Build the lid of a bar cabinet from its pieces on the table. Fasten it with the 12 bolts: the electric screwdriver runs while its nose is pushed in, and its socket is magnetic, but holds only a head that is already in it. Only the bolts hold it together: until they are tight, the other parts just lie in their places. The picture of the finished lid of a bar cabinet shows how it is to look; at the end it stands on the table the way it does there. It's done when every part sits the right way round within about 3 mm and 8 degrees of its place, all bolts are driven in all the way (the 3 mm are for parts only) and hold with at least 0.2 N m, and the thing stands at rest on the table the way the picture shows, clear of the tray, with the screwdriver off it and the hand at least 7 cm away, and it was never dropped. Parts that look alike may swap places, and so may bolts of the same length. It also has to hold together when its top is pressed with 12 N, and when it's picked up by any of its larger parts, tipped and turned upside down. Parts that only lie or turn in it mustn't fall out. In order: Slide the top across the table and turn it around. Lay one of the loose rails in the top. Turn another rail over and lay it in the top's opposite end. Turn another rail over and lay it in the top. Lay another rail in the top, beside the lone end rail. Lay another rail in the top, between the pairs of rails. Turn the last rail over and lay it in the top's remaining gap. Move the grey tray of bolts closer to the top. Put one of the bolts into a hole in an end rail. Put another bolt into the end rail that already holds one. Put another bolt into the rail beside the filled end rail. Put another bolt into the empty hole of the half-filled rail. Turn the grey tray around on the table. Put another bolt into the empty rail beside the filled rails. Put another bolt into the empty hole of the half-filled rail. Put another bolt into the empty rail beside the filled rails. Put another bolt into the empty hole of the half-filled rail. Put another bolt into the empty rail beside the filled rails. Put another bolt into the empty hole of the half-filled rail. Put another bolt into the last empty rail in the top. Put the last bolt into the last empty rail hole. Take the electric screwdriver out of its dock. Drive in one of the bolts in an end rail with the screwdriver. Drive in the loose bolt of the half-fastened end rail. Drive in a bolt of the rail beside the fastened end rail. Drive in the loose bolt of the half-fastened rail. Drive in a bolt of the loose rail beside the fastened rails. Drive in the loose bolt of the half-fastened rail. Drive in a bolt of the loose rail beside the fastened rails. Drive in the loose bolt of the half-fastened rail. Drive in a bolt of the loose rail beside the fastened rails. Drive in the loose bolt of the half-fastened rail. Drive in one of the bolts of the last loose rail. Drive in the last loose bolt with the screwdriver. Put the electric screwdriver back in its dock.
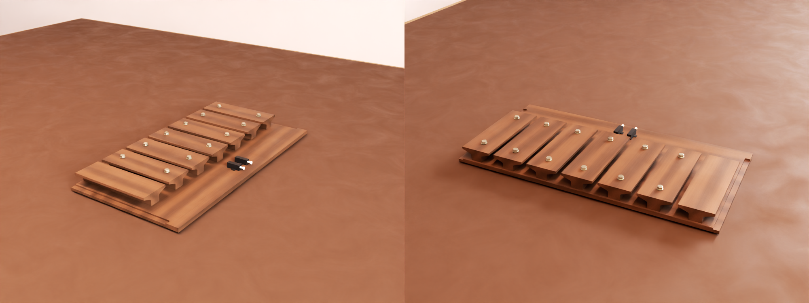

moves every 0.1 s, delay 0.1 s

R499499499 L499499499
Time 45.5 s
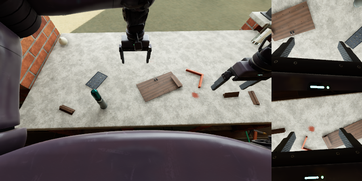C560 R594595304500600500400500498110e618511235 L500600346500600500400500499110e439522305 E498560

hold
hold
R499499498
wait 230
R499498499 L499500498
R499495499
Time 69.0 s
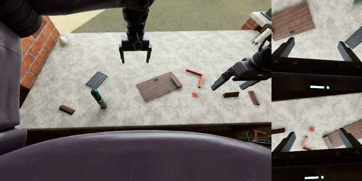C560 R594595304500600500400500498110e618511235 L500600346500600500400500499110e440522305 E498560

R499490498e500490503 Le501496503
R499485498e501484503 L498500499
R499484498e501482503
R499485498e500484503 L499501498
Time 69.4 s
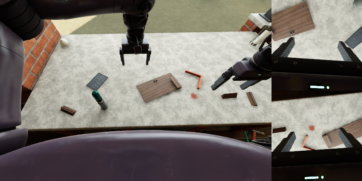C560 R594595304500600500400500498110e618512234 L500605346499600499400499499110e439525305 E498560

R499486499
R499489499e500489503 L499499499e502496502
R499493499
hold
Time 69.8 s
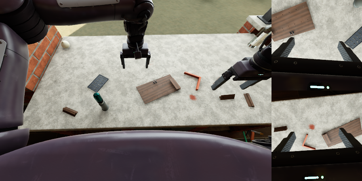C560 R594595304500600500400500498110e618512234 L500610346500600499400500499110e439528306 E498560

hold
hold
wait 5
E498500
E481499
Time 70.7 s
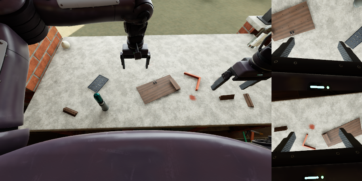C560 R594595304500600500400500498110e618511235 L500610346500600500400500499110e439527306 E498560

E452497
E420495
E399494
E397494
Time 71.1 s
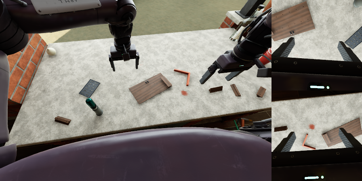C560 R581595319500600500402500482110e616511254 L481610345500600499402500482110e427528295 E489559

E415495
E447497
L500499498
hold
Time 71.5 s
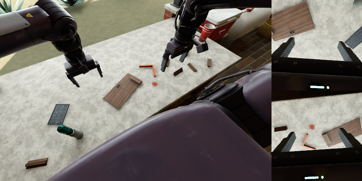C558 R542596343500600500416500446110e599512296 L440610329500600499415500447110e409528263 E467558

hold
hold
hold
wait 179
R501500501500499502500
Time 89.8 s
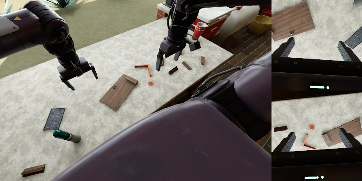C558 R539596344500600500418500443110e597512300 L437610327500600499417500444110e408528260 E465558

R501502504500498504500
R501504507500498505500e506513504
R501506510500497507500e508519506
R501510512499495509500e510523506
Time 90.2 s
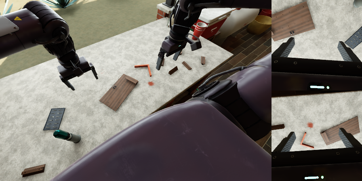C558 R539597347493600499420494441110e600515300 L437610327500600499417500444110e408528260 E465558

R500514514499493510500e510527507
R499518515500492510500e509533510
R496522515500490511500e507537512
R492527514500488511500e504541514
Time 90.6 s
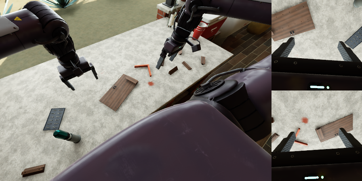C558 R539605354478597497429482432110e604527302 L437611327500600499417500444110e408528260 E465558

R488532513501485511500e500543517
R483536512502483510500e495544520
R477538510502481509500
R471541507503478508500e481543526
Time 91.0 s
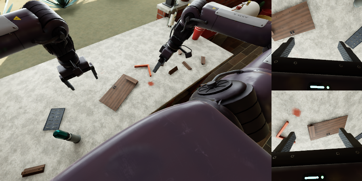C558 R532619360464593491450472418110e604544308 L437610327500600499417500444110e408528260 E465558

R466541505504475507500e475537528
R463539503506473505500
R459537504508468503500e461528532
R460533503509468501500e458517531
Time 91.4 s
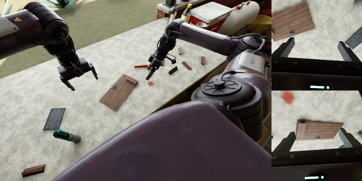C558 R517638363461590481489475404110e595560319 L437610327500600499417500444110e407528260 E465558

R465527505510470499500e457510527
R469523506511470498500e456505524
R474517510512470496500e456499522
R478511513513471495500e457495519
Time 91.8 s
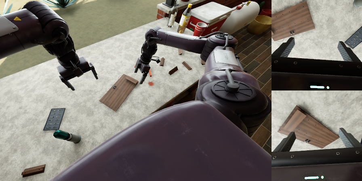C558 R503650366472594479534489407110e577566331 L437611327500600499417500444110e408528260 E465558

R482505516513472494500e458491516
R486501518512475493500
R490498520511479493500e465489510
R492494519510482494500
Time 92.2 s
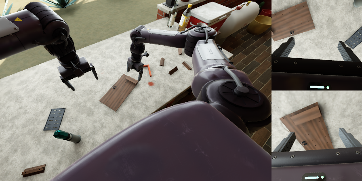C558 R496652374488599488568499427110e561562338 L437611327500600499417500444110e408528260 E465558

R494491518509484494500e474488505
R496492514507488495500
R497493510505492496500
R499496504503496498500
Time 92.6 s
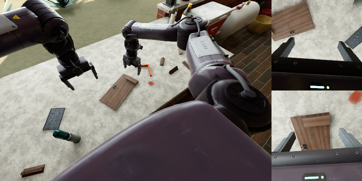C558 R494648382498600498582500443110e551556341 L437610327500600499417500444110e408527260 E465558

hold
R500499499
hold
hold
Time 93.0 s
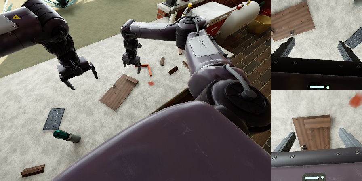C558 R494648384499600500583500445110e550555341 L437610327500600499417500444110e408527260 E465558

hold
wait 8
R500501498
R500507498
R500515498
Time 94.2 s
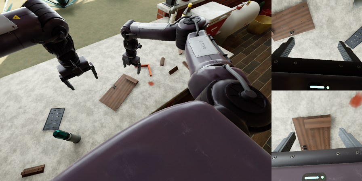C558 R493649383499600500583500445110e550555341 L437610327500600499417500444110e408527260 E465558

R500524498
R500526498501499499500
R500520498
R500511498
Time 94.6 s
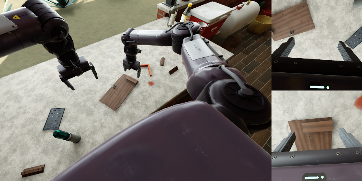C558 R493659383500600500584500445110e547560340 L437610327500600499417500444110e408527260 E465558

hold
hold
hold
hold
hold
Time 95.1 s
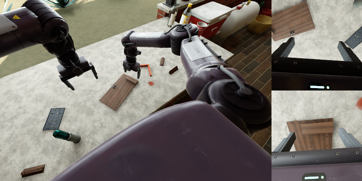C558 R494661383500600500584500445110e547561340 L437610327500600499417500444110e408527260 E465558

hold
R500499498
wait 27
R500501498
R499505498
R499512496e490505499
R499521494500500501500
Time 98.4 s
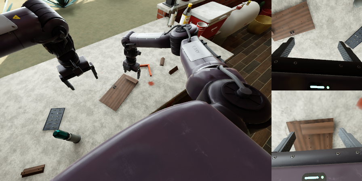C558 R493662383500600500584500445110e546562340 L437610327500600499417500444110e408527260 E465558

R499523494
R499520496
R499514497
R500510497
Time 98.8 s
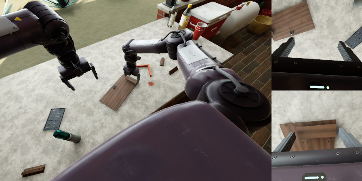C558 R493673381499600500584500445110e543568339 L437611327500600499417500444110e408528260 E465558

R500506498500500500500
hold
hold
R500499498500500500480
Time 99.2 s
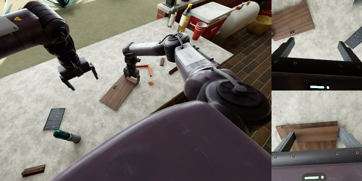C558 R493676381499600500584500445110e542569339 L437610327500600499417500444110e408528260 E465558

hold
hold
hold
hold
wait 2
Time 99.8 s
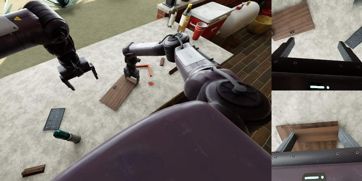C558 R493676381499600500584500445102e542569339 L437610327500600499417500444110e408528260 E465558

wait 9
R500498499500499500500 L499500499
R499498500500497500500 L498500502e506498503
R497498502500492500500 L496500505
R495498505500487500500 L492499509e511494505
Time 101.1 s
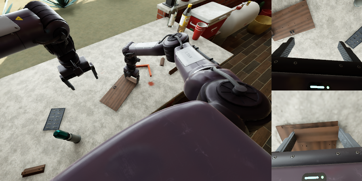C558 R492676382500600500586500448103e542569339 L437610328500600499417499444110e409527260 E465558

R493498507500483500500 L491499509e513492506
R491498505500480500500 L493498507
R491498504500479501500 L496499503e508498504
R490498504500479501500 L498500500
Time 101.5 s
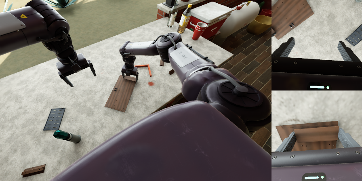C558 R489676385500600500597500474103e535569338 L434611332500600499417500444110e413525262 E465558

R489498502500479500500
R488498499500479500500
R487499497500479500500
R487499495500479500500
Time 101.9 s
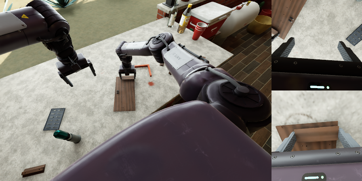C558 R483676386500600500599500511103e526568337 L433611332500600499417500444110e414524262 E465558

R487499492500479500500 L500499498
R487500490500479500500
R488500489500479500500
R489500486500478500500
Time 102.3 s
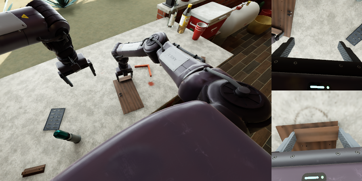C558 R478676384500600500592500539103e523567336 L433611332500600499417500444110e414524262 E465558

R490499483500478500500
R490498482500478500500
R491498481500479500500
R493498479500479500500
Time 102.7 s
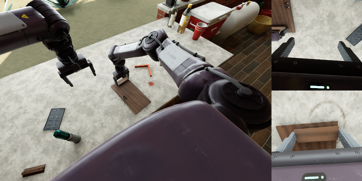C558 R473676378500600500574500567103e522565337 L433611332500600499417500444110e414524262 E465558

R495499477500479500500
R497499475500478499500e502500501
R497499474499478499500
R496498474499479500500
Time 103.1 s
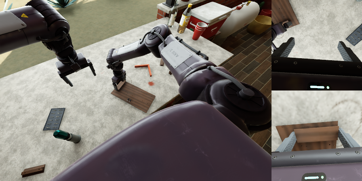C558 R471675368500600500548500588103e524561338 L433610332500600499417500444110e414523262 E465558

R497498474500479500500
R500498472500479499500
R503499470499479499500
R506500470499479499500
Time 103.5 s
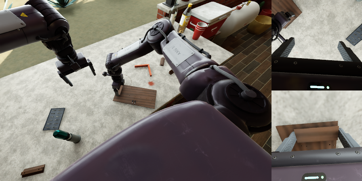C558 R470675357500600500517500599103e525558339 L433610332500600499417500444110e414523262 E465558

R508499471500480499500e507500501
R510499471500481499500e512505502
R512499473500481500500
R513499473500481500500e512505501
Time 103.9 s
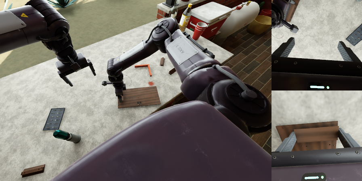C558 R473675345500600500486500599103e530557340 L433610332500600499417500444110e414523262 E465558

R513500473500482499500e512507501
R514500475499482499500e510507501
R515500477499483499500
R513500480500485500500
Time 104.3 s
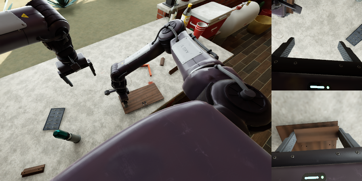C558 R479675334500600500458500591103e536559341 L433610333500600499417500444110e414524262 E465558

R512500482500488499500
R508500487500492499500
R504500492500496500500
hold
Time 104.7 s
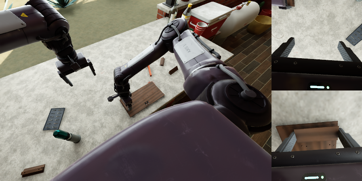C558 R483676328500600500444500583103e538558341 L433610333500600499417500444110e414524262 E465558

hold
hold
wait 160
R500500499501500500514
hold
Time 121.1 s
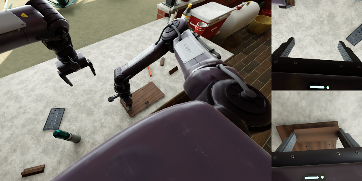C558 R483676328500600500443500582103e539558341 L433610333500600499417500444110e414524262 E465558

hold
hold
hold
hold
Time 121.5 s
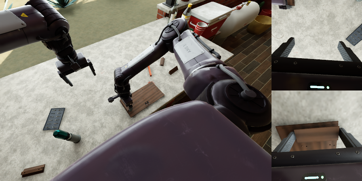C558 R483676328500600500443500582110e538558341 L433610333500600499417500444110e414524262 E465558

R500496499
R500490499
R503482501501502500500
R508473506502504501500
R517469513503507503500
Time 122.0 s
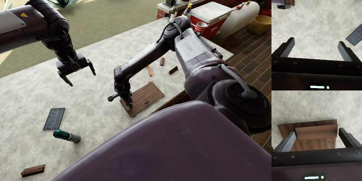C558 R484672328500600501444499583110e540556341 L433610333500600499417500444110e414524262 E465558

R528472520504511504500
R536479524505514505500
R540484525505515506500e565503485
R540487524504516507500
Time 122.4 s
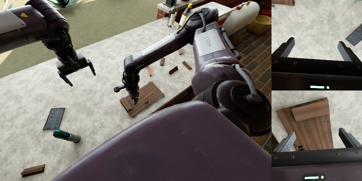C558 R495660336494600507458491590110e560549339 L433610333500600499417500444110e414524262 E465558

R540490524504516508500
R538492523504515509500
R538492523503515509500
R540494524503516509500e545507460
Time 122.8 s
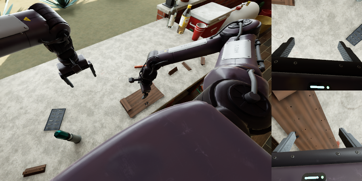C558 R512658347485598515482482597110e587553327 L433612332500600499417499444110e413525262 E465558

R541496526503516510500
R541498526503515510500
R540498527503515510500e524505466
R540500526503516510500
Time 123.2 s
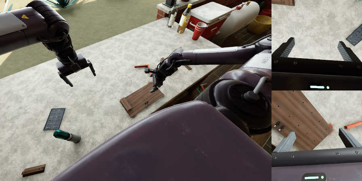C558 R530655359475594524508477597110e605554309 L433611333500600499417500444110e413524262 E465558

R540500526503516510500e514505474
R539500527502515510500 Le502499502
R539502527502515510500e506503487
R540504528503515511500 Le502499503
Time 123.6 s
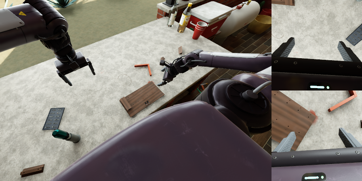C558 R547654371468589534534477591110e611554297 L433609333500600499417500444110e413523262 E465558

R540505527502515511500
R539505528502514511500
R539509526502514511500
R539509525502514511500e491497519
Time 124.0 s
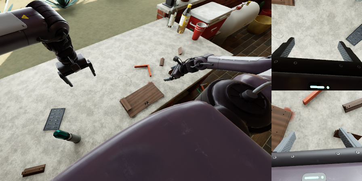C558 R565658383463582544557483580110e612554296 L433611333500600499417500444110e413524262 E465558

R539511524501514512500
R537513523501512512500
R534514522501511510500e477512535
R525511517501508508500e478517530
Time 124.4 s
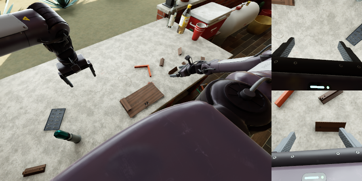C558 R583665395459574553574494567110e606555306 L433612333500600499417500444110e413525262 E465558

R516507509501505506500
R508502503501503503500e489512511
hold
hold
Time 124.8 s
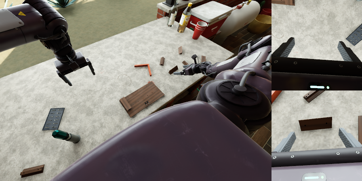C558 R591666400457570557580500560110e600558314 L432609332500600499417500444110e413523261 E465558

R499497499
hold
hold
hold
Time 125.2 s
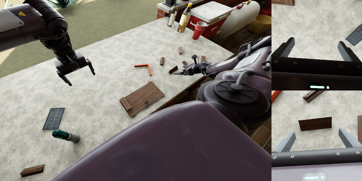C558 R591666400457570557580500560110e600558314 L433609333500600499417500444110e413523262 E465558

hold
hold
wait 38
R498499500
R496501503
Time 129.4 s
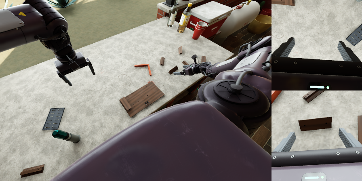C558 R591666400457570558580500560110e600558314 L433609333500600499417500444110e413523262 E465558

R492503507501499501500
R488508512501498501500e484519513
R485512514
R487513512500499500500e484525509
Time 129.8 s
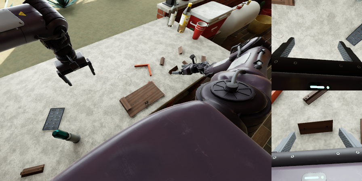C558 R588668404456569557579500561110e596562318 L432609333500600499417500444110e413523262 E465558

R491510510
R495508504
R495503502
hold
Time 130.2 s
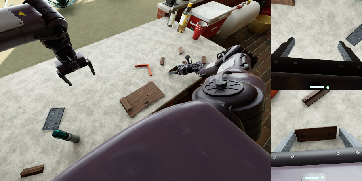C558 R584674408455569557578501562110e591571320 L433609332500600499417500444110e413523261 E465558

R499498499
R499498499500500500480
hold
hold
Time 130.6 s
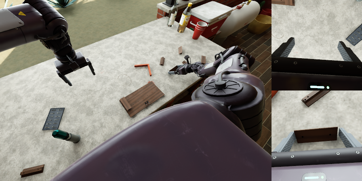C558 R583675409455569557579501562110e590571321 L433609332500600499417500444110e413523262 E465558

hold
hold
hold
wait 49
R500495498e503499498
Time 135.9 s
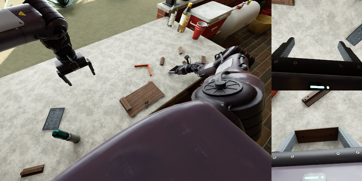C558 R583675409455569557579501562102e590571321 L433609332500600499417500444110e413523262 E465558

R499489498
R498479497499502500500
R494469494496504501500
R487467487491509502500
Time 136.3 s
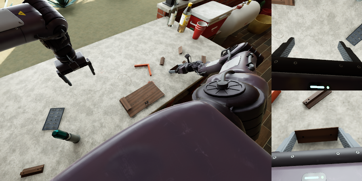C558 R583670409456569557579501561102e594565319 L433609332500600499417499444110e413523261 E465558

R477471477484515504500
R471478471480520505500
R470487470480523504500
R470494471480525502500
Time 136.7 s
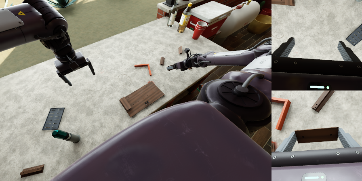C558 R574658401463578551590516541102e606554307 L432609333500600499417500444110e413523262 E465558

R471497472481526501500
R471499472481527501500
R469501472482528501500
R469503471482528500500
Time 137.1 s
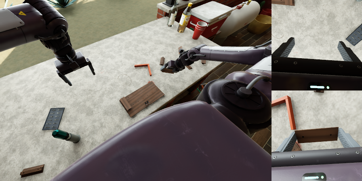C558 R561657389477590538597525498102e607553306 L433609333500600499417500444110e413523262 E465558

R469504471483527500500
R469505471484528499500
R470507469484528498500
R473509470485527497500
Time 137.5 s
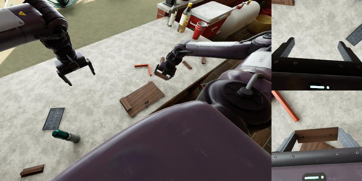C558 R546659375491598518583518447102e598555317 L433609333500600499417500444110e413523262 E465558

R475513471486526497500
R480513477489522497500
R486509484493515497500
R492505490497508498500
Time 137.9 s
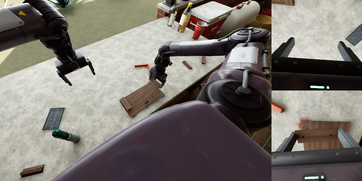C558 R537664365498600502562503421102e590557324 L433609333500600499417500444110e414523262 E465558

hold
hold
hold
R499499499500500500500
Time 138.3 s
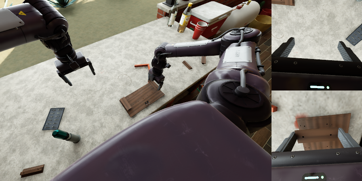C558 R535666363500600500556500417102e587558326 L433609332500600499417500444110e414523262 E465558

hold
hold
hold
hold
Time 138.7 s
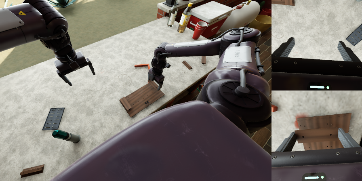C558 R535666363500600499556500417102e587558326 L433609333500600499417500444110e414523262 E465558

hold
R500499499
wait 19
R501501499
R502505500
R503510502
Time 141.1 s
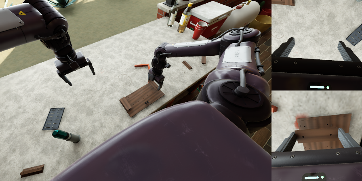C558 R535666363500600499556500417102e587558326 L433609333500600499417500444110e414523262 E465558

R504514503
R504514503
R502509501
R500505498
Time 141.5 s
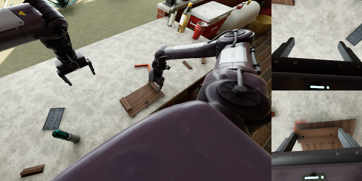C558 R537672364500600499556499417102e585560327 L433609332500600499417500444110e414523262 E465558

R500502498
R500501499
hold
R499500498
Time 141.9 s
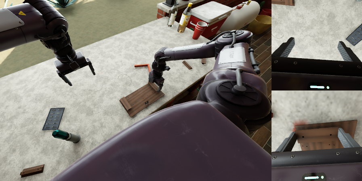C558 R537674365500600500556500417102e585561328 L433609333500600499417500444110e413523262 E465558

R499501498
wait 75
R499501498500500500514
hold
hold
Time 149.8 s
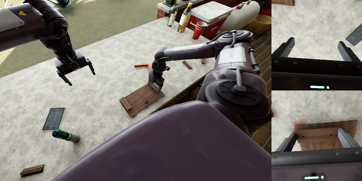C558 R537674365500600500556500417102e585561328 L433609333500600499417500444110e414523262 E465558

hold
R500497499
R501492499
R501486499
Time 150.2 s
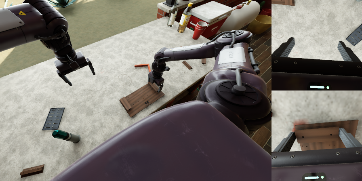C558 R537674364500600500556500417110e585561328 L433609332500600499417500444110e414523261 E465558

R502479499
R501476499
R501480498
R500487498
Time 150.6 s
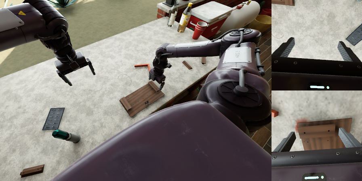C558 R537666364500600500556500417110e588558326 L433609333500600499417500444110e414523262 E465558

R500494499
hold
hold
hold
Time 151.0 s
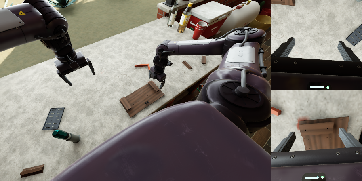C558 R537663365500600500556500417110e589557325 L433609333500600499417500444110e414523262 E465558

hold
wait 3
B500498500
B500493500
B500487500
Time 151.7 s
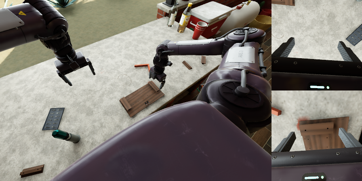C558 R537663365500600500556500417110e589557325 L433609333500600499417500444110e414523262 E465558

B500482500
B500476500
B500471500
B500466500
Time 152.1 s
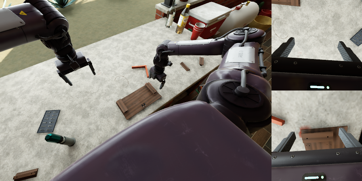C558 R538663365500600500556500417110e588557325 L433609333500600499417500444110e413523261 E465558

B500462499
B500458499
B500454500
B500451500
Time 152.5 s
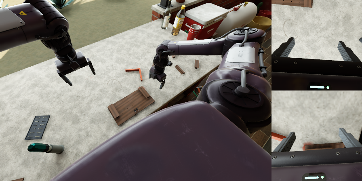C558 R538663365500600500556500417110e587557324 L433609333500600499417500444110e412523261 E465558

B500447500
B499445500
B499443500
B500442499
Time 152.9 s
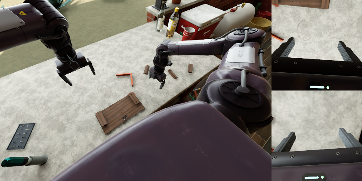C558 R538663365500600500556500417110e587557323 L433609333500600499417500444110e411523260 E465558

B500442499
B500441500
B500441500
B500443500
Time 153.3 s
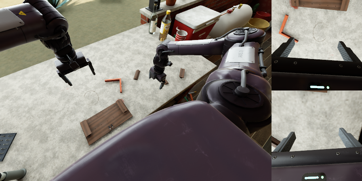C558 R537663364500600500556500417110e589557325 L433609333500600499417500444110e414523262 E465558

R500499498 B500444500
B500446500
B500448499
B500452499
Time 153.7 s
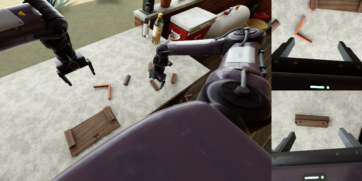C558 R537663364500600500556500417110e586557323 L433609332500600499417500444110e411523260 E465558

B500455500
B500458500
B500463500
B499468500
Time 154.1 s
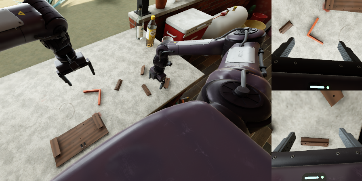C558 R537663364500600500556500417110e587557324 L433609332500600499417499444110e411523260 E465558

B499473500
B500477500
B500483500
B500489500
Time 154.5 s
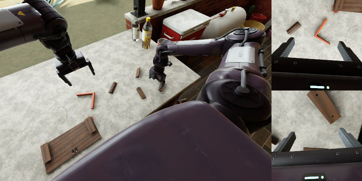C558 R537663364500600500556500417110e588557324 L432609332500600499417499444110e412523261 E465558

B500495500
hold
hold
hold
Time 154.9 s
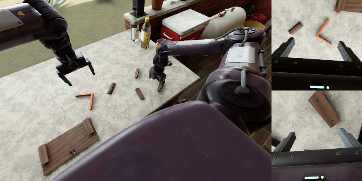C558 R537663364500600500556500417110e589557325 L433609332500600499417500444110e413523261 E465558

hold
hold
hold
hold
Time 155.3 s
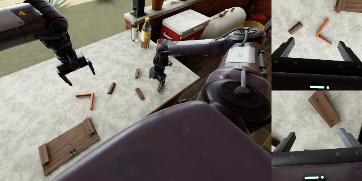C558 R537663364500600500556500417110e589557325 L433609333500600499417499444110e414523262 E465558

hold
hold
hold
hold
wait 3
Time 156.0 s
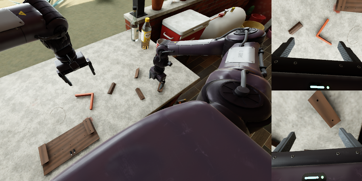C558 R537663364500600500556500417110e589557325 L433609333500600499417500444110e414523262 E465558

E512500
E538500
E571500
E597500
E608500
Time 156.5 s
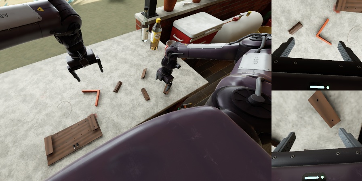C558 R561663355500600500540500408110e605557307 L453609343500600499408500460110e421523277 E476558

E598500
E569500
hold
hold
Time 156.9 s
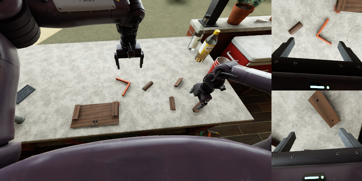C558 R602663324500600500504500400110e625557263 L496609352500600500400500496110e442523302 E497558

hold
hold
hold
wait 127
R499499499500499500496
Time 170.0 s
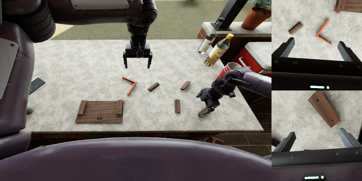C558 R606663319500600500499500400110e626557257 L502609352500600500400500501110e446523305 E500558

R496499499500496500500
R492499500500492500485
R486498501500484500500
R481497501500478500478
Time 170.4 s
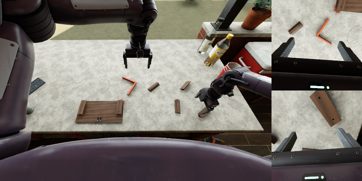C558 R604663319500600500508500400097e626558257 L502609352500600500400500501110e446523305 E500558

R478497501500474500500
R477498501501472500488
R477499501501471500500
R476499501500471500487
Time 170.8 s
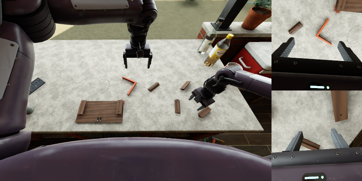C558 R595663320500600500547500412070e625558261 L502609352500600500400500501110e446523305 E500558

R476498502500471500500
R476497501500471500488e493498516
R476497500500472500500
R477497501500472500489
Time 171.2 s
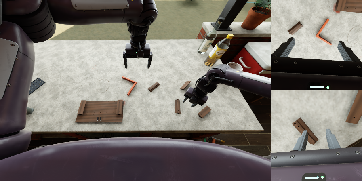C558 R585662321500600500581500441045e623558266 L503609352500600500400500501110e446523305 E500558

R478498501500473500500
R479498503500475500496
R483498502500482500500
R489498501500489500500
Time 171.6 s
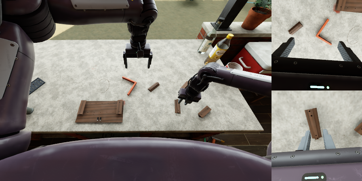C558 R576661322500600500597500476030e620558272 L503609352500600500400500501110e446523305 E500558

R495499500500495500500
R498499499
hold
R499499499501500500500
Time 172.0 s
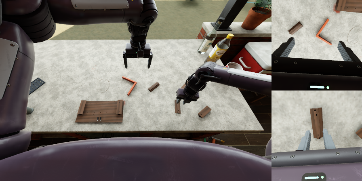C558 R574661322500600500598500483030e619558274 L503609352500600500400500501110e446523305 E500558

hold
hold
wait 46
R499501499
R500505499
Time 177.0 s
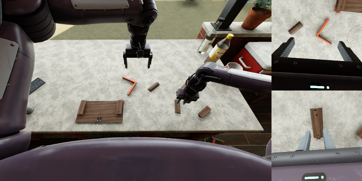C558 R574661323500600500599500483030e619558274 L503609352500600500400500501110e446523305 E500558

R501511498
R501518499
R501522499499500500500
R501520499
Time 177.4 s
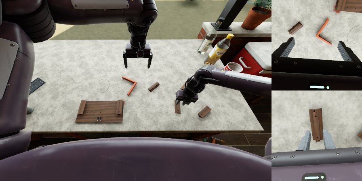C558 R574666322500600500599500483030e618560275 L503609352500600500400500501110e446523305 E500558

R499515499
R499510499
R499506499
R499502499
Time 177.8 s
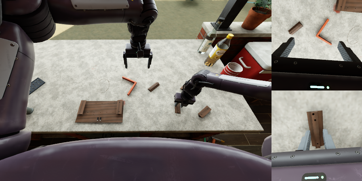C558 R575674322500600499599500483030e616563276 L503609352500600500400500501110e446523305 E500558

hold
R499499499500500500470
hold
hold
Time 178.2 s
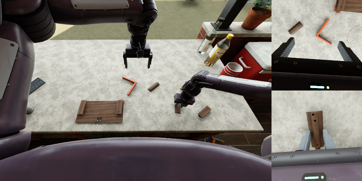C558 R575675322500600499599500483030e616564277 L503609352500600500400500501110e446523305 E500558

hold
hold
hold
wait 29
R499494499 L498501497503502498500
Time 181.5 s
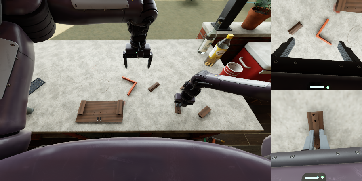C558 R575675322500600499599500483012e616564277 L503609352500600500400500501110e446523305 E500558

R498487498 L496503495506506494500
R494476498501499503500e505489495 L495506492510511489500
R488467498501499507500 L494509488515515485500
R476466500501499514500 L494509486518517482500
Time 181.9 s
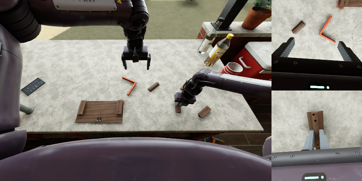C558 R573670322498600500599502483012e617561275 L501611351508599508401508511110e434523305 E500558

R464470501502498522500 L494510485518518481500
R457474503502498527500 L495511486518519481500
R455477503502498528500 L494511488518519481500e445528475
R454478503502497529500 L494511488518518481500
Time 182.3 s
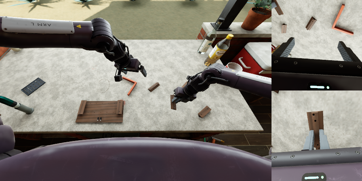C558 R560656323469595502594531486012e623559268 L500616345540588527413527542110e406532299 E500558

R453479502502497529500 L495511486519518481500
R454479503503498529500 L495510485519518481500
R456479503503498529500e498509502 L494510485519519481500
R456478504502498529500 L494512486519519481500
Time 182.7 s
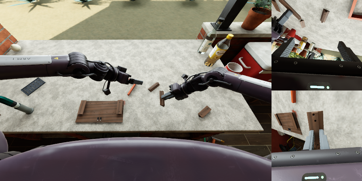C558 R540647325432573503573568491012e624561264 L498620340570563532438533571110e387545286 E500558

R455478504502498529500 L494513487519519481500
R454480503503498529500 L494513487518519481500
R454480503503498529500 L493512487518518481500
R457481503502498527500 L494512487518518481500
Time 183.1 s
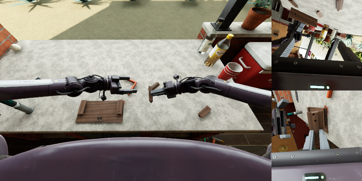C558 R521637327408538502538592497012e621568268 L496625334592532522470523592110e382558280 E500558

R462483503502499524500 L495511487518517482500
R473487502502499518500 L496508488514513487500
R484492500501499511500 L497504491509509492500
R493496499500500505500 L499501495504504495500
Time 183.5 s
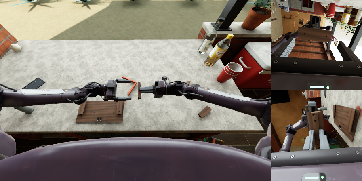C558 R505630329400505500505600501012e614581272 L494629329600504503497503600110e387569282 E500558

L500500498501501498500
R500499499 L501499499
hold
hold
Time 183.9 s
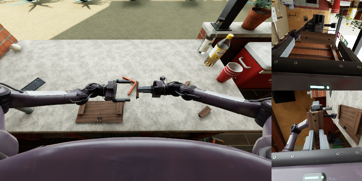C558 R503629329400500500500600501012e612583273 L493630328600500499501499600110e388572283 E500558

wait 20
L501499499
L505498499
L511497500
L517496501
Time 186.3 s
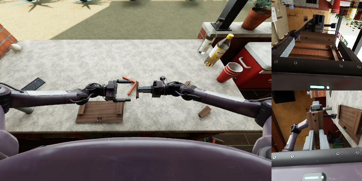C558 R503629329400500500500600501012e613583273 L494630328600500499501500600110e389572284 E500558

L520497502
L518499500
L512499499
L505499498
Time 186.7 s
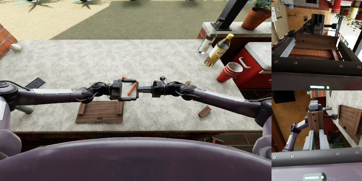C558 R503629329400500500500600501012e612583273 L502629329600500499501500600110e392573286 E500558

hold
L499499499500500500480
L500499499
hold
hold
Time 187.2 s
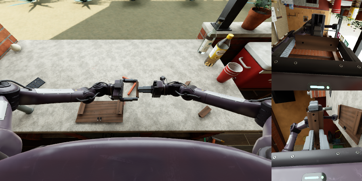C558 R503629329400500500500600501012e613583273 L503629329600500499501500600110e392574287 E500558

hold
hold
hold
hold
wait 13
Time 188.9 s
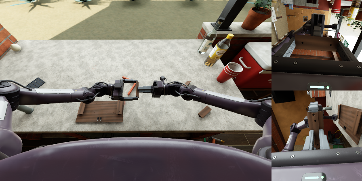C558 R503629329400500500500600501012e612583273 L503629329600500499501499600102e392574287 E500558

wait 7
R500500499501500500522
hold
hold
hold
R500499499500500500500
hold
hold
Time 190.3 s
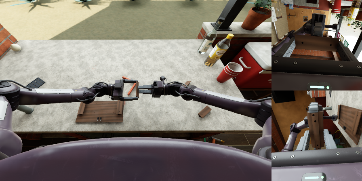C558 R503629329400500500500600501034e612583273 L503629329600500499501500600102e392574287 E500558

hold
R502500499
R507500498
R516501500499501498500 L497499499
R527504504497503495500 L493499499
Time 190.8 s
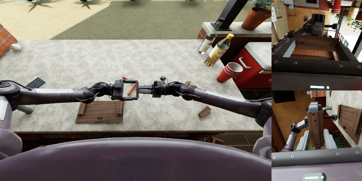C558 R504629329400500500500600501034e613582272 L503629329600500499501500600102e392574287 E500558

R529508509495506488503 L484501499500500502500
R523514515491509481500 L473505498500500505500
R518517520489511476500 L464510497500500511500
R515518520489511475500 L460515497500500518500
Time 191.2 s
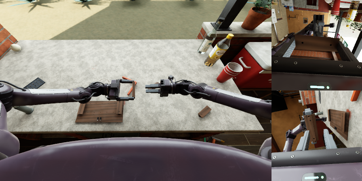C558 R515633333402518508517598491034e618576269 L496630329600503499501500600102e388571284 E500558

R515518520488511474495e498483512 L459518497500501523500e482472484
R515519521488512474500 L460519496500501525500e484477482
R514518522489512474500 L459519495500500525500e487480484
R513519521488512474504 L458519495500500525500e490485486
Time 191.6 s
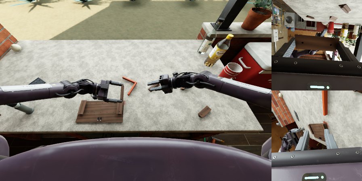C558 R523644344422559518551579466037e617569275 L477639328592538500501500600102e379558275 E500558

R512518522488512474500 L457519495499501526500e492490488
R513518523489512474500e469493538 L456519494499501526500
R514519522488512474500 L457519493500501526500e497492495
R514517522488511475500e451491542 L458517493500501526500
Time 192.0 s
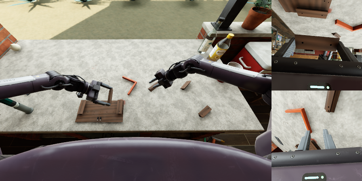C558 R529651354453587516567547443031e605565290 L457647326572570499501500600102e376552270 E500558

R513519519488511475500 L459519492499500526500e501497502
R513515519490511476503 L461518495500500525500
R511513514491509480500 L460521495500500526500e505502509
R506507510494507486500e448499517 L459519495500501526500
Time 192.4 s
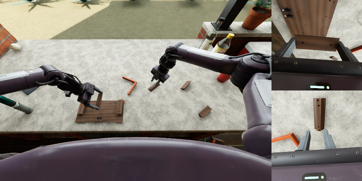C558 R536658363489599504567511426031e582563304 L439654323541591499501501600102e377550270 E500558

R503504505496504492500 L462517493500501524500e507501513
R502501501499501497496e480499504 L467514493500500522500e505509509
L474513493500500518500
L484508497501500512500
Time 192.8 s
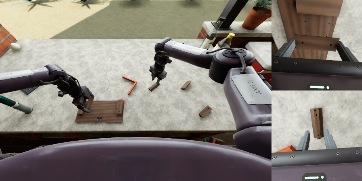C558 R537660365499600499564500423034e574563307 L425662321512599499502501600102e378552272 E500558

R500501498500500500506 L492506498500500506500
L497501499500500502500
L499499499500500501500
R501499498
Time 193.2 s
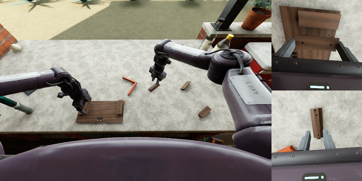C558 R537661365500600500564500423030e573563307 L420666320500600499502501600102e379554275 E500558

hold
hold
hold
hold
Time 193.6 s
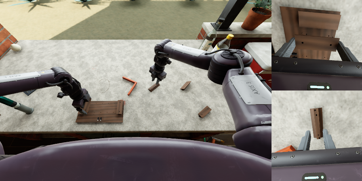C558 R537661365499600500564500423030e573563307 L419665321500600499502501600102e379554275 E500558

hold
hold
hold
hold
hold
hold
hold
L501499499
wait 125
L501500499
L500505500
L500510501
L499514501500499500500
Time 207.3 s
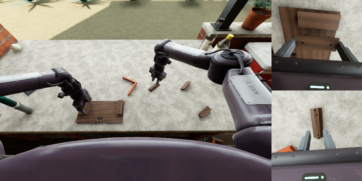C558 R537661365499600500564500423030e573563307 L419667321500600499502501600102e379554275 E500558

L499515501
L500511500
L501506499
L501503499
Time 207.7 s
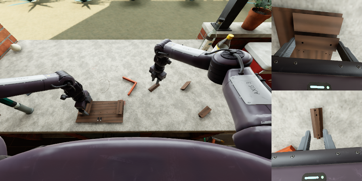C558 R537661365499600500564500423030e573563307 L419673321500600499501501600102e381557277 E500558

L500502499
hold
L500502499
hold
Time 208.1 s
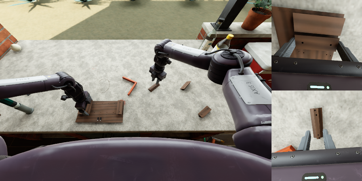C558 R537661365499600500564500423030e573563307 L419674321500600499501501600102e381557278 E500558

hold
L500501499
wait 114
R501501499
R500506499
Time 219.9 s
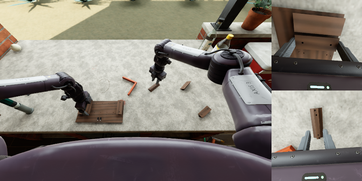C558 R537661365499600500564500423030e573563307 L419674321500600499501501600102e381557278 E500558

R500513499
R501522499500499500500
R502527499
R501522498
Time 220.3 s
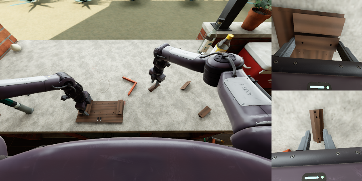C558 R537669366500600500564500423030e570567307 L419674321500600499501501600102e381557278 E500558

R501513498
R501508498
R500505497
hold
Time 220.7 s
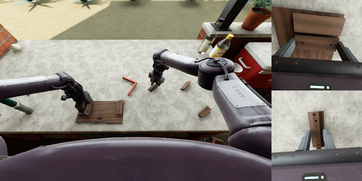C558 R537675365499600500564500424030e567571306 L419674321500600499501501600102e381557278 E500558

hold
R501499499500500500470
hold
hold
hold
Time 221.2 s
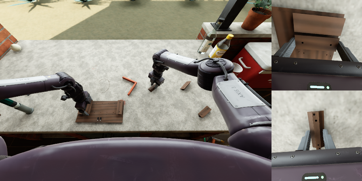C558 R537675365500600500565500424030e567571306 L419674321500600499501501600102e381557278 E500558

hold
hold
hold
hold
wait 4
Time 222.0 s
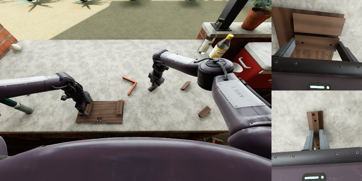C558 R537675365500600500565500424012e567571306 L419674321500600500501500600102e381557278 E500558

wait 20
L501501499500500500514
hold
hold
hold
hold
hold
R501498498 L501498499
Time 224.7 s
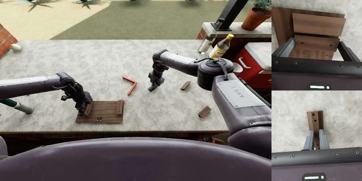C558 R537675365500600499564500424012e567571306 L419675321500600500501500600110e381558278 E500558

R501493498 L501493499
R501485497501500501500 L502485499
R498473494502498504500 L504475500500500498500
R495466491504496509500 L509469500500500494500
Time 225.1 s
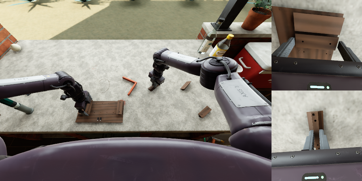C558 R537672364499600500565501424012e570569306 L419672321500600499501501600110e381556276 E500558

R488468484507493516500 L523469501500500486500
R482473479510490522500 L534473501500500480500
R480477477511488526500 L539478503500500477500
R480479476511487527500 L541482503500500475500
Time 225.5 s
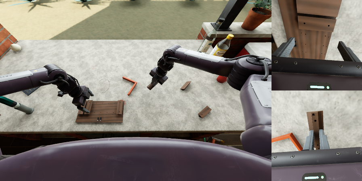C558 R531659359477597510569523432012e592565299 L428659322519598499501500600110e376554270 E500558

R480480477512488527500 L543483503500500474500
R480479478512488527500 L543482502500500474500e499504498
R480479477512488527500e524508471 L542482503500499474500
R479479475512488527500 L542481503500499474500
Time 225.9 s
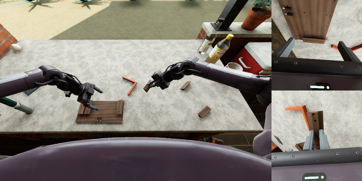C558 R522649349440578518564560452012e611568283 L446651324554584499501501600110e375555267 E500558

R479479476512488527500 L543481503501500473500
R479479477512488526500 L543481504501500473500
R479480476512487526500 L543481505500500474500
R480481476512488526500 L543481504500500474500
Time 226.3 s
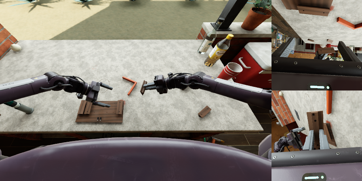C558 R513640340412546516541588475012e616572274 L465643325582557499501500600110e375560268 E500558

R481481478511488526500 L543481503500499474500
R483483481510490523500 L541481502500499475500
R487488486508493517500 L536483502500499477500
R492492491505495510500 L530486501500499481500
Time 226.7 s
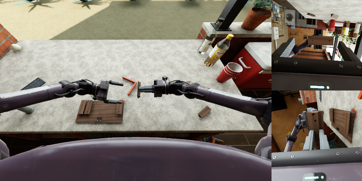C558 R505632330401509504509600496012e614580272 L483634327598522499501500600110e380570272 E500558

R496496495502498505500 L521490501501500487500
L512494501501500492500
R500499498500500500500 L505497500500499496500
R500499499
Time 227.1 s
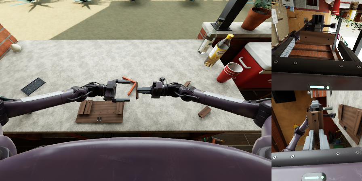C558 R502630328400499500499600501012e612583272 L493630328600501499501500600110e385579274 E500558

hold
hold
hold
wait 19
L503500499
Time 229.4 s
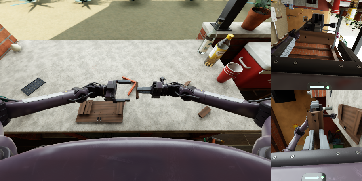C558 R502630328400500500500600501012e612583273 L493630328600500500500500600110e385580274 E500558

L507500499
L512499500e507502509
L517499500
L518499500
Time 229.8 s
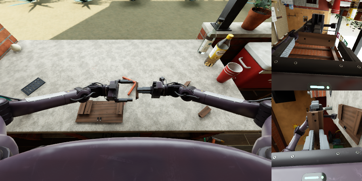C558 R502630328400500500500600501012e612583273 L498630328600500499501500600110e387580277 E500558

L514499500
L509499500
L505500499
L503500499
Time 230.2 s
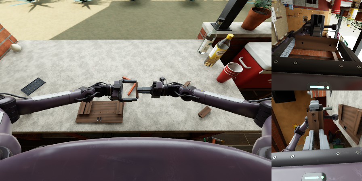C558 R502630328400500500500600501012e612583273 L502630328600500499501500600110e389582278 E500558

hold
hold
L500499499500500500480
hold
hold
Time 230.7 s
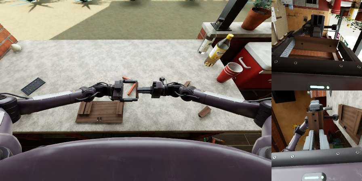C558 R502630328400500500500600501012e612583273 L503630329600500499501500600110e389582279 E500558

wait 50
R500499498500500500522
hold
hold
hold
hold
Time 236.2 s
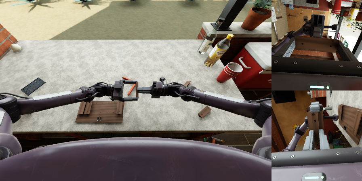C558 R502630328400500501500600501012e612583272 L503630328600500499501500600102e389582279 E500558

hold
L500500499
hold
R501500500
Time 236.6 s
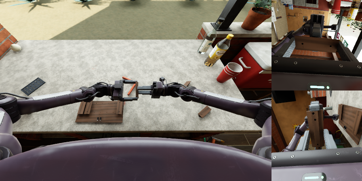C558 R502630328400500500500600500034e612583272 L503630329600500500500500600102e389582279 E500558

R506500500
R513500500 L499499498
R524502502501499498505 L495499498
R533504505502497494509 L489500498500500501500
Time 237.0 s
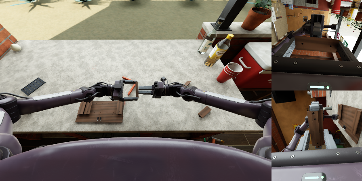C558 R505630328400500500500600501034e613583271 L503630329600500499501500600102e389582279 E500558

R538508510505495488500 L478503497500500504500
R541512515507493484512 L469506496500500509500
R543514518508492481500 L462512496500501516500
R542514518509491479508 L460518495500501523500
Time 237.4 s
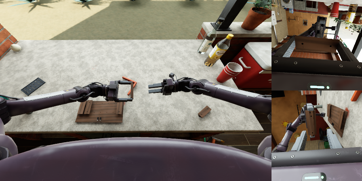C558 R521634333401516494515599507052e616574273 L494631328600507500500500600102e384577275 E500558

R542514518509490478500 L459521495500500527500
R543515518509491478508 L459522494500500529500e490469495
R543514518509491478500 L460522494499501529500
R543514520509491478509 L461521495499501529500
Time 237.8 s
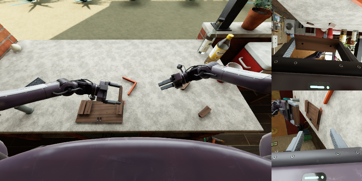C558 R540641341413547486543587523068e613561282 L476641326590543500500500600102e378564271 E500558

R543515521509491478500 L461522495500500529500
R544516520509490478508 L459523495500500529500
R543515519509490478500e477493520 L460523494499500529500
R541514519509491478508e479501517 L461523495499500529500e508491515
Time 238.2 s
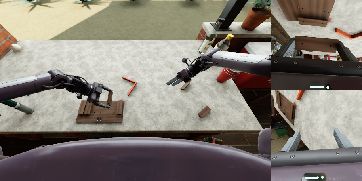C558 R560648350434574484563566541085e605551291 L458651324564577500500500600102e376557270 E500558

R541515519509491478500e479505516 L461522494500501529500
R540516519509491478508e478508516 L461520495500501529500
R540519517509491478500e479513513 L464520493499500527500
R540518517509491479507e482515511 L469517496500500523500e514501521
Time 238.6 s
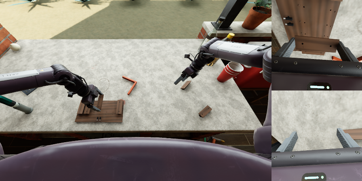C558 R578653358463592488574537557101e598550297 L441659322526596499501501600102e379553276 E500558

R538516516508492480500e485517508 L478513497500500516500
R534512514507493482500 L487507498500500510500
R524507510506494487500e490511505 L494501500501500505500
R515504505504496492500 L498500499
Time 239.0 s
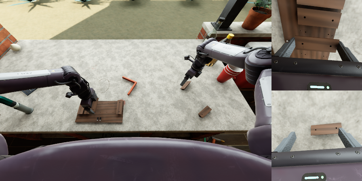C558 R595660366492600496573508568108e593556299 L431665321501600499500501600102e383554281 E500558

R507503500
R501501499500500498500
R499499499500500499500
hold
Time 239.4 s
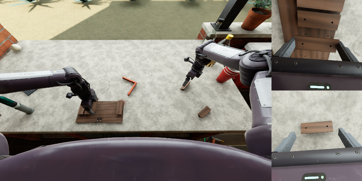C558 R599662368500600499571501571108e592559300 L430667321500600500500500600102e384555282 E500558

hold
hold
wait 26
L500501499
L498505499
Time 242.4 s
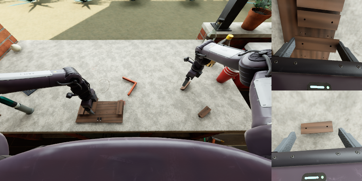C558 R599662368500600499571500571108e592559300 L430667321500600499500501600102e384555282 E500558

L497511498500500501500
L497516498
L498517498
L499512498500501500500
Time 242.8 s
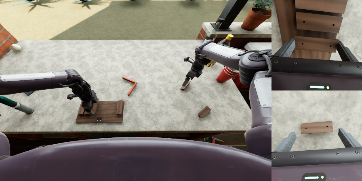C558 R599662368500600499571500571108e592559300 L429671321499600499500501600102e385557283 E500558

L500506499
L499503499500500500500
L499504498
hold
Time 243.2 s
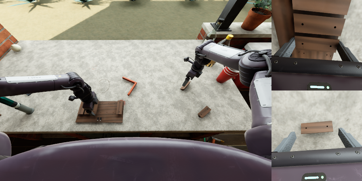C558 R599662368500600499571500571108e592559300 L429675321499600500501500600102e385558284 E500558

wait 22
L499504498
hold
hold
hold
hold
L499503498
L499502498
hold
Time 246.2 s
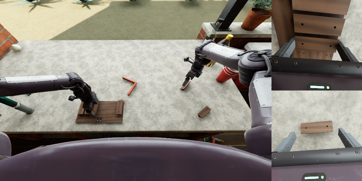C558 R599662368500600499571500571108e591559301 L429675321499600500501500600102e385558284 E500558

L498502498
hold
L498503498
hold
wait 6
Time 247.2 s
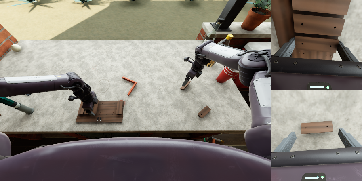C558 R599662368500600499571500571108e591559301 L429675321499600500501500600102e385558283 E500558

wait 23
L499502498
L499501498
L498501498
L497501498
hold
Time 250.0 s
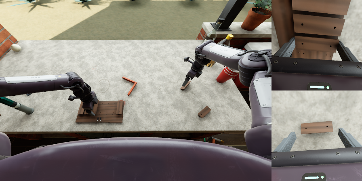C558 R599662368500600499571500571108e591559300 L429675321499600500501500600102e385558283 E500558

L499502499
hold
L500502499
hold
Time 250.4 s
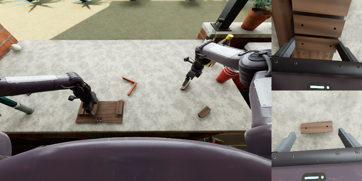C558 R599662368500600499571500571108e591559300 L428675321499600499501501600102e385558283 E500558

hold
hold
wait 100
R500501498
R500505498
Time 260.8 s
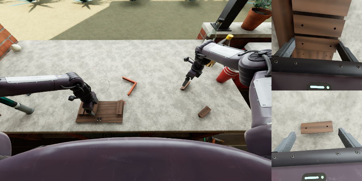C558 R599662368500600499571500571108e591559300 L428675321499600500501500600102e385559283 E500558

R500512497
R500519497
R501522497501500500500
R500517497
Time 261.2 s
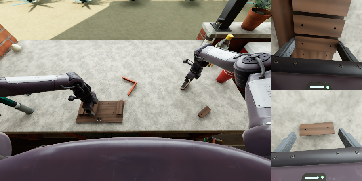C558 R599668368500600499571501571108e589563301 L428675321499600500501500600102e385559283 E500558

R500512497
R500508498
R499505498
R499504498
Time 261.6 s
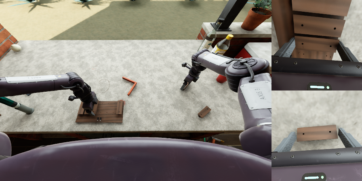C558 R599674367500600500571500571108e587567301 L428675321499600500501500600102e385559283 E500558

R499503498
hold
hold
R500498498500500500482
hold
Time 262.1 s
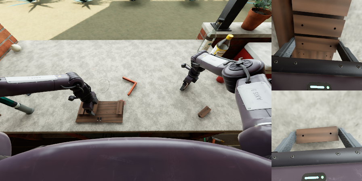C558 R599676367500600500571500571108e586568301 L428675321499600500501500600102e385559283 E500558

hold
R499499498
hold
hold
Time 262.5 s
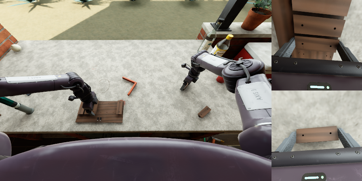C558 R599676367500600500571500571103e586568301 L428675321499600500501500600102e385559283 E500558

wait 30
L500501498499500500514
hold
hold
hold
L500498499
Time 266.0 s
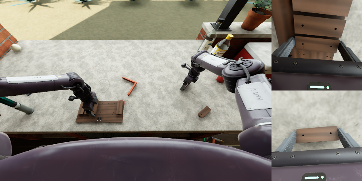C558 R600676367500600500571500571102e587568301 L429676321499600499501501600110e385559283 E500558

L500492499
R500498498 L500485499
R500493498 L501474499
R499486497 L501466500
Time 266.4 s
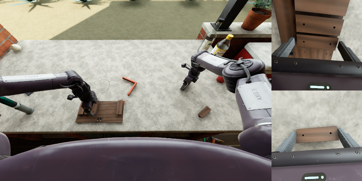C558 R599675367500600500571500571102e587568301 L429671321499600499501501600110e384557282 E500558

R495476496500499500500 L501462499e495483494
R488470493500498502500e517479495 L500465497
R476469490500496504500 L500474498e498489497
R466474486500494506500e520483491 L500486498
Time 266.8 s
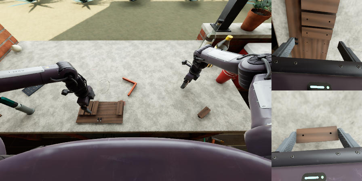C558 R596666366498600501569501572102e593560299 L429657321499600499501501600110e381552278 E500558

R459476486501493507500 L501493500e502495503
R458485481500493508500e514494491
R456486484501494508500 L500499500e503497504
R456492481501493508500e508501494
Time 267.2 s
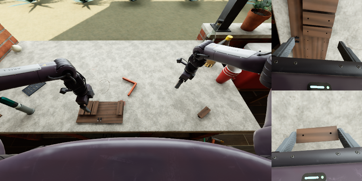C558 R578657360488599501561507579102e601553294 L429655321499600499501501600110e380551278 E500558

R455491484502493508500
R456496481502493508500
R453495483502493508500
R453498483502493508500
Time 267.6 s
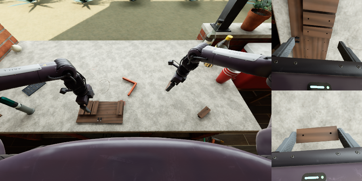C558 R558655353476597502551510585102e605554291 L429655321499600499501501600110e381552278 E500558

R454498485503493508500
R456499485503493508500
R457498485503493508500 L500499499
R457498484503493508500
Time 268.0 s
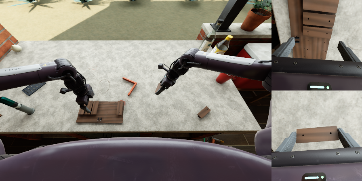C558 R538654347465594503540512591102e605556291 L429655321499600499501501600110e381552278 E500558

R456500484503494508500e492506507
R456501485503494508500 Le502497503
R456501484503493508500e489510508
R456501483503493508500 Le503497504
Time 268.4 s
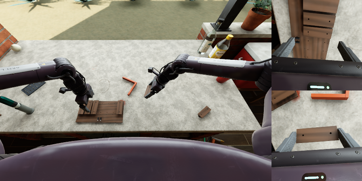C558 R518654340454589503530512595102e602558293 L429654321499600499501501600110e381551278 E500558

R457505481503493507500
R456504484504494508500
R456507483504494508500
R455507485504494508500
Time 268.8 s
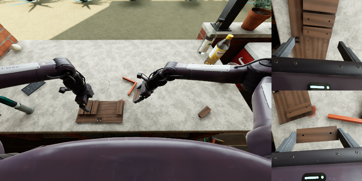C558 R499655333444583502519510598102e597563297 L429653321499600499501501600110e381549278 E500558

R455508484504494508500
R456509483504494508500
R458511482504494507500
R461512483504495507500
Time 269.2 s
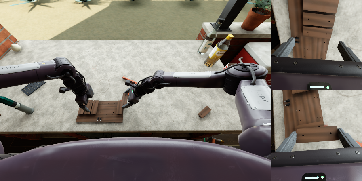C558 R476660326434575501507505600102e585573301 L429653321499600499501501600110e381549278 E500558

R466512485504496507500
R472511488504496506500
R481508492503497504500
R489505496
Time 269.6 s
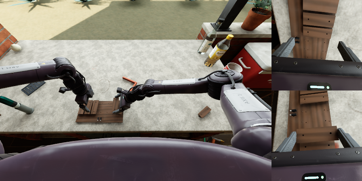C558 R464665321428570500501501600102e579579301 L429653321499600499501501600110e381549278 E500558

R496502498500500501500
hold
R502499499
hold
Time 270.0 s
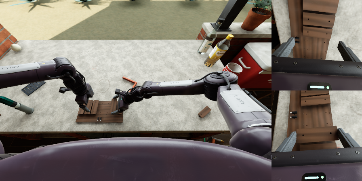C558 R462666321427569500501500600102e576581301 L429653321499600499501501600110e381549278 E500558

hold
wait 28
R500501499
R499505499501500500500
R498510499
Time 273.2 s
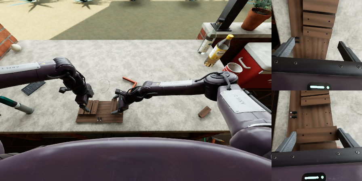C558 R462666321428569501501500600102e576581301 L429653321499600499501501600110e381549278 E500558

R497513499501501500500
R498513499
R500509499
R501505498
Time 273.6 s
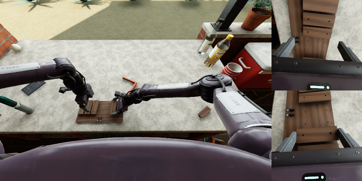C558 R461671321428569502502499600102e574584300 L429653321499600499501501600110e381549278 E500558

R500502498
R500501499
hold
R500501499
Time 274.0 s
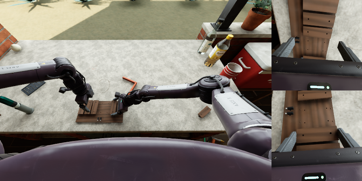C558 R460673321428569502502499600102e573585300 L429653321499600499501501600110e381549278 E500558

R500502500
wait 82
R500501499501500500514
hold
hold
hold
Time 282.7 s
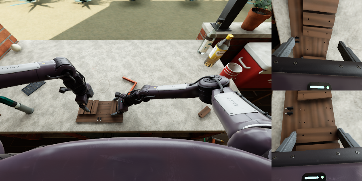C558 R460673321427569502502499600102e572585300 L429653321499600499501501600110e381549278 E500558

hold
hold
R502497499500500500500
R503491499
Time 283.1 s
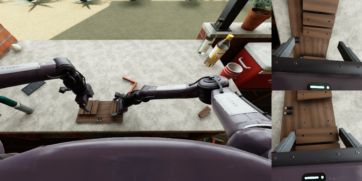C558 R460674321428569502502499600110e572585300 L429653321499600499501501600110e381549278 E500558

R506484500500501500500
R512475499500502499500
R523474498499503497500
R538483497497505495500
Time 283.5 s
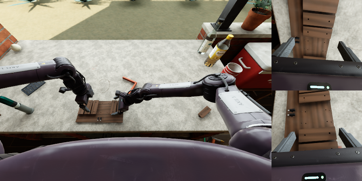C558 R463667321428570503503499600110e577582300 L429653321499600499501501600110e381549278 E500558

R548493497496507494500
R551497497496508494500
R550499497497508493500e531485489
R550500496497508493500
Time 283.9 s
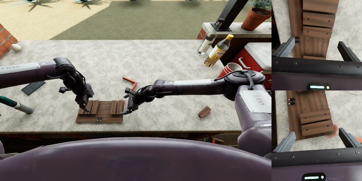C558 R482662320435575506513504599110e592575296 L429653321499600499501501600110e381549278 E500558

R548499496496508493500
R548500497496508493500
R549500498496507493500
R550499498496507494500
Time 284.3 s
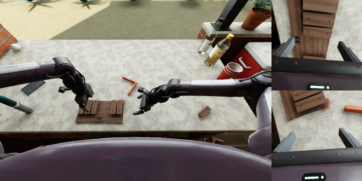C558 R503662318444582509526507596110e605568289 L429652321499600499501501600110e381549278 E500558

R551499497496508493500
R552501495497508493500e521486478
R552502496497508493500
R550502498496508493500
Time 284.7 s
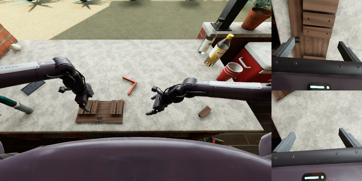C558 R525662317454588511538509592110e615563279 L429653321499600499501501600110e381549278 E500558

R549502499496508493500
R550502499496508493500
R551501498496508493500
R551500497497508493500
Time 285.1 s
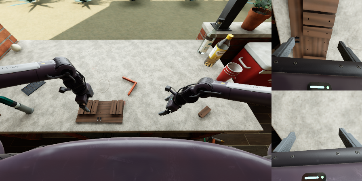C558 R547663317464593510550510586110e622559269 L429653321499600499501501600110e381549278 E500558

R550499495497508493500
R549498495496508493500
R548498496496507493500
R548499496496507493500
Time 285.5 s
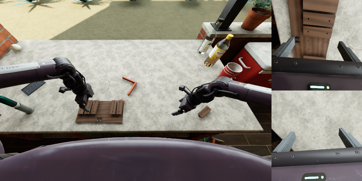C558 R569663315475596509561509579110e627557259 L429653321499600499501501600110e381549278 E500558

R548499496496508493500
R548499497497508493500
R549500497497508492500
R550500497496508492500
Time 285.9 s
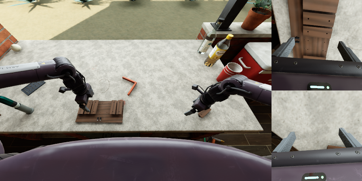C558 R591663314485599506571506570110e628555252 L429653321499600499501501600110e381549278 E500558

R549500497496508493500
R545500498497507494500
R537500498498506495500
R524499497498504496500
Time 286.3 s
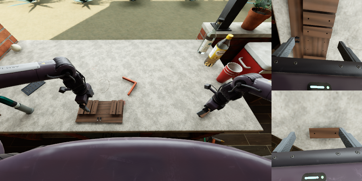C558 R612663313496600501579502561110e629555249 L429653321499600499501501600110e381549278 E500558

R512498497499502497500
hold
hold
hold
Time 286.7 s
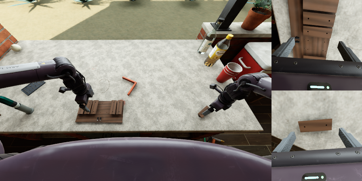C558 R619663312500600500581500558110e629555249 L429653321499600499501501600110e380549278 E500558

hold
hold
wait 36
R499501499
R499506498
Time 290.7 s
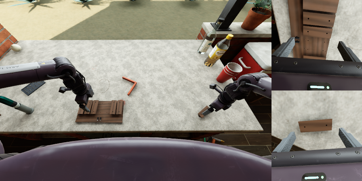C558 R619663312500600500581500558110e629555249 L429653321499600499501501600110e380549278 E500558

R498514498
R497521498500501500500
R497522498
R498517498
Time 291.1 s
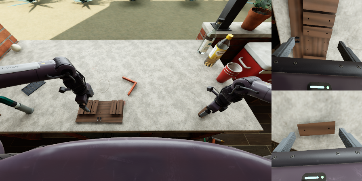C558 R618670311500600499582500558110e628556252 L429653321499600499501501600110e381549278 E500558

R498511499
R499506499
R499504499
R499503500
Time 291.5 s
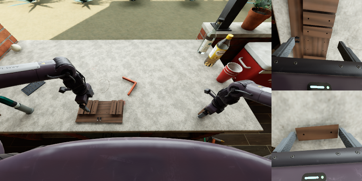C558 R618675311500600499582500558110e628558254 L429653321499600499501501600110e380549278 E500558

R500502500
hold
hold
R499499498500500500480
hold
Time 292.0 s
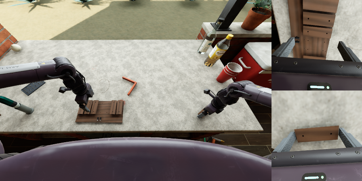C558 R618676311500600499582500558110e627559255 L429653321499600499501501600110e380549278 E500558

hold
hold
hold
hold
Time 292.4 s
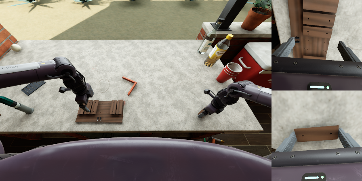C558 R618676311500600499582500558102e627559255 L429653321499600499501501600110e381549278 E500558

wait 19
R500496499 L500495499
R499491499 L501489499
R500483499 L500479500
R500476499 L499470500
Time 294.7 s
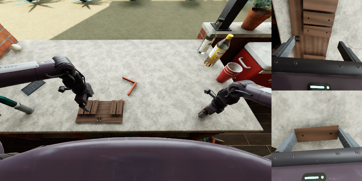C558 R618675311500600499582500558102e628558254 L429651321499600499501501600110e380548278 E500558

R501474499 L499462499
R500475499 L499457499e499481494
R499481500e501496496 L499459499e501475496
R499488500500500500500 L498465500e502476497
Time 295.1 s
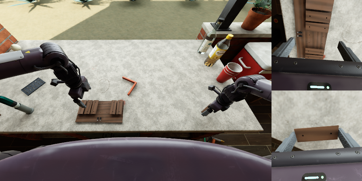C558 R618663311500600500582500558102e629555248 L429632322499600499501501600110e379539274 E500558

L498476500
L498486500
L499494499
R499498499
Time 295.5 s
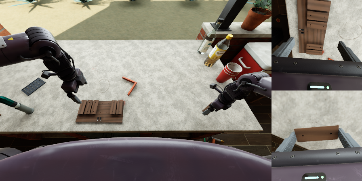C558 R618662312500600500582500558102e629555248 L428624322499600499501501600110e379537273 E500558

hold
R500499499 L499499499
hold
hold
hold
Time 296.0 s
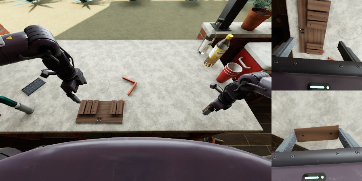C558 R618662311500600500582500558102e629555248 L428623322499600499501501600110e379536273 E500558

hold
B500501500
B500507500
B500515500
B500523500
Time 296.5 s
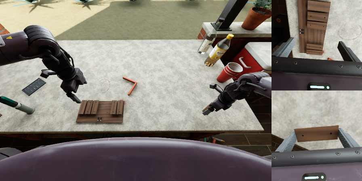C558 R617662312499600500582501558102e629555248 L428623322498600499501501600110e378536273 E500558

B500530501
B500538501
B500545501
B500551501
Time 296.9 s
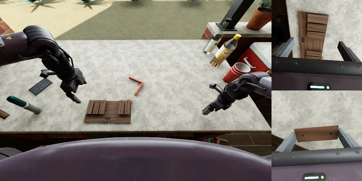C558 R617662312500600500582500558102e631555248 L428623322499600499501501600110e380537272 E500558

B500555502
B500559502
B500563502
B500566501
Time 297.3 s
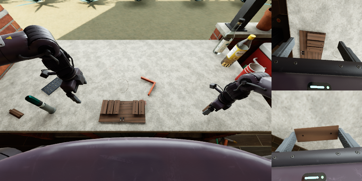C558 R618662312500600500582500558102e632555248 L428623322499600499501501600110e382536272 E500558

B500567501
B500568502
B500568502
B500566501
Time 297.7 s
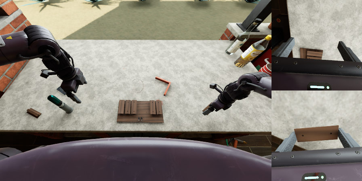C558 R618662311500600500582500558102e633555248 L428623322499600499501501600110e382536273 E500558

B500564501
B500561502
B500556502
B500551501
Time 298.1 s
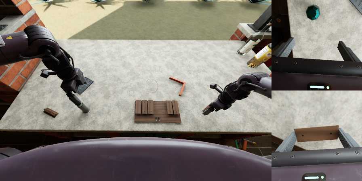C558 R618661311500600500582500558102e633555248 L429624322499600499501501600110e382536273 E500558

B500545501
B500539501
B500531501
B500524500
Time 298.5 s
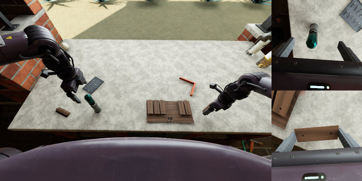C558 R619661311500600500582500558102e632555248 L429624322499600499501501600110e381536273 E500558

B500516500
B500508500
hold
hold
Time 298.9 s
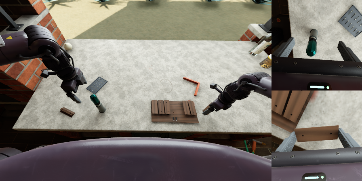C558 R619661311500600500582500558102e630555248 L429624322499600499501501600110e380536273 E500558

hold
hold
hold
hold
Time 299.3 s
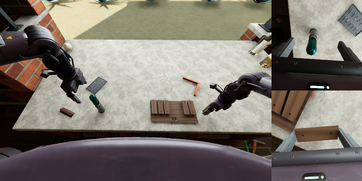C558 R618662311500600500582500558102e629555248 L428623322499600499501501600110e378536273 E500558

hold
hold
hold
hold
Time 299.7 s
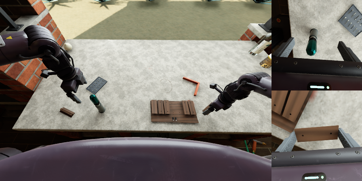C558 R618662311500600500582500558102e629555248 L428623322499600499501501600110e379536273 E500558

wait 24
R497498500500498500500
R493497500500495500500
R484495502500490500500
R473494505500483500500
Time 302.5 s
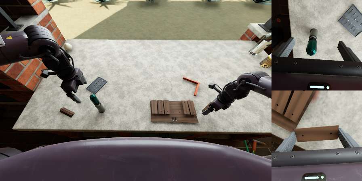C558 R616661312500600500578500562102e629555248 L428623322499600499501501600110e379536273 E500558

R463496507500476500500
R457499508501472500500
R454503508500471500500
R453507508500470500500
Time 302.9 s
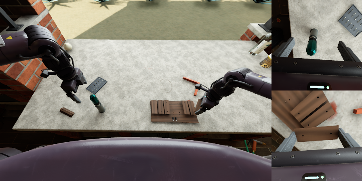C558 R597661316500600500545500589102e627556258 L428623322499600499501501600110e379536273 E500558

R455509507500472500500
R460510506501476500500e485504531
R468509505501481500500
R480507503500488500500
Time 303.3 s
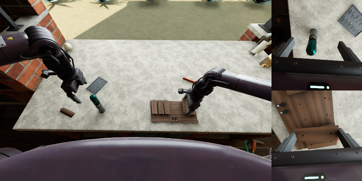C558 R581665319500600500513500599102e623559267 L428624322499600499501501600110e379537272 E500558

R490504501500494500500
R497501500
hold
hold
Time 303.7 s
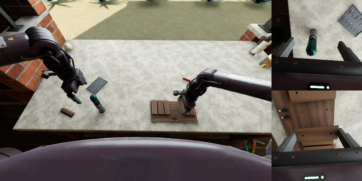C558 R577667320501600500504500600102e620560272 L428625322499600499501501600110e379537272 E500558

hold
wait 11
R500499499500499500500
hold
hold
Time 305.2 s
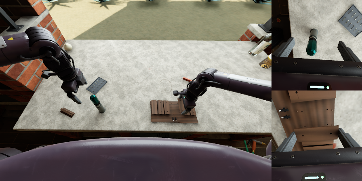C558 R577667320501600500504500600102e620560272 L428624322499600499501501600110e379537273 E500558

hold
hold
R499500499
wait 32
R500502499
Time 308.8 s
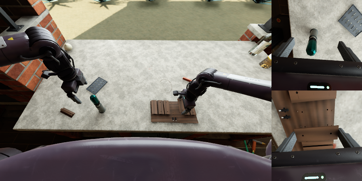C558 R577667320501600500503500600102e620560272 L428624322499600499501501600110e379537273 E500558

R499506499
R498511498
R498514498501499500500
R498513498
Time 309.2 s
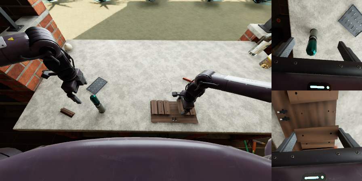C558 R577671320501600500503500600102e619562273 L428624322499600499501501600110e379537273 E500558

R499509499
R500505500
R501503499
hold
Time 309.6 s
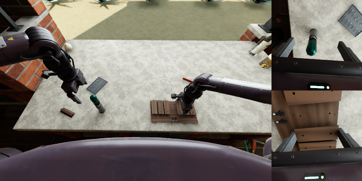C558 R576675320501600501503499600102e618563274 L428624322499600499501501600110e379537272 E500558

R500501499
R500501499
hold
R500501499
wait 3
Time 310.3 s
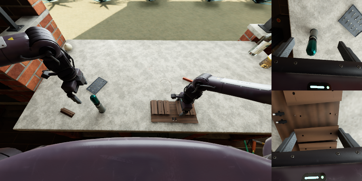C558 R576675320500600500503499600102e618564274 L428625322499600499501501600110e379537273 E500558

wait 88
R500501499500500500514
hold
hold
hold
hold
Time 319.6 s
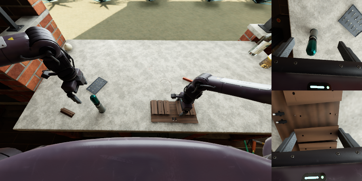C558 R576676320500600500503500600105e618564275 L428625322499600499501501600110e379537273 E500558

hold
R500497499
R499493499
R499486499 L499500499500500500497
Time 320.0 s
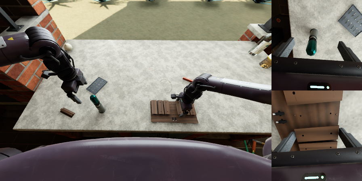C558 R576675319500600500503500600110e618564274 L428624322499600499501501600110e379537272 E500558

R501475498 L496503498500501500500
R501467498 L490507496500503500486
R501464499 L482514495500505500500
R500466499 L475521494501506500473
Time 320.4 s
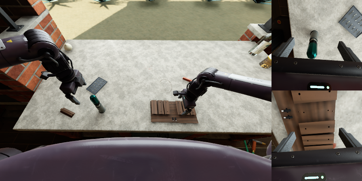C558 R576664319500600501502499600110e620560271 L425627321499600499504501600106e378538271 E500558

R500475500 L468525494501508500500
R500485500 L462527494500509500486
L461528495500509500500
R500498500 L462528495501509500487
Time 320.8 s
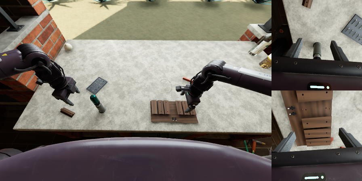C558 R577654320500600501503499600110e622557269 L411638319499600499516501599070e374544264 E500558

L464528493501509500500
L464528491500509500486e495514486
Re499498502 L465527493500509500500
L467526495501509500490e498509493
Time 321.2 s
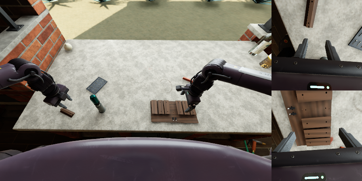C558 R577654320500600500503500600110e622556269 L395651317500600499530501595043e371549256 E500558

Re499498503 L470524495501508500500
L474521494500507500497
L482512497501505500500
L489508496501503500500
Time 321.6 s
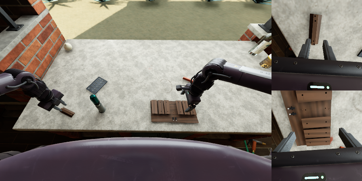C558 R577653320501600500503500600110e623555269 L382661315500600499541500591030e370551254 E500558

L496503498
hold
hold
hold
hold
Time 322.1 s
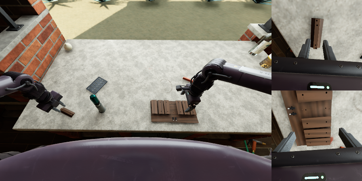C558 R577654320501600500503500600110e622555269 L380662315500600500542500591030e370552253 E500558

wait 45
L500501499
L501505498
L501511498
L500518498e503506511
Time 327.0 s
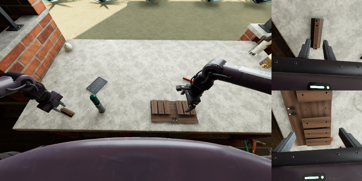C558 R577654320501600500503500600110e622555269 L381663315500600500542500591030e370552253 E500558

L500521497499500500500
L500519498e503510510
Re499499502 L501515498
L501510498e502507504
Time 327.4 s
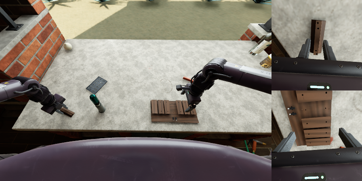C558 R577652320500600500503499600110e623555269 L380670314500600499542501591030e371553257 E500558

L501506499
L500505497
L501502500
hold
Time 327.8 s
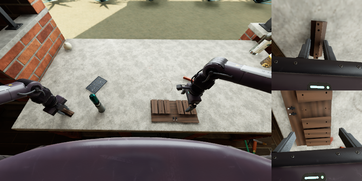C558 R577652320500600500503500600110e623554269 L381674314500600499542500591030e371555258 E500558

hold
L500498499500500500470
hold
hold
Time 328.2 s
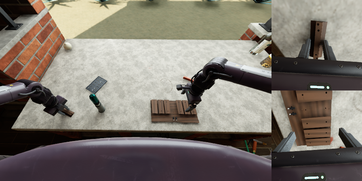C558 R577652320501600500503500600110e623554269 L381674314500600499542501591030e371555259 E500558

hold
hold
hold
hold
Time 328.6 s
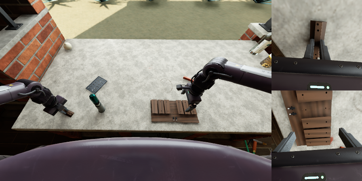C558 R577652320501600500503500600110e623554269 L381674314500600499542501591012e371555259 E500558

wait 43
R500499499500501501500
R497498500499504502500 L500494500
R493496501498509504500 L501486501
R487492503496516508500 L505476504501501499500
R483489505494523511500 L511471508501503497500
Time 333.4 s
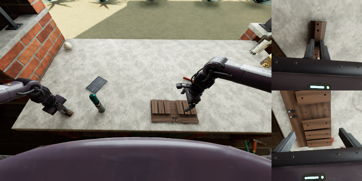C558 R575651320497600499509501600110e622554269 L381672314500600499542500591012e371555257 E500558

R482489505493526512500 L518472519500505494500
R481489506493527513500 L525477529500507491500
R480489506493527513500 L531483532501508489500
R480488506492527513500 L535486528503509487500
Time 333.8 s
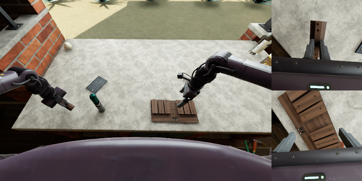C558 R567647323478597494544516588110e622555270 L388660323509600500548496587012e372553260 E500558

R480487505491526513500 L539486524505509486500
R479487506490526512500 L542484520506509486500
R479488506488525512500 L543483518507509485500
R478488506487525513500 L542483517508509485500
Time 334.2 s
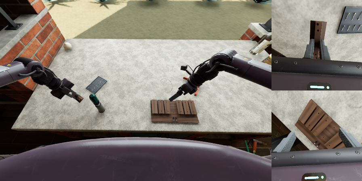C558 R558641326458590494570537561110e623557268 L405654334529596503557480579012e374552265 E500558

R478489505486524513500 L541483516508509485500
R479489505485523512500 L541482514508509484500
R480489505483522513500e498504503 L541482512509509484500
R480488505482521513500 L542482511509509484500
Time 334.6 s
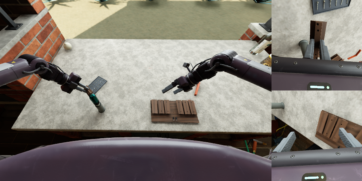C558 R547636329437577495576563517110e623560267 L425646342554584508560455566012e375554268 E500558

R480488505481520513500 L543481509509509484500
R479487506479519513500 L543479508509509484500
R479487506478518513500 L543480508509509484500
R478488506478517512500 L544481509509509484500
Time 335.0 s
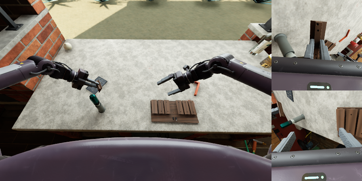C558 R539632332423563494563575480110e622563268 L442639346571570509556436552012e376556270 E500558

R479488507477515512500 L545481509509509484500
R479487506476514513500 L545481508510508484500
R481488505475513513500 L544482505510508484500
R481488504474511513500 L545483502510508484500
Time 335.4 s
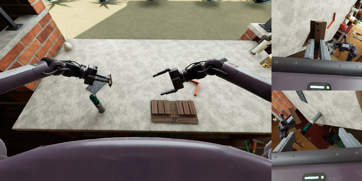C558 R528626335410543495536568437110e620570269 L464630350588546506542415533012e381562277 E500558

R481488506474510513500 L545483499510507484500
R479488506474509513500 L544483497510506483500
R479488507473508513500 L544481493511506483500
R480488507473507513500 L543481488511505484500
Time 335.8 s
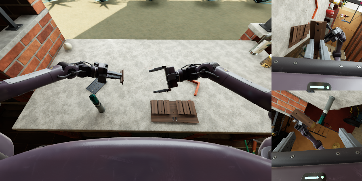C558 R520621338403522495514542410110e615579271 L484623349597522501522404515012e386571281 E500558

R481489506474507512500e490522500 L538483483510503486500e510516506
R483490504477507511500 L529487481508502488500
R487492501483505509500 L519490485505501492500
R492495500490503505500 L511494490503500495500
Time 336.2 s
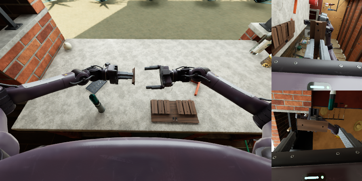C558 R512616341400505500501511401110e612586270 L498616343600504498504400502012e388575282 E500558

R496497500495502502500 L505498495
R498499500499501501500
hold
R500499498
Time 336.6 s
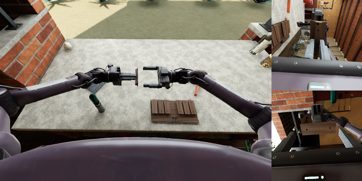C558 R510615342400500503497501400110e611589269 L501615341600500498500400500012e389577282 E500558

hold
hold
hold
L500499499
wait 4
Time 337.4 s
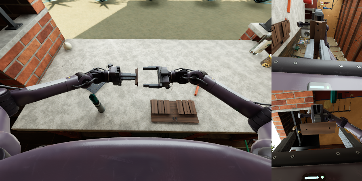C558 R510615341400500503497501400110e611589268 L501615341600500498500400500012e389577282 E500558

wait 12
R497499498
R493499497
R487499497
R481499497
R481499497
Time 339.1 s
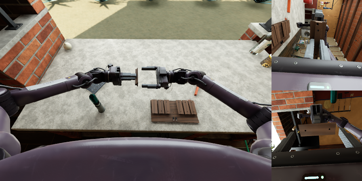C558 R506615341400500503497501400110e609590270 L501615341600500498500400500012e389577282 E500558

R486499498
R492499499
hold
hold
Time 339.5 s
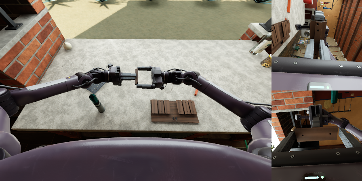C558 R501615341400500503497501400110e608592271 L501615341600500498500400500012e389577282 E500558

R500499499500500500480
hold
hold
hold
hold
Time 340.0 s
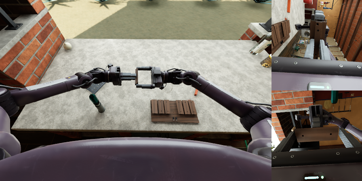C558 R501615341400500503497501400104e608592271 L501615341600500498500400500012e389577282 E500558

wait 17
L500499499501500500522
hold
hold
hold
hold
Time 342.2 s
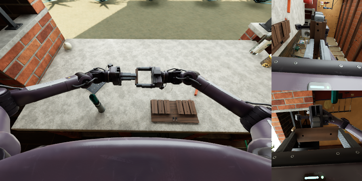C558 R501615341400500503497501400102e608592271 L501615341600500498500400500021e389577282 E500558

hold
hold
L496500499
R501499499 L490500499
R505499498 L480500502
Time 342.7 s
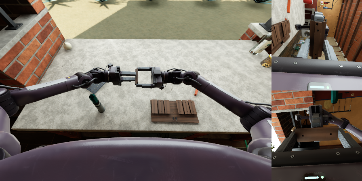C558 R501615341400500503497501400102e608592271 L500615341600500498500400499034e389577282 E500558

R510500498500500499500 L471500505
R520504496500500496500 L465500513
R529509495500500491500 L465499520500501500500
R533518492500500483500 L469499522
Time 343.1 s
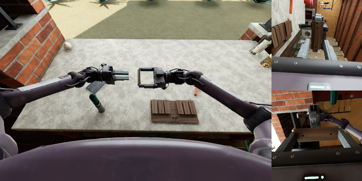C558 R506616340400502503497501400102e611590269 L489615345600500498500400499034e386575279 E500558

R533527489500500476500 L475500520
R534530486500500473500 L482500515
R535530486500500472500 L489499509
R535530486500500472500 L495499503
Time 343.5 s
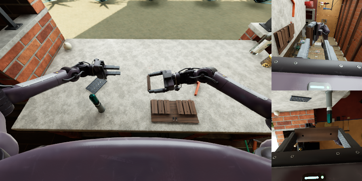C558 R522628335408539503497501400102e619577265 L477615354600500497500400500034e388575281 E500558

R534530485499500472500 L498499500
R535529485499500472500
R535528486500500472500
R535528487500500471500
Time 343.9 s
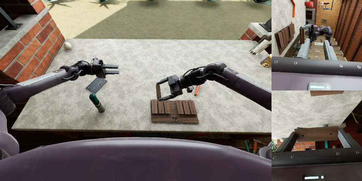C558 R536640330428569503497501400102e622572264 L476615355600500497500400499034e388575282 E500558

R534529487499500471500e496496511
R533530488499500472500
R532530488500500472500
R529528489500500474500
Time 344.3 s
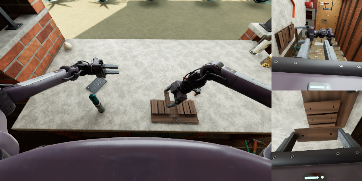C558 R551653325463593502498501400102e621570267 L476615355600500497500400499034e388575282 E500558

R525524490500500477500
R519517492500501483500
R512510494500501490500
R505504496500500495500
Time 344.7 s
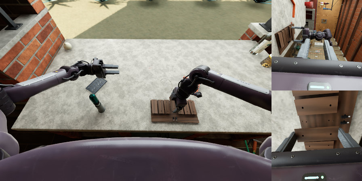C558 R562664320496600502498502400102e617573272 L476616355600500497500400499034e388575282 E500558

hold
hold
hold
hold
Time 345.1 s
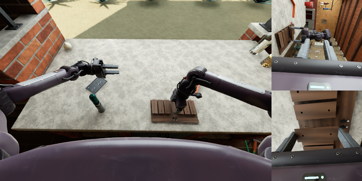C558 R564665320501600502498502400102e616574273 L476615355600500497500400499034e388575282 E500558

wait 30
R501503499
R503508499
R503513499
R502517499
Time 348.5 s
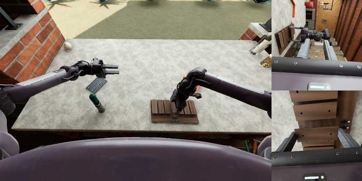C558 R564667320501600502498502400102e616574273 L476615355600500497500400499034e388575282 E500558

R502516499
R502509499
R501504499
R500504499500500500500
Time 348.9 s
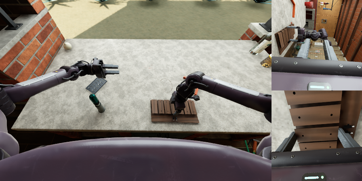C558 R565672320500600501498501400102e616576272 L476615355600500497500400499034e388575282 E500558

hold
hold
hold
hold
hold
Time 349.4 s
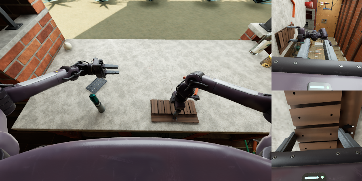C558 R565672320501600501497501400102e615577273 L476616355600500497500400499034e388575282 E500558

hold
R500504498
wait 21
R500502498
R500501498
R500500498
R501500498
hold
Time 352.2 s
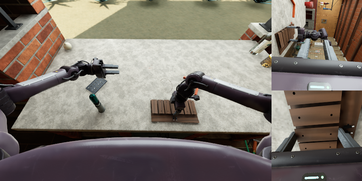C558 R565672320500600501497501400102e615576273 L476615355600500497500400499034e388575282 E500558

R501501498
R500502499
hold
hold
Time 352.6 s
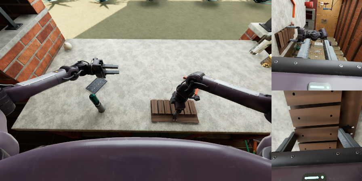C558 R565673320501600501498501400102e616577272 L476615355600500497500400499034e388575282 E500558

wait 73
R500501499500500500514
hold
hold
hold
hold
hold
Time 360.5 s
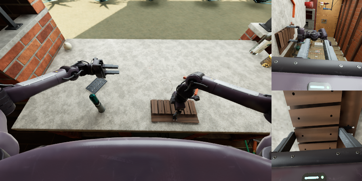C558 R565673320501600501498501400110e615577272 L476615355600500497500400499034e388575282 E500558

hold
R500494499
R500488500 L500499499500500500506
R499478500 L497502499501500502500
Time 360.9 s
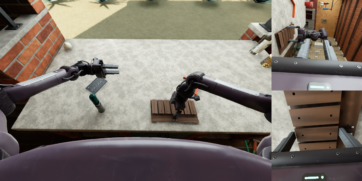C558 R565672320501600501498501400110e616576272 L476615355600500497500400499034e388575282 E500558

R498468499e504484503 L493506501502502506511
R498462499e504477505 L485513502503504512500
R499464498e504476506 L478519503505505518511
R500473497 L472525505507507524500
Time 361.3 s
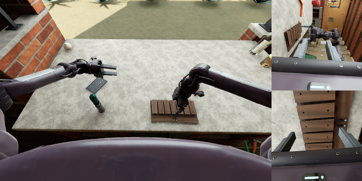C558 R565659320500600502498502400110e617570273 L471621356599513493513401495052e388571284 E500558

R500482498e501488503 L468529508509508527510
R501490499 L465529510509508528500
L465530509509508529511
L465529509509508529500
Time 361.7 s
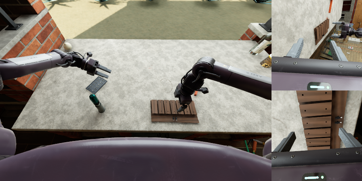C558 R565652319501600501498501400110e619564273 L457633360585551487549415480073e393555292 E500558

L465529509509508529511e527483520
L465530509508508529500
L466529508508509529510e527497516
L465529509509509529500e524504513
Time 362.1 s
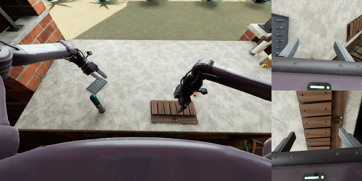C558 R565653319501600501498501400110e619564273 L441648365554583488575446462095e403547300 E500558

L466529509509508529509e523509512
L470527508508507527500e522512512
L474526506507507523500
L481520504505505517500e515516507
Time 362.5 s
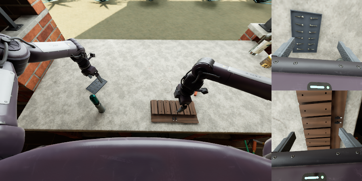C558 R565653319501600501498501400110e619564273 L426659370515599496584485448107e412549304 E500558

L488512502503503511500
L494507499502501506500
hold
L500500498500500500500
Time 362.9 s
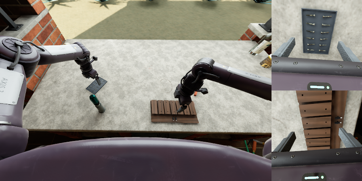C558 R565653319501600501498501400110e619564273 L421664371500600500583500444107e415552305 E500558

hold
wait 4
L500499498
hold
hold
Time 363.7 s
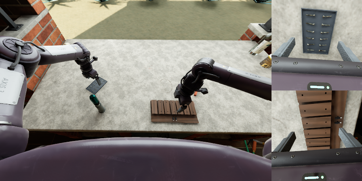C558 R565653319501600501498501400110e619564273 L422664371500600500583500444107e415552306 E500558

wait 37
L500500498
L501504498
L501509499
L500518499e509524502
L500524499500499500500
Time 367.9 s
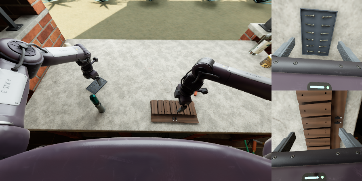C558 R565653319501600501498501400110e619564273 L422667371500600500583500444107e416554306 E500558

L500523497e512530500
L500517498
L500511498
L501506499e510515500
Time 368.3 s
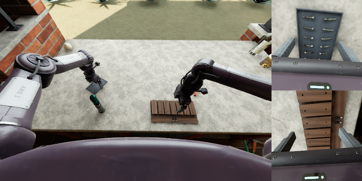C558 R565653319501600501498501400110e619564273 L422677371500600499583499445107e419565306 E500558

L500502499
hold
R499499500
L499500498500500500460
L499500498500500500460
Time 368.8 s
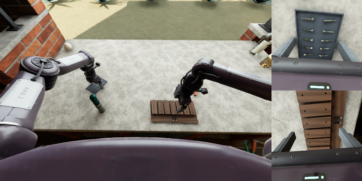C558 R565653319501600501498501400110e618564273 L422678371500600500583500444107e421568306 E500558

L499500497500500500460
hold
hold
hold
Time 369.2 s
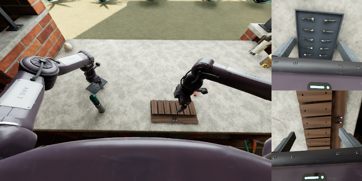C558 R564653319501600501498501400110e618564273 L422678371500600500583500444107e420568306 E500558

L500500498
L499500498500500500460
L499501498499500500490
L499501498499500500490
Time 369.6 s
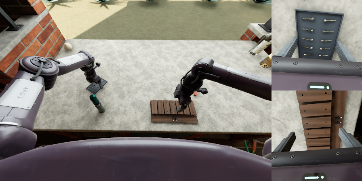C558 R564653319501600501498501400110e618565274 L422678371500600500583500444096e420568306 E500558

L499501498500500499490
hold
hold
hold
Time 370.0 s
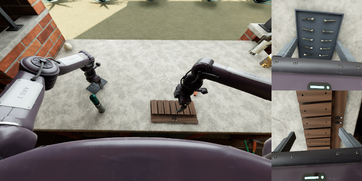C558 R564653319501600501498501400110e618565274 L422678371500600500583500444096e420568306 E500558

hold
hold
hold
hold
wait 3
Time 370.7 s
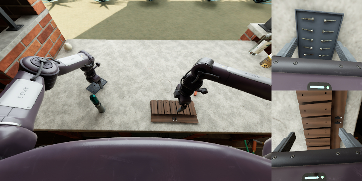C558 R564653319500600501498501400110e618565274 L422678372500600500583500444096e420568306 E500558

hold
hold
R499500499 L499500498
L498498498
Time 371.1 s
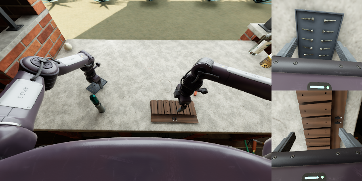C558 R564653319500600501498501400110e618565274 L422678371500600500583500444096e420568306 E500558

L498494498500499500500
Re498494502 L498489499e507494501
L500484499
R500500498e496490503 L502480498e507486502
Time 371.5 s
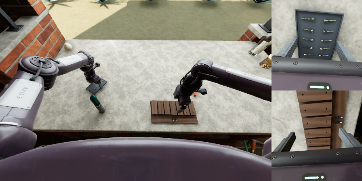C559 R565655319501600501498501400110e619566273 L422679371500600499583500445096e420569305 E500558

Re496489503 L501476497e508485501
Re495487503 L500473499e509483501
Re495488504 L500476497e508483501
Re495488504 L500476498e507482502
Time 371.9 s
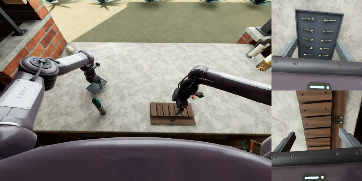C558 R564664319501600501498501400110e617569274 L422678371500600499583500445096e420570305 E500558

Re495488504 L500475498e506481502
Re495488504 L500476497e506482502
Re495488504 L501475497e506482502
Re495489504 L501476497e506483502
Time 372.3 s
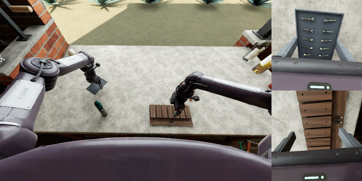C558 R564674319501600501498501400110e616573274 L422679371500600500583500445096e421570305 E500558

Re495490504 L500478497e506484502
R501499499 L500480497e506486502
L500481498
R500498499e496494503 L500484497e506491502
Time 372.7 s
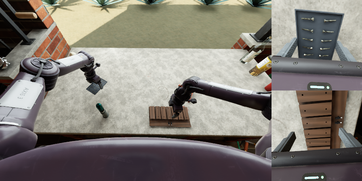C558 R565681319501600501498501400110e614576275 L422679371500600500583500445096e421570305 E500558

R500498498 L500487497
L501489498
hold
hold
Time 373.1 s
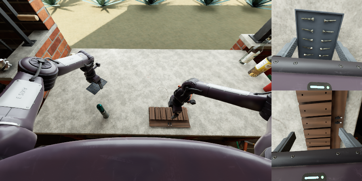C558 R565684319501600501498501400110e613577275 L422678371500600500583500445096e420568305 E500558

hold
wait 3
L500495497
hold
hold
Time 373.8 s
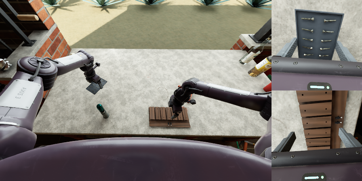C558 R565683319501600501498501400110e613576275 L422678371500600500583500445096e420568305 E500558

hold
B500495500
B500486500
B500475499
B500465498
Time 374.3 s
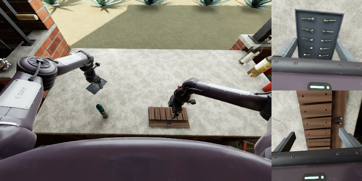C558 R566683319501600501498501400110e615576275 L423678371501600500583499445096e422568305 E500558

B500457498
B499450498
B499445498
B500443498
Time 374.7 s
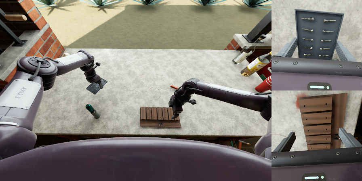C559 R565683319501600501498501400110e614576275 L423678371500600500583500445096e420568304 E500558

B500442498
B500441498
B500443498
B500447498
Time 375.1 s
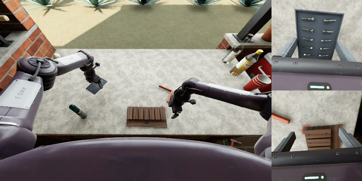C558 R565683319501600501498501400110e616576275 L422678371500600500583500445096e423568305 E500558

B499452498
B499459498
B500468499
B500478499
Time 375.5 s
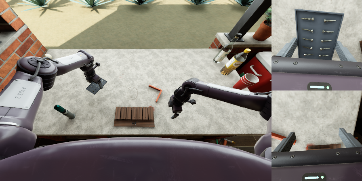C558 R564684319500600501498501400110e612576275 L421677371500600500583500445096e418568304 E500558

B500488500
hold
hold
hold
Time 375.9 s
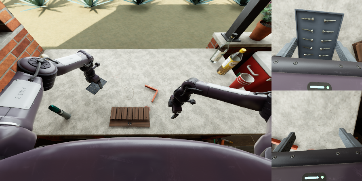C558 R564683319500600501498501400110e612576275 L421678371500600500583500445096e418568304 E500558

hold
hold
hold
hold
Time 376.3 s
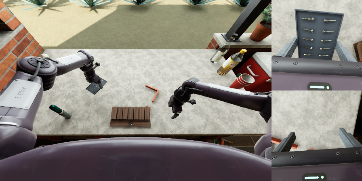C558 R565683319501600501498501400110e614576275 L422678371500600500583500445096e420568305 E500558

hold
hold
hold
L501495497
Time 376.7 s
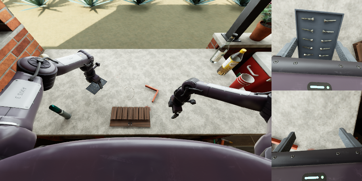C558 R565683319501600501498501400110e613576275 L422678371500600500583500445096e420568305 E500558

hold
hold
hold
hold
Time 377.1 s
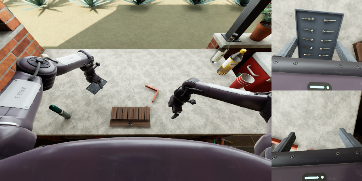C558 R565683319501600501498501400110e613576275 L422678371500600500583500445096e419568305 E500558

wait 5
L500496497
L500497495500502500500
L500498492500504500500
L499501487500507500500
L499505481500510500500
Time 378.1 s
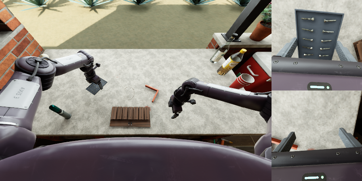C558 R565683319501600501498501400110e613576275 L422678369500600500582500442096e418567304 E500558

L498509473500514500500
L498510468500518500500e478503489
L496511465500520500500
L496513465500521499500
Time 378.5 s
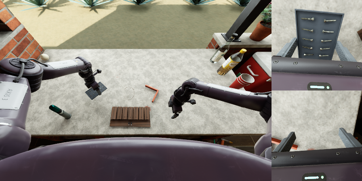C558 R565684319501600501498501400110e613576275 L421683360500600500568500426096e409567300 E500558

L496514465499521499500
L497515466499521500500e487506490
L497516466500521500500
L498517464500521500500e488510488
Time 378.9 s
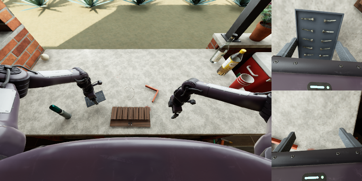C558 R565684319501600501498501400110e613577275 L420691345501600500540499408096e400568295 E500558

L498515465500520500500
L497513467500519500500e491508490
L497512475500515500500
L499511482500511500500e499511495
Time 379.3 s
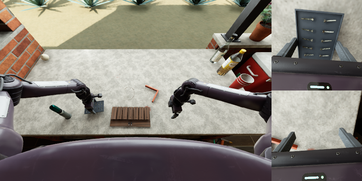C558 R565684319501600501498501400110e613577276 L418700331501600500510500400096e394571289 E500558

L500510491500506500500
L500508496
L501506498
L501504499
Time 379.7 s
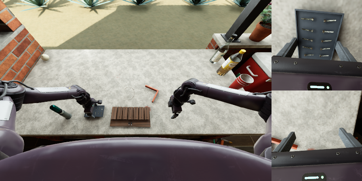C558 R565684319501600501498501400110e613577276 L417707326501600499499499400096e395576288 E500558

L502503499
L501502499
L501499498
hold
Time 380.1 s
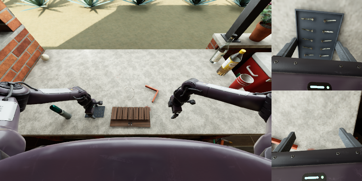C558 R565684319501600501498501400110e613577276 L418709326501600500499500400096e396578288 E500558

hold
hold
hold
hold
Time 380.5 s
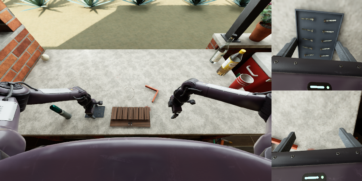C558 R565684319501600501498501400110e613577276 L418709326501600500499500400096e396578288 E500558

hold
hold
hold
hold
hold
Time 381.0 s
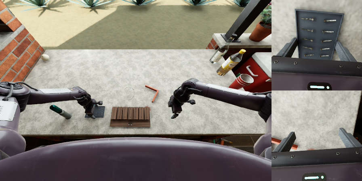C558 R565684319501600501498501400110e613577276 L418709326501600500499500400096e396578288 E500558

hold
hold
hold
hold
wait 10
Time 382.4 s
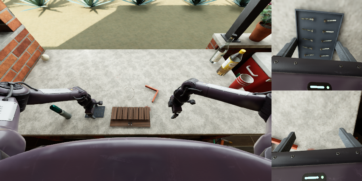C558 R565684319501600501498501400110e613577276 L418709326501600500499500400096e396578288 E500558

hold
hold
hold
hold
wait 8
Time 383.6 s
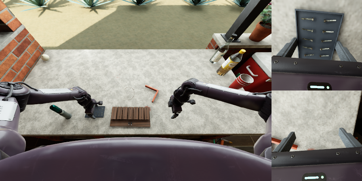C558 R565684319501600501498501400110e613577276 L418709326501600500499500400096e396578288 E500558

hold
hold
hold
hold
hold
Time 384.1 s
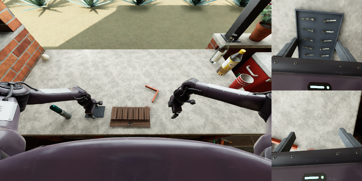C558 R565684319501600501498501400110e613577276 L418709326501600500499500400096e396578288 E500558

hold
hold
hold
hold
hold
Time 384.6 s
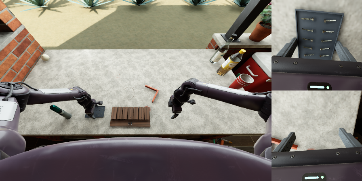C558 R565684319501600501498501400110e613577276 L418709326501600500499500400096e396578288 E500558

hold
hold
hold
hold
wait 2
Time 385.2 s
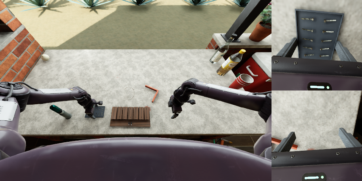C558 R565684319501600501498501400110e613577276 L418709326501600500499500400096e396578288 E500558

hold
hold
hold
L500502500500501500514
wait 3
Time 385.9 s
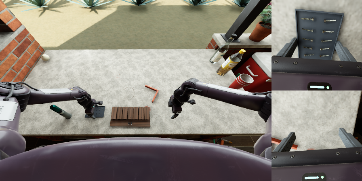C558 R565684320501600501498501400110e613577277 L417709327501600500499500400096e396578289 E500558

L500502496
hold
L500501496
L500497496
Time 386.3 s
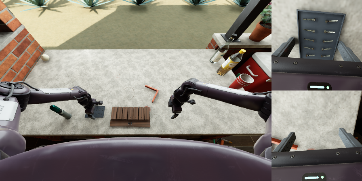C558 R565684319501600501498501400110e613577276 L418709327500600500499500400109e396578288 E500558

L500491496500499500493
L499483498503494497500
L500481498506488493481
L500487497509483490500
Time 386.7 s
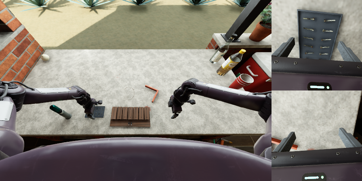C558 R565684319501600501498501400110e613577276 L418706326502600501502501400110e392575286 E500558

L502494497512479488470
L502498496512477487500
L502499496512477487487
L502499497513476487500
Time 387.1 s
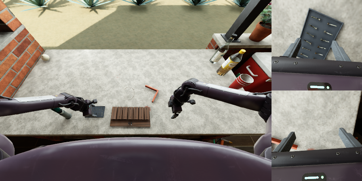C558 R565684319501600501498501400110e613577276 L419702325516597519533513407077e382573274 E500558

L502499497513476487487
L502499496513477487500
L502499496513477487488
L502499496512477487500
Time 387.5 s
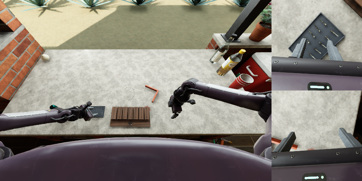C558 R565684319501600501498501400110e613577276 L419702325523587544567519428052e378576264 E500558

L502499497513477487487
L502500497513477487500
L502500496513477488489
L502499497512478488500
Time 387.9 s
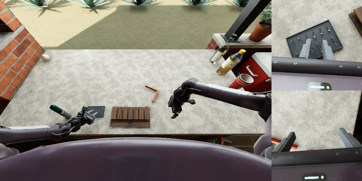C558 R565684320501600501498501400110e613577277 L420702324519573566590513459027e379583258 E500558

L502499497511480489496
L502499497508485492500e512519499
L502500497505490495500
L501500499503495498500
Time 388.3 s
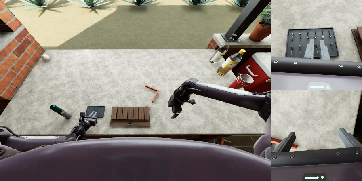C558 R565684320501600501498501400110e613577277 L420701323508559581599501490012e384594256 E500558

hold
hold
hold
hold
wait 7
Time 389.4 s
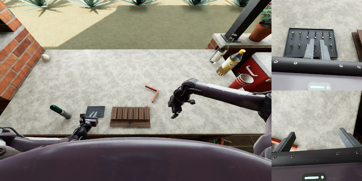C558 R565684320501600501498501400110e613577277 L420702323506557582600500493012e385594256 E500558

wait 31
L500500502
L499500505500499500500
L498501512500498500500
L498503519500497500500
L499506519
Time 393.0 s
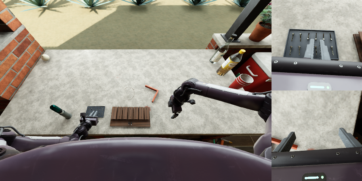C558 R565684320501600501498501400110e613577277 L420702325505557582600500494012e385595257 E500558

L499508511500498500500
L500507504
L501506499
L500505498
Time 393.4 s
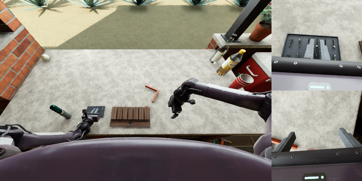C558 R565684319501600501498501400110e613577276 L419706331502558582600500497012e388598258 E500558

L500504499
hold
L500504498499500500488
hold
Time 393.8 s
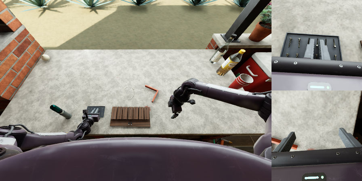C558 R565685320501600501498501400110e612577277 L419707332502557582600500497012e389599259 E500558

L500504498499501500500
hold
hold
hold
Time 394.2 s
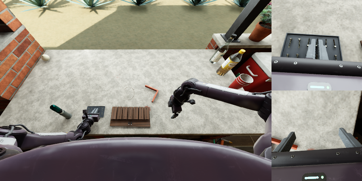C558 R565685320501600501498501400110e612577277 L419707332503556583600500497006e389599259 E500558

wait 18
L500501498
L500496498
L504488498498499498500
L511477497497498495500
L521472495494496491500
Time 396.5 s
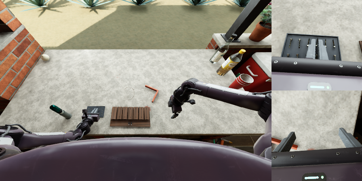C558 R565684319501600501498501400110e613577276 L420704331503558581600499497006e387597258 E500558

L533473494490494486500
L541476493487493483500
L543481492486491483500
L544486492485489483500e499493508
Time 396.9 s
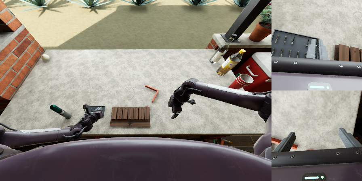C558 R565684320501600501498501400110e613577277 L433693329508568573598480507006e381588257 E500558

L546489491483488484500
L547491491482488485500
L547493491482488486500
L546495491482487486500
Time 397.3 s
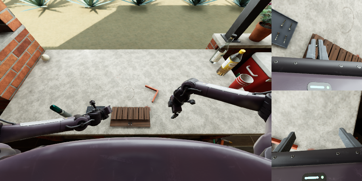C558 R565685320501600501498501400110e613577277 L455688325516583554586461534006e383589262 E500558

L545496490482486486500
L543497489481486487500
L544499491481487487500
L545502492481487487500
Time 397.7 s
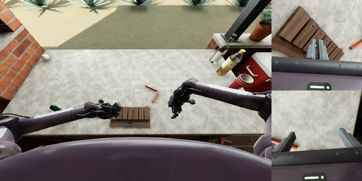C558 R565685319501600501498501400110e612577276 L472686321523590536570459558006e389595266 E500558

L546504491480486488500
L545505490480486489500e535520516
L545508489481486490500
L545510490481487491500
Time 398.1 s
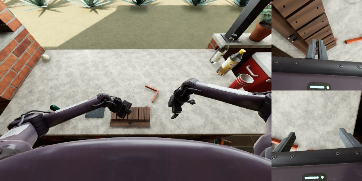C558 R565684319501600501498501400110e612577276 L492688317534593515548469582006e403604272 E500558

L544513490481487492500
L541514491481487493500
L536515492483489495500
L528513494487492497500
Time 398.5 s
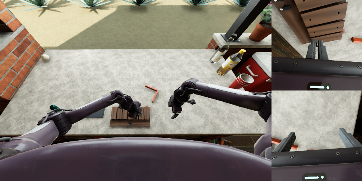C558 R564684319501600501498501400110e612577276 L512694313544590495528491596006e421611275 E500558

L517509496492495498500
L507504498496497499500
L501501499
hold
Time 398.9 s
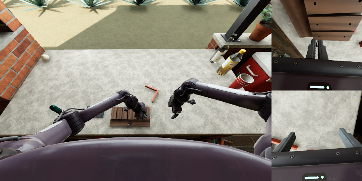C558 R564684319501600501498501400110e612577276 L520698311548587487519505598006e431613277 E500558

L499499499500500500500
hold
hold
hold
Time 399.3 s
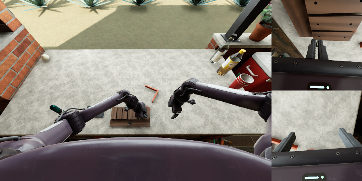C558 R564684319501600501498501400110e612577276 L521698311548587486519505598006e431613277 E500558

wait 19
L498500500
hold
L497501501
L497501501
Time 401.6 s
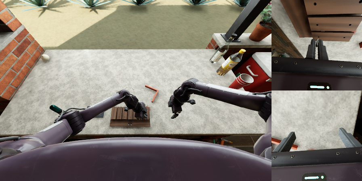C558 R564684319501600501498501400110e612577276 L520698312548587486519505598006e431613277 E500558

L497501500
L498502499
L499502499
L500501499
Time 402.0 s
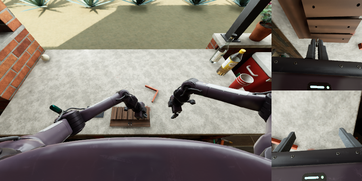C558 R564684319501600501498501400110e612577276 L519699312548587486519505598006e431613277 E500558

hold
L499500499
hold
L498500499
L498500499
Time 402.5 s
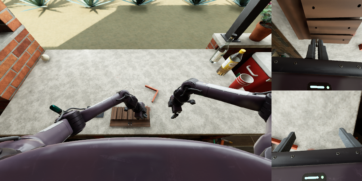C558 R564684319501600501498501400110e612577276 L520700312548587486519505598006e432613277 E500558

hold
hold
hold
hold
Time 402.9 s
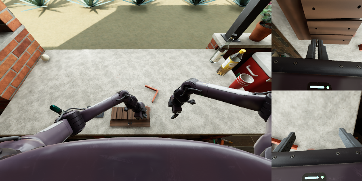C558 R564684319501600501498501400110e612577276 L519700312548587486519505598006e431613277 E500558

hold
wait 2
L499500499
hold
L499500499
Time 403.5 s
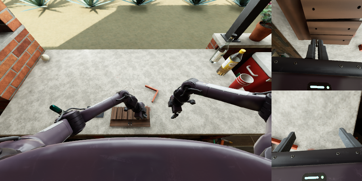C558 R564684319501600501498501400110e612577276 L519700312548587486519505598006e432613277 E500558

L499500499
hold
hold
hold
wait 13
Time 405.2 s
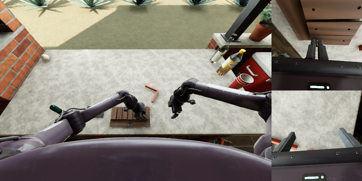C558 R564684319501600501498501400110e612577276 L519700312548587486519505598006e432613277 E500558

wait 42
L500500499
L500501499
L500501499
L500501500500500500515
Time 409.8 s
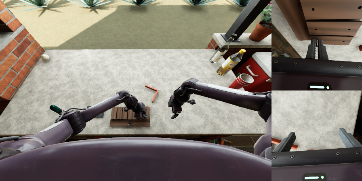C558 R564684319501600501498501400110e612577276 L520701312548587486519505598006e432613277 E500558

L500501500500500500506
hold
hold
hold
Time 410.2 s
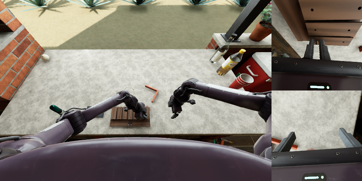C558 R564684319501600501498501400110e612577276 L520702312547587486519505598020e433613277 E500558

L499495499
L497489499
L492481499502501500500
L486474499505503500500
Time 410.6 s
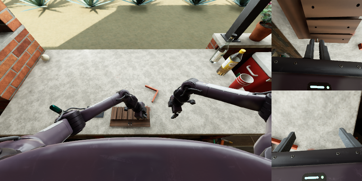C558 R564684319500600501498501400110e612577276 L519698312547587487519505598012e431613277 E500558

L474476500510507503500
L461483503515511507500
L454491504517514509500
L452496504517515511500
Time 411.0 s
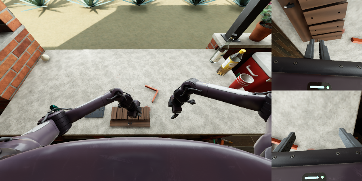C558 R564684319501600501498501400110e612577276 L506689314540591497531489594012e418610276 E500558

L452500503517515512500
L453501503517515512500
L454502502517515512500
L454503502518515512500
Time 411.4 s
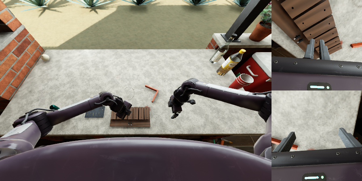C558 R564684319501600501498501400110e612577276 L483690316523596517558473577012e400602272 E500558

L453503502518515513500
L452502503517515513500
L452502504517515512500e473475489
L452502503518515512500
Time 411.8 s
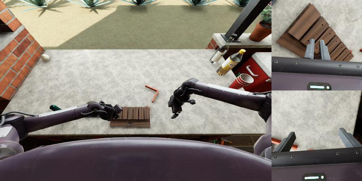C558 R565684319501600501498501400110e613577276 L465691318513593535576468556012e390595267 E500558

L452503503518515512500
L452504503518514512500
L452504504518514513500
L452505505518515513500
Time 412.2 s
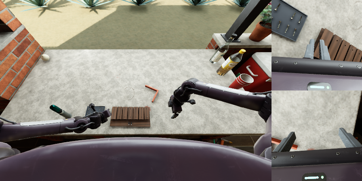C558 R565684320501600501498501400110e613577277 L444692320507582556591472529012e381586262 E500558

L452506505517515513500
L452508503517514514500
L457511502516512513500
L464515500513510511500e510515502
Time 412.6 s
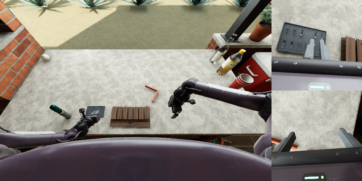C558 R565684320501600501498501400110e613577277 L423696322506567574599488503012e379585257 E500558

L474514500509507509500
L486511500506503506500
L494507499503501503500
hold
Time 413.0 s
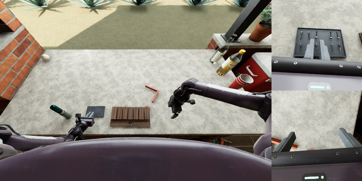C558 R565685320501600501498501400110e613577277 L414702322506558581600499493012e383591258 E500558

hold
hold
hold
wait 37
L500500501
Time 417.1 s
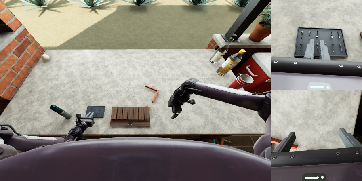C558 R565685320501600501498501400110e613577277 L413702322506558581600499493012e384592258 E500558

L500501505
L501501511500499501500
L502502517
L502503520500499500500
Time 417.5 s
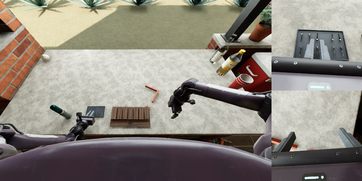C558 R565685320501600501498501400110e613577277 L414703327505558581600500494012e385593259 E500558

L502505514
L502506507
L500504501
L500503499
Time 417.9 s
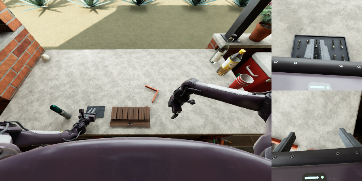C558 R565685319501600501498501400110e613577276 L414706332504558581600500495012e387595261 E500558

L500502499
L500501499
L500501499
L500501500
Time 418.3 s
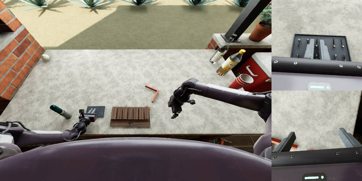C558 R565685320501600501498501400110e613577277 L414707332504558581600500495012e388596261 E500558

hold
hold
L501501498500500500488
hold
hold
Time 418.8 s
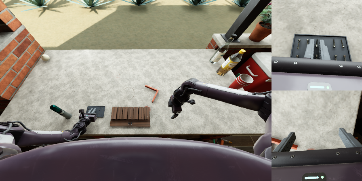C558 R565685320501600501498501400110e613577277 L414707332504557582600500495012e388596261 E500558

hold
hold
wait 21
L501498499
L501492499
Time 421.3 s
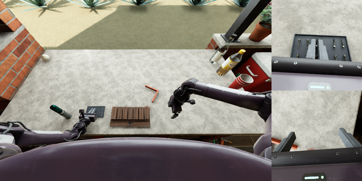C558 R565685320501600501498501400110e613577277 L414707332504557582600500495006e388596261 E500558

L506484500498499498500
L515477499496497494500
L526474499493496489500
L534474498490494485500
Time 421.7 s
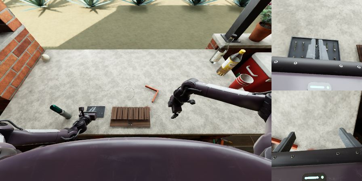C558 R565685320501600501498501400110e613577277 L419699331505561579600494498006e384591260 E500558

L541477498488492483500
L545481498486491483500
L547485498484490484500e500493511
L547489498483489485500
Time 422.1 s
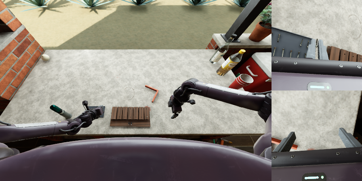C558 R565685320501600501498501400110e613577277 L437690331513573567594470514006e379584260 E500558

L548492499483488485500
L548494499483487485500
L548495499482487486500
L548497500482487487500
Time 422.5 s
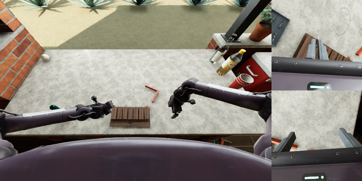C558 R565684319501600501498501400110e613577276 L458687330520585549581458540006e383585266 E500558

L549498500482487487500
L549499499482487487500e530517524
L549500498481487487500
L548501499481487488500
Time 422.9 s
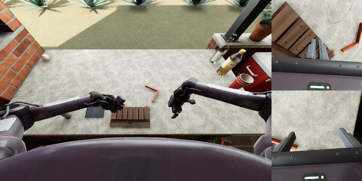C558 R565684319501600501498501400110e613577276 L479686330529591530562458566006e394592275 E500558

L547505498481486489500
L545507498482486490500
L544509499482487490500
L544511501481487491500
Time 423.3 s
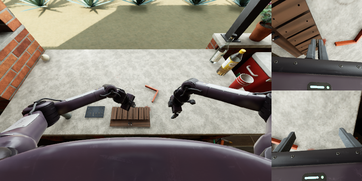C558 R564684319501600501498501400110e612577276 L499689330540591511540472587006e410600282 E500558

L542514501482488493500
L538517501484490495500
L529515500487492497500
L518509499492494498500
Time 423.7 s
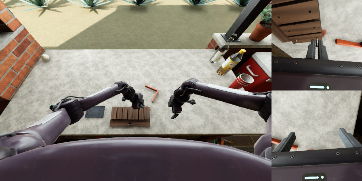C558 R564684319501600501498501400110e612577276 L517696330548587494523494597006e431605287 E500558

L507505499496497499500
L501502499
hold
hold
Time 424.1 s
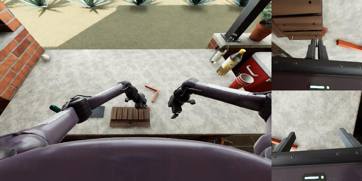C558 R564684319501600501498501400110e612577276 L521698330549586490519500598006e440605288 E500558

hold
hold
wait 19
L499499498
L498500497
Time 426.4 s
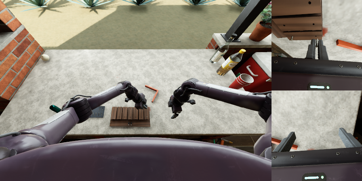C558 R564684319501600501498501400110e612577276 L521698330549587491519500598006e440605288 E500558

L497501497
L497501497
L498501497
L498501498
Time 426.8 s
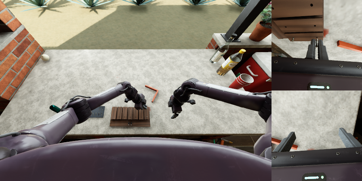C558 R564684319501600501498501400110e612577276 L520699329549587491519500598006e439605288 E500558

L498502498
hold
L500501499
L499501499
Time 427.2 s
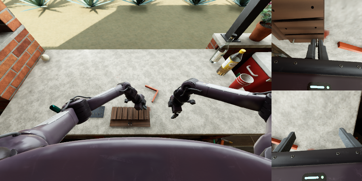C558 R564684319501600501498501400110e612577276 L520700329549587491519500598006e439606288 E500558

L499501499
hold
L499500498
hold
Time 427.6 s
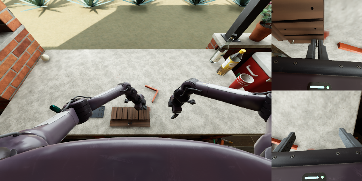C558 R564684319501600501498501400110e612577276 L520700329549587491519500598006e440606288 E500558

hold
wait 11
L499499499
L499500500
L499501500
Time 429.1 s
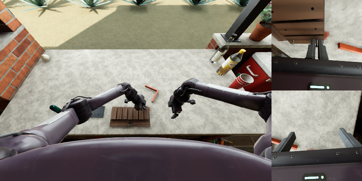C558 R564684319501600501498501400110e612577276 L520701329549587491519500598006e440606288 E500558

L499501499
L499500498500500500515
L499500498500500500506
hold
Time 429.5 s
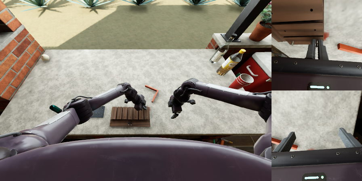C558 R564684319501600501498501400110e612577276 L520701329549587490519500598006e440606288 E500558

L499499499
hold
hold
L499496499
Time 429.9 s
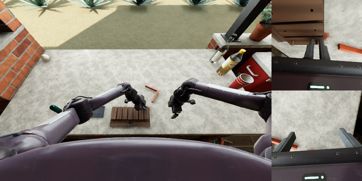C558 R564684319501600501498501400110e612577276 L520702329549587490519500598012e440606288 E500558

L498490499
L492483499503501500500
L483477498507504501500
L472475496512508502500
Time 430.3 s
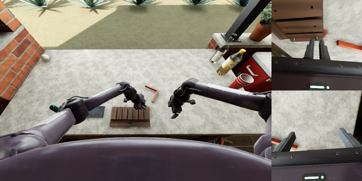C558 R564684319500600501498501400110e612577276 L516695329548587494522495598012e431606287 E500558

L463476495518512503500
L457480494521514505500
L455485495522516508500e452483489
L454490495522516510500
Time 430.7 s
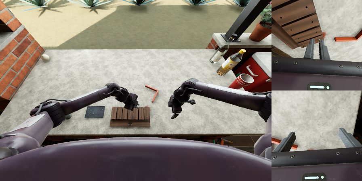C558 R565684319501600501498501400110e613577276 L499686328542590511542470586012e409601282 E500558

L453494495522516512500
L452499493521516513500
L451501494521516513500
L451504494521516513500
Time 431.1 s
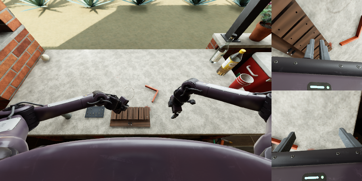C558 R564684319501600501498501400110e612577276 L481685326532590530564457563012e396595276 E500558

L451506495521516514500
L451507496521515515500
L452507497521515515500
L453508496520515515500
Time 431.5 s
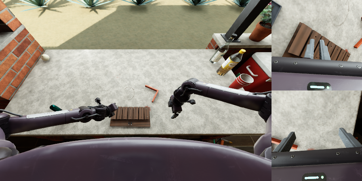C558 R565684319501600501498501400110e613577276 L460688325522583551585458532012e384587266 E500558

L452510495520514516500
L453513495520513517500e498502492
L455517494519513517500
L460518496517511516500
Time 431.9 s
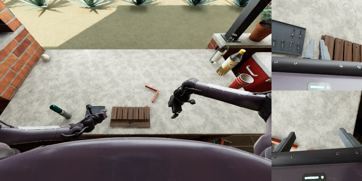C558 R565684320501600501498501400110e613577277 L439693323517570569597475502012e380585260 E500558

L465518497514508515500
L473515498510506513500
L483510497507503509500
L492505498504501505500
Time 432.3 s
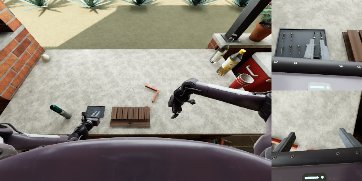C558 R565684320501600501498501400110e613577277 L425700322512559580599497487012e384591259 E500558

hold
hold
hold
hold
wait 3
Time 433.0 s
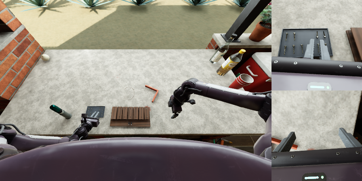C558 R565684320501600501498501400110e613577277 L424701322511558581599500487012e385594258 E500558

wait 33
L500500501
L501500506
L503501513
L503504519501499500500
L503506519
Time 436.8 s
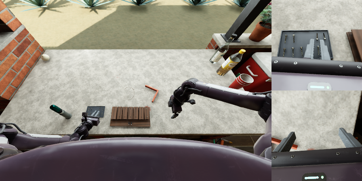C558 R565684320501600501498501400110e613577277 L425702327511558581599500487012e387595260 E500558

L503506512
L502505505
L501504500
L500503499
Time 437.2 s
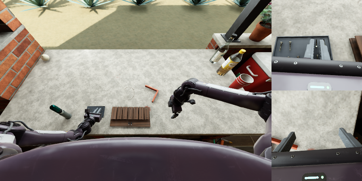C558 R565684319501600501498501400110e613577276 L426705331510557581599500488012e389597261 E500558

L499502499
L500502500
L500501500
L500501500
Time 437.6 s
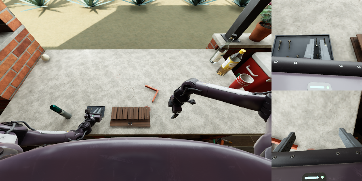C558 R565684320501600501498501400110e613577277 L426706332510557581599500488012e390598262 E500558

L500500499500500500488
hold
hold
hold
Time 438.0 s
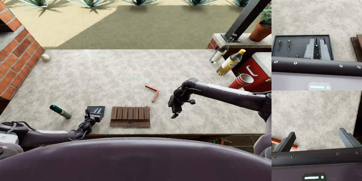C558 R565684320501600501498501400110e613577277 L425706332510557581599500488006e390598262 E500558

hold
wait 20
L500499499
L501493499
L503486499499499499500
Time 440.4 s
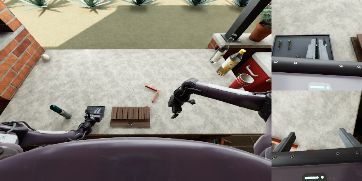C558 R565684320501600501498501400110e613577277 L426706331510557581599500488006e390598261 E500558

L510478497495497494500e486481503
L520473494491495488500
L530471491488493484500
L539473489485490481500
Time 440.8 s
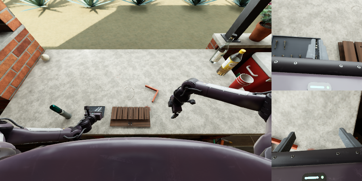C558 R565684319501600501498501400110e613577276 L432696330513564576599487494006e384590262 E500558

L545478489482487480500
L548485490479486481500
L548489491478485482500
L547491491478484483500
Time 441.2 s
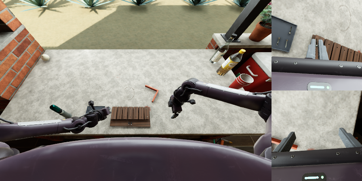C558 R565684320501600501498501400110e613577277 L451688325520578559590461521006e380584262 E500558

L546493490478484484500e514509519
L546496489477483484500
L545499490477483485500
L544502490477483486500
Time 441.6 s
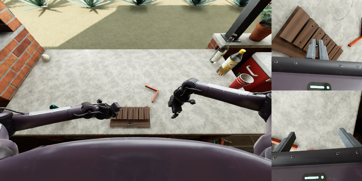C558 R565684319501600501498501400110e613577276 L472685321529589536569455556006e386588268 E500558

L544504491476483486500
L545506492476483487500
L543511492476483489500
L541515492476483490500
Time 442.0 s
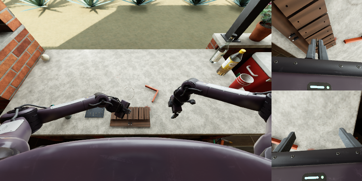C558 R565684319501600501498501400110e613577276 L491688317540591512543469585006e398597275 E500558

L537519492478484492500
L532520492482487495500
L523515494487491497500
L513509496492495498500
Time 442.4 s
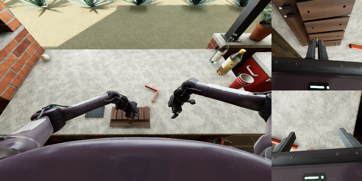C558 R564684319501600501498501400110e612577276 L507697314549587493520497598006e416607279 E500558

L504504498
L500501499
hold
hold
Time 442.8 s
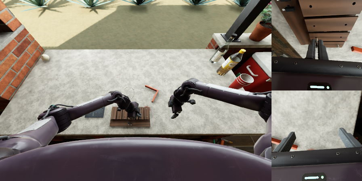C558 R564684319501600501498501400110e612577276 L509698313549587491518500598006e418608279 E500558

hold
hold
hold
L499499499
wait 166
L500500498
L501501497
L500502497
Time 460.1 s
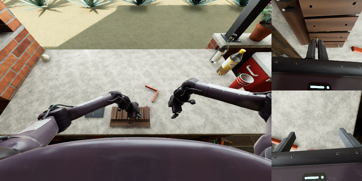C558 R564684319501600501498501400110e612577276 L509698313549587491518499598006e418608279 E500558

hold
L499501499
L500502499
hold
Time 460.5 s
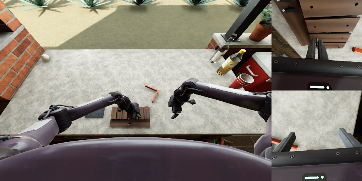C558 R564684319501600501498501400110e612577276 L509699313549587491518499598006e419608279 E500558

hold
L499500499
hold
L499500499
hold
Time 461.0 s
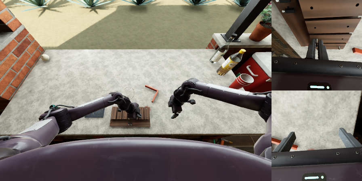C558 R564684319501600501498501400110e612577276 L509700313549587491518499598006e419609279 E500558

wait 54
L499500500
L499501499
L500502499
L499503498
L499502498500500500514
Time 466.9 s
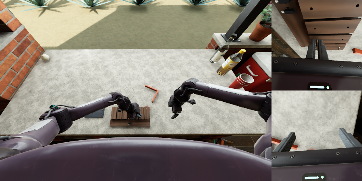C558 R564684319501600501498501400110e612577276 L509701313549587491519499598006e420609279 E500558

L499500499500500500506
hold
hold
L498497499
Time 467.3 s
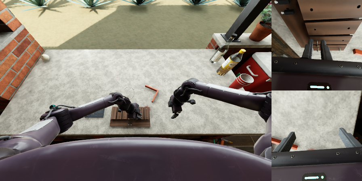C558 R564684319501600501498501400110e612577276 L509701313549587491519500598020e420609279 E500558

L497492499
L493484500503501501500e489492503
L486476501507503502500
L476474502512507503500
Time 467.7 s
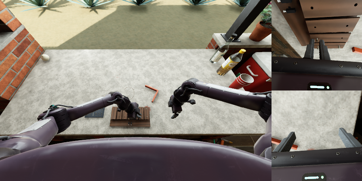C558 R564684319500600501498501400110e612577276 L508698313549587492519498598012e417607279 E500558

L467475503519511505500
L461480504523513508500
L459488504523514510500
L458494505522514512500
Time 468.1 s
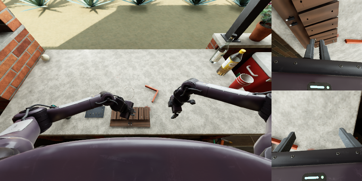C558 R564684319501600501498501400110e612577276 L495688315542590509534475591012e402600276 E500558

L457497506522514514500
L457498505522514515500
L456500504522514516500
L456504503522514516500
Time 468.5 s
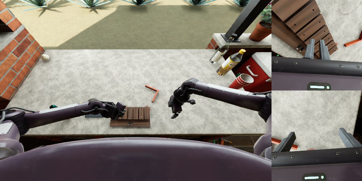C558 R565684319501600501498501400110e612577276 L476686318528590533559457569012e389592270 E500558

L457506503522514516500
L457508504521514517500e492492493
L457510504521513518500
L457513505521512519500
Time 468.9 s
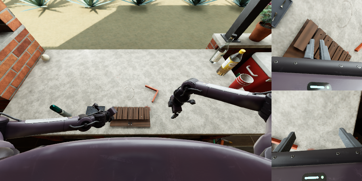C558 R565684320501600501498501400110e613577277 L458688320516581556581457539012e383587264 E500558

L457518504520512520500
L460520503518511519500
L467520502515508517500
L476517501511505514500
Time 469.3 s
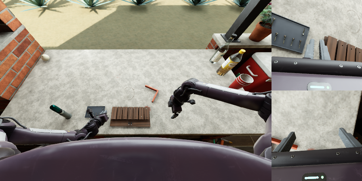C558 R565684320501600501498501400110e613577277 L439696322507565575596475513012e385592263 E500558

L486512500507503509500
L493506500504501505500
hold
L500500499500500500500
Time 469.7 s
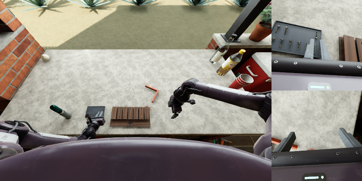C558 R565684320501600501498501400110e613577277 L431701323502557582599488506012e390598262 E500558

hold
hold
hold
hold
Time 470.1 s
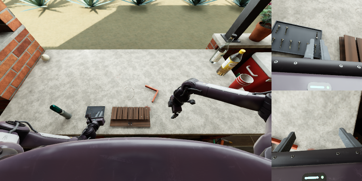C558 R565684320501600501498501400110e613577277 L431702323502557582599489506012e390598262 E500558

hold
hold
hold
hold
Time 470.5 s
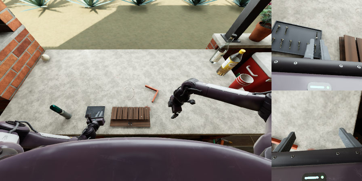C558 R565684320501600501498501400110e613577277 L431701323502557582599489506012e390598262 E500558

hold
hold
hold
hold
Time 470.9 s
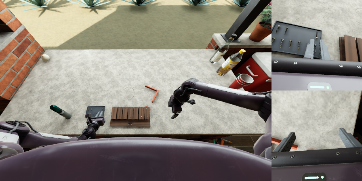C558 R565684320501600501498501400110e613577277 L431701323502557582599488506012e390598262 E500558

hold
hold
hold
hold
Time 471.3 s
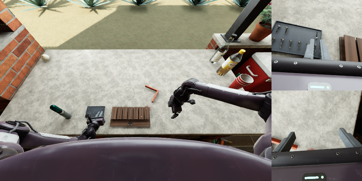C558 R565684320501600501498501400110e613577277 L431701323502557582599488506012e390598262 E500558

hold
hold
hold
hold
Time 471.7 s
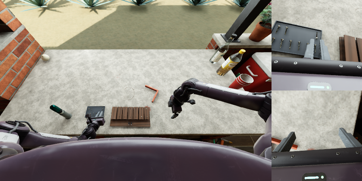C558 R565684320501600501498501400110e613577277 L431702323502557582599488506012e390598262 E500558

hold
hold
hold
hold
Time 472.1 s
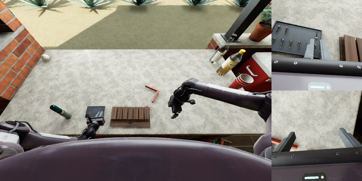C558 R565684320501600501498501400110e613577277 L431702323502557582599488506012e390598262 E500558

hold
hold
hold
hold
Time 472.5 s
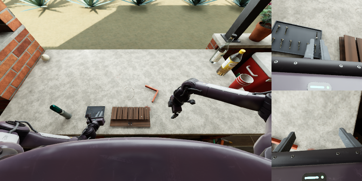C558 R565684320501600501498501400110e613577277 L431702323502557582599488506012e390598262 E500558

hold
hold
hold
hold
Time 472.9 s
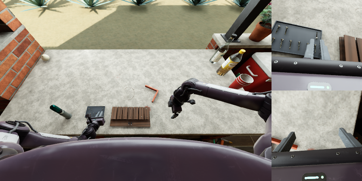C558 R565684320501600501498501400110e613577277 L431702323502557582599488506012e390598262 E500558

hold
hold
hold
hold
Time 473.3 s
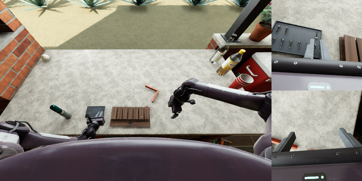C558 R565684320501600501498501400110e613577277 L431702323502557582599488506012e390598262 E500558

hold
hold
hold
hold
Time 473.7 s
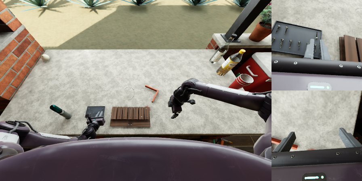C558 R565684320501600501498501400110e613577277 L431702323502557582599488506012e390598262 E500558

hold
hold
hold
hold
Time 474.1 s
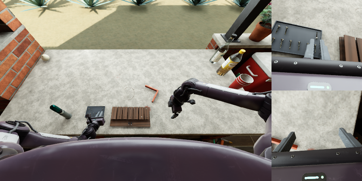C558 R565684320501600501498501400110e613577277 L431702323502557582599488506012e390598262 E500558

hold
hold
hold
hold
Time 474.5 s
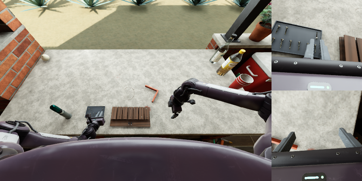C558 R565684320501600501498501400110e613577277 L431702323502557582599488506012e390598262 E500558

hold
hold
hold
hold
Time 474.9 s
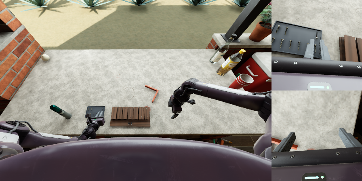C558 R565684320501600501498501400110e613577277 L431702323502557582599488506012e390598262 E500558

hold
hold
hold
hold
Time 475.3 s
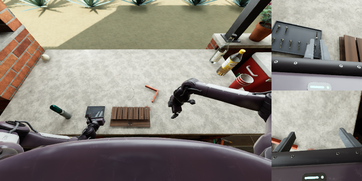C558 R565684320501600501498501400110e613577277 L431702323502557582599488506012e390598262 E500558

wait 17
L500500504500501500500
L501502509
L501503515500502500500
L500504519500503500500
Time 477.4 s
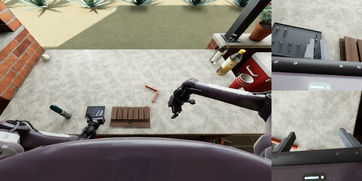C558 R565684320501600501498501400110e613577277 L432702326503557582599488504012e390598263 E500558

L499504516500502501500e504500509
L500505507
L500504502500501500500
L500504499
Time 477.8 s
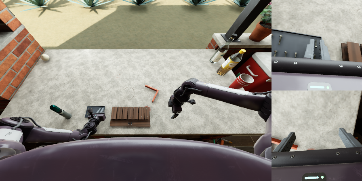C558 R565684319501600501498501400110e613577276 L431704331505557582599489502012e392598266 E500558

L500503499
L500502499
L500501500
hold
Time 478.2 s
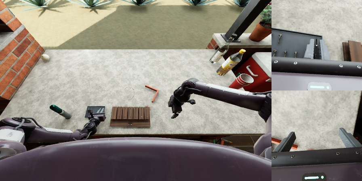C558 R565684320501600501498501400110e613577277 L431706331505557582599489501012e393599266 E500558

L500500500500500500488
hold
hold
hold
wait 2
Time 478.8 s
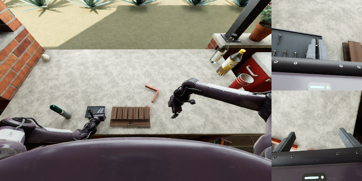C558 R565684320501600501498501400110e613577277 L431706332505557582599489501005e393599266 E500558

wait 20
L500498498
L500492498
L505485499498498496500
L517478499494496490500
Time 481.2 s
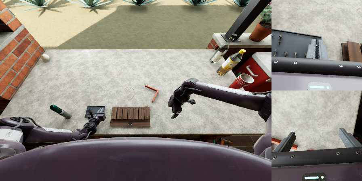C558 R565684319501600501498501400110e613577276 L432704331505557582599489501005e392598266 E500558

L530475499489494485500
L541478499484492480500
L548483499481489478500e495486508
L550487499480487480500
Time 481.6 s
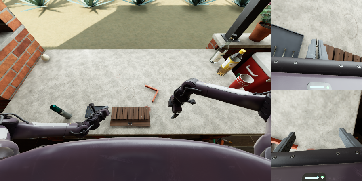C558 R565684320501600501498501400110e613577277 L446694331513570570592466517005e386590266 E500558

L549490500479486481500
L548493500478486481500
L547495499477486482500
L545496498476485483500
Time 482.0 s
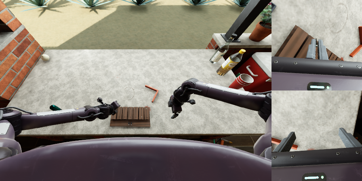C558 R565684319501600501498501400110e613577276 L470690331524585546571452552005e391592272 E500558

L544497498476485484500
L544500498476485485500
L545503498476484485500e536516520
L545506498475484486500
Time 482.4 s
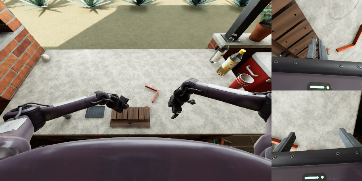C558 R565684319501600501498501400110e613577276 L487690331535591524548461579005e400598277 E500558

L543509499476485488500
L540513498478486491500
L532513498482489494500
L520509498487492496500
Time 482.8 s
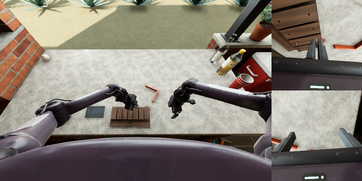C558 R564684319501600501498501400110e612577276 L505695330547588501524487596005e418604283 E500558

L510504499493495498500
hold
L499499499
L498499499500500500500
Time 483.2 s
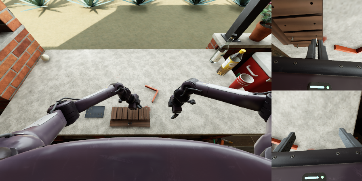C558 R564684319501600501498501400110e612577276 L509697330549587496518495598005e426606285 E500558

hold
L500499499
hold
hold
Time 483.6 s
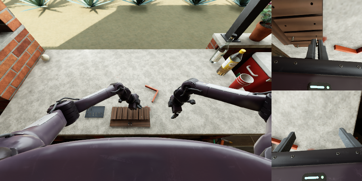C558 R564684319501600501498501400110e612577276 L510697330549587495518496598006e426605285 E500558

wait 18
L499500499
L499501500
L499501500
L499501500
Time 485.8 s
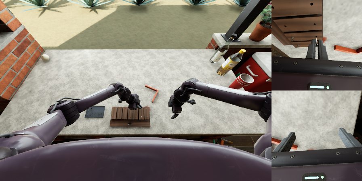C558 R564684319501600501498501400110e612577276 L509697330549587495518495598005e427606285 E500558

L498502499
L498502498
L498502498
L498502498
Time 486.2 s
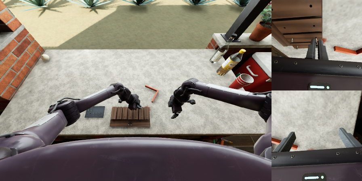C558 R564684319501600501498501400110e612577276 L509698330549587495518495598006e427606285 E500558

L499501498
L499501499
L499501499
L499501499
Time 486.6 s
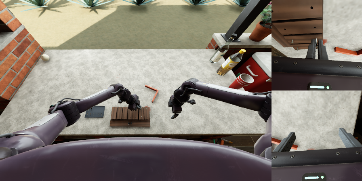C558 R564684319501600501498501400110e612577276 L509700330549587495518495598005e427606285 E500558

hold
hold
hold
hold
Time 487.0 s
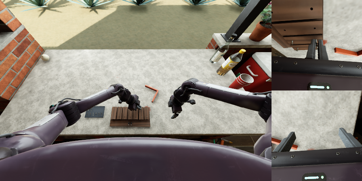C558 R564684319501600501498501400110e612577276 L509700330549587495518495598006e428606285 E500558

hold
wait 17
L500500499
L500502500
L500502500
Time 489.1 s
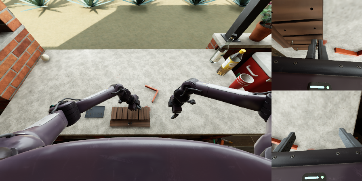C558 R564684319501600501498501400110e612577276 L509700330549587495518495598005e428606285 E500558

L499502500500500499514
L499501499500500499506
hold
hold
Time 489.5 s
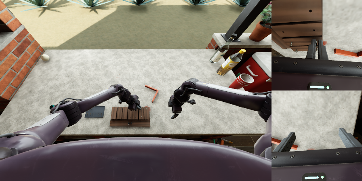C558 R564684319501600501498501400110e612577276 L509701330549587495518496598010e429606285 E500558

hold
hold
hold
L499495499
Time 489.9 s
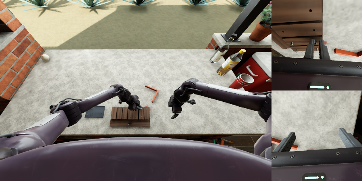C558 R564684319501600501498501400110e612577276 L509701330549587495518495598012e429606285 E500558

L498489500500500500506
L489485500500500502500
L476484498500499504518
L465488496500498505500
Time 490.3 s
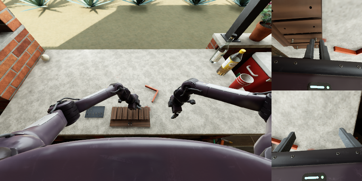C558 R564684319500600501498501400110e612577276 L507698330548587495518496598012e426605285 E500558

L456495494500498506529
L452499495500498507500
L451501496500498508519
L451501497500497508500
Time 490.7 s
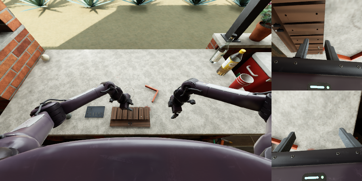C558 R564684319501600501498501400110e613577276 L490695329540592497515497599041e413603282 E500558

L450500496500497508512
L450500495500497508500
L449500495500497508511
L450499495499498508500e481487495
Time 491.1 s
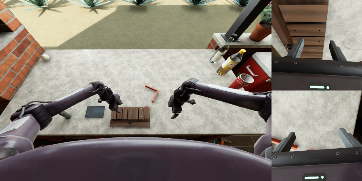C558 R565684319501600501498501400110e613577276 L468695328529596499511498599064e402599278 E500558

L452498497499498508511
L454499498500497508500
L455499498500497508512
L455500497500498508500
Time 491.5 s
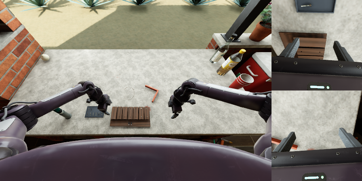C558 R565684319501600501498501400110e613577276 L447695327517599499507500600086e394593275 E500558

L454500497500498508509
L455501496500497507500
L458501496500497506500
L468500497500498505500
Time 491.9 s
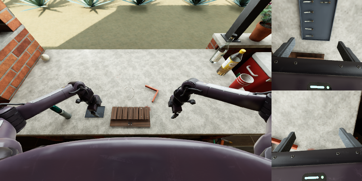C558 R565684319501600501498501400110e613577276 L427695326506600500503500600107e388589271 E500558

L480499498500499504500
L491499498
L497500499
L500500499
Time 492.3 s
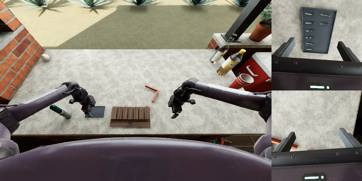C558 R565684319501600501498501400110e613577276 L417695326500600500501500600107e386588269 E500558

hold
hold
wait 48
L500503499
L500509500
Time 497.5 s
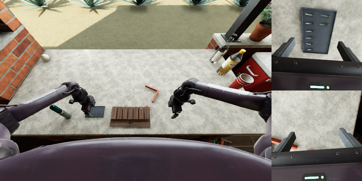C558 R565684319501600501498501400110e613577276 L417695326500600500501500600107e386588269 E500558

L501517499
L502523499501499500500
L501520499
L500514499
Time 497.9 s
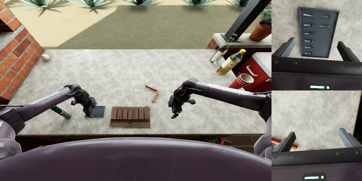C558 R565684319501600501498501400110e613577276 L417703326500600500500500600107e389591270 E500558

L499509499
L499506499
L500504499
L500503499
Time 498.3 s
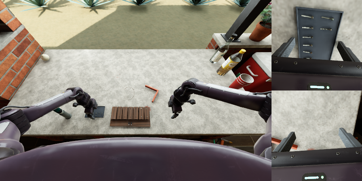C558 R565684319501600501498501400110e613577276 L417708326500600500500500600107e391593271 E500558

hold
hold
L501499499500500500460
L500499499500500500460
L500499499500500500460
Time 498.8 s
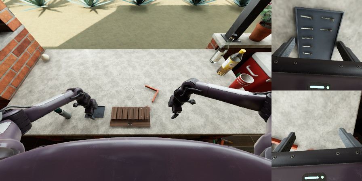C558 R565684319501600501498501400110e613577276 L417709326500600500500500600107e392594271 E500558

hold
L500500499500500500460
L500500499500500500490
L500500499500500500490
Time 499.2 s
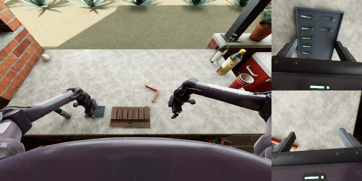C558 R565684319501600501498501400110e613577276 L417709326500600500500500600096e392594271 E500558

L500500499500500500490
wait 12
L500499499
L500497499
L500494500500502500500
L500492500500508500500
L500491501501514500500
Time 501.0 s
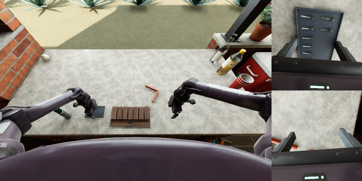C558 R565684319501600501498501400110e613577276 L417708326500600500502500600096e392593271 E500558

L500490500501518500500
L501492499500521500500
L501495499500522500500e502494508
L500497499500522500500
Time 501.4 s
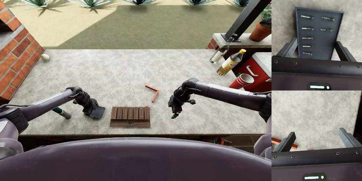C558 R565684319501600501498501400110e613577276 L417706326500600500528500596096e391591272 E500558

L500496500501521500500
L501497499501521500500
L501496499500522501500
L500496498500522501500
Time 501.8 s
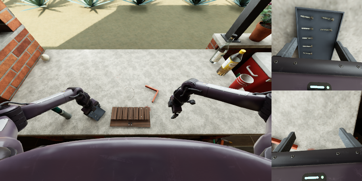C558 R565685319501600501498501400110e613577276 L417707326501600500558499581096e391589273 E500558

L501496499500521500500
L500497499500521500500
L501497499500522500500
L500496500500522500500
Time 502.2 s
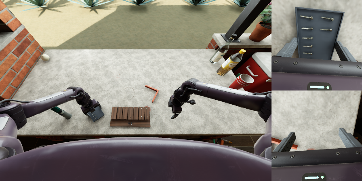C558 R565684319501600501498501400110e613577276 L417707326500600500582500557096e391588275 E500558

L501496500501522500500
L501496499501521500500
L501496498500521500500
L501496499500522500500
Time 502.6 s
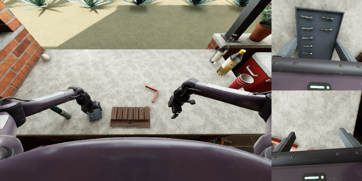C558 R565684319501600501498501400110e613577276 L417707326500600500596499527096e391587276 E500558

L501497499500522500500
L501496499500521500500
L501496499500521500500
L500495499500522500500e503494508
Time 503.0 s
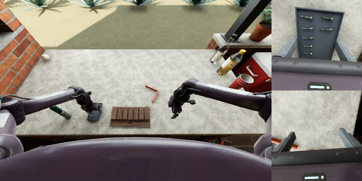C558 R565684319501600501498501400110e613577276 L417707326501600500600499493096e391585278 E500558

L500496499500522500500
L500496499501522500500
L501497499501522500500
L501496499500521500500
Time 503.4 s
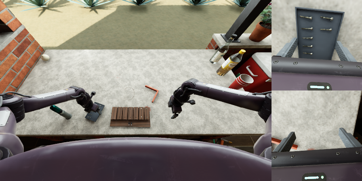C558 R565685319501600501498501400110e613577276 L417707326501600500591499460096e391583280 E500558

L501496499500521500500
L500497499500522500500
L500496500500522500500
L500496499500521500500
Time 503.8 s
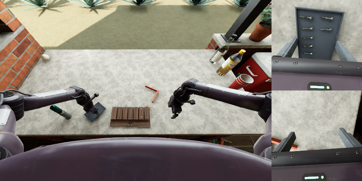C558 R565685319501600501498501400110e613577276 L417707326501600500573499432096e392582281 E500558

L501496498500521500500
L501496499501522500500
L500496499501522500500
L499496499500522501500
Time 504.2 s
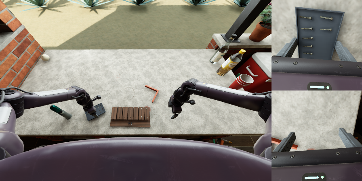C558 R565685319501600501498501400110e613577276 L417707326501600500546499411096e393580283 E500558

L501496499500521500500
L501496499500521500500
L500498499500519500500
L500499499500515500500
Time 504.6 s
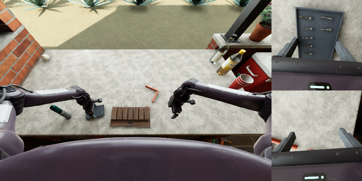C558 R565685319501600501498501400110e613577276 L417707326501600500514499401096e393578285 E500558

L501501499500508500500
L501502499
L501502499500501500500
L500500499
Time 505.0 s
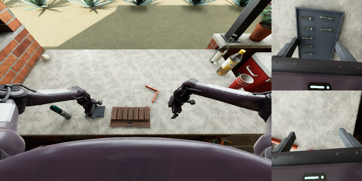C558 R565685319501600501498501400110e613577276 L417709326501600499500499400096e395579286 E500558

L500500498
hold
hold
hold
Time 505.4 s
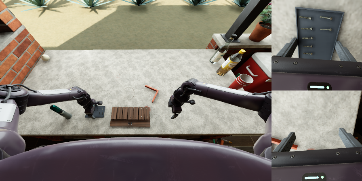C558 R565685319501600501498501400110e613577276 L417709326501600500499500400096e395579286 E500558

hold
hold
hold
hold
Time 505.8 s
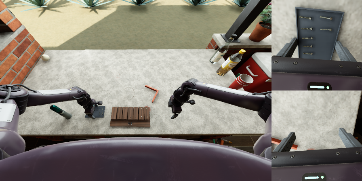C558 R565685319501600501498501400110e613577276 L417709326501600500499500400096e395579286 E500558

hold
L501500499
hold
hold
L501503499500500500514
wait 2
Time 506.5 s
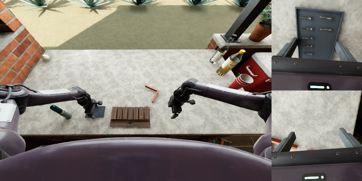C558 R565685319501600501498501400110e613577277 L417710326501600500499500400096e395579287 E500558

hold
L499501500
L499496499
L499490499500499500493
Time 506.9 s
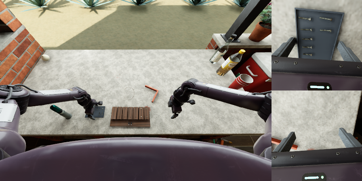C558 R565685320501600501498501400110e612577277 L417710326500600500499500400109e395580287 E500558

L501481497503494500500
L503474495508487499480e478483486
L504479492512480497500
L505488491514476496482
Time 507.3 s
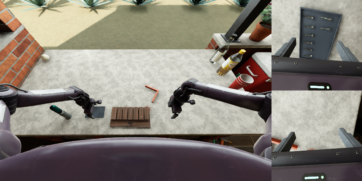C558 R565684319501600501498501400110e613577276 L418701325501600508513508401090e386573280 E500558

L506493491515475494500
L506495492515475491488
L505497491516475489500
L505499491516475489487
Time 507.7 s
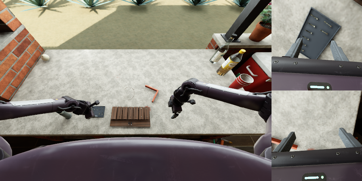C558 R565684319501600501498501400110e613577276 L420698322504596528546523414065e380573271 E500558

L506499490516476489500
L506499490516476488488
L505500490516476488500
L506501491516477487487
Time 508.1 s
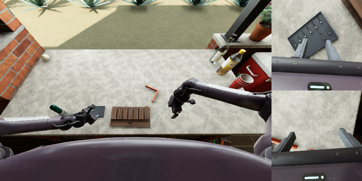C558 R565684320501600501498501400110e613577277 L422698319505586551578529444040e377576262 E500558

L507502491516478486500
L506503491516478486489
L506505491516480485500
L505506492516482484496e521533497
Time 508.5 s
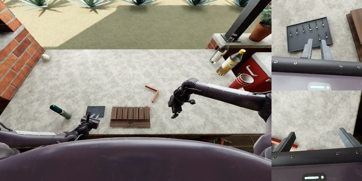C558 R565684320501600501498501400110e613577277 L425699315500572570596519481016e381586259 E500558

L504506493513487487500
L503504495508492492500
L502502497504496496500
hold
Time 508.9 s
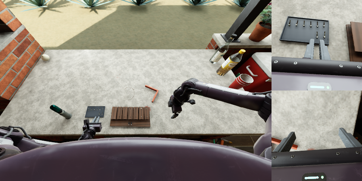C558 R565685320501600501498501400110e613577277 L426702312497558581600501503012e388598257 E500558

hold
hold
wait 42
L500500500
L500500505500498500500
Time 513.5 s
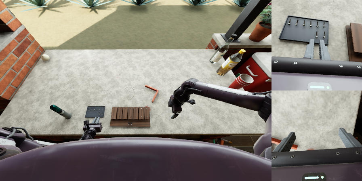C558 R565685320501600501498501400110e613577277 L426702312497557582600500504012e388599257 E500558

L500501510500497500500
L499503516500496500500
L498505520500495500500
L499506516500496500500
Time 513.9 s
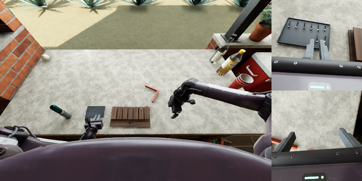C558 R565685320501600501498501400110e613577277 L426704319492557581599500510012e391600259 E500558

L500506508
L500504502
L500503499
L500503498
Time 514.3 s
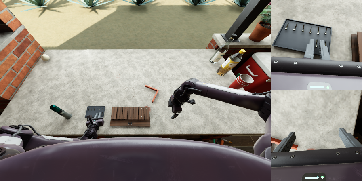C558 R565685320501600501498501400110e613577277 L426706321491557581599500512012e392602259 E500558

L500502499
L501501500
L501501500
hold
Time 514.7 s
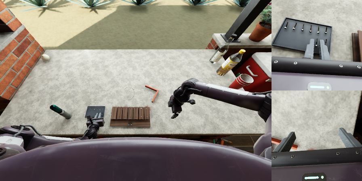C558 R565685320501600501498501400110e613577277 L426707322491557581599500512012e393602259 E500558

hold
L500501499500500500488
hold
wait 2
L500501498499500500500
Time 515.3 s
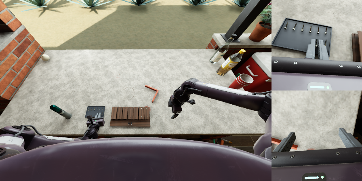C558 R565685320501600501498501400110e612577277 L426707322490557582599500512006e393603260 E500558

hold
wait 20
L500497498
L501491498
L508482499497498494500
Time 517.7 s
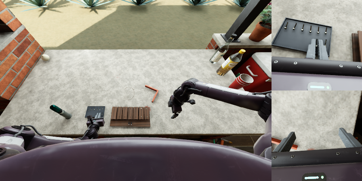C558 R565685320501600501498501400110e612577277 L426706321490558581599500512006e393602259 E500558

L519476498493496487500
L531477497489493481500
L539481497486490478500
L544485496483488477500e491485504
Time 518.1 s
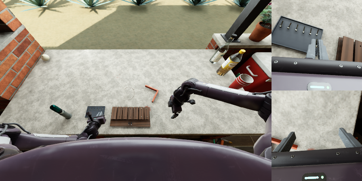C558 R565684320501600501498501400110e613577277 L434698321496567574597485519006e386594259 E500558

L546489495481487477500
L545492494480486479500
L543494494479486480500
L542495494479485480500
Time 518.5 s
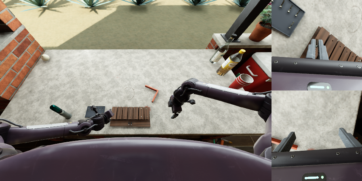C558 R565684320501600501498501400110e613577277 L456692319510585551579462548006e384592261 E500558

L541497493478484481500
L541499492477484482500
L542500493477485482500e524518516
L541503494477485483500
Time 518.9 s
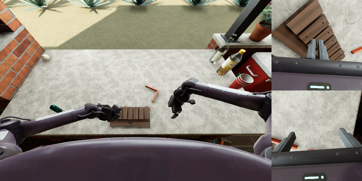C558 R565684320501600501498501400110e613577277 L472691316524593529557462573006e390597264 E500558

L541506496476484484500
L539509496476485487500
L536511497478486489500
L528509497483489492500
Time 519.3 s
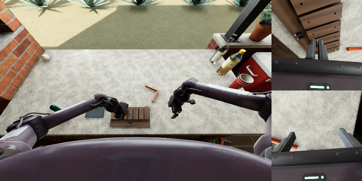C558 R565684319501600501498501400110e612577276 L489694314542591503531483594006e403605270 E500558

L518507496488493496500
L509503497494497498500
hold
L499500499500500500500
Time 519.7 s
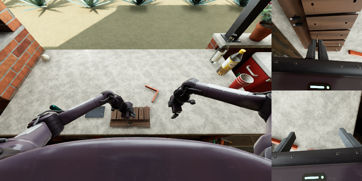C558 R564684319501600501498501400110e612577276 L498697313549587491519500598006e412609273 E500558

hold
hold
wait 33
L500500499
L499502499
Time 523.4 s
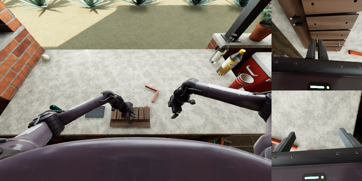C558 R564684319501600501498501400110e612577276 L498697313549587491519500598006e412609273 E500558

L499503498
L500502498
L500502499
L500503499
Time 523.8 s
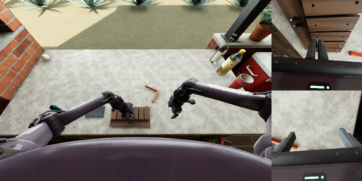C558 R564684319501600501498501400110e612577276 L498698313549587491519500598006e413610273 E500558

L500503499
L500502499
L500501499
L499501499
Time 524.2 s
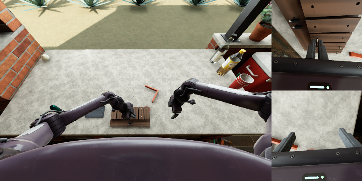C558 R564684319501600501498501400110e612577276 L499700313549587491519500598006e413610273 E500558

L498501499
L499501499
L499501499
hold
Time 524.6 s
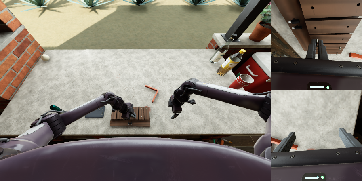C558 R564684319501600501498501400110e612577276 L498700313549587491519500598006e414610273 E500558

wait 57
L499500499
L499501499
L500502499
L500502499500500500514
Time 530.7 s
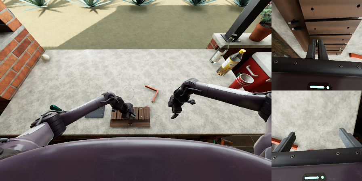C558 R564684319501600501498501400110e612577276 L498701313549587491519500598006e414610273 E500558

L499500499500500500506
L499499499
hold
L499498499
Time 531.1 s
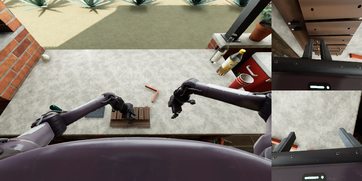C558 R564684319501600501498501400110e612577276 L498701313549587490519500598017e414610273 E500558

L499493500
L495486501502501500500
L486478502506503502500
L476474503512506504500
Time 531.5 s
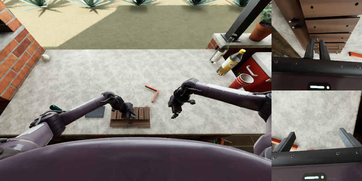C558 R564685319501600501498501400110e612577276 L498698313549587491519499598012e412609273 E500558

L466474504518510506500
L459479503521513509500
L457486503522514512500
L456493504522515514500
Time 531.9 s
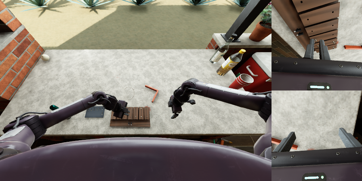C558 R565684319501600501498501400110e613577276 L484688315540591507534478591012e397602268 E500558

L454497504521515516500
L452499504521514517500
L453501504520514518500
L454504504520515518500
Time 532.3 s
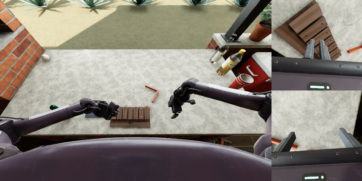C558 R565684319501600501498501400110e612577276 L464686318523592531559462571012e385592261 E500558

L454507505520515518500
L452510505520514519500e491490491
L453511505519513520500
L454513505519513521500
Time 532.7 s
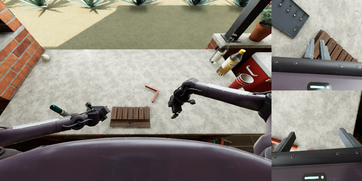C558 R565684320501600501498501400110e613577277 L444689320507584554583465544012e379586255 E500558

L455516504518512521500
L459519502516511520500
L466520502513509519500
L475518502510506516500
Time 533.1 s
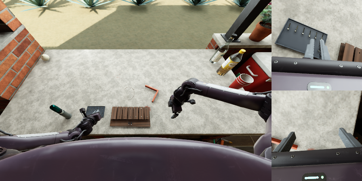C558 R565684320501600501498501400110e613577277 L424696323495568573597484520012e381590254 E500558

L484513502507504511500
L491508501504502506500
L496503500
hold
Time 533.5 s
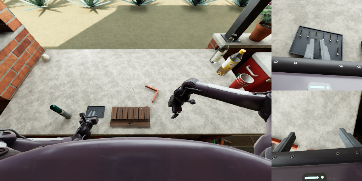C558 R565684320501600501498501400110e613577277 L415702324490558581599500513012e386597254 E500558

hold
hold
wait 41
L500499501
L499500504500501500500
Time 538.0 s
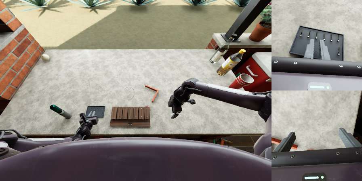C558 R565684320501600501498501400110e613577277 L415702324489558581599500513012e386597254 E500558

L498502509500502500500
L498503515500504500500
L498503517500504500500
L499505511
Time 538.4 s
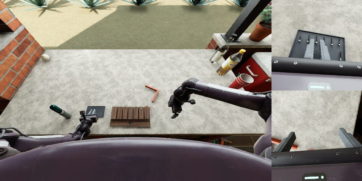C558 R565684320501600501498501400110e613577277 L415703329493558581600500509012e386597255 E500558

L500506504500501500500
L500504501
L499503500
L499502499
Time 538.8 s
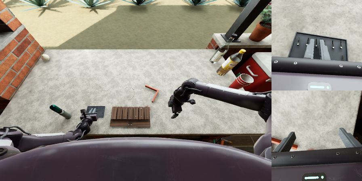C558 R565684320501600501498501400110e613577277 L414706331494558581600500507012e388598257 E500558

L500502499
hold
L500501499
L500501498500500500488
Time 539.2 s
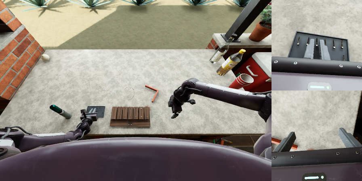C558 R565684320501600501498501400110e613577277 L414706332494558581600500508012e388599257 E500558

hold
hold
hold
hold
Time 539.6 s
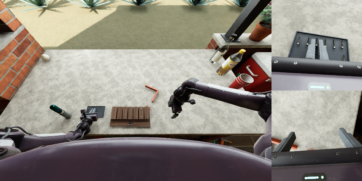C558 R565684320501600501498501400110e613577277 L414706331494557582600500508006e388599257 E500558

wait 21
L501497499
L502493499
L508485500498499496500
L518478499495497490500e486480503
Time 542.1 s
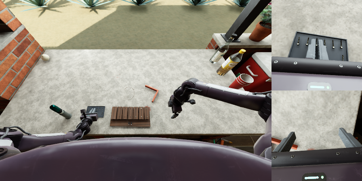C558 R565684320501600501498501400110e613577277 L415705331494558581600500508006e388598256 E500558

L529476500491494485500
L537479499487492481500
L543483498485490479500
L546487498483488479500
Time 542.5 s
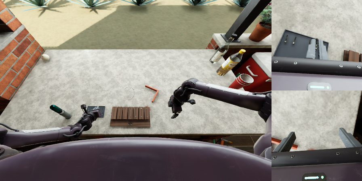C558 R565684320501600501498501400110e613577277 L426696331501569573597481517006e382589257 E500558

L548490498482487480500
L549493499481487481500
L548495499480486482500
L545495500479485482500
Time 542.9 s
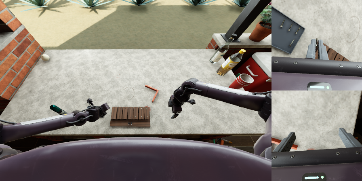C558 R565684320501600501498501400110e613577277 L447692330512584553582461542006e382589260 E500558

L544497500479485482500e522515522
L545498499479486483500
L545500498479486484500
L545503498478485485500
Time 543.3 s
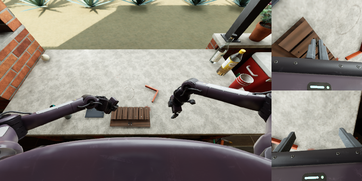C558 R565684319501600501498501400110e613577276 L466691330526592530559461571006e391596268 E500558

L545507499478485486500
L545508499478485487500
L541510499479486490500
L536510500481488492500
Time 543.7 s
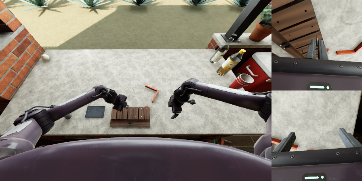C558 R565684319501600501498501400110e613577276 L486693330541591506533479592006e407604276 E500558

L526508500486492495500
L516504499491495497500
L507501499496497498500
hold
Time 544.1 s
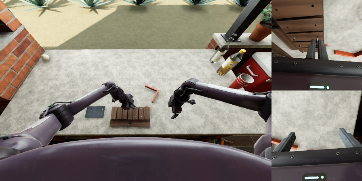C558 R564684319501600501498501400110e612577276 L498697329549587492519499598006e421607282 E500558

L499500498500500500500
hold
hold
hold
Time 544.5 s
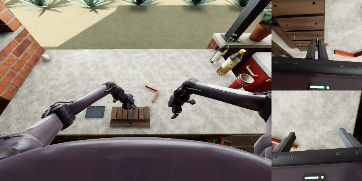C558 R564684319501600501498501400110e612577276 L499697329549587491519500598006e422607282 E500558

hold
hold
L499499499
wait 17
L498500499
L498501499
L498502499
L499503499
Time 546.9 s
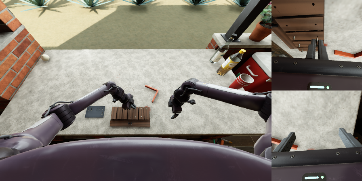C558 R564684319501600501498501400110e612577276 L499698330549587491519499598006e422607282 E500558

L499503500
L499502500
L499501499
L500501499
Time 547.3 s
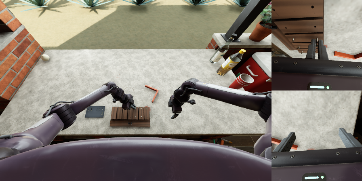C558 R564684319501600501498501400110e612577276 L498699330549587491519500598006e423607282 E500558

L500501499
L500501499
hold
L499500498
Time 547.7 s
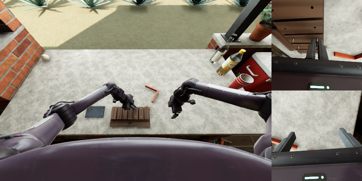C558 R564684319501600501498501400110e612577276 L499700330549587491519499598006e424607282 E500558

hold
hold
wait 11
L499500499
hold
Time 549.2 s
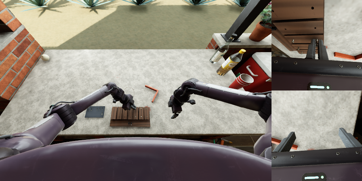C558 R564684319501600501498501400110e612577276 L499700330549587491519499598006e423607282 E500558

L499501499
L499501499
L499502499
hold
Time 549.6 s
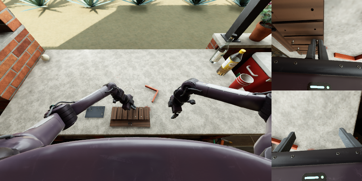C558 R564684319501600501498501400110e612577276 L498701330549587491519499598006e424608282 E500558

L499501499500500500514
L499500499500500500506
hold
hold
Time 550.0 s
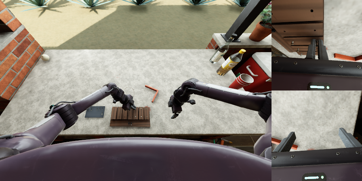C558 R564684319501600501498501400110e612577276 L498702330549586491519500598010e424608282 E500558

hold
hold
L499496499
L498491499
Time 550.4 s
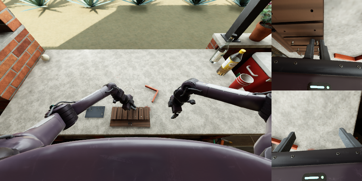C558 R564684319501600501498501400110e612577276 L498701330549587491519500598012e424608282 E500558

L493484499503501501500
L485477499507504502500
L475474498513507504500
L465475496519511506500
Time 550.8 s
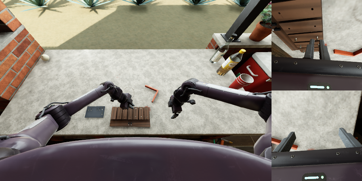C558 R564684319500600501498501400110e612577276 L494694330547588496523493597012e417606280 E500558

L460481493522514509500
L459488492523516512500
L458493493522516514500
L457496494522515515500
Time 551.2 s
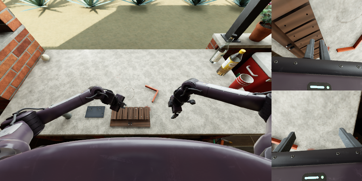C558 R565684319501600501498501400110e613577276 L477687328535592517546467583012e398600272 E500558

L457498494521515516500
L458502493521515517500
L458504493521515517500
L458505494520514518500
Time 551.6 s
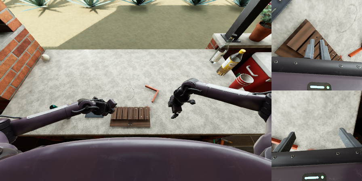C558 R565684319501600501498501400110e613577276 L458687326519589541571459557012e385592262 E500558

L459506496520514519500
L460509496520514519500
L459514495519513520500
L458518496519513521500
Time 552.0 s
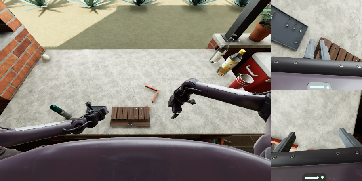C558 R565684320501600501498501400110e613577277 L440690324506577563591469529012e380587256 E500558

L461520496517511520500e511517501
L467521497514509519500
L476518498511506515500
L486513497507503510500
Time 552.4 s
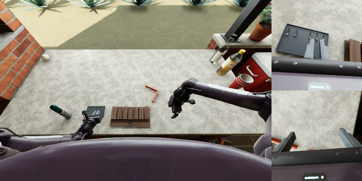C558 R565684320501600501498501400110e613577277 L424699323497562579599493509012e383593255 E500558

L493507497504502506500
hold
hold
hold
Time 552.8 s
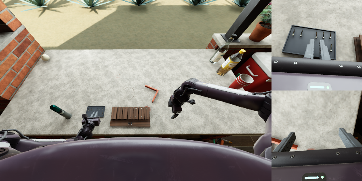C558 R565684320501600501498501400110e613577277 L421702323495557582600500507012e387598254 E500558

hold
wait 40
L500500501
L499501505500498500500
L498502511500496500500
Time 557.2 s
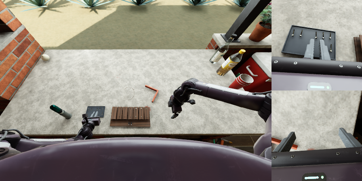C558 R565684320501600501498501400110e613577277 L421702323494557582600500507012e387598254 E500558

L497504518500495500500
L496505521500495500500
L498506514500496500500
L499505506
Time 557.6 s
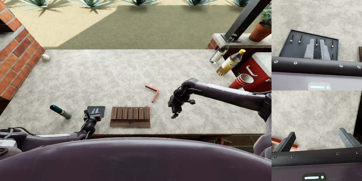C558 R565685320501600501498501400110e613577277 L420704331489557581599500514012e390600256 E500558

L500504500
L500502499
L501502499
hold
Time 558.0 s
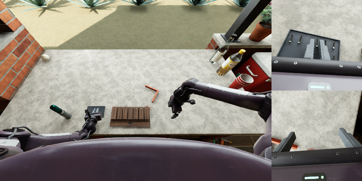C558 R565684320501600501498501400110e613577277 L420706332488557581599500515012e391602257 E500558

L501501499
L501501499500500500488
hold
L500501499
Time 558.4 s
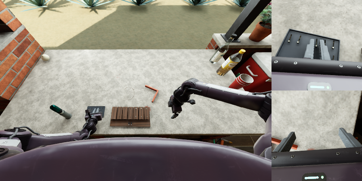C558 R565685320501600501498501400110e613577277 L420707332488557581599500515012e392602257 E500558

hold
hold
hold
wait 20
L500497499
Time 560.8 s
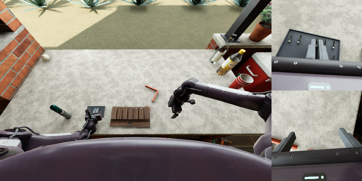C558 R565684320501600501498501400110e612577277 L420707332487557581599500515006e392603257 E500558

L501491499499500499500
L508482497497498494500
L518476493494496487500
L528476491490493482500
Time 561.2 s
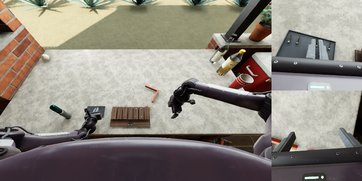C558 R565684319501600501498501400110e613577276 L423701331490561579598494517006e389599257 E500558

L535479491486491478500
L539484490483489476500
L540488489481487477500
L542491488480486479500e500497508
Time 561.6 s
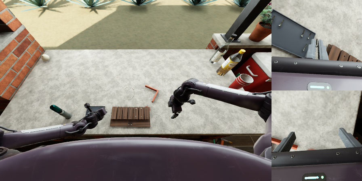C558 R565684320501600501498501400110e613577277 L438693327502578563588469536006e382590255 E500558

L542493488480486480500
L542495488479485480500
L541498489478485480500
L539501489478485481500
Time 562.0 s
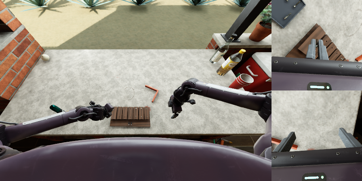C558 R565684320501600501498501400110e613577276 L456690322517591539566461564006e383591258 E500558

L538503488478485482500
L539505488477484483500
L541507489476484484500
L539509489477486487500
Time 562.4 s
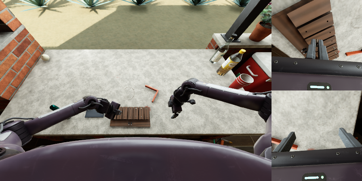C558 R565684319501600501498501400110e613577276 L473692317535593513539473588006e392599263 E500558

L535511490478487489500
L526509492483490492500
L517506494489493495500
L508502497494497498500
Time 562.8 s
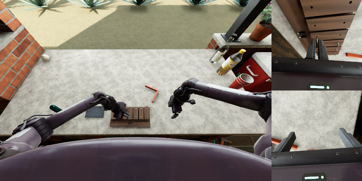C558 R564684319501600501498501400110e612577276 L486696313548588493520497598006e403607268 E500558

hold
L499500499500500500500
hold
hold
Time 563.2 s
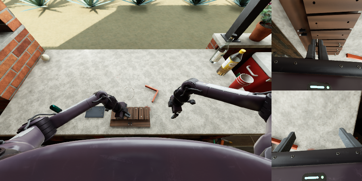C558 R565684319501600501498501400110e613577276 L488697313549587491518500598006e406608269 E500558

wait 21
L499501499
L499502500
L500502500
L500502500
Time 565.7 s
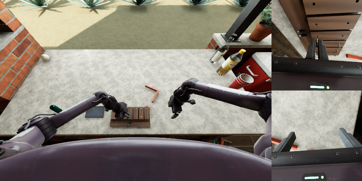C558 R565684319501600501498501400110e612577276 L488698313549587491519500598006e406608269 E500558

L499503500
L499503500
L499502499
L499501498
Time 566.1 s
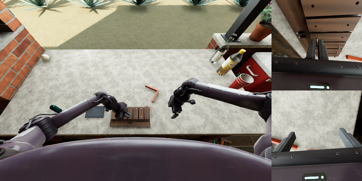C558 R564684319501600501498501400110e612577276 L488699313549587491518500598006e407609269 E500558

L499502498
hold
L500501499
hold
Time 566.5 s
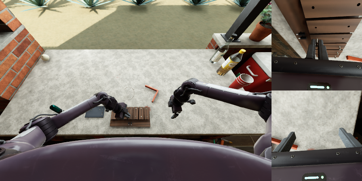C558 R565684319501600501498501400110e613577276 L488700313549587491519500598006e407609269 E500558

hold
L500500499
hold
hold
L499499499
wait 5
L499500499
L499501499
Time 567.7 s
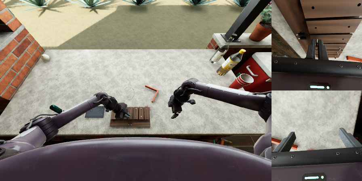C558 R564684319501600501498501400110e612577276 L488700313549587491518500598006e407609269 E500558

L500501499
L501501498
hold
hold
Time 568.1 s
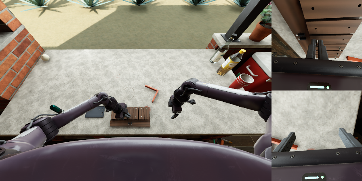C558 R565684319501600501498501400110e612577276 L488701313549587491518500598006e408609269 E500558

L499499499
hold
hold
hold
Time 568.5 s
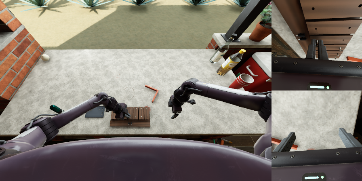C558 R564684319501600501498501400110e612577276 L488701313549587491518500598006e408609269 E500558

hold
hold
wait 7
L499501500
L499502500500500500514
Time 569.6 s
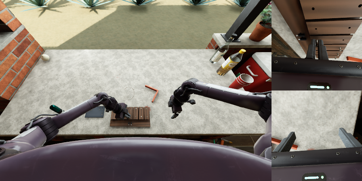C558 R565684319501600501498501400110e612577276 L488701313549587491518500598006e408609269 E500558

L499501500500500500506
hold
hold
hold
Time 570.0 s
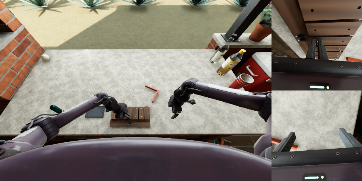C558 R564684319501600501498501400110e612577276 L487702313549587491518500598008e408609269 E500558

hold
hold
hold
L499497499
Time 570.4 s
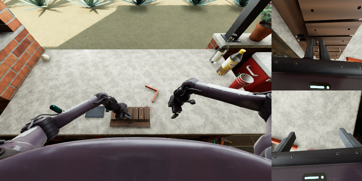C558 R564684319501600501498501400110e612577276 L487702313549587491518500598012e408609269 E500558

L498493499
L495487499502501500500
L490478501506503502500
L483473502512507503500
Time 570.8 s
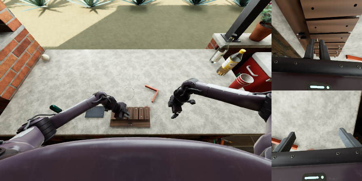C558 R564684319501600501498501400110e612577276 L486697313548587492520498598012e406608268 E500558

L475474503518511505500
L469478502522514508500
L467484503523515511500
L467491505523515513500
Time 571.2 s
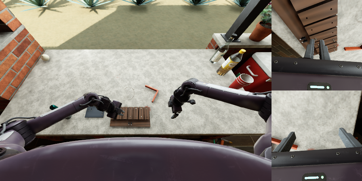C558 R565684319501600501498501400110e613577276 L475687315540591510538474589012e393601263 E500558

L467496506522516514500
L467499506521516515500
L468501505521515516500
L468503503521515517500
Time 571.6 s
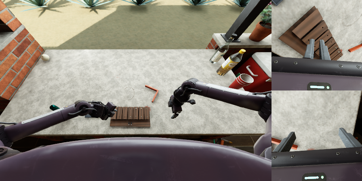C558 R565684319501600501498501400110e613577276 L460686318525591533564459565012e384593257 E500558

L468505502521515517500
L467507503520514517500
L466510504520514518500
L466512504520514519500
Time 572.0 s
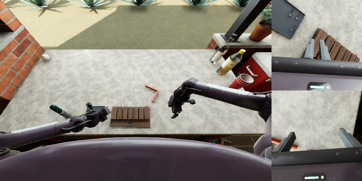C558 R565684320501600501498501400110e613577277 L446688320512582556585463536012e379588252 E500558

L465515504519513520500
L466518504518512521500e511516502
L471520504516510520500
L477520504513508517500
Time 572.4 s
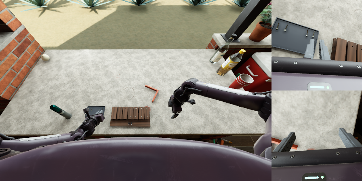C558 R565684320501600501498501400110e613577277 L431696322502566575598485511012e381592250 E500558

L486516502508505512500
L492510500505503507500
L497505499
L499501499501500501500
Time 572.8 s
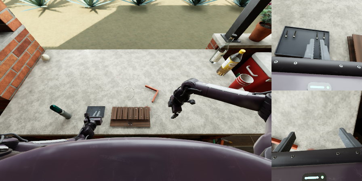C558 R565685320501600501498501400110e613577277 L425702323498558582600499502012e387599251 E500558

hold
hold
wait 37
L500500501500499500500
L501501506500498500500
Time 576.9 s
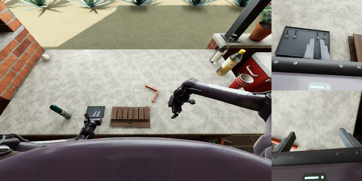C558 R565684320501600501498501400110e613577277 L425702324498557582600500503012e387600251 E500558

L501503513500496500500
L500504519500494500500
L500505519500494500500
L499505513500496500500
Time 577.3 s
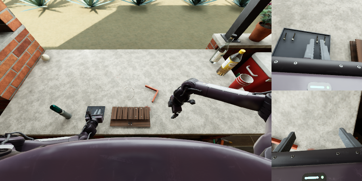C558 R565684320501600501498501400110e613577277 L425703329493557582600499508012e390602253 E500558

L499506505
L500505501500499500500
L501503499
L500502498
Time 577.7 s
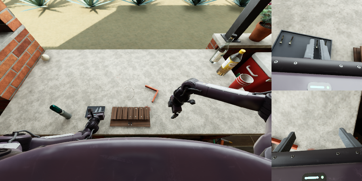C558 R565684320501600501498501400110e613577277 L425706333490557581599499512012e393605254 E500558

L500502499
hold
L501502499
L500502499499500500488
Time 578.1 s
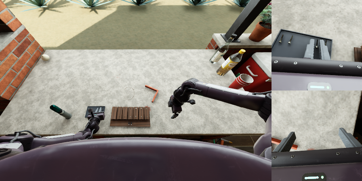C558 R565685320501600501498501400110e612577277 L425707333490557582599500513012e393605254 E500558

L500502498
hold
hold
hold
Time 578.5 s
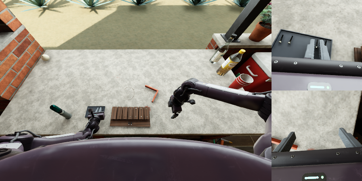C558 R565685320501600501498501400110e612577277 L425707333490557581599500513006e393605254 E500558

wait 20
L501501498
L501496498
L503489498499500498500
L510481499496498492500
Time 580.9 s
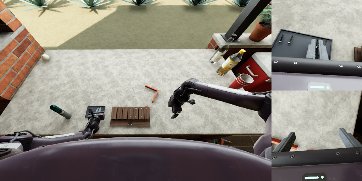C558 R565685320501600501498501400110e612577277 L425706333490558581599500513006e393605254 E500558

L520476499492495485500
L528477499487492480500
L533481498484490477500
L536485498482488477500
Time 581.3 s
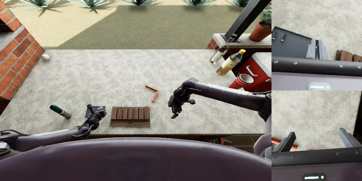C558 R565684320501600501498501400110e613577277 L433697332497568573596482521006e386597253 E500558

L537489497480486479500
L536492498479485480500
L536494498479485481500
L536496498478485481500e520516518
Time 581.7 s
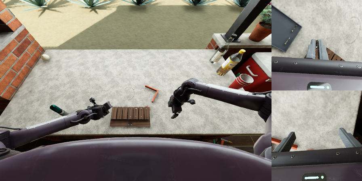C558 R565684320501600501498501400110e613577277 L451692332511587548577462551006e387598256 E500558

L536497497477484482500
L536499496477484482500
L537502496477484483500
L537504498477484484500
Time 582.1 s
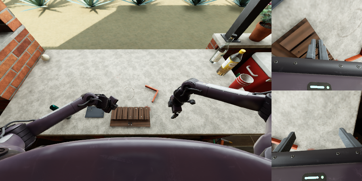C558 R565684319501600501498501400110e613577276 L464691330525594525555465576006e395603261 E500558

L538505500476484486500
L536508500476485488500
L533509499477487490500
L524508498483490493500
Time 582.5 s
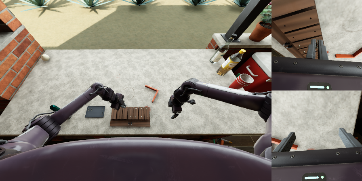C558 R565684319501600501498501400110e612577276 L482694330543590496526492596006e416610274 E500558

L515506499489494497500
L506504499495497499500
hold
L498500498500500500500
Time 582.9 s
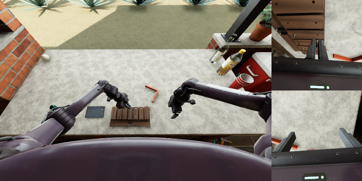C558 R564684319501600501498501400110e612577276 L488697330548587487518505598006e422610278 E500558

hold
hold
hold
hold
hold
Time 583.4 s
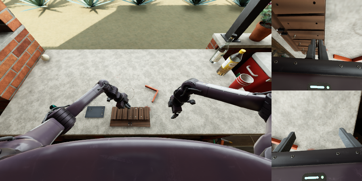C558 R564684319501600501498501400110e612577276 L488697330548587486518505598006e422610278 E500558

hold
L499499499
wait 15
L499500499
L499502499
L500503499
L499503498
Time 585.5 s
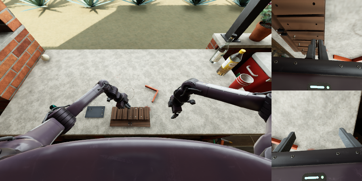C558 R564684319501600501498501400110e612577276 L488698330548587486518505598006e422610278 E500558

L499503498
L499503499
L499502499
hold
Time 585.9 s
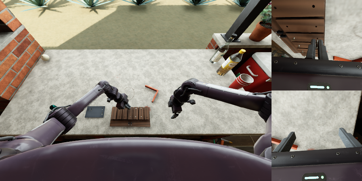C558 R564684319501600501498501400110e612577276 L488699330548587486518505598006e423610278 E500558

L500500498
L500501498
L499501498
hold
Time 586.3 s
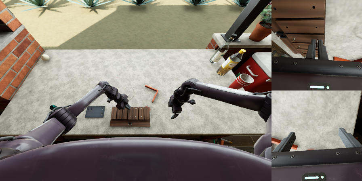C558 R564684319501600501498501400110e612577276 L488700330548587486518505598006e423610278 E500558

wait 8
L499500499
hold
L500501499
hold
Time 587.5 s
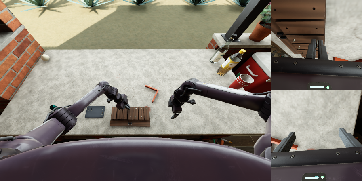C558 R564684319501600501498501400110e612577276 L488700330548587486518505598006e423610278 E500558

hold
hold
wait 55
L499500499
L499501499
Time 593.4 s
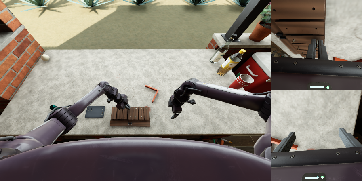C558 R564684319501600501498501400110e612577276 L488701330548587486518505598006e423610278 E500558

L499502499500500500515
L499501498500500500506
hold
hold
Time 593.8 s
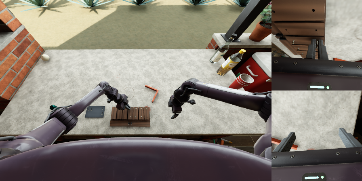C558 R564684319501600501498501400110e612577276 L488702329548587486519505598006e424610278 E500558

L499499499
hold
L500496499
L499491499
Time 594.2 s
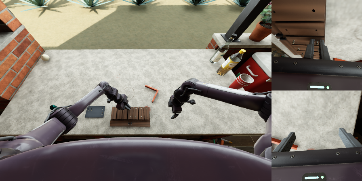C558 R564684319501600501498501400110e612577276 L488701330548587486518505598012e424610278 E500558

L493485499503501500500
L485478498508504501500
L473474496514508503500
L463474496520512505500
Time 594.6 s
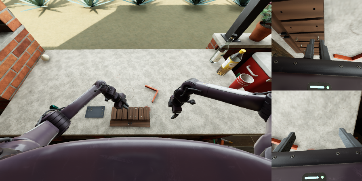C558 R564685319500600501498501400110e612577276 L483694329546588492523497597012e417610275 E500558

L457478495523515507500
L458485493524517510500
L459492493524517513500
L458496494523517514500
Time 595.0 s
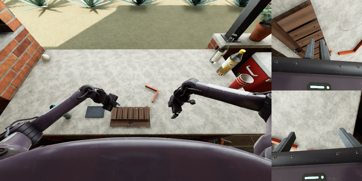C558 R565684319501600501498501400110e613577276 L466686328535593514546470583012e397605263 E500558

L457499494522516515500
L457502494522516515500
L457504494522516516500
L455504495522516516500
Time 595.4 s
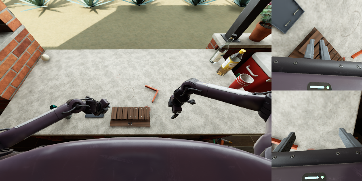C558 R565684319501600501498501400110e613577277 L444686326519589541575459552012e380591248 E500558

L456506495521515517500
L458510495521515518500
L459514495521515519500
L459519496520514520500
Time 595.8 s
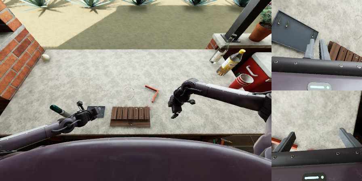C558 R565684320501600501498501400110e613577277 L428690324511578561591468525012e376585243 E500558

L462522496519512520500
L467523496516509519500
L474520496512507516500
L483514497508504511500
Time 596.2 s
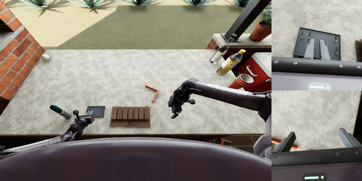C558 R565684320501600501498501400110e613577277 L412699323502562578600492503012e380591240 E500558

L491508498504502506500
hold
L500500500501500500500
hold
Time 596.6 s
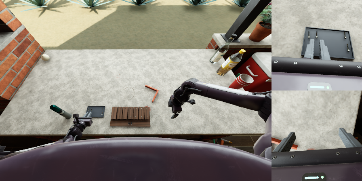C558 R565684320501600501498501400110e613577277 L408702322500558582600500500012e383596239 E500558

hold
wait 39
L500499501
L500501505500499500500
L500502511500498500500
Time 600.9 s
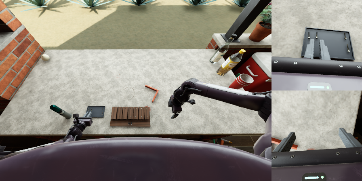C558 R565684320501600501498501400110e613577277 L408702323500557582600500500012e383596239 E500558

L500504517500497500500
L500505519500497500500
L500505513
L500505505
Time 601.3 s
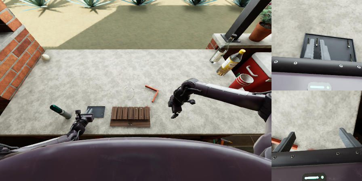C558 R565684320501600501498501400110e613577277 L408704331497557582600500504012e386600242 E500558

L500504501
L501502500
L500502499
hold
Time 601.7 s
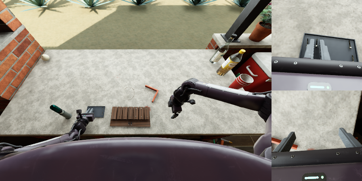C558 R565684320501600501498501400110e613577277 L408706331497557582600500504012e387601243 E500558

L501501499
L501502499500500500488
hold
hold
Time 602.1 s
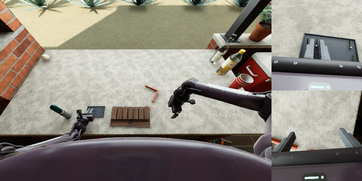C558 R565684320501600501498501400110e612577277 L408707332497557582600500504012e388602243 E500558

hold
L501502498499500500500
hold
hold
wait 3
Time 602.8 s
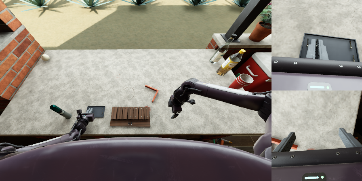C558 R565684320501600501498501400110e613577277 L408706332496557582600500504006e388602243 E500558

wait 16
L501498498
L501494498
L506485498497499496500
L515478495494497490500
L525476492490494484500
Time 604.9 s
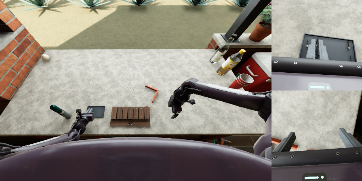C558 R565684320501600501498501400110e613577277 L409704331498559581600498505006e385599242 E500558

L533478490487491480500
L536482491484489479500
L536486492482488480500
L535490493481487481500
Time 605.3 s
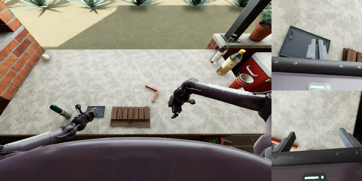C558 R565684320501600501498501400110e613577277 L422694327506573568594473520006e379590242 E500558

L535494492481486482500
L535496491480486483500
L536497490480485483500
L536498489479485484500
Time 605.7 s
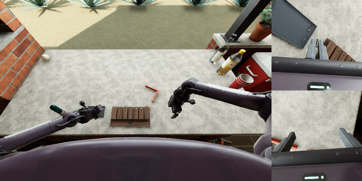C558 R565684320501600501498501400110e613577277 L438691324516587547578459548006e379590245 E500558

L537499489479486484500
L537500490479485485500
L538501490479485486500
L538503490478485487500
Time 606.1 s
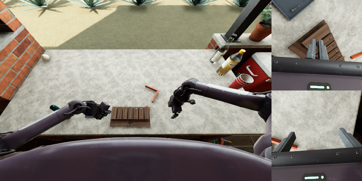C558 R565684320501600501498501400110e613577277 L453691319529593524554464576006e386598250 E500558

L538505490477485487500
L536508491478485489500
L533511491480487492500
L525510493484490495500
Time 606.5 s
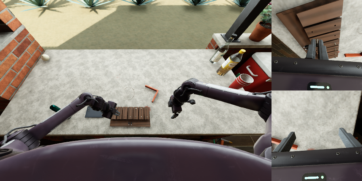C558 R565684319501600501498501400110e613577276 L469694315543590501529485594006e397608257 E500558

L515506496489494497500
L506503498494497498500
hold
hold
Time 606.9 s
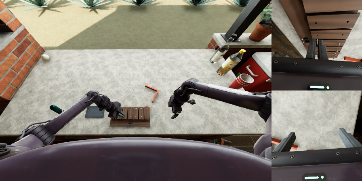C558 R564684319501600501498501400110e612577276 L477697313549587489519502598006e405611261 E500558

hold
hold
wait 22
L499501499
L499502499
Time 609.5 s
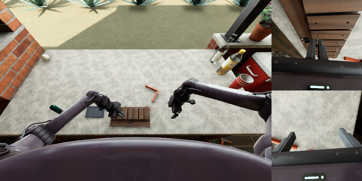C558 R565684319501600501498501400110e612577276 L477697313549587489519502598006e405611262 E500558

L499503499
L499503499
L499503498
L500503498
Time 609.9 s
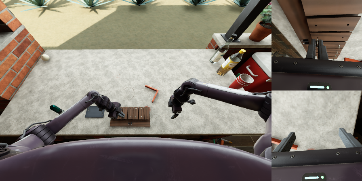C558 R565684319501600501498501400110e612577276 L477698313549587489519502598006e406612262 E500558

L500503499
L499502500
L499501500
hold
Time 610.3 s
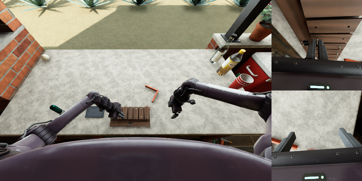C558 R565684319501600501498501400110e612577276 L477700313549587489519502598006e406612262 E500558

hold
L499500499
L499501499
hold
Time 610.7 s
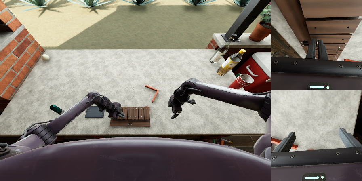C558 R565684319501600501498501400110e612577276 L477700313549587489519502598006e406612262 E500558

hold
hold
hold
hold
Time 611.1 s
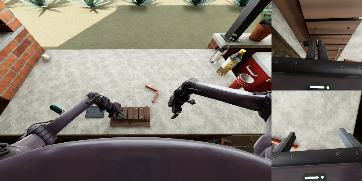C558 R565684319501600501498501400110e612577276 L477700313549587489519502598006e406612262 E500558

hold
hold
hold
hold
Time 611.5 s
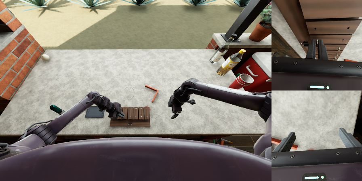C558 R565684319501600501498501400110e612577276 L477700313549587489519502598006e406612262 E500558

hold
hold
hold
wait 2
L500501499
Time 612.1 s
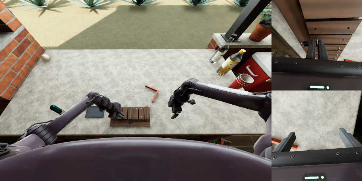C558 R565684319501600501498501400110e612577276 L477700313549587489519502598006e406612262 E500558

L500502499
L500502499
L500501499500500500514
L500500499500500500506
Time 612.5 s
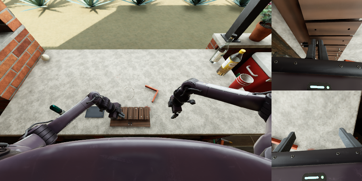C558 R565684319501600501498501400110e612577276 L477701313549587489519502598006e407612262 E500558

hold
L499500499
L499498499
L499493499
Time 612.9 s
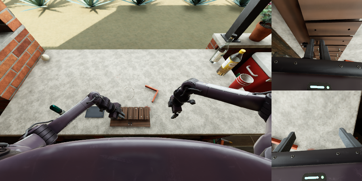C558 R565684319501600501498501400110e612577276 L477701313549587489519502598012e407612262 E500558

L496487500502501501500
L489480501508504502500
L484478502514508502500
L479482503519511504500
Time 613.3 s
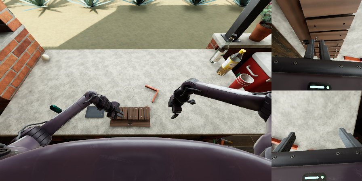C558 R564685319501600501498501400110e612577276 L473695314547588494523494597012e403610260 E500558

L477488504522514506500
L476493505523515508500
L476497505523515510500
L476500504522515512500
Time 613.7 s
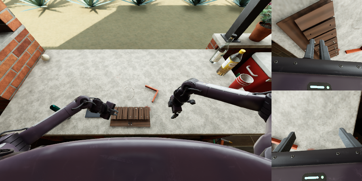C558 R565684319501600501498501400110e613577277 L464690317539591515544467583012e391603253 E500558

L476501504522514513500
L476503504522514514500
L476504504522514514500
L477503504522514514500
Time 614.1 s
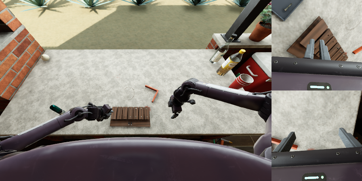C558 R565684320501600501498501400110e613577277 L453692319527589538568455558012e384596246 E500558

L477504504521514514500
L477505505521514515500
L476506505521513517500
L477508504521512518500
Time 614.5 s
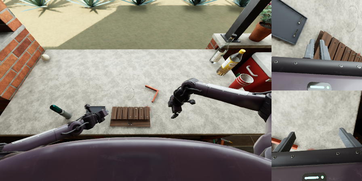C558 R565684320501600501498501400110e613577277 L443694322519578560587459527012e381593242 E500558

L478511503519512518500
L479515502518510518500
L482515502515508517500
L487511501510505513500
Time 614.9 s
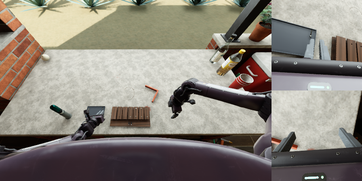C558 R565684320501600501498501400110e613577277 L433699323511563577598480502012e384598240 E500558

L492506501506503507500
L496503500503501503500
hold
hold
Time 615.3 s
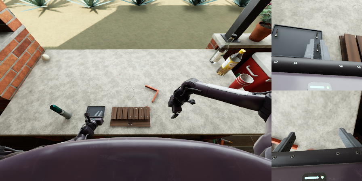C558 R565684320501600501498501400110e613577277 L430702324508557582599489497012e387602240 E500558

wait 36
L501499502
L501500507500501500500
L501502514
L502505520500502500500
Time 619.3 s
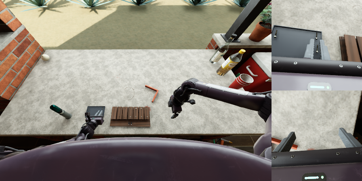C558 R565684320501600501498501400110e613577277 L430702325509557581599489497012e388602240 E500558

L503506519
L501506511500501500500
L501505503
L500504499
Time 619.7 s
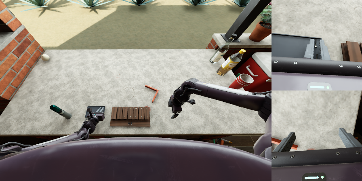C558 R565684320501600501498501400110e613577276 L431704333511557581599489495012e391605243 E500558

L500502499
L499502499
hold
hold
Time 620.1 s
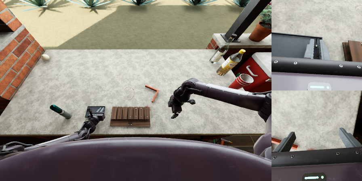C558 R565684320501600501498501400110e613577277 L431706333511557581599489495012e392606244 E500558

L500500499500500500488
hold
hold
hold
hold
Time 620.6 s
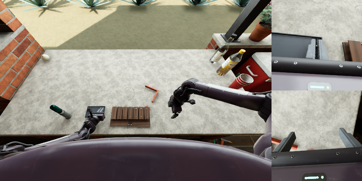C558 R565684320501600501498501400110e612577277 L431706333511557581599489495006e392606244 E500558

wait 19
L500496499
L501490498
L506482498496498495500
L513476497491495487500
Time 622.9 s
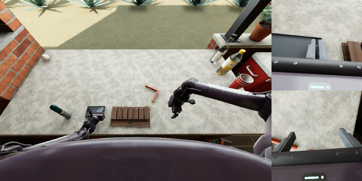C558 R565684320501600501498501400110e613577277 L431704333511557581599489495006e390605244 E500558

L521475497486493482500
L526479498483490480500
L527484500481488480500
L527489500479487481500
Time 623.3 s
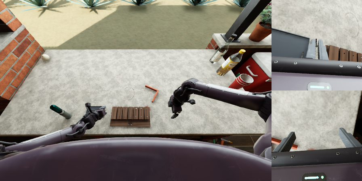C558 R565684320501600501498501400110e613577277 L440695332517569570594466510006e384597244 E500558

L528492500478486482500
L528495499477485483500
L526496500477485484500
L525497500477485484500
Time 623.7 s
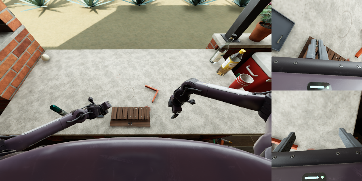C558 R565684320501600501498501400110e613577277 L451691332525583550577451542006e385598248 E500558

L525498499477484484500
L525499498476484485500
L526502498476484486500
L526506499476484488500
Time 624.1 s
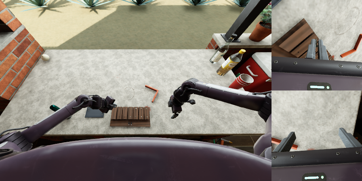C558 R565684319501600501498501400110e613577276 L462691331536589526551457574006e393605255 E500558

L525509499476485490500
L524511500476485491500
L520510499480488494500
L513508498487492497500
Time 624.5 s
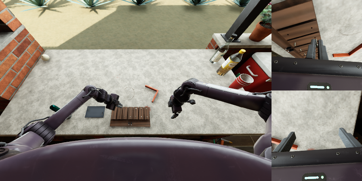C558 R565684319501600501498501400110e613577276 L473695331547588503526483595006e407611266 E500558

L506504498493496499500
hold
hold
L499500499
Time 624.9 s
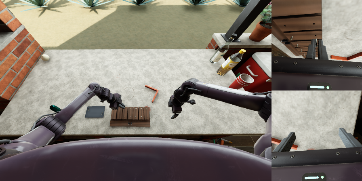C558 R564684319501600501498501400110e612577276 L477697331550587495518495598006e413611270 E500558

hold
hold
L500499499
hold
hold
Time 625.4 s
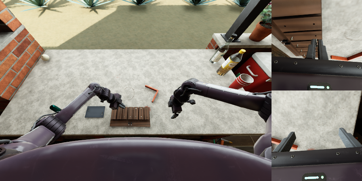C558 R564684319501600501498501400110e612577276 L477697331550587495518495598006e413611270 E500558

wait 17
L499501499
L499502499
L499503499
L500504499
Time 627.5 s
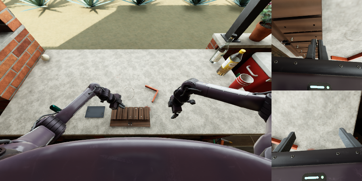C558 R565684319501600501498501400110e612577276 L477698331550587495518495598006e413611271 E500558

L500504499
L500503499
L500502499
hold
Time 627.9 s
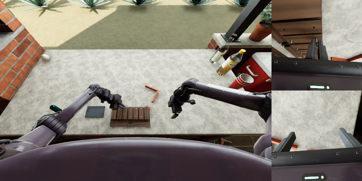C558 R565684319501600501498501400110e612577276 L477699331550587495518495598006e414612271 E500558

L499502499
hold
hold
L499503499
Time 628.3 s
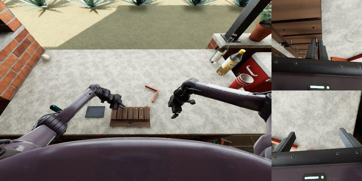C558 R565684320501600501498501400110e612577277 L477700332550586495518495598006e415611272 E500558

hold
hold
hold
hold
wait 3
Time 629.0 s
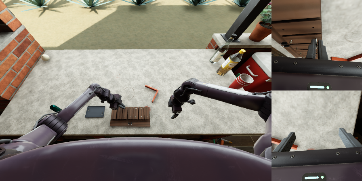C558 R565684320501600501498501400110e612577277 L477700332550586495518495598005e415611272 E500558

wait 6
L499502498
L498501498
L498499498
L498497498
hold
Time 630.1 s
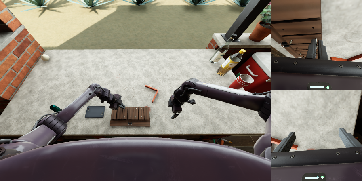C558 R564684319501600501498501400110e612577276 L477699331550587495518495598005e414611271 E500558

L500497498
L500498497
L500499498
hold
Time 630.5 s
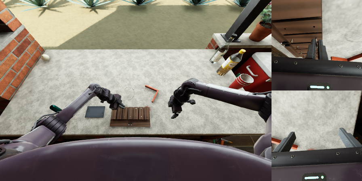C558 R565684319501600501498501400110e613577276 L477699331550587495518495598005e414611270 E500558

hold
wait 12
L500500499
L501500498
L501501498
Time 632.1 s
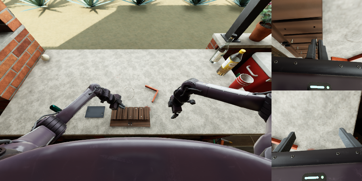C558 R565684319501600501498501400110e612577276 L477699331550587495518495598005e414611271 E500558

L500502498
L500502499
L500501499
hold
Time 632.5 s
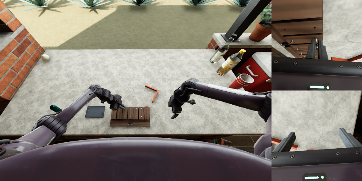C558 R565684319501600501498501400110e612577276 L477700331550587495518495598005e414612271 E500558

L499500499
hold
L500500499
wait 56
L498501499
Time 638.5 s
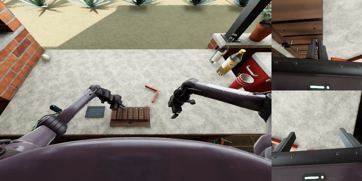C558 R565684319501600501498501400110e612577276 L477700331550587495518495598005e414612271 E500558

L498502498
L498502498
L498502499500500500514
L499501499500500500507
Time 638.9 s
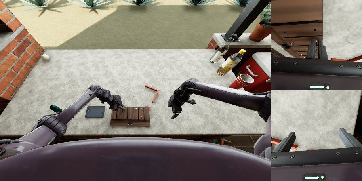C558 R564684319501600501498501400110e612577276 L476701330550587495518495598005e414612271 E500558

hold
hold
L499498499
L498493499
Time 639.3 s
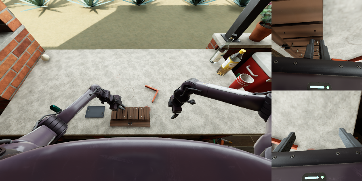C558 R565684319501600501498501400110e612577276 L476701330550587495518495598012e415612271 E500558

L496487498501500500500
L490479497505503502500
L482474497511506504500
L471473497517510507500
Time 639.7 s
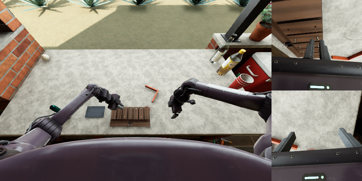C558 R564685319501600501498501400110e612577276 L473695330548588499521490597012e410611268 E500558

L463477495521514511500
L461484494522515514500
L462492493521515515500
L461497493520515517500
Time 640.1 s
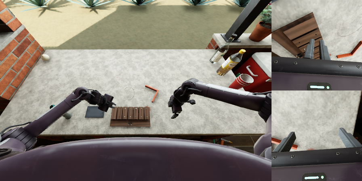C558 R565684319501600501498501400110e613577276 L458686329534592519544467583012e394604257 E500558

L460500493519515518500
L460501494519515519500
L460503494519515519500
L461504493518515519500
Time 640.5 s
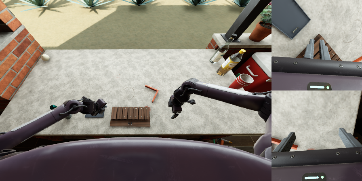C558 R565684319501600501498501400110e613577276 L440686326515590540571462559012e382594248 E500558

L461506492518514520500
L462508493518514521500
L462511494517514522500
L463516495516513522500
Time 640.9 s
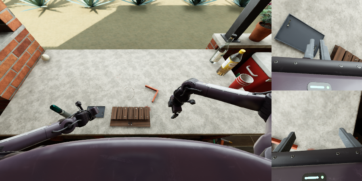C558 R565684320501600501498501400110e613577277 L424690324501579561591474532012e377586242 E500558

L463520495516511523500
L466522495513509522500
L472520496510507519500
L481514497507505513500
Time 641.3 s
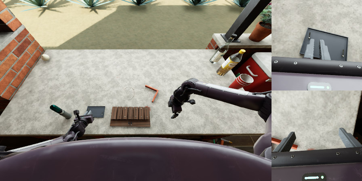C558 R565684320501600501498501400110e613577277 L408698322488563577599501514012e380593239 E500558

L490509497504503508500
L496504498
hold
hold
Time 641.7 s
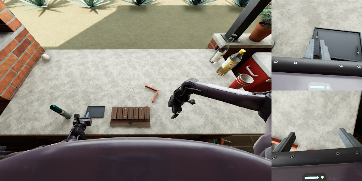C558 R565684320501600501498501400110e613577277 L404702322485558580599510511012e384598239 E500558

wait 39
L500499500
L499500504501500500500
L498501509
L498503515
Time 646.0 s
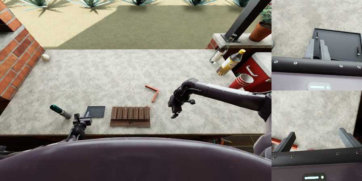C558 R565684320501600501498501400110e613577277 L404702323485557581599510511012e384598239 E500558

L498504521500501500500
L498505518
L498505508
L500505501
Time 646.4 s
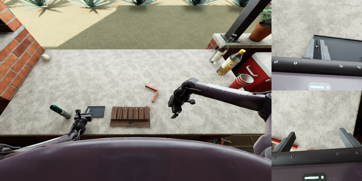C558 R565684320501600501498501400110e613577276 L402705331486557581599510510012e387601242 E500558

L501503499
L500502499
hold
L500501500
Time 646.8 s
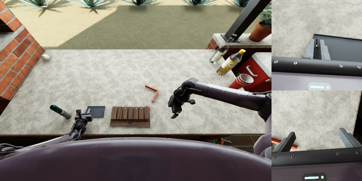C558 R565684320501600501498501400110e613577277 L402706331486557581599510510012e388602242 E500558

L501500500500500500488
hold
hold
hold
hold
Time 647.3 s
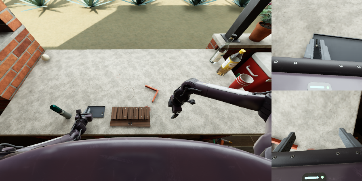C558 R565684320501600501498501400110e613577277 L402706331486557581599511510010e388602242 E500558

hold
hold
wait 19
L500497499
L500492499
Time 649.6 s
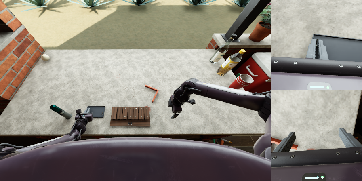C558 R565684320501600501498501400110e613577277 L403706331486557581599510510006e388602242 E500558

L505484498498498496500
L513478496495496489500
L523477493491494483500
L530480490488492479500
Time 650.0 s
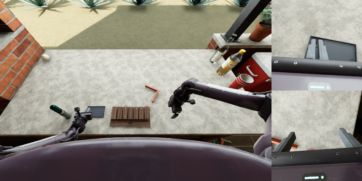C558 R565684320501600501498501400110e613577277 L407699330489563577599500514006e383597241 E500558

L534484489486489478500
L534488489485487478500
L533491490484487479500
L533493490483486480500
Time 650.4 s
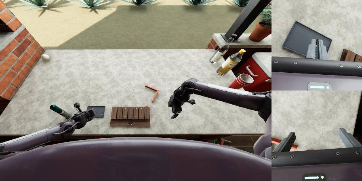C558 R565684320501600501498501400110e613577277 L421693325501580561590474533006e377588241 E500558

L533495491482485481500
L533497492481485481500e507510513
L532499492481486482500
L532500493481485482500
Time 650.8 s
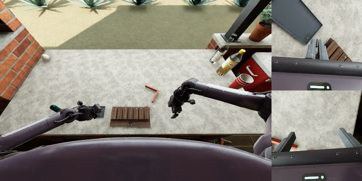C558 R565684320501600501498501400110e613577277 L435691321514591539571463560006e378589244 E500558

L533501493480485482500
L533501493480485483500
L534503491480485485500
L534505490479485486500
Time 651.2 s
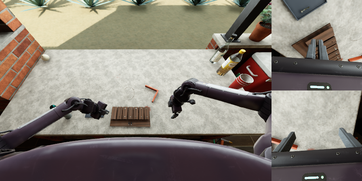C558 R565684320501600501498501400110e613577277 L449692318532593516545470584006e385597249 E500558

L532507490479485488500
L530510490479486490500
L523510493484490493500
L515507496489494496500
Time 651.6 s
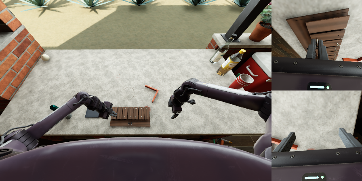C558 R565684319501600501498501400110e613577276 L463695314546589496522493597006e395606256 E500558

L507504498494497498500
L502501499
hold
hold
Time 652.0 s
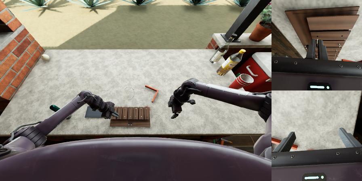C558 R565684319501600501498501400110e613577276 L466697313548587491519500598006e399608259 E500558

hold
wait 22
L500500499
L500501499
L500502499
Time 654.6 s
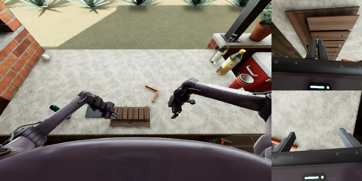C558 R565684319501600501498501400110e613577276 L466697313548587491519500598006e399608259 E500558

L501503499
L501503499
L500503500
L500502500
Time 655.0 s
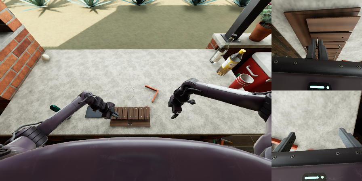C558 R565684319501600501498501400110e613577276 L466699314548587491519500598006e400609259 E500558

L500502499
hold
L500501498
hold
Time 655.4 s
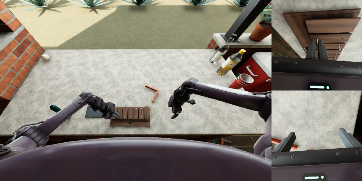C558 R565684319501600501498501400110e613577276 L466700314548587491519500598006e401609260 E500558

L500500499
hold
hold
hold
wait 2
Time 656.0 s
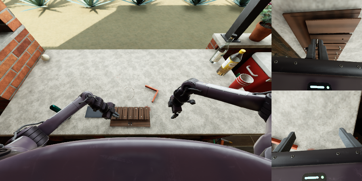C558 R565684319501600501498501400110e613577276 L466700313548587491519500598006e401609260 E500558

L499500499
hold
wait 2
L500500499
L500501499
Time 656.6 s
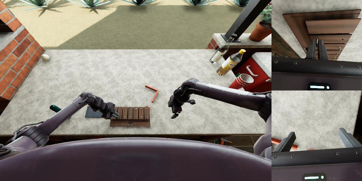C558 R565684319501600501498501400110e613577276 L466700313548587491519500598006e401609260 E500558

hold
L500500499
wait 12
L500500499
hold
L499501499
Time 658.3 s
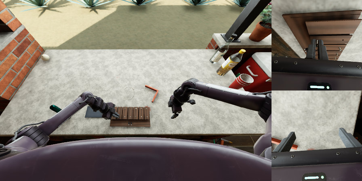C558 R565684319501600501498501400110e613577276 L466701313548587491519500598006e401609260 E500558

L499502499
L499501499500500500514
L500500499500500500506
hold
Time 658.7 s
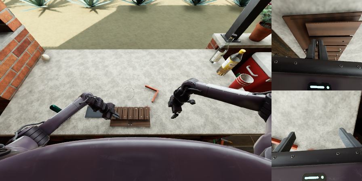C558 R565684319501600501498501400110e613577276 L466702313548587491519500598006e401609260 E500558

hold
hold
hold
L500498499
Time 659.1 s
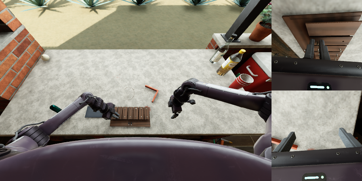C558 R565684319501600501498501400110e613577276 L466702313548587491519500598012e401609260 E500558

L499493499
L497487499502501500500
L491480500508504501500
L486477500515509503500
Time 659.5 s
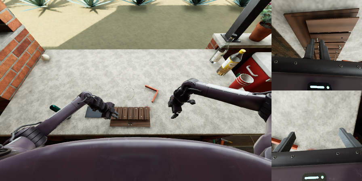C558 R565684319501600501498501400110e612577276 L465698313548587492520497598012e400609259 E500558

L483480500522513505500
L481486498525515507500
L481492498525516510500
L482497499524516512500
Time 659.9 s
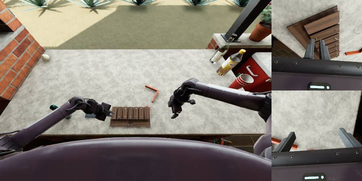C558 R565684319501600501498501400110e613577277 L457690314541590513540469586012e388601250 E500558

L482501499524516514500
L481503498524516515500
L481504498524516515500
L480504498524516515500
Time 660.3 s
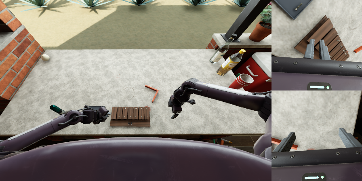C558 R565684320501600501498501400110e613577277 L449691314528588537567454558012e381593242 E500558

L479504498523516516500
L479506499523515517500
L478509499523514518500
L479512499522514519500
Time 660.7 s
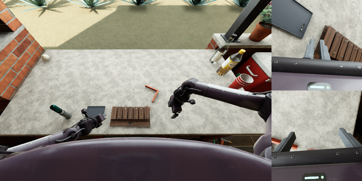C558 R565684320501600501498501400110e613577277 L440693314520577561588459524012e378590237 E500558

L481516499521513520500
L484517498519510520500
L488514498514507515500
L493509499508504510500
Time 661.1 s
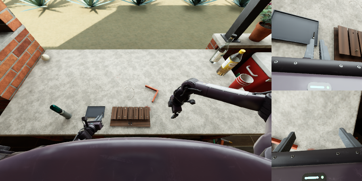C558 R565684320501600501498501400110e613577277 L432700313512561578598482499012e384597234 E500558

L497504500504501505500
hold
L500500499500500500500
hold
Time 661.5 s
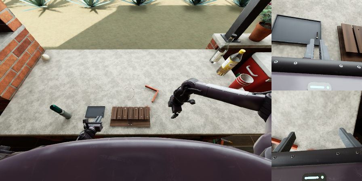C558 R565684320501600501498501400110e613577277 L431702314510558581599489496012e387601233 E500558

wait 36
L501500501
L501501506500501500500
L501502513500502500500
L502504519500503500500
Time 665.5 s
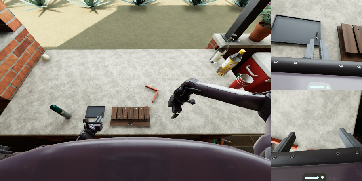C558 R565684320501600501498501400110e613577277 L431702315510558581599489495012e387601234 E500558

L502506519500503500500
L501505511
L501504503
L500503500
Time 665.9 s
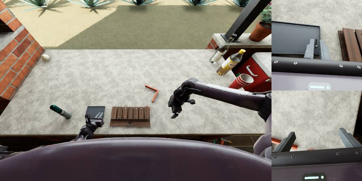C558 R565684320501600501498501400110e613577277 L432704322513558581599489492012e389603237 E500558

L499502500
L499502500
hold
hold
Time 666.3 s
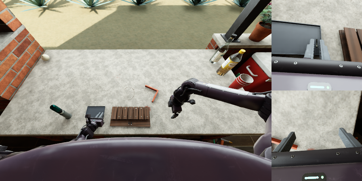C558 R565684320501600501498501400110e613577277 L432706323514558581599489492012e390604237 E500558

L500500499500500500488
hold
hold
hold
hold
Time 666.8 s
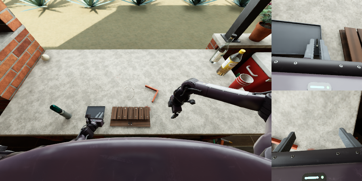C558 R565684320501600501498501400110e613577277 L431706322514558581599489492008e390604237 E500558

hold
L500499499
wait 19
L501496499
L501490499
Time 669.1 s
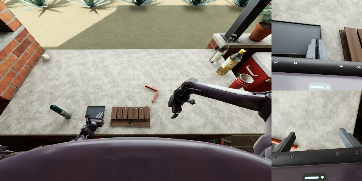C558 R565684320501600501498501400110e613577277 L432706322514558581599489492006e390604237 E500558

L503483500497498496500
L508476502491496488500
L514475502486493483500
L518479503482490481500
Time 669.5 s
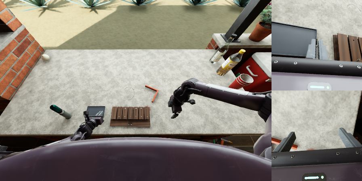C558 R565684320501600501498501400110e613577277 L435697323518565574596473500006e383596238 E500558

L520485503479487480500
L520489503478486481500
L520492504477485483500
L520494504477485484500
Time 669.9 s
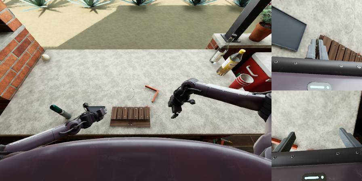C558 R565684320501600501498501400110e613577277 L443692324524579557585454527006e380593240 E500558

L521496505476485485500
L521497505476484485500
L521498505476484485500
L522500504476484486500
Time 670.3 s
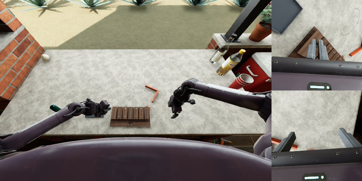C558 R565684320501600501498501400110e613577277 L452691327532589534563453562006e384597247 E500558

L521502505475484487500
L519505505475483488500
L518508505475484490500
L517511504475485493500
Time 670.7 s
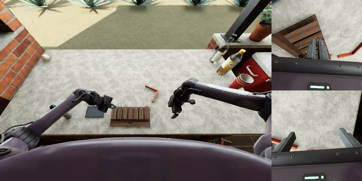C558 R565684319501600501498501400110e613577276 L460692329544589509536473589006e395605258 E500558

L514510504478487495500
L511507502485491497500
L506504501492495499500
L502501499497498500500
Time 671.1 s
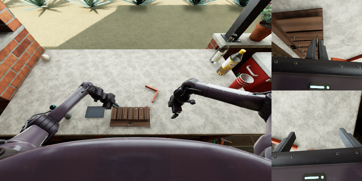C558 R564684319501600501498501400110e612577276 L466697330549586491519499598006e409608271 E500558

hold
hold
hold
hold
hold
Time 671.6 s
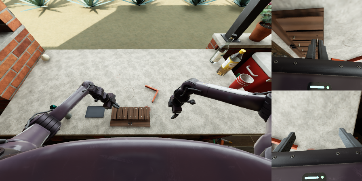C558 R565684319501600501498501400110e613577276 L466697331549587491519499598006e409608272 E500558

hold
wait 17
L500500499
L500501499
L500502499
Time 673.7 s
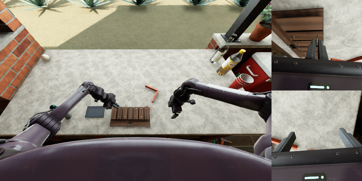C558 R565684319501600501498501400110e613577276 L466697331549587491519499598006e410608272 E500558

L500503499
L500503498
L500503498
L500502499
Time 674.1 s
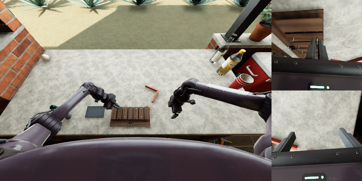C558 R565684319501600501498501400110e613577276 L466698331549587491519499598006e410609272 E500558

L500502500
hold
L499501499
L499501499
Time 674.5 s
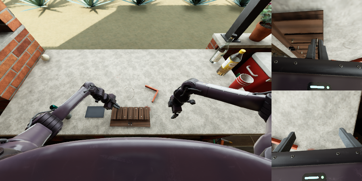C558 R565684319501600501498501400110e613577276 L466699331549587491519499598006e411609273 E500558

hold
L499501498
hold
hold
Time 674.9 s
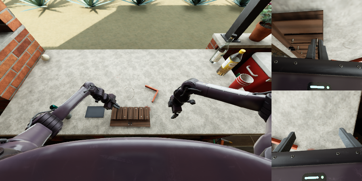C558 R565684319501600501498501400110e612577276 L466700331550586491519499598006e411609273 E500558

hold
hold
hold
hold
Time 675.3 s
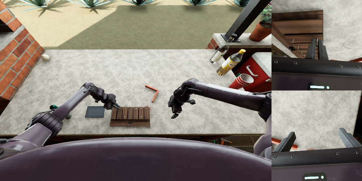C558 R565684319501600501498501400110e612577276 L466700331550586491519499598006e411609273 E500558

hold
L499501499
hold
hold
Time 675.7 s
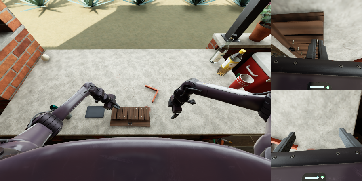C558 R565684319501600501498501400110e613577276 L466700331549587491519499598006e411609273 E500558

hold
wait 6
L500497499
L500496499
L500497499499500500500
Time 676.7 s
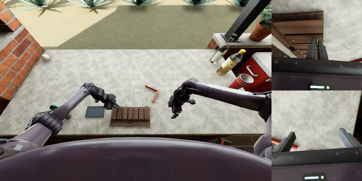C558 R565684319501600501498501400110e613577276 L466699331549587491519499598006e411609273 E500558

L500498498498500501500
L501499498498500501500
hold
hold
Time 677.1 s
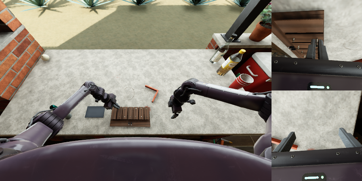C558 R565684319501600501498501400110e613577276 L466699331548587489519502598006e412608274 E500558

hold
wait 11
L500499499499500500500
hold
L500500498
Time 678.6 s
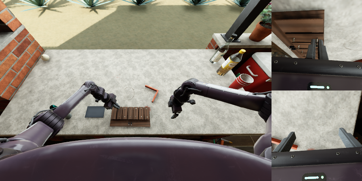C558 R565684319501600501498501400110e613577276 L466699331548587488519503598006e412608274 E500558

L499501498
L499502498
hold
L501501499
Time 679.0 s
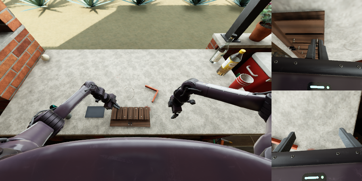C558 R565684319501600501498501400110e613577276 L466700330548587488519503598006e412608274 E500558

hold
L500500499
L499500498
hold
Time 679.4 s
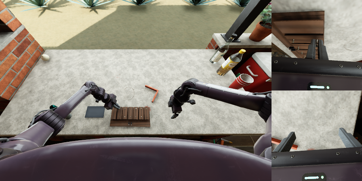C558 R565684319501600501498501400110e612577276 L466700330548587488519503598006e413608275 E500558

L499500499
hold
hold
hold
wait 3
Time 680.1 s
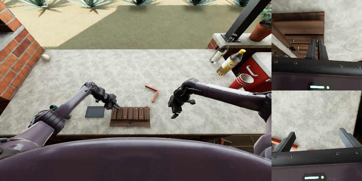C558 R565684319501600501498501400110e613577276 L466701330548587488519503598006e413608275 E500558

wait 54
L500500498
L500501498
L500501498
L500501498
L500502498
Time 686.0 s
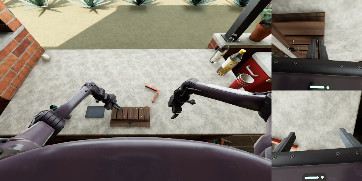C558 R565684319501600501498501400110e613577276 L466701330548587488519503598006e413608275 E500558

L500502499500500500515
L500501499500500500506
hold
hold
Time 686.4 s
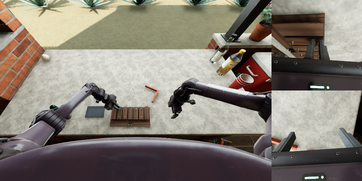C558 R565684319501600501498501400110e613577276 L466702330548587488519503598017e413609275 E500558

hold
hold
hold
L499495499
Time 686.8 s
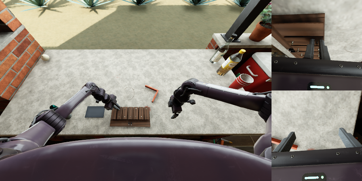C558 R565684319501600501498501400110e613577276 L466702330548587488519503598012e414609275 E500558

L498489499
L493481499
L486473498499499501505
L478466497499497503500
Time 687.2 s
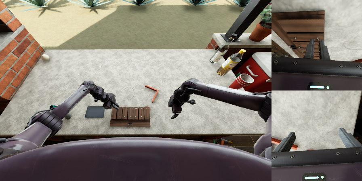C558 R564684319501600501498501400110e612577276 L464696330548587488518503598012e411608274 E500558

L471463495499496505509e469482494
L465465493499496505500e463472496
R500499499500500500497 L462470492499496505513e464468497
R498499499500497501500 L460473492499495506500e468468494
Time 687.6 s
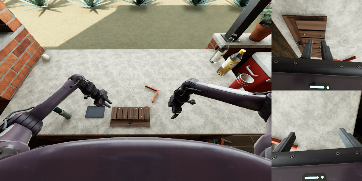C558 R565684319501600501498501400110e613577276 L451681328542590490512505599025e397600270 E500558

R496499499501493502490 L459474492499495506505e472469492
R493498500502486503500 L458476491500495506500
R490498499502478506492 L457478491500494506504e479473489
R487498499502473507500 L457480492499494506500
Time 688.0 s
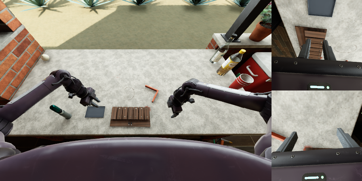C558 R562684320496600503514503401093e613577276 L433671325534594493503506600034e384587265 E500558

R486498498503471508492 L455479494500494506505
R485499499503470508500 L456480495500494507500
R486500500504470508491 L457480495500494507504
R486502500505470508500 L456480494500494507500
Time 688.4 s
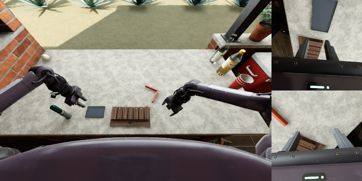C558 R556684320484599502555511417077e614575275 L413662323525597496493506600043e376576259 E500558

R486503499507470508492 L453482492500494507505
R485503498509470508500 L453485491500494507500
R486504498510471508492 L454488492500494507505
R486504500511472508500e499499503 L454490493500494507500
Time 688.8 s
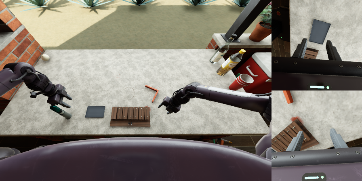C558 R550685320471596503583526451060e614576275 L393655321515599498483505598053e372568253 E500558

R486504500512472508492 L454493494500493507504
R485503501513472508500 L456497495501493507500
R485504500513472508492 L459500494501494506500
R486504500513473508500 L468502494501496505500
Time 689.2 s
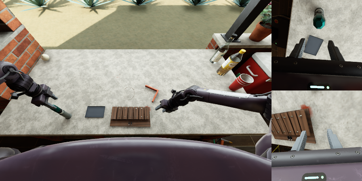C558 R543687320459591505591542496044e614575276 L373653319506600500473502596057e370563249 E500558

R486504499513473507492 L480503497501497504500
R486504500514473507500 L490502498
R486505499514473508492 L497500499500500501504
R486504498515473508500
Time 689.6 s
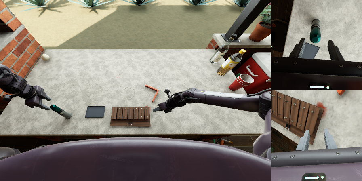C558 R536689321446584503575547546027e611577279 L364654318501600500470500595057e370562248 E500558

R486504498517474508491
R486504499519476508500
R486505499519477508492 L501499498500500500497
R486507500520477508500
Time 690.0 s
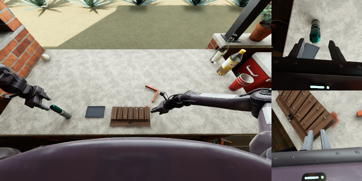C558 R530691320437577502550538578011e609579281 L364654318501600500470500595061e370562248 E500558

R485509500521478508496e485509509
R487510499521479508500
R488509499520480508495
R491507498516484506500
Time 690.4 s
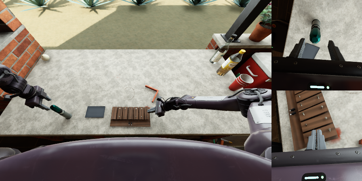C558 R523696321427569502517514598000e603583284 L364655318501600500470500595058e370562248 E500558

R494504499512489504500
R498503499507494502500
R500501499502498501500
R501500500
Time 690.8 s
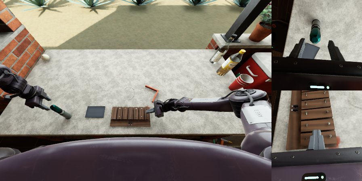C558 R521698321424565502502500600000e600587285 L364654318501600500470500595058e370562248 E500558

hold
hold
hold
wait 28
L502503497500499500500
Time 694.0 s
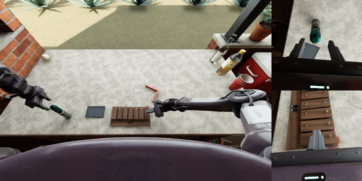C558 R521698321424565501502500600000e599587285 L364654318501600500470500595058e370562248 E500558

L504508496500498501500
L504516496500498501500
L502524496
L501529498
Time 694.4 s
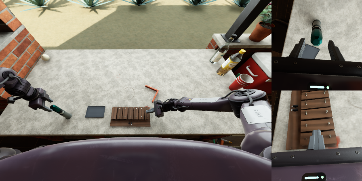C558 R521698321424565501502500600000e599587285 L365662317501600500468500595058e370564249 E500558

L500528500
L500528499
L500527497e504512509
L501521498
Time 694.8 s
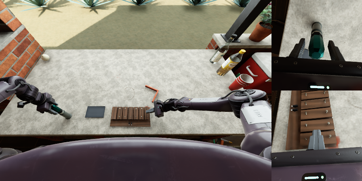C558 R521698321424565501502500600000e599587285 L365673317501600500468501595058e372569251 E500558

L502513500
R501499499 L502507499
hold
hold
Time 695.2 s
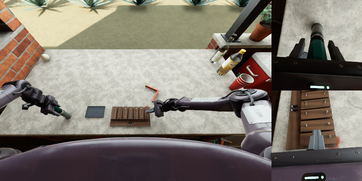C558 R521697321424565501502500600000e600586285 L365678317501600500468500595058e373571253 E500558

L501499499500500500460
L501499499500500500460
L501499499500500500460
L501498499500500500460
L501498499501500500461
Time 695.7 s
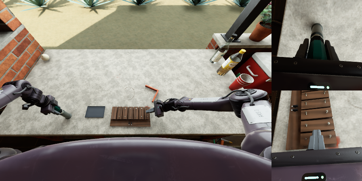C558 R521697321424565501502500600000e600586285 L365679317501600500468501595034e373572253 E500558

hold
hold
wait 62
L501496499
L502491499
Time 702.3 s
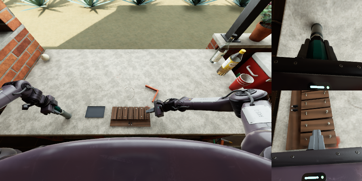C558 R521697321424565501502500600000e600586285 L365679317501600500468500595033e373571253 E500558

L501483500
L500474499
L501465499
L503457500
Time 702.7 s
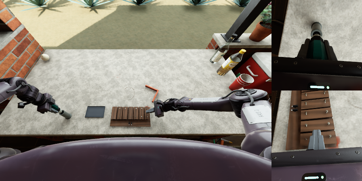C558 R521697321424565501502500600000e600586285 L365671317501600501468500595033e372568251 E500558

L504452500
L505451498
L518463498
L535480498
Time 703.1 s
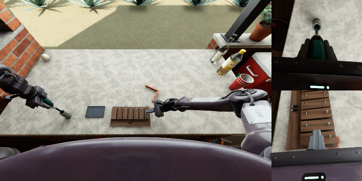C558 R521697321424565501502500600000e600586285 L367651317500600501467499595033e370560247 E500558

L547494498
L550500498500501500500
L551504497500503500500
L550505496500503500500
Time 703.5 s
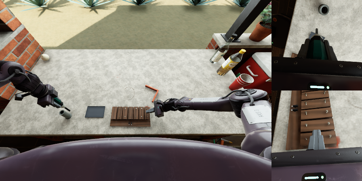C558 R521697321424565501502500600000e600586285 L387649317500600500469500595033e370560247 E500558

L550505496499503500500
L550504498500503499500e507515520
L549504500500504499500e508511524
L548505501500504500500e510509528
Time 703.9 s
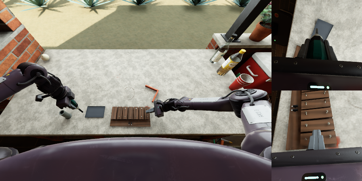C558 R521697321424565501502500600000e600586285 L408652316501600500473500596033e372566253 E500558

L549505500500503500500e512508530
L548504498500503500500e513505531
L549504496500504500500e515502534
L549503497500503500500e518500536
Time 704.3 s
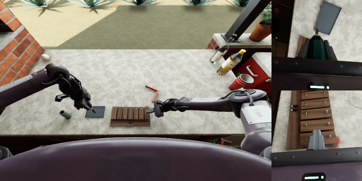C558 R521697320424565501502500600000e599586285 L431656315500600500479500598033e378569269 E500558

L548503497500503500500e522498538
L547504496500503500500e524495538
L547505496500503499500e528493539
L547506496500504499500e533491539
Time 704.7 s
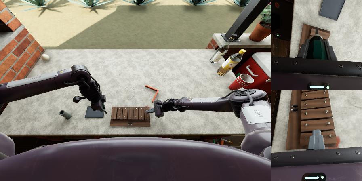C558 R521697320424564501502500600000e599586285 L449658314500600500483500599033e385568281 E500558

L546507497500504500500e537496535
L546507498501503500500e539501531
L547507497500503500500e542500529
L547505498500503500500
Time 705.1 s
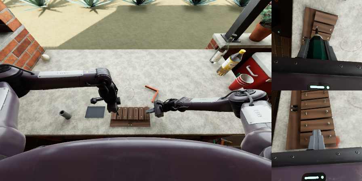C558 R520698320424564501502500600000e599586285 L470662313500600500488500599033e401566296 E500558

L549503499501503499500
L549504498500504499500e546508517
L549503499500504500500e550502516
L549503498500503500500e552496514
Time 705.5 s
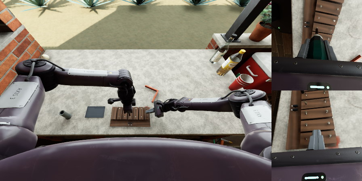C558 R520698320424564501502500600000e599587285 L494665313500600499494501600033e426569307 E500558

L548504498501503499500
L548506499501503499500
L544505498500503500500
L538503498500503500500e542502497
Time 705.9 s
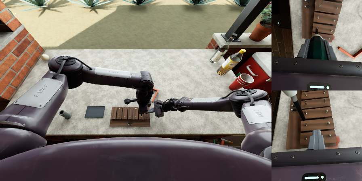C558 R520697320423564501502500600000e599586285 L515668312500600500499500600033e447571308 E500558

L527501498
L517499498501501499500
L507499497500501499500
hold
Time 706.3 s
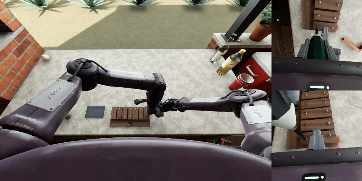C558 R520698320423564501502500600000e598587285 L523669312500600500501500600033e455571307 E500558

L499498499500500500500
hold
hold
hold
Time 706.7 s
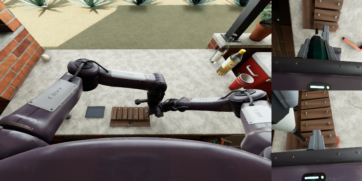C558 R520698320424564501502500600000e598587285 L524669312500600500501500600033e456571307 E500558

hold
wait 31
R499500499 L498499499
R499501499
R499502500 L497499499
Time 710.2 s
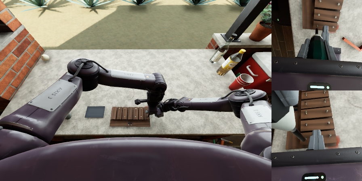C558 R520698320424564501502500600000e598587285 L523669312500600500501500600033e455571307 E500558

R499502500501499500500
R499503500 L498499499
R500504500
R500505500 L498499499
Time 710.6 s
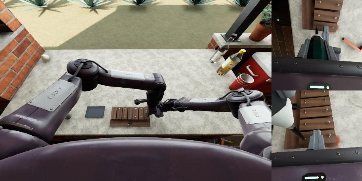C558 R520700321423564501501500600000e597588285 L523669312500600500501500600033e455571307 E500558

R500505499 L498499499
R500504499 L498500499
R499503498 L498500498500500501500
R499502498 L497500498
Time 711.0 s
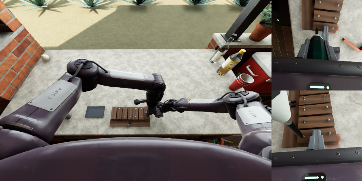C558 R520702321423564501501499600000e596590285 L522670312500600500501500600033e455572307 E500558

R501503498
R501504499 L497500500
R501505499 L497500500
R501505498 L497500500
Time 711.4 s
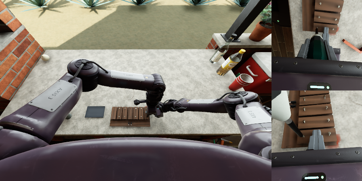C558 R520702322423563501501499600000e595590285 L522671312499600500501500600033e455572307 E500558

L498500500
hold
hold
L499498499
hold
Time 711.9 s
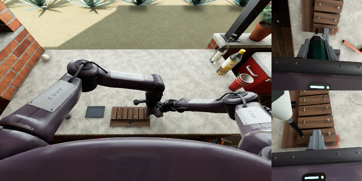C558 R520702322423563501501499600000e595590285 L521671312499600500501500600033e455572307 E500558

hold
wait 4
L499500500
L500501500
hold
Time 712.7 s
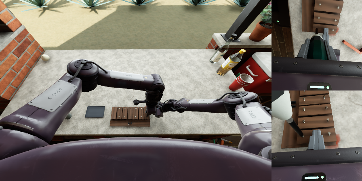C558 R520702322423563501501499600000e595590285 L521672312499600500501500600033e455573307 E500558

L499500499
L499501499
L499502499
L498502499
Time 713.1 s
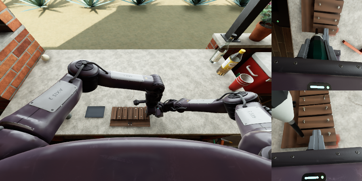C558 R520702322423563501501499600000e595590285 L521672312499600500501500600033e455573307 E500558

L498503499
L498503499
L498503499
L497504499
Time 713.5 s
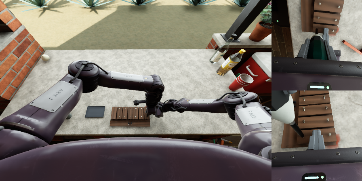C558 R521702322423563501501499600000e595590285 L522673313500600500501500600033e455573307 E500558

hold
L498503499
L498504499
L497504500500500501500
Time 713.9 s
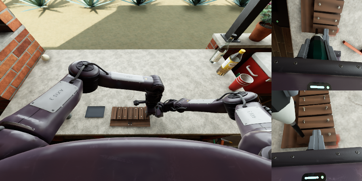C558 R520702322423563501501499600000e595590285 L521674313500600500501500600033e455574307 E500558

hold
L498503500
hold
hold
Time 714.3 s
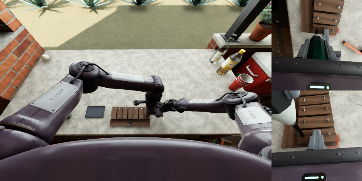C558 R520702322423563501501499600000e595590285 L521674313499600500501500600033e456574307 E500558

hold
hold
hold
hold
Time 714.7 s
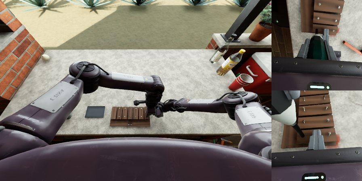C558 R520702322423563501501499600000e595590285 L521674313499600500501500600033e456574307 E500558

hold
hold
L498503500
L498503499
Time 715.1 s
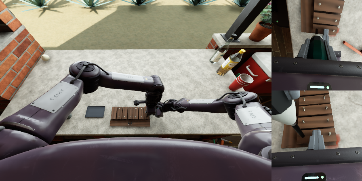C558 R520702322423563501501499600000e595590285 L521674313499600500501500600033e456574307 E500558

L498503499
hold
L498503499
L498504499
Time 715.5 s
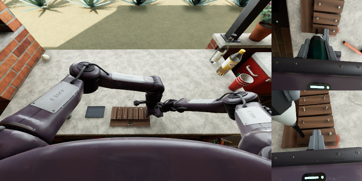C558 R520702322423563501501499600000e595590285 L522674313499600500501500600033e456574307 E500558

hold
hold
hold
L498504499
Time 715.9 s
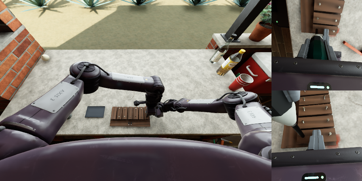C558 R521702322423563501501499600000e595590285 L522675313499600500501500600033e456574307 E500558

hold
hold
hold
hold
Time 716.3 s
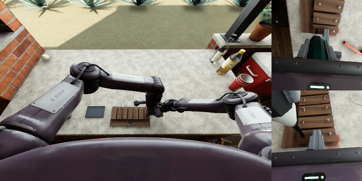C558 R521702322423563501501499600000e595590285 L522675313499600500501500600033e456574307 E500558

hold
L497504499
hold
hold
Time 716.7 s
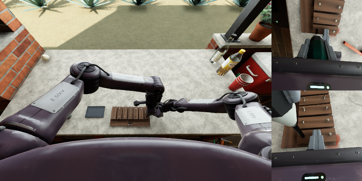C558 R521702322423563501501499600000e595590285 L522675313499600500501500600033e456574307 E500558

hold
hold
hold
L498503500
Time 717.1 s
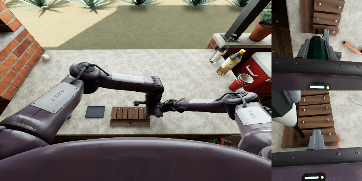C558 R521702322423563501501499600000e595590285 L521675313499600500501500600033e456574307 E500558

hold
hold
L498504499
hold
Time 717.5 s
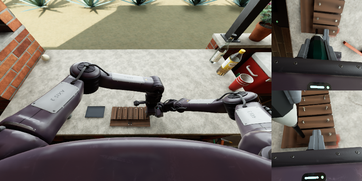C558 R521702322423563501501499600000e595590285 L521675313499600500501500600033e456574307 E500558

hold
L498504499
hold
hold
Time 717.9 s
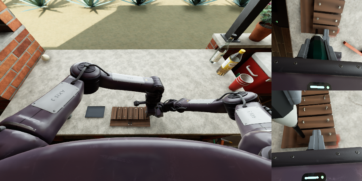C558 R521702322423563501501499600000e595590285 L522676313499600500501500600033e456575307 E500558

hold
hold
L497503500
hold
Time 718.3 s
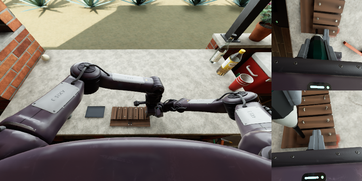C558 R520702322423563501501499600000e595590285 L522676313499600500501500600033e456575307 E500558

hold
hold
hold
hold
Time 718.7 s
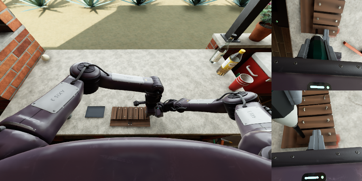C558 R521702322423563501501499600000e595590285 L521676313499600500500500600033e456575307 E500558

hold
hold
hold
hold
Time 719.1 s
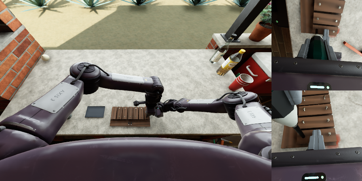C558 R520702322423563501501499600000e595590285 L521676313499600500501500600033e456575307 E500558

hold
hold
hold
hold
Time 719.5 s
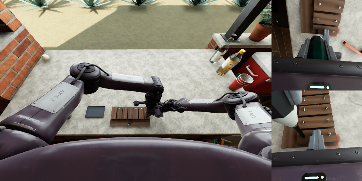C558 R520702322423563501501499600000e595590285 L521676313499600500501500600033e456575307 E500558

hold
hold
hold
hold
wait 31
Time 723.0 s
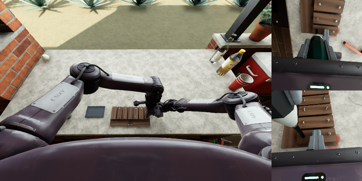C558 R520702322423563501501499600000e595590285 L521676313499600500501500600033e456575307 E500558

hold
hold
hold
hold
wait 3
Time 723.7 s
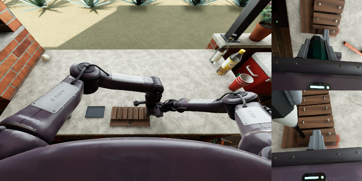C558 R520702322423563501501499600000e595590285 L521676313499600500501500600033e456575307 E500558

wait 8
L498502499
L498500499
L498496499
L498494499
L498492499
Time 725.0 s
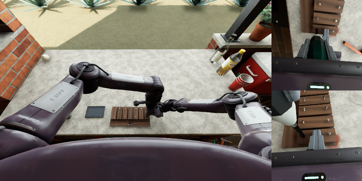C558 R520702322422563501501499600000e595590285 L521675312499600500501500600033e455574307 E500558

L498487499
L498486499
L497487503
L494487514
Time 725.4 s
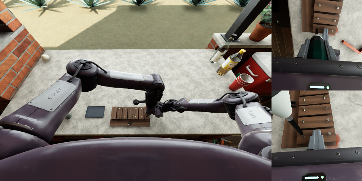C558 R520702322423563501501499600000e596590285 L521670312499600500501500600033e454572307 E500558

L493487525
L500493532
L508500533e520495498
L510504523
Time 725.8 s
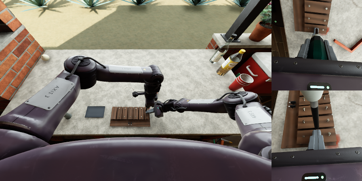C558 R521702322423563501501499600000e596590285 L521667324499600500501500600033e455569308 E500558

L508503512
hold
L499499500
hold
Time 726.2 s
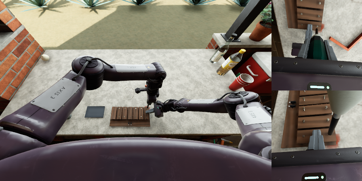C558 R520702322422563501501499600000e595590285 L523668329499600500501500600033e460569307 E500558

hold
hold
hold
hold
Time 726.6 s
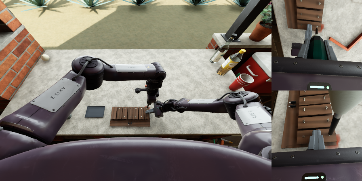C558 R520702321423563501501499600000e596590285 L523668329499600500501500600033e460569307 E500558

hold
hold
hold
hold
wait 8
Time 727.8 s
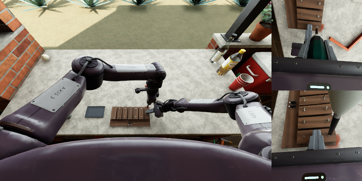C558 R520702322423563501501499600000e596590285 L523668329499600500501500600033e460569307 E500558

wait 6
L499499499
L499500499
L498500500
hold
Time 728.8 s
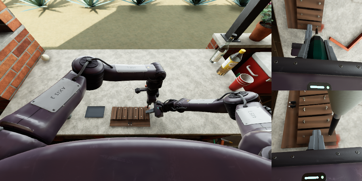C558 R520702322423563501501499600000e596590285 L523668329499600500501500600033e460569307 E500558

L498499500
L498500500
hold
L497500499
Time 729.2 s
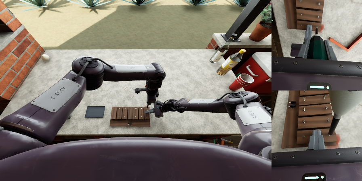C558 R520702322423563501501499600000e596590285 L523669329499600500501500600033e460569307 E500558

L497500500
L497501500
L497501499
L496501499
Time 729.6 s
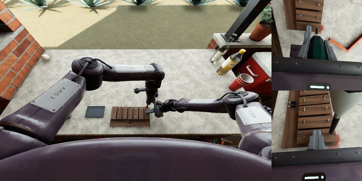C558 R520702322423563501501499600000e596590285 L522670330499600500501500600033e460570307 E500558

L496500499
L497500499
hold
hold
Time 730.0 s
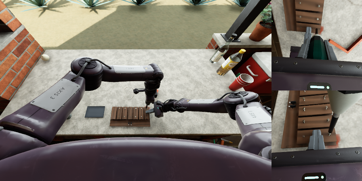C558 R520702322423563501501499600000e596590285 L521671330499600500501500600033e459570307 E500558

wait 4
L499499499
hold
hold
L499499499500500499500
L500499499
L500500498
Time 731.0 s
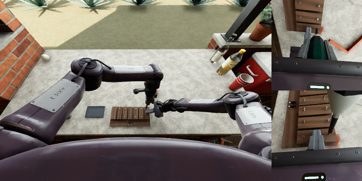C558 R520702322423563501501499600000e596590285 L521671330499600500501500600033e459570307 E500558

L500501498
L499501499
L499501499
L499502499
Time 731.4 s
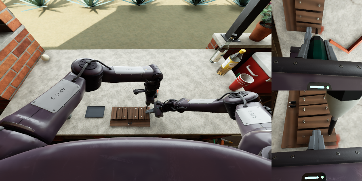C558 R520702322423563501501499600000e596590285 L521672329500600500501500600033e459571307 E500558

L499502499
L499503499
L499504499
L499504499
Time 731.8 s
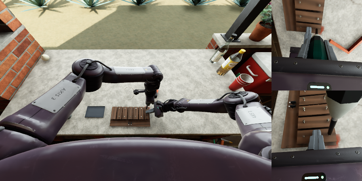C558 R521702322423563501501499600000e596590285 L521673330500600500501500600033e459571307 E500558

hold
L498503499
L498504499
L499504499
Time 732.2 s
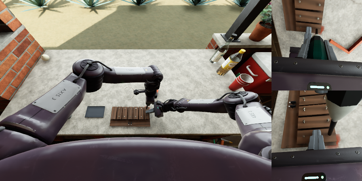C558 R520702322423563501501499600000e596590285 L522673330500600500501500600033e459572307 E500558

hold
L499503499
hold
hold
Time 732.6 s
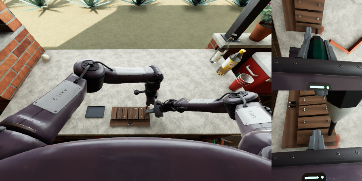C558 R521702322423563501501499600000e596590285 L522674330499600500501500600033e460572306 E500558

hold
hold
hold
hold
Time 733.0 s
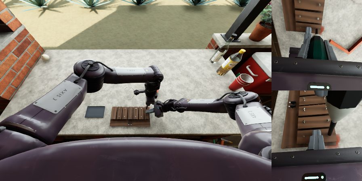C558 R521702322423563501501499600000e596590285 L522674330499600500501500600033e460572306 E500558

hold
L499502499
hold
L499503499
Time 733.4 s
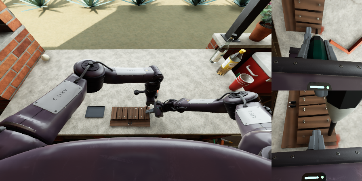C558 R521702322423563501501499600000e596590285 L522674330499600500501500600033e460572306 E500558

hold
L498503498
hold
hold
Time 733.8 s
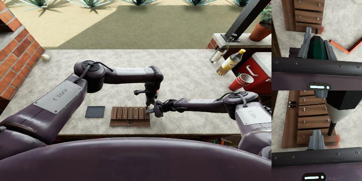C558 R521702322423563501501499600000e596590285 L522674330499600500501500600033e460572306 E500558

L499502499499500500500
hold
hold
hold
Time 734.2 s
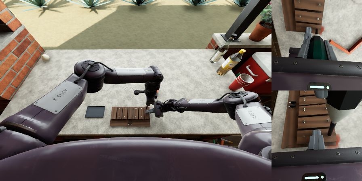C558 R521702322423563501501499600000e596590285 L522674330499600500501500600033e461572306 E500558

L498503499
hold
hold
hold
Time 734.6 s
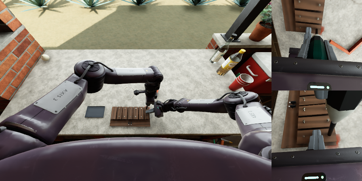C558 R521702322423563501501499600000e596590285 L522674330499600500501500600033e461572306 E500558

L499503499
hold
L498503499
hold
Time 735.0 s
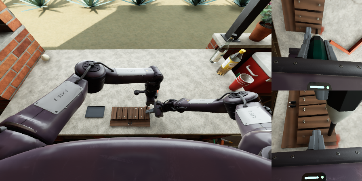C558 R521702322423563501501499600000e596590285 L522675330499600500501500600033e461572306 E500558

L498502498
hold
L498503499
L498503499
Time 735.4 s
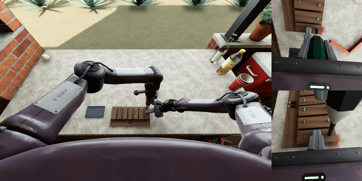C558 R521702322423563501501499600000e596590285 L522675330499600500501500600033e460572306 E500558

hold
L498503498
hold
L498503499
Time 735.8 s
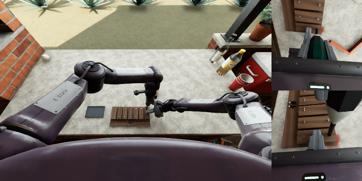C558 R521702322423563501501499600000e596590285 L522675330499600500501500600033e460572306 E500558

L498503499
hold
L498503498
L498504499
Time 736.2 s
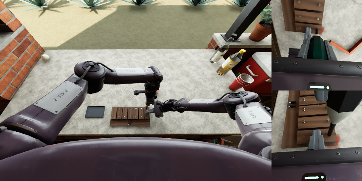C558 R521702322423563501501499600000e596590285 L522675330499600500501500600033e461573306 E500558

hold
hold
hold
hold
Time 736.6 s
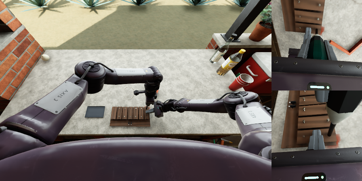C558 R521702322423563501501499600000e596590285 L522675330500600500501500600033e461573306 E500558

hold
L499503499
hold
hold
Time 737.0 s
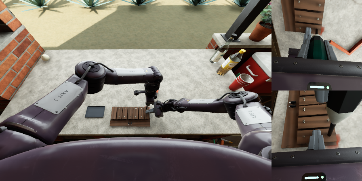C558 R521702322423563501501499600000e596590285 L522675330499600500501500600033e461573306 E500558

hold
hold
hold
hold
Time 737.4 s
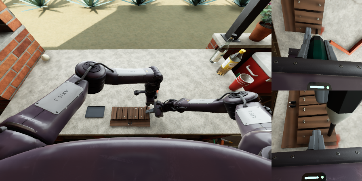C558 R521702322423563501501499600000e596590285 L522675330499600500501500600033e461573306 E500558

hold
hold
L498503499
hold
hold
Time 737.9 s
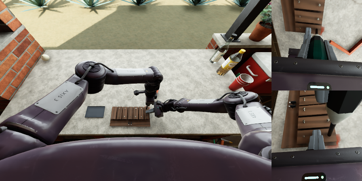C558 R521702322423563501501499600000e596590285 L522675330499600500501500600033e461573306 E500558

L499502498
L499500498
L499498498
L499496499
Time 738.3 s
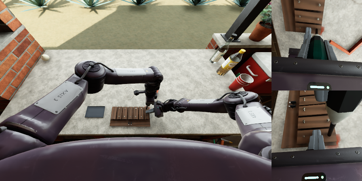C558 R520702322423563501501499600000e596590285 L522675330499600500501500600033e461572306 E500558

L499493499
L499490499
R501504497 L499488500
R501502497 L498488500
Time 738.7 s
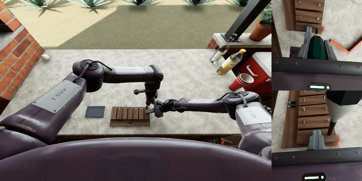C558 R520701321423563501501499600000e596590285 L522672329499600500501500600033e460571306 E500558

R500500498 L492489500
R499498499 L482492499
R498495499 L477494499e480494505
R497491499 L479496498
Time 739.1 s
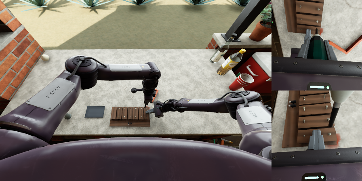C558 R520701321423564501501500600000e596589285 L517669329499600500501500600033e454569307 E500558

R494491498 L486497497
R488494498 L494498498
R483497500
R480499501
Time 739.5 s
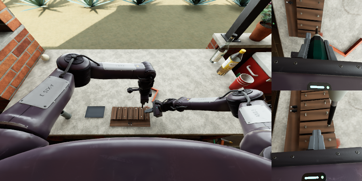C558 R517698321423564501501499600000e597587285 L513668329500600500501500600033e449568309 E500558

R481500500
R484499498
R491498498
R496498498
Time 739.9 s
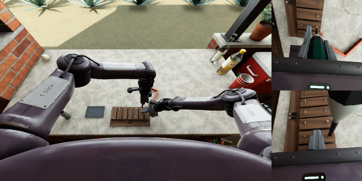C558 R510698321424564501501500600000e594589287 L513668329499600500501500600033e449568308 E500558

hold
hold
hold
hold
hold
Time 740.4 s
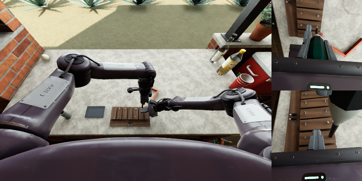C558 R510698321423564501501500600000e593589287 L513668329499600500501500600033e449568308 E500558

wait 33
R499500499
R499501499 L499499499
R498502499 L498500499
R498503499 L498500499
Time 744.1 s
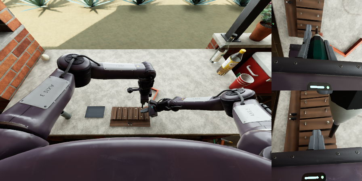C558 R509698321423564501501500600000e593589287 L513668329499600500501500600033e449568309 E500558

R499503498 L498500499
R499504498 L498499499
R499504498500501500500 L497499499
R499504499 L497499499
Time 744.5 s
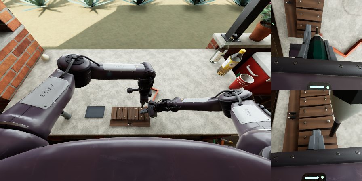C558 R509700321423564501501500600000e592590287 L512669329499600500501500600033e449568308 E500558

R500503500 L497500498
R500503499 L497501498
R501504498 L497501499
R501505498 L498501499
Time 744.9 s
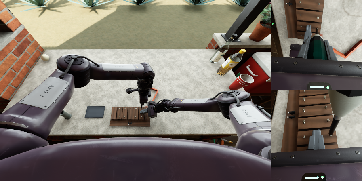C558 R509701321423564502502499600000e591592287 L511670329499600500501500600033e448569309 E500558

R501506498
R502507497 L499499500
hold
hold
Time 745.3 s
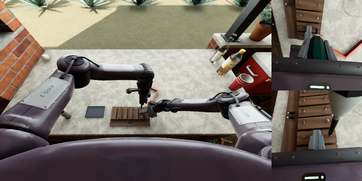C558 R509702322422563502502499600000e591592287 L511671330499600500501500600033e449569309 E500558

hold
hold
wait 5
L499499499
L499500499
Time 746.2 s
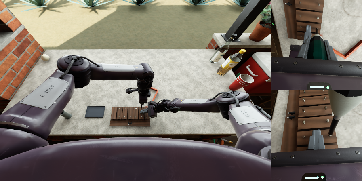C558 R509701322422563502502499600000e591592287 L511670330499600500501500600033e449569309 E500558

L500501499
L500502499
L499502499
L498501499501500500500
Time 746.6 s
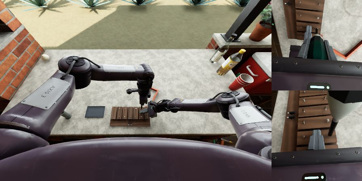C558 R509701322422563502502499600000e591592287 L511672330499600500501500600033e449570309 E500558

L498501499
L498502500
L499503500
L499504499
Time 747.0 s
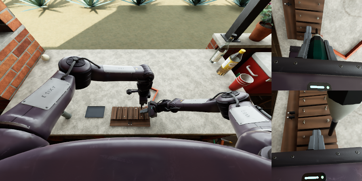C558 R509702322422563502502499600000e591593287 L511672330499600500501500600033e449570309 E500558

L498504499500500500500
L498504499
L498504499
L497505499
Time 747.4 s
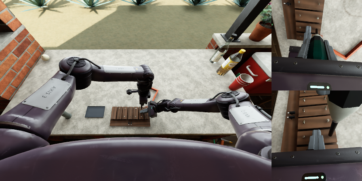C558 R509702322422563502502499600000e591593287 L511673330500600500501500600033e449571309 E500558

hold
L499504499
hold
hold
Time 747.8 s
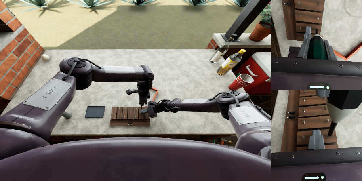C558 R509702322422563502502499600000e591593287 L511674330499600500501500600033e450571309 E500558

hold
hold
hold
hold
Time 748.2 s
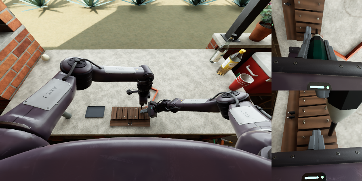C558 R509702322422563502502499600000e591593287 L511674330499600500501500600033e450571309 E500558

hold
hold
hold
hold
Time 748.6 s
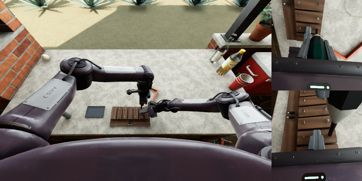C558 R509702322422563502502499600000e591593287 L511674330499600500501500600033e450571309 E500558

hold
hold
hold
L499503499
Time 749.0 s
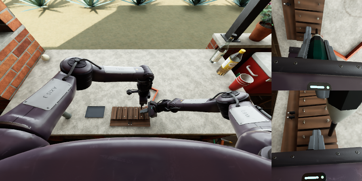C558 R509702322422563502502499600000e591593287 L511674330499600500501500600033e450571309 E500558

hold
L499503499
hold
L498503499
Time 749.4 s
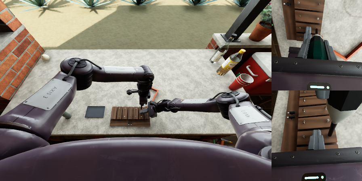C558 R509702322422563502502499600000e591593287 L511674330499600500501500600033e450571309 E500558

hold
L498503499
hold
L499504499
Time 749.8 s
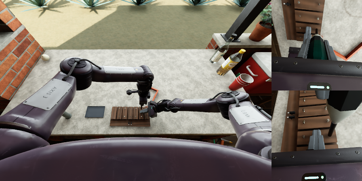C558 R509702322422563502502499600000e591593287 L511674330499600500501500600033e450571309 E500558

hold
L498503499
hold
L498503499
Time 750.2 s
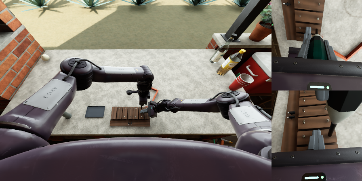C558 R509702322422563502502499600000e591593287 L511674330499600500501500600033e450571309 E500558

L498504499
hold
hold
hold
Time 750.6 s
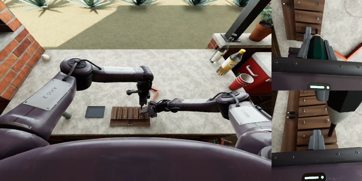C558 R509702322422563502502499600000e591593287 L511675330499600500501500600033e450572309 E500558

hold
L499504500
hold
hold
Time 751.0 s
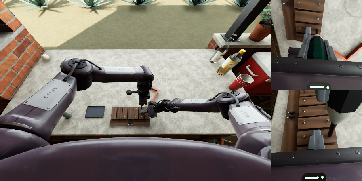C558 R509702322422563502502499600000e591593287 L511675330499600500501500600033e450572309 E500558

L499504499
hold
L499503499
hold
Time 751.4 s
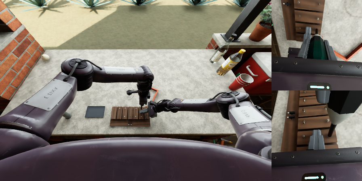C558 R509702322422563502502499600000e591593287 L511675330499600500501500600033e450572308 E500558

L498503499
hold
L498504499
hold
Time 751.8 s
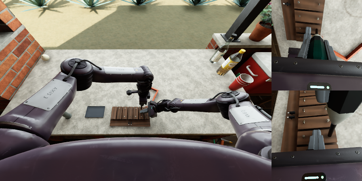C558 R509702322422563502502499600000e591593287 L511675330499600500501500600033e450572308 E500558

hold
hold
hold
hold
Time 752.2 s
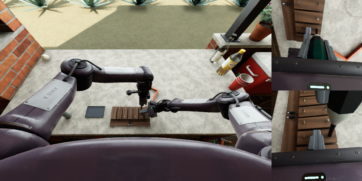C558 R509702322422563502502499600000e591593287 L511675330500600500500500600033e450572308 E500558

hold
L499503499
hold
hold
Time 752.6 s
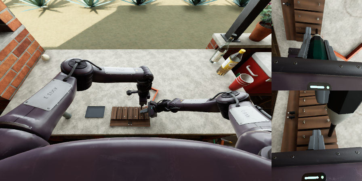C558 R509702322422563502502499600000e591593287 L511675330499600500501500600033e450572308 E500558

hold
hold
hold
hold
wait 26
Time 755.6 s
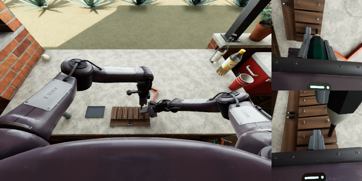C558 R509702322422563502502499600000e591593287 L511675330499600500501500600033e450572308 E500558

hold
hold
hold
hold
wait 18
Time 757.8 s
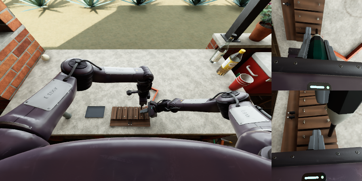C558 R509702322422563502502499600000e591593287 L511675330499600500501500600033e450572308 E500558

hold
hold
hold
hold
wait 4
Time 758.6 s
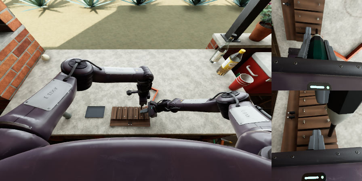C558 R509702322422563502502499600000e591593287 L511675330499600500501500600033e450572308 E500558

L499502499
L499500500
L499497500
L499495500
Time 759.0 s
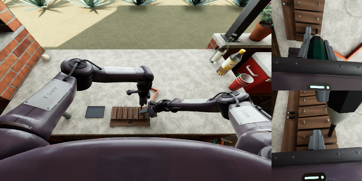C558 R509702322422563502502499600000e591592287 L511675330499600500501500600033e450572308 E500558

L499493500
L499489500
L498488499
L498488497
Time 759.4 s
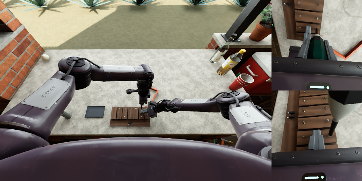C558 R509701322422563502502499600000e591592287 L511671330499600500501500600033e448570309 E500558

L495486489e492491502
L491485477
L495490468
L504498464
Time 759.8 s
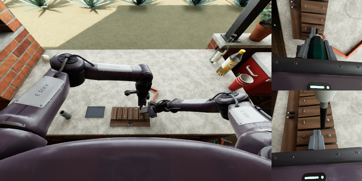C558 R509702322422563502502499600000e591593287 L508667323499600500501500600033e444568309 E500558

L509503471
L510504482
L506502492
hold
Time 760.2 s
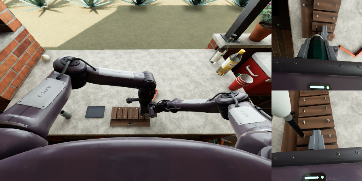C558 R509702322422563502502499600000e591593287 L512668313499600500501500600033e445570309 E500558

L499499499
hold
hold
hold
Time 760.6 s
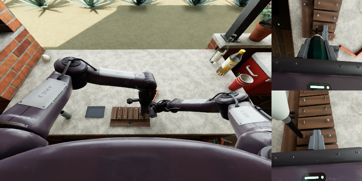C558 R509702322422563502502499600000e591593287 L512668313499600500501500600033e446571309 E500558

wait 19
L498499499
hold
L498500499
L498500499
L497500499
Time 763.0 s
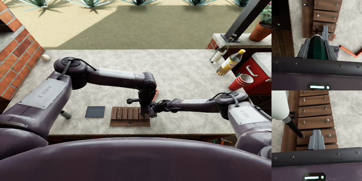C558 R509702322422563502502499600000e591593287 L512669313499600500501500600033e445571309 E500558

L498500499
L498500499
L498500500
L497500499
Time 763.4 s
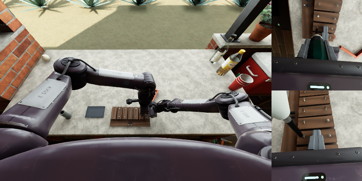C558 R509702322422563502502499600000e591593287 L512669313499600500501500600033e445571309 E500558

L497501499
L498501499
L498501500
L497501500
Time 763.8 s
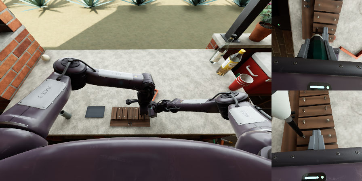C558 R509702322422563502502499600000e591593287 L511670313499600500501500600033e444571309 E500558

L497501500
L498501500
hold
hold
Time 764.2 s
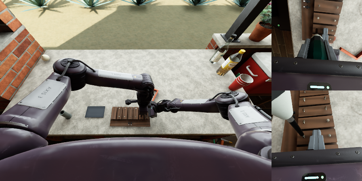C558 R509702322422563502502499600000e591593287 L510671313499600500501500600033e444572308 E500558

hold
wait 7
L499500500
L500501500
L500502500
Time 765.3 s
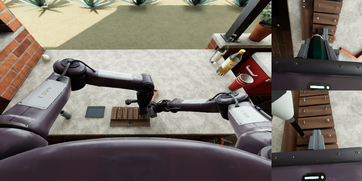C558 R509702322422563502502499600000e591593287 L510672313499600500501500600033e444572308 E500558

L499501500
L499500499
L499501499
L499502499
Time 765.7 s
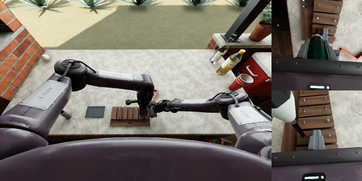C558 R509702322422563502502499600000e591593287 L510673313499600500501500600033e444573308 E500558

L498502500
L499502500
L499503499500500500500
hold
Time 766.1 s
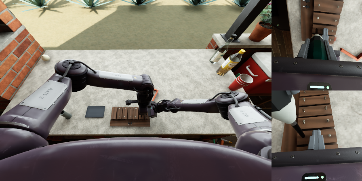C558 R509702322422563502502499600000e591593287 L510674313499600500501500600033e444573308 E500558

L498503499
hold
L498503499
hold
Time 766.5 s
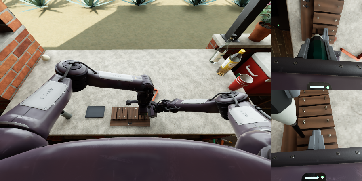C558 R509702322422563502502499600000e591593287 L511674313500600500501500600033e444574308 E500558

L498503499
hold
hold
hold
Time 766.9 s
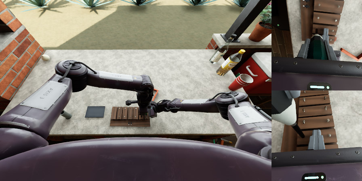C558 R509702322422563502502499600000e591593287 L511674313500600500501500600033e444574308 E500558

hold
hold
hold
hold
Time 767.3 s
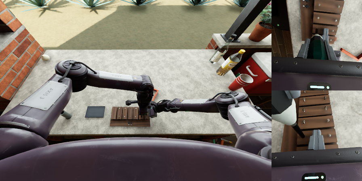C558 R509702322422563502502499600000e591593287 L511674313500600500501500600033e444574308 E500558

hold
hold
L499503499
L499504499
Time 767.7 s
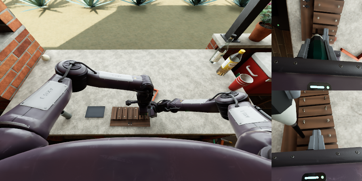C558 R509702322422563502502499600000e591593287 L510674313500600500501500600033e444574308 E500558

hold
hold
hold
hold
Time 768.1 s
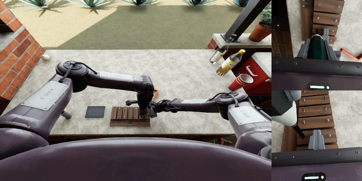C558 R509702322422563502502499600000e591593287 L511675313499600500501500600033e445574308 E500558

L498503499
hold
L498503499
L499504499
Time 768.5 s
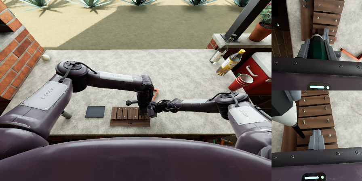C558 R509702322422563502502499600000e591593287 L511675313500600500501500600033e445574308 E500558

hold
hold
hold
L499503499
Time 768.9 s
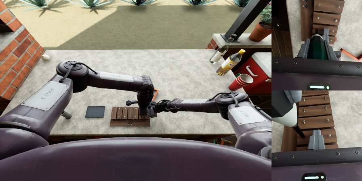C558 R509702322422563502502499600000e591593287 L511675313499600500501500600033e445574308 E500558

L499504500
hold
hold
hold
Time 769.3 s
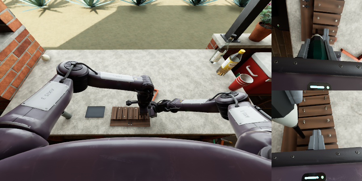C558 R509702322422563502502499600000e591593287 L511675313499600499501501600033e445574308 E500558

L499503499
hold
hold
L499504499
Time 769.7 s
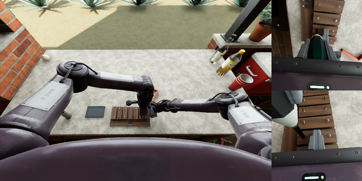C558 R509702322422563502502499600000e591593287 L511675313499600499501501600033e445574308 E500558

hold
hold
L498503499
hold
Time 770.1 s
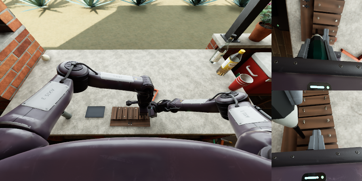C558 R509702322422563502502499600000e591593287 L511676313499600500501500600033e445574308 E500558

L498504500
hold
hold
L498504499
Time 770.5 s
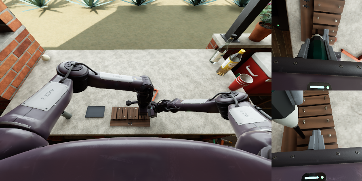C558 R509702322422563502502499600000e591593287 L511676313500600499501501600033e445575308 E500558

hold
L498504499
hold
L499504499
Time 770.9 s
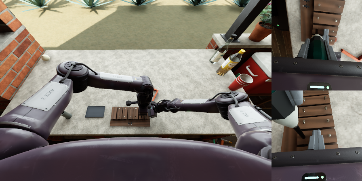C558 R509702322422563502502499600000e591593287 L511676313500600500501500600033e445575308 E500558

hold
hold
L498504499
hold
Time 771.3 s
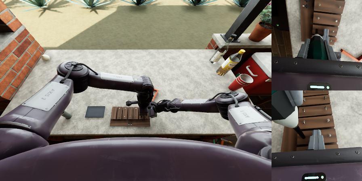C558 R509702322422563502502499600000e591593287 L511676313499600500501500600033e445575308 E500558

hold
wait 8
L499502499
L499499499e502497501
L499496499
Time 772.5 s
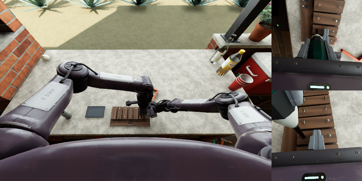C558 R509702322422563502502499600000e591593287 L511676313499600500501500600033e445575308 E500558

L498494499
L498492499
L498489499
R502505497 L499489499
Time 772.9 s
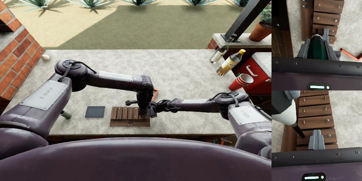C558 R509702322422563502502499600000e591593287 L510674313499600500501500600033e444573308 E500558

R502503496 L497489499
R501500497 L487491499
R499497497 L477493500
R497494498 L477495500
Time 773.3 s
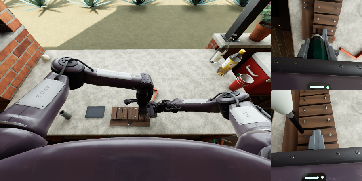C558 R510702321423564502502500600000e591592286 L506669312499600500501500600033e438570308 E500558

R495492498 L485496499
R491493499 L493498498
R485495500
R481497500
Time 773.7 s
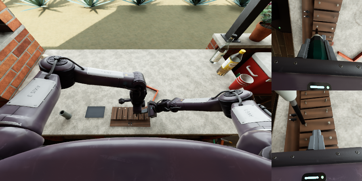C558 R508699321423564502502500600000e593591287 L502669313500600500501500600033e435570308 E500558

R480498499
R483499498
R487499498
R493500499
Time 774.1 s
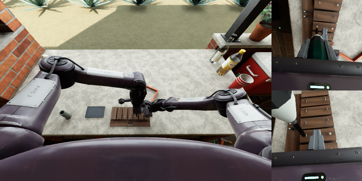C558 R500699321423564502502500600000e588592288 L501669312499600500501500600033e435570308 E500558

hold
hold
hold
hold
hold
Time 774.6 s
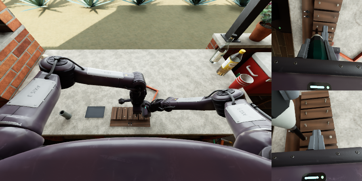C558 R498699321423564502502500600000e587592289 L501669312499600500501500600033e435570308 E500558

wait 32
R500500499
R500501499 L498499499
R500502499 L498500499
R500503500 L498500499
R500504500 L498500499
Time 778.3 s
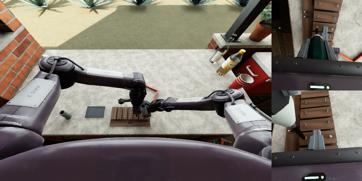C558 R498700321423564502502500600000e587593289 L501669313499600500501500600033e435570308 E500558

R500504500
R500504500500499500500 L498500499
R500504500
R501503499 L498500499
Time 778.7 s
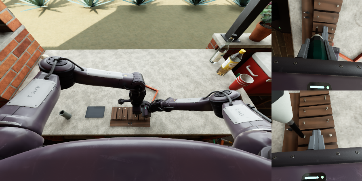C558 R499702322423564501501500600000e585594289 L501670313499600500501500600033e434570308 E500558

R501503498 L498501499
R502504498 L498501499
R502505498 L498500499
R502506498 L498500499
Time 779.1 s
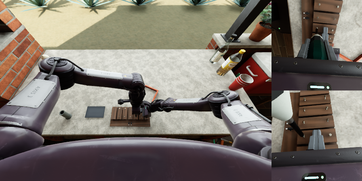C558 R499702322423563501501499600000e585595289 L500671313499600500501500600033e434571308 E500558

R502507498 L498501499
hold
hold
hold
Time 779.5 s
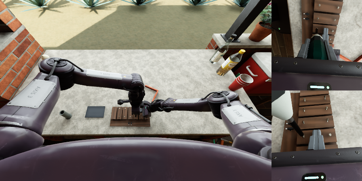C558 R499702322422563501501499600000e585595289 L500672313499600500501500600033e434571308 E500558

hold
R503507497
hold
hold
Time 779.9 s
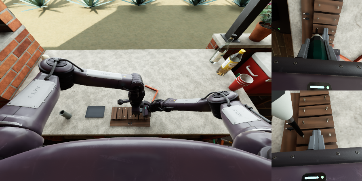C558 R499702322422563501501499600000e585595289 L500672313499600500501500600033e434571308 E500558

hold
hold
L499499500
L499500500
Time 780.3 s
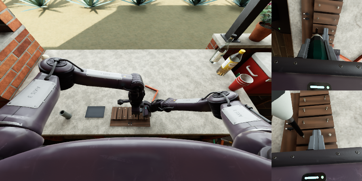C558 R499702322422563501501499600000e585595289 L500671313499600500501500600033e434571308 E500558

L499501500
L499502499
L500502499
L500501499
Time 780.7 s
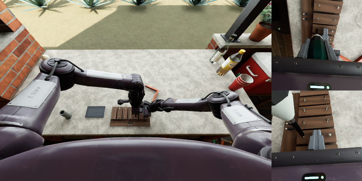C558 R499702322422563501501499600000e585595289 L499672313499600500501500600033e434571308 E500558

L500501500
L499501500
L500502500e504499501
L500503499
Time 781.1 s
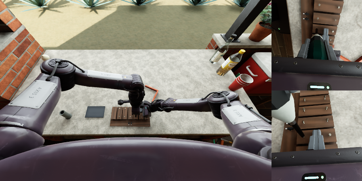C558 R499702322422563501501499600000e585595289 L500673313499600500501500600033e434572308 E500558

L499503499
L499503499
L499503499
L500504499
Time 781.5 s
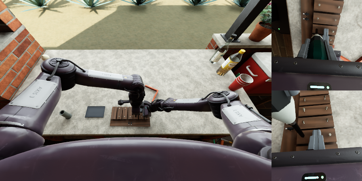C558 R499702322422563501501499600000e585595289 L500674313499600500501500600033e435571308 E500558

L499504499
hold
hold
hold
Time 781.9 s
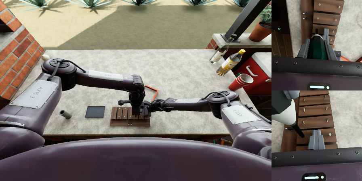C558 R499702323422563501501499600000e585595289 L500674313499600500501500600033e435572308 E500558

hold
L499503499500500500500
hold
hold
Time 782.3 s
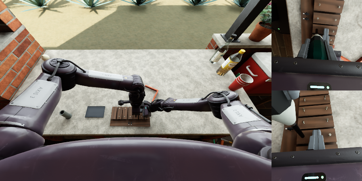C558 R499702323422563501501499600000e585595289 L500674313499600500501500600033e435572308 E500558

hold
hold
hold
hold
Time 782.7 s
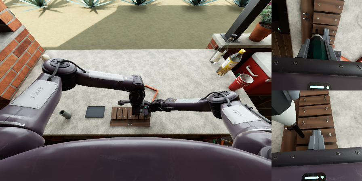C558 R499702322422563501501499600000e585595289 L500674313499600500501500600033e435572308 E500558

L498503499
hold
hold
L499503499
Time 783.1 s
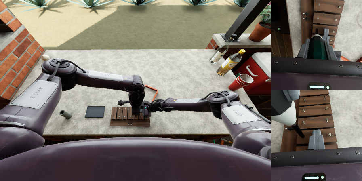C558 R499702322422563501501499600000e585595289 L500674313499600500501500600033e435572308 E500558

L499503500
hold
hold
L498503499
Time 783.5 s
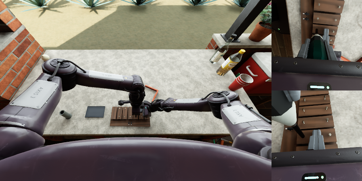C558 R499702322422563501501499600000e585595289 L500675313499600500501500600033e435572308 E500558

hold
L498504499
hold
hold
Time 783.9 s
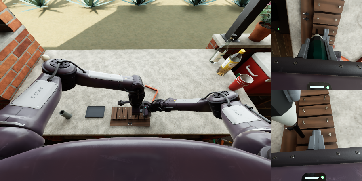C558 R499702322422563501501499600000e585595289 L500675313499600500501500600033e435572308 E500558

L499503499
hold
hold
hold
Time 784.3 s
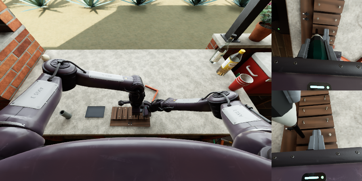C558 R499702322422563501501499600000e585595289 L500675313499600500501500600033e435572308 E500558

L499504499
hold
L498503500
hold
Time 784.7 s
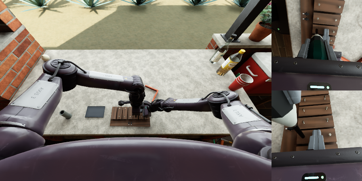C558 R499702322422563501501499600000e585595289 L500675313499600500501500600033e436572308 E500558

hold
hold
L499504500
hold
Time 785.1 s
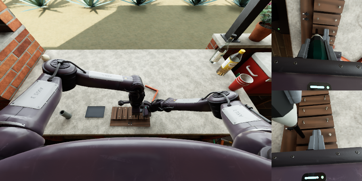C558 R499702323422563501501499600000e585595289 L500675313499600500501500600033e435572308 E500558

hold
hold
L499504499
hold
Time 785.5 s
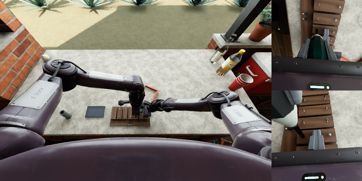C558 R499702323422563501501499600000e585595289 L500676313499600499501501600033e436573308 E500558

hold
L498503499
hold
hold
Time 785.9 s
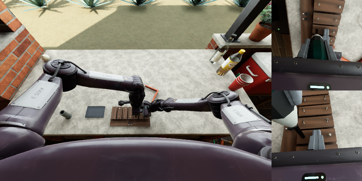C558 R499702323422563501501499600000e585595289 L500676313499600500501500600033e435573308 E500558

L499503500
L499504500
hold
hold
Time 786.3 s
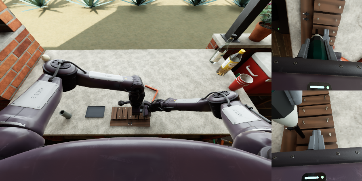C558 R499702323422563501501499600000e585595289 L500676313499600499501501600033e436573308 E500558

hold
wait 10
L499502500
L499501500
L498498500
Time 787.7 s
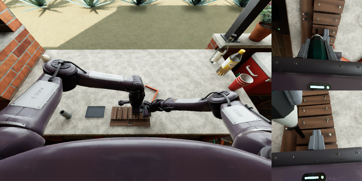C558 R499702323422563501501499600000e585595289 L500676313499600499501501600033e436573308 E500558

L498495500
L498494499
L498491499
L499487500
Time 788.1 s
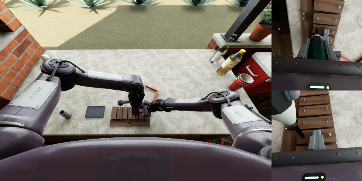C558 R499702322422563501501499600000e585595289 L500674313499600500501500600033e434572308 E500558

L500487500
L497487509
L491487522
L494491531
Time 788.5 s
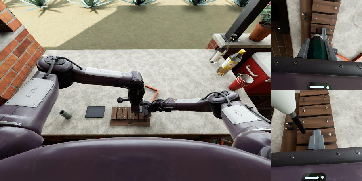C558 R499702322422563501501499600000e585595289 L499669316499600500501500600033e433569309 E500558

L502499534e513494503
L508502528
L510502518
L508501507
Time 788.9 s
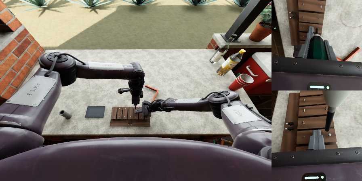C558 R499702322422563501501499600000e585595288 L501669330499600499501501600033e438567309 E500558

hold
hold
hold
L499499500
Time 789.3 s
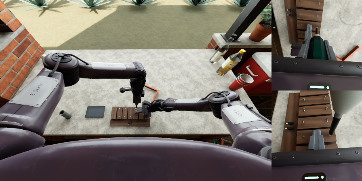C558 R499702322422563501501499600000e585595289 L502669330499600500501500600033e439567310 E500558

hold
hold
hold
hold
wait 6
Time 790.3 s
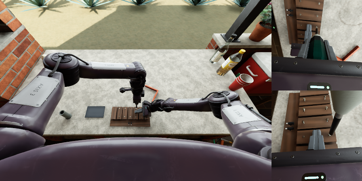C558 R499702322422563501501499600000e585595289 L502669330499600500501500600033e440567309 E500558

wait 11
L499499500
hold
L499499499
L498500499
hold
L498501499
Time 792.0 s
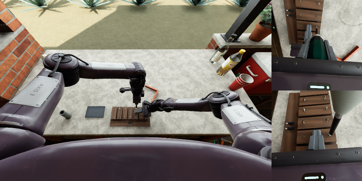C558 R499702322422563501501499600000e585595289 L501669330499600500501500600033e439567309 E500558

L498501499
L497501499
L497501500
L498501500
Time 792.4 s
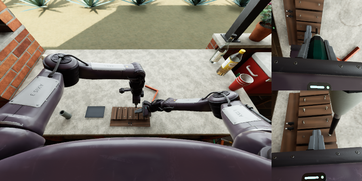C558 R499702322422563501501499600000e585595289 L501670330499600500501500600033e439568309 E500558

L498501499
hold
hold
hold
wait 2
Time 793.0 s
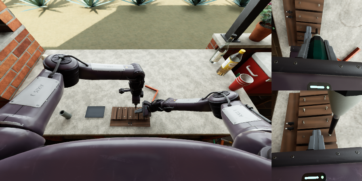C558 R499702322422563501501499600000e585595289 L500671330499600500501500600033e439568309 E500558

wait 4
L499500499
L499501499
L499502499
L499501499
L499501499
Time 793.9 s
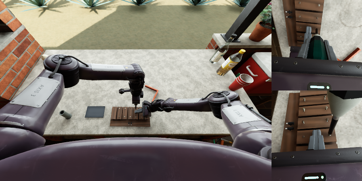C558 R499702322422563501501499600000e585595289 L500672330499600500501500600033e439569309 E500558

L500501499
L500502499
L499503499
L498504500
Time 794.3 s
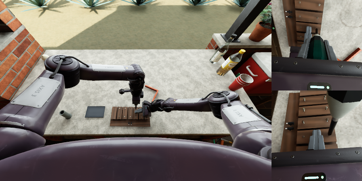C558 R499702322422563501501499600000e585595289 L500673330499600500501500600033e439569309 E500558

L498505500
hold
L498503499
L500503499
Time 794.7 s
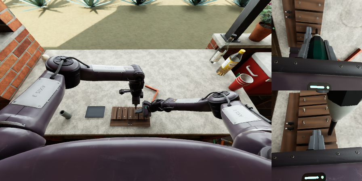C558 R499702322422563501501499600000e585595289 L500674330499600499501501600033e440570309 E500558

hold
L499504499
L498504500
hold
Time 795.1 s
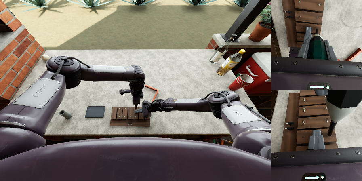C558 R499702322422563501501499600000e585595289 L500674330499600500501500600033e440570309 E500558

hold
hold
L499503499
hold
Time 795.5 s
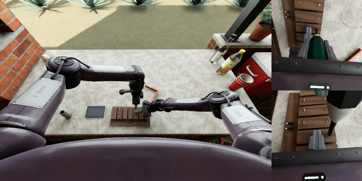C558 R499702322422563501501499600000e585595289 L500674330499600500501500600033e440570309 E500558

hold
hold
hold
hold
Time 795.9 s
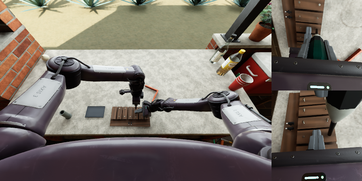C558 R499702322422563501501499600000e585595289 L500674330499600500501500600033e440570309 E500558

L498503499
hold
hold
hold
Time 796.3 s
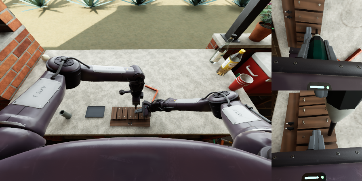C558 R499702322422563501501499600000e585595289 L500674330499600500501500600033e439570309 E500558

hold
L499503499
hold
hold
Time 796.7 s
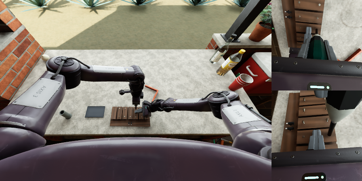C558 R499702322422563501501499600000e585595289 L500675330499600500501500600033e440570309 E500558

L498503499
hold
L498504499
hold
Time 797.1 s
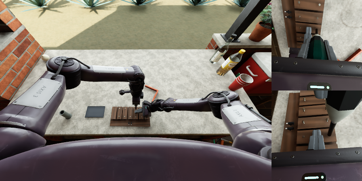C558 R499702322422563501501499600000e585595289 L500675330499600500501500600033e440570309 E500558

hold
L499503499
L498504499
hold
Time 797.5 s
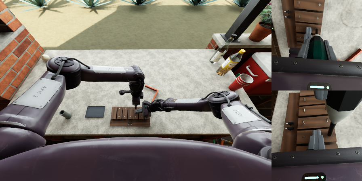C558 R499702322422563501501499600000e585595289 L500675330499600500501500600033e440571309 E500558

L498504499
L499504499
hold
L499504499
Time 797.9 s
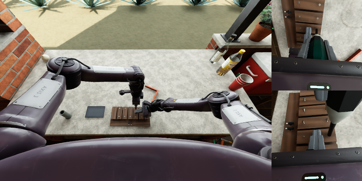C558 R499702323422563501501499600000e585595289 L500675330499600500501500600033e440571309 E500558

L499505498
hold
L499505499
L499504499500500499500
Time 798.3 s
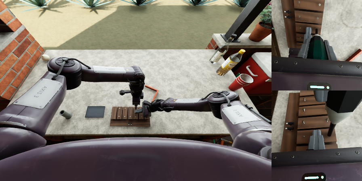C558 R499702323422563501501499600000e585595289 L500675330499600500501500600033e440571309 E500558

hold
L499504499
hold
hold
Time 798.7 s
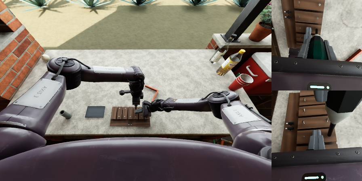C558 R499702323422563501501499600000e585595289 L500675330499600500501500600033e440571309 E500558

hold
L499504499
hold
L499505499
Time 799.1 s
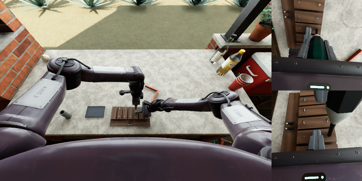C558 R499702323422563501501499600000e585595289 L500676330499600500501500600033e440571309 E500558

hold
hold
hold
hold
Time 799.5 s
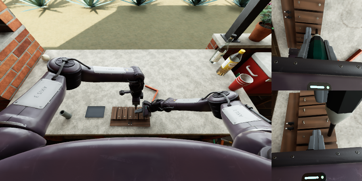C558 R499702323422563501501499600000e585595289 L500676331499600500501500600033e440571309 E500558

hold
hold
hold
hold
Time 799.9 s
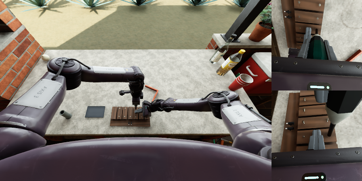C558 R499702323422563501501499600000e585595289 L500676331499600500501500600033e440571309 E500558

hold
hold
hold
hold
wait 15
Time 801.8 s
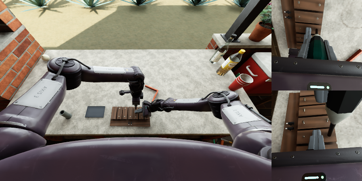C558 R499702323422563501501499600000e585595289 L500676331499600500501500600033e440571309 E500558

hold
hold
hold
hold
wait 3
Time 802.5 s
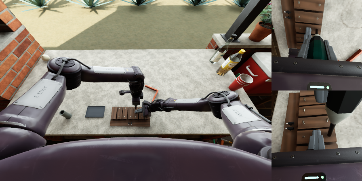C558 R499702323422563501501499600000e585595289 L500676331499600500501500600033e440571309 E500558

hold
hold
hold
hold
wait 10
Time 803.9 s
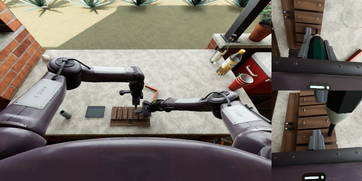C558 R499702323422563501501499600000e585595289 L500676331499600500501500600033e440571309 E500558

hold
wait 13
L499503499
L499501499
L499498499
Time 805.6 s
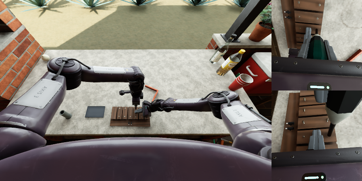C558 R499702323422563501501499600000e585595289 L500676330499600500501500600033e440571309 E500558

L500496499
L500495499
L500492499
R502506497 L499488499
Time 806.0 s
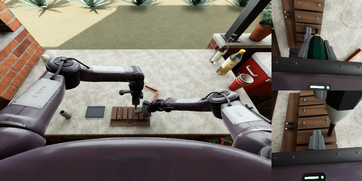C558 R499702322422563501501499600000e585595289 L500674330499600500501500600033e439570309 E500558

R502505497 L498487499
R501502497 L492489499
R500500497 L483492499
R499496498 L478495500
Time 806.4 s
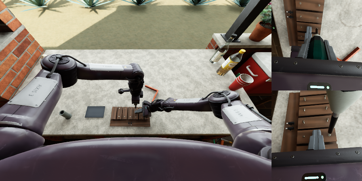C558 R499702322423563501501500600000e585594289 L499670330500600500501500600033e436568309 E500558

R498492499 L480497500e487494499
R494490499 L487498499
R489493499 L494498498
R484496499
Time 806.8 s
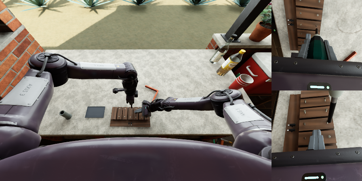C558 R498700321423564501501500600000e587593289 L492670330500600500501500600033e430566308 E500558

R481498500 L500499499
R481499500
R485499499
R490499498
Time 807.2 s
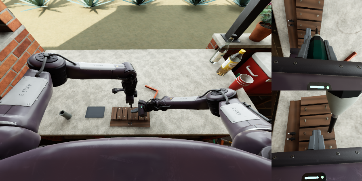C558 R490699321423564501501500600000e582594290 L491670330500600500501500600033e429566308 E500558

hold
hold
hold
hold
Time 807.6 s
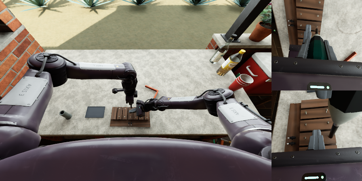C558 R488699321423564501501500600000e581594291 L491670330500600500501500600033e429566308 E500558

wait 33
R500500499
R499501499 L499499499
R499503498500501500500 L498499499
R500504498 L498499499
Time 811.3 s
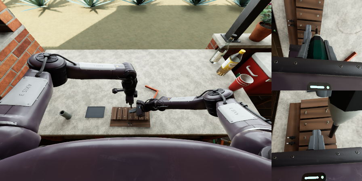C558 R488699321423564501501500600000e581595290 L491670330500600500501500600033e429566308 E500558

R500504498 L499499499
R500504498
R500504499 L499499499500500501500
R501504499 L498500498
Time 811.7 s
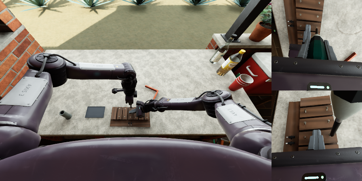C558 R488701321423564502502500600000e580596290 L491670330500600500501500600033e429567308 E500558

R501503499 L498500498
R501503498
R501504498 L498499499
R501505499 L498500499
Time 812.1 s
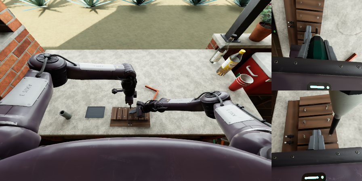C558 R488702321423564502502500600000e579597290 L490671330499600500501500600033e429567308 E500558

R502506499 L498501500
L499501500
L499500499
hold
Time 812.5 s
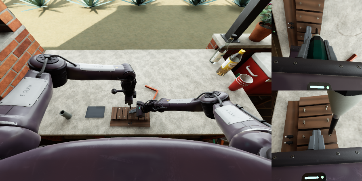C558 R488703322422563502502499600000e579597290 L489672330499600500501500600033e429567308 E500558

hold
R502507497
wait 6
L500499500
L500501500
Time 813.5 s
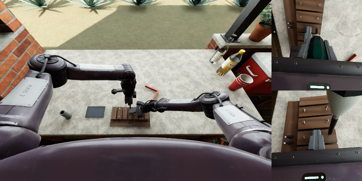C558 R488702322422563502502499600000e578598290 L489672330499600500501500600033e429567308 E500558

L500502499
L500502499
L499501499
L499501499
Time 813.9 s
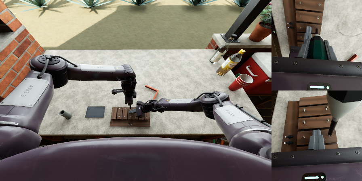C558 R488703322422563502502499600000e578598290 L490673330499600500501500600033e429568308 E500558

L499503499
L499504500
L498504500500500500500
L498504500
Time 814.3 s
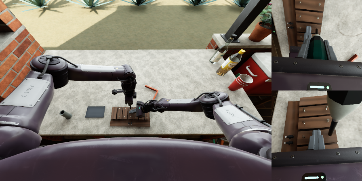C558 R488703322422563502502499600000e578598290 L490673330499600500501500600033e430569308 E500558

L499504499
R503507498 L500504499
L499504499
hold
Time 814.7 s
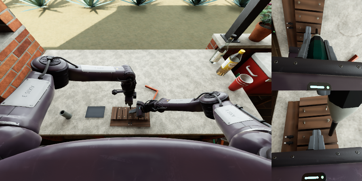C558 R488703322422563502502499600000e578598290 L490674331499600500501500600033e430569308 E500558

L499504499
hold
hold
L499503499
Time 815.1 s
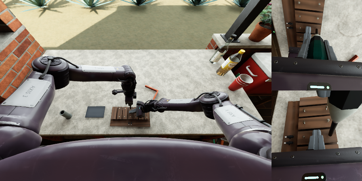C558 R488703322422563502502499600000e578598290 L490675331499600500501500600033e430569308 E500558

hold
hold
hold
hold
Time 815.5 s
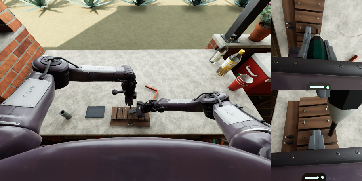C558 R488703322422563502502499600000e578598290 L490675331499600500501500600033e430569308 E500558

hold
hold
hold
L499503499
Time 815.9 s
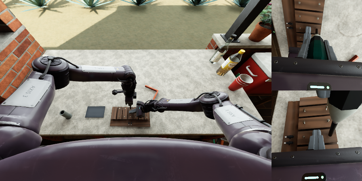C558 R488703322422563502502499600000e578598290 L490675331499600500501500600033e430569308 E500558

hold
hold
L499503499
L499504499
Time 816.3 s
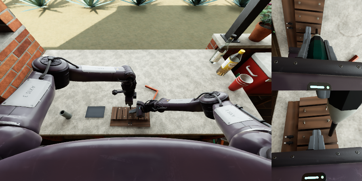C558 R488703322422563502502499600000e578598290 L490675331499600500501500600033e430569308 E500558

hold
hold
hold
L499504499
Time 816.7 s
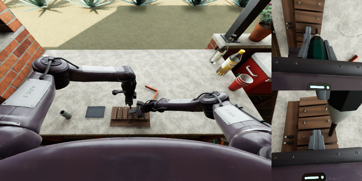C558 R488703322422563502502499600000e578598290 L490675331499600500501500600033e430570308 E500558

hold
hold
hold
hold
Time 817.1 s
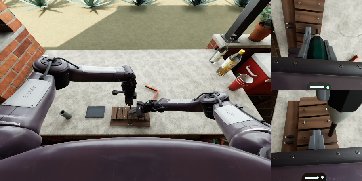C558 R488703322422563502502499600000e578598290 L490675331499600500501500600033e430570308 E500558

hold
hold
hold
L499504499
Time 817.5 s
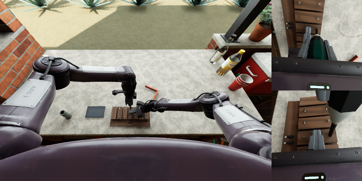C558 R488703322422563502502499600000e578598290 L490676331499600500501500600033e430570308 E500558

hold
hold
hold
L500504499
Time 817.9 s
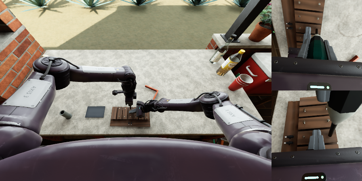C558 R488703322422563502502499600000e578598290 L490676331499600500501500600033e430570308 E500558

hold
hold
L500504499
hold
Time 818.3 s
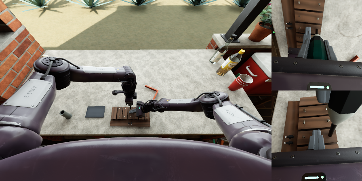C558 R488703322422563502502499600000e578598290 L490676331499600500501500600033e431570308 E500558

hold
L499504499
hold
L499503498
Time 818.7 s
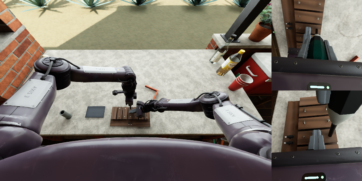C558 R488703322422563502502499600000e578598290 L490676331499600500501500600033e431570308 E500558

L499503498
hold
L498504499
hold
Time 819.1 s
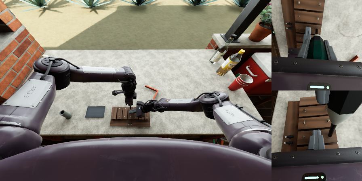C558 R488703322422563502502499600000e578598290 L490676331499600500501500600033e430570308 E500558

hold
hold
hold
hold
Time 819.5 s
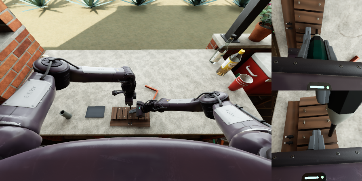C558 R488703322422563502502499600000e578598290 L489676331499600500501500600033e430570308 E500558

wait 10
L499503499
L499502499
L500499499
L500496499
L500494499
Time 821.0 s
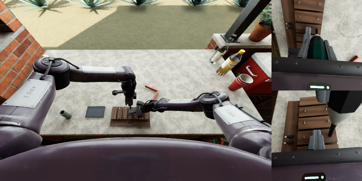C558 R488703322422563502502499600000e578598290 L490676331499600500501500600033e430570308 E500558

L499492499
L499488499
L499487498
L497487495
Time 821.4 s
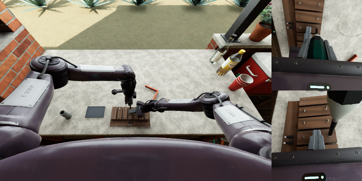C558 R488702322422563502502499600000e578597290 L489672330499600500501500600033e429568308 E500558

L493486485
L491487474e484493498
L499493467
L507501467
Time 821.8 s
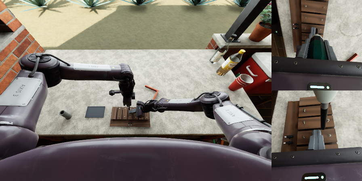C558 R488702322422563502502499600000e579597290 L487667324499600500501500600033e424565307 E500558

L510504476
L509504486
L505501493
hold
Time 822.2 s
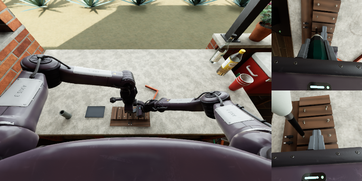C558 R488702322422563502502499600000e579597290 L491668313499600500501500600033e425568307 E500558

hold
hold
hold
hold
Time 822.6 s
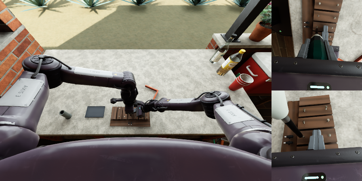C558 R488702322422563502502499600000e579597290 L491668313499600500501500600033e425567307 E500558

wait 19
L499500499
hold
L499500500
L499500500
L498500499
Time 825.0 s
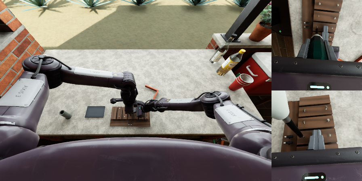C558 R488702322422563502502499600000e579597290 L490669313499600500501500600033e425568307 E500558

L498500499
L498501499
hold
L499501499
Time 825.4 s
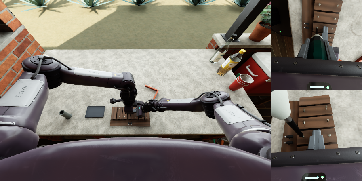C558 R488702322422563502502499600000e579597290 L490669313499600500501500600033e425568307 E500558

L498501499
L498501499
L498500500
L498500500
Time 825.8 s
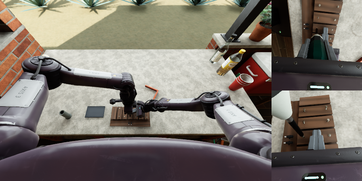C558 R488702322422563502502499600000e579597290 L489670313499600500501500600033e424568307 E500558

hold
L499500499
hold
hold
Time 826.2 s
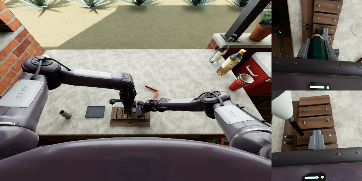C558 R488702322422563502502499600000e579597290 L489671313499600500501500600033e424569307 E500558

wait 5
L500499500
L500500500
L501501500
L500502500
L500502499
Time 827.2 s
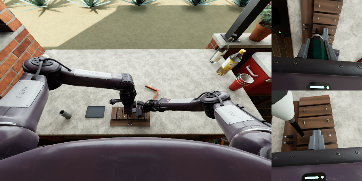C558 R488702322422563502502499600000e579597290 L489671313499600500501500600033e424569307 E500558

L500501499
L500501499
L499502499
L499503499
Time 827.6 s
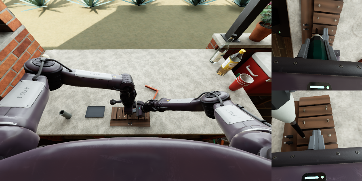C558 R488702322422563502502499600000e579597290 L489673313499600500501500600033e425570307 E500558

L499503499
L499503499
L499504499
hold
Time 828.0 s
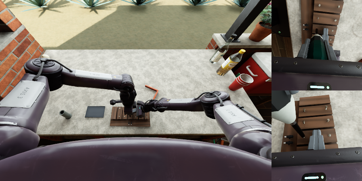C558 R488702322422563502502499600000e579597290 L489673314500600500501500600033e424570307 E500558

L498504498
L496504498500499501500
L497504501
L499504500
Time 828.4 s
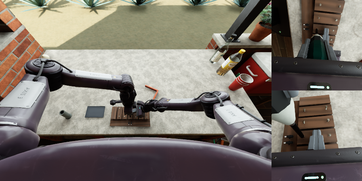C558 R488702323422563502502499600000e579597290 L489673314500600500501500600033e424570307 E500558

hold
hold
hold
hold
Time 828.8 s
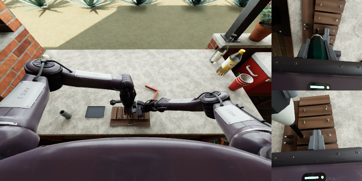C558 R488702323422563502502499600000e579597291 L489674314500600499501501600033e424571307 E500558

hold
hold
hold
hold
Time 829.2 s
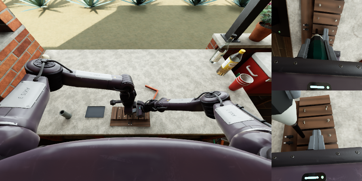C558 R488702322422563502502499600000e579597290 L489674314500600500501500600033e424571307 E500558

hold
hold
hold
hold
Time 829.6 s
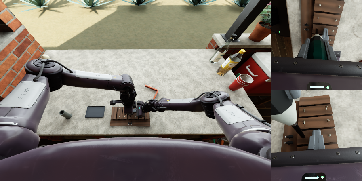C558 R488702322422563502502499600000e579597290 L489674314500600500501500600033e424571307 E500558

hold
hold
hold
hold
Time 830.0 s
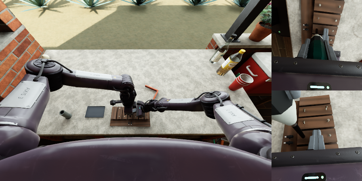C558 R488702322422563502502499600000e579597290 L489674314500600500501500600033e424571307 E500558

hold
L499503499
hold
hold
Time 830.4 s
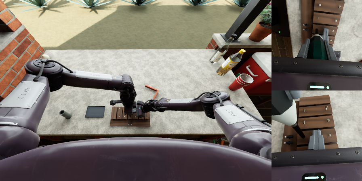C558 R488702322422563502502499600000e579597290 L489674314500600500501500600033e425571307 E500558

hold
L500503499
hold
L500503499
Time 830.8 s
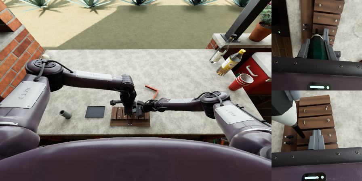C558 R488702322422563502502499600000e579597290 L489674314499600500501500600033e425571307 E500558

L499503499
L499504499
hold
hold
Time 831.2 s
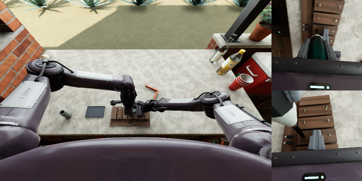C558 R488702322422563502502499600000e579597290 L489675313499600500501500600033e425571307 E500558

hold
L499503500
hold
hold
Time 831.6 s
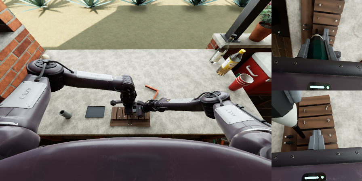C558 R488702322422563502502499600000e579597290 L489675314499600500501500600033e425571307 E500558

hold
hold
L499503499
hold
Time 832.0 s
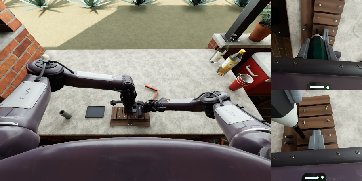C558 R488702322422563502502499600000e579597290 L489675314499600500501500600033e425571307 E500558

Le502499501
hold
L499503499
L500503499
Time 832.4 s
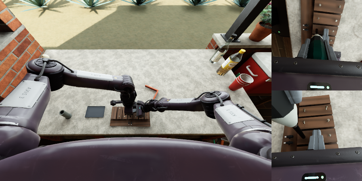C558 R488702322422563502502499600000e579597290 L489675313499600500501500600033e425570307 E500558

hold
L500504500
L499504500
L499504500
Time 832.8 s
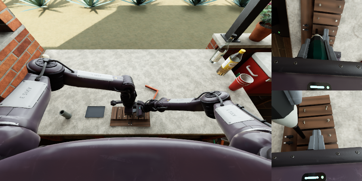C558 R488702322422563502502499600000e579597290 L489675314499600500501500600033e426571307 E500558

hold
hold
L499504499
hold
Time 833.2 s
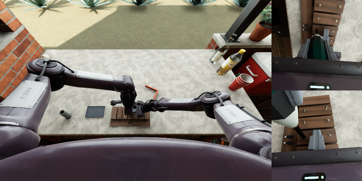C558 R488702323422563502502499600000e579597290 L489675314499600500501500600033e426571307 E500558

L498504499
hold
L499504499
hold
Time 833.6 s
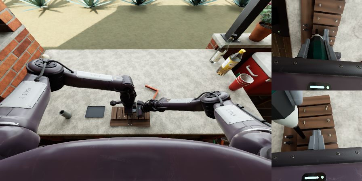C558 R488702323422563502502499600000e579597290 L489675314500600500500500600033e425571307 E500558

hold
hold
hold
hold
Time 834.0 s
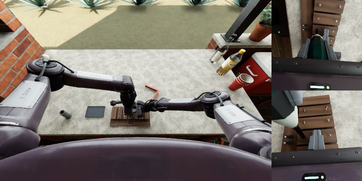C558 R488702323422563502502499600000e579597290 L489675314499600500501500600033e425571307 E500558

hold
hold
hold
hold
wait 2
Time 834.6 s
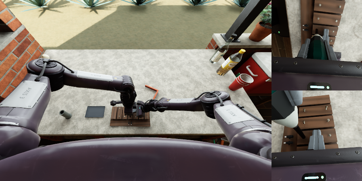C558 R488702323422563502502499600000e579597290 L489675314499600500501500600033e425571307 E500558

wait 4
L499502500
L499499500
L499496499
L500494499
L500492499
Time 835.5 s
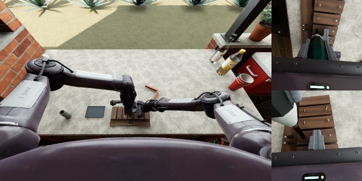C558 R488702322422563502502499600000e579597290 L489674313499600500501500600033e425570307 E500558

R503506497 L500488499
R502504496 L499489499
R501502496 L494490499
R501499498 L483492499
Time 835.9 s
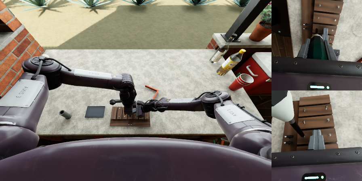C558 R488701322422563502502500600000e579597290 L489671313499600500501500600033e424568307 E500558

R500496498 L476494500
R497492498 L479495500
R494491499 L487496499
R488493499 L495498499
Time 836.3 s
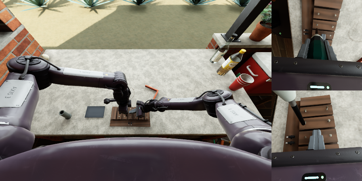C558 R488700321423564501502500600000e581595290 L481668313500600500501500600033e416566304 E500558

R483496499
R481497499
R482498499
R486499499
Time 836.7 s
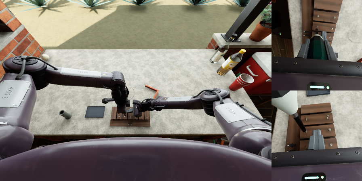C558 R481698321423564501502500600000e577595291 L480668313499600500501500600033e415566304 E500558

R490499499
hold
hold
hold
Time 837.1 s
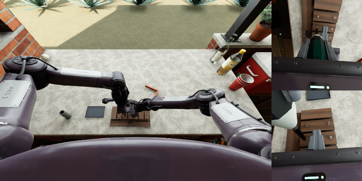C558 R477698321423564501502500600000e575596292 L480668313499600500501500600033e415566304 E500558

hold
hold
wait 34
R500500499
R500501500 L499499499
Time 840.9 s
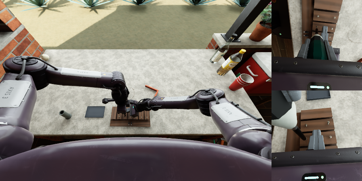C558 R477698321423564502502500600000e574596292 L480668313499600500501500600033e415566304 E500558

R501502500
R501503500 L499500499
R501504499 L499500499500501500500
R501504499
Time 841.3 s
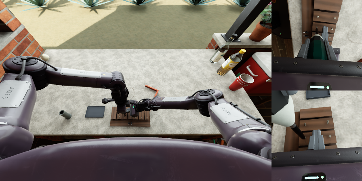C558 R477699322423564501502500600000e574597292 L480669313499600500501500600033e415566304 E500558

R502504499 L499499499
R501504498
R500504498 L499500498
R500503499 L499500498
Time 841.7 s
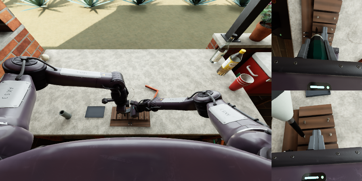C558 R477701322423564501502500600000e573598291 L479669313500600500501500600033e415566304 E500558

R501503499 L498501498
R502504499
R503505499 L499500500
R503506499 L499500500e503497502
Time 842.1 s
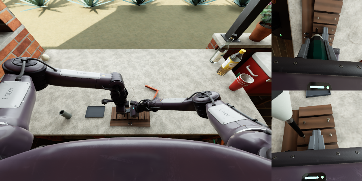C558 R477702322423563502502500600000e572599291 L479670313500600500501500600033e414567304 E500558

R503507499500500498500 L499500500
hold
hold
hold
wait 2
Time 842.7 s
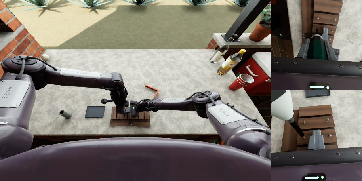C558 R477701323422563502501499600000e572599291 L478670314499600500501500600033e415566304 E500558

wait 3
L500500500
L500501500
L500501499
L500501499
L500501499
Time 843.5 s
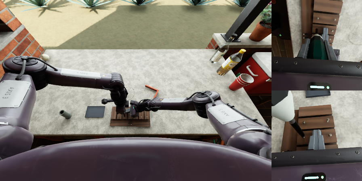C558 R477701323422563502501499600000e572599291 L478671314499600500501500600033e415566304 E500558

L501501500
L501501500
L500501500
L500502499
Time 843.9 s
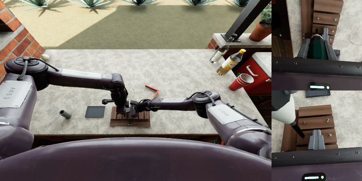C558 R477701323422563502501499600000e572599291 L478672314499600499501501600033e415567304 E500558

L500503499
L500504499
L500504499
hold
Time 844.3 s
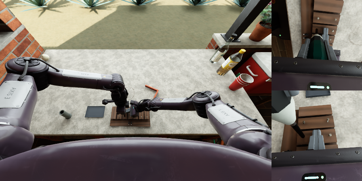C558 R477701323422563502501499600000e572599292 L479673314499600500501500600033e415567305 E500558

L499503499
L499504499
L500504499
L501503499
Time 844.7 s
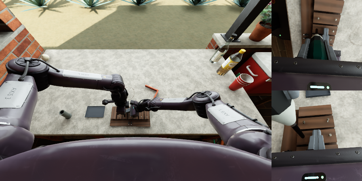C558 R477701323422563502501499600000e572599292 L478673314499600500501500600033e416567305 E500558

L501503499
hold
L500503499
hold
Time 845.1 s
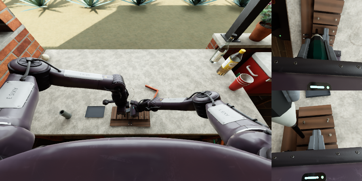C558 R477701323422563502501499600000e571599292 L479673314499600500501500600033e416568305 E500558

hold
hold
hold
hold
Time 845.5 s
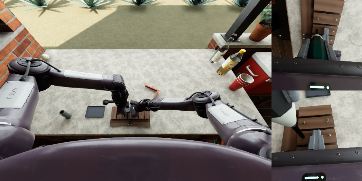C558 R477701323422563502501499600000e572599292 L479674314499600500501500600033e416568305 E500558

hold
hold
L500503499
hold
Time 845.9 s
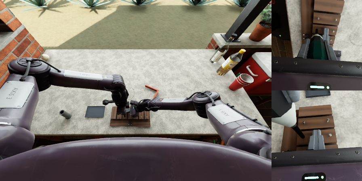C558 R477701323422563502501499600000e572599292 L479674314499600500501500600033e416568305 E500558

L499503499
hold
hold
hold
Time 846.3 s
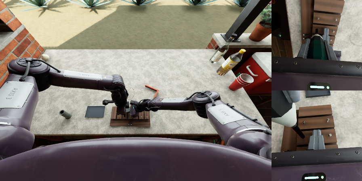C558 R477701323422563502501499600000e572599292 L479674314499600500501500600033e416568305 E500558

L499503500
hold
hold
L500503499
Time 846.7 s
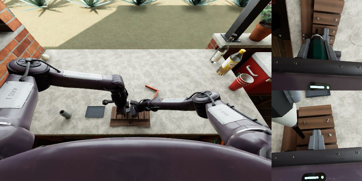C558 R477701323422563502501499600000e572599292 L478674314499600499502501600033e416568305 E500558

hold
L500504499
L499504499
hold
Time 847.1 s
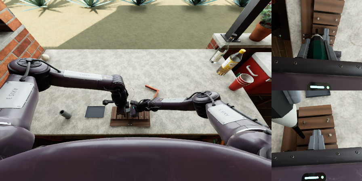C558 R477701323422563502501499600000e572599292 L479674314499600500501500600033e416568305 E500558

hold
hold
hold
hold
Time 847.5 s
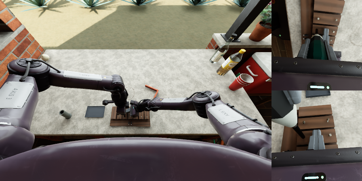C558 R477701323422563502501499600000e572599292 L478674314499600500502500600033e416568305 E500558

hold
hold
L499503500
L499504500
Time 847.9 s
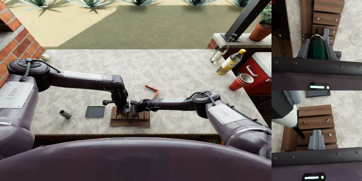C558 R477701323422563502501499600000e572599292 L478674314500600500502500600033e416568305 E500558

hold
hold
L500504499
hold
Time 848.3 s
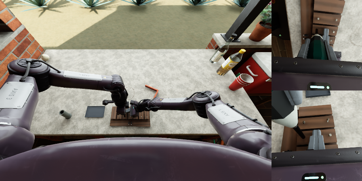C558 R477701323422563502501499600000e572599292 L478675314500600499501501600033e416568305 E500558

hold
hold
L499503499
hold
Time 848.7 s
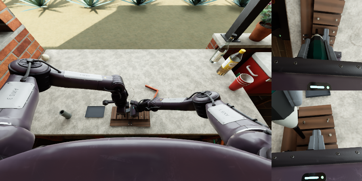C558 R477701323422563502501499600000e572599292 L478675314499600500501500600033e416568305 E500558

L499504499
hold
L499504499
hold
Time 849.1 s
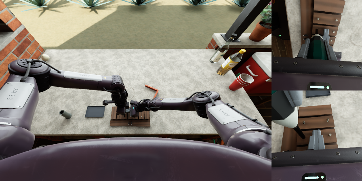C558 R477701323422563502501499600000e572599292 L478675314500600500501500600033e416568304 E500558

hold
L500505499
hold
hold
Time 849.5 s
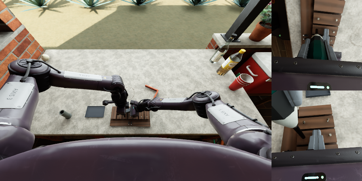C558 R477701323422563502502499600000e572599292 L478675314500600500501500600033e416569305 E500558

hold
hold
hold
hold
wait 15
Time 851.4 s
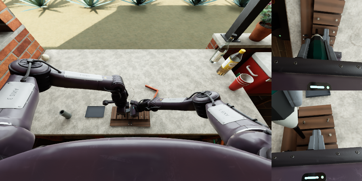C558 R477701323422563502502499600000e571599292 L478675314499600500501500600033e416569305 E500558

hold
hold
hold
hold
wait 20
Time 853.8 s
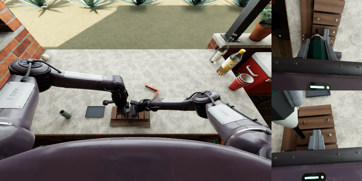C558 R477701323422563502502499600000e571599292 L478675314499600500502500600033e416569305 E500558

hold
hold
hold
hold
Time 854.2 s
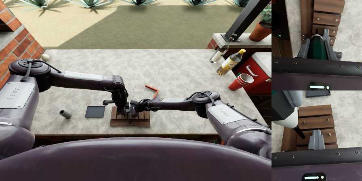C558 R477701323423563502501499600000e571599292 L478675314499600500502500600033e416569305 E500558

hold
hold
hold
hold
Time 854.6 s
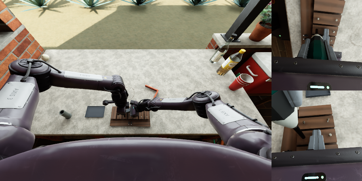C558 R477701323422563502501499600000e571599292 L478675314499600500502500600033e416569305 E500558

hold
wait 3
L499504499
L499502500
L499499500
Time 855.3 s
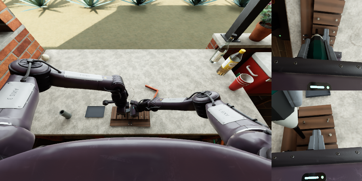C558 R477701323422563502501499600000e571599292 L478675314499600500502500600033e416569305 E500558

L499495499
L499493499
L500491499
L500488500
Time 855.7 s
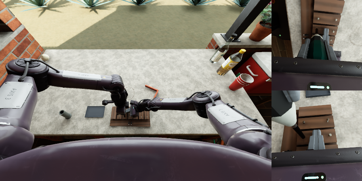C558 R477701323422563501501499600000e572599291 L478673313500600500502500600033e415568304 E500558

L500487500
L498486506
L493485517
L495489528
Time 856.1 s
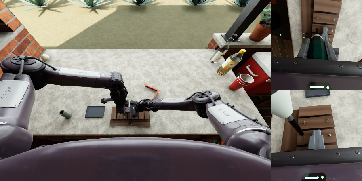C558 R477701323422563502501499600000e572599291 L478668315499600500501500600033e414565304 E500558

L504497535e516495507
L511503532
L511504521
L508503509
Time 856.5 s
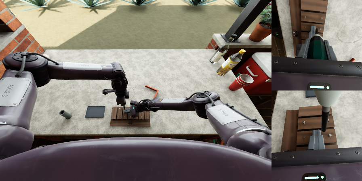C558 R477702323423563502501499600000e571599291 L479668328499600499501501600033e419564306 E500558

hold
L500499499
hold
hold
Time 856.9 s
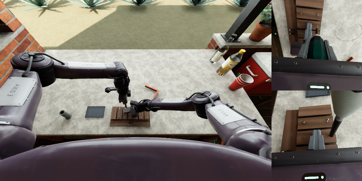C558 R477702323422563502502499600000e571599291 L481669331499600500501500600033e421564307 E500558

L500499500
hold
hold
hold
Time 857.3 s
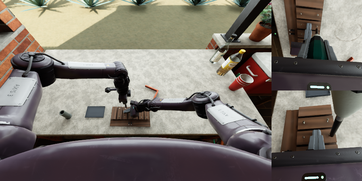C558 R477702323422563502501499600000e571599291 L481669331499600500501500600033e421564307 E500558

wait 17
L499500499
hold
L498500499
hold
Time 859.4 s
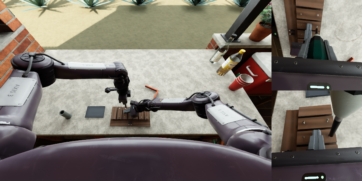C558 R477702323422563502501499600000e571599291 L481669331499600500501500600033e421565307 E500558

L499499499
L499500499
hold
L498500500
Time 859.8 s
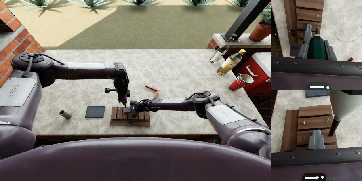C558 R477702323422563502501499600000e571599291 L480670331499600500501500600033e420565306 E500558

L498500500
L497500499
L498501499
L498501499
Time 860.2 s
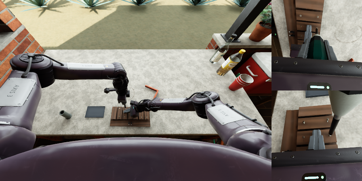C558 R477702323422563502501499600000e571599291 L479670331499600500501500600033e420565306 E500558

L499501499
L499500499
hold
hold
hold
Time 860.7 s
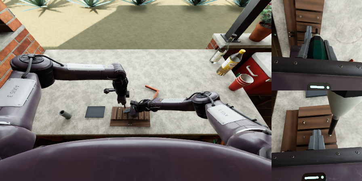C558 R477702323422563502501499600000e571599291 L479671331499600500501500600033e420566306 E500558

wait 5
L500500499
L501501500
L501501499
L500501499
L499501499
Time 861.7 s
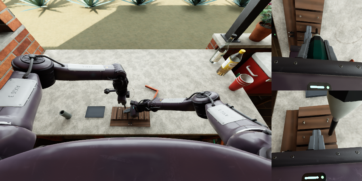C558 R477702323422563502501499600000e571599291 L479672331499600500501500600033e420566306 E500558

L499501499
L500501498
L500502498
L500504499
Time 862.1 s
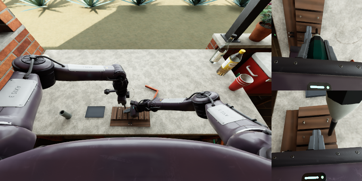C558 R477702323422563502502499600000e571599291 L479673331500600500501500600033e420566306 E500558

L500505499
L500504499
L499504499
L499503499500499500500
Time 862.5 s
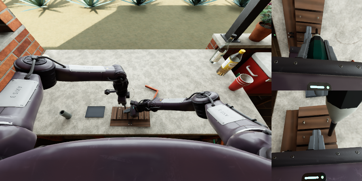C558 R477702323422563502502499600000e571599291 L479674331499600500501500600033e420567306 E500558

L500503499
L500504498500500500500
L500504498
L500504499
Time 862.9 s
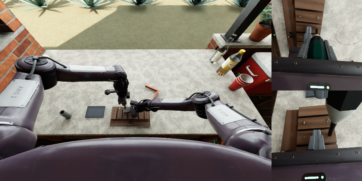C558 R477702323422563502502499600000e571599291 L479674331499600500501500600033e421567306 E500558

hold
hold
hold
hold
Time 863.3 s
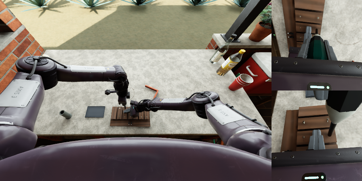C558 R477702323422563502502499600000e571599291 L479674331499600500501500600033e421568307 E500558

hold
hold
hold
hold
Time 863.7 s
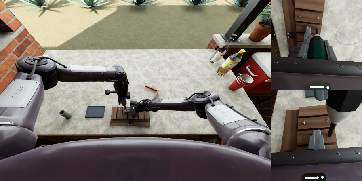C558 R477702323422563502502499600000e571599291 L479674331499600500501500600033e421568307 E500558

hold
L500504499
hold
hold
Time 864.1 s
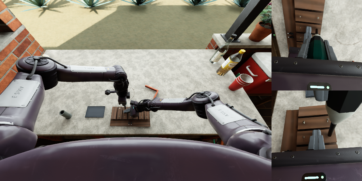C558 R477702323422563502502499600000e571599291 L479675331499600500501500600033e421568307 E500558

hold
hold
hold
L500504499
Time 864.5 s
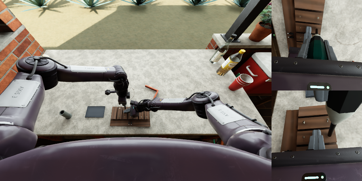C558 R477702323422563502502499600000e571599291 L479675331499600500501500600033e421568307 E500558

hold
hold
hold
L499503499
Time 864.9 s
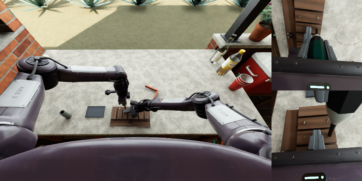C558 R477702323422563502502499600000e571599291 L479675331499600500501500600033e421568307 E500558

hold
L499503500
hold
L499503499
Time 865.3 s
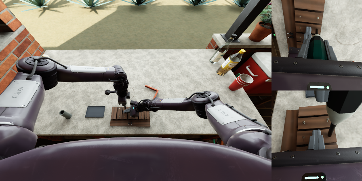C558 R477702323422563502502499600000e571599291 L479675331499600500501500600033e421568306 E500558

hold
hold
L499504499
hold
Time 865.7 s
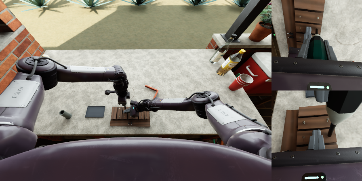C558 R477702323422563502502499600000e571599291 L479675331499600500501500600033e421568306 E500558

hold
hold
L499504499
hold
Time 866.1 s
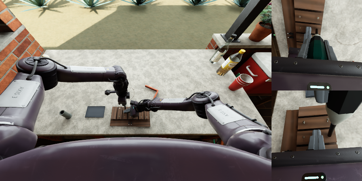C558 R477702323422563502502499600000e571599291 L479675331499600500501500600033e421568306 E500558

hold
hold
hold
L500504498
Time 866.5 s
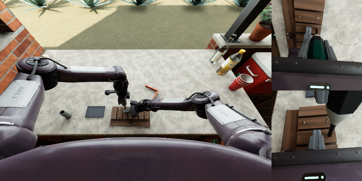C558 R477702323422563502502499600000e571599291 L479676331499600500501500600033e421568306 E500558

hold
L500504499
hold
L499504499
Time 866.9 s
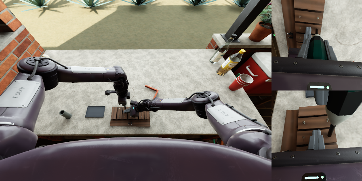C558 R477702323422563502502499600000e571599291 L479676331499600500501500600033e421568306 E500558

hold
hold
hold
hold
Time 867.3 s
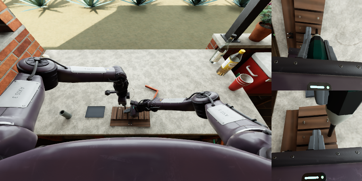C558 R477702323422563502502499600000e571599291 L479676331499600500501500600033e421569306 E500558

hold
hold
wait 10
L499502499
L499499499
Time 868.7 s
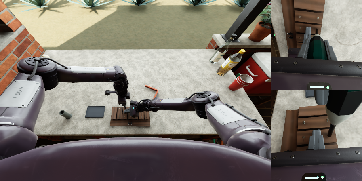C558 R477702323422563502502499600000e571599291 L479676331499600500501500600033e421568306 E500558

L499496499
L499494499
L499492499
L499488499
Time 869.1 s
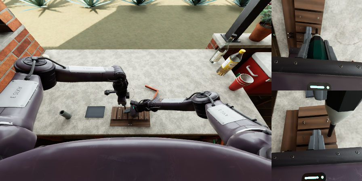C558 R477702322422563502501499600000e571599291 L479674330500600500501500600033e420568306 E500558

R503505497 L499487499
R503503497 L496488500e497491501
R502500498 L486492500
R501498499 L478495500
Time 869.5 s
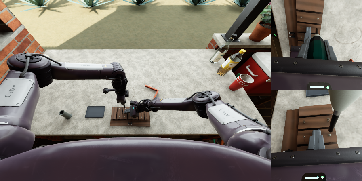C558 R477701322423564501502500600000e572599291 L477669330499600500501500600033e418564306 E500558

R498494499 L480496499
R494491498 L487497499
R489493498 L495498498
R485495499 L499498499
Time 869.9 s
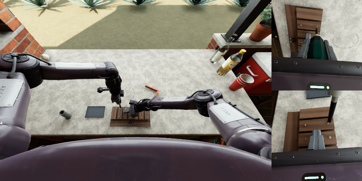C558 R475699321424565501502500600000e572597292 L470668330499600500501500600033e412562303 E500558

R482497500
R483499500
R485500499
R490499499
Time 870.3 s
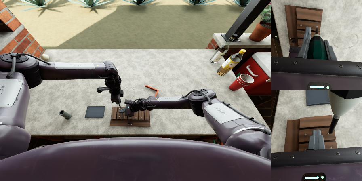C558 R468698322424565501502500600000e568598292 L470668330499600500501500600033e412562303 E500558

R495499498
hold
hold
hold
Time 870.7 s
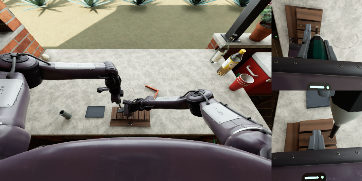C558 R466698322424565501502500600000e566598292 L470668330499600500501500600033e412562303 E500558

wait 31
R501499499
hold
R501500499
R501501499 L500499498
R501503499 L499499499
R501504499 L499500499
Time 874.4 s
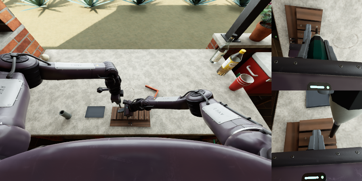C558 R466699322424565501502500600000e565599292 L470668330499600500501500600033e412563303 E500558

R501504498
R502504499 L500499499
R502504499 L500499499
R502504498 L499500499
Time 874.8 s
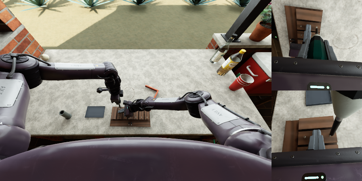C558 R467701322424565501502500600000e564600291 L469669330499600500501500600033e412563303 E500558

R503504498
R503505498500500500500 L499500498
R503506498 L499500498
R503507497 L498500499
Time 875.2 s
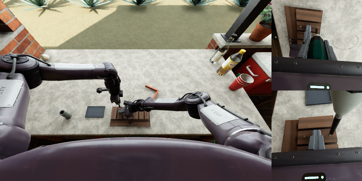C558 R467702322423563502502499600000e564601291 L469670331499600500501500600033e411563303 E500558

L498500500
R504507497 L499501499
L499501499
hold
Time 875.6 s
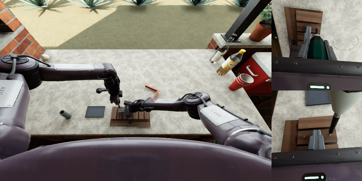C558 R467702322422563502501499600000e564601291 L468671331499600500501500600033e411564303 E500558

L500498499
hold
hold
hold
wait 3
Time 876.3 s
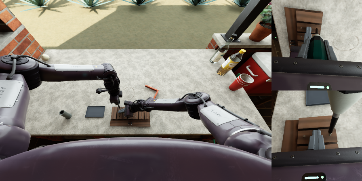C558 R467702322422563502501499600000e564601291 L468671331499600500501500600033e411564303 E500558

L501499500500501500500
L501501500
L501502500
L500502500
L500502500
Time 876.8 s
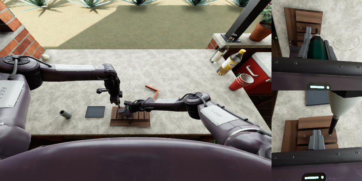C558 R467702322422563502501499600000e564601291 L468672331499600500502500600033e411564303 E500558

L501502499
L501501499
L500501499
L500503499
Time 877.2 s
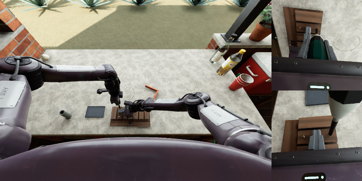C558 R467702322422563502501499600000e564601291 L468673331500600500502500600033e412565303 E500558

hold
L500503499
L500503499
L500503499
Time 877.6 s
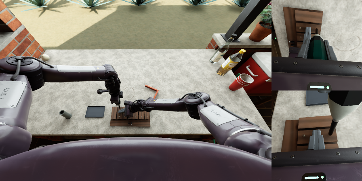C558 R467702323422563502501499600000e564601291 L468673331499600500502500600033e412565304 E500558

L500504499
hold
L499504498
hold
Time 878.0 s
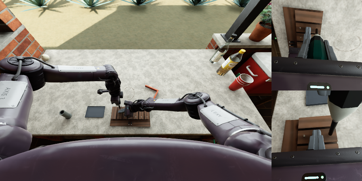C558 R467702323422563502501499600000e564601291 L468674331499600500502500600033e413566304 E500558

hold
hold
hold
hold
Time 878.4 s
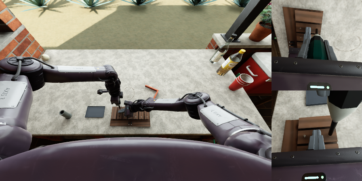C558 R467702323422563502501499600000e564601291 L468674331499600500502500600033e412566304 E500558

hold
hold
hold
hold
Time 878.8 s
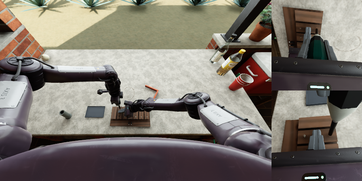C558 R467702323422563502501499600000e564601291 L468674331499600500502500600033e412566304 E500558

hold
L500504499
hold
hold
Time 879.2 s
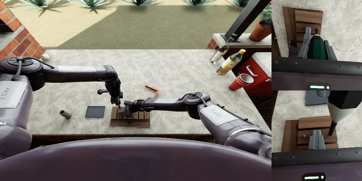C558 R467702323422563502501499600000e564601291 L468674331499600500502500600033e412566304 E500558

hold
L499503499
hold
hold
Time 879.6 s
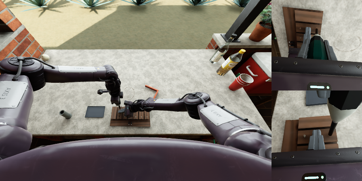C558 R467702323422563502501499600000e564601291 L468674331499600500502500600033e413566304 E500558

hold
L499504499
hold
hold
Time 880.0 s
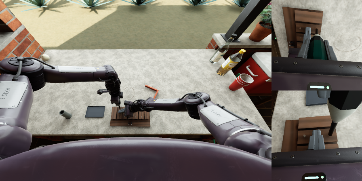C558 R467702323422563502501499600000e564601291 L468674331499600500502500600033e412566304 E500558

hold
L500504498
hold
L500504499
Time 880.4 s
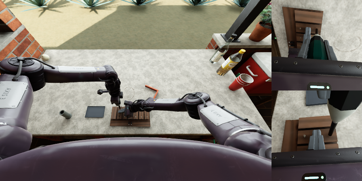C558 R467702323422563502501499600000e564601291 L468675331499600500502500600033e412566304 E500558

hold
hold
L499503498
L499504498
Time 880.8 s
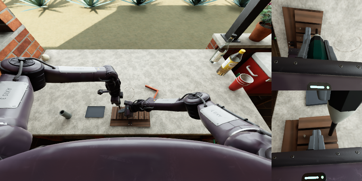C558 R467702323422563502501499600000e564601291 L468675331499600500502500600033e413566304 E500558

hold
hold
L500504499
hold
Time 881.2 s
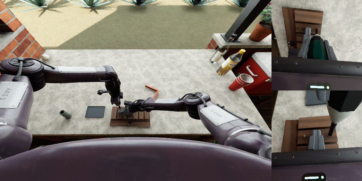C558 R467702323422563502501499600000e564601291 L468675331499600500502500600033e412566304 E500558

L500503499
hold
hold
hold
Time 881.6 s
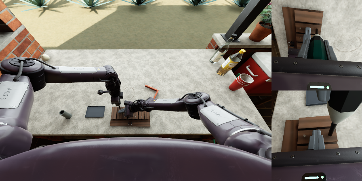C558 R467702323422563502501499600000e564601291 L468675331499600500502500600033e413566304 E500558

hold
hold
L500504499
hold
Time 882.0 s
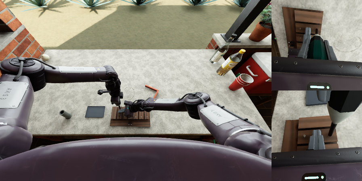C558 R467702323422563502501499600000e564601291 L468675331499600500502500600033e413566304 E500558

hold
hold
L499504499
hold
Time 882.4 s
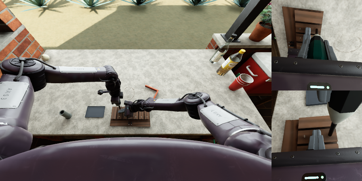C558 R467702323422563502501499600000e564601291 L468675331499600500501500600033e413567304 E500558

hold
hold
hold
hold
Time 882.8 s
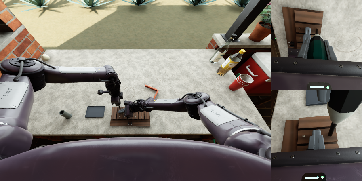C558 R467702323422563502501499600000e564601292 L468675331499600500502500600033e413567304 E500558

hold
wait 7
L500502499
L500499499
L500497499
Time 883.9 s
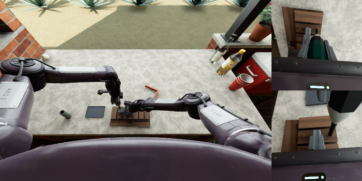C558 R467702323422563502501499600000e563601291 L468675331499600500502500600033e413566304 E500558

L500495498
L500493499
L499489499e500492501
L499487498
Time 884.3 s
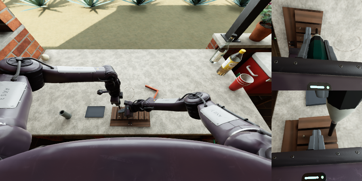C558 R467702322422563502501499600000e564601291 L468673331499600500502500600033e412564303 E500558

L499487495
L495486485
L493486474
L499493467
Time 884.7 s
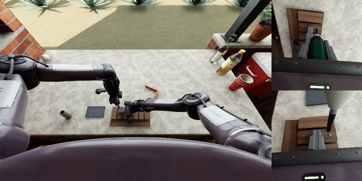C558 R467702322422563502501499600000e563601291 L467669328499600500502500600033e408563302 E500558

L508501466
L511505474
L509504485e506503504
Re496503500 L505502494
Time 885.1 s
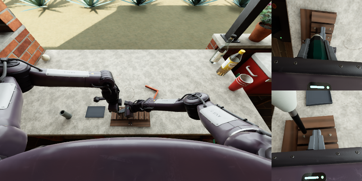C558 R467702323422563502501499600000e563601291 L468669315499600500502500600033e406564300 E500558

hold
hold
hold
hold
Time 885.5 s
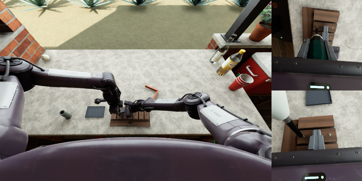C558 R467702322422563502501499600000e563601291 L469669313499600500502500600033e407563301 E500558

hold
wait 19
L499499499
hold
L499499500
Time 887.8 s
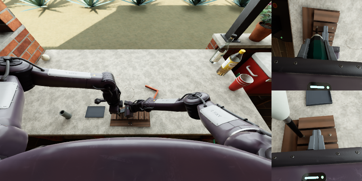C558 R467702322422563502501499600000e563601291 L469669313499600500502500600033e407563301 E500558

L499499500500499500500
hold
L500500500
L500501500
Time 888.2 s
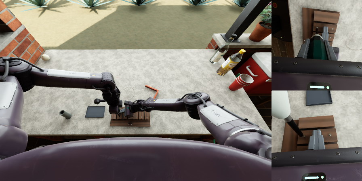C558 R467702322422563502501499600000e563601291 L469669313499600500501500600033e406563301 E500558

L499501500
L498500500
L498500500
L499501500
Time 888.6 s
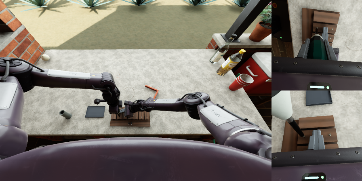C558 R467702322422563502501499600000e563601291 L468670314499600500501500600033e406564300 E500558

L499501500
L500501500
L500500499
L500499499
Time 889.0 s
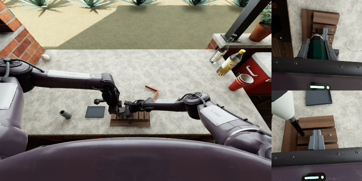C558 R467702322422563502501499600000e563601291 L468671314499600500501500600033e406564300 E500558

hold
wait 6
L500500499
hold
L500501500
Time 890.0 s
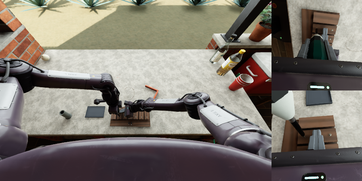C558 R467702322422563502501499600000e563601291 L468671314499600500501500600033e406564300 E500558

L500501500
L500502499
L501502499
L501502499
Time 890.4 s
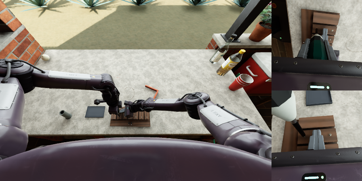C558 R467702322422563502501499600000e563601291 L468673314499600500501500600033e406565300 E500558

L500503499
L500504499
L499505498
hold
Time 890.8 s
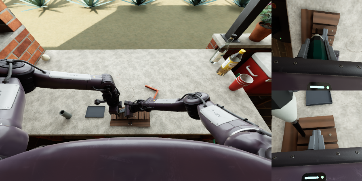C558 R467702323422563502501499600000e563601291 L468673314499600500501500600033e407565301 E500558

L498504499
L498505499
hold
L500505501
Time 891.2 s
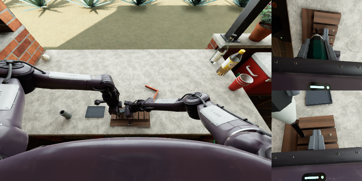C558 R467702323422563502501499600000e563601292 L467674314500600499501501600033e406566301 E500558

L499506498
L499506499
hold
hold
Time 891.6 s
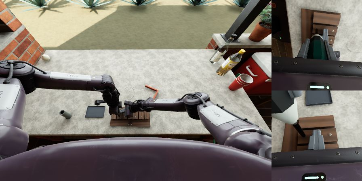C558 R467702323422563502501499600000e563601292 L468674314500600500501500600033e406566301 E500558

hold
hold
hold
hold
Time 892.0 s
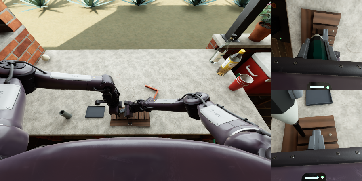C558 R467702323422563502501499600000e563601291 L468674314500600500501500600033e407566301 E500558

hold
hold
L500503499
hold
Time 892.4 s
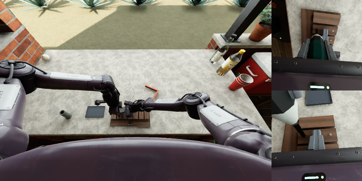C558 R467702323422563502501499600000e563601291 L468674314500600500501500600033e407566301 E500558

hold
L500504500
hold
L499503499
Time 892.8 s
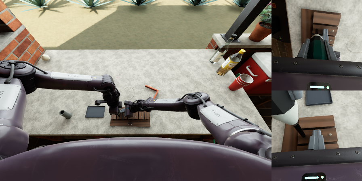C558 R467702323422563502501499600000e563601291 L468675314499600500501500600033e407566301 E500558

L499503499
hold
hold
hold
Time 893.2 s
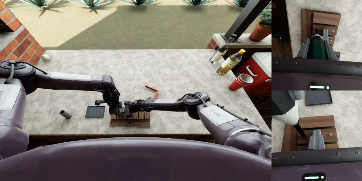C558 R467702323422563502501499600000e563601291 L468675314500600500501500600033e407566301 E500558

L499504500
hold
hold
hold
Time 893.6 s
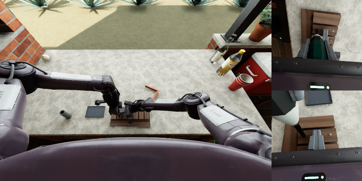C558 R467702323422563502501499600000e563601291 L468675314500600499501501600033e407567301 E500558

L500503499
hold
hold
hold
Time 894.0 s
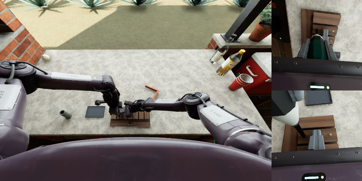C558 R467702323422563502501499600000e563601291 L468675314499600500501500600033e407567301 E500558

L499504499
hold
hold
L500503500
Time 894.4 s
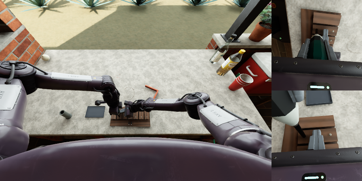C558 R467702323422563502501499600000e563601291 L468675314500600500501500600033e407567301 E500558

L500504500
hold
hold
hold
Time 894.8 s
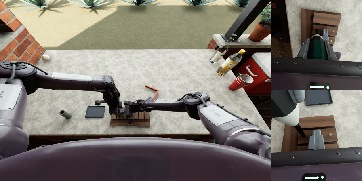C558 R467702323422563502501499600000e563601292 L468675314499600499501501600033e407567301 E500558

hold
L499504499
hold
L500504499
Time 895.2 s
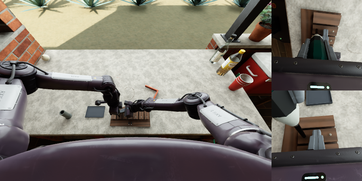C558 R467702323422563502501499600000e563601291 L468676314499600499501501600033e407567301 E500558

hold
hold
L500504500
hold
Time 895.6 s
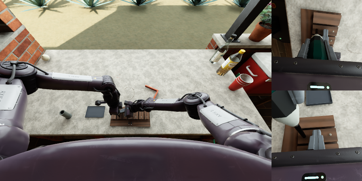C558 R467702323422563502501499600000e563601292 L468676314499600500501500600033e407567301 E500558

L500504499
hold
L500504499
hold
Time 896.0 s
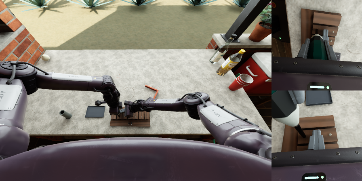C558 R467702323422563502501499600000e563601292 L468676314499600500500500600033e407567301 E500558

hold
hold
hold
hold
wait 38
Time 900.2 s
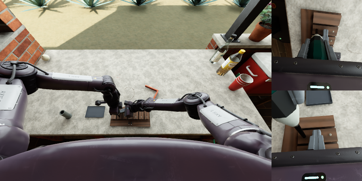C558 R467702323422563502501499600000e563601292 L468676314499600500501500600033e407567301 E500558

hold
hold
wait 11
L500502499
L500499499
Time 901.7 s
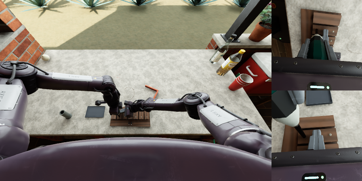C558 R467702323422563502501499600000e563601292 L468676314499600500501500600033e407567301 E500558

L500497499
L500495499
L500493499
R503507498 L500489500
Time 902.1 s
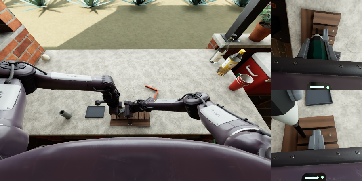C558 R467702322422563501501499600000e563601291 L468675314499600500501500600033e406567300 E500558

L499487500
R503506497 L494488499
R503501497 L482490499
R503495498 L469491500
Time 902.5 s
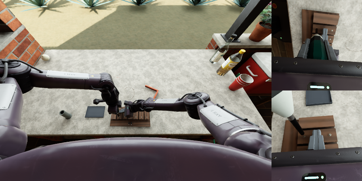C558 R467702322422563502501499600000e563601291 L466670314499600500501500600033e404564299 E500558

R501486499 L459489500
R504478499500500499514 L454487500e468485474
R514475499500500500508 L453487500
R525477499500500500514 L454489499
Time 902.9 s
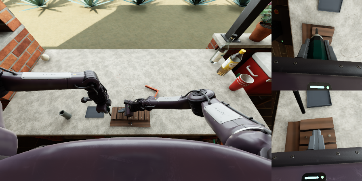C558 R468697321424564501502500600000e568597293 L450666314500600500501500600033e392559289 E500558

R535481498 L454490500
R541482499500500500523 L455490501
R543482501 L455489501
R542482501500500501513 L454488501
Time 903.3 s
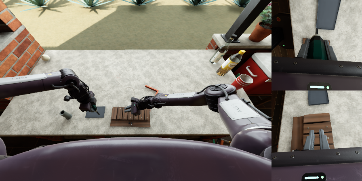C558 R482689321424565502502500600019e583590293 L429663315500600500501500600033e379556275 E500558

R542484500 L452489500500500500500
R540485499500499500506 L452491499
R537487499 L453491500
R529489499 L455490501
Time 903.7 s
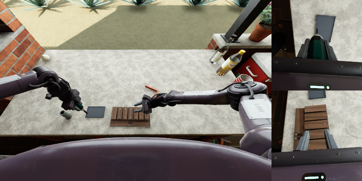C558 R500681322424565502502499600038e598581290 L408659316500600500501500600033e373554261 E500558

R520492499 L454490501
R511495499 L453489500
L452488499
R501500499500500501505 L453488498
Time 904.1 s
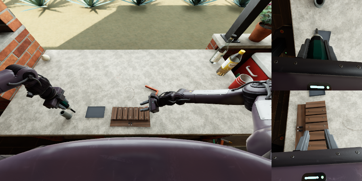C558 R509678322424565502502500600038e604577287 L387655317500600500501500600033e370553252 E500558

L456488500
R501500499500500500500 L465490501
L477493500
R502499499500500500497 L488496499
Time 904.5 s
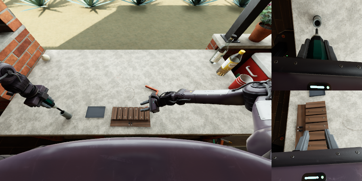C558 R510678322423564501502500600043e604577287 L368651317501600500501500600033e370553249 E500558

hold
hold
hold
L501498499
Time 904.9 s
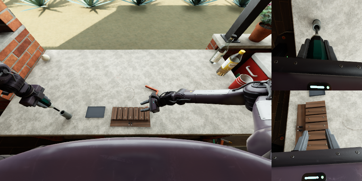C558 R510678322424564501502500600043e604577286 L365650317500600500501500600033e370553249 E500558

hold
hold
hold
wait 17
L501500498
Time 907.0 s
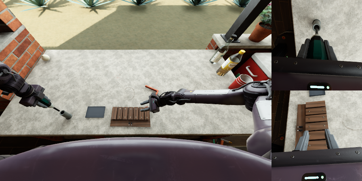C558 R510678322424564501502500600040e604577287 L365650317500600500501500600033e370553249 E500558

L502506497
L502513497
L502518497
L502522497
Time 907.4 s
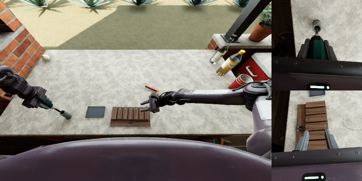C558 R510678322424564501502500600040e604577287 L365655317500600500501500600033e370553249 E500558

L501525497
L501526498
L501525500
L502524500
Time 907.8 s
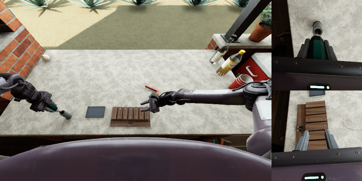C558 R510678322424564501502500600040e604577287 L365667316500600500501500600033e371555253 E500558

L501523500
L500517500
L501509500
L502504499
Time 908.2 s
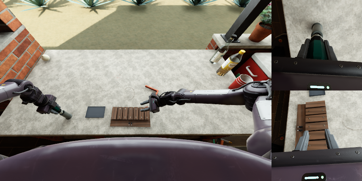C558 R510678322424564501502500600040e604577286 L365677317500600500501500600033e372559259 E500558

L501502498
L501501498
L501500499
L501500499
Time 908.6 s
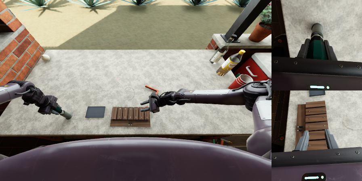C558 R510678322424564501502500600040e604577287 L365679317500600500501500600033e373560260 E500558

L502501499
L502501499
L501501499
hold
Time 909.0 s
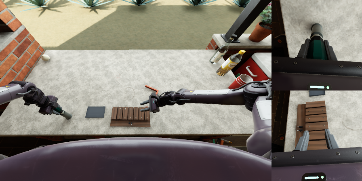C558 R510678322424564501502500600040e604577286 L365680317500600500501500600033e373560261 E500558

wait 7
L501500498500500500525
hold
hold
hold
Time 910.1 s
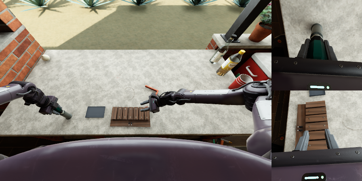C558 R509678322423564501502500600040e604577287 L365680317500600500501500600036e373560261 E500558

hold
hold
hold
L501495499
L501491499
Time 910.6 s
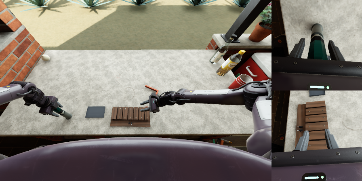C558 R510678322424564501502500600040e604577287 L365680317500600500501500600058e373560260 E500558

L501483499
L501474500
L501465500
L502460499
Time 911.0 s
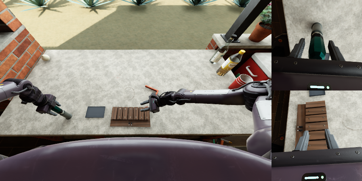C558 R510678322424564501502500600040e604577287 L365673317500600500501500600058e372558257 E500558

L503462499
L503467498
L502476499
L500485499
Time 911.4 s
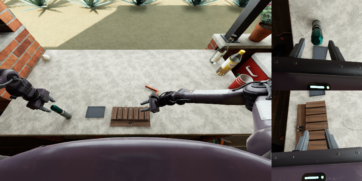C558 R510678322423564501502500600040e604577287 L366658317500600500501500600058e370554250 E500558

L500492499
hold
hold
hold
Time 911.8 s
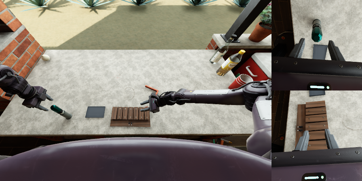C558 R510678322424564501502500600040e604577287 L365654317500600500501500600058e370554249 E500558

hold
hold
hold
hold
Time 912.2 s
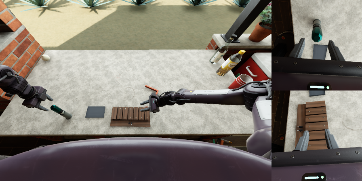C558 R510678322424564501502500600040e604577287 L365654317500600500501500600058e369554249 E500558

hold
hold
hold
hold
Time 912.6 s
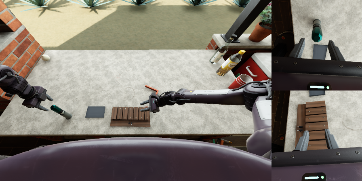C558 R510678322424564501502500600040e604577287 L365654317500600500501500600058e370554249 E500558

done
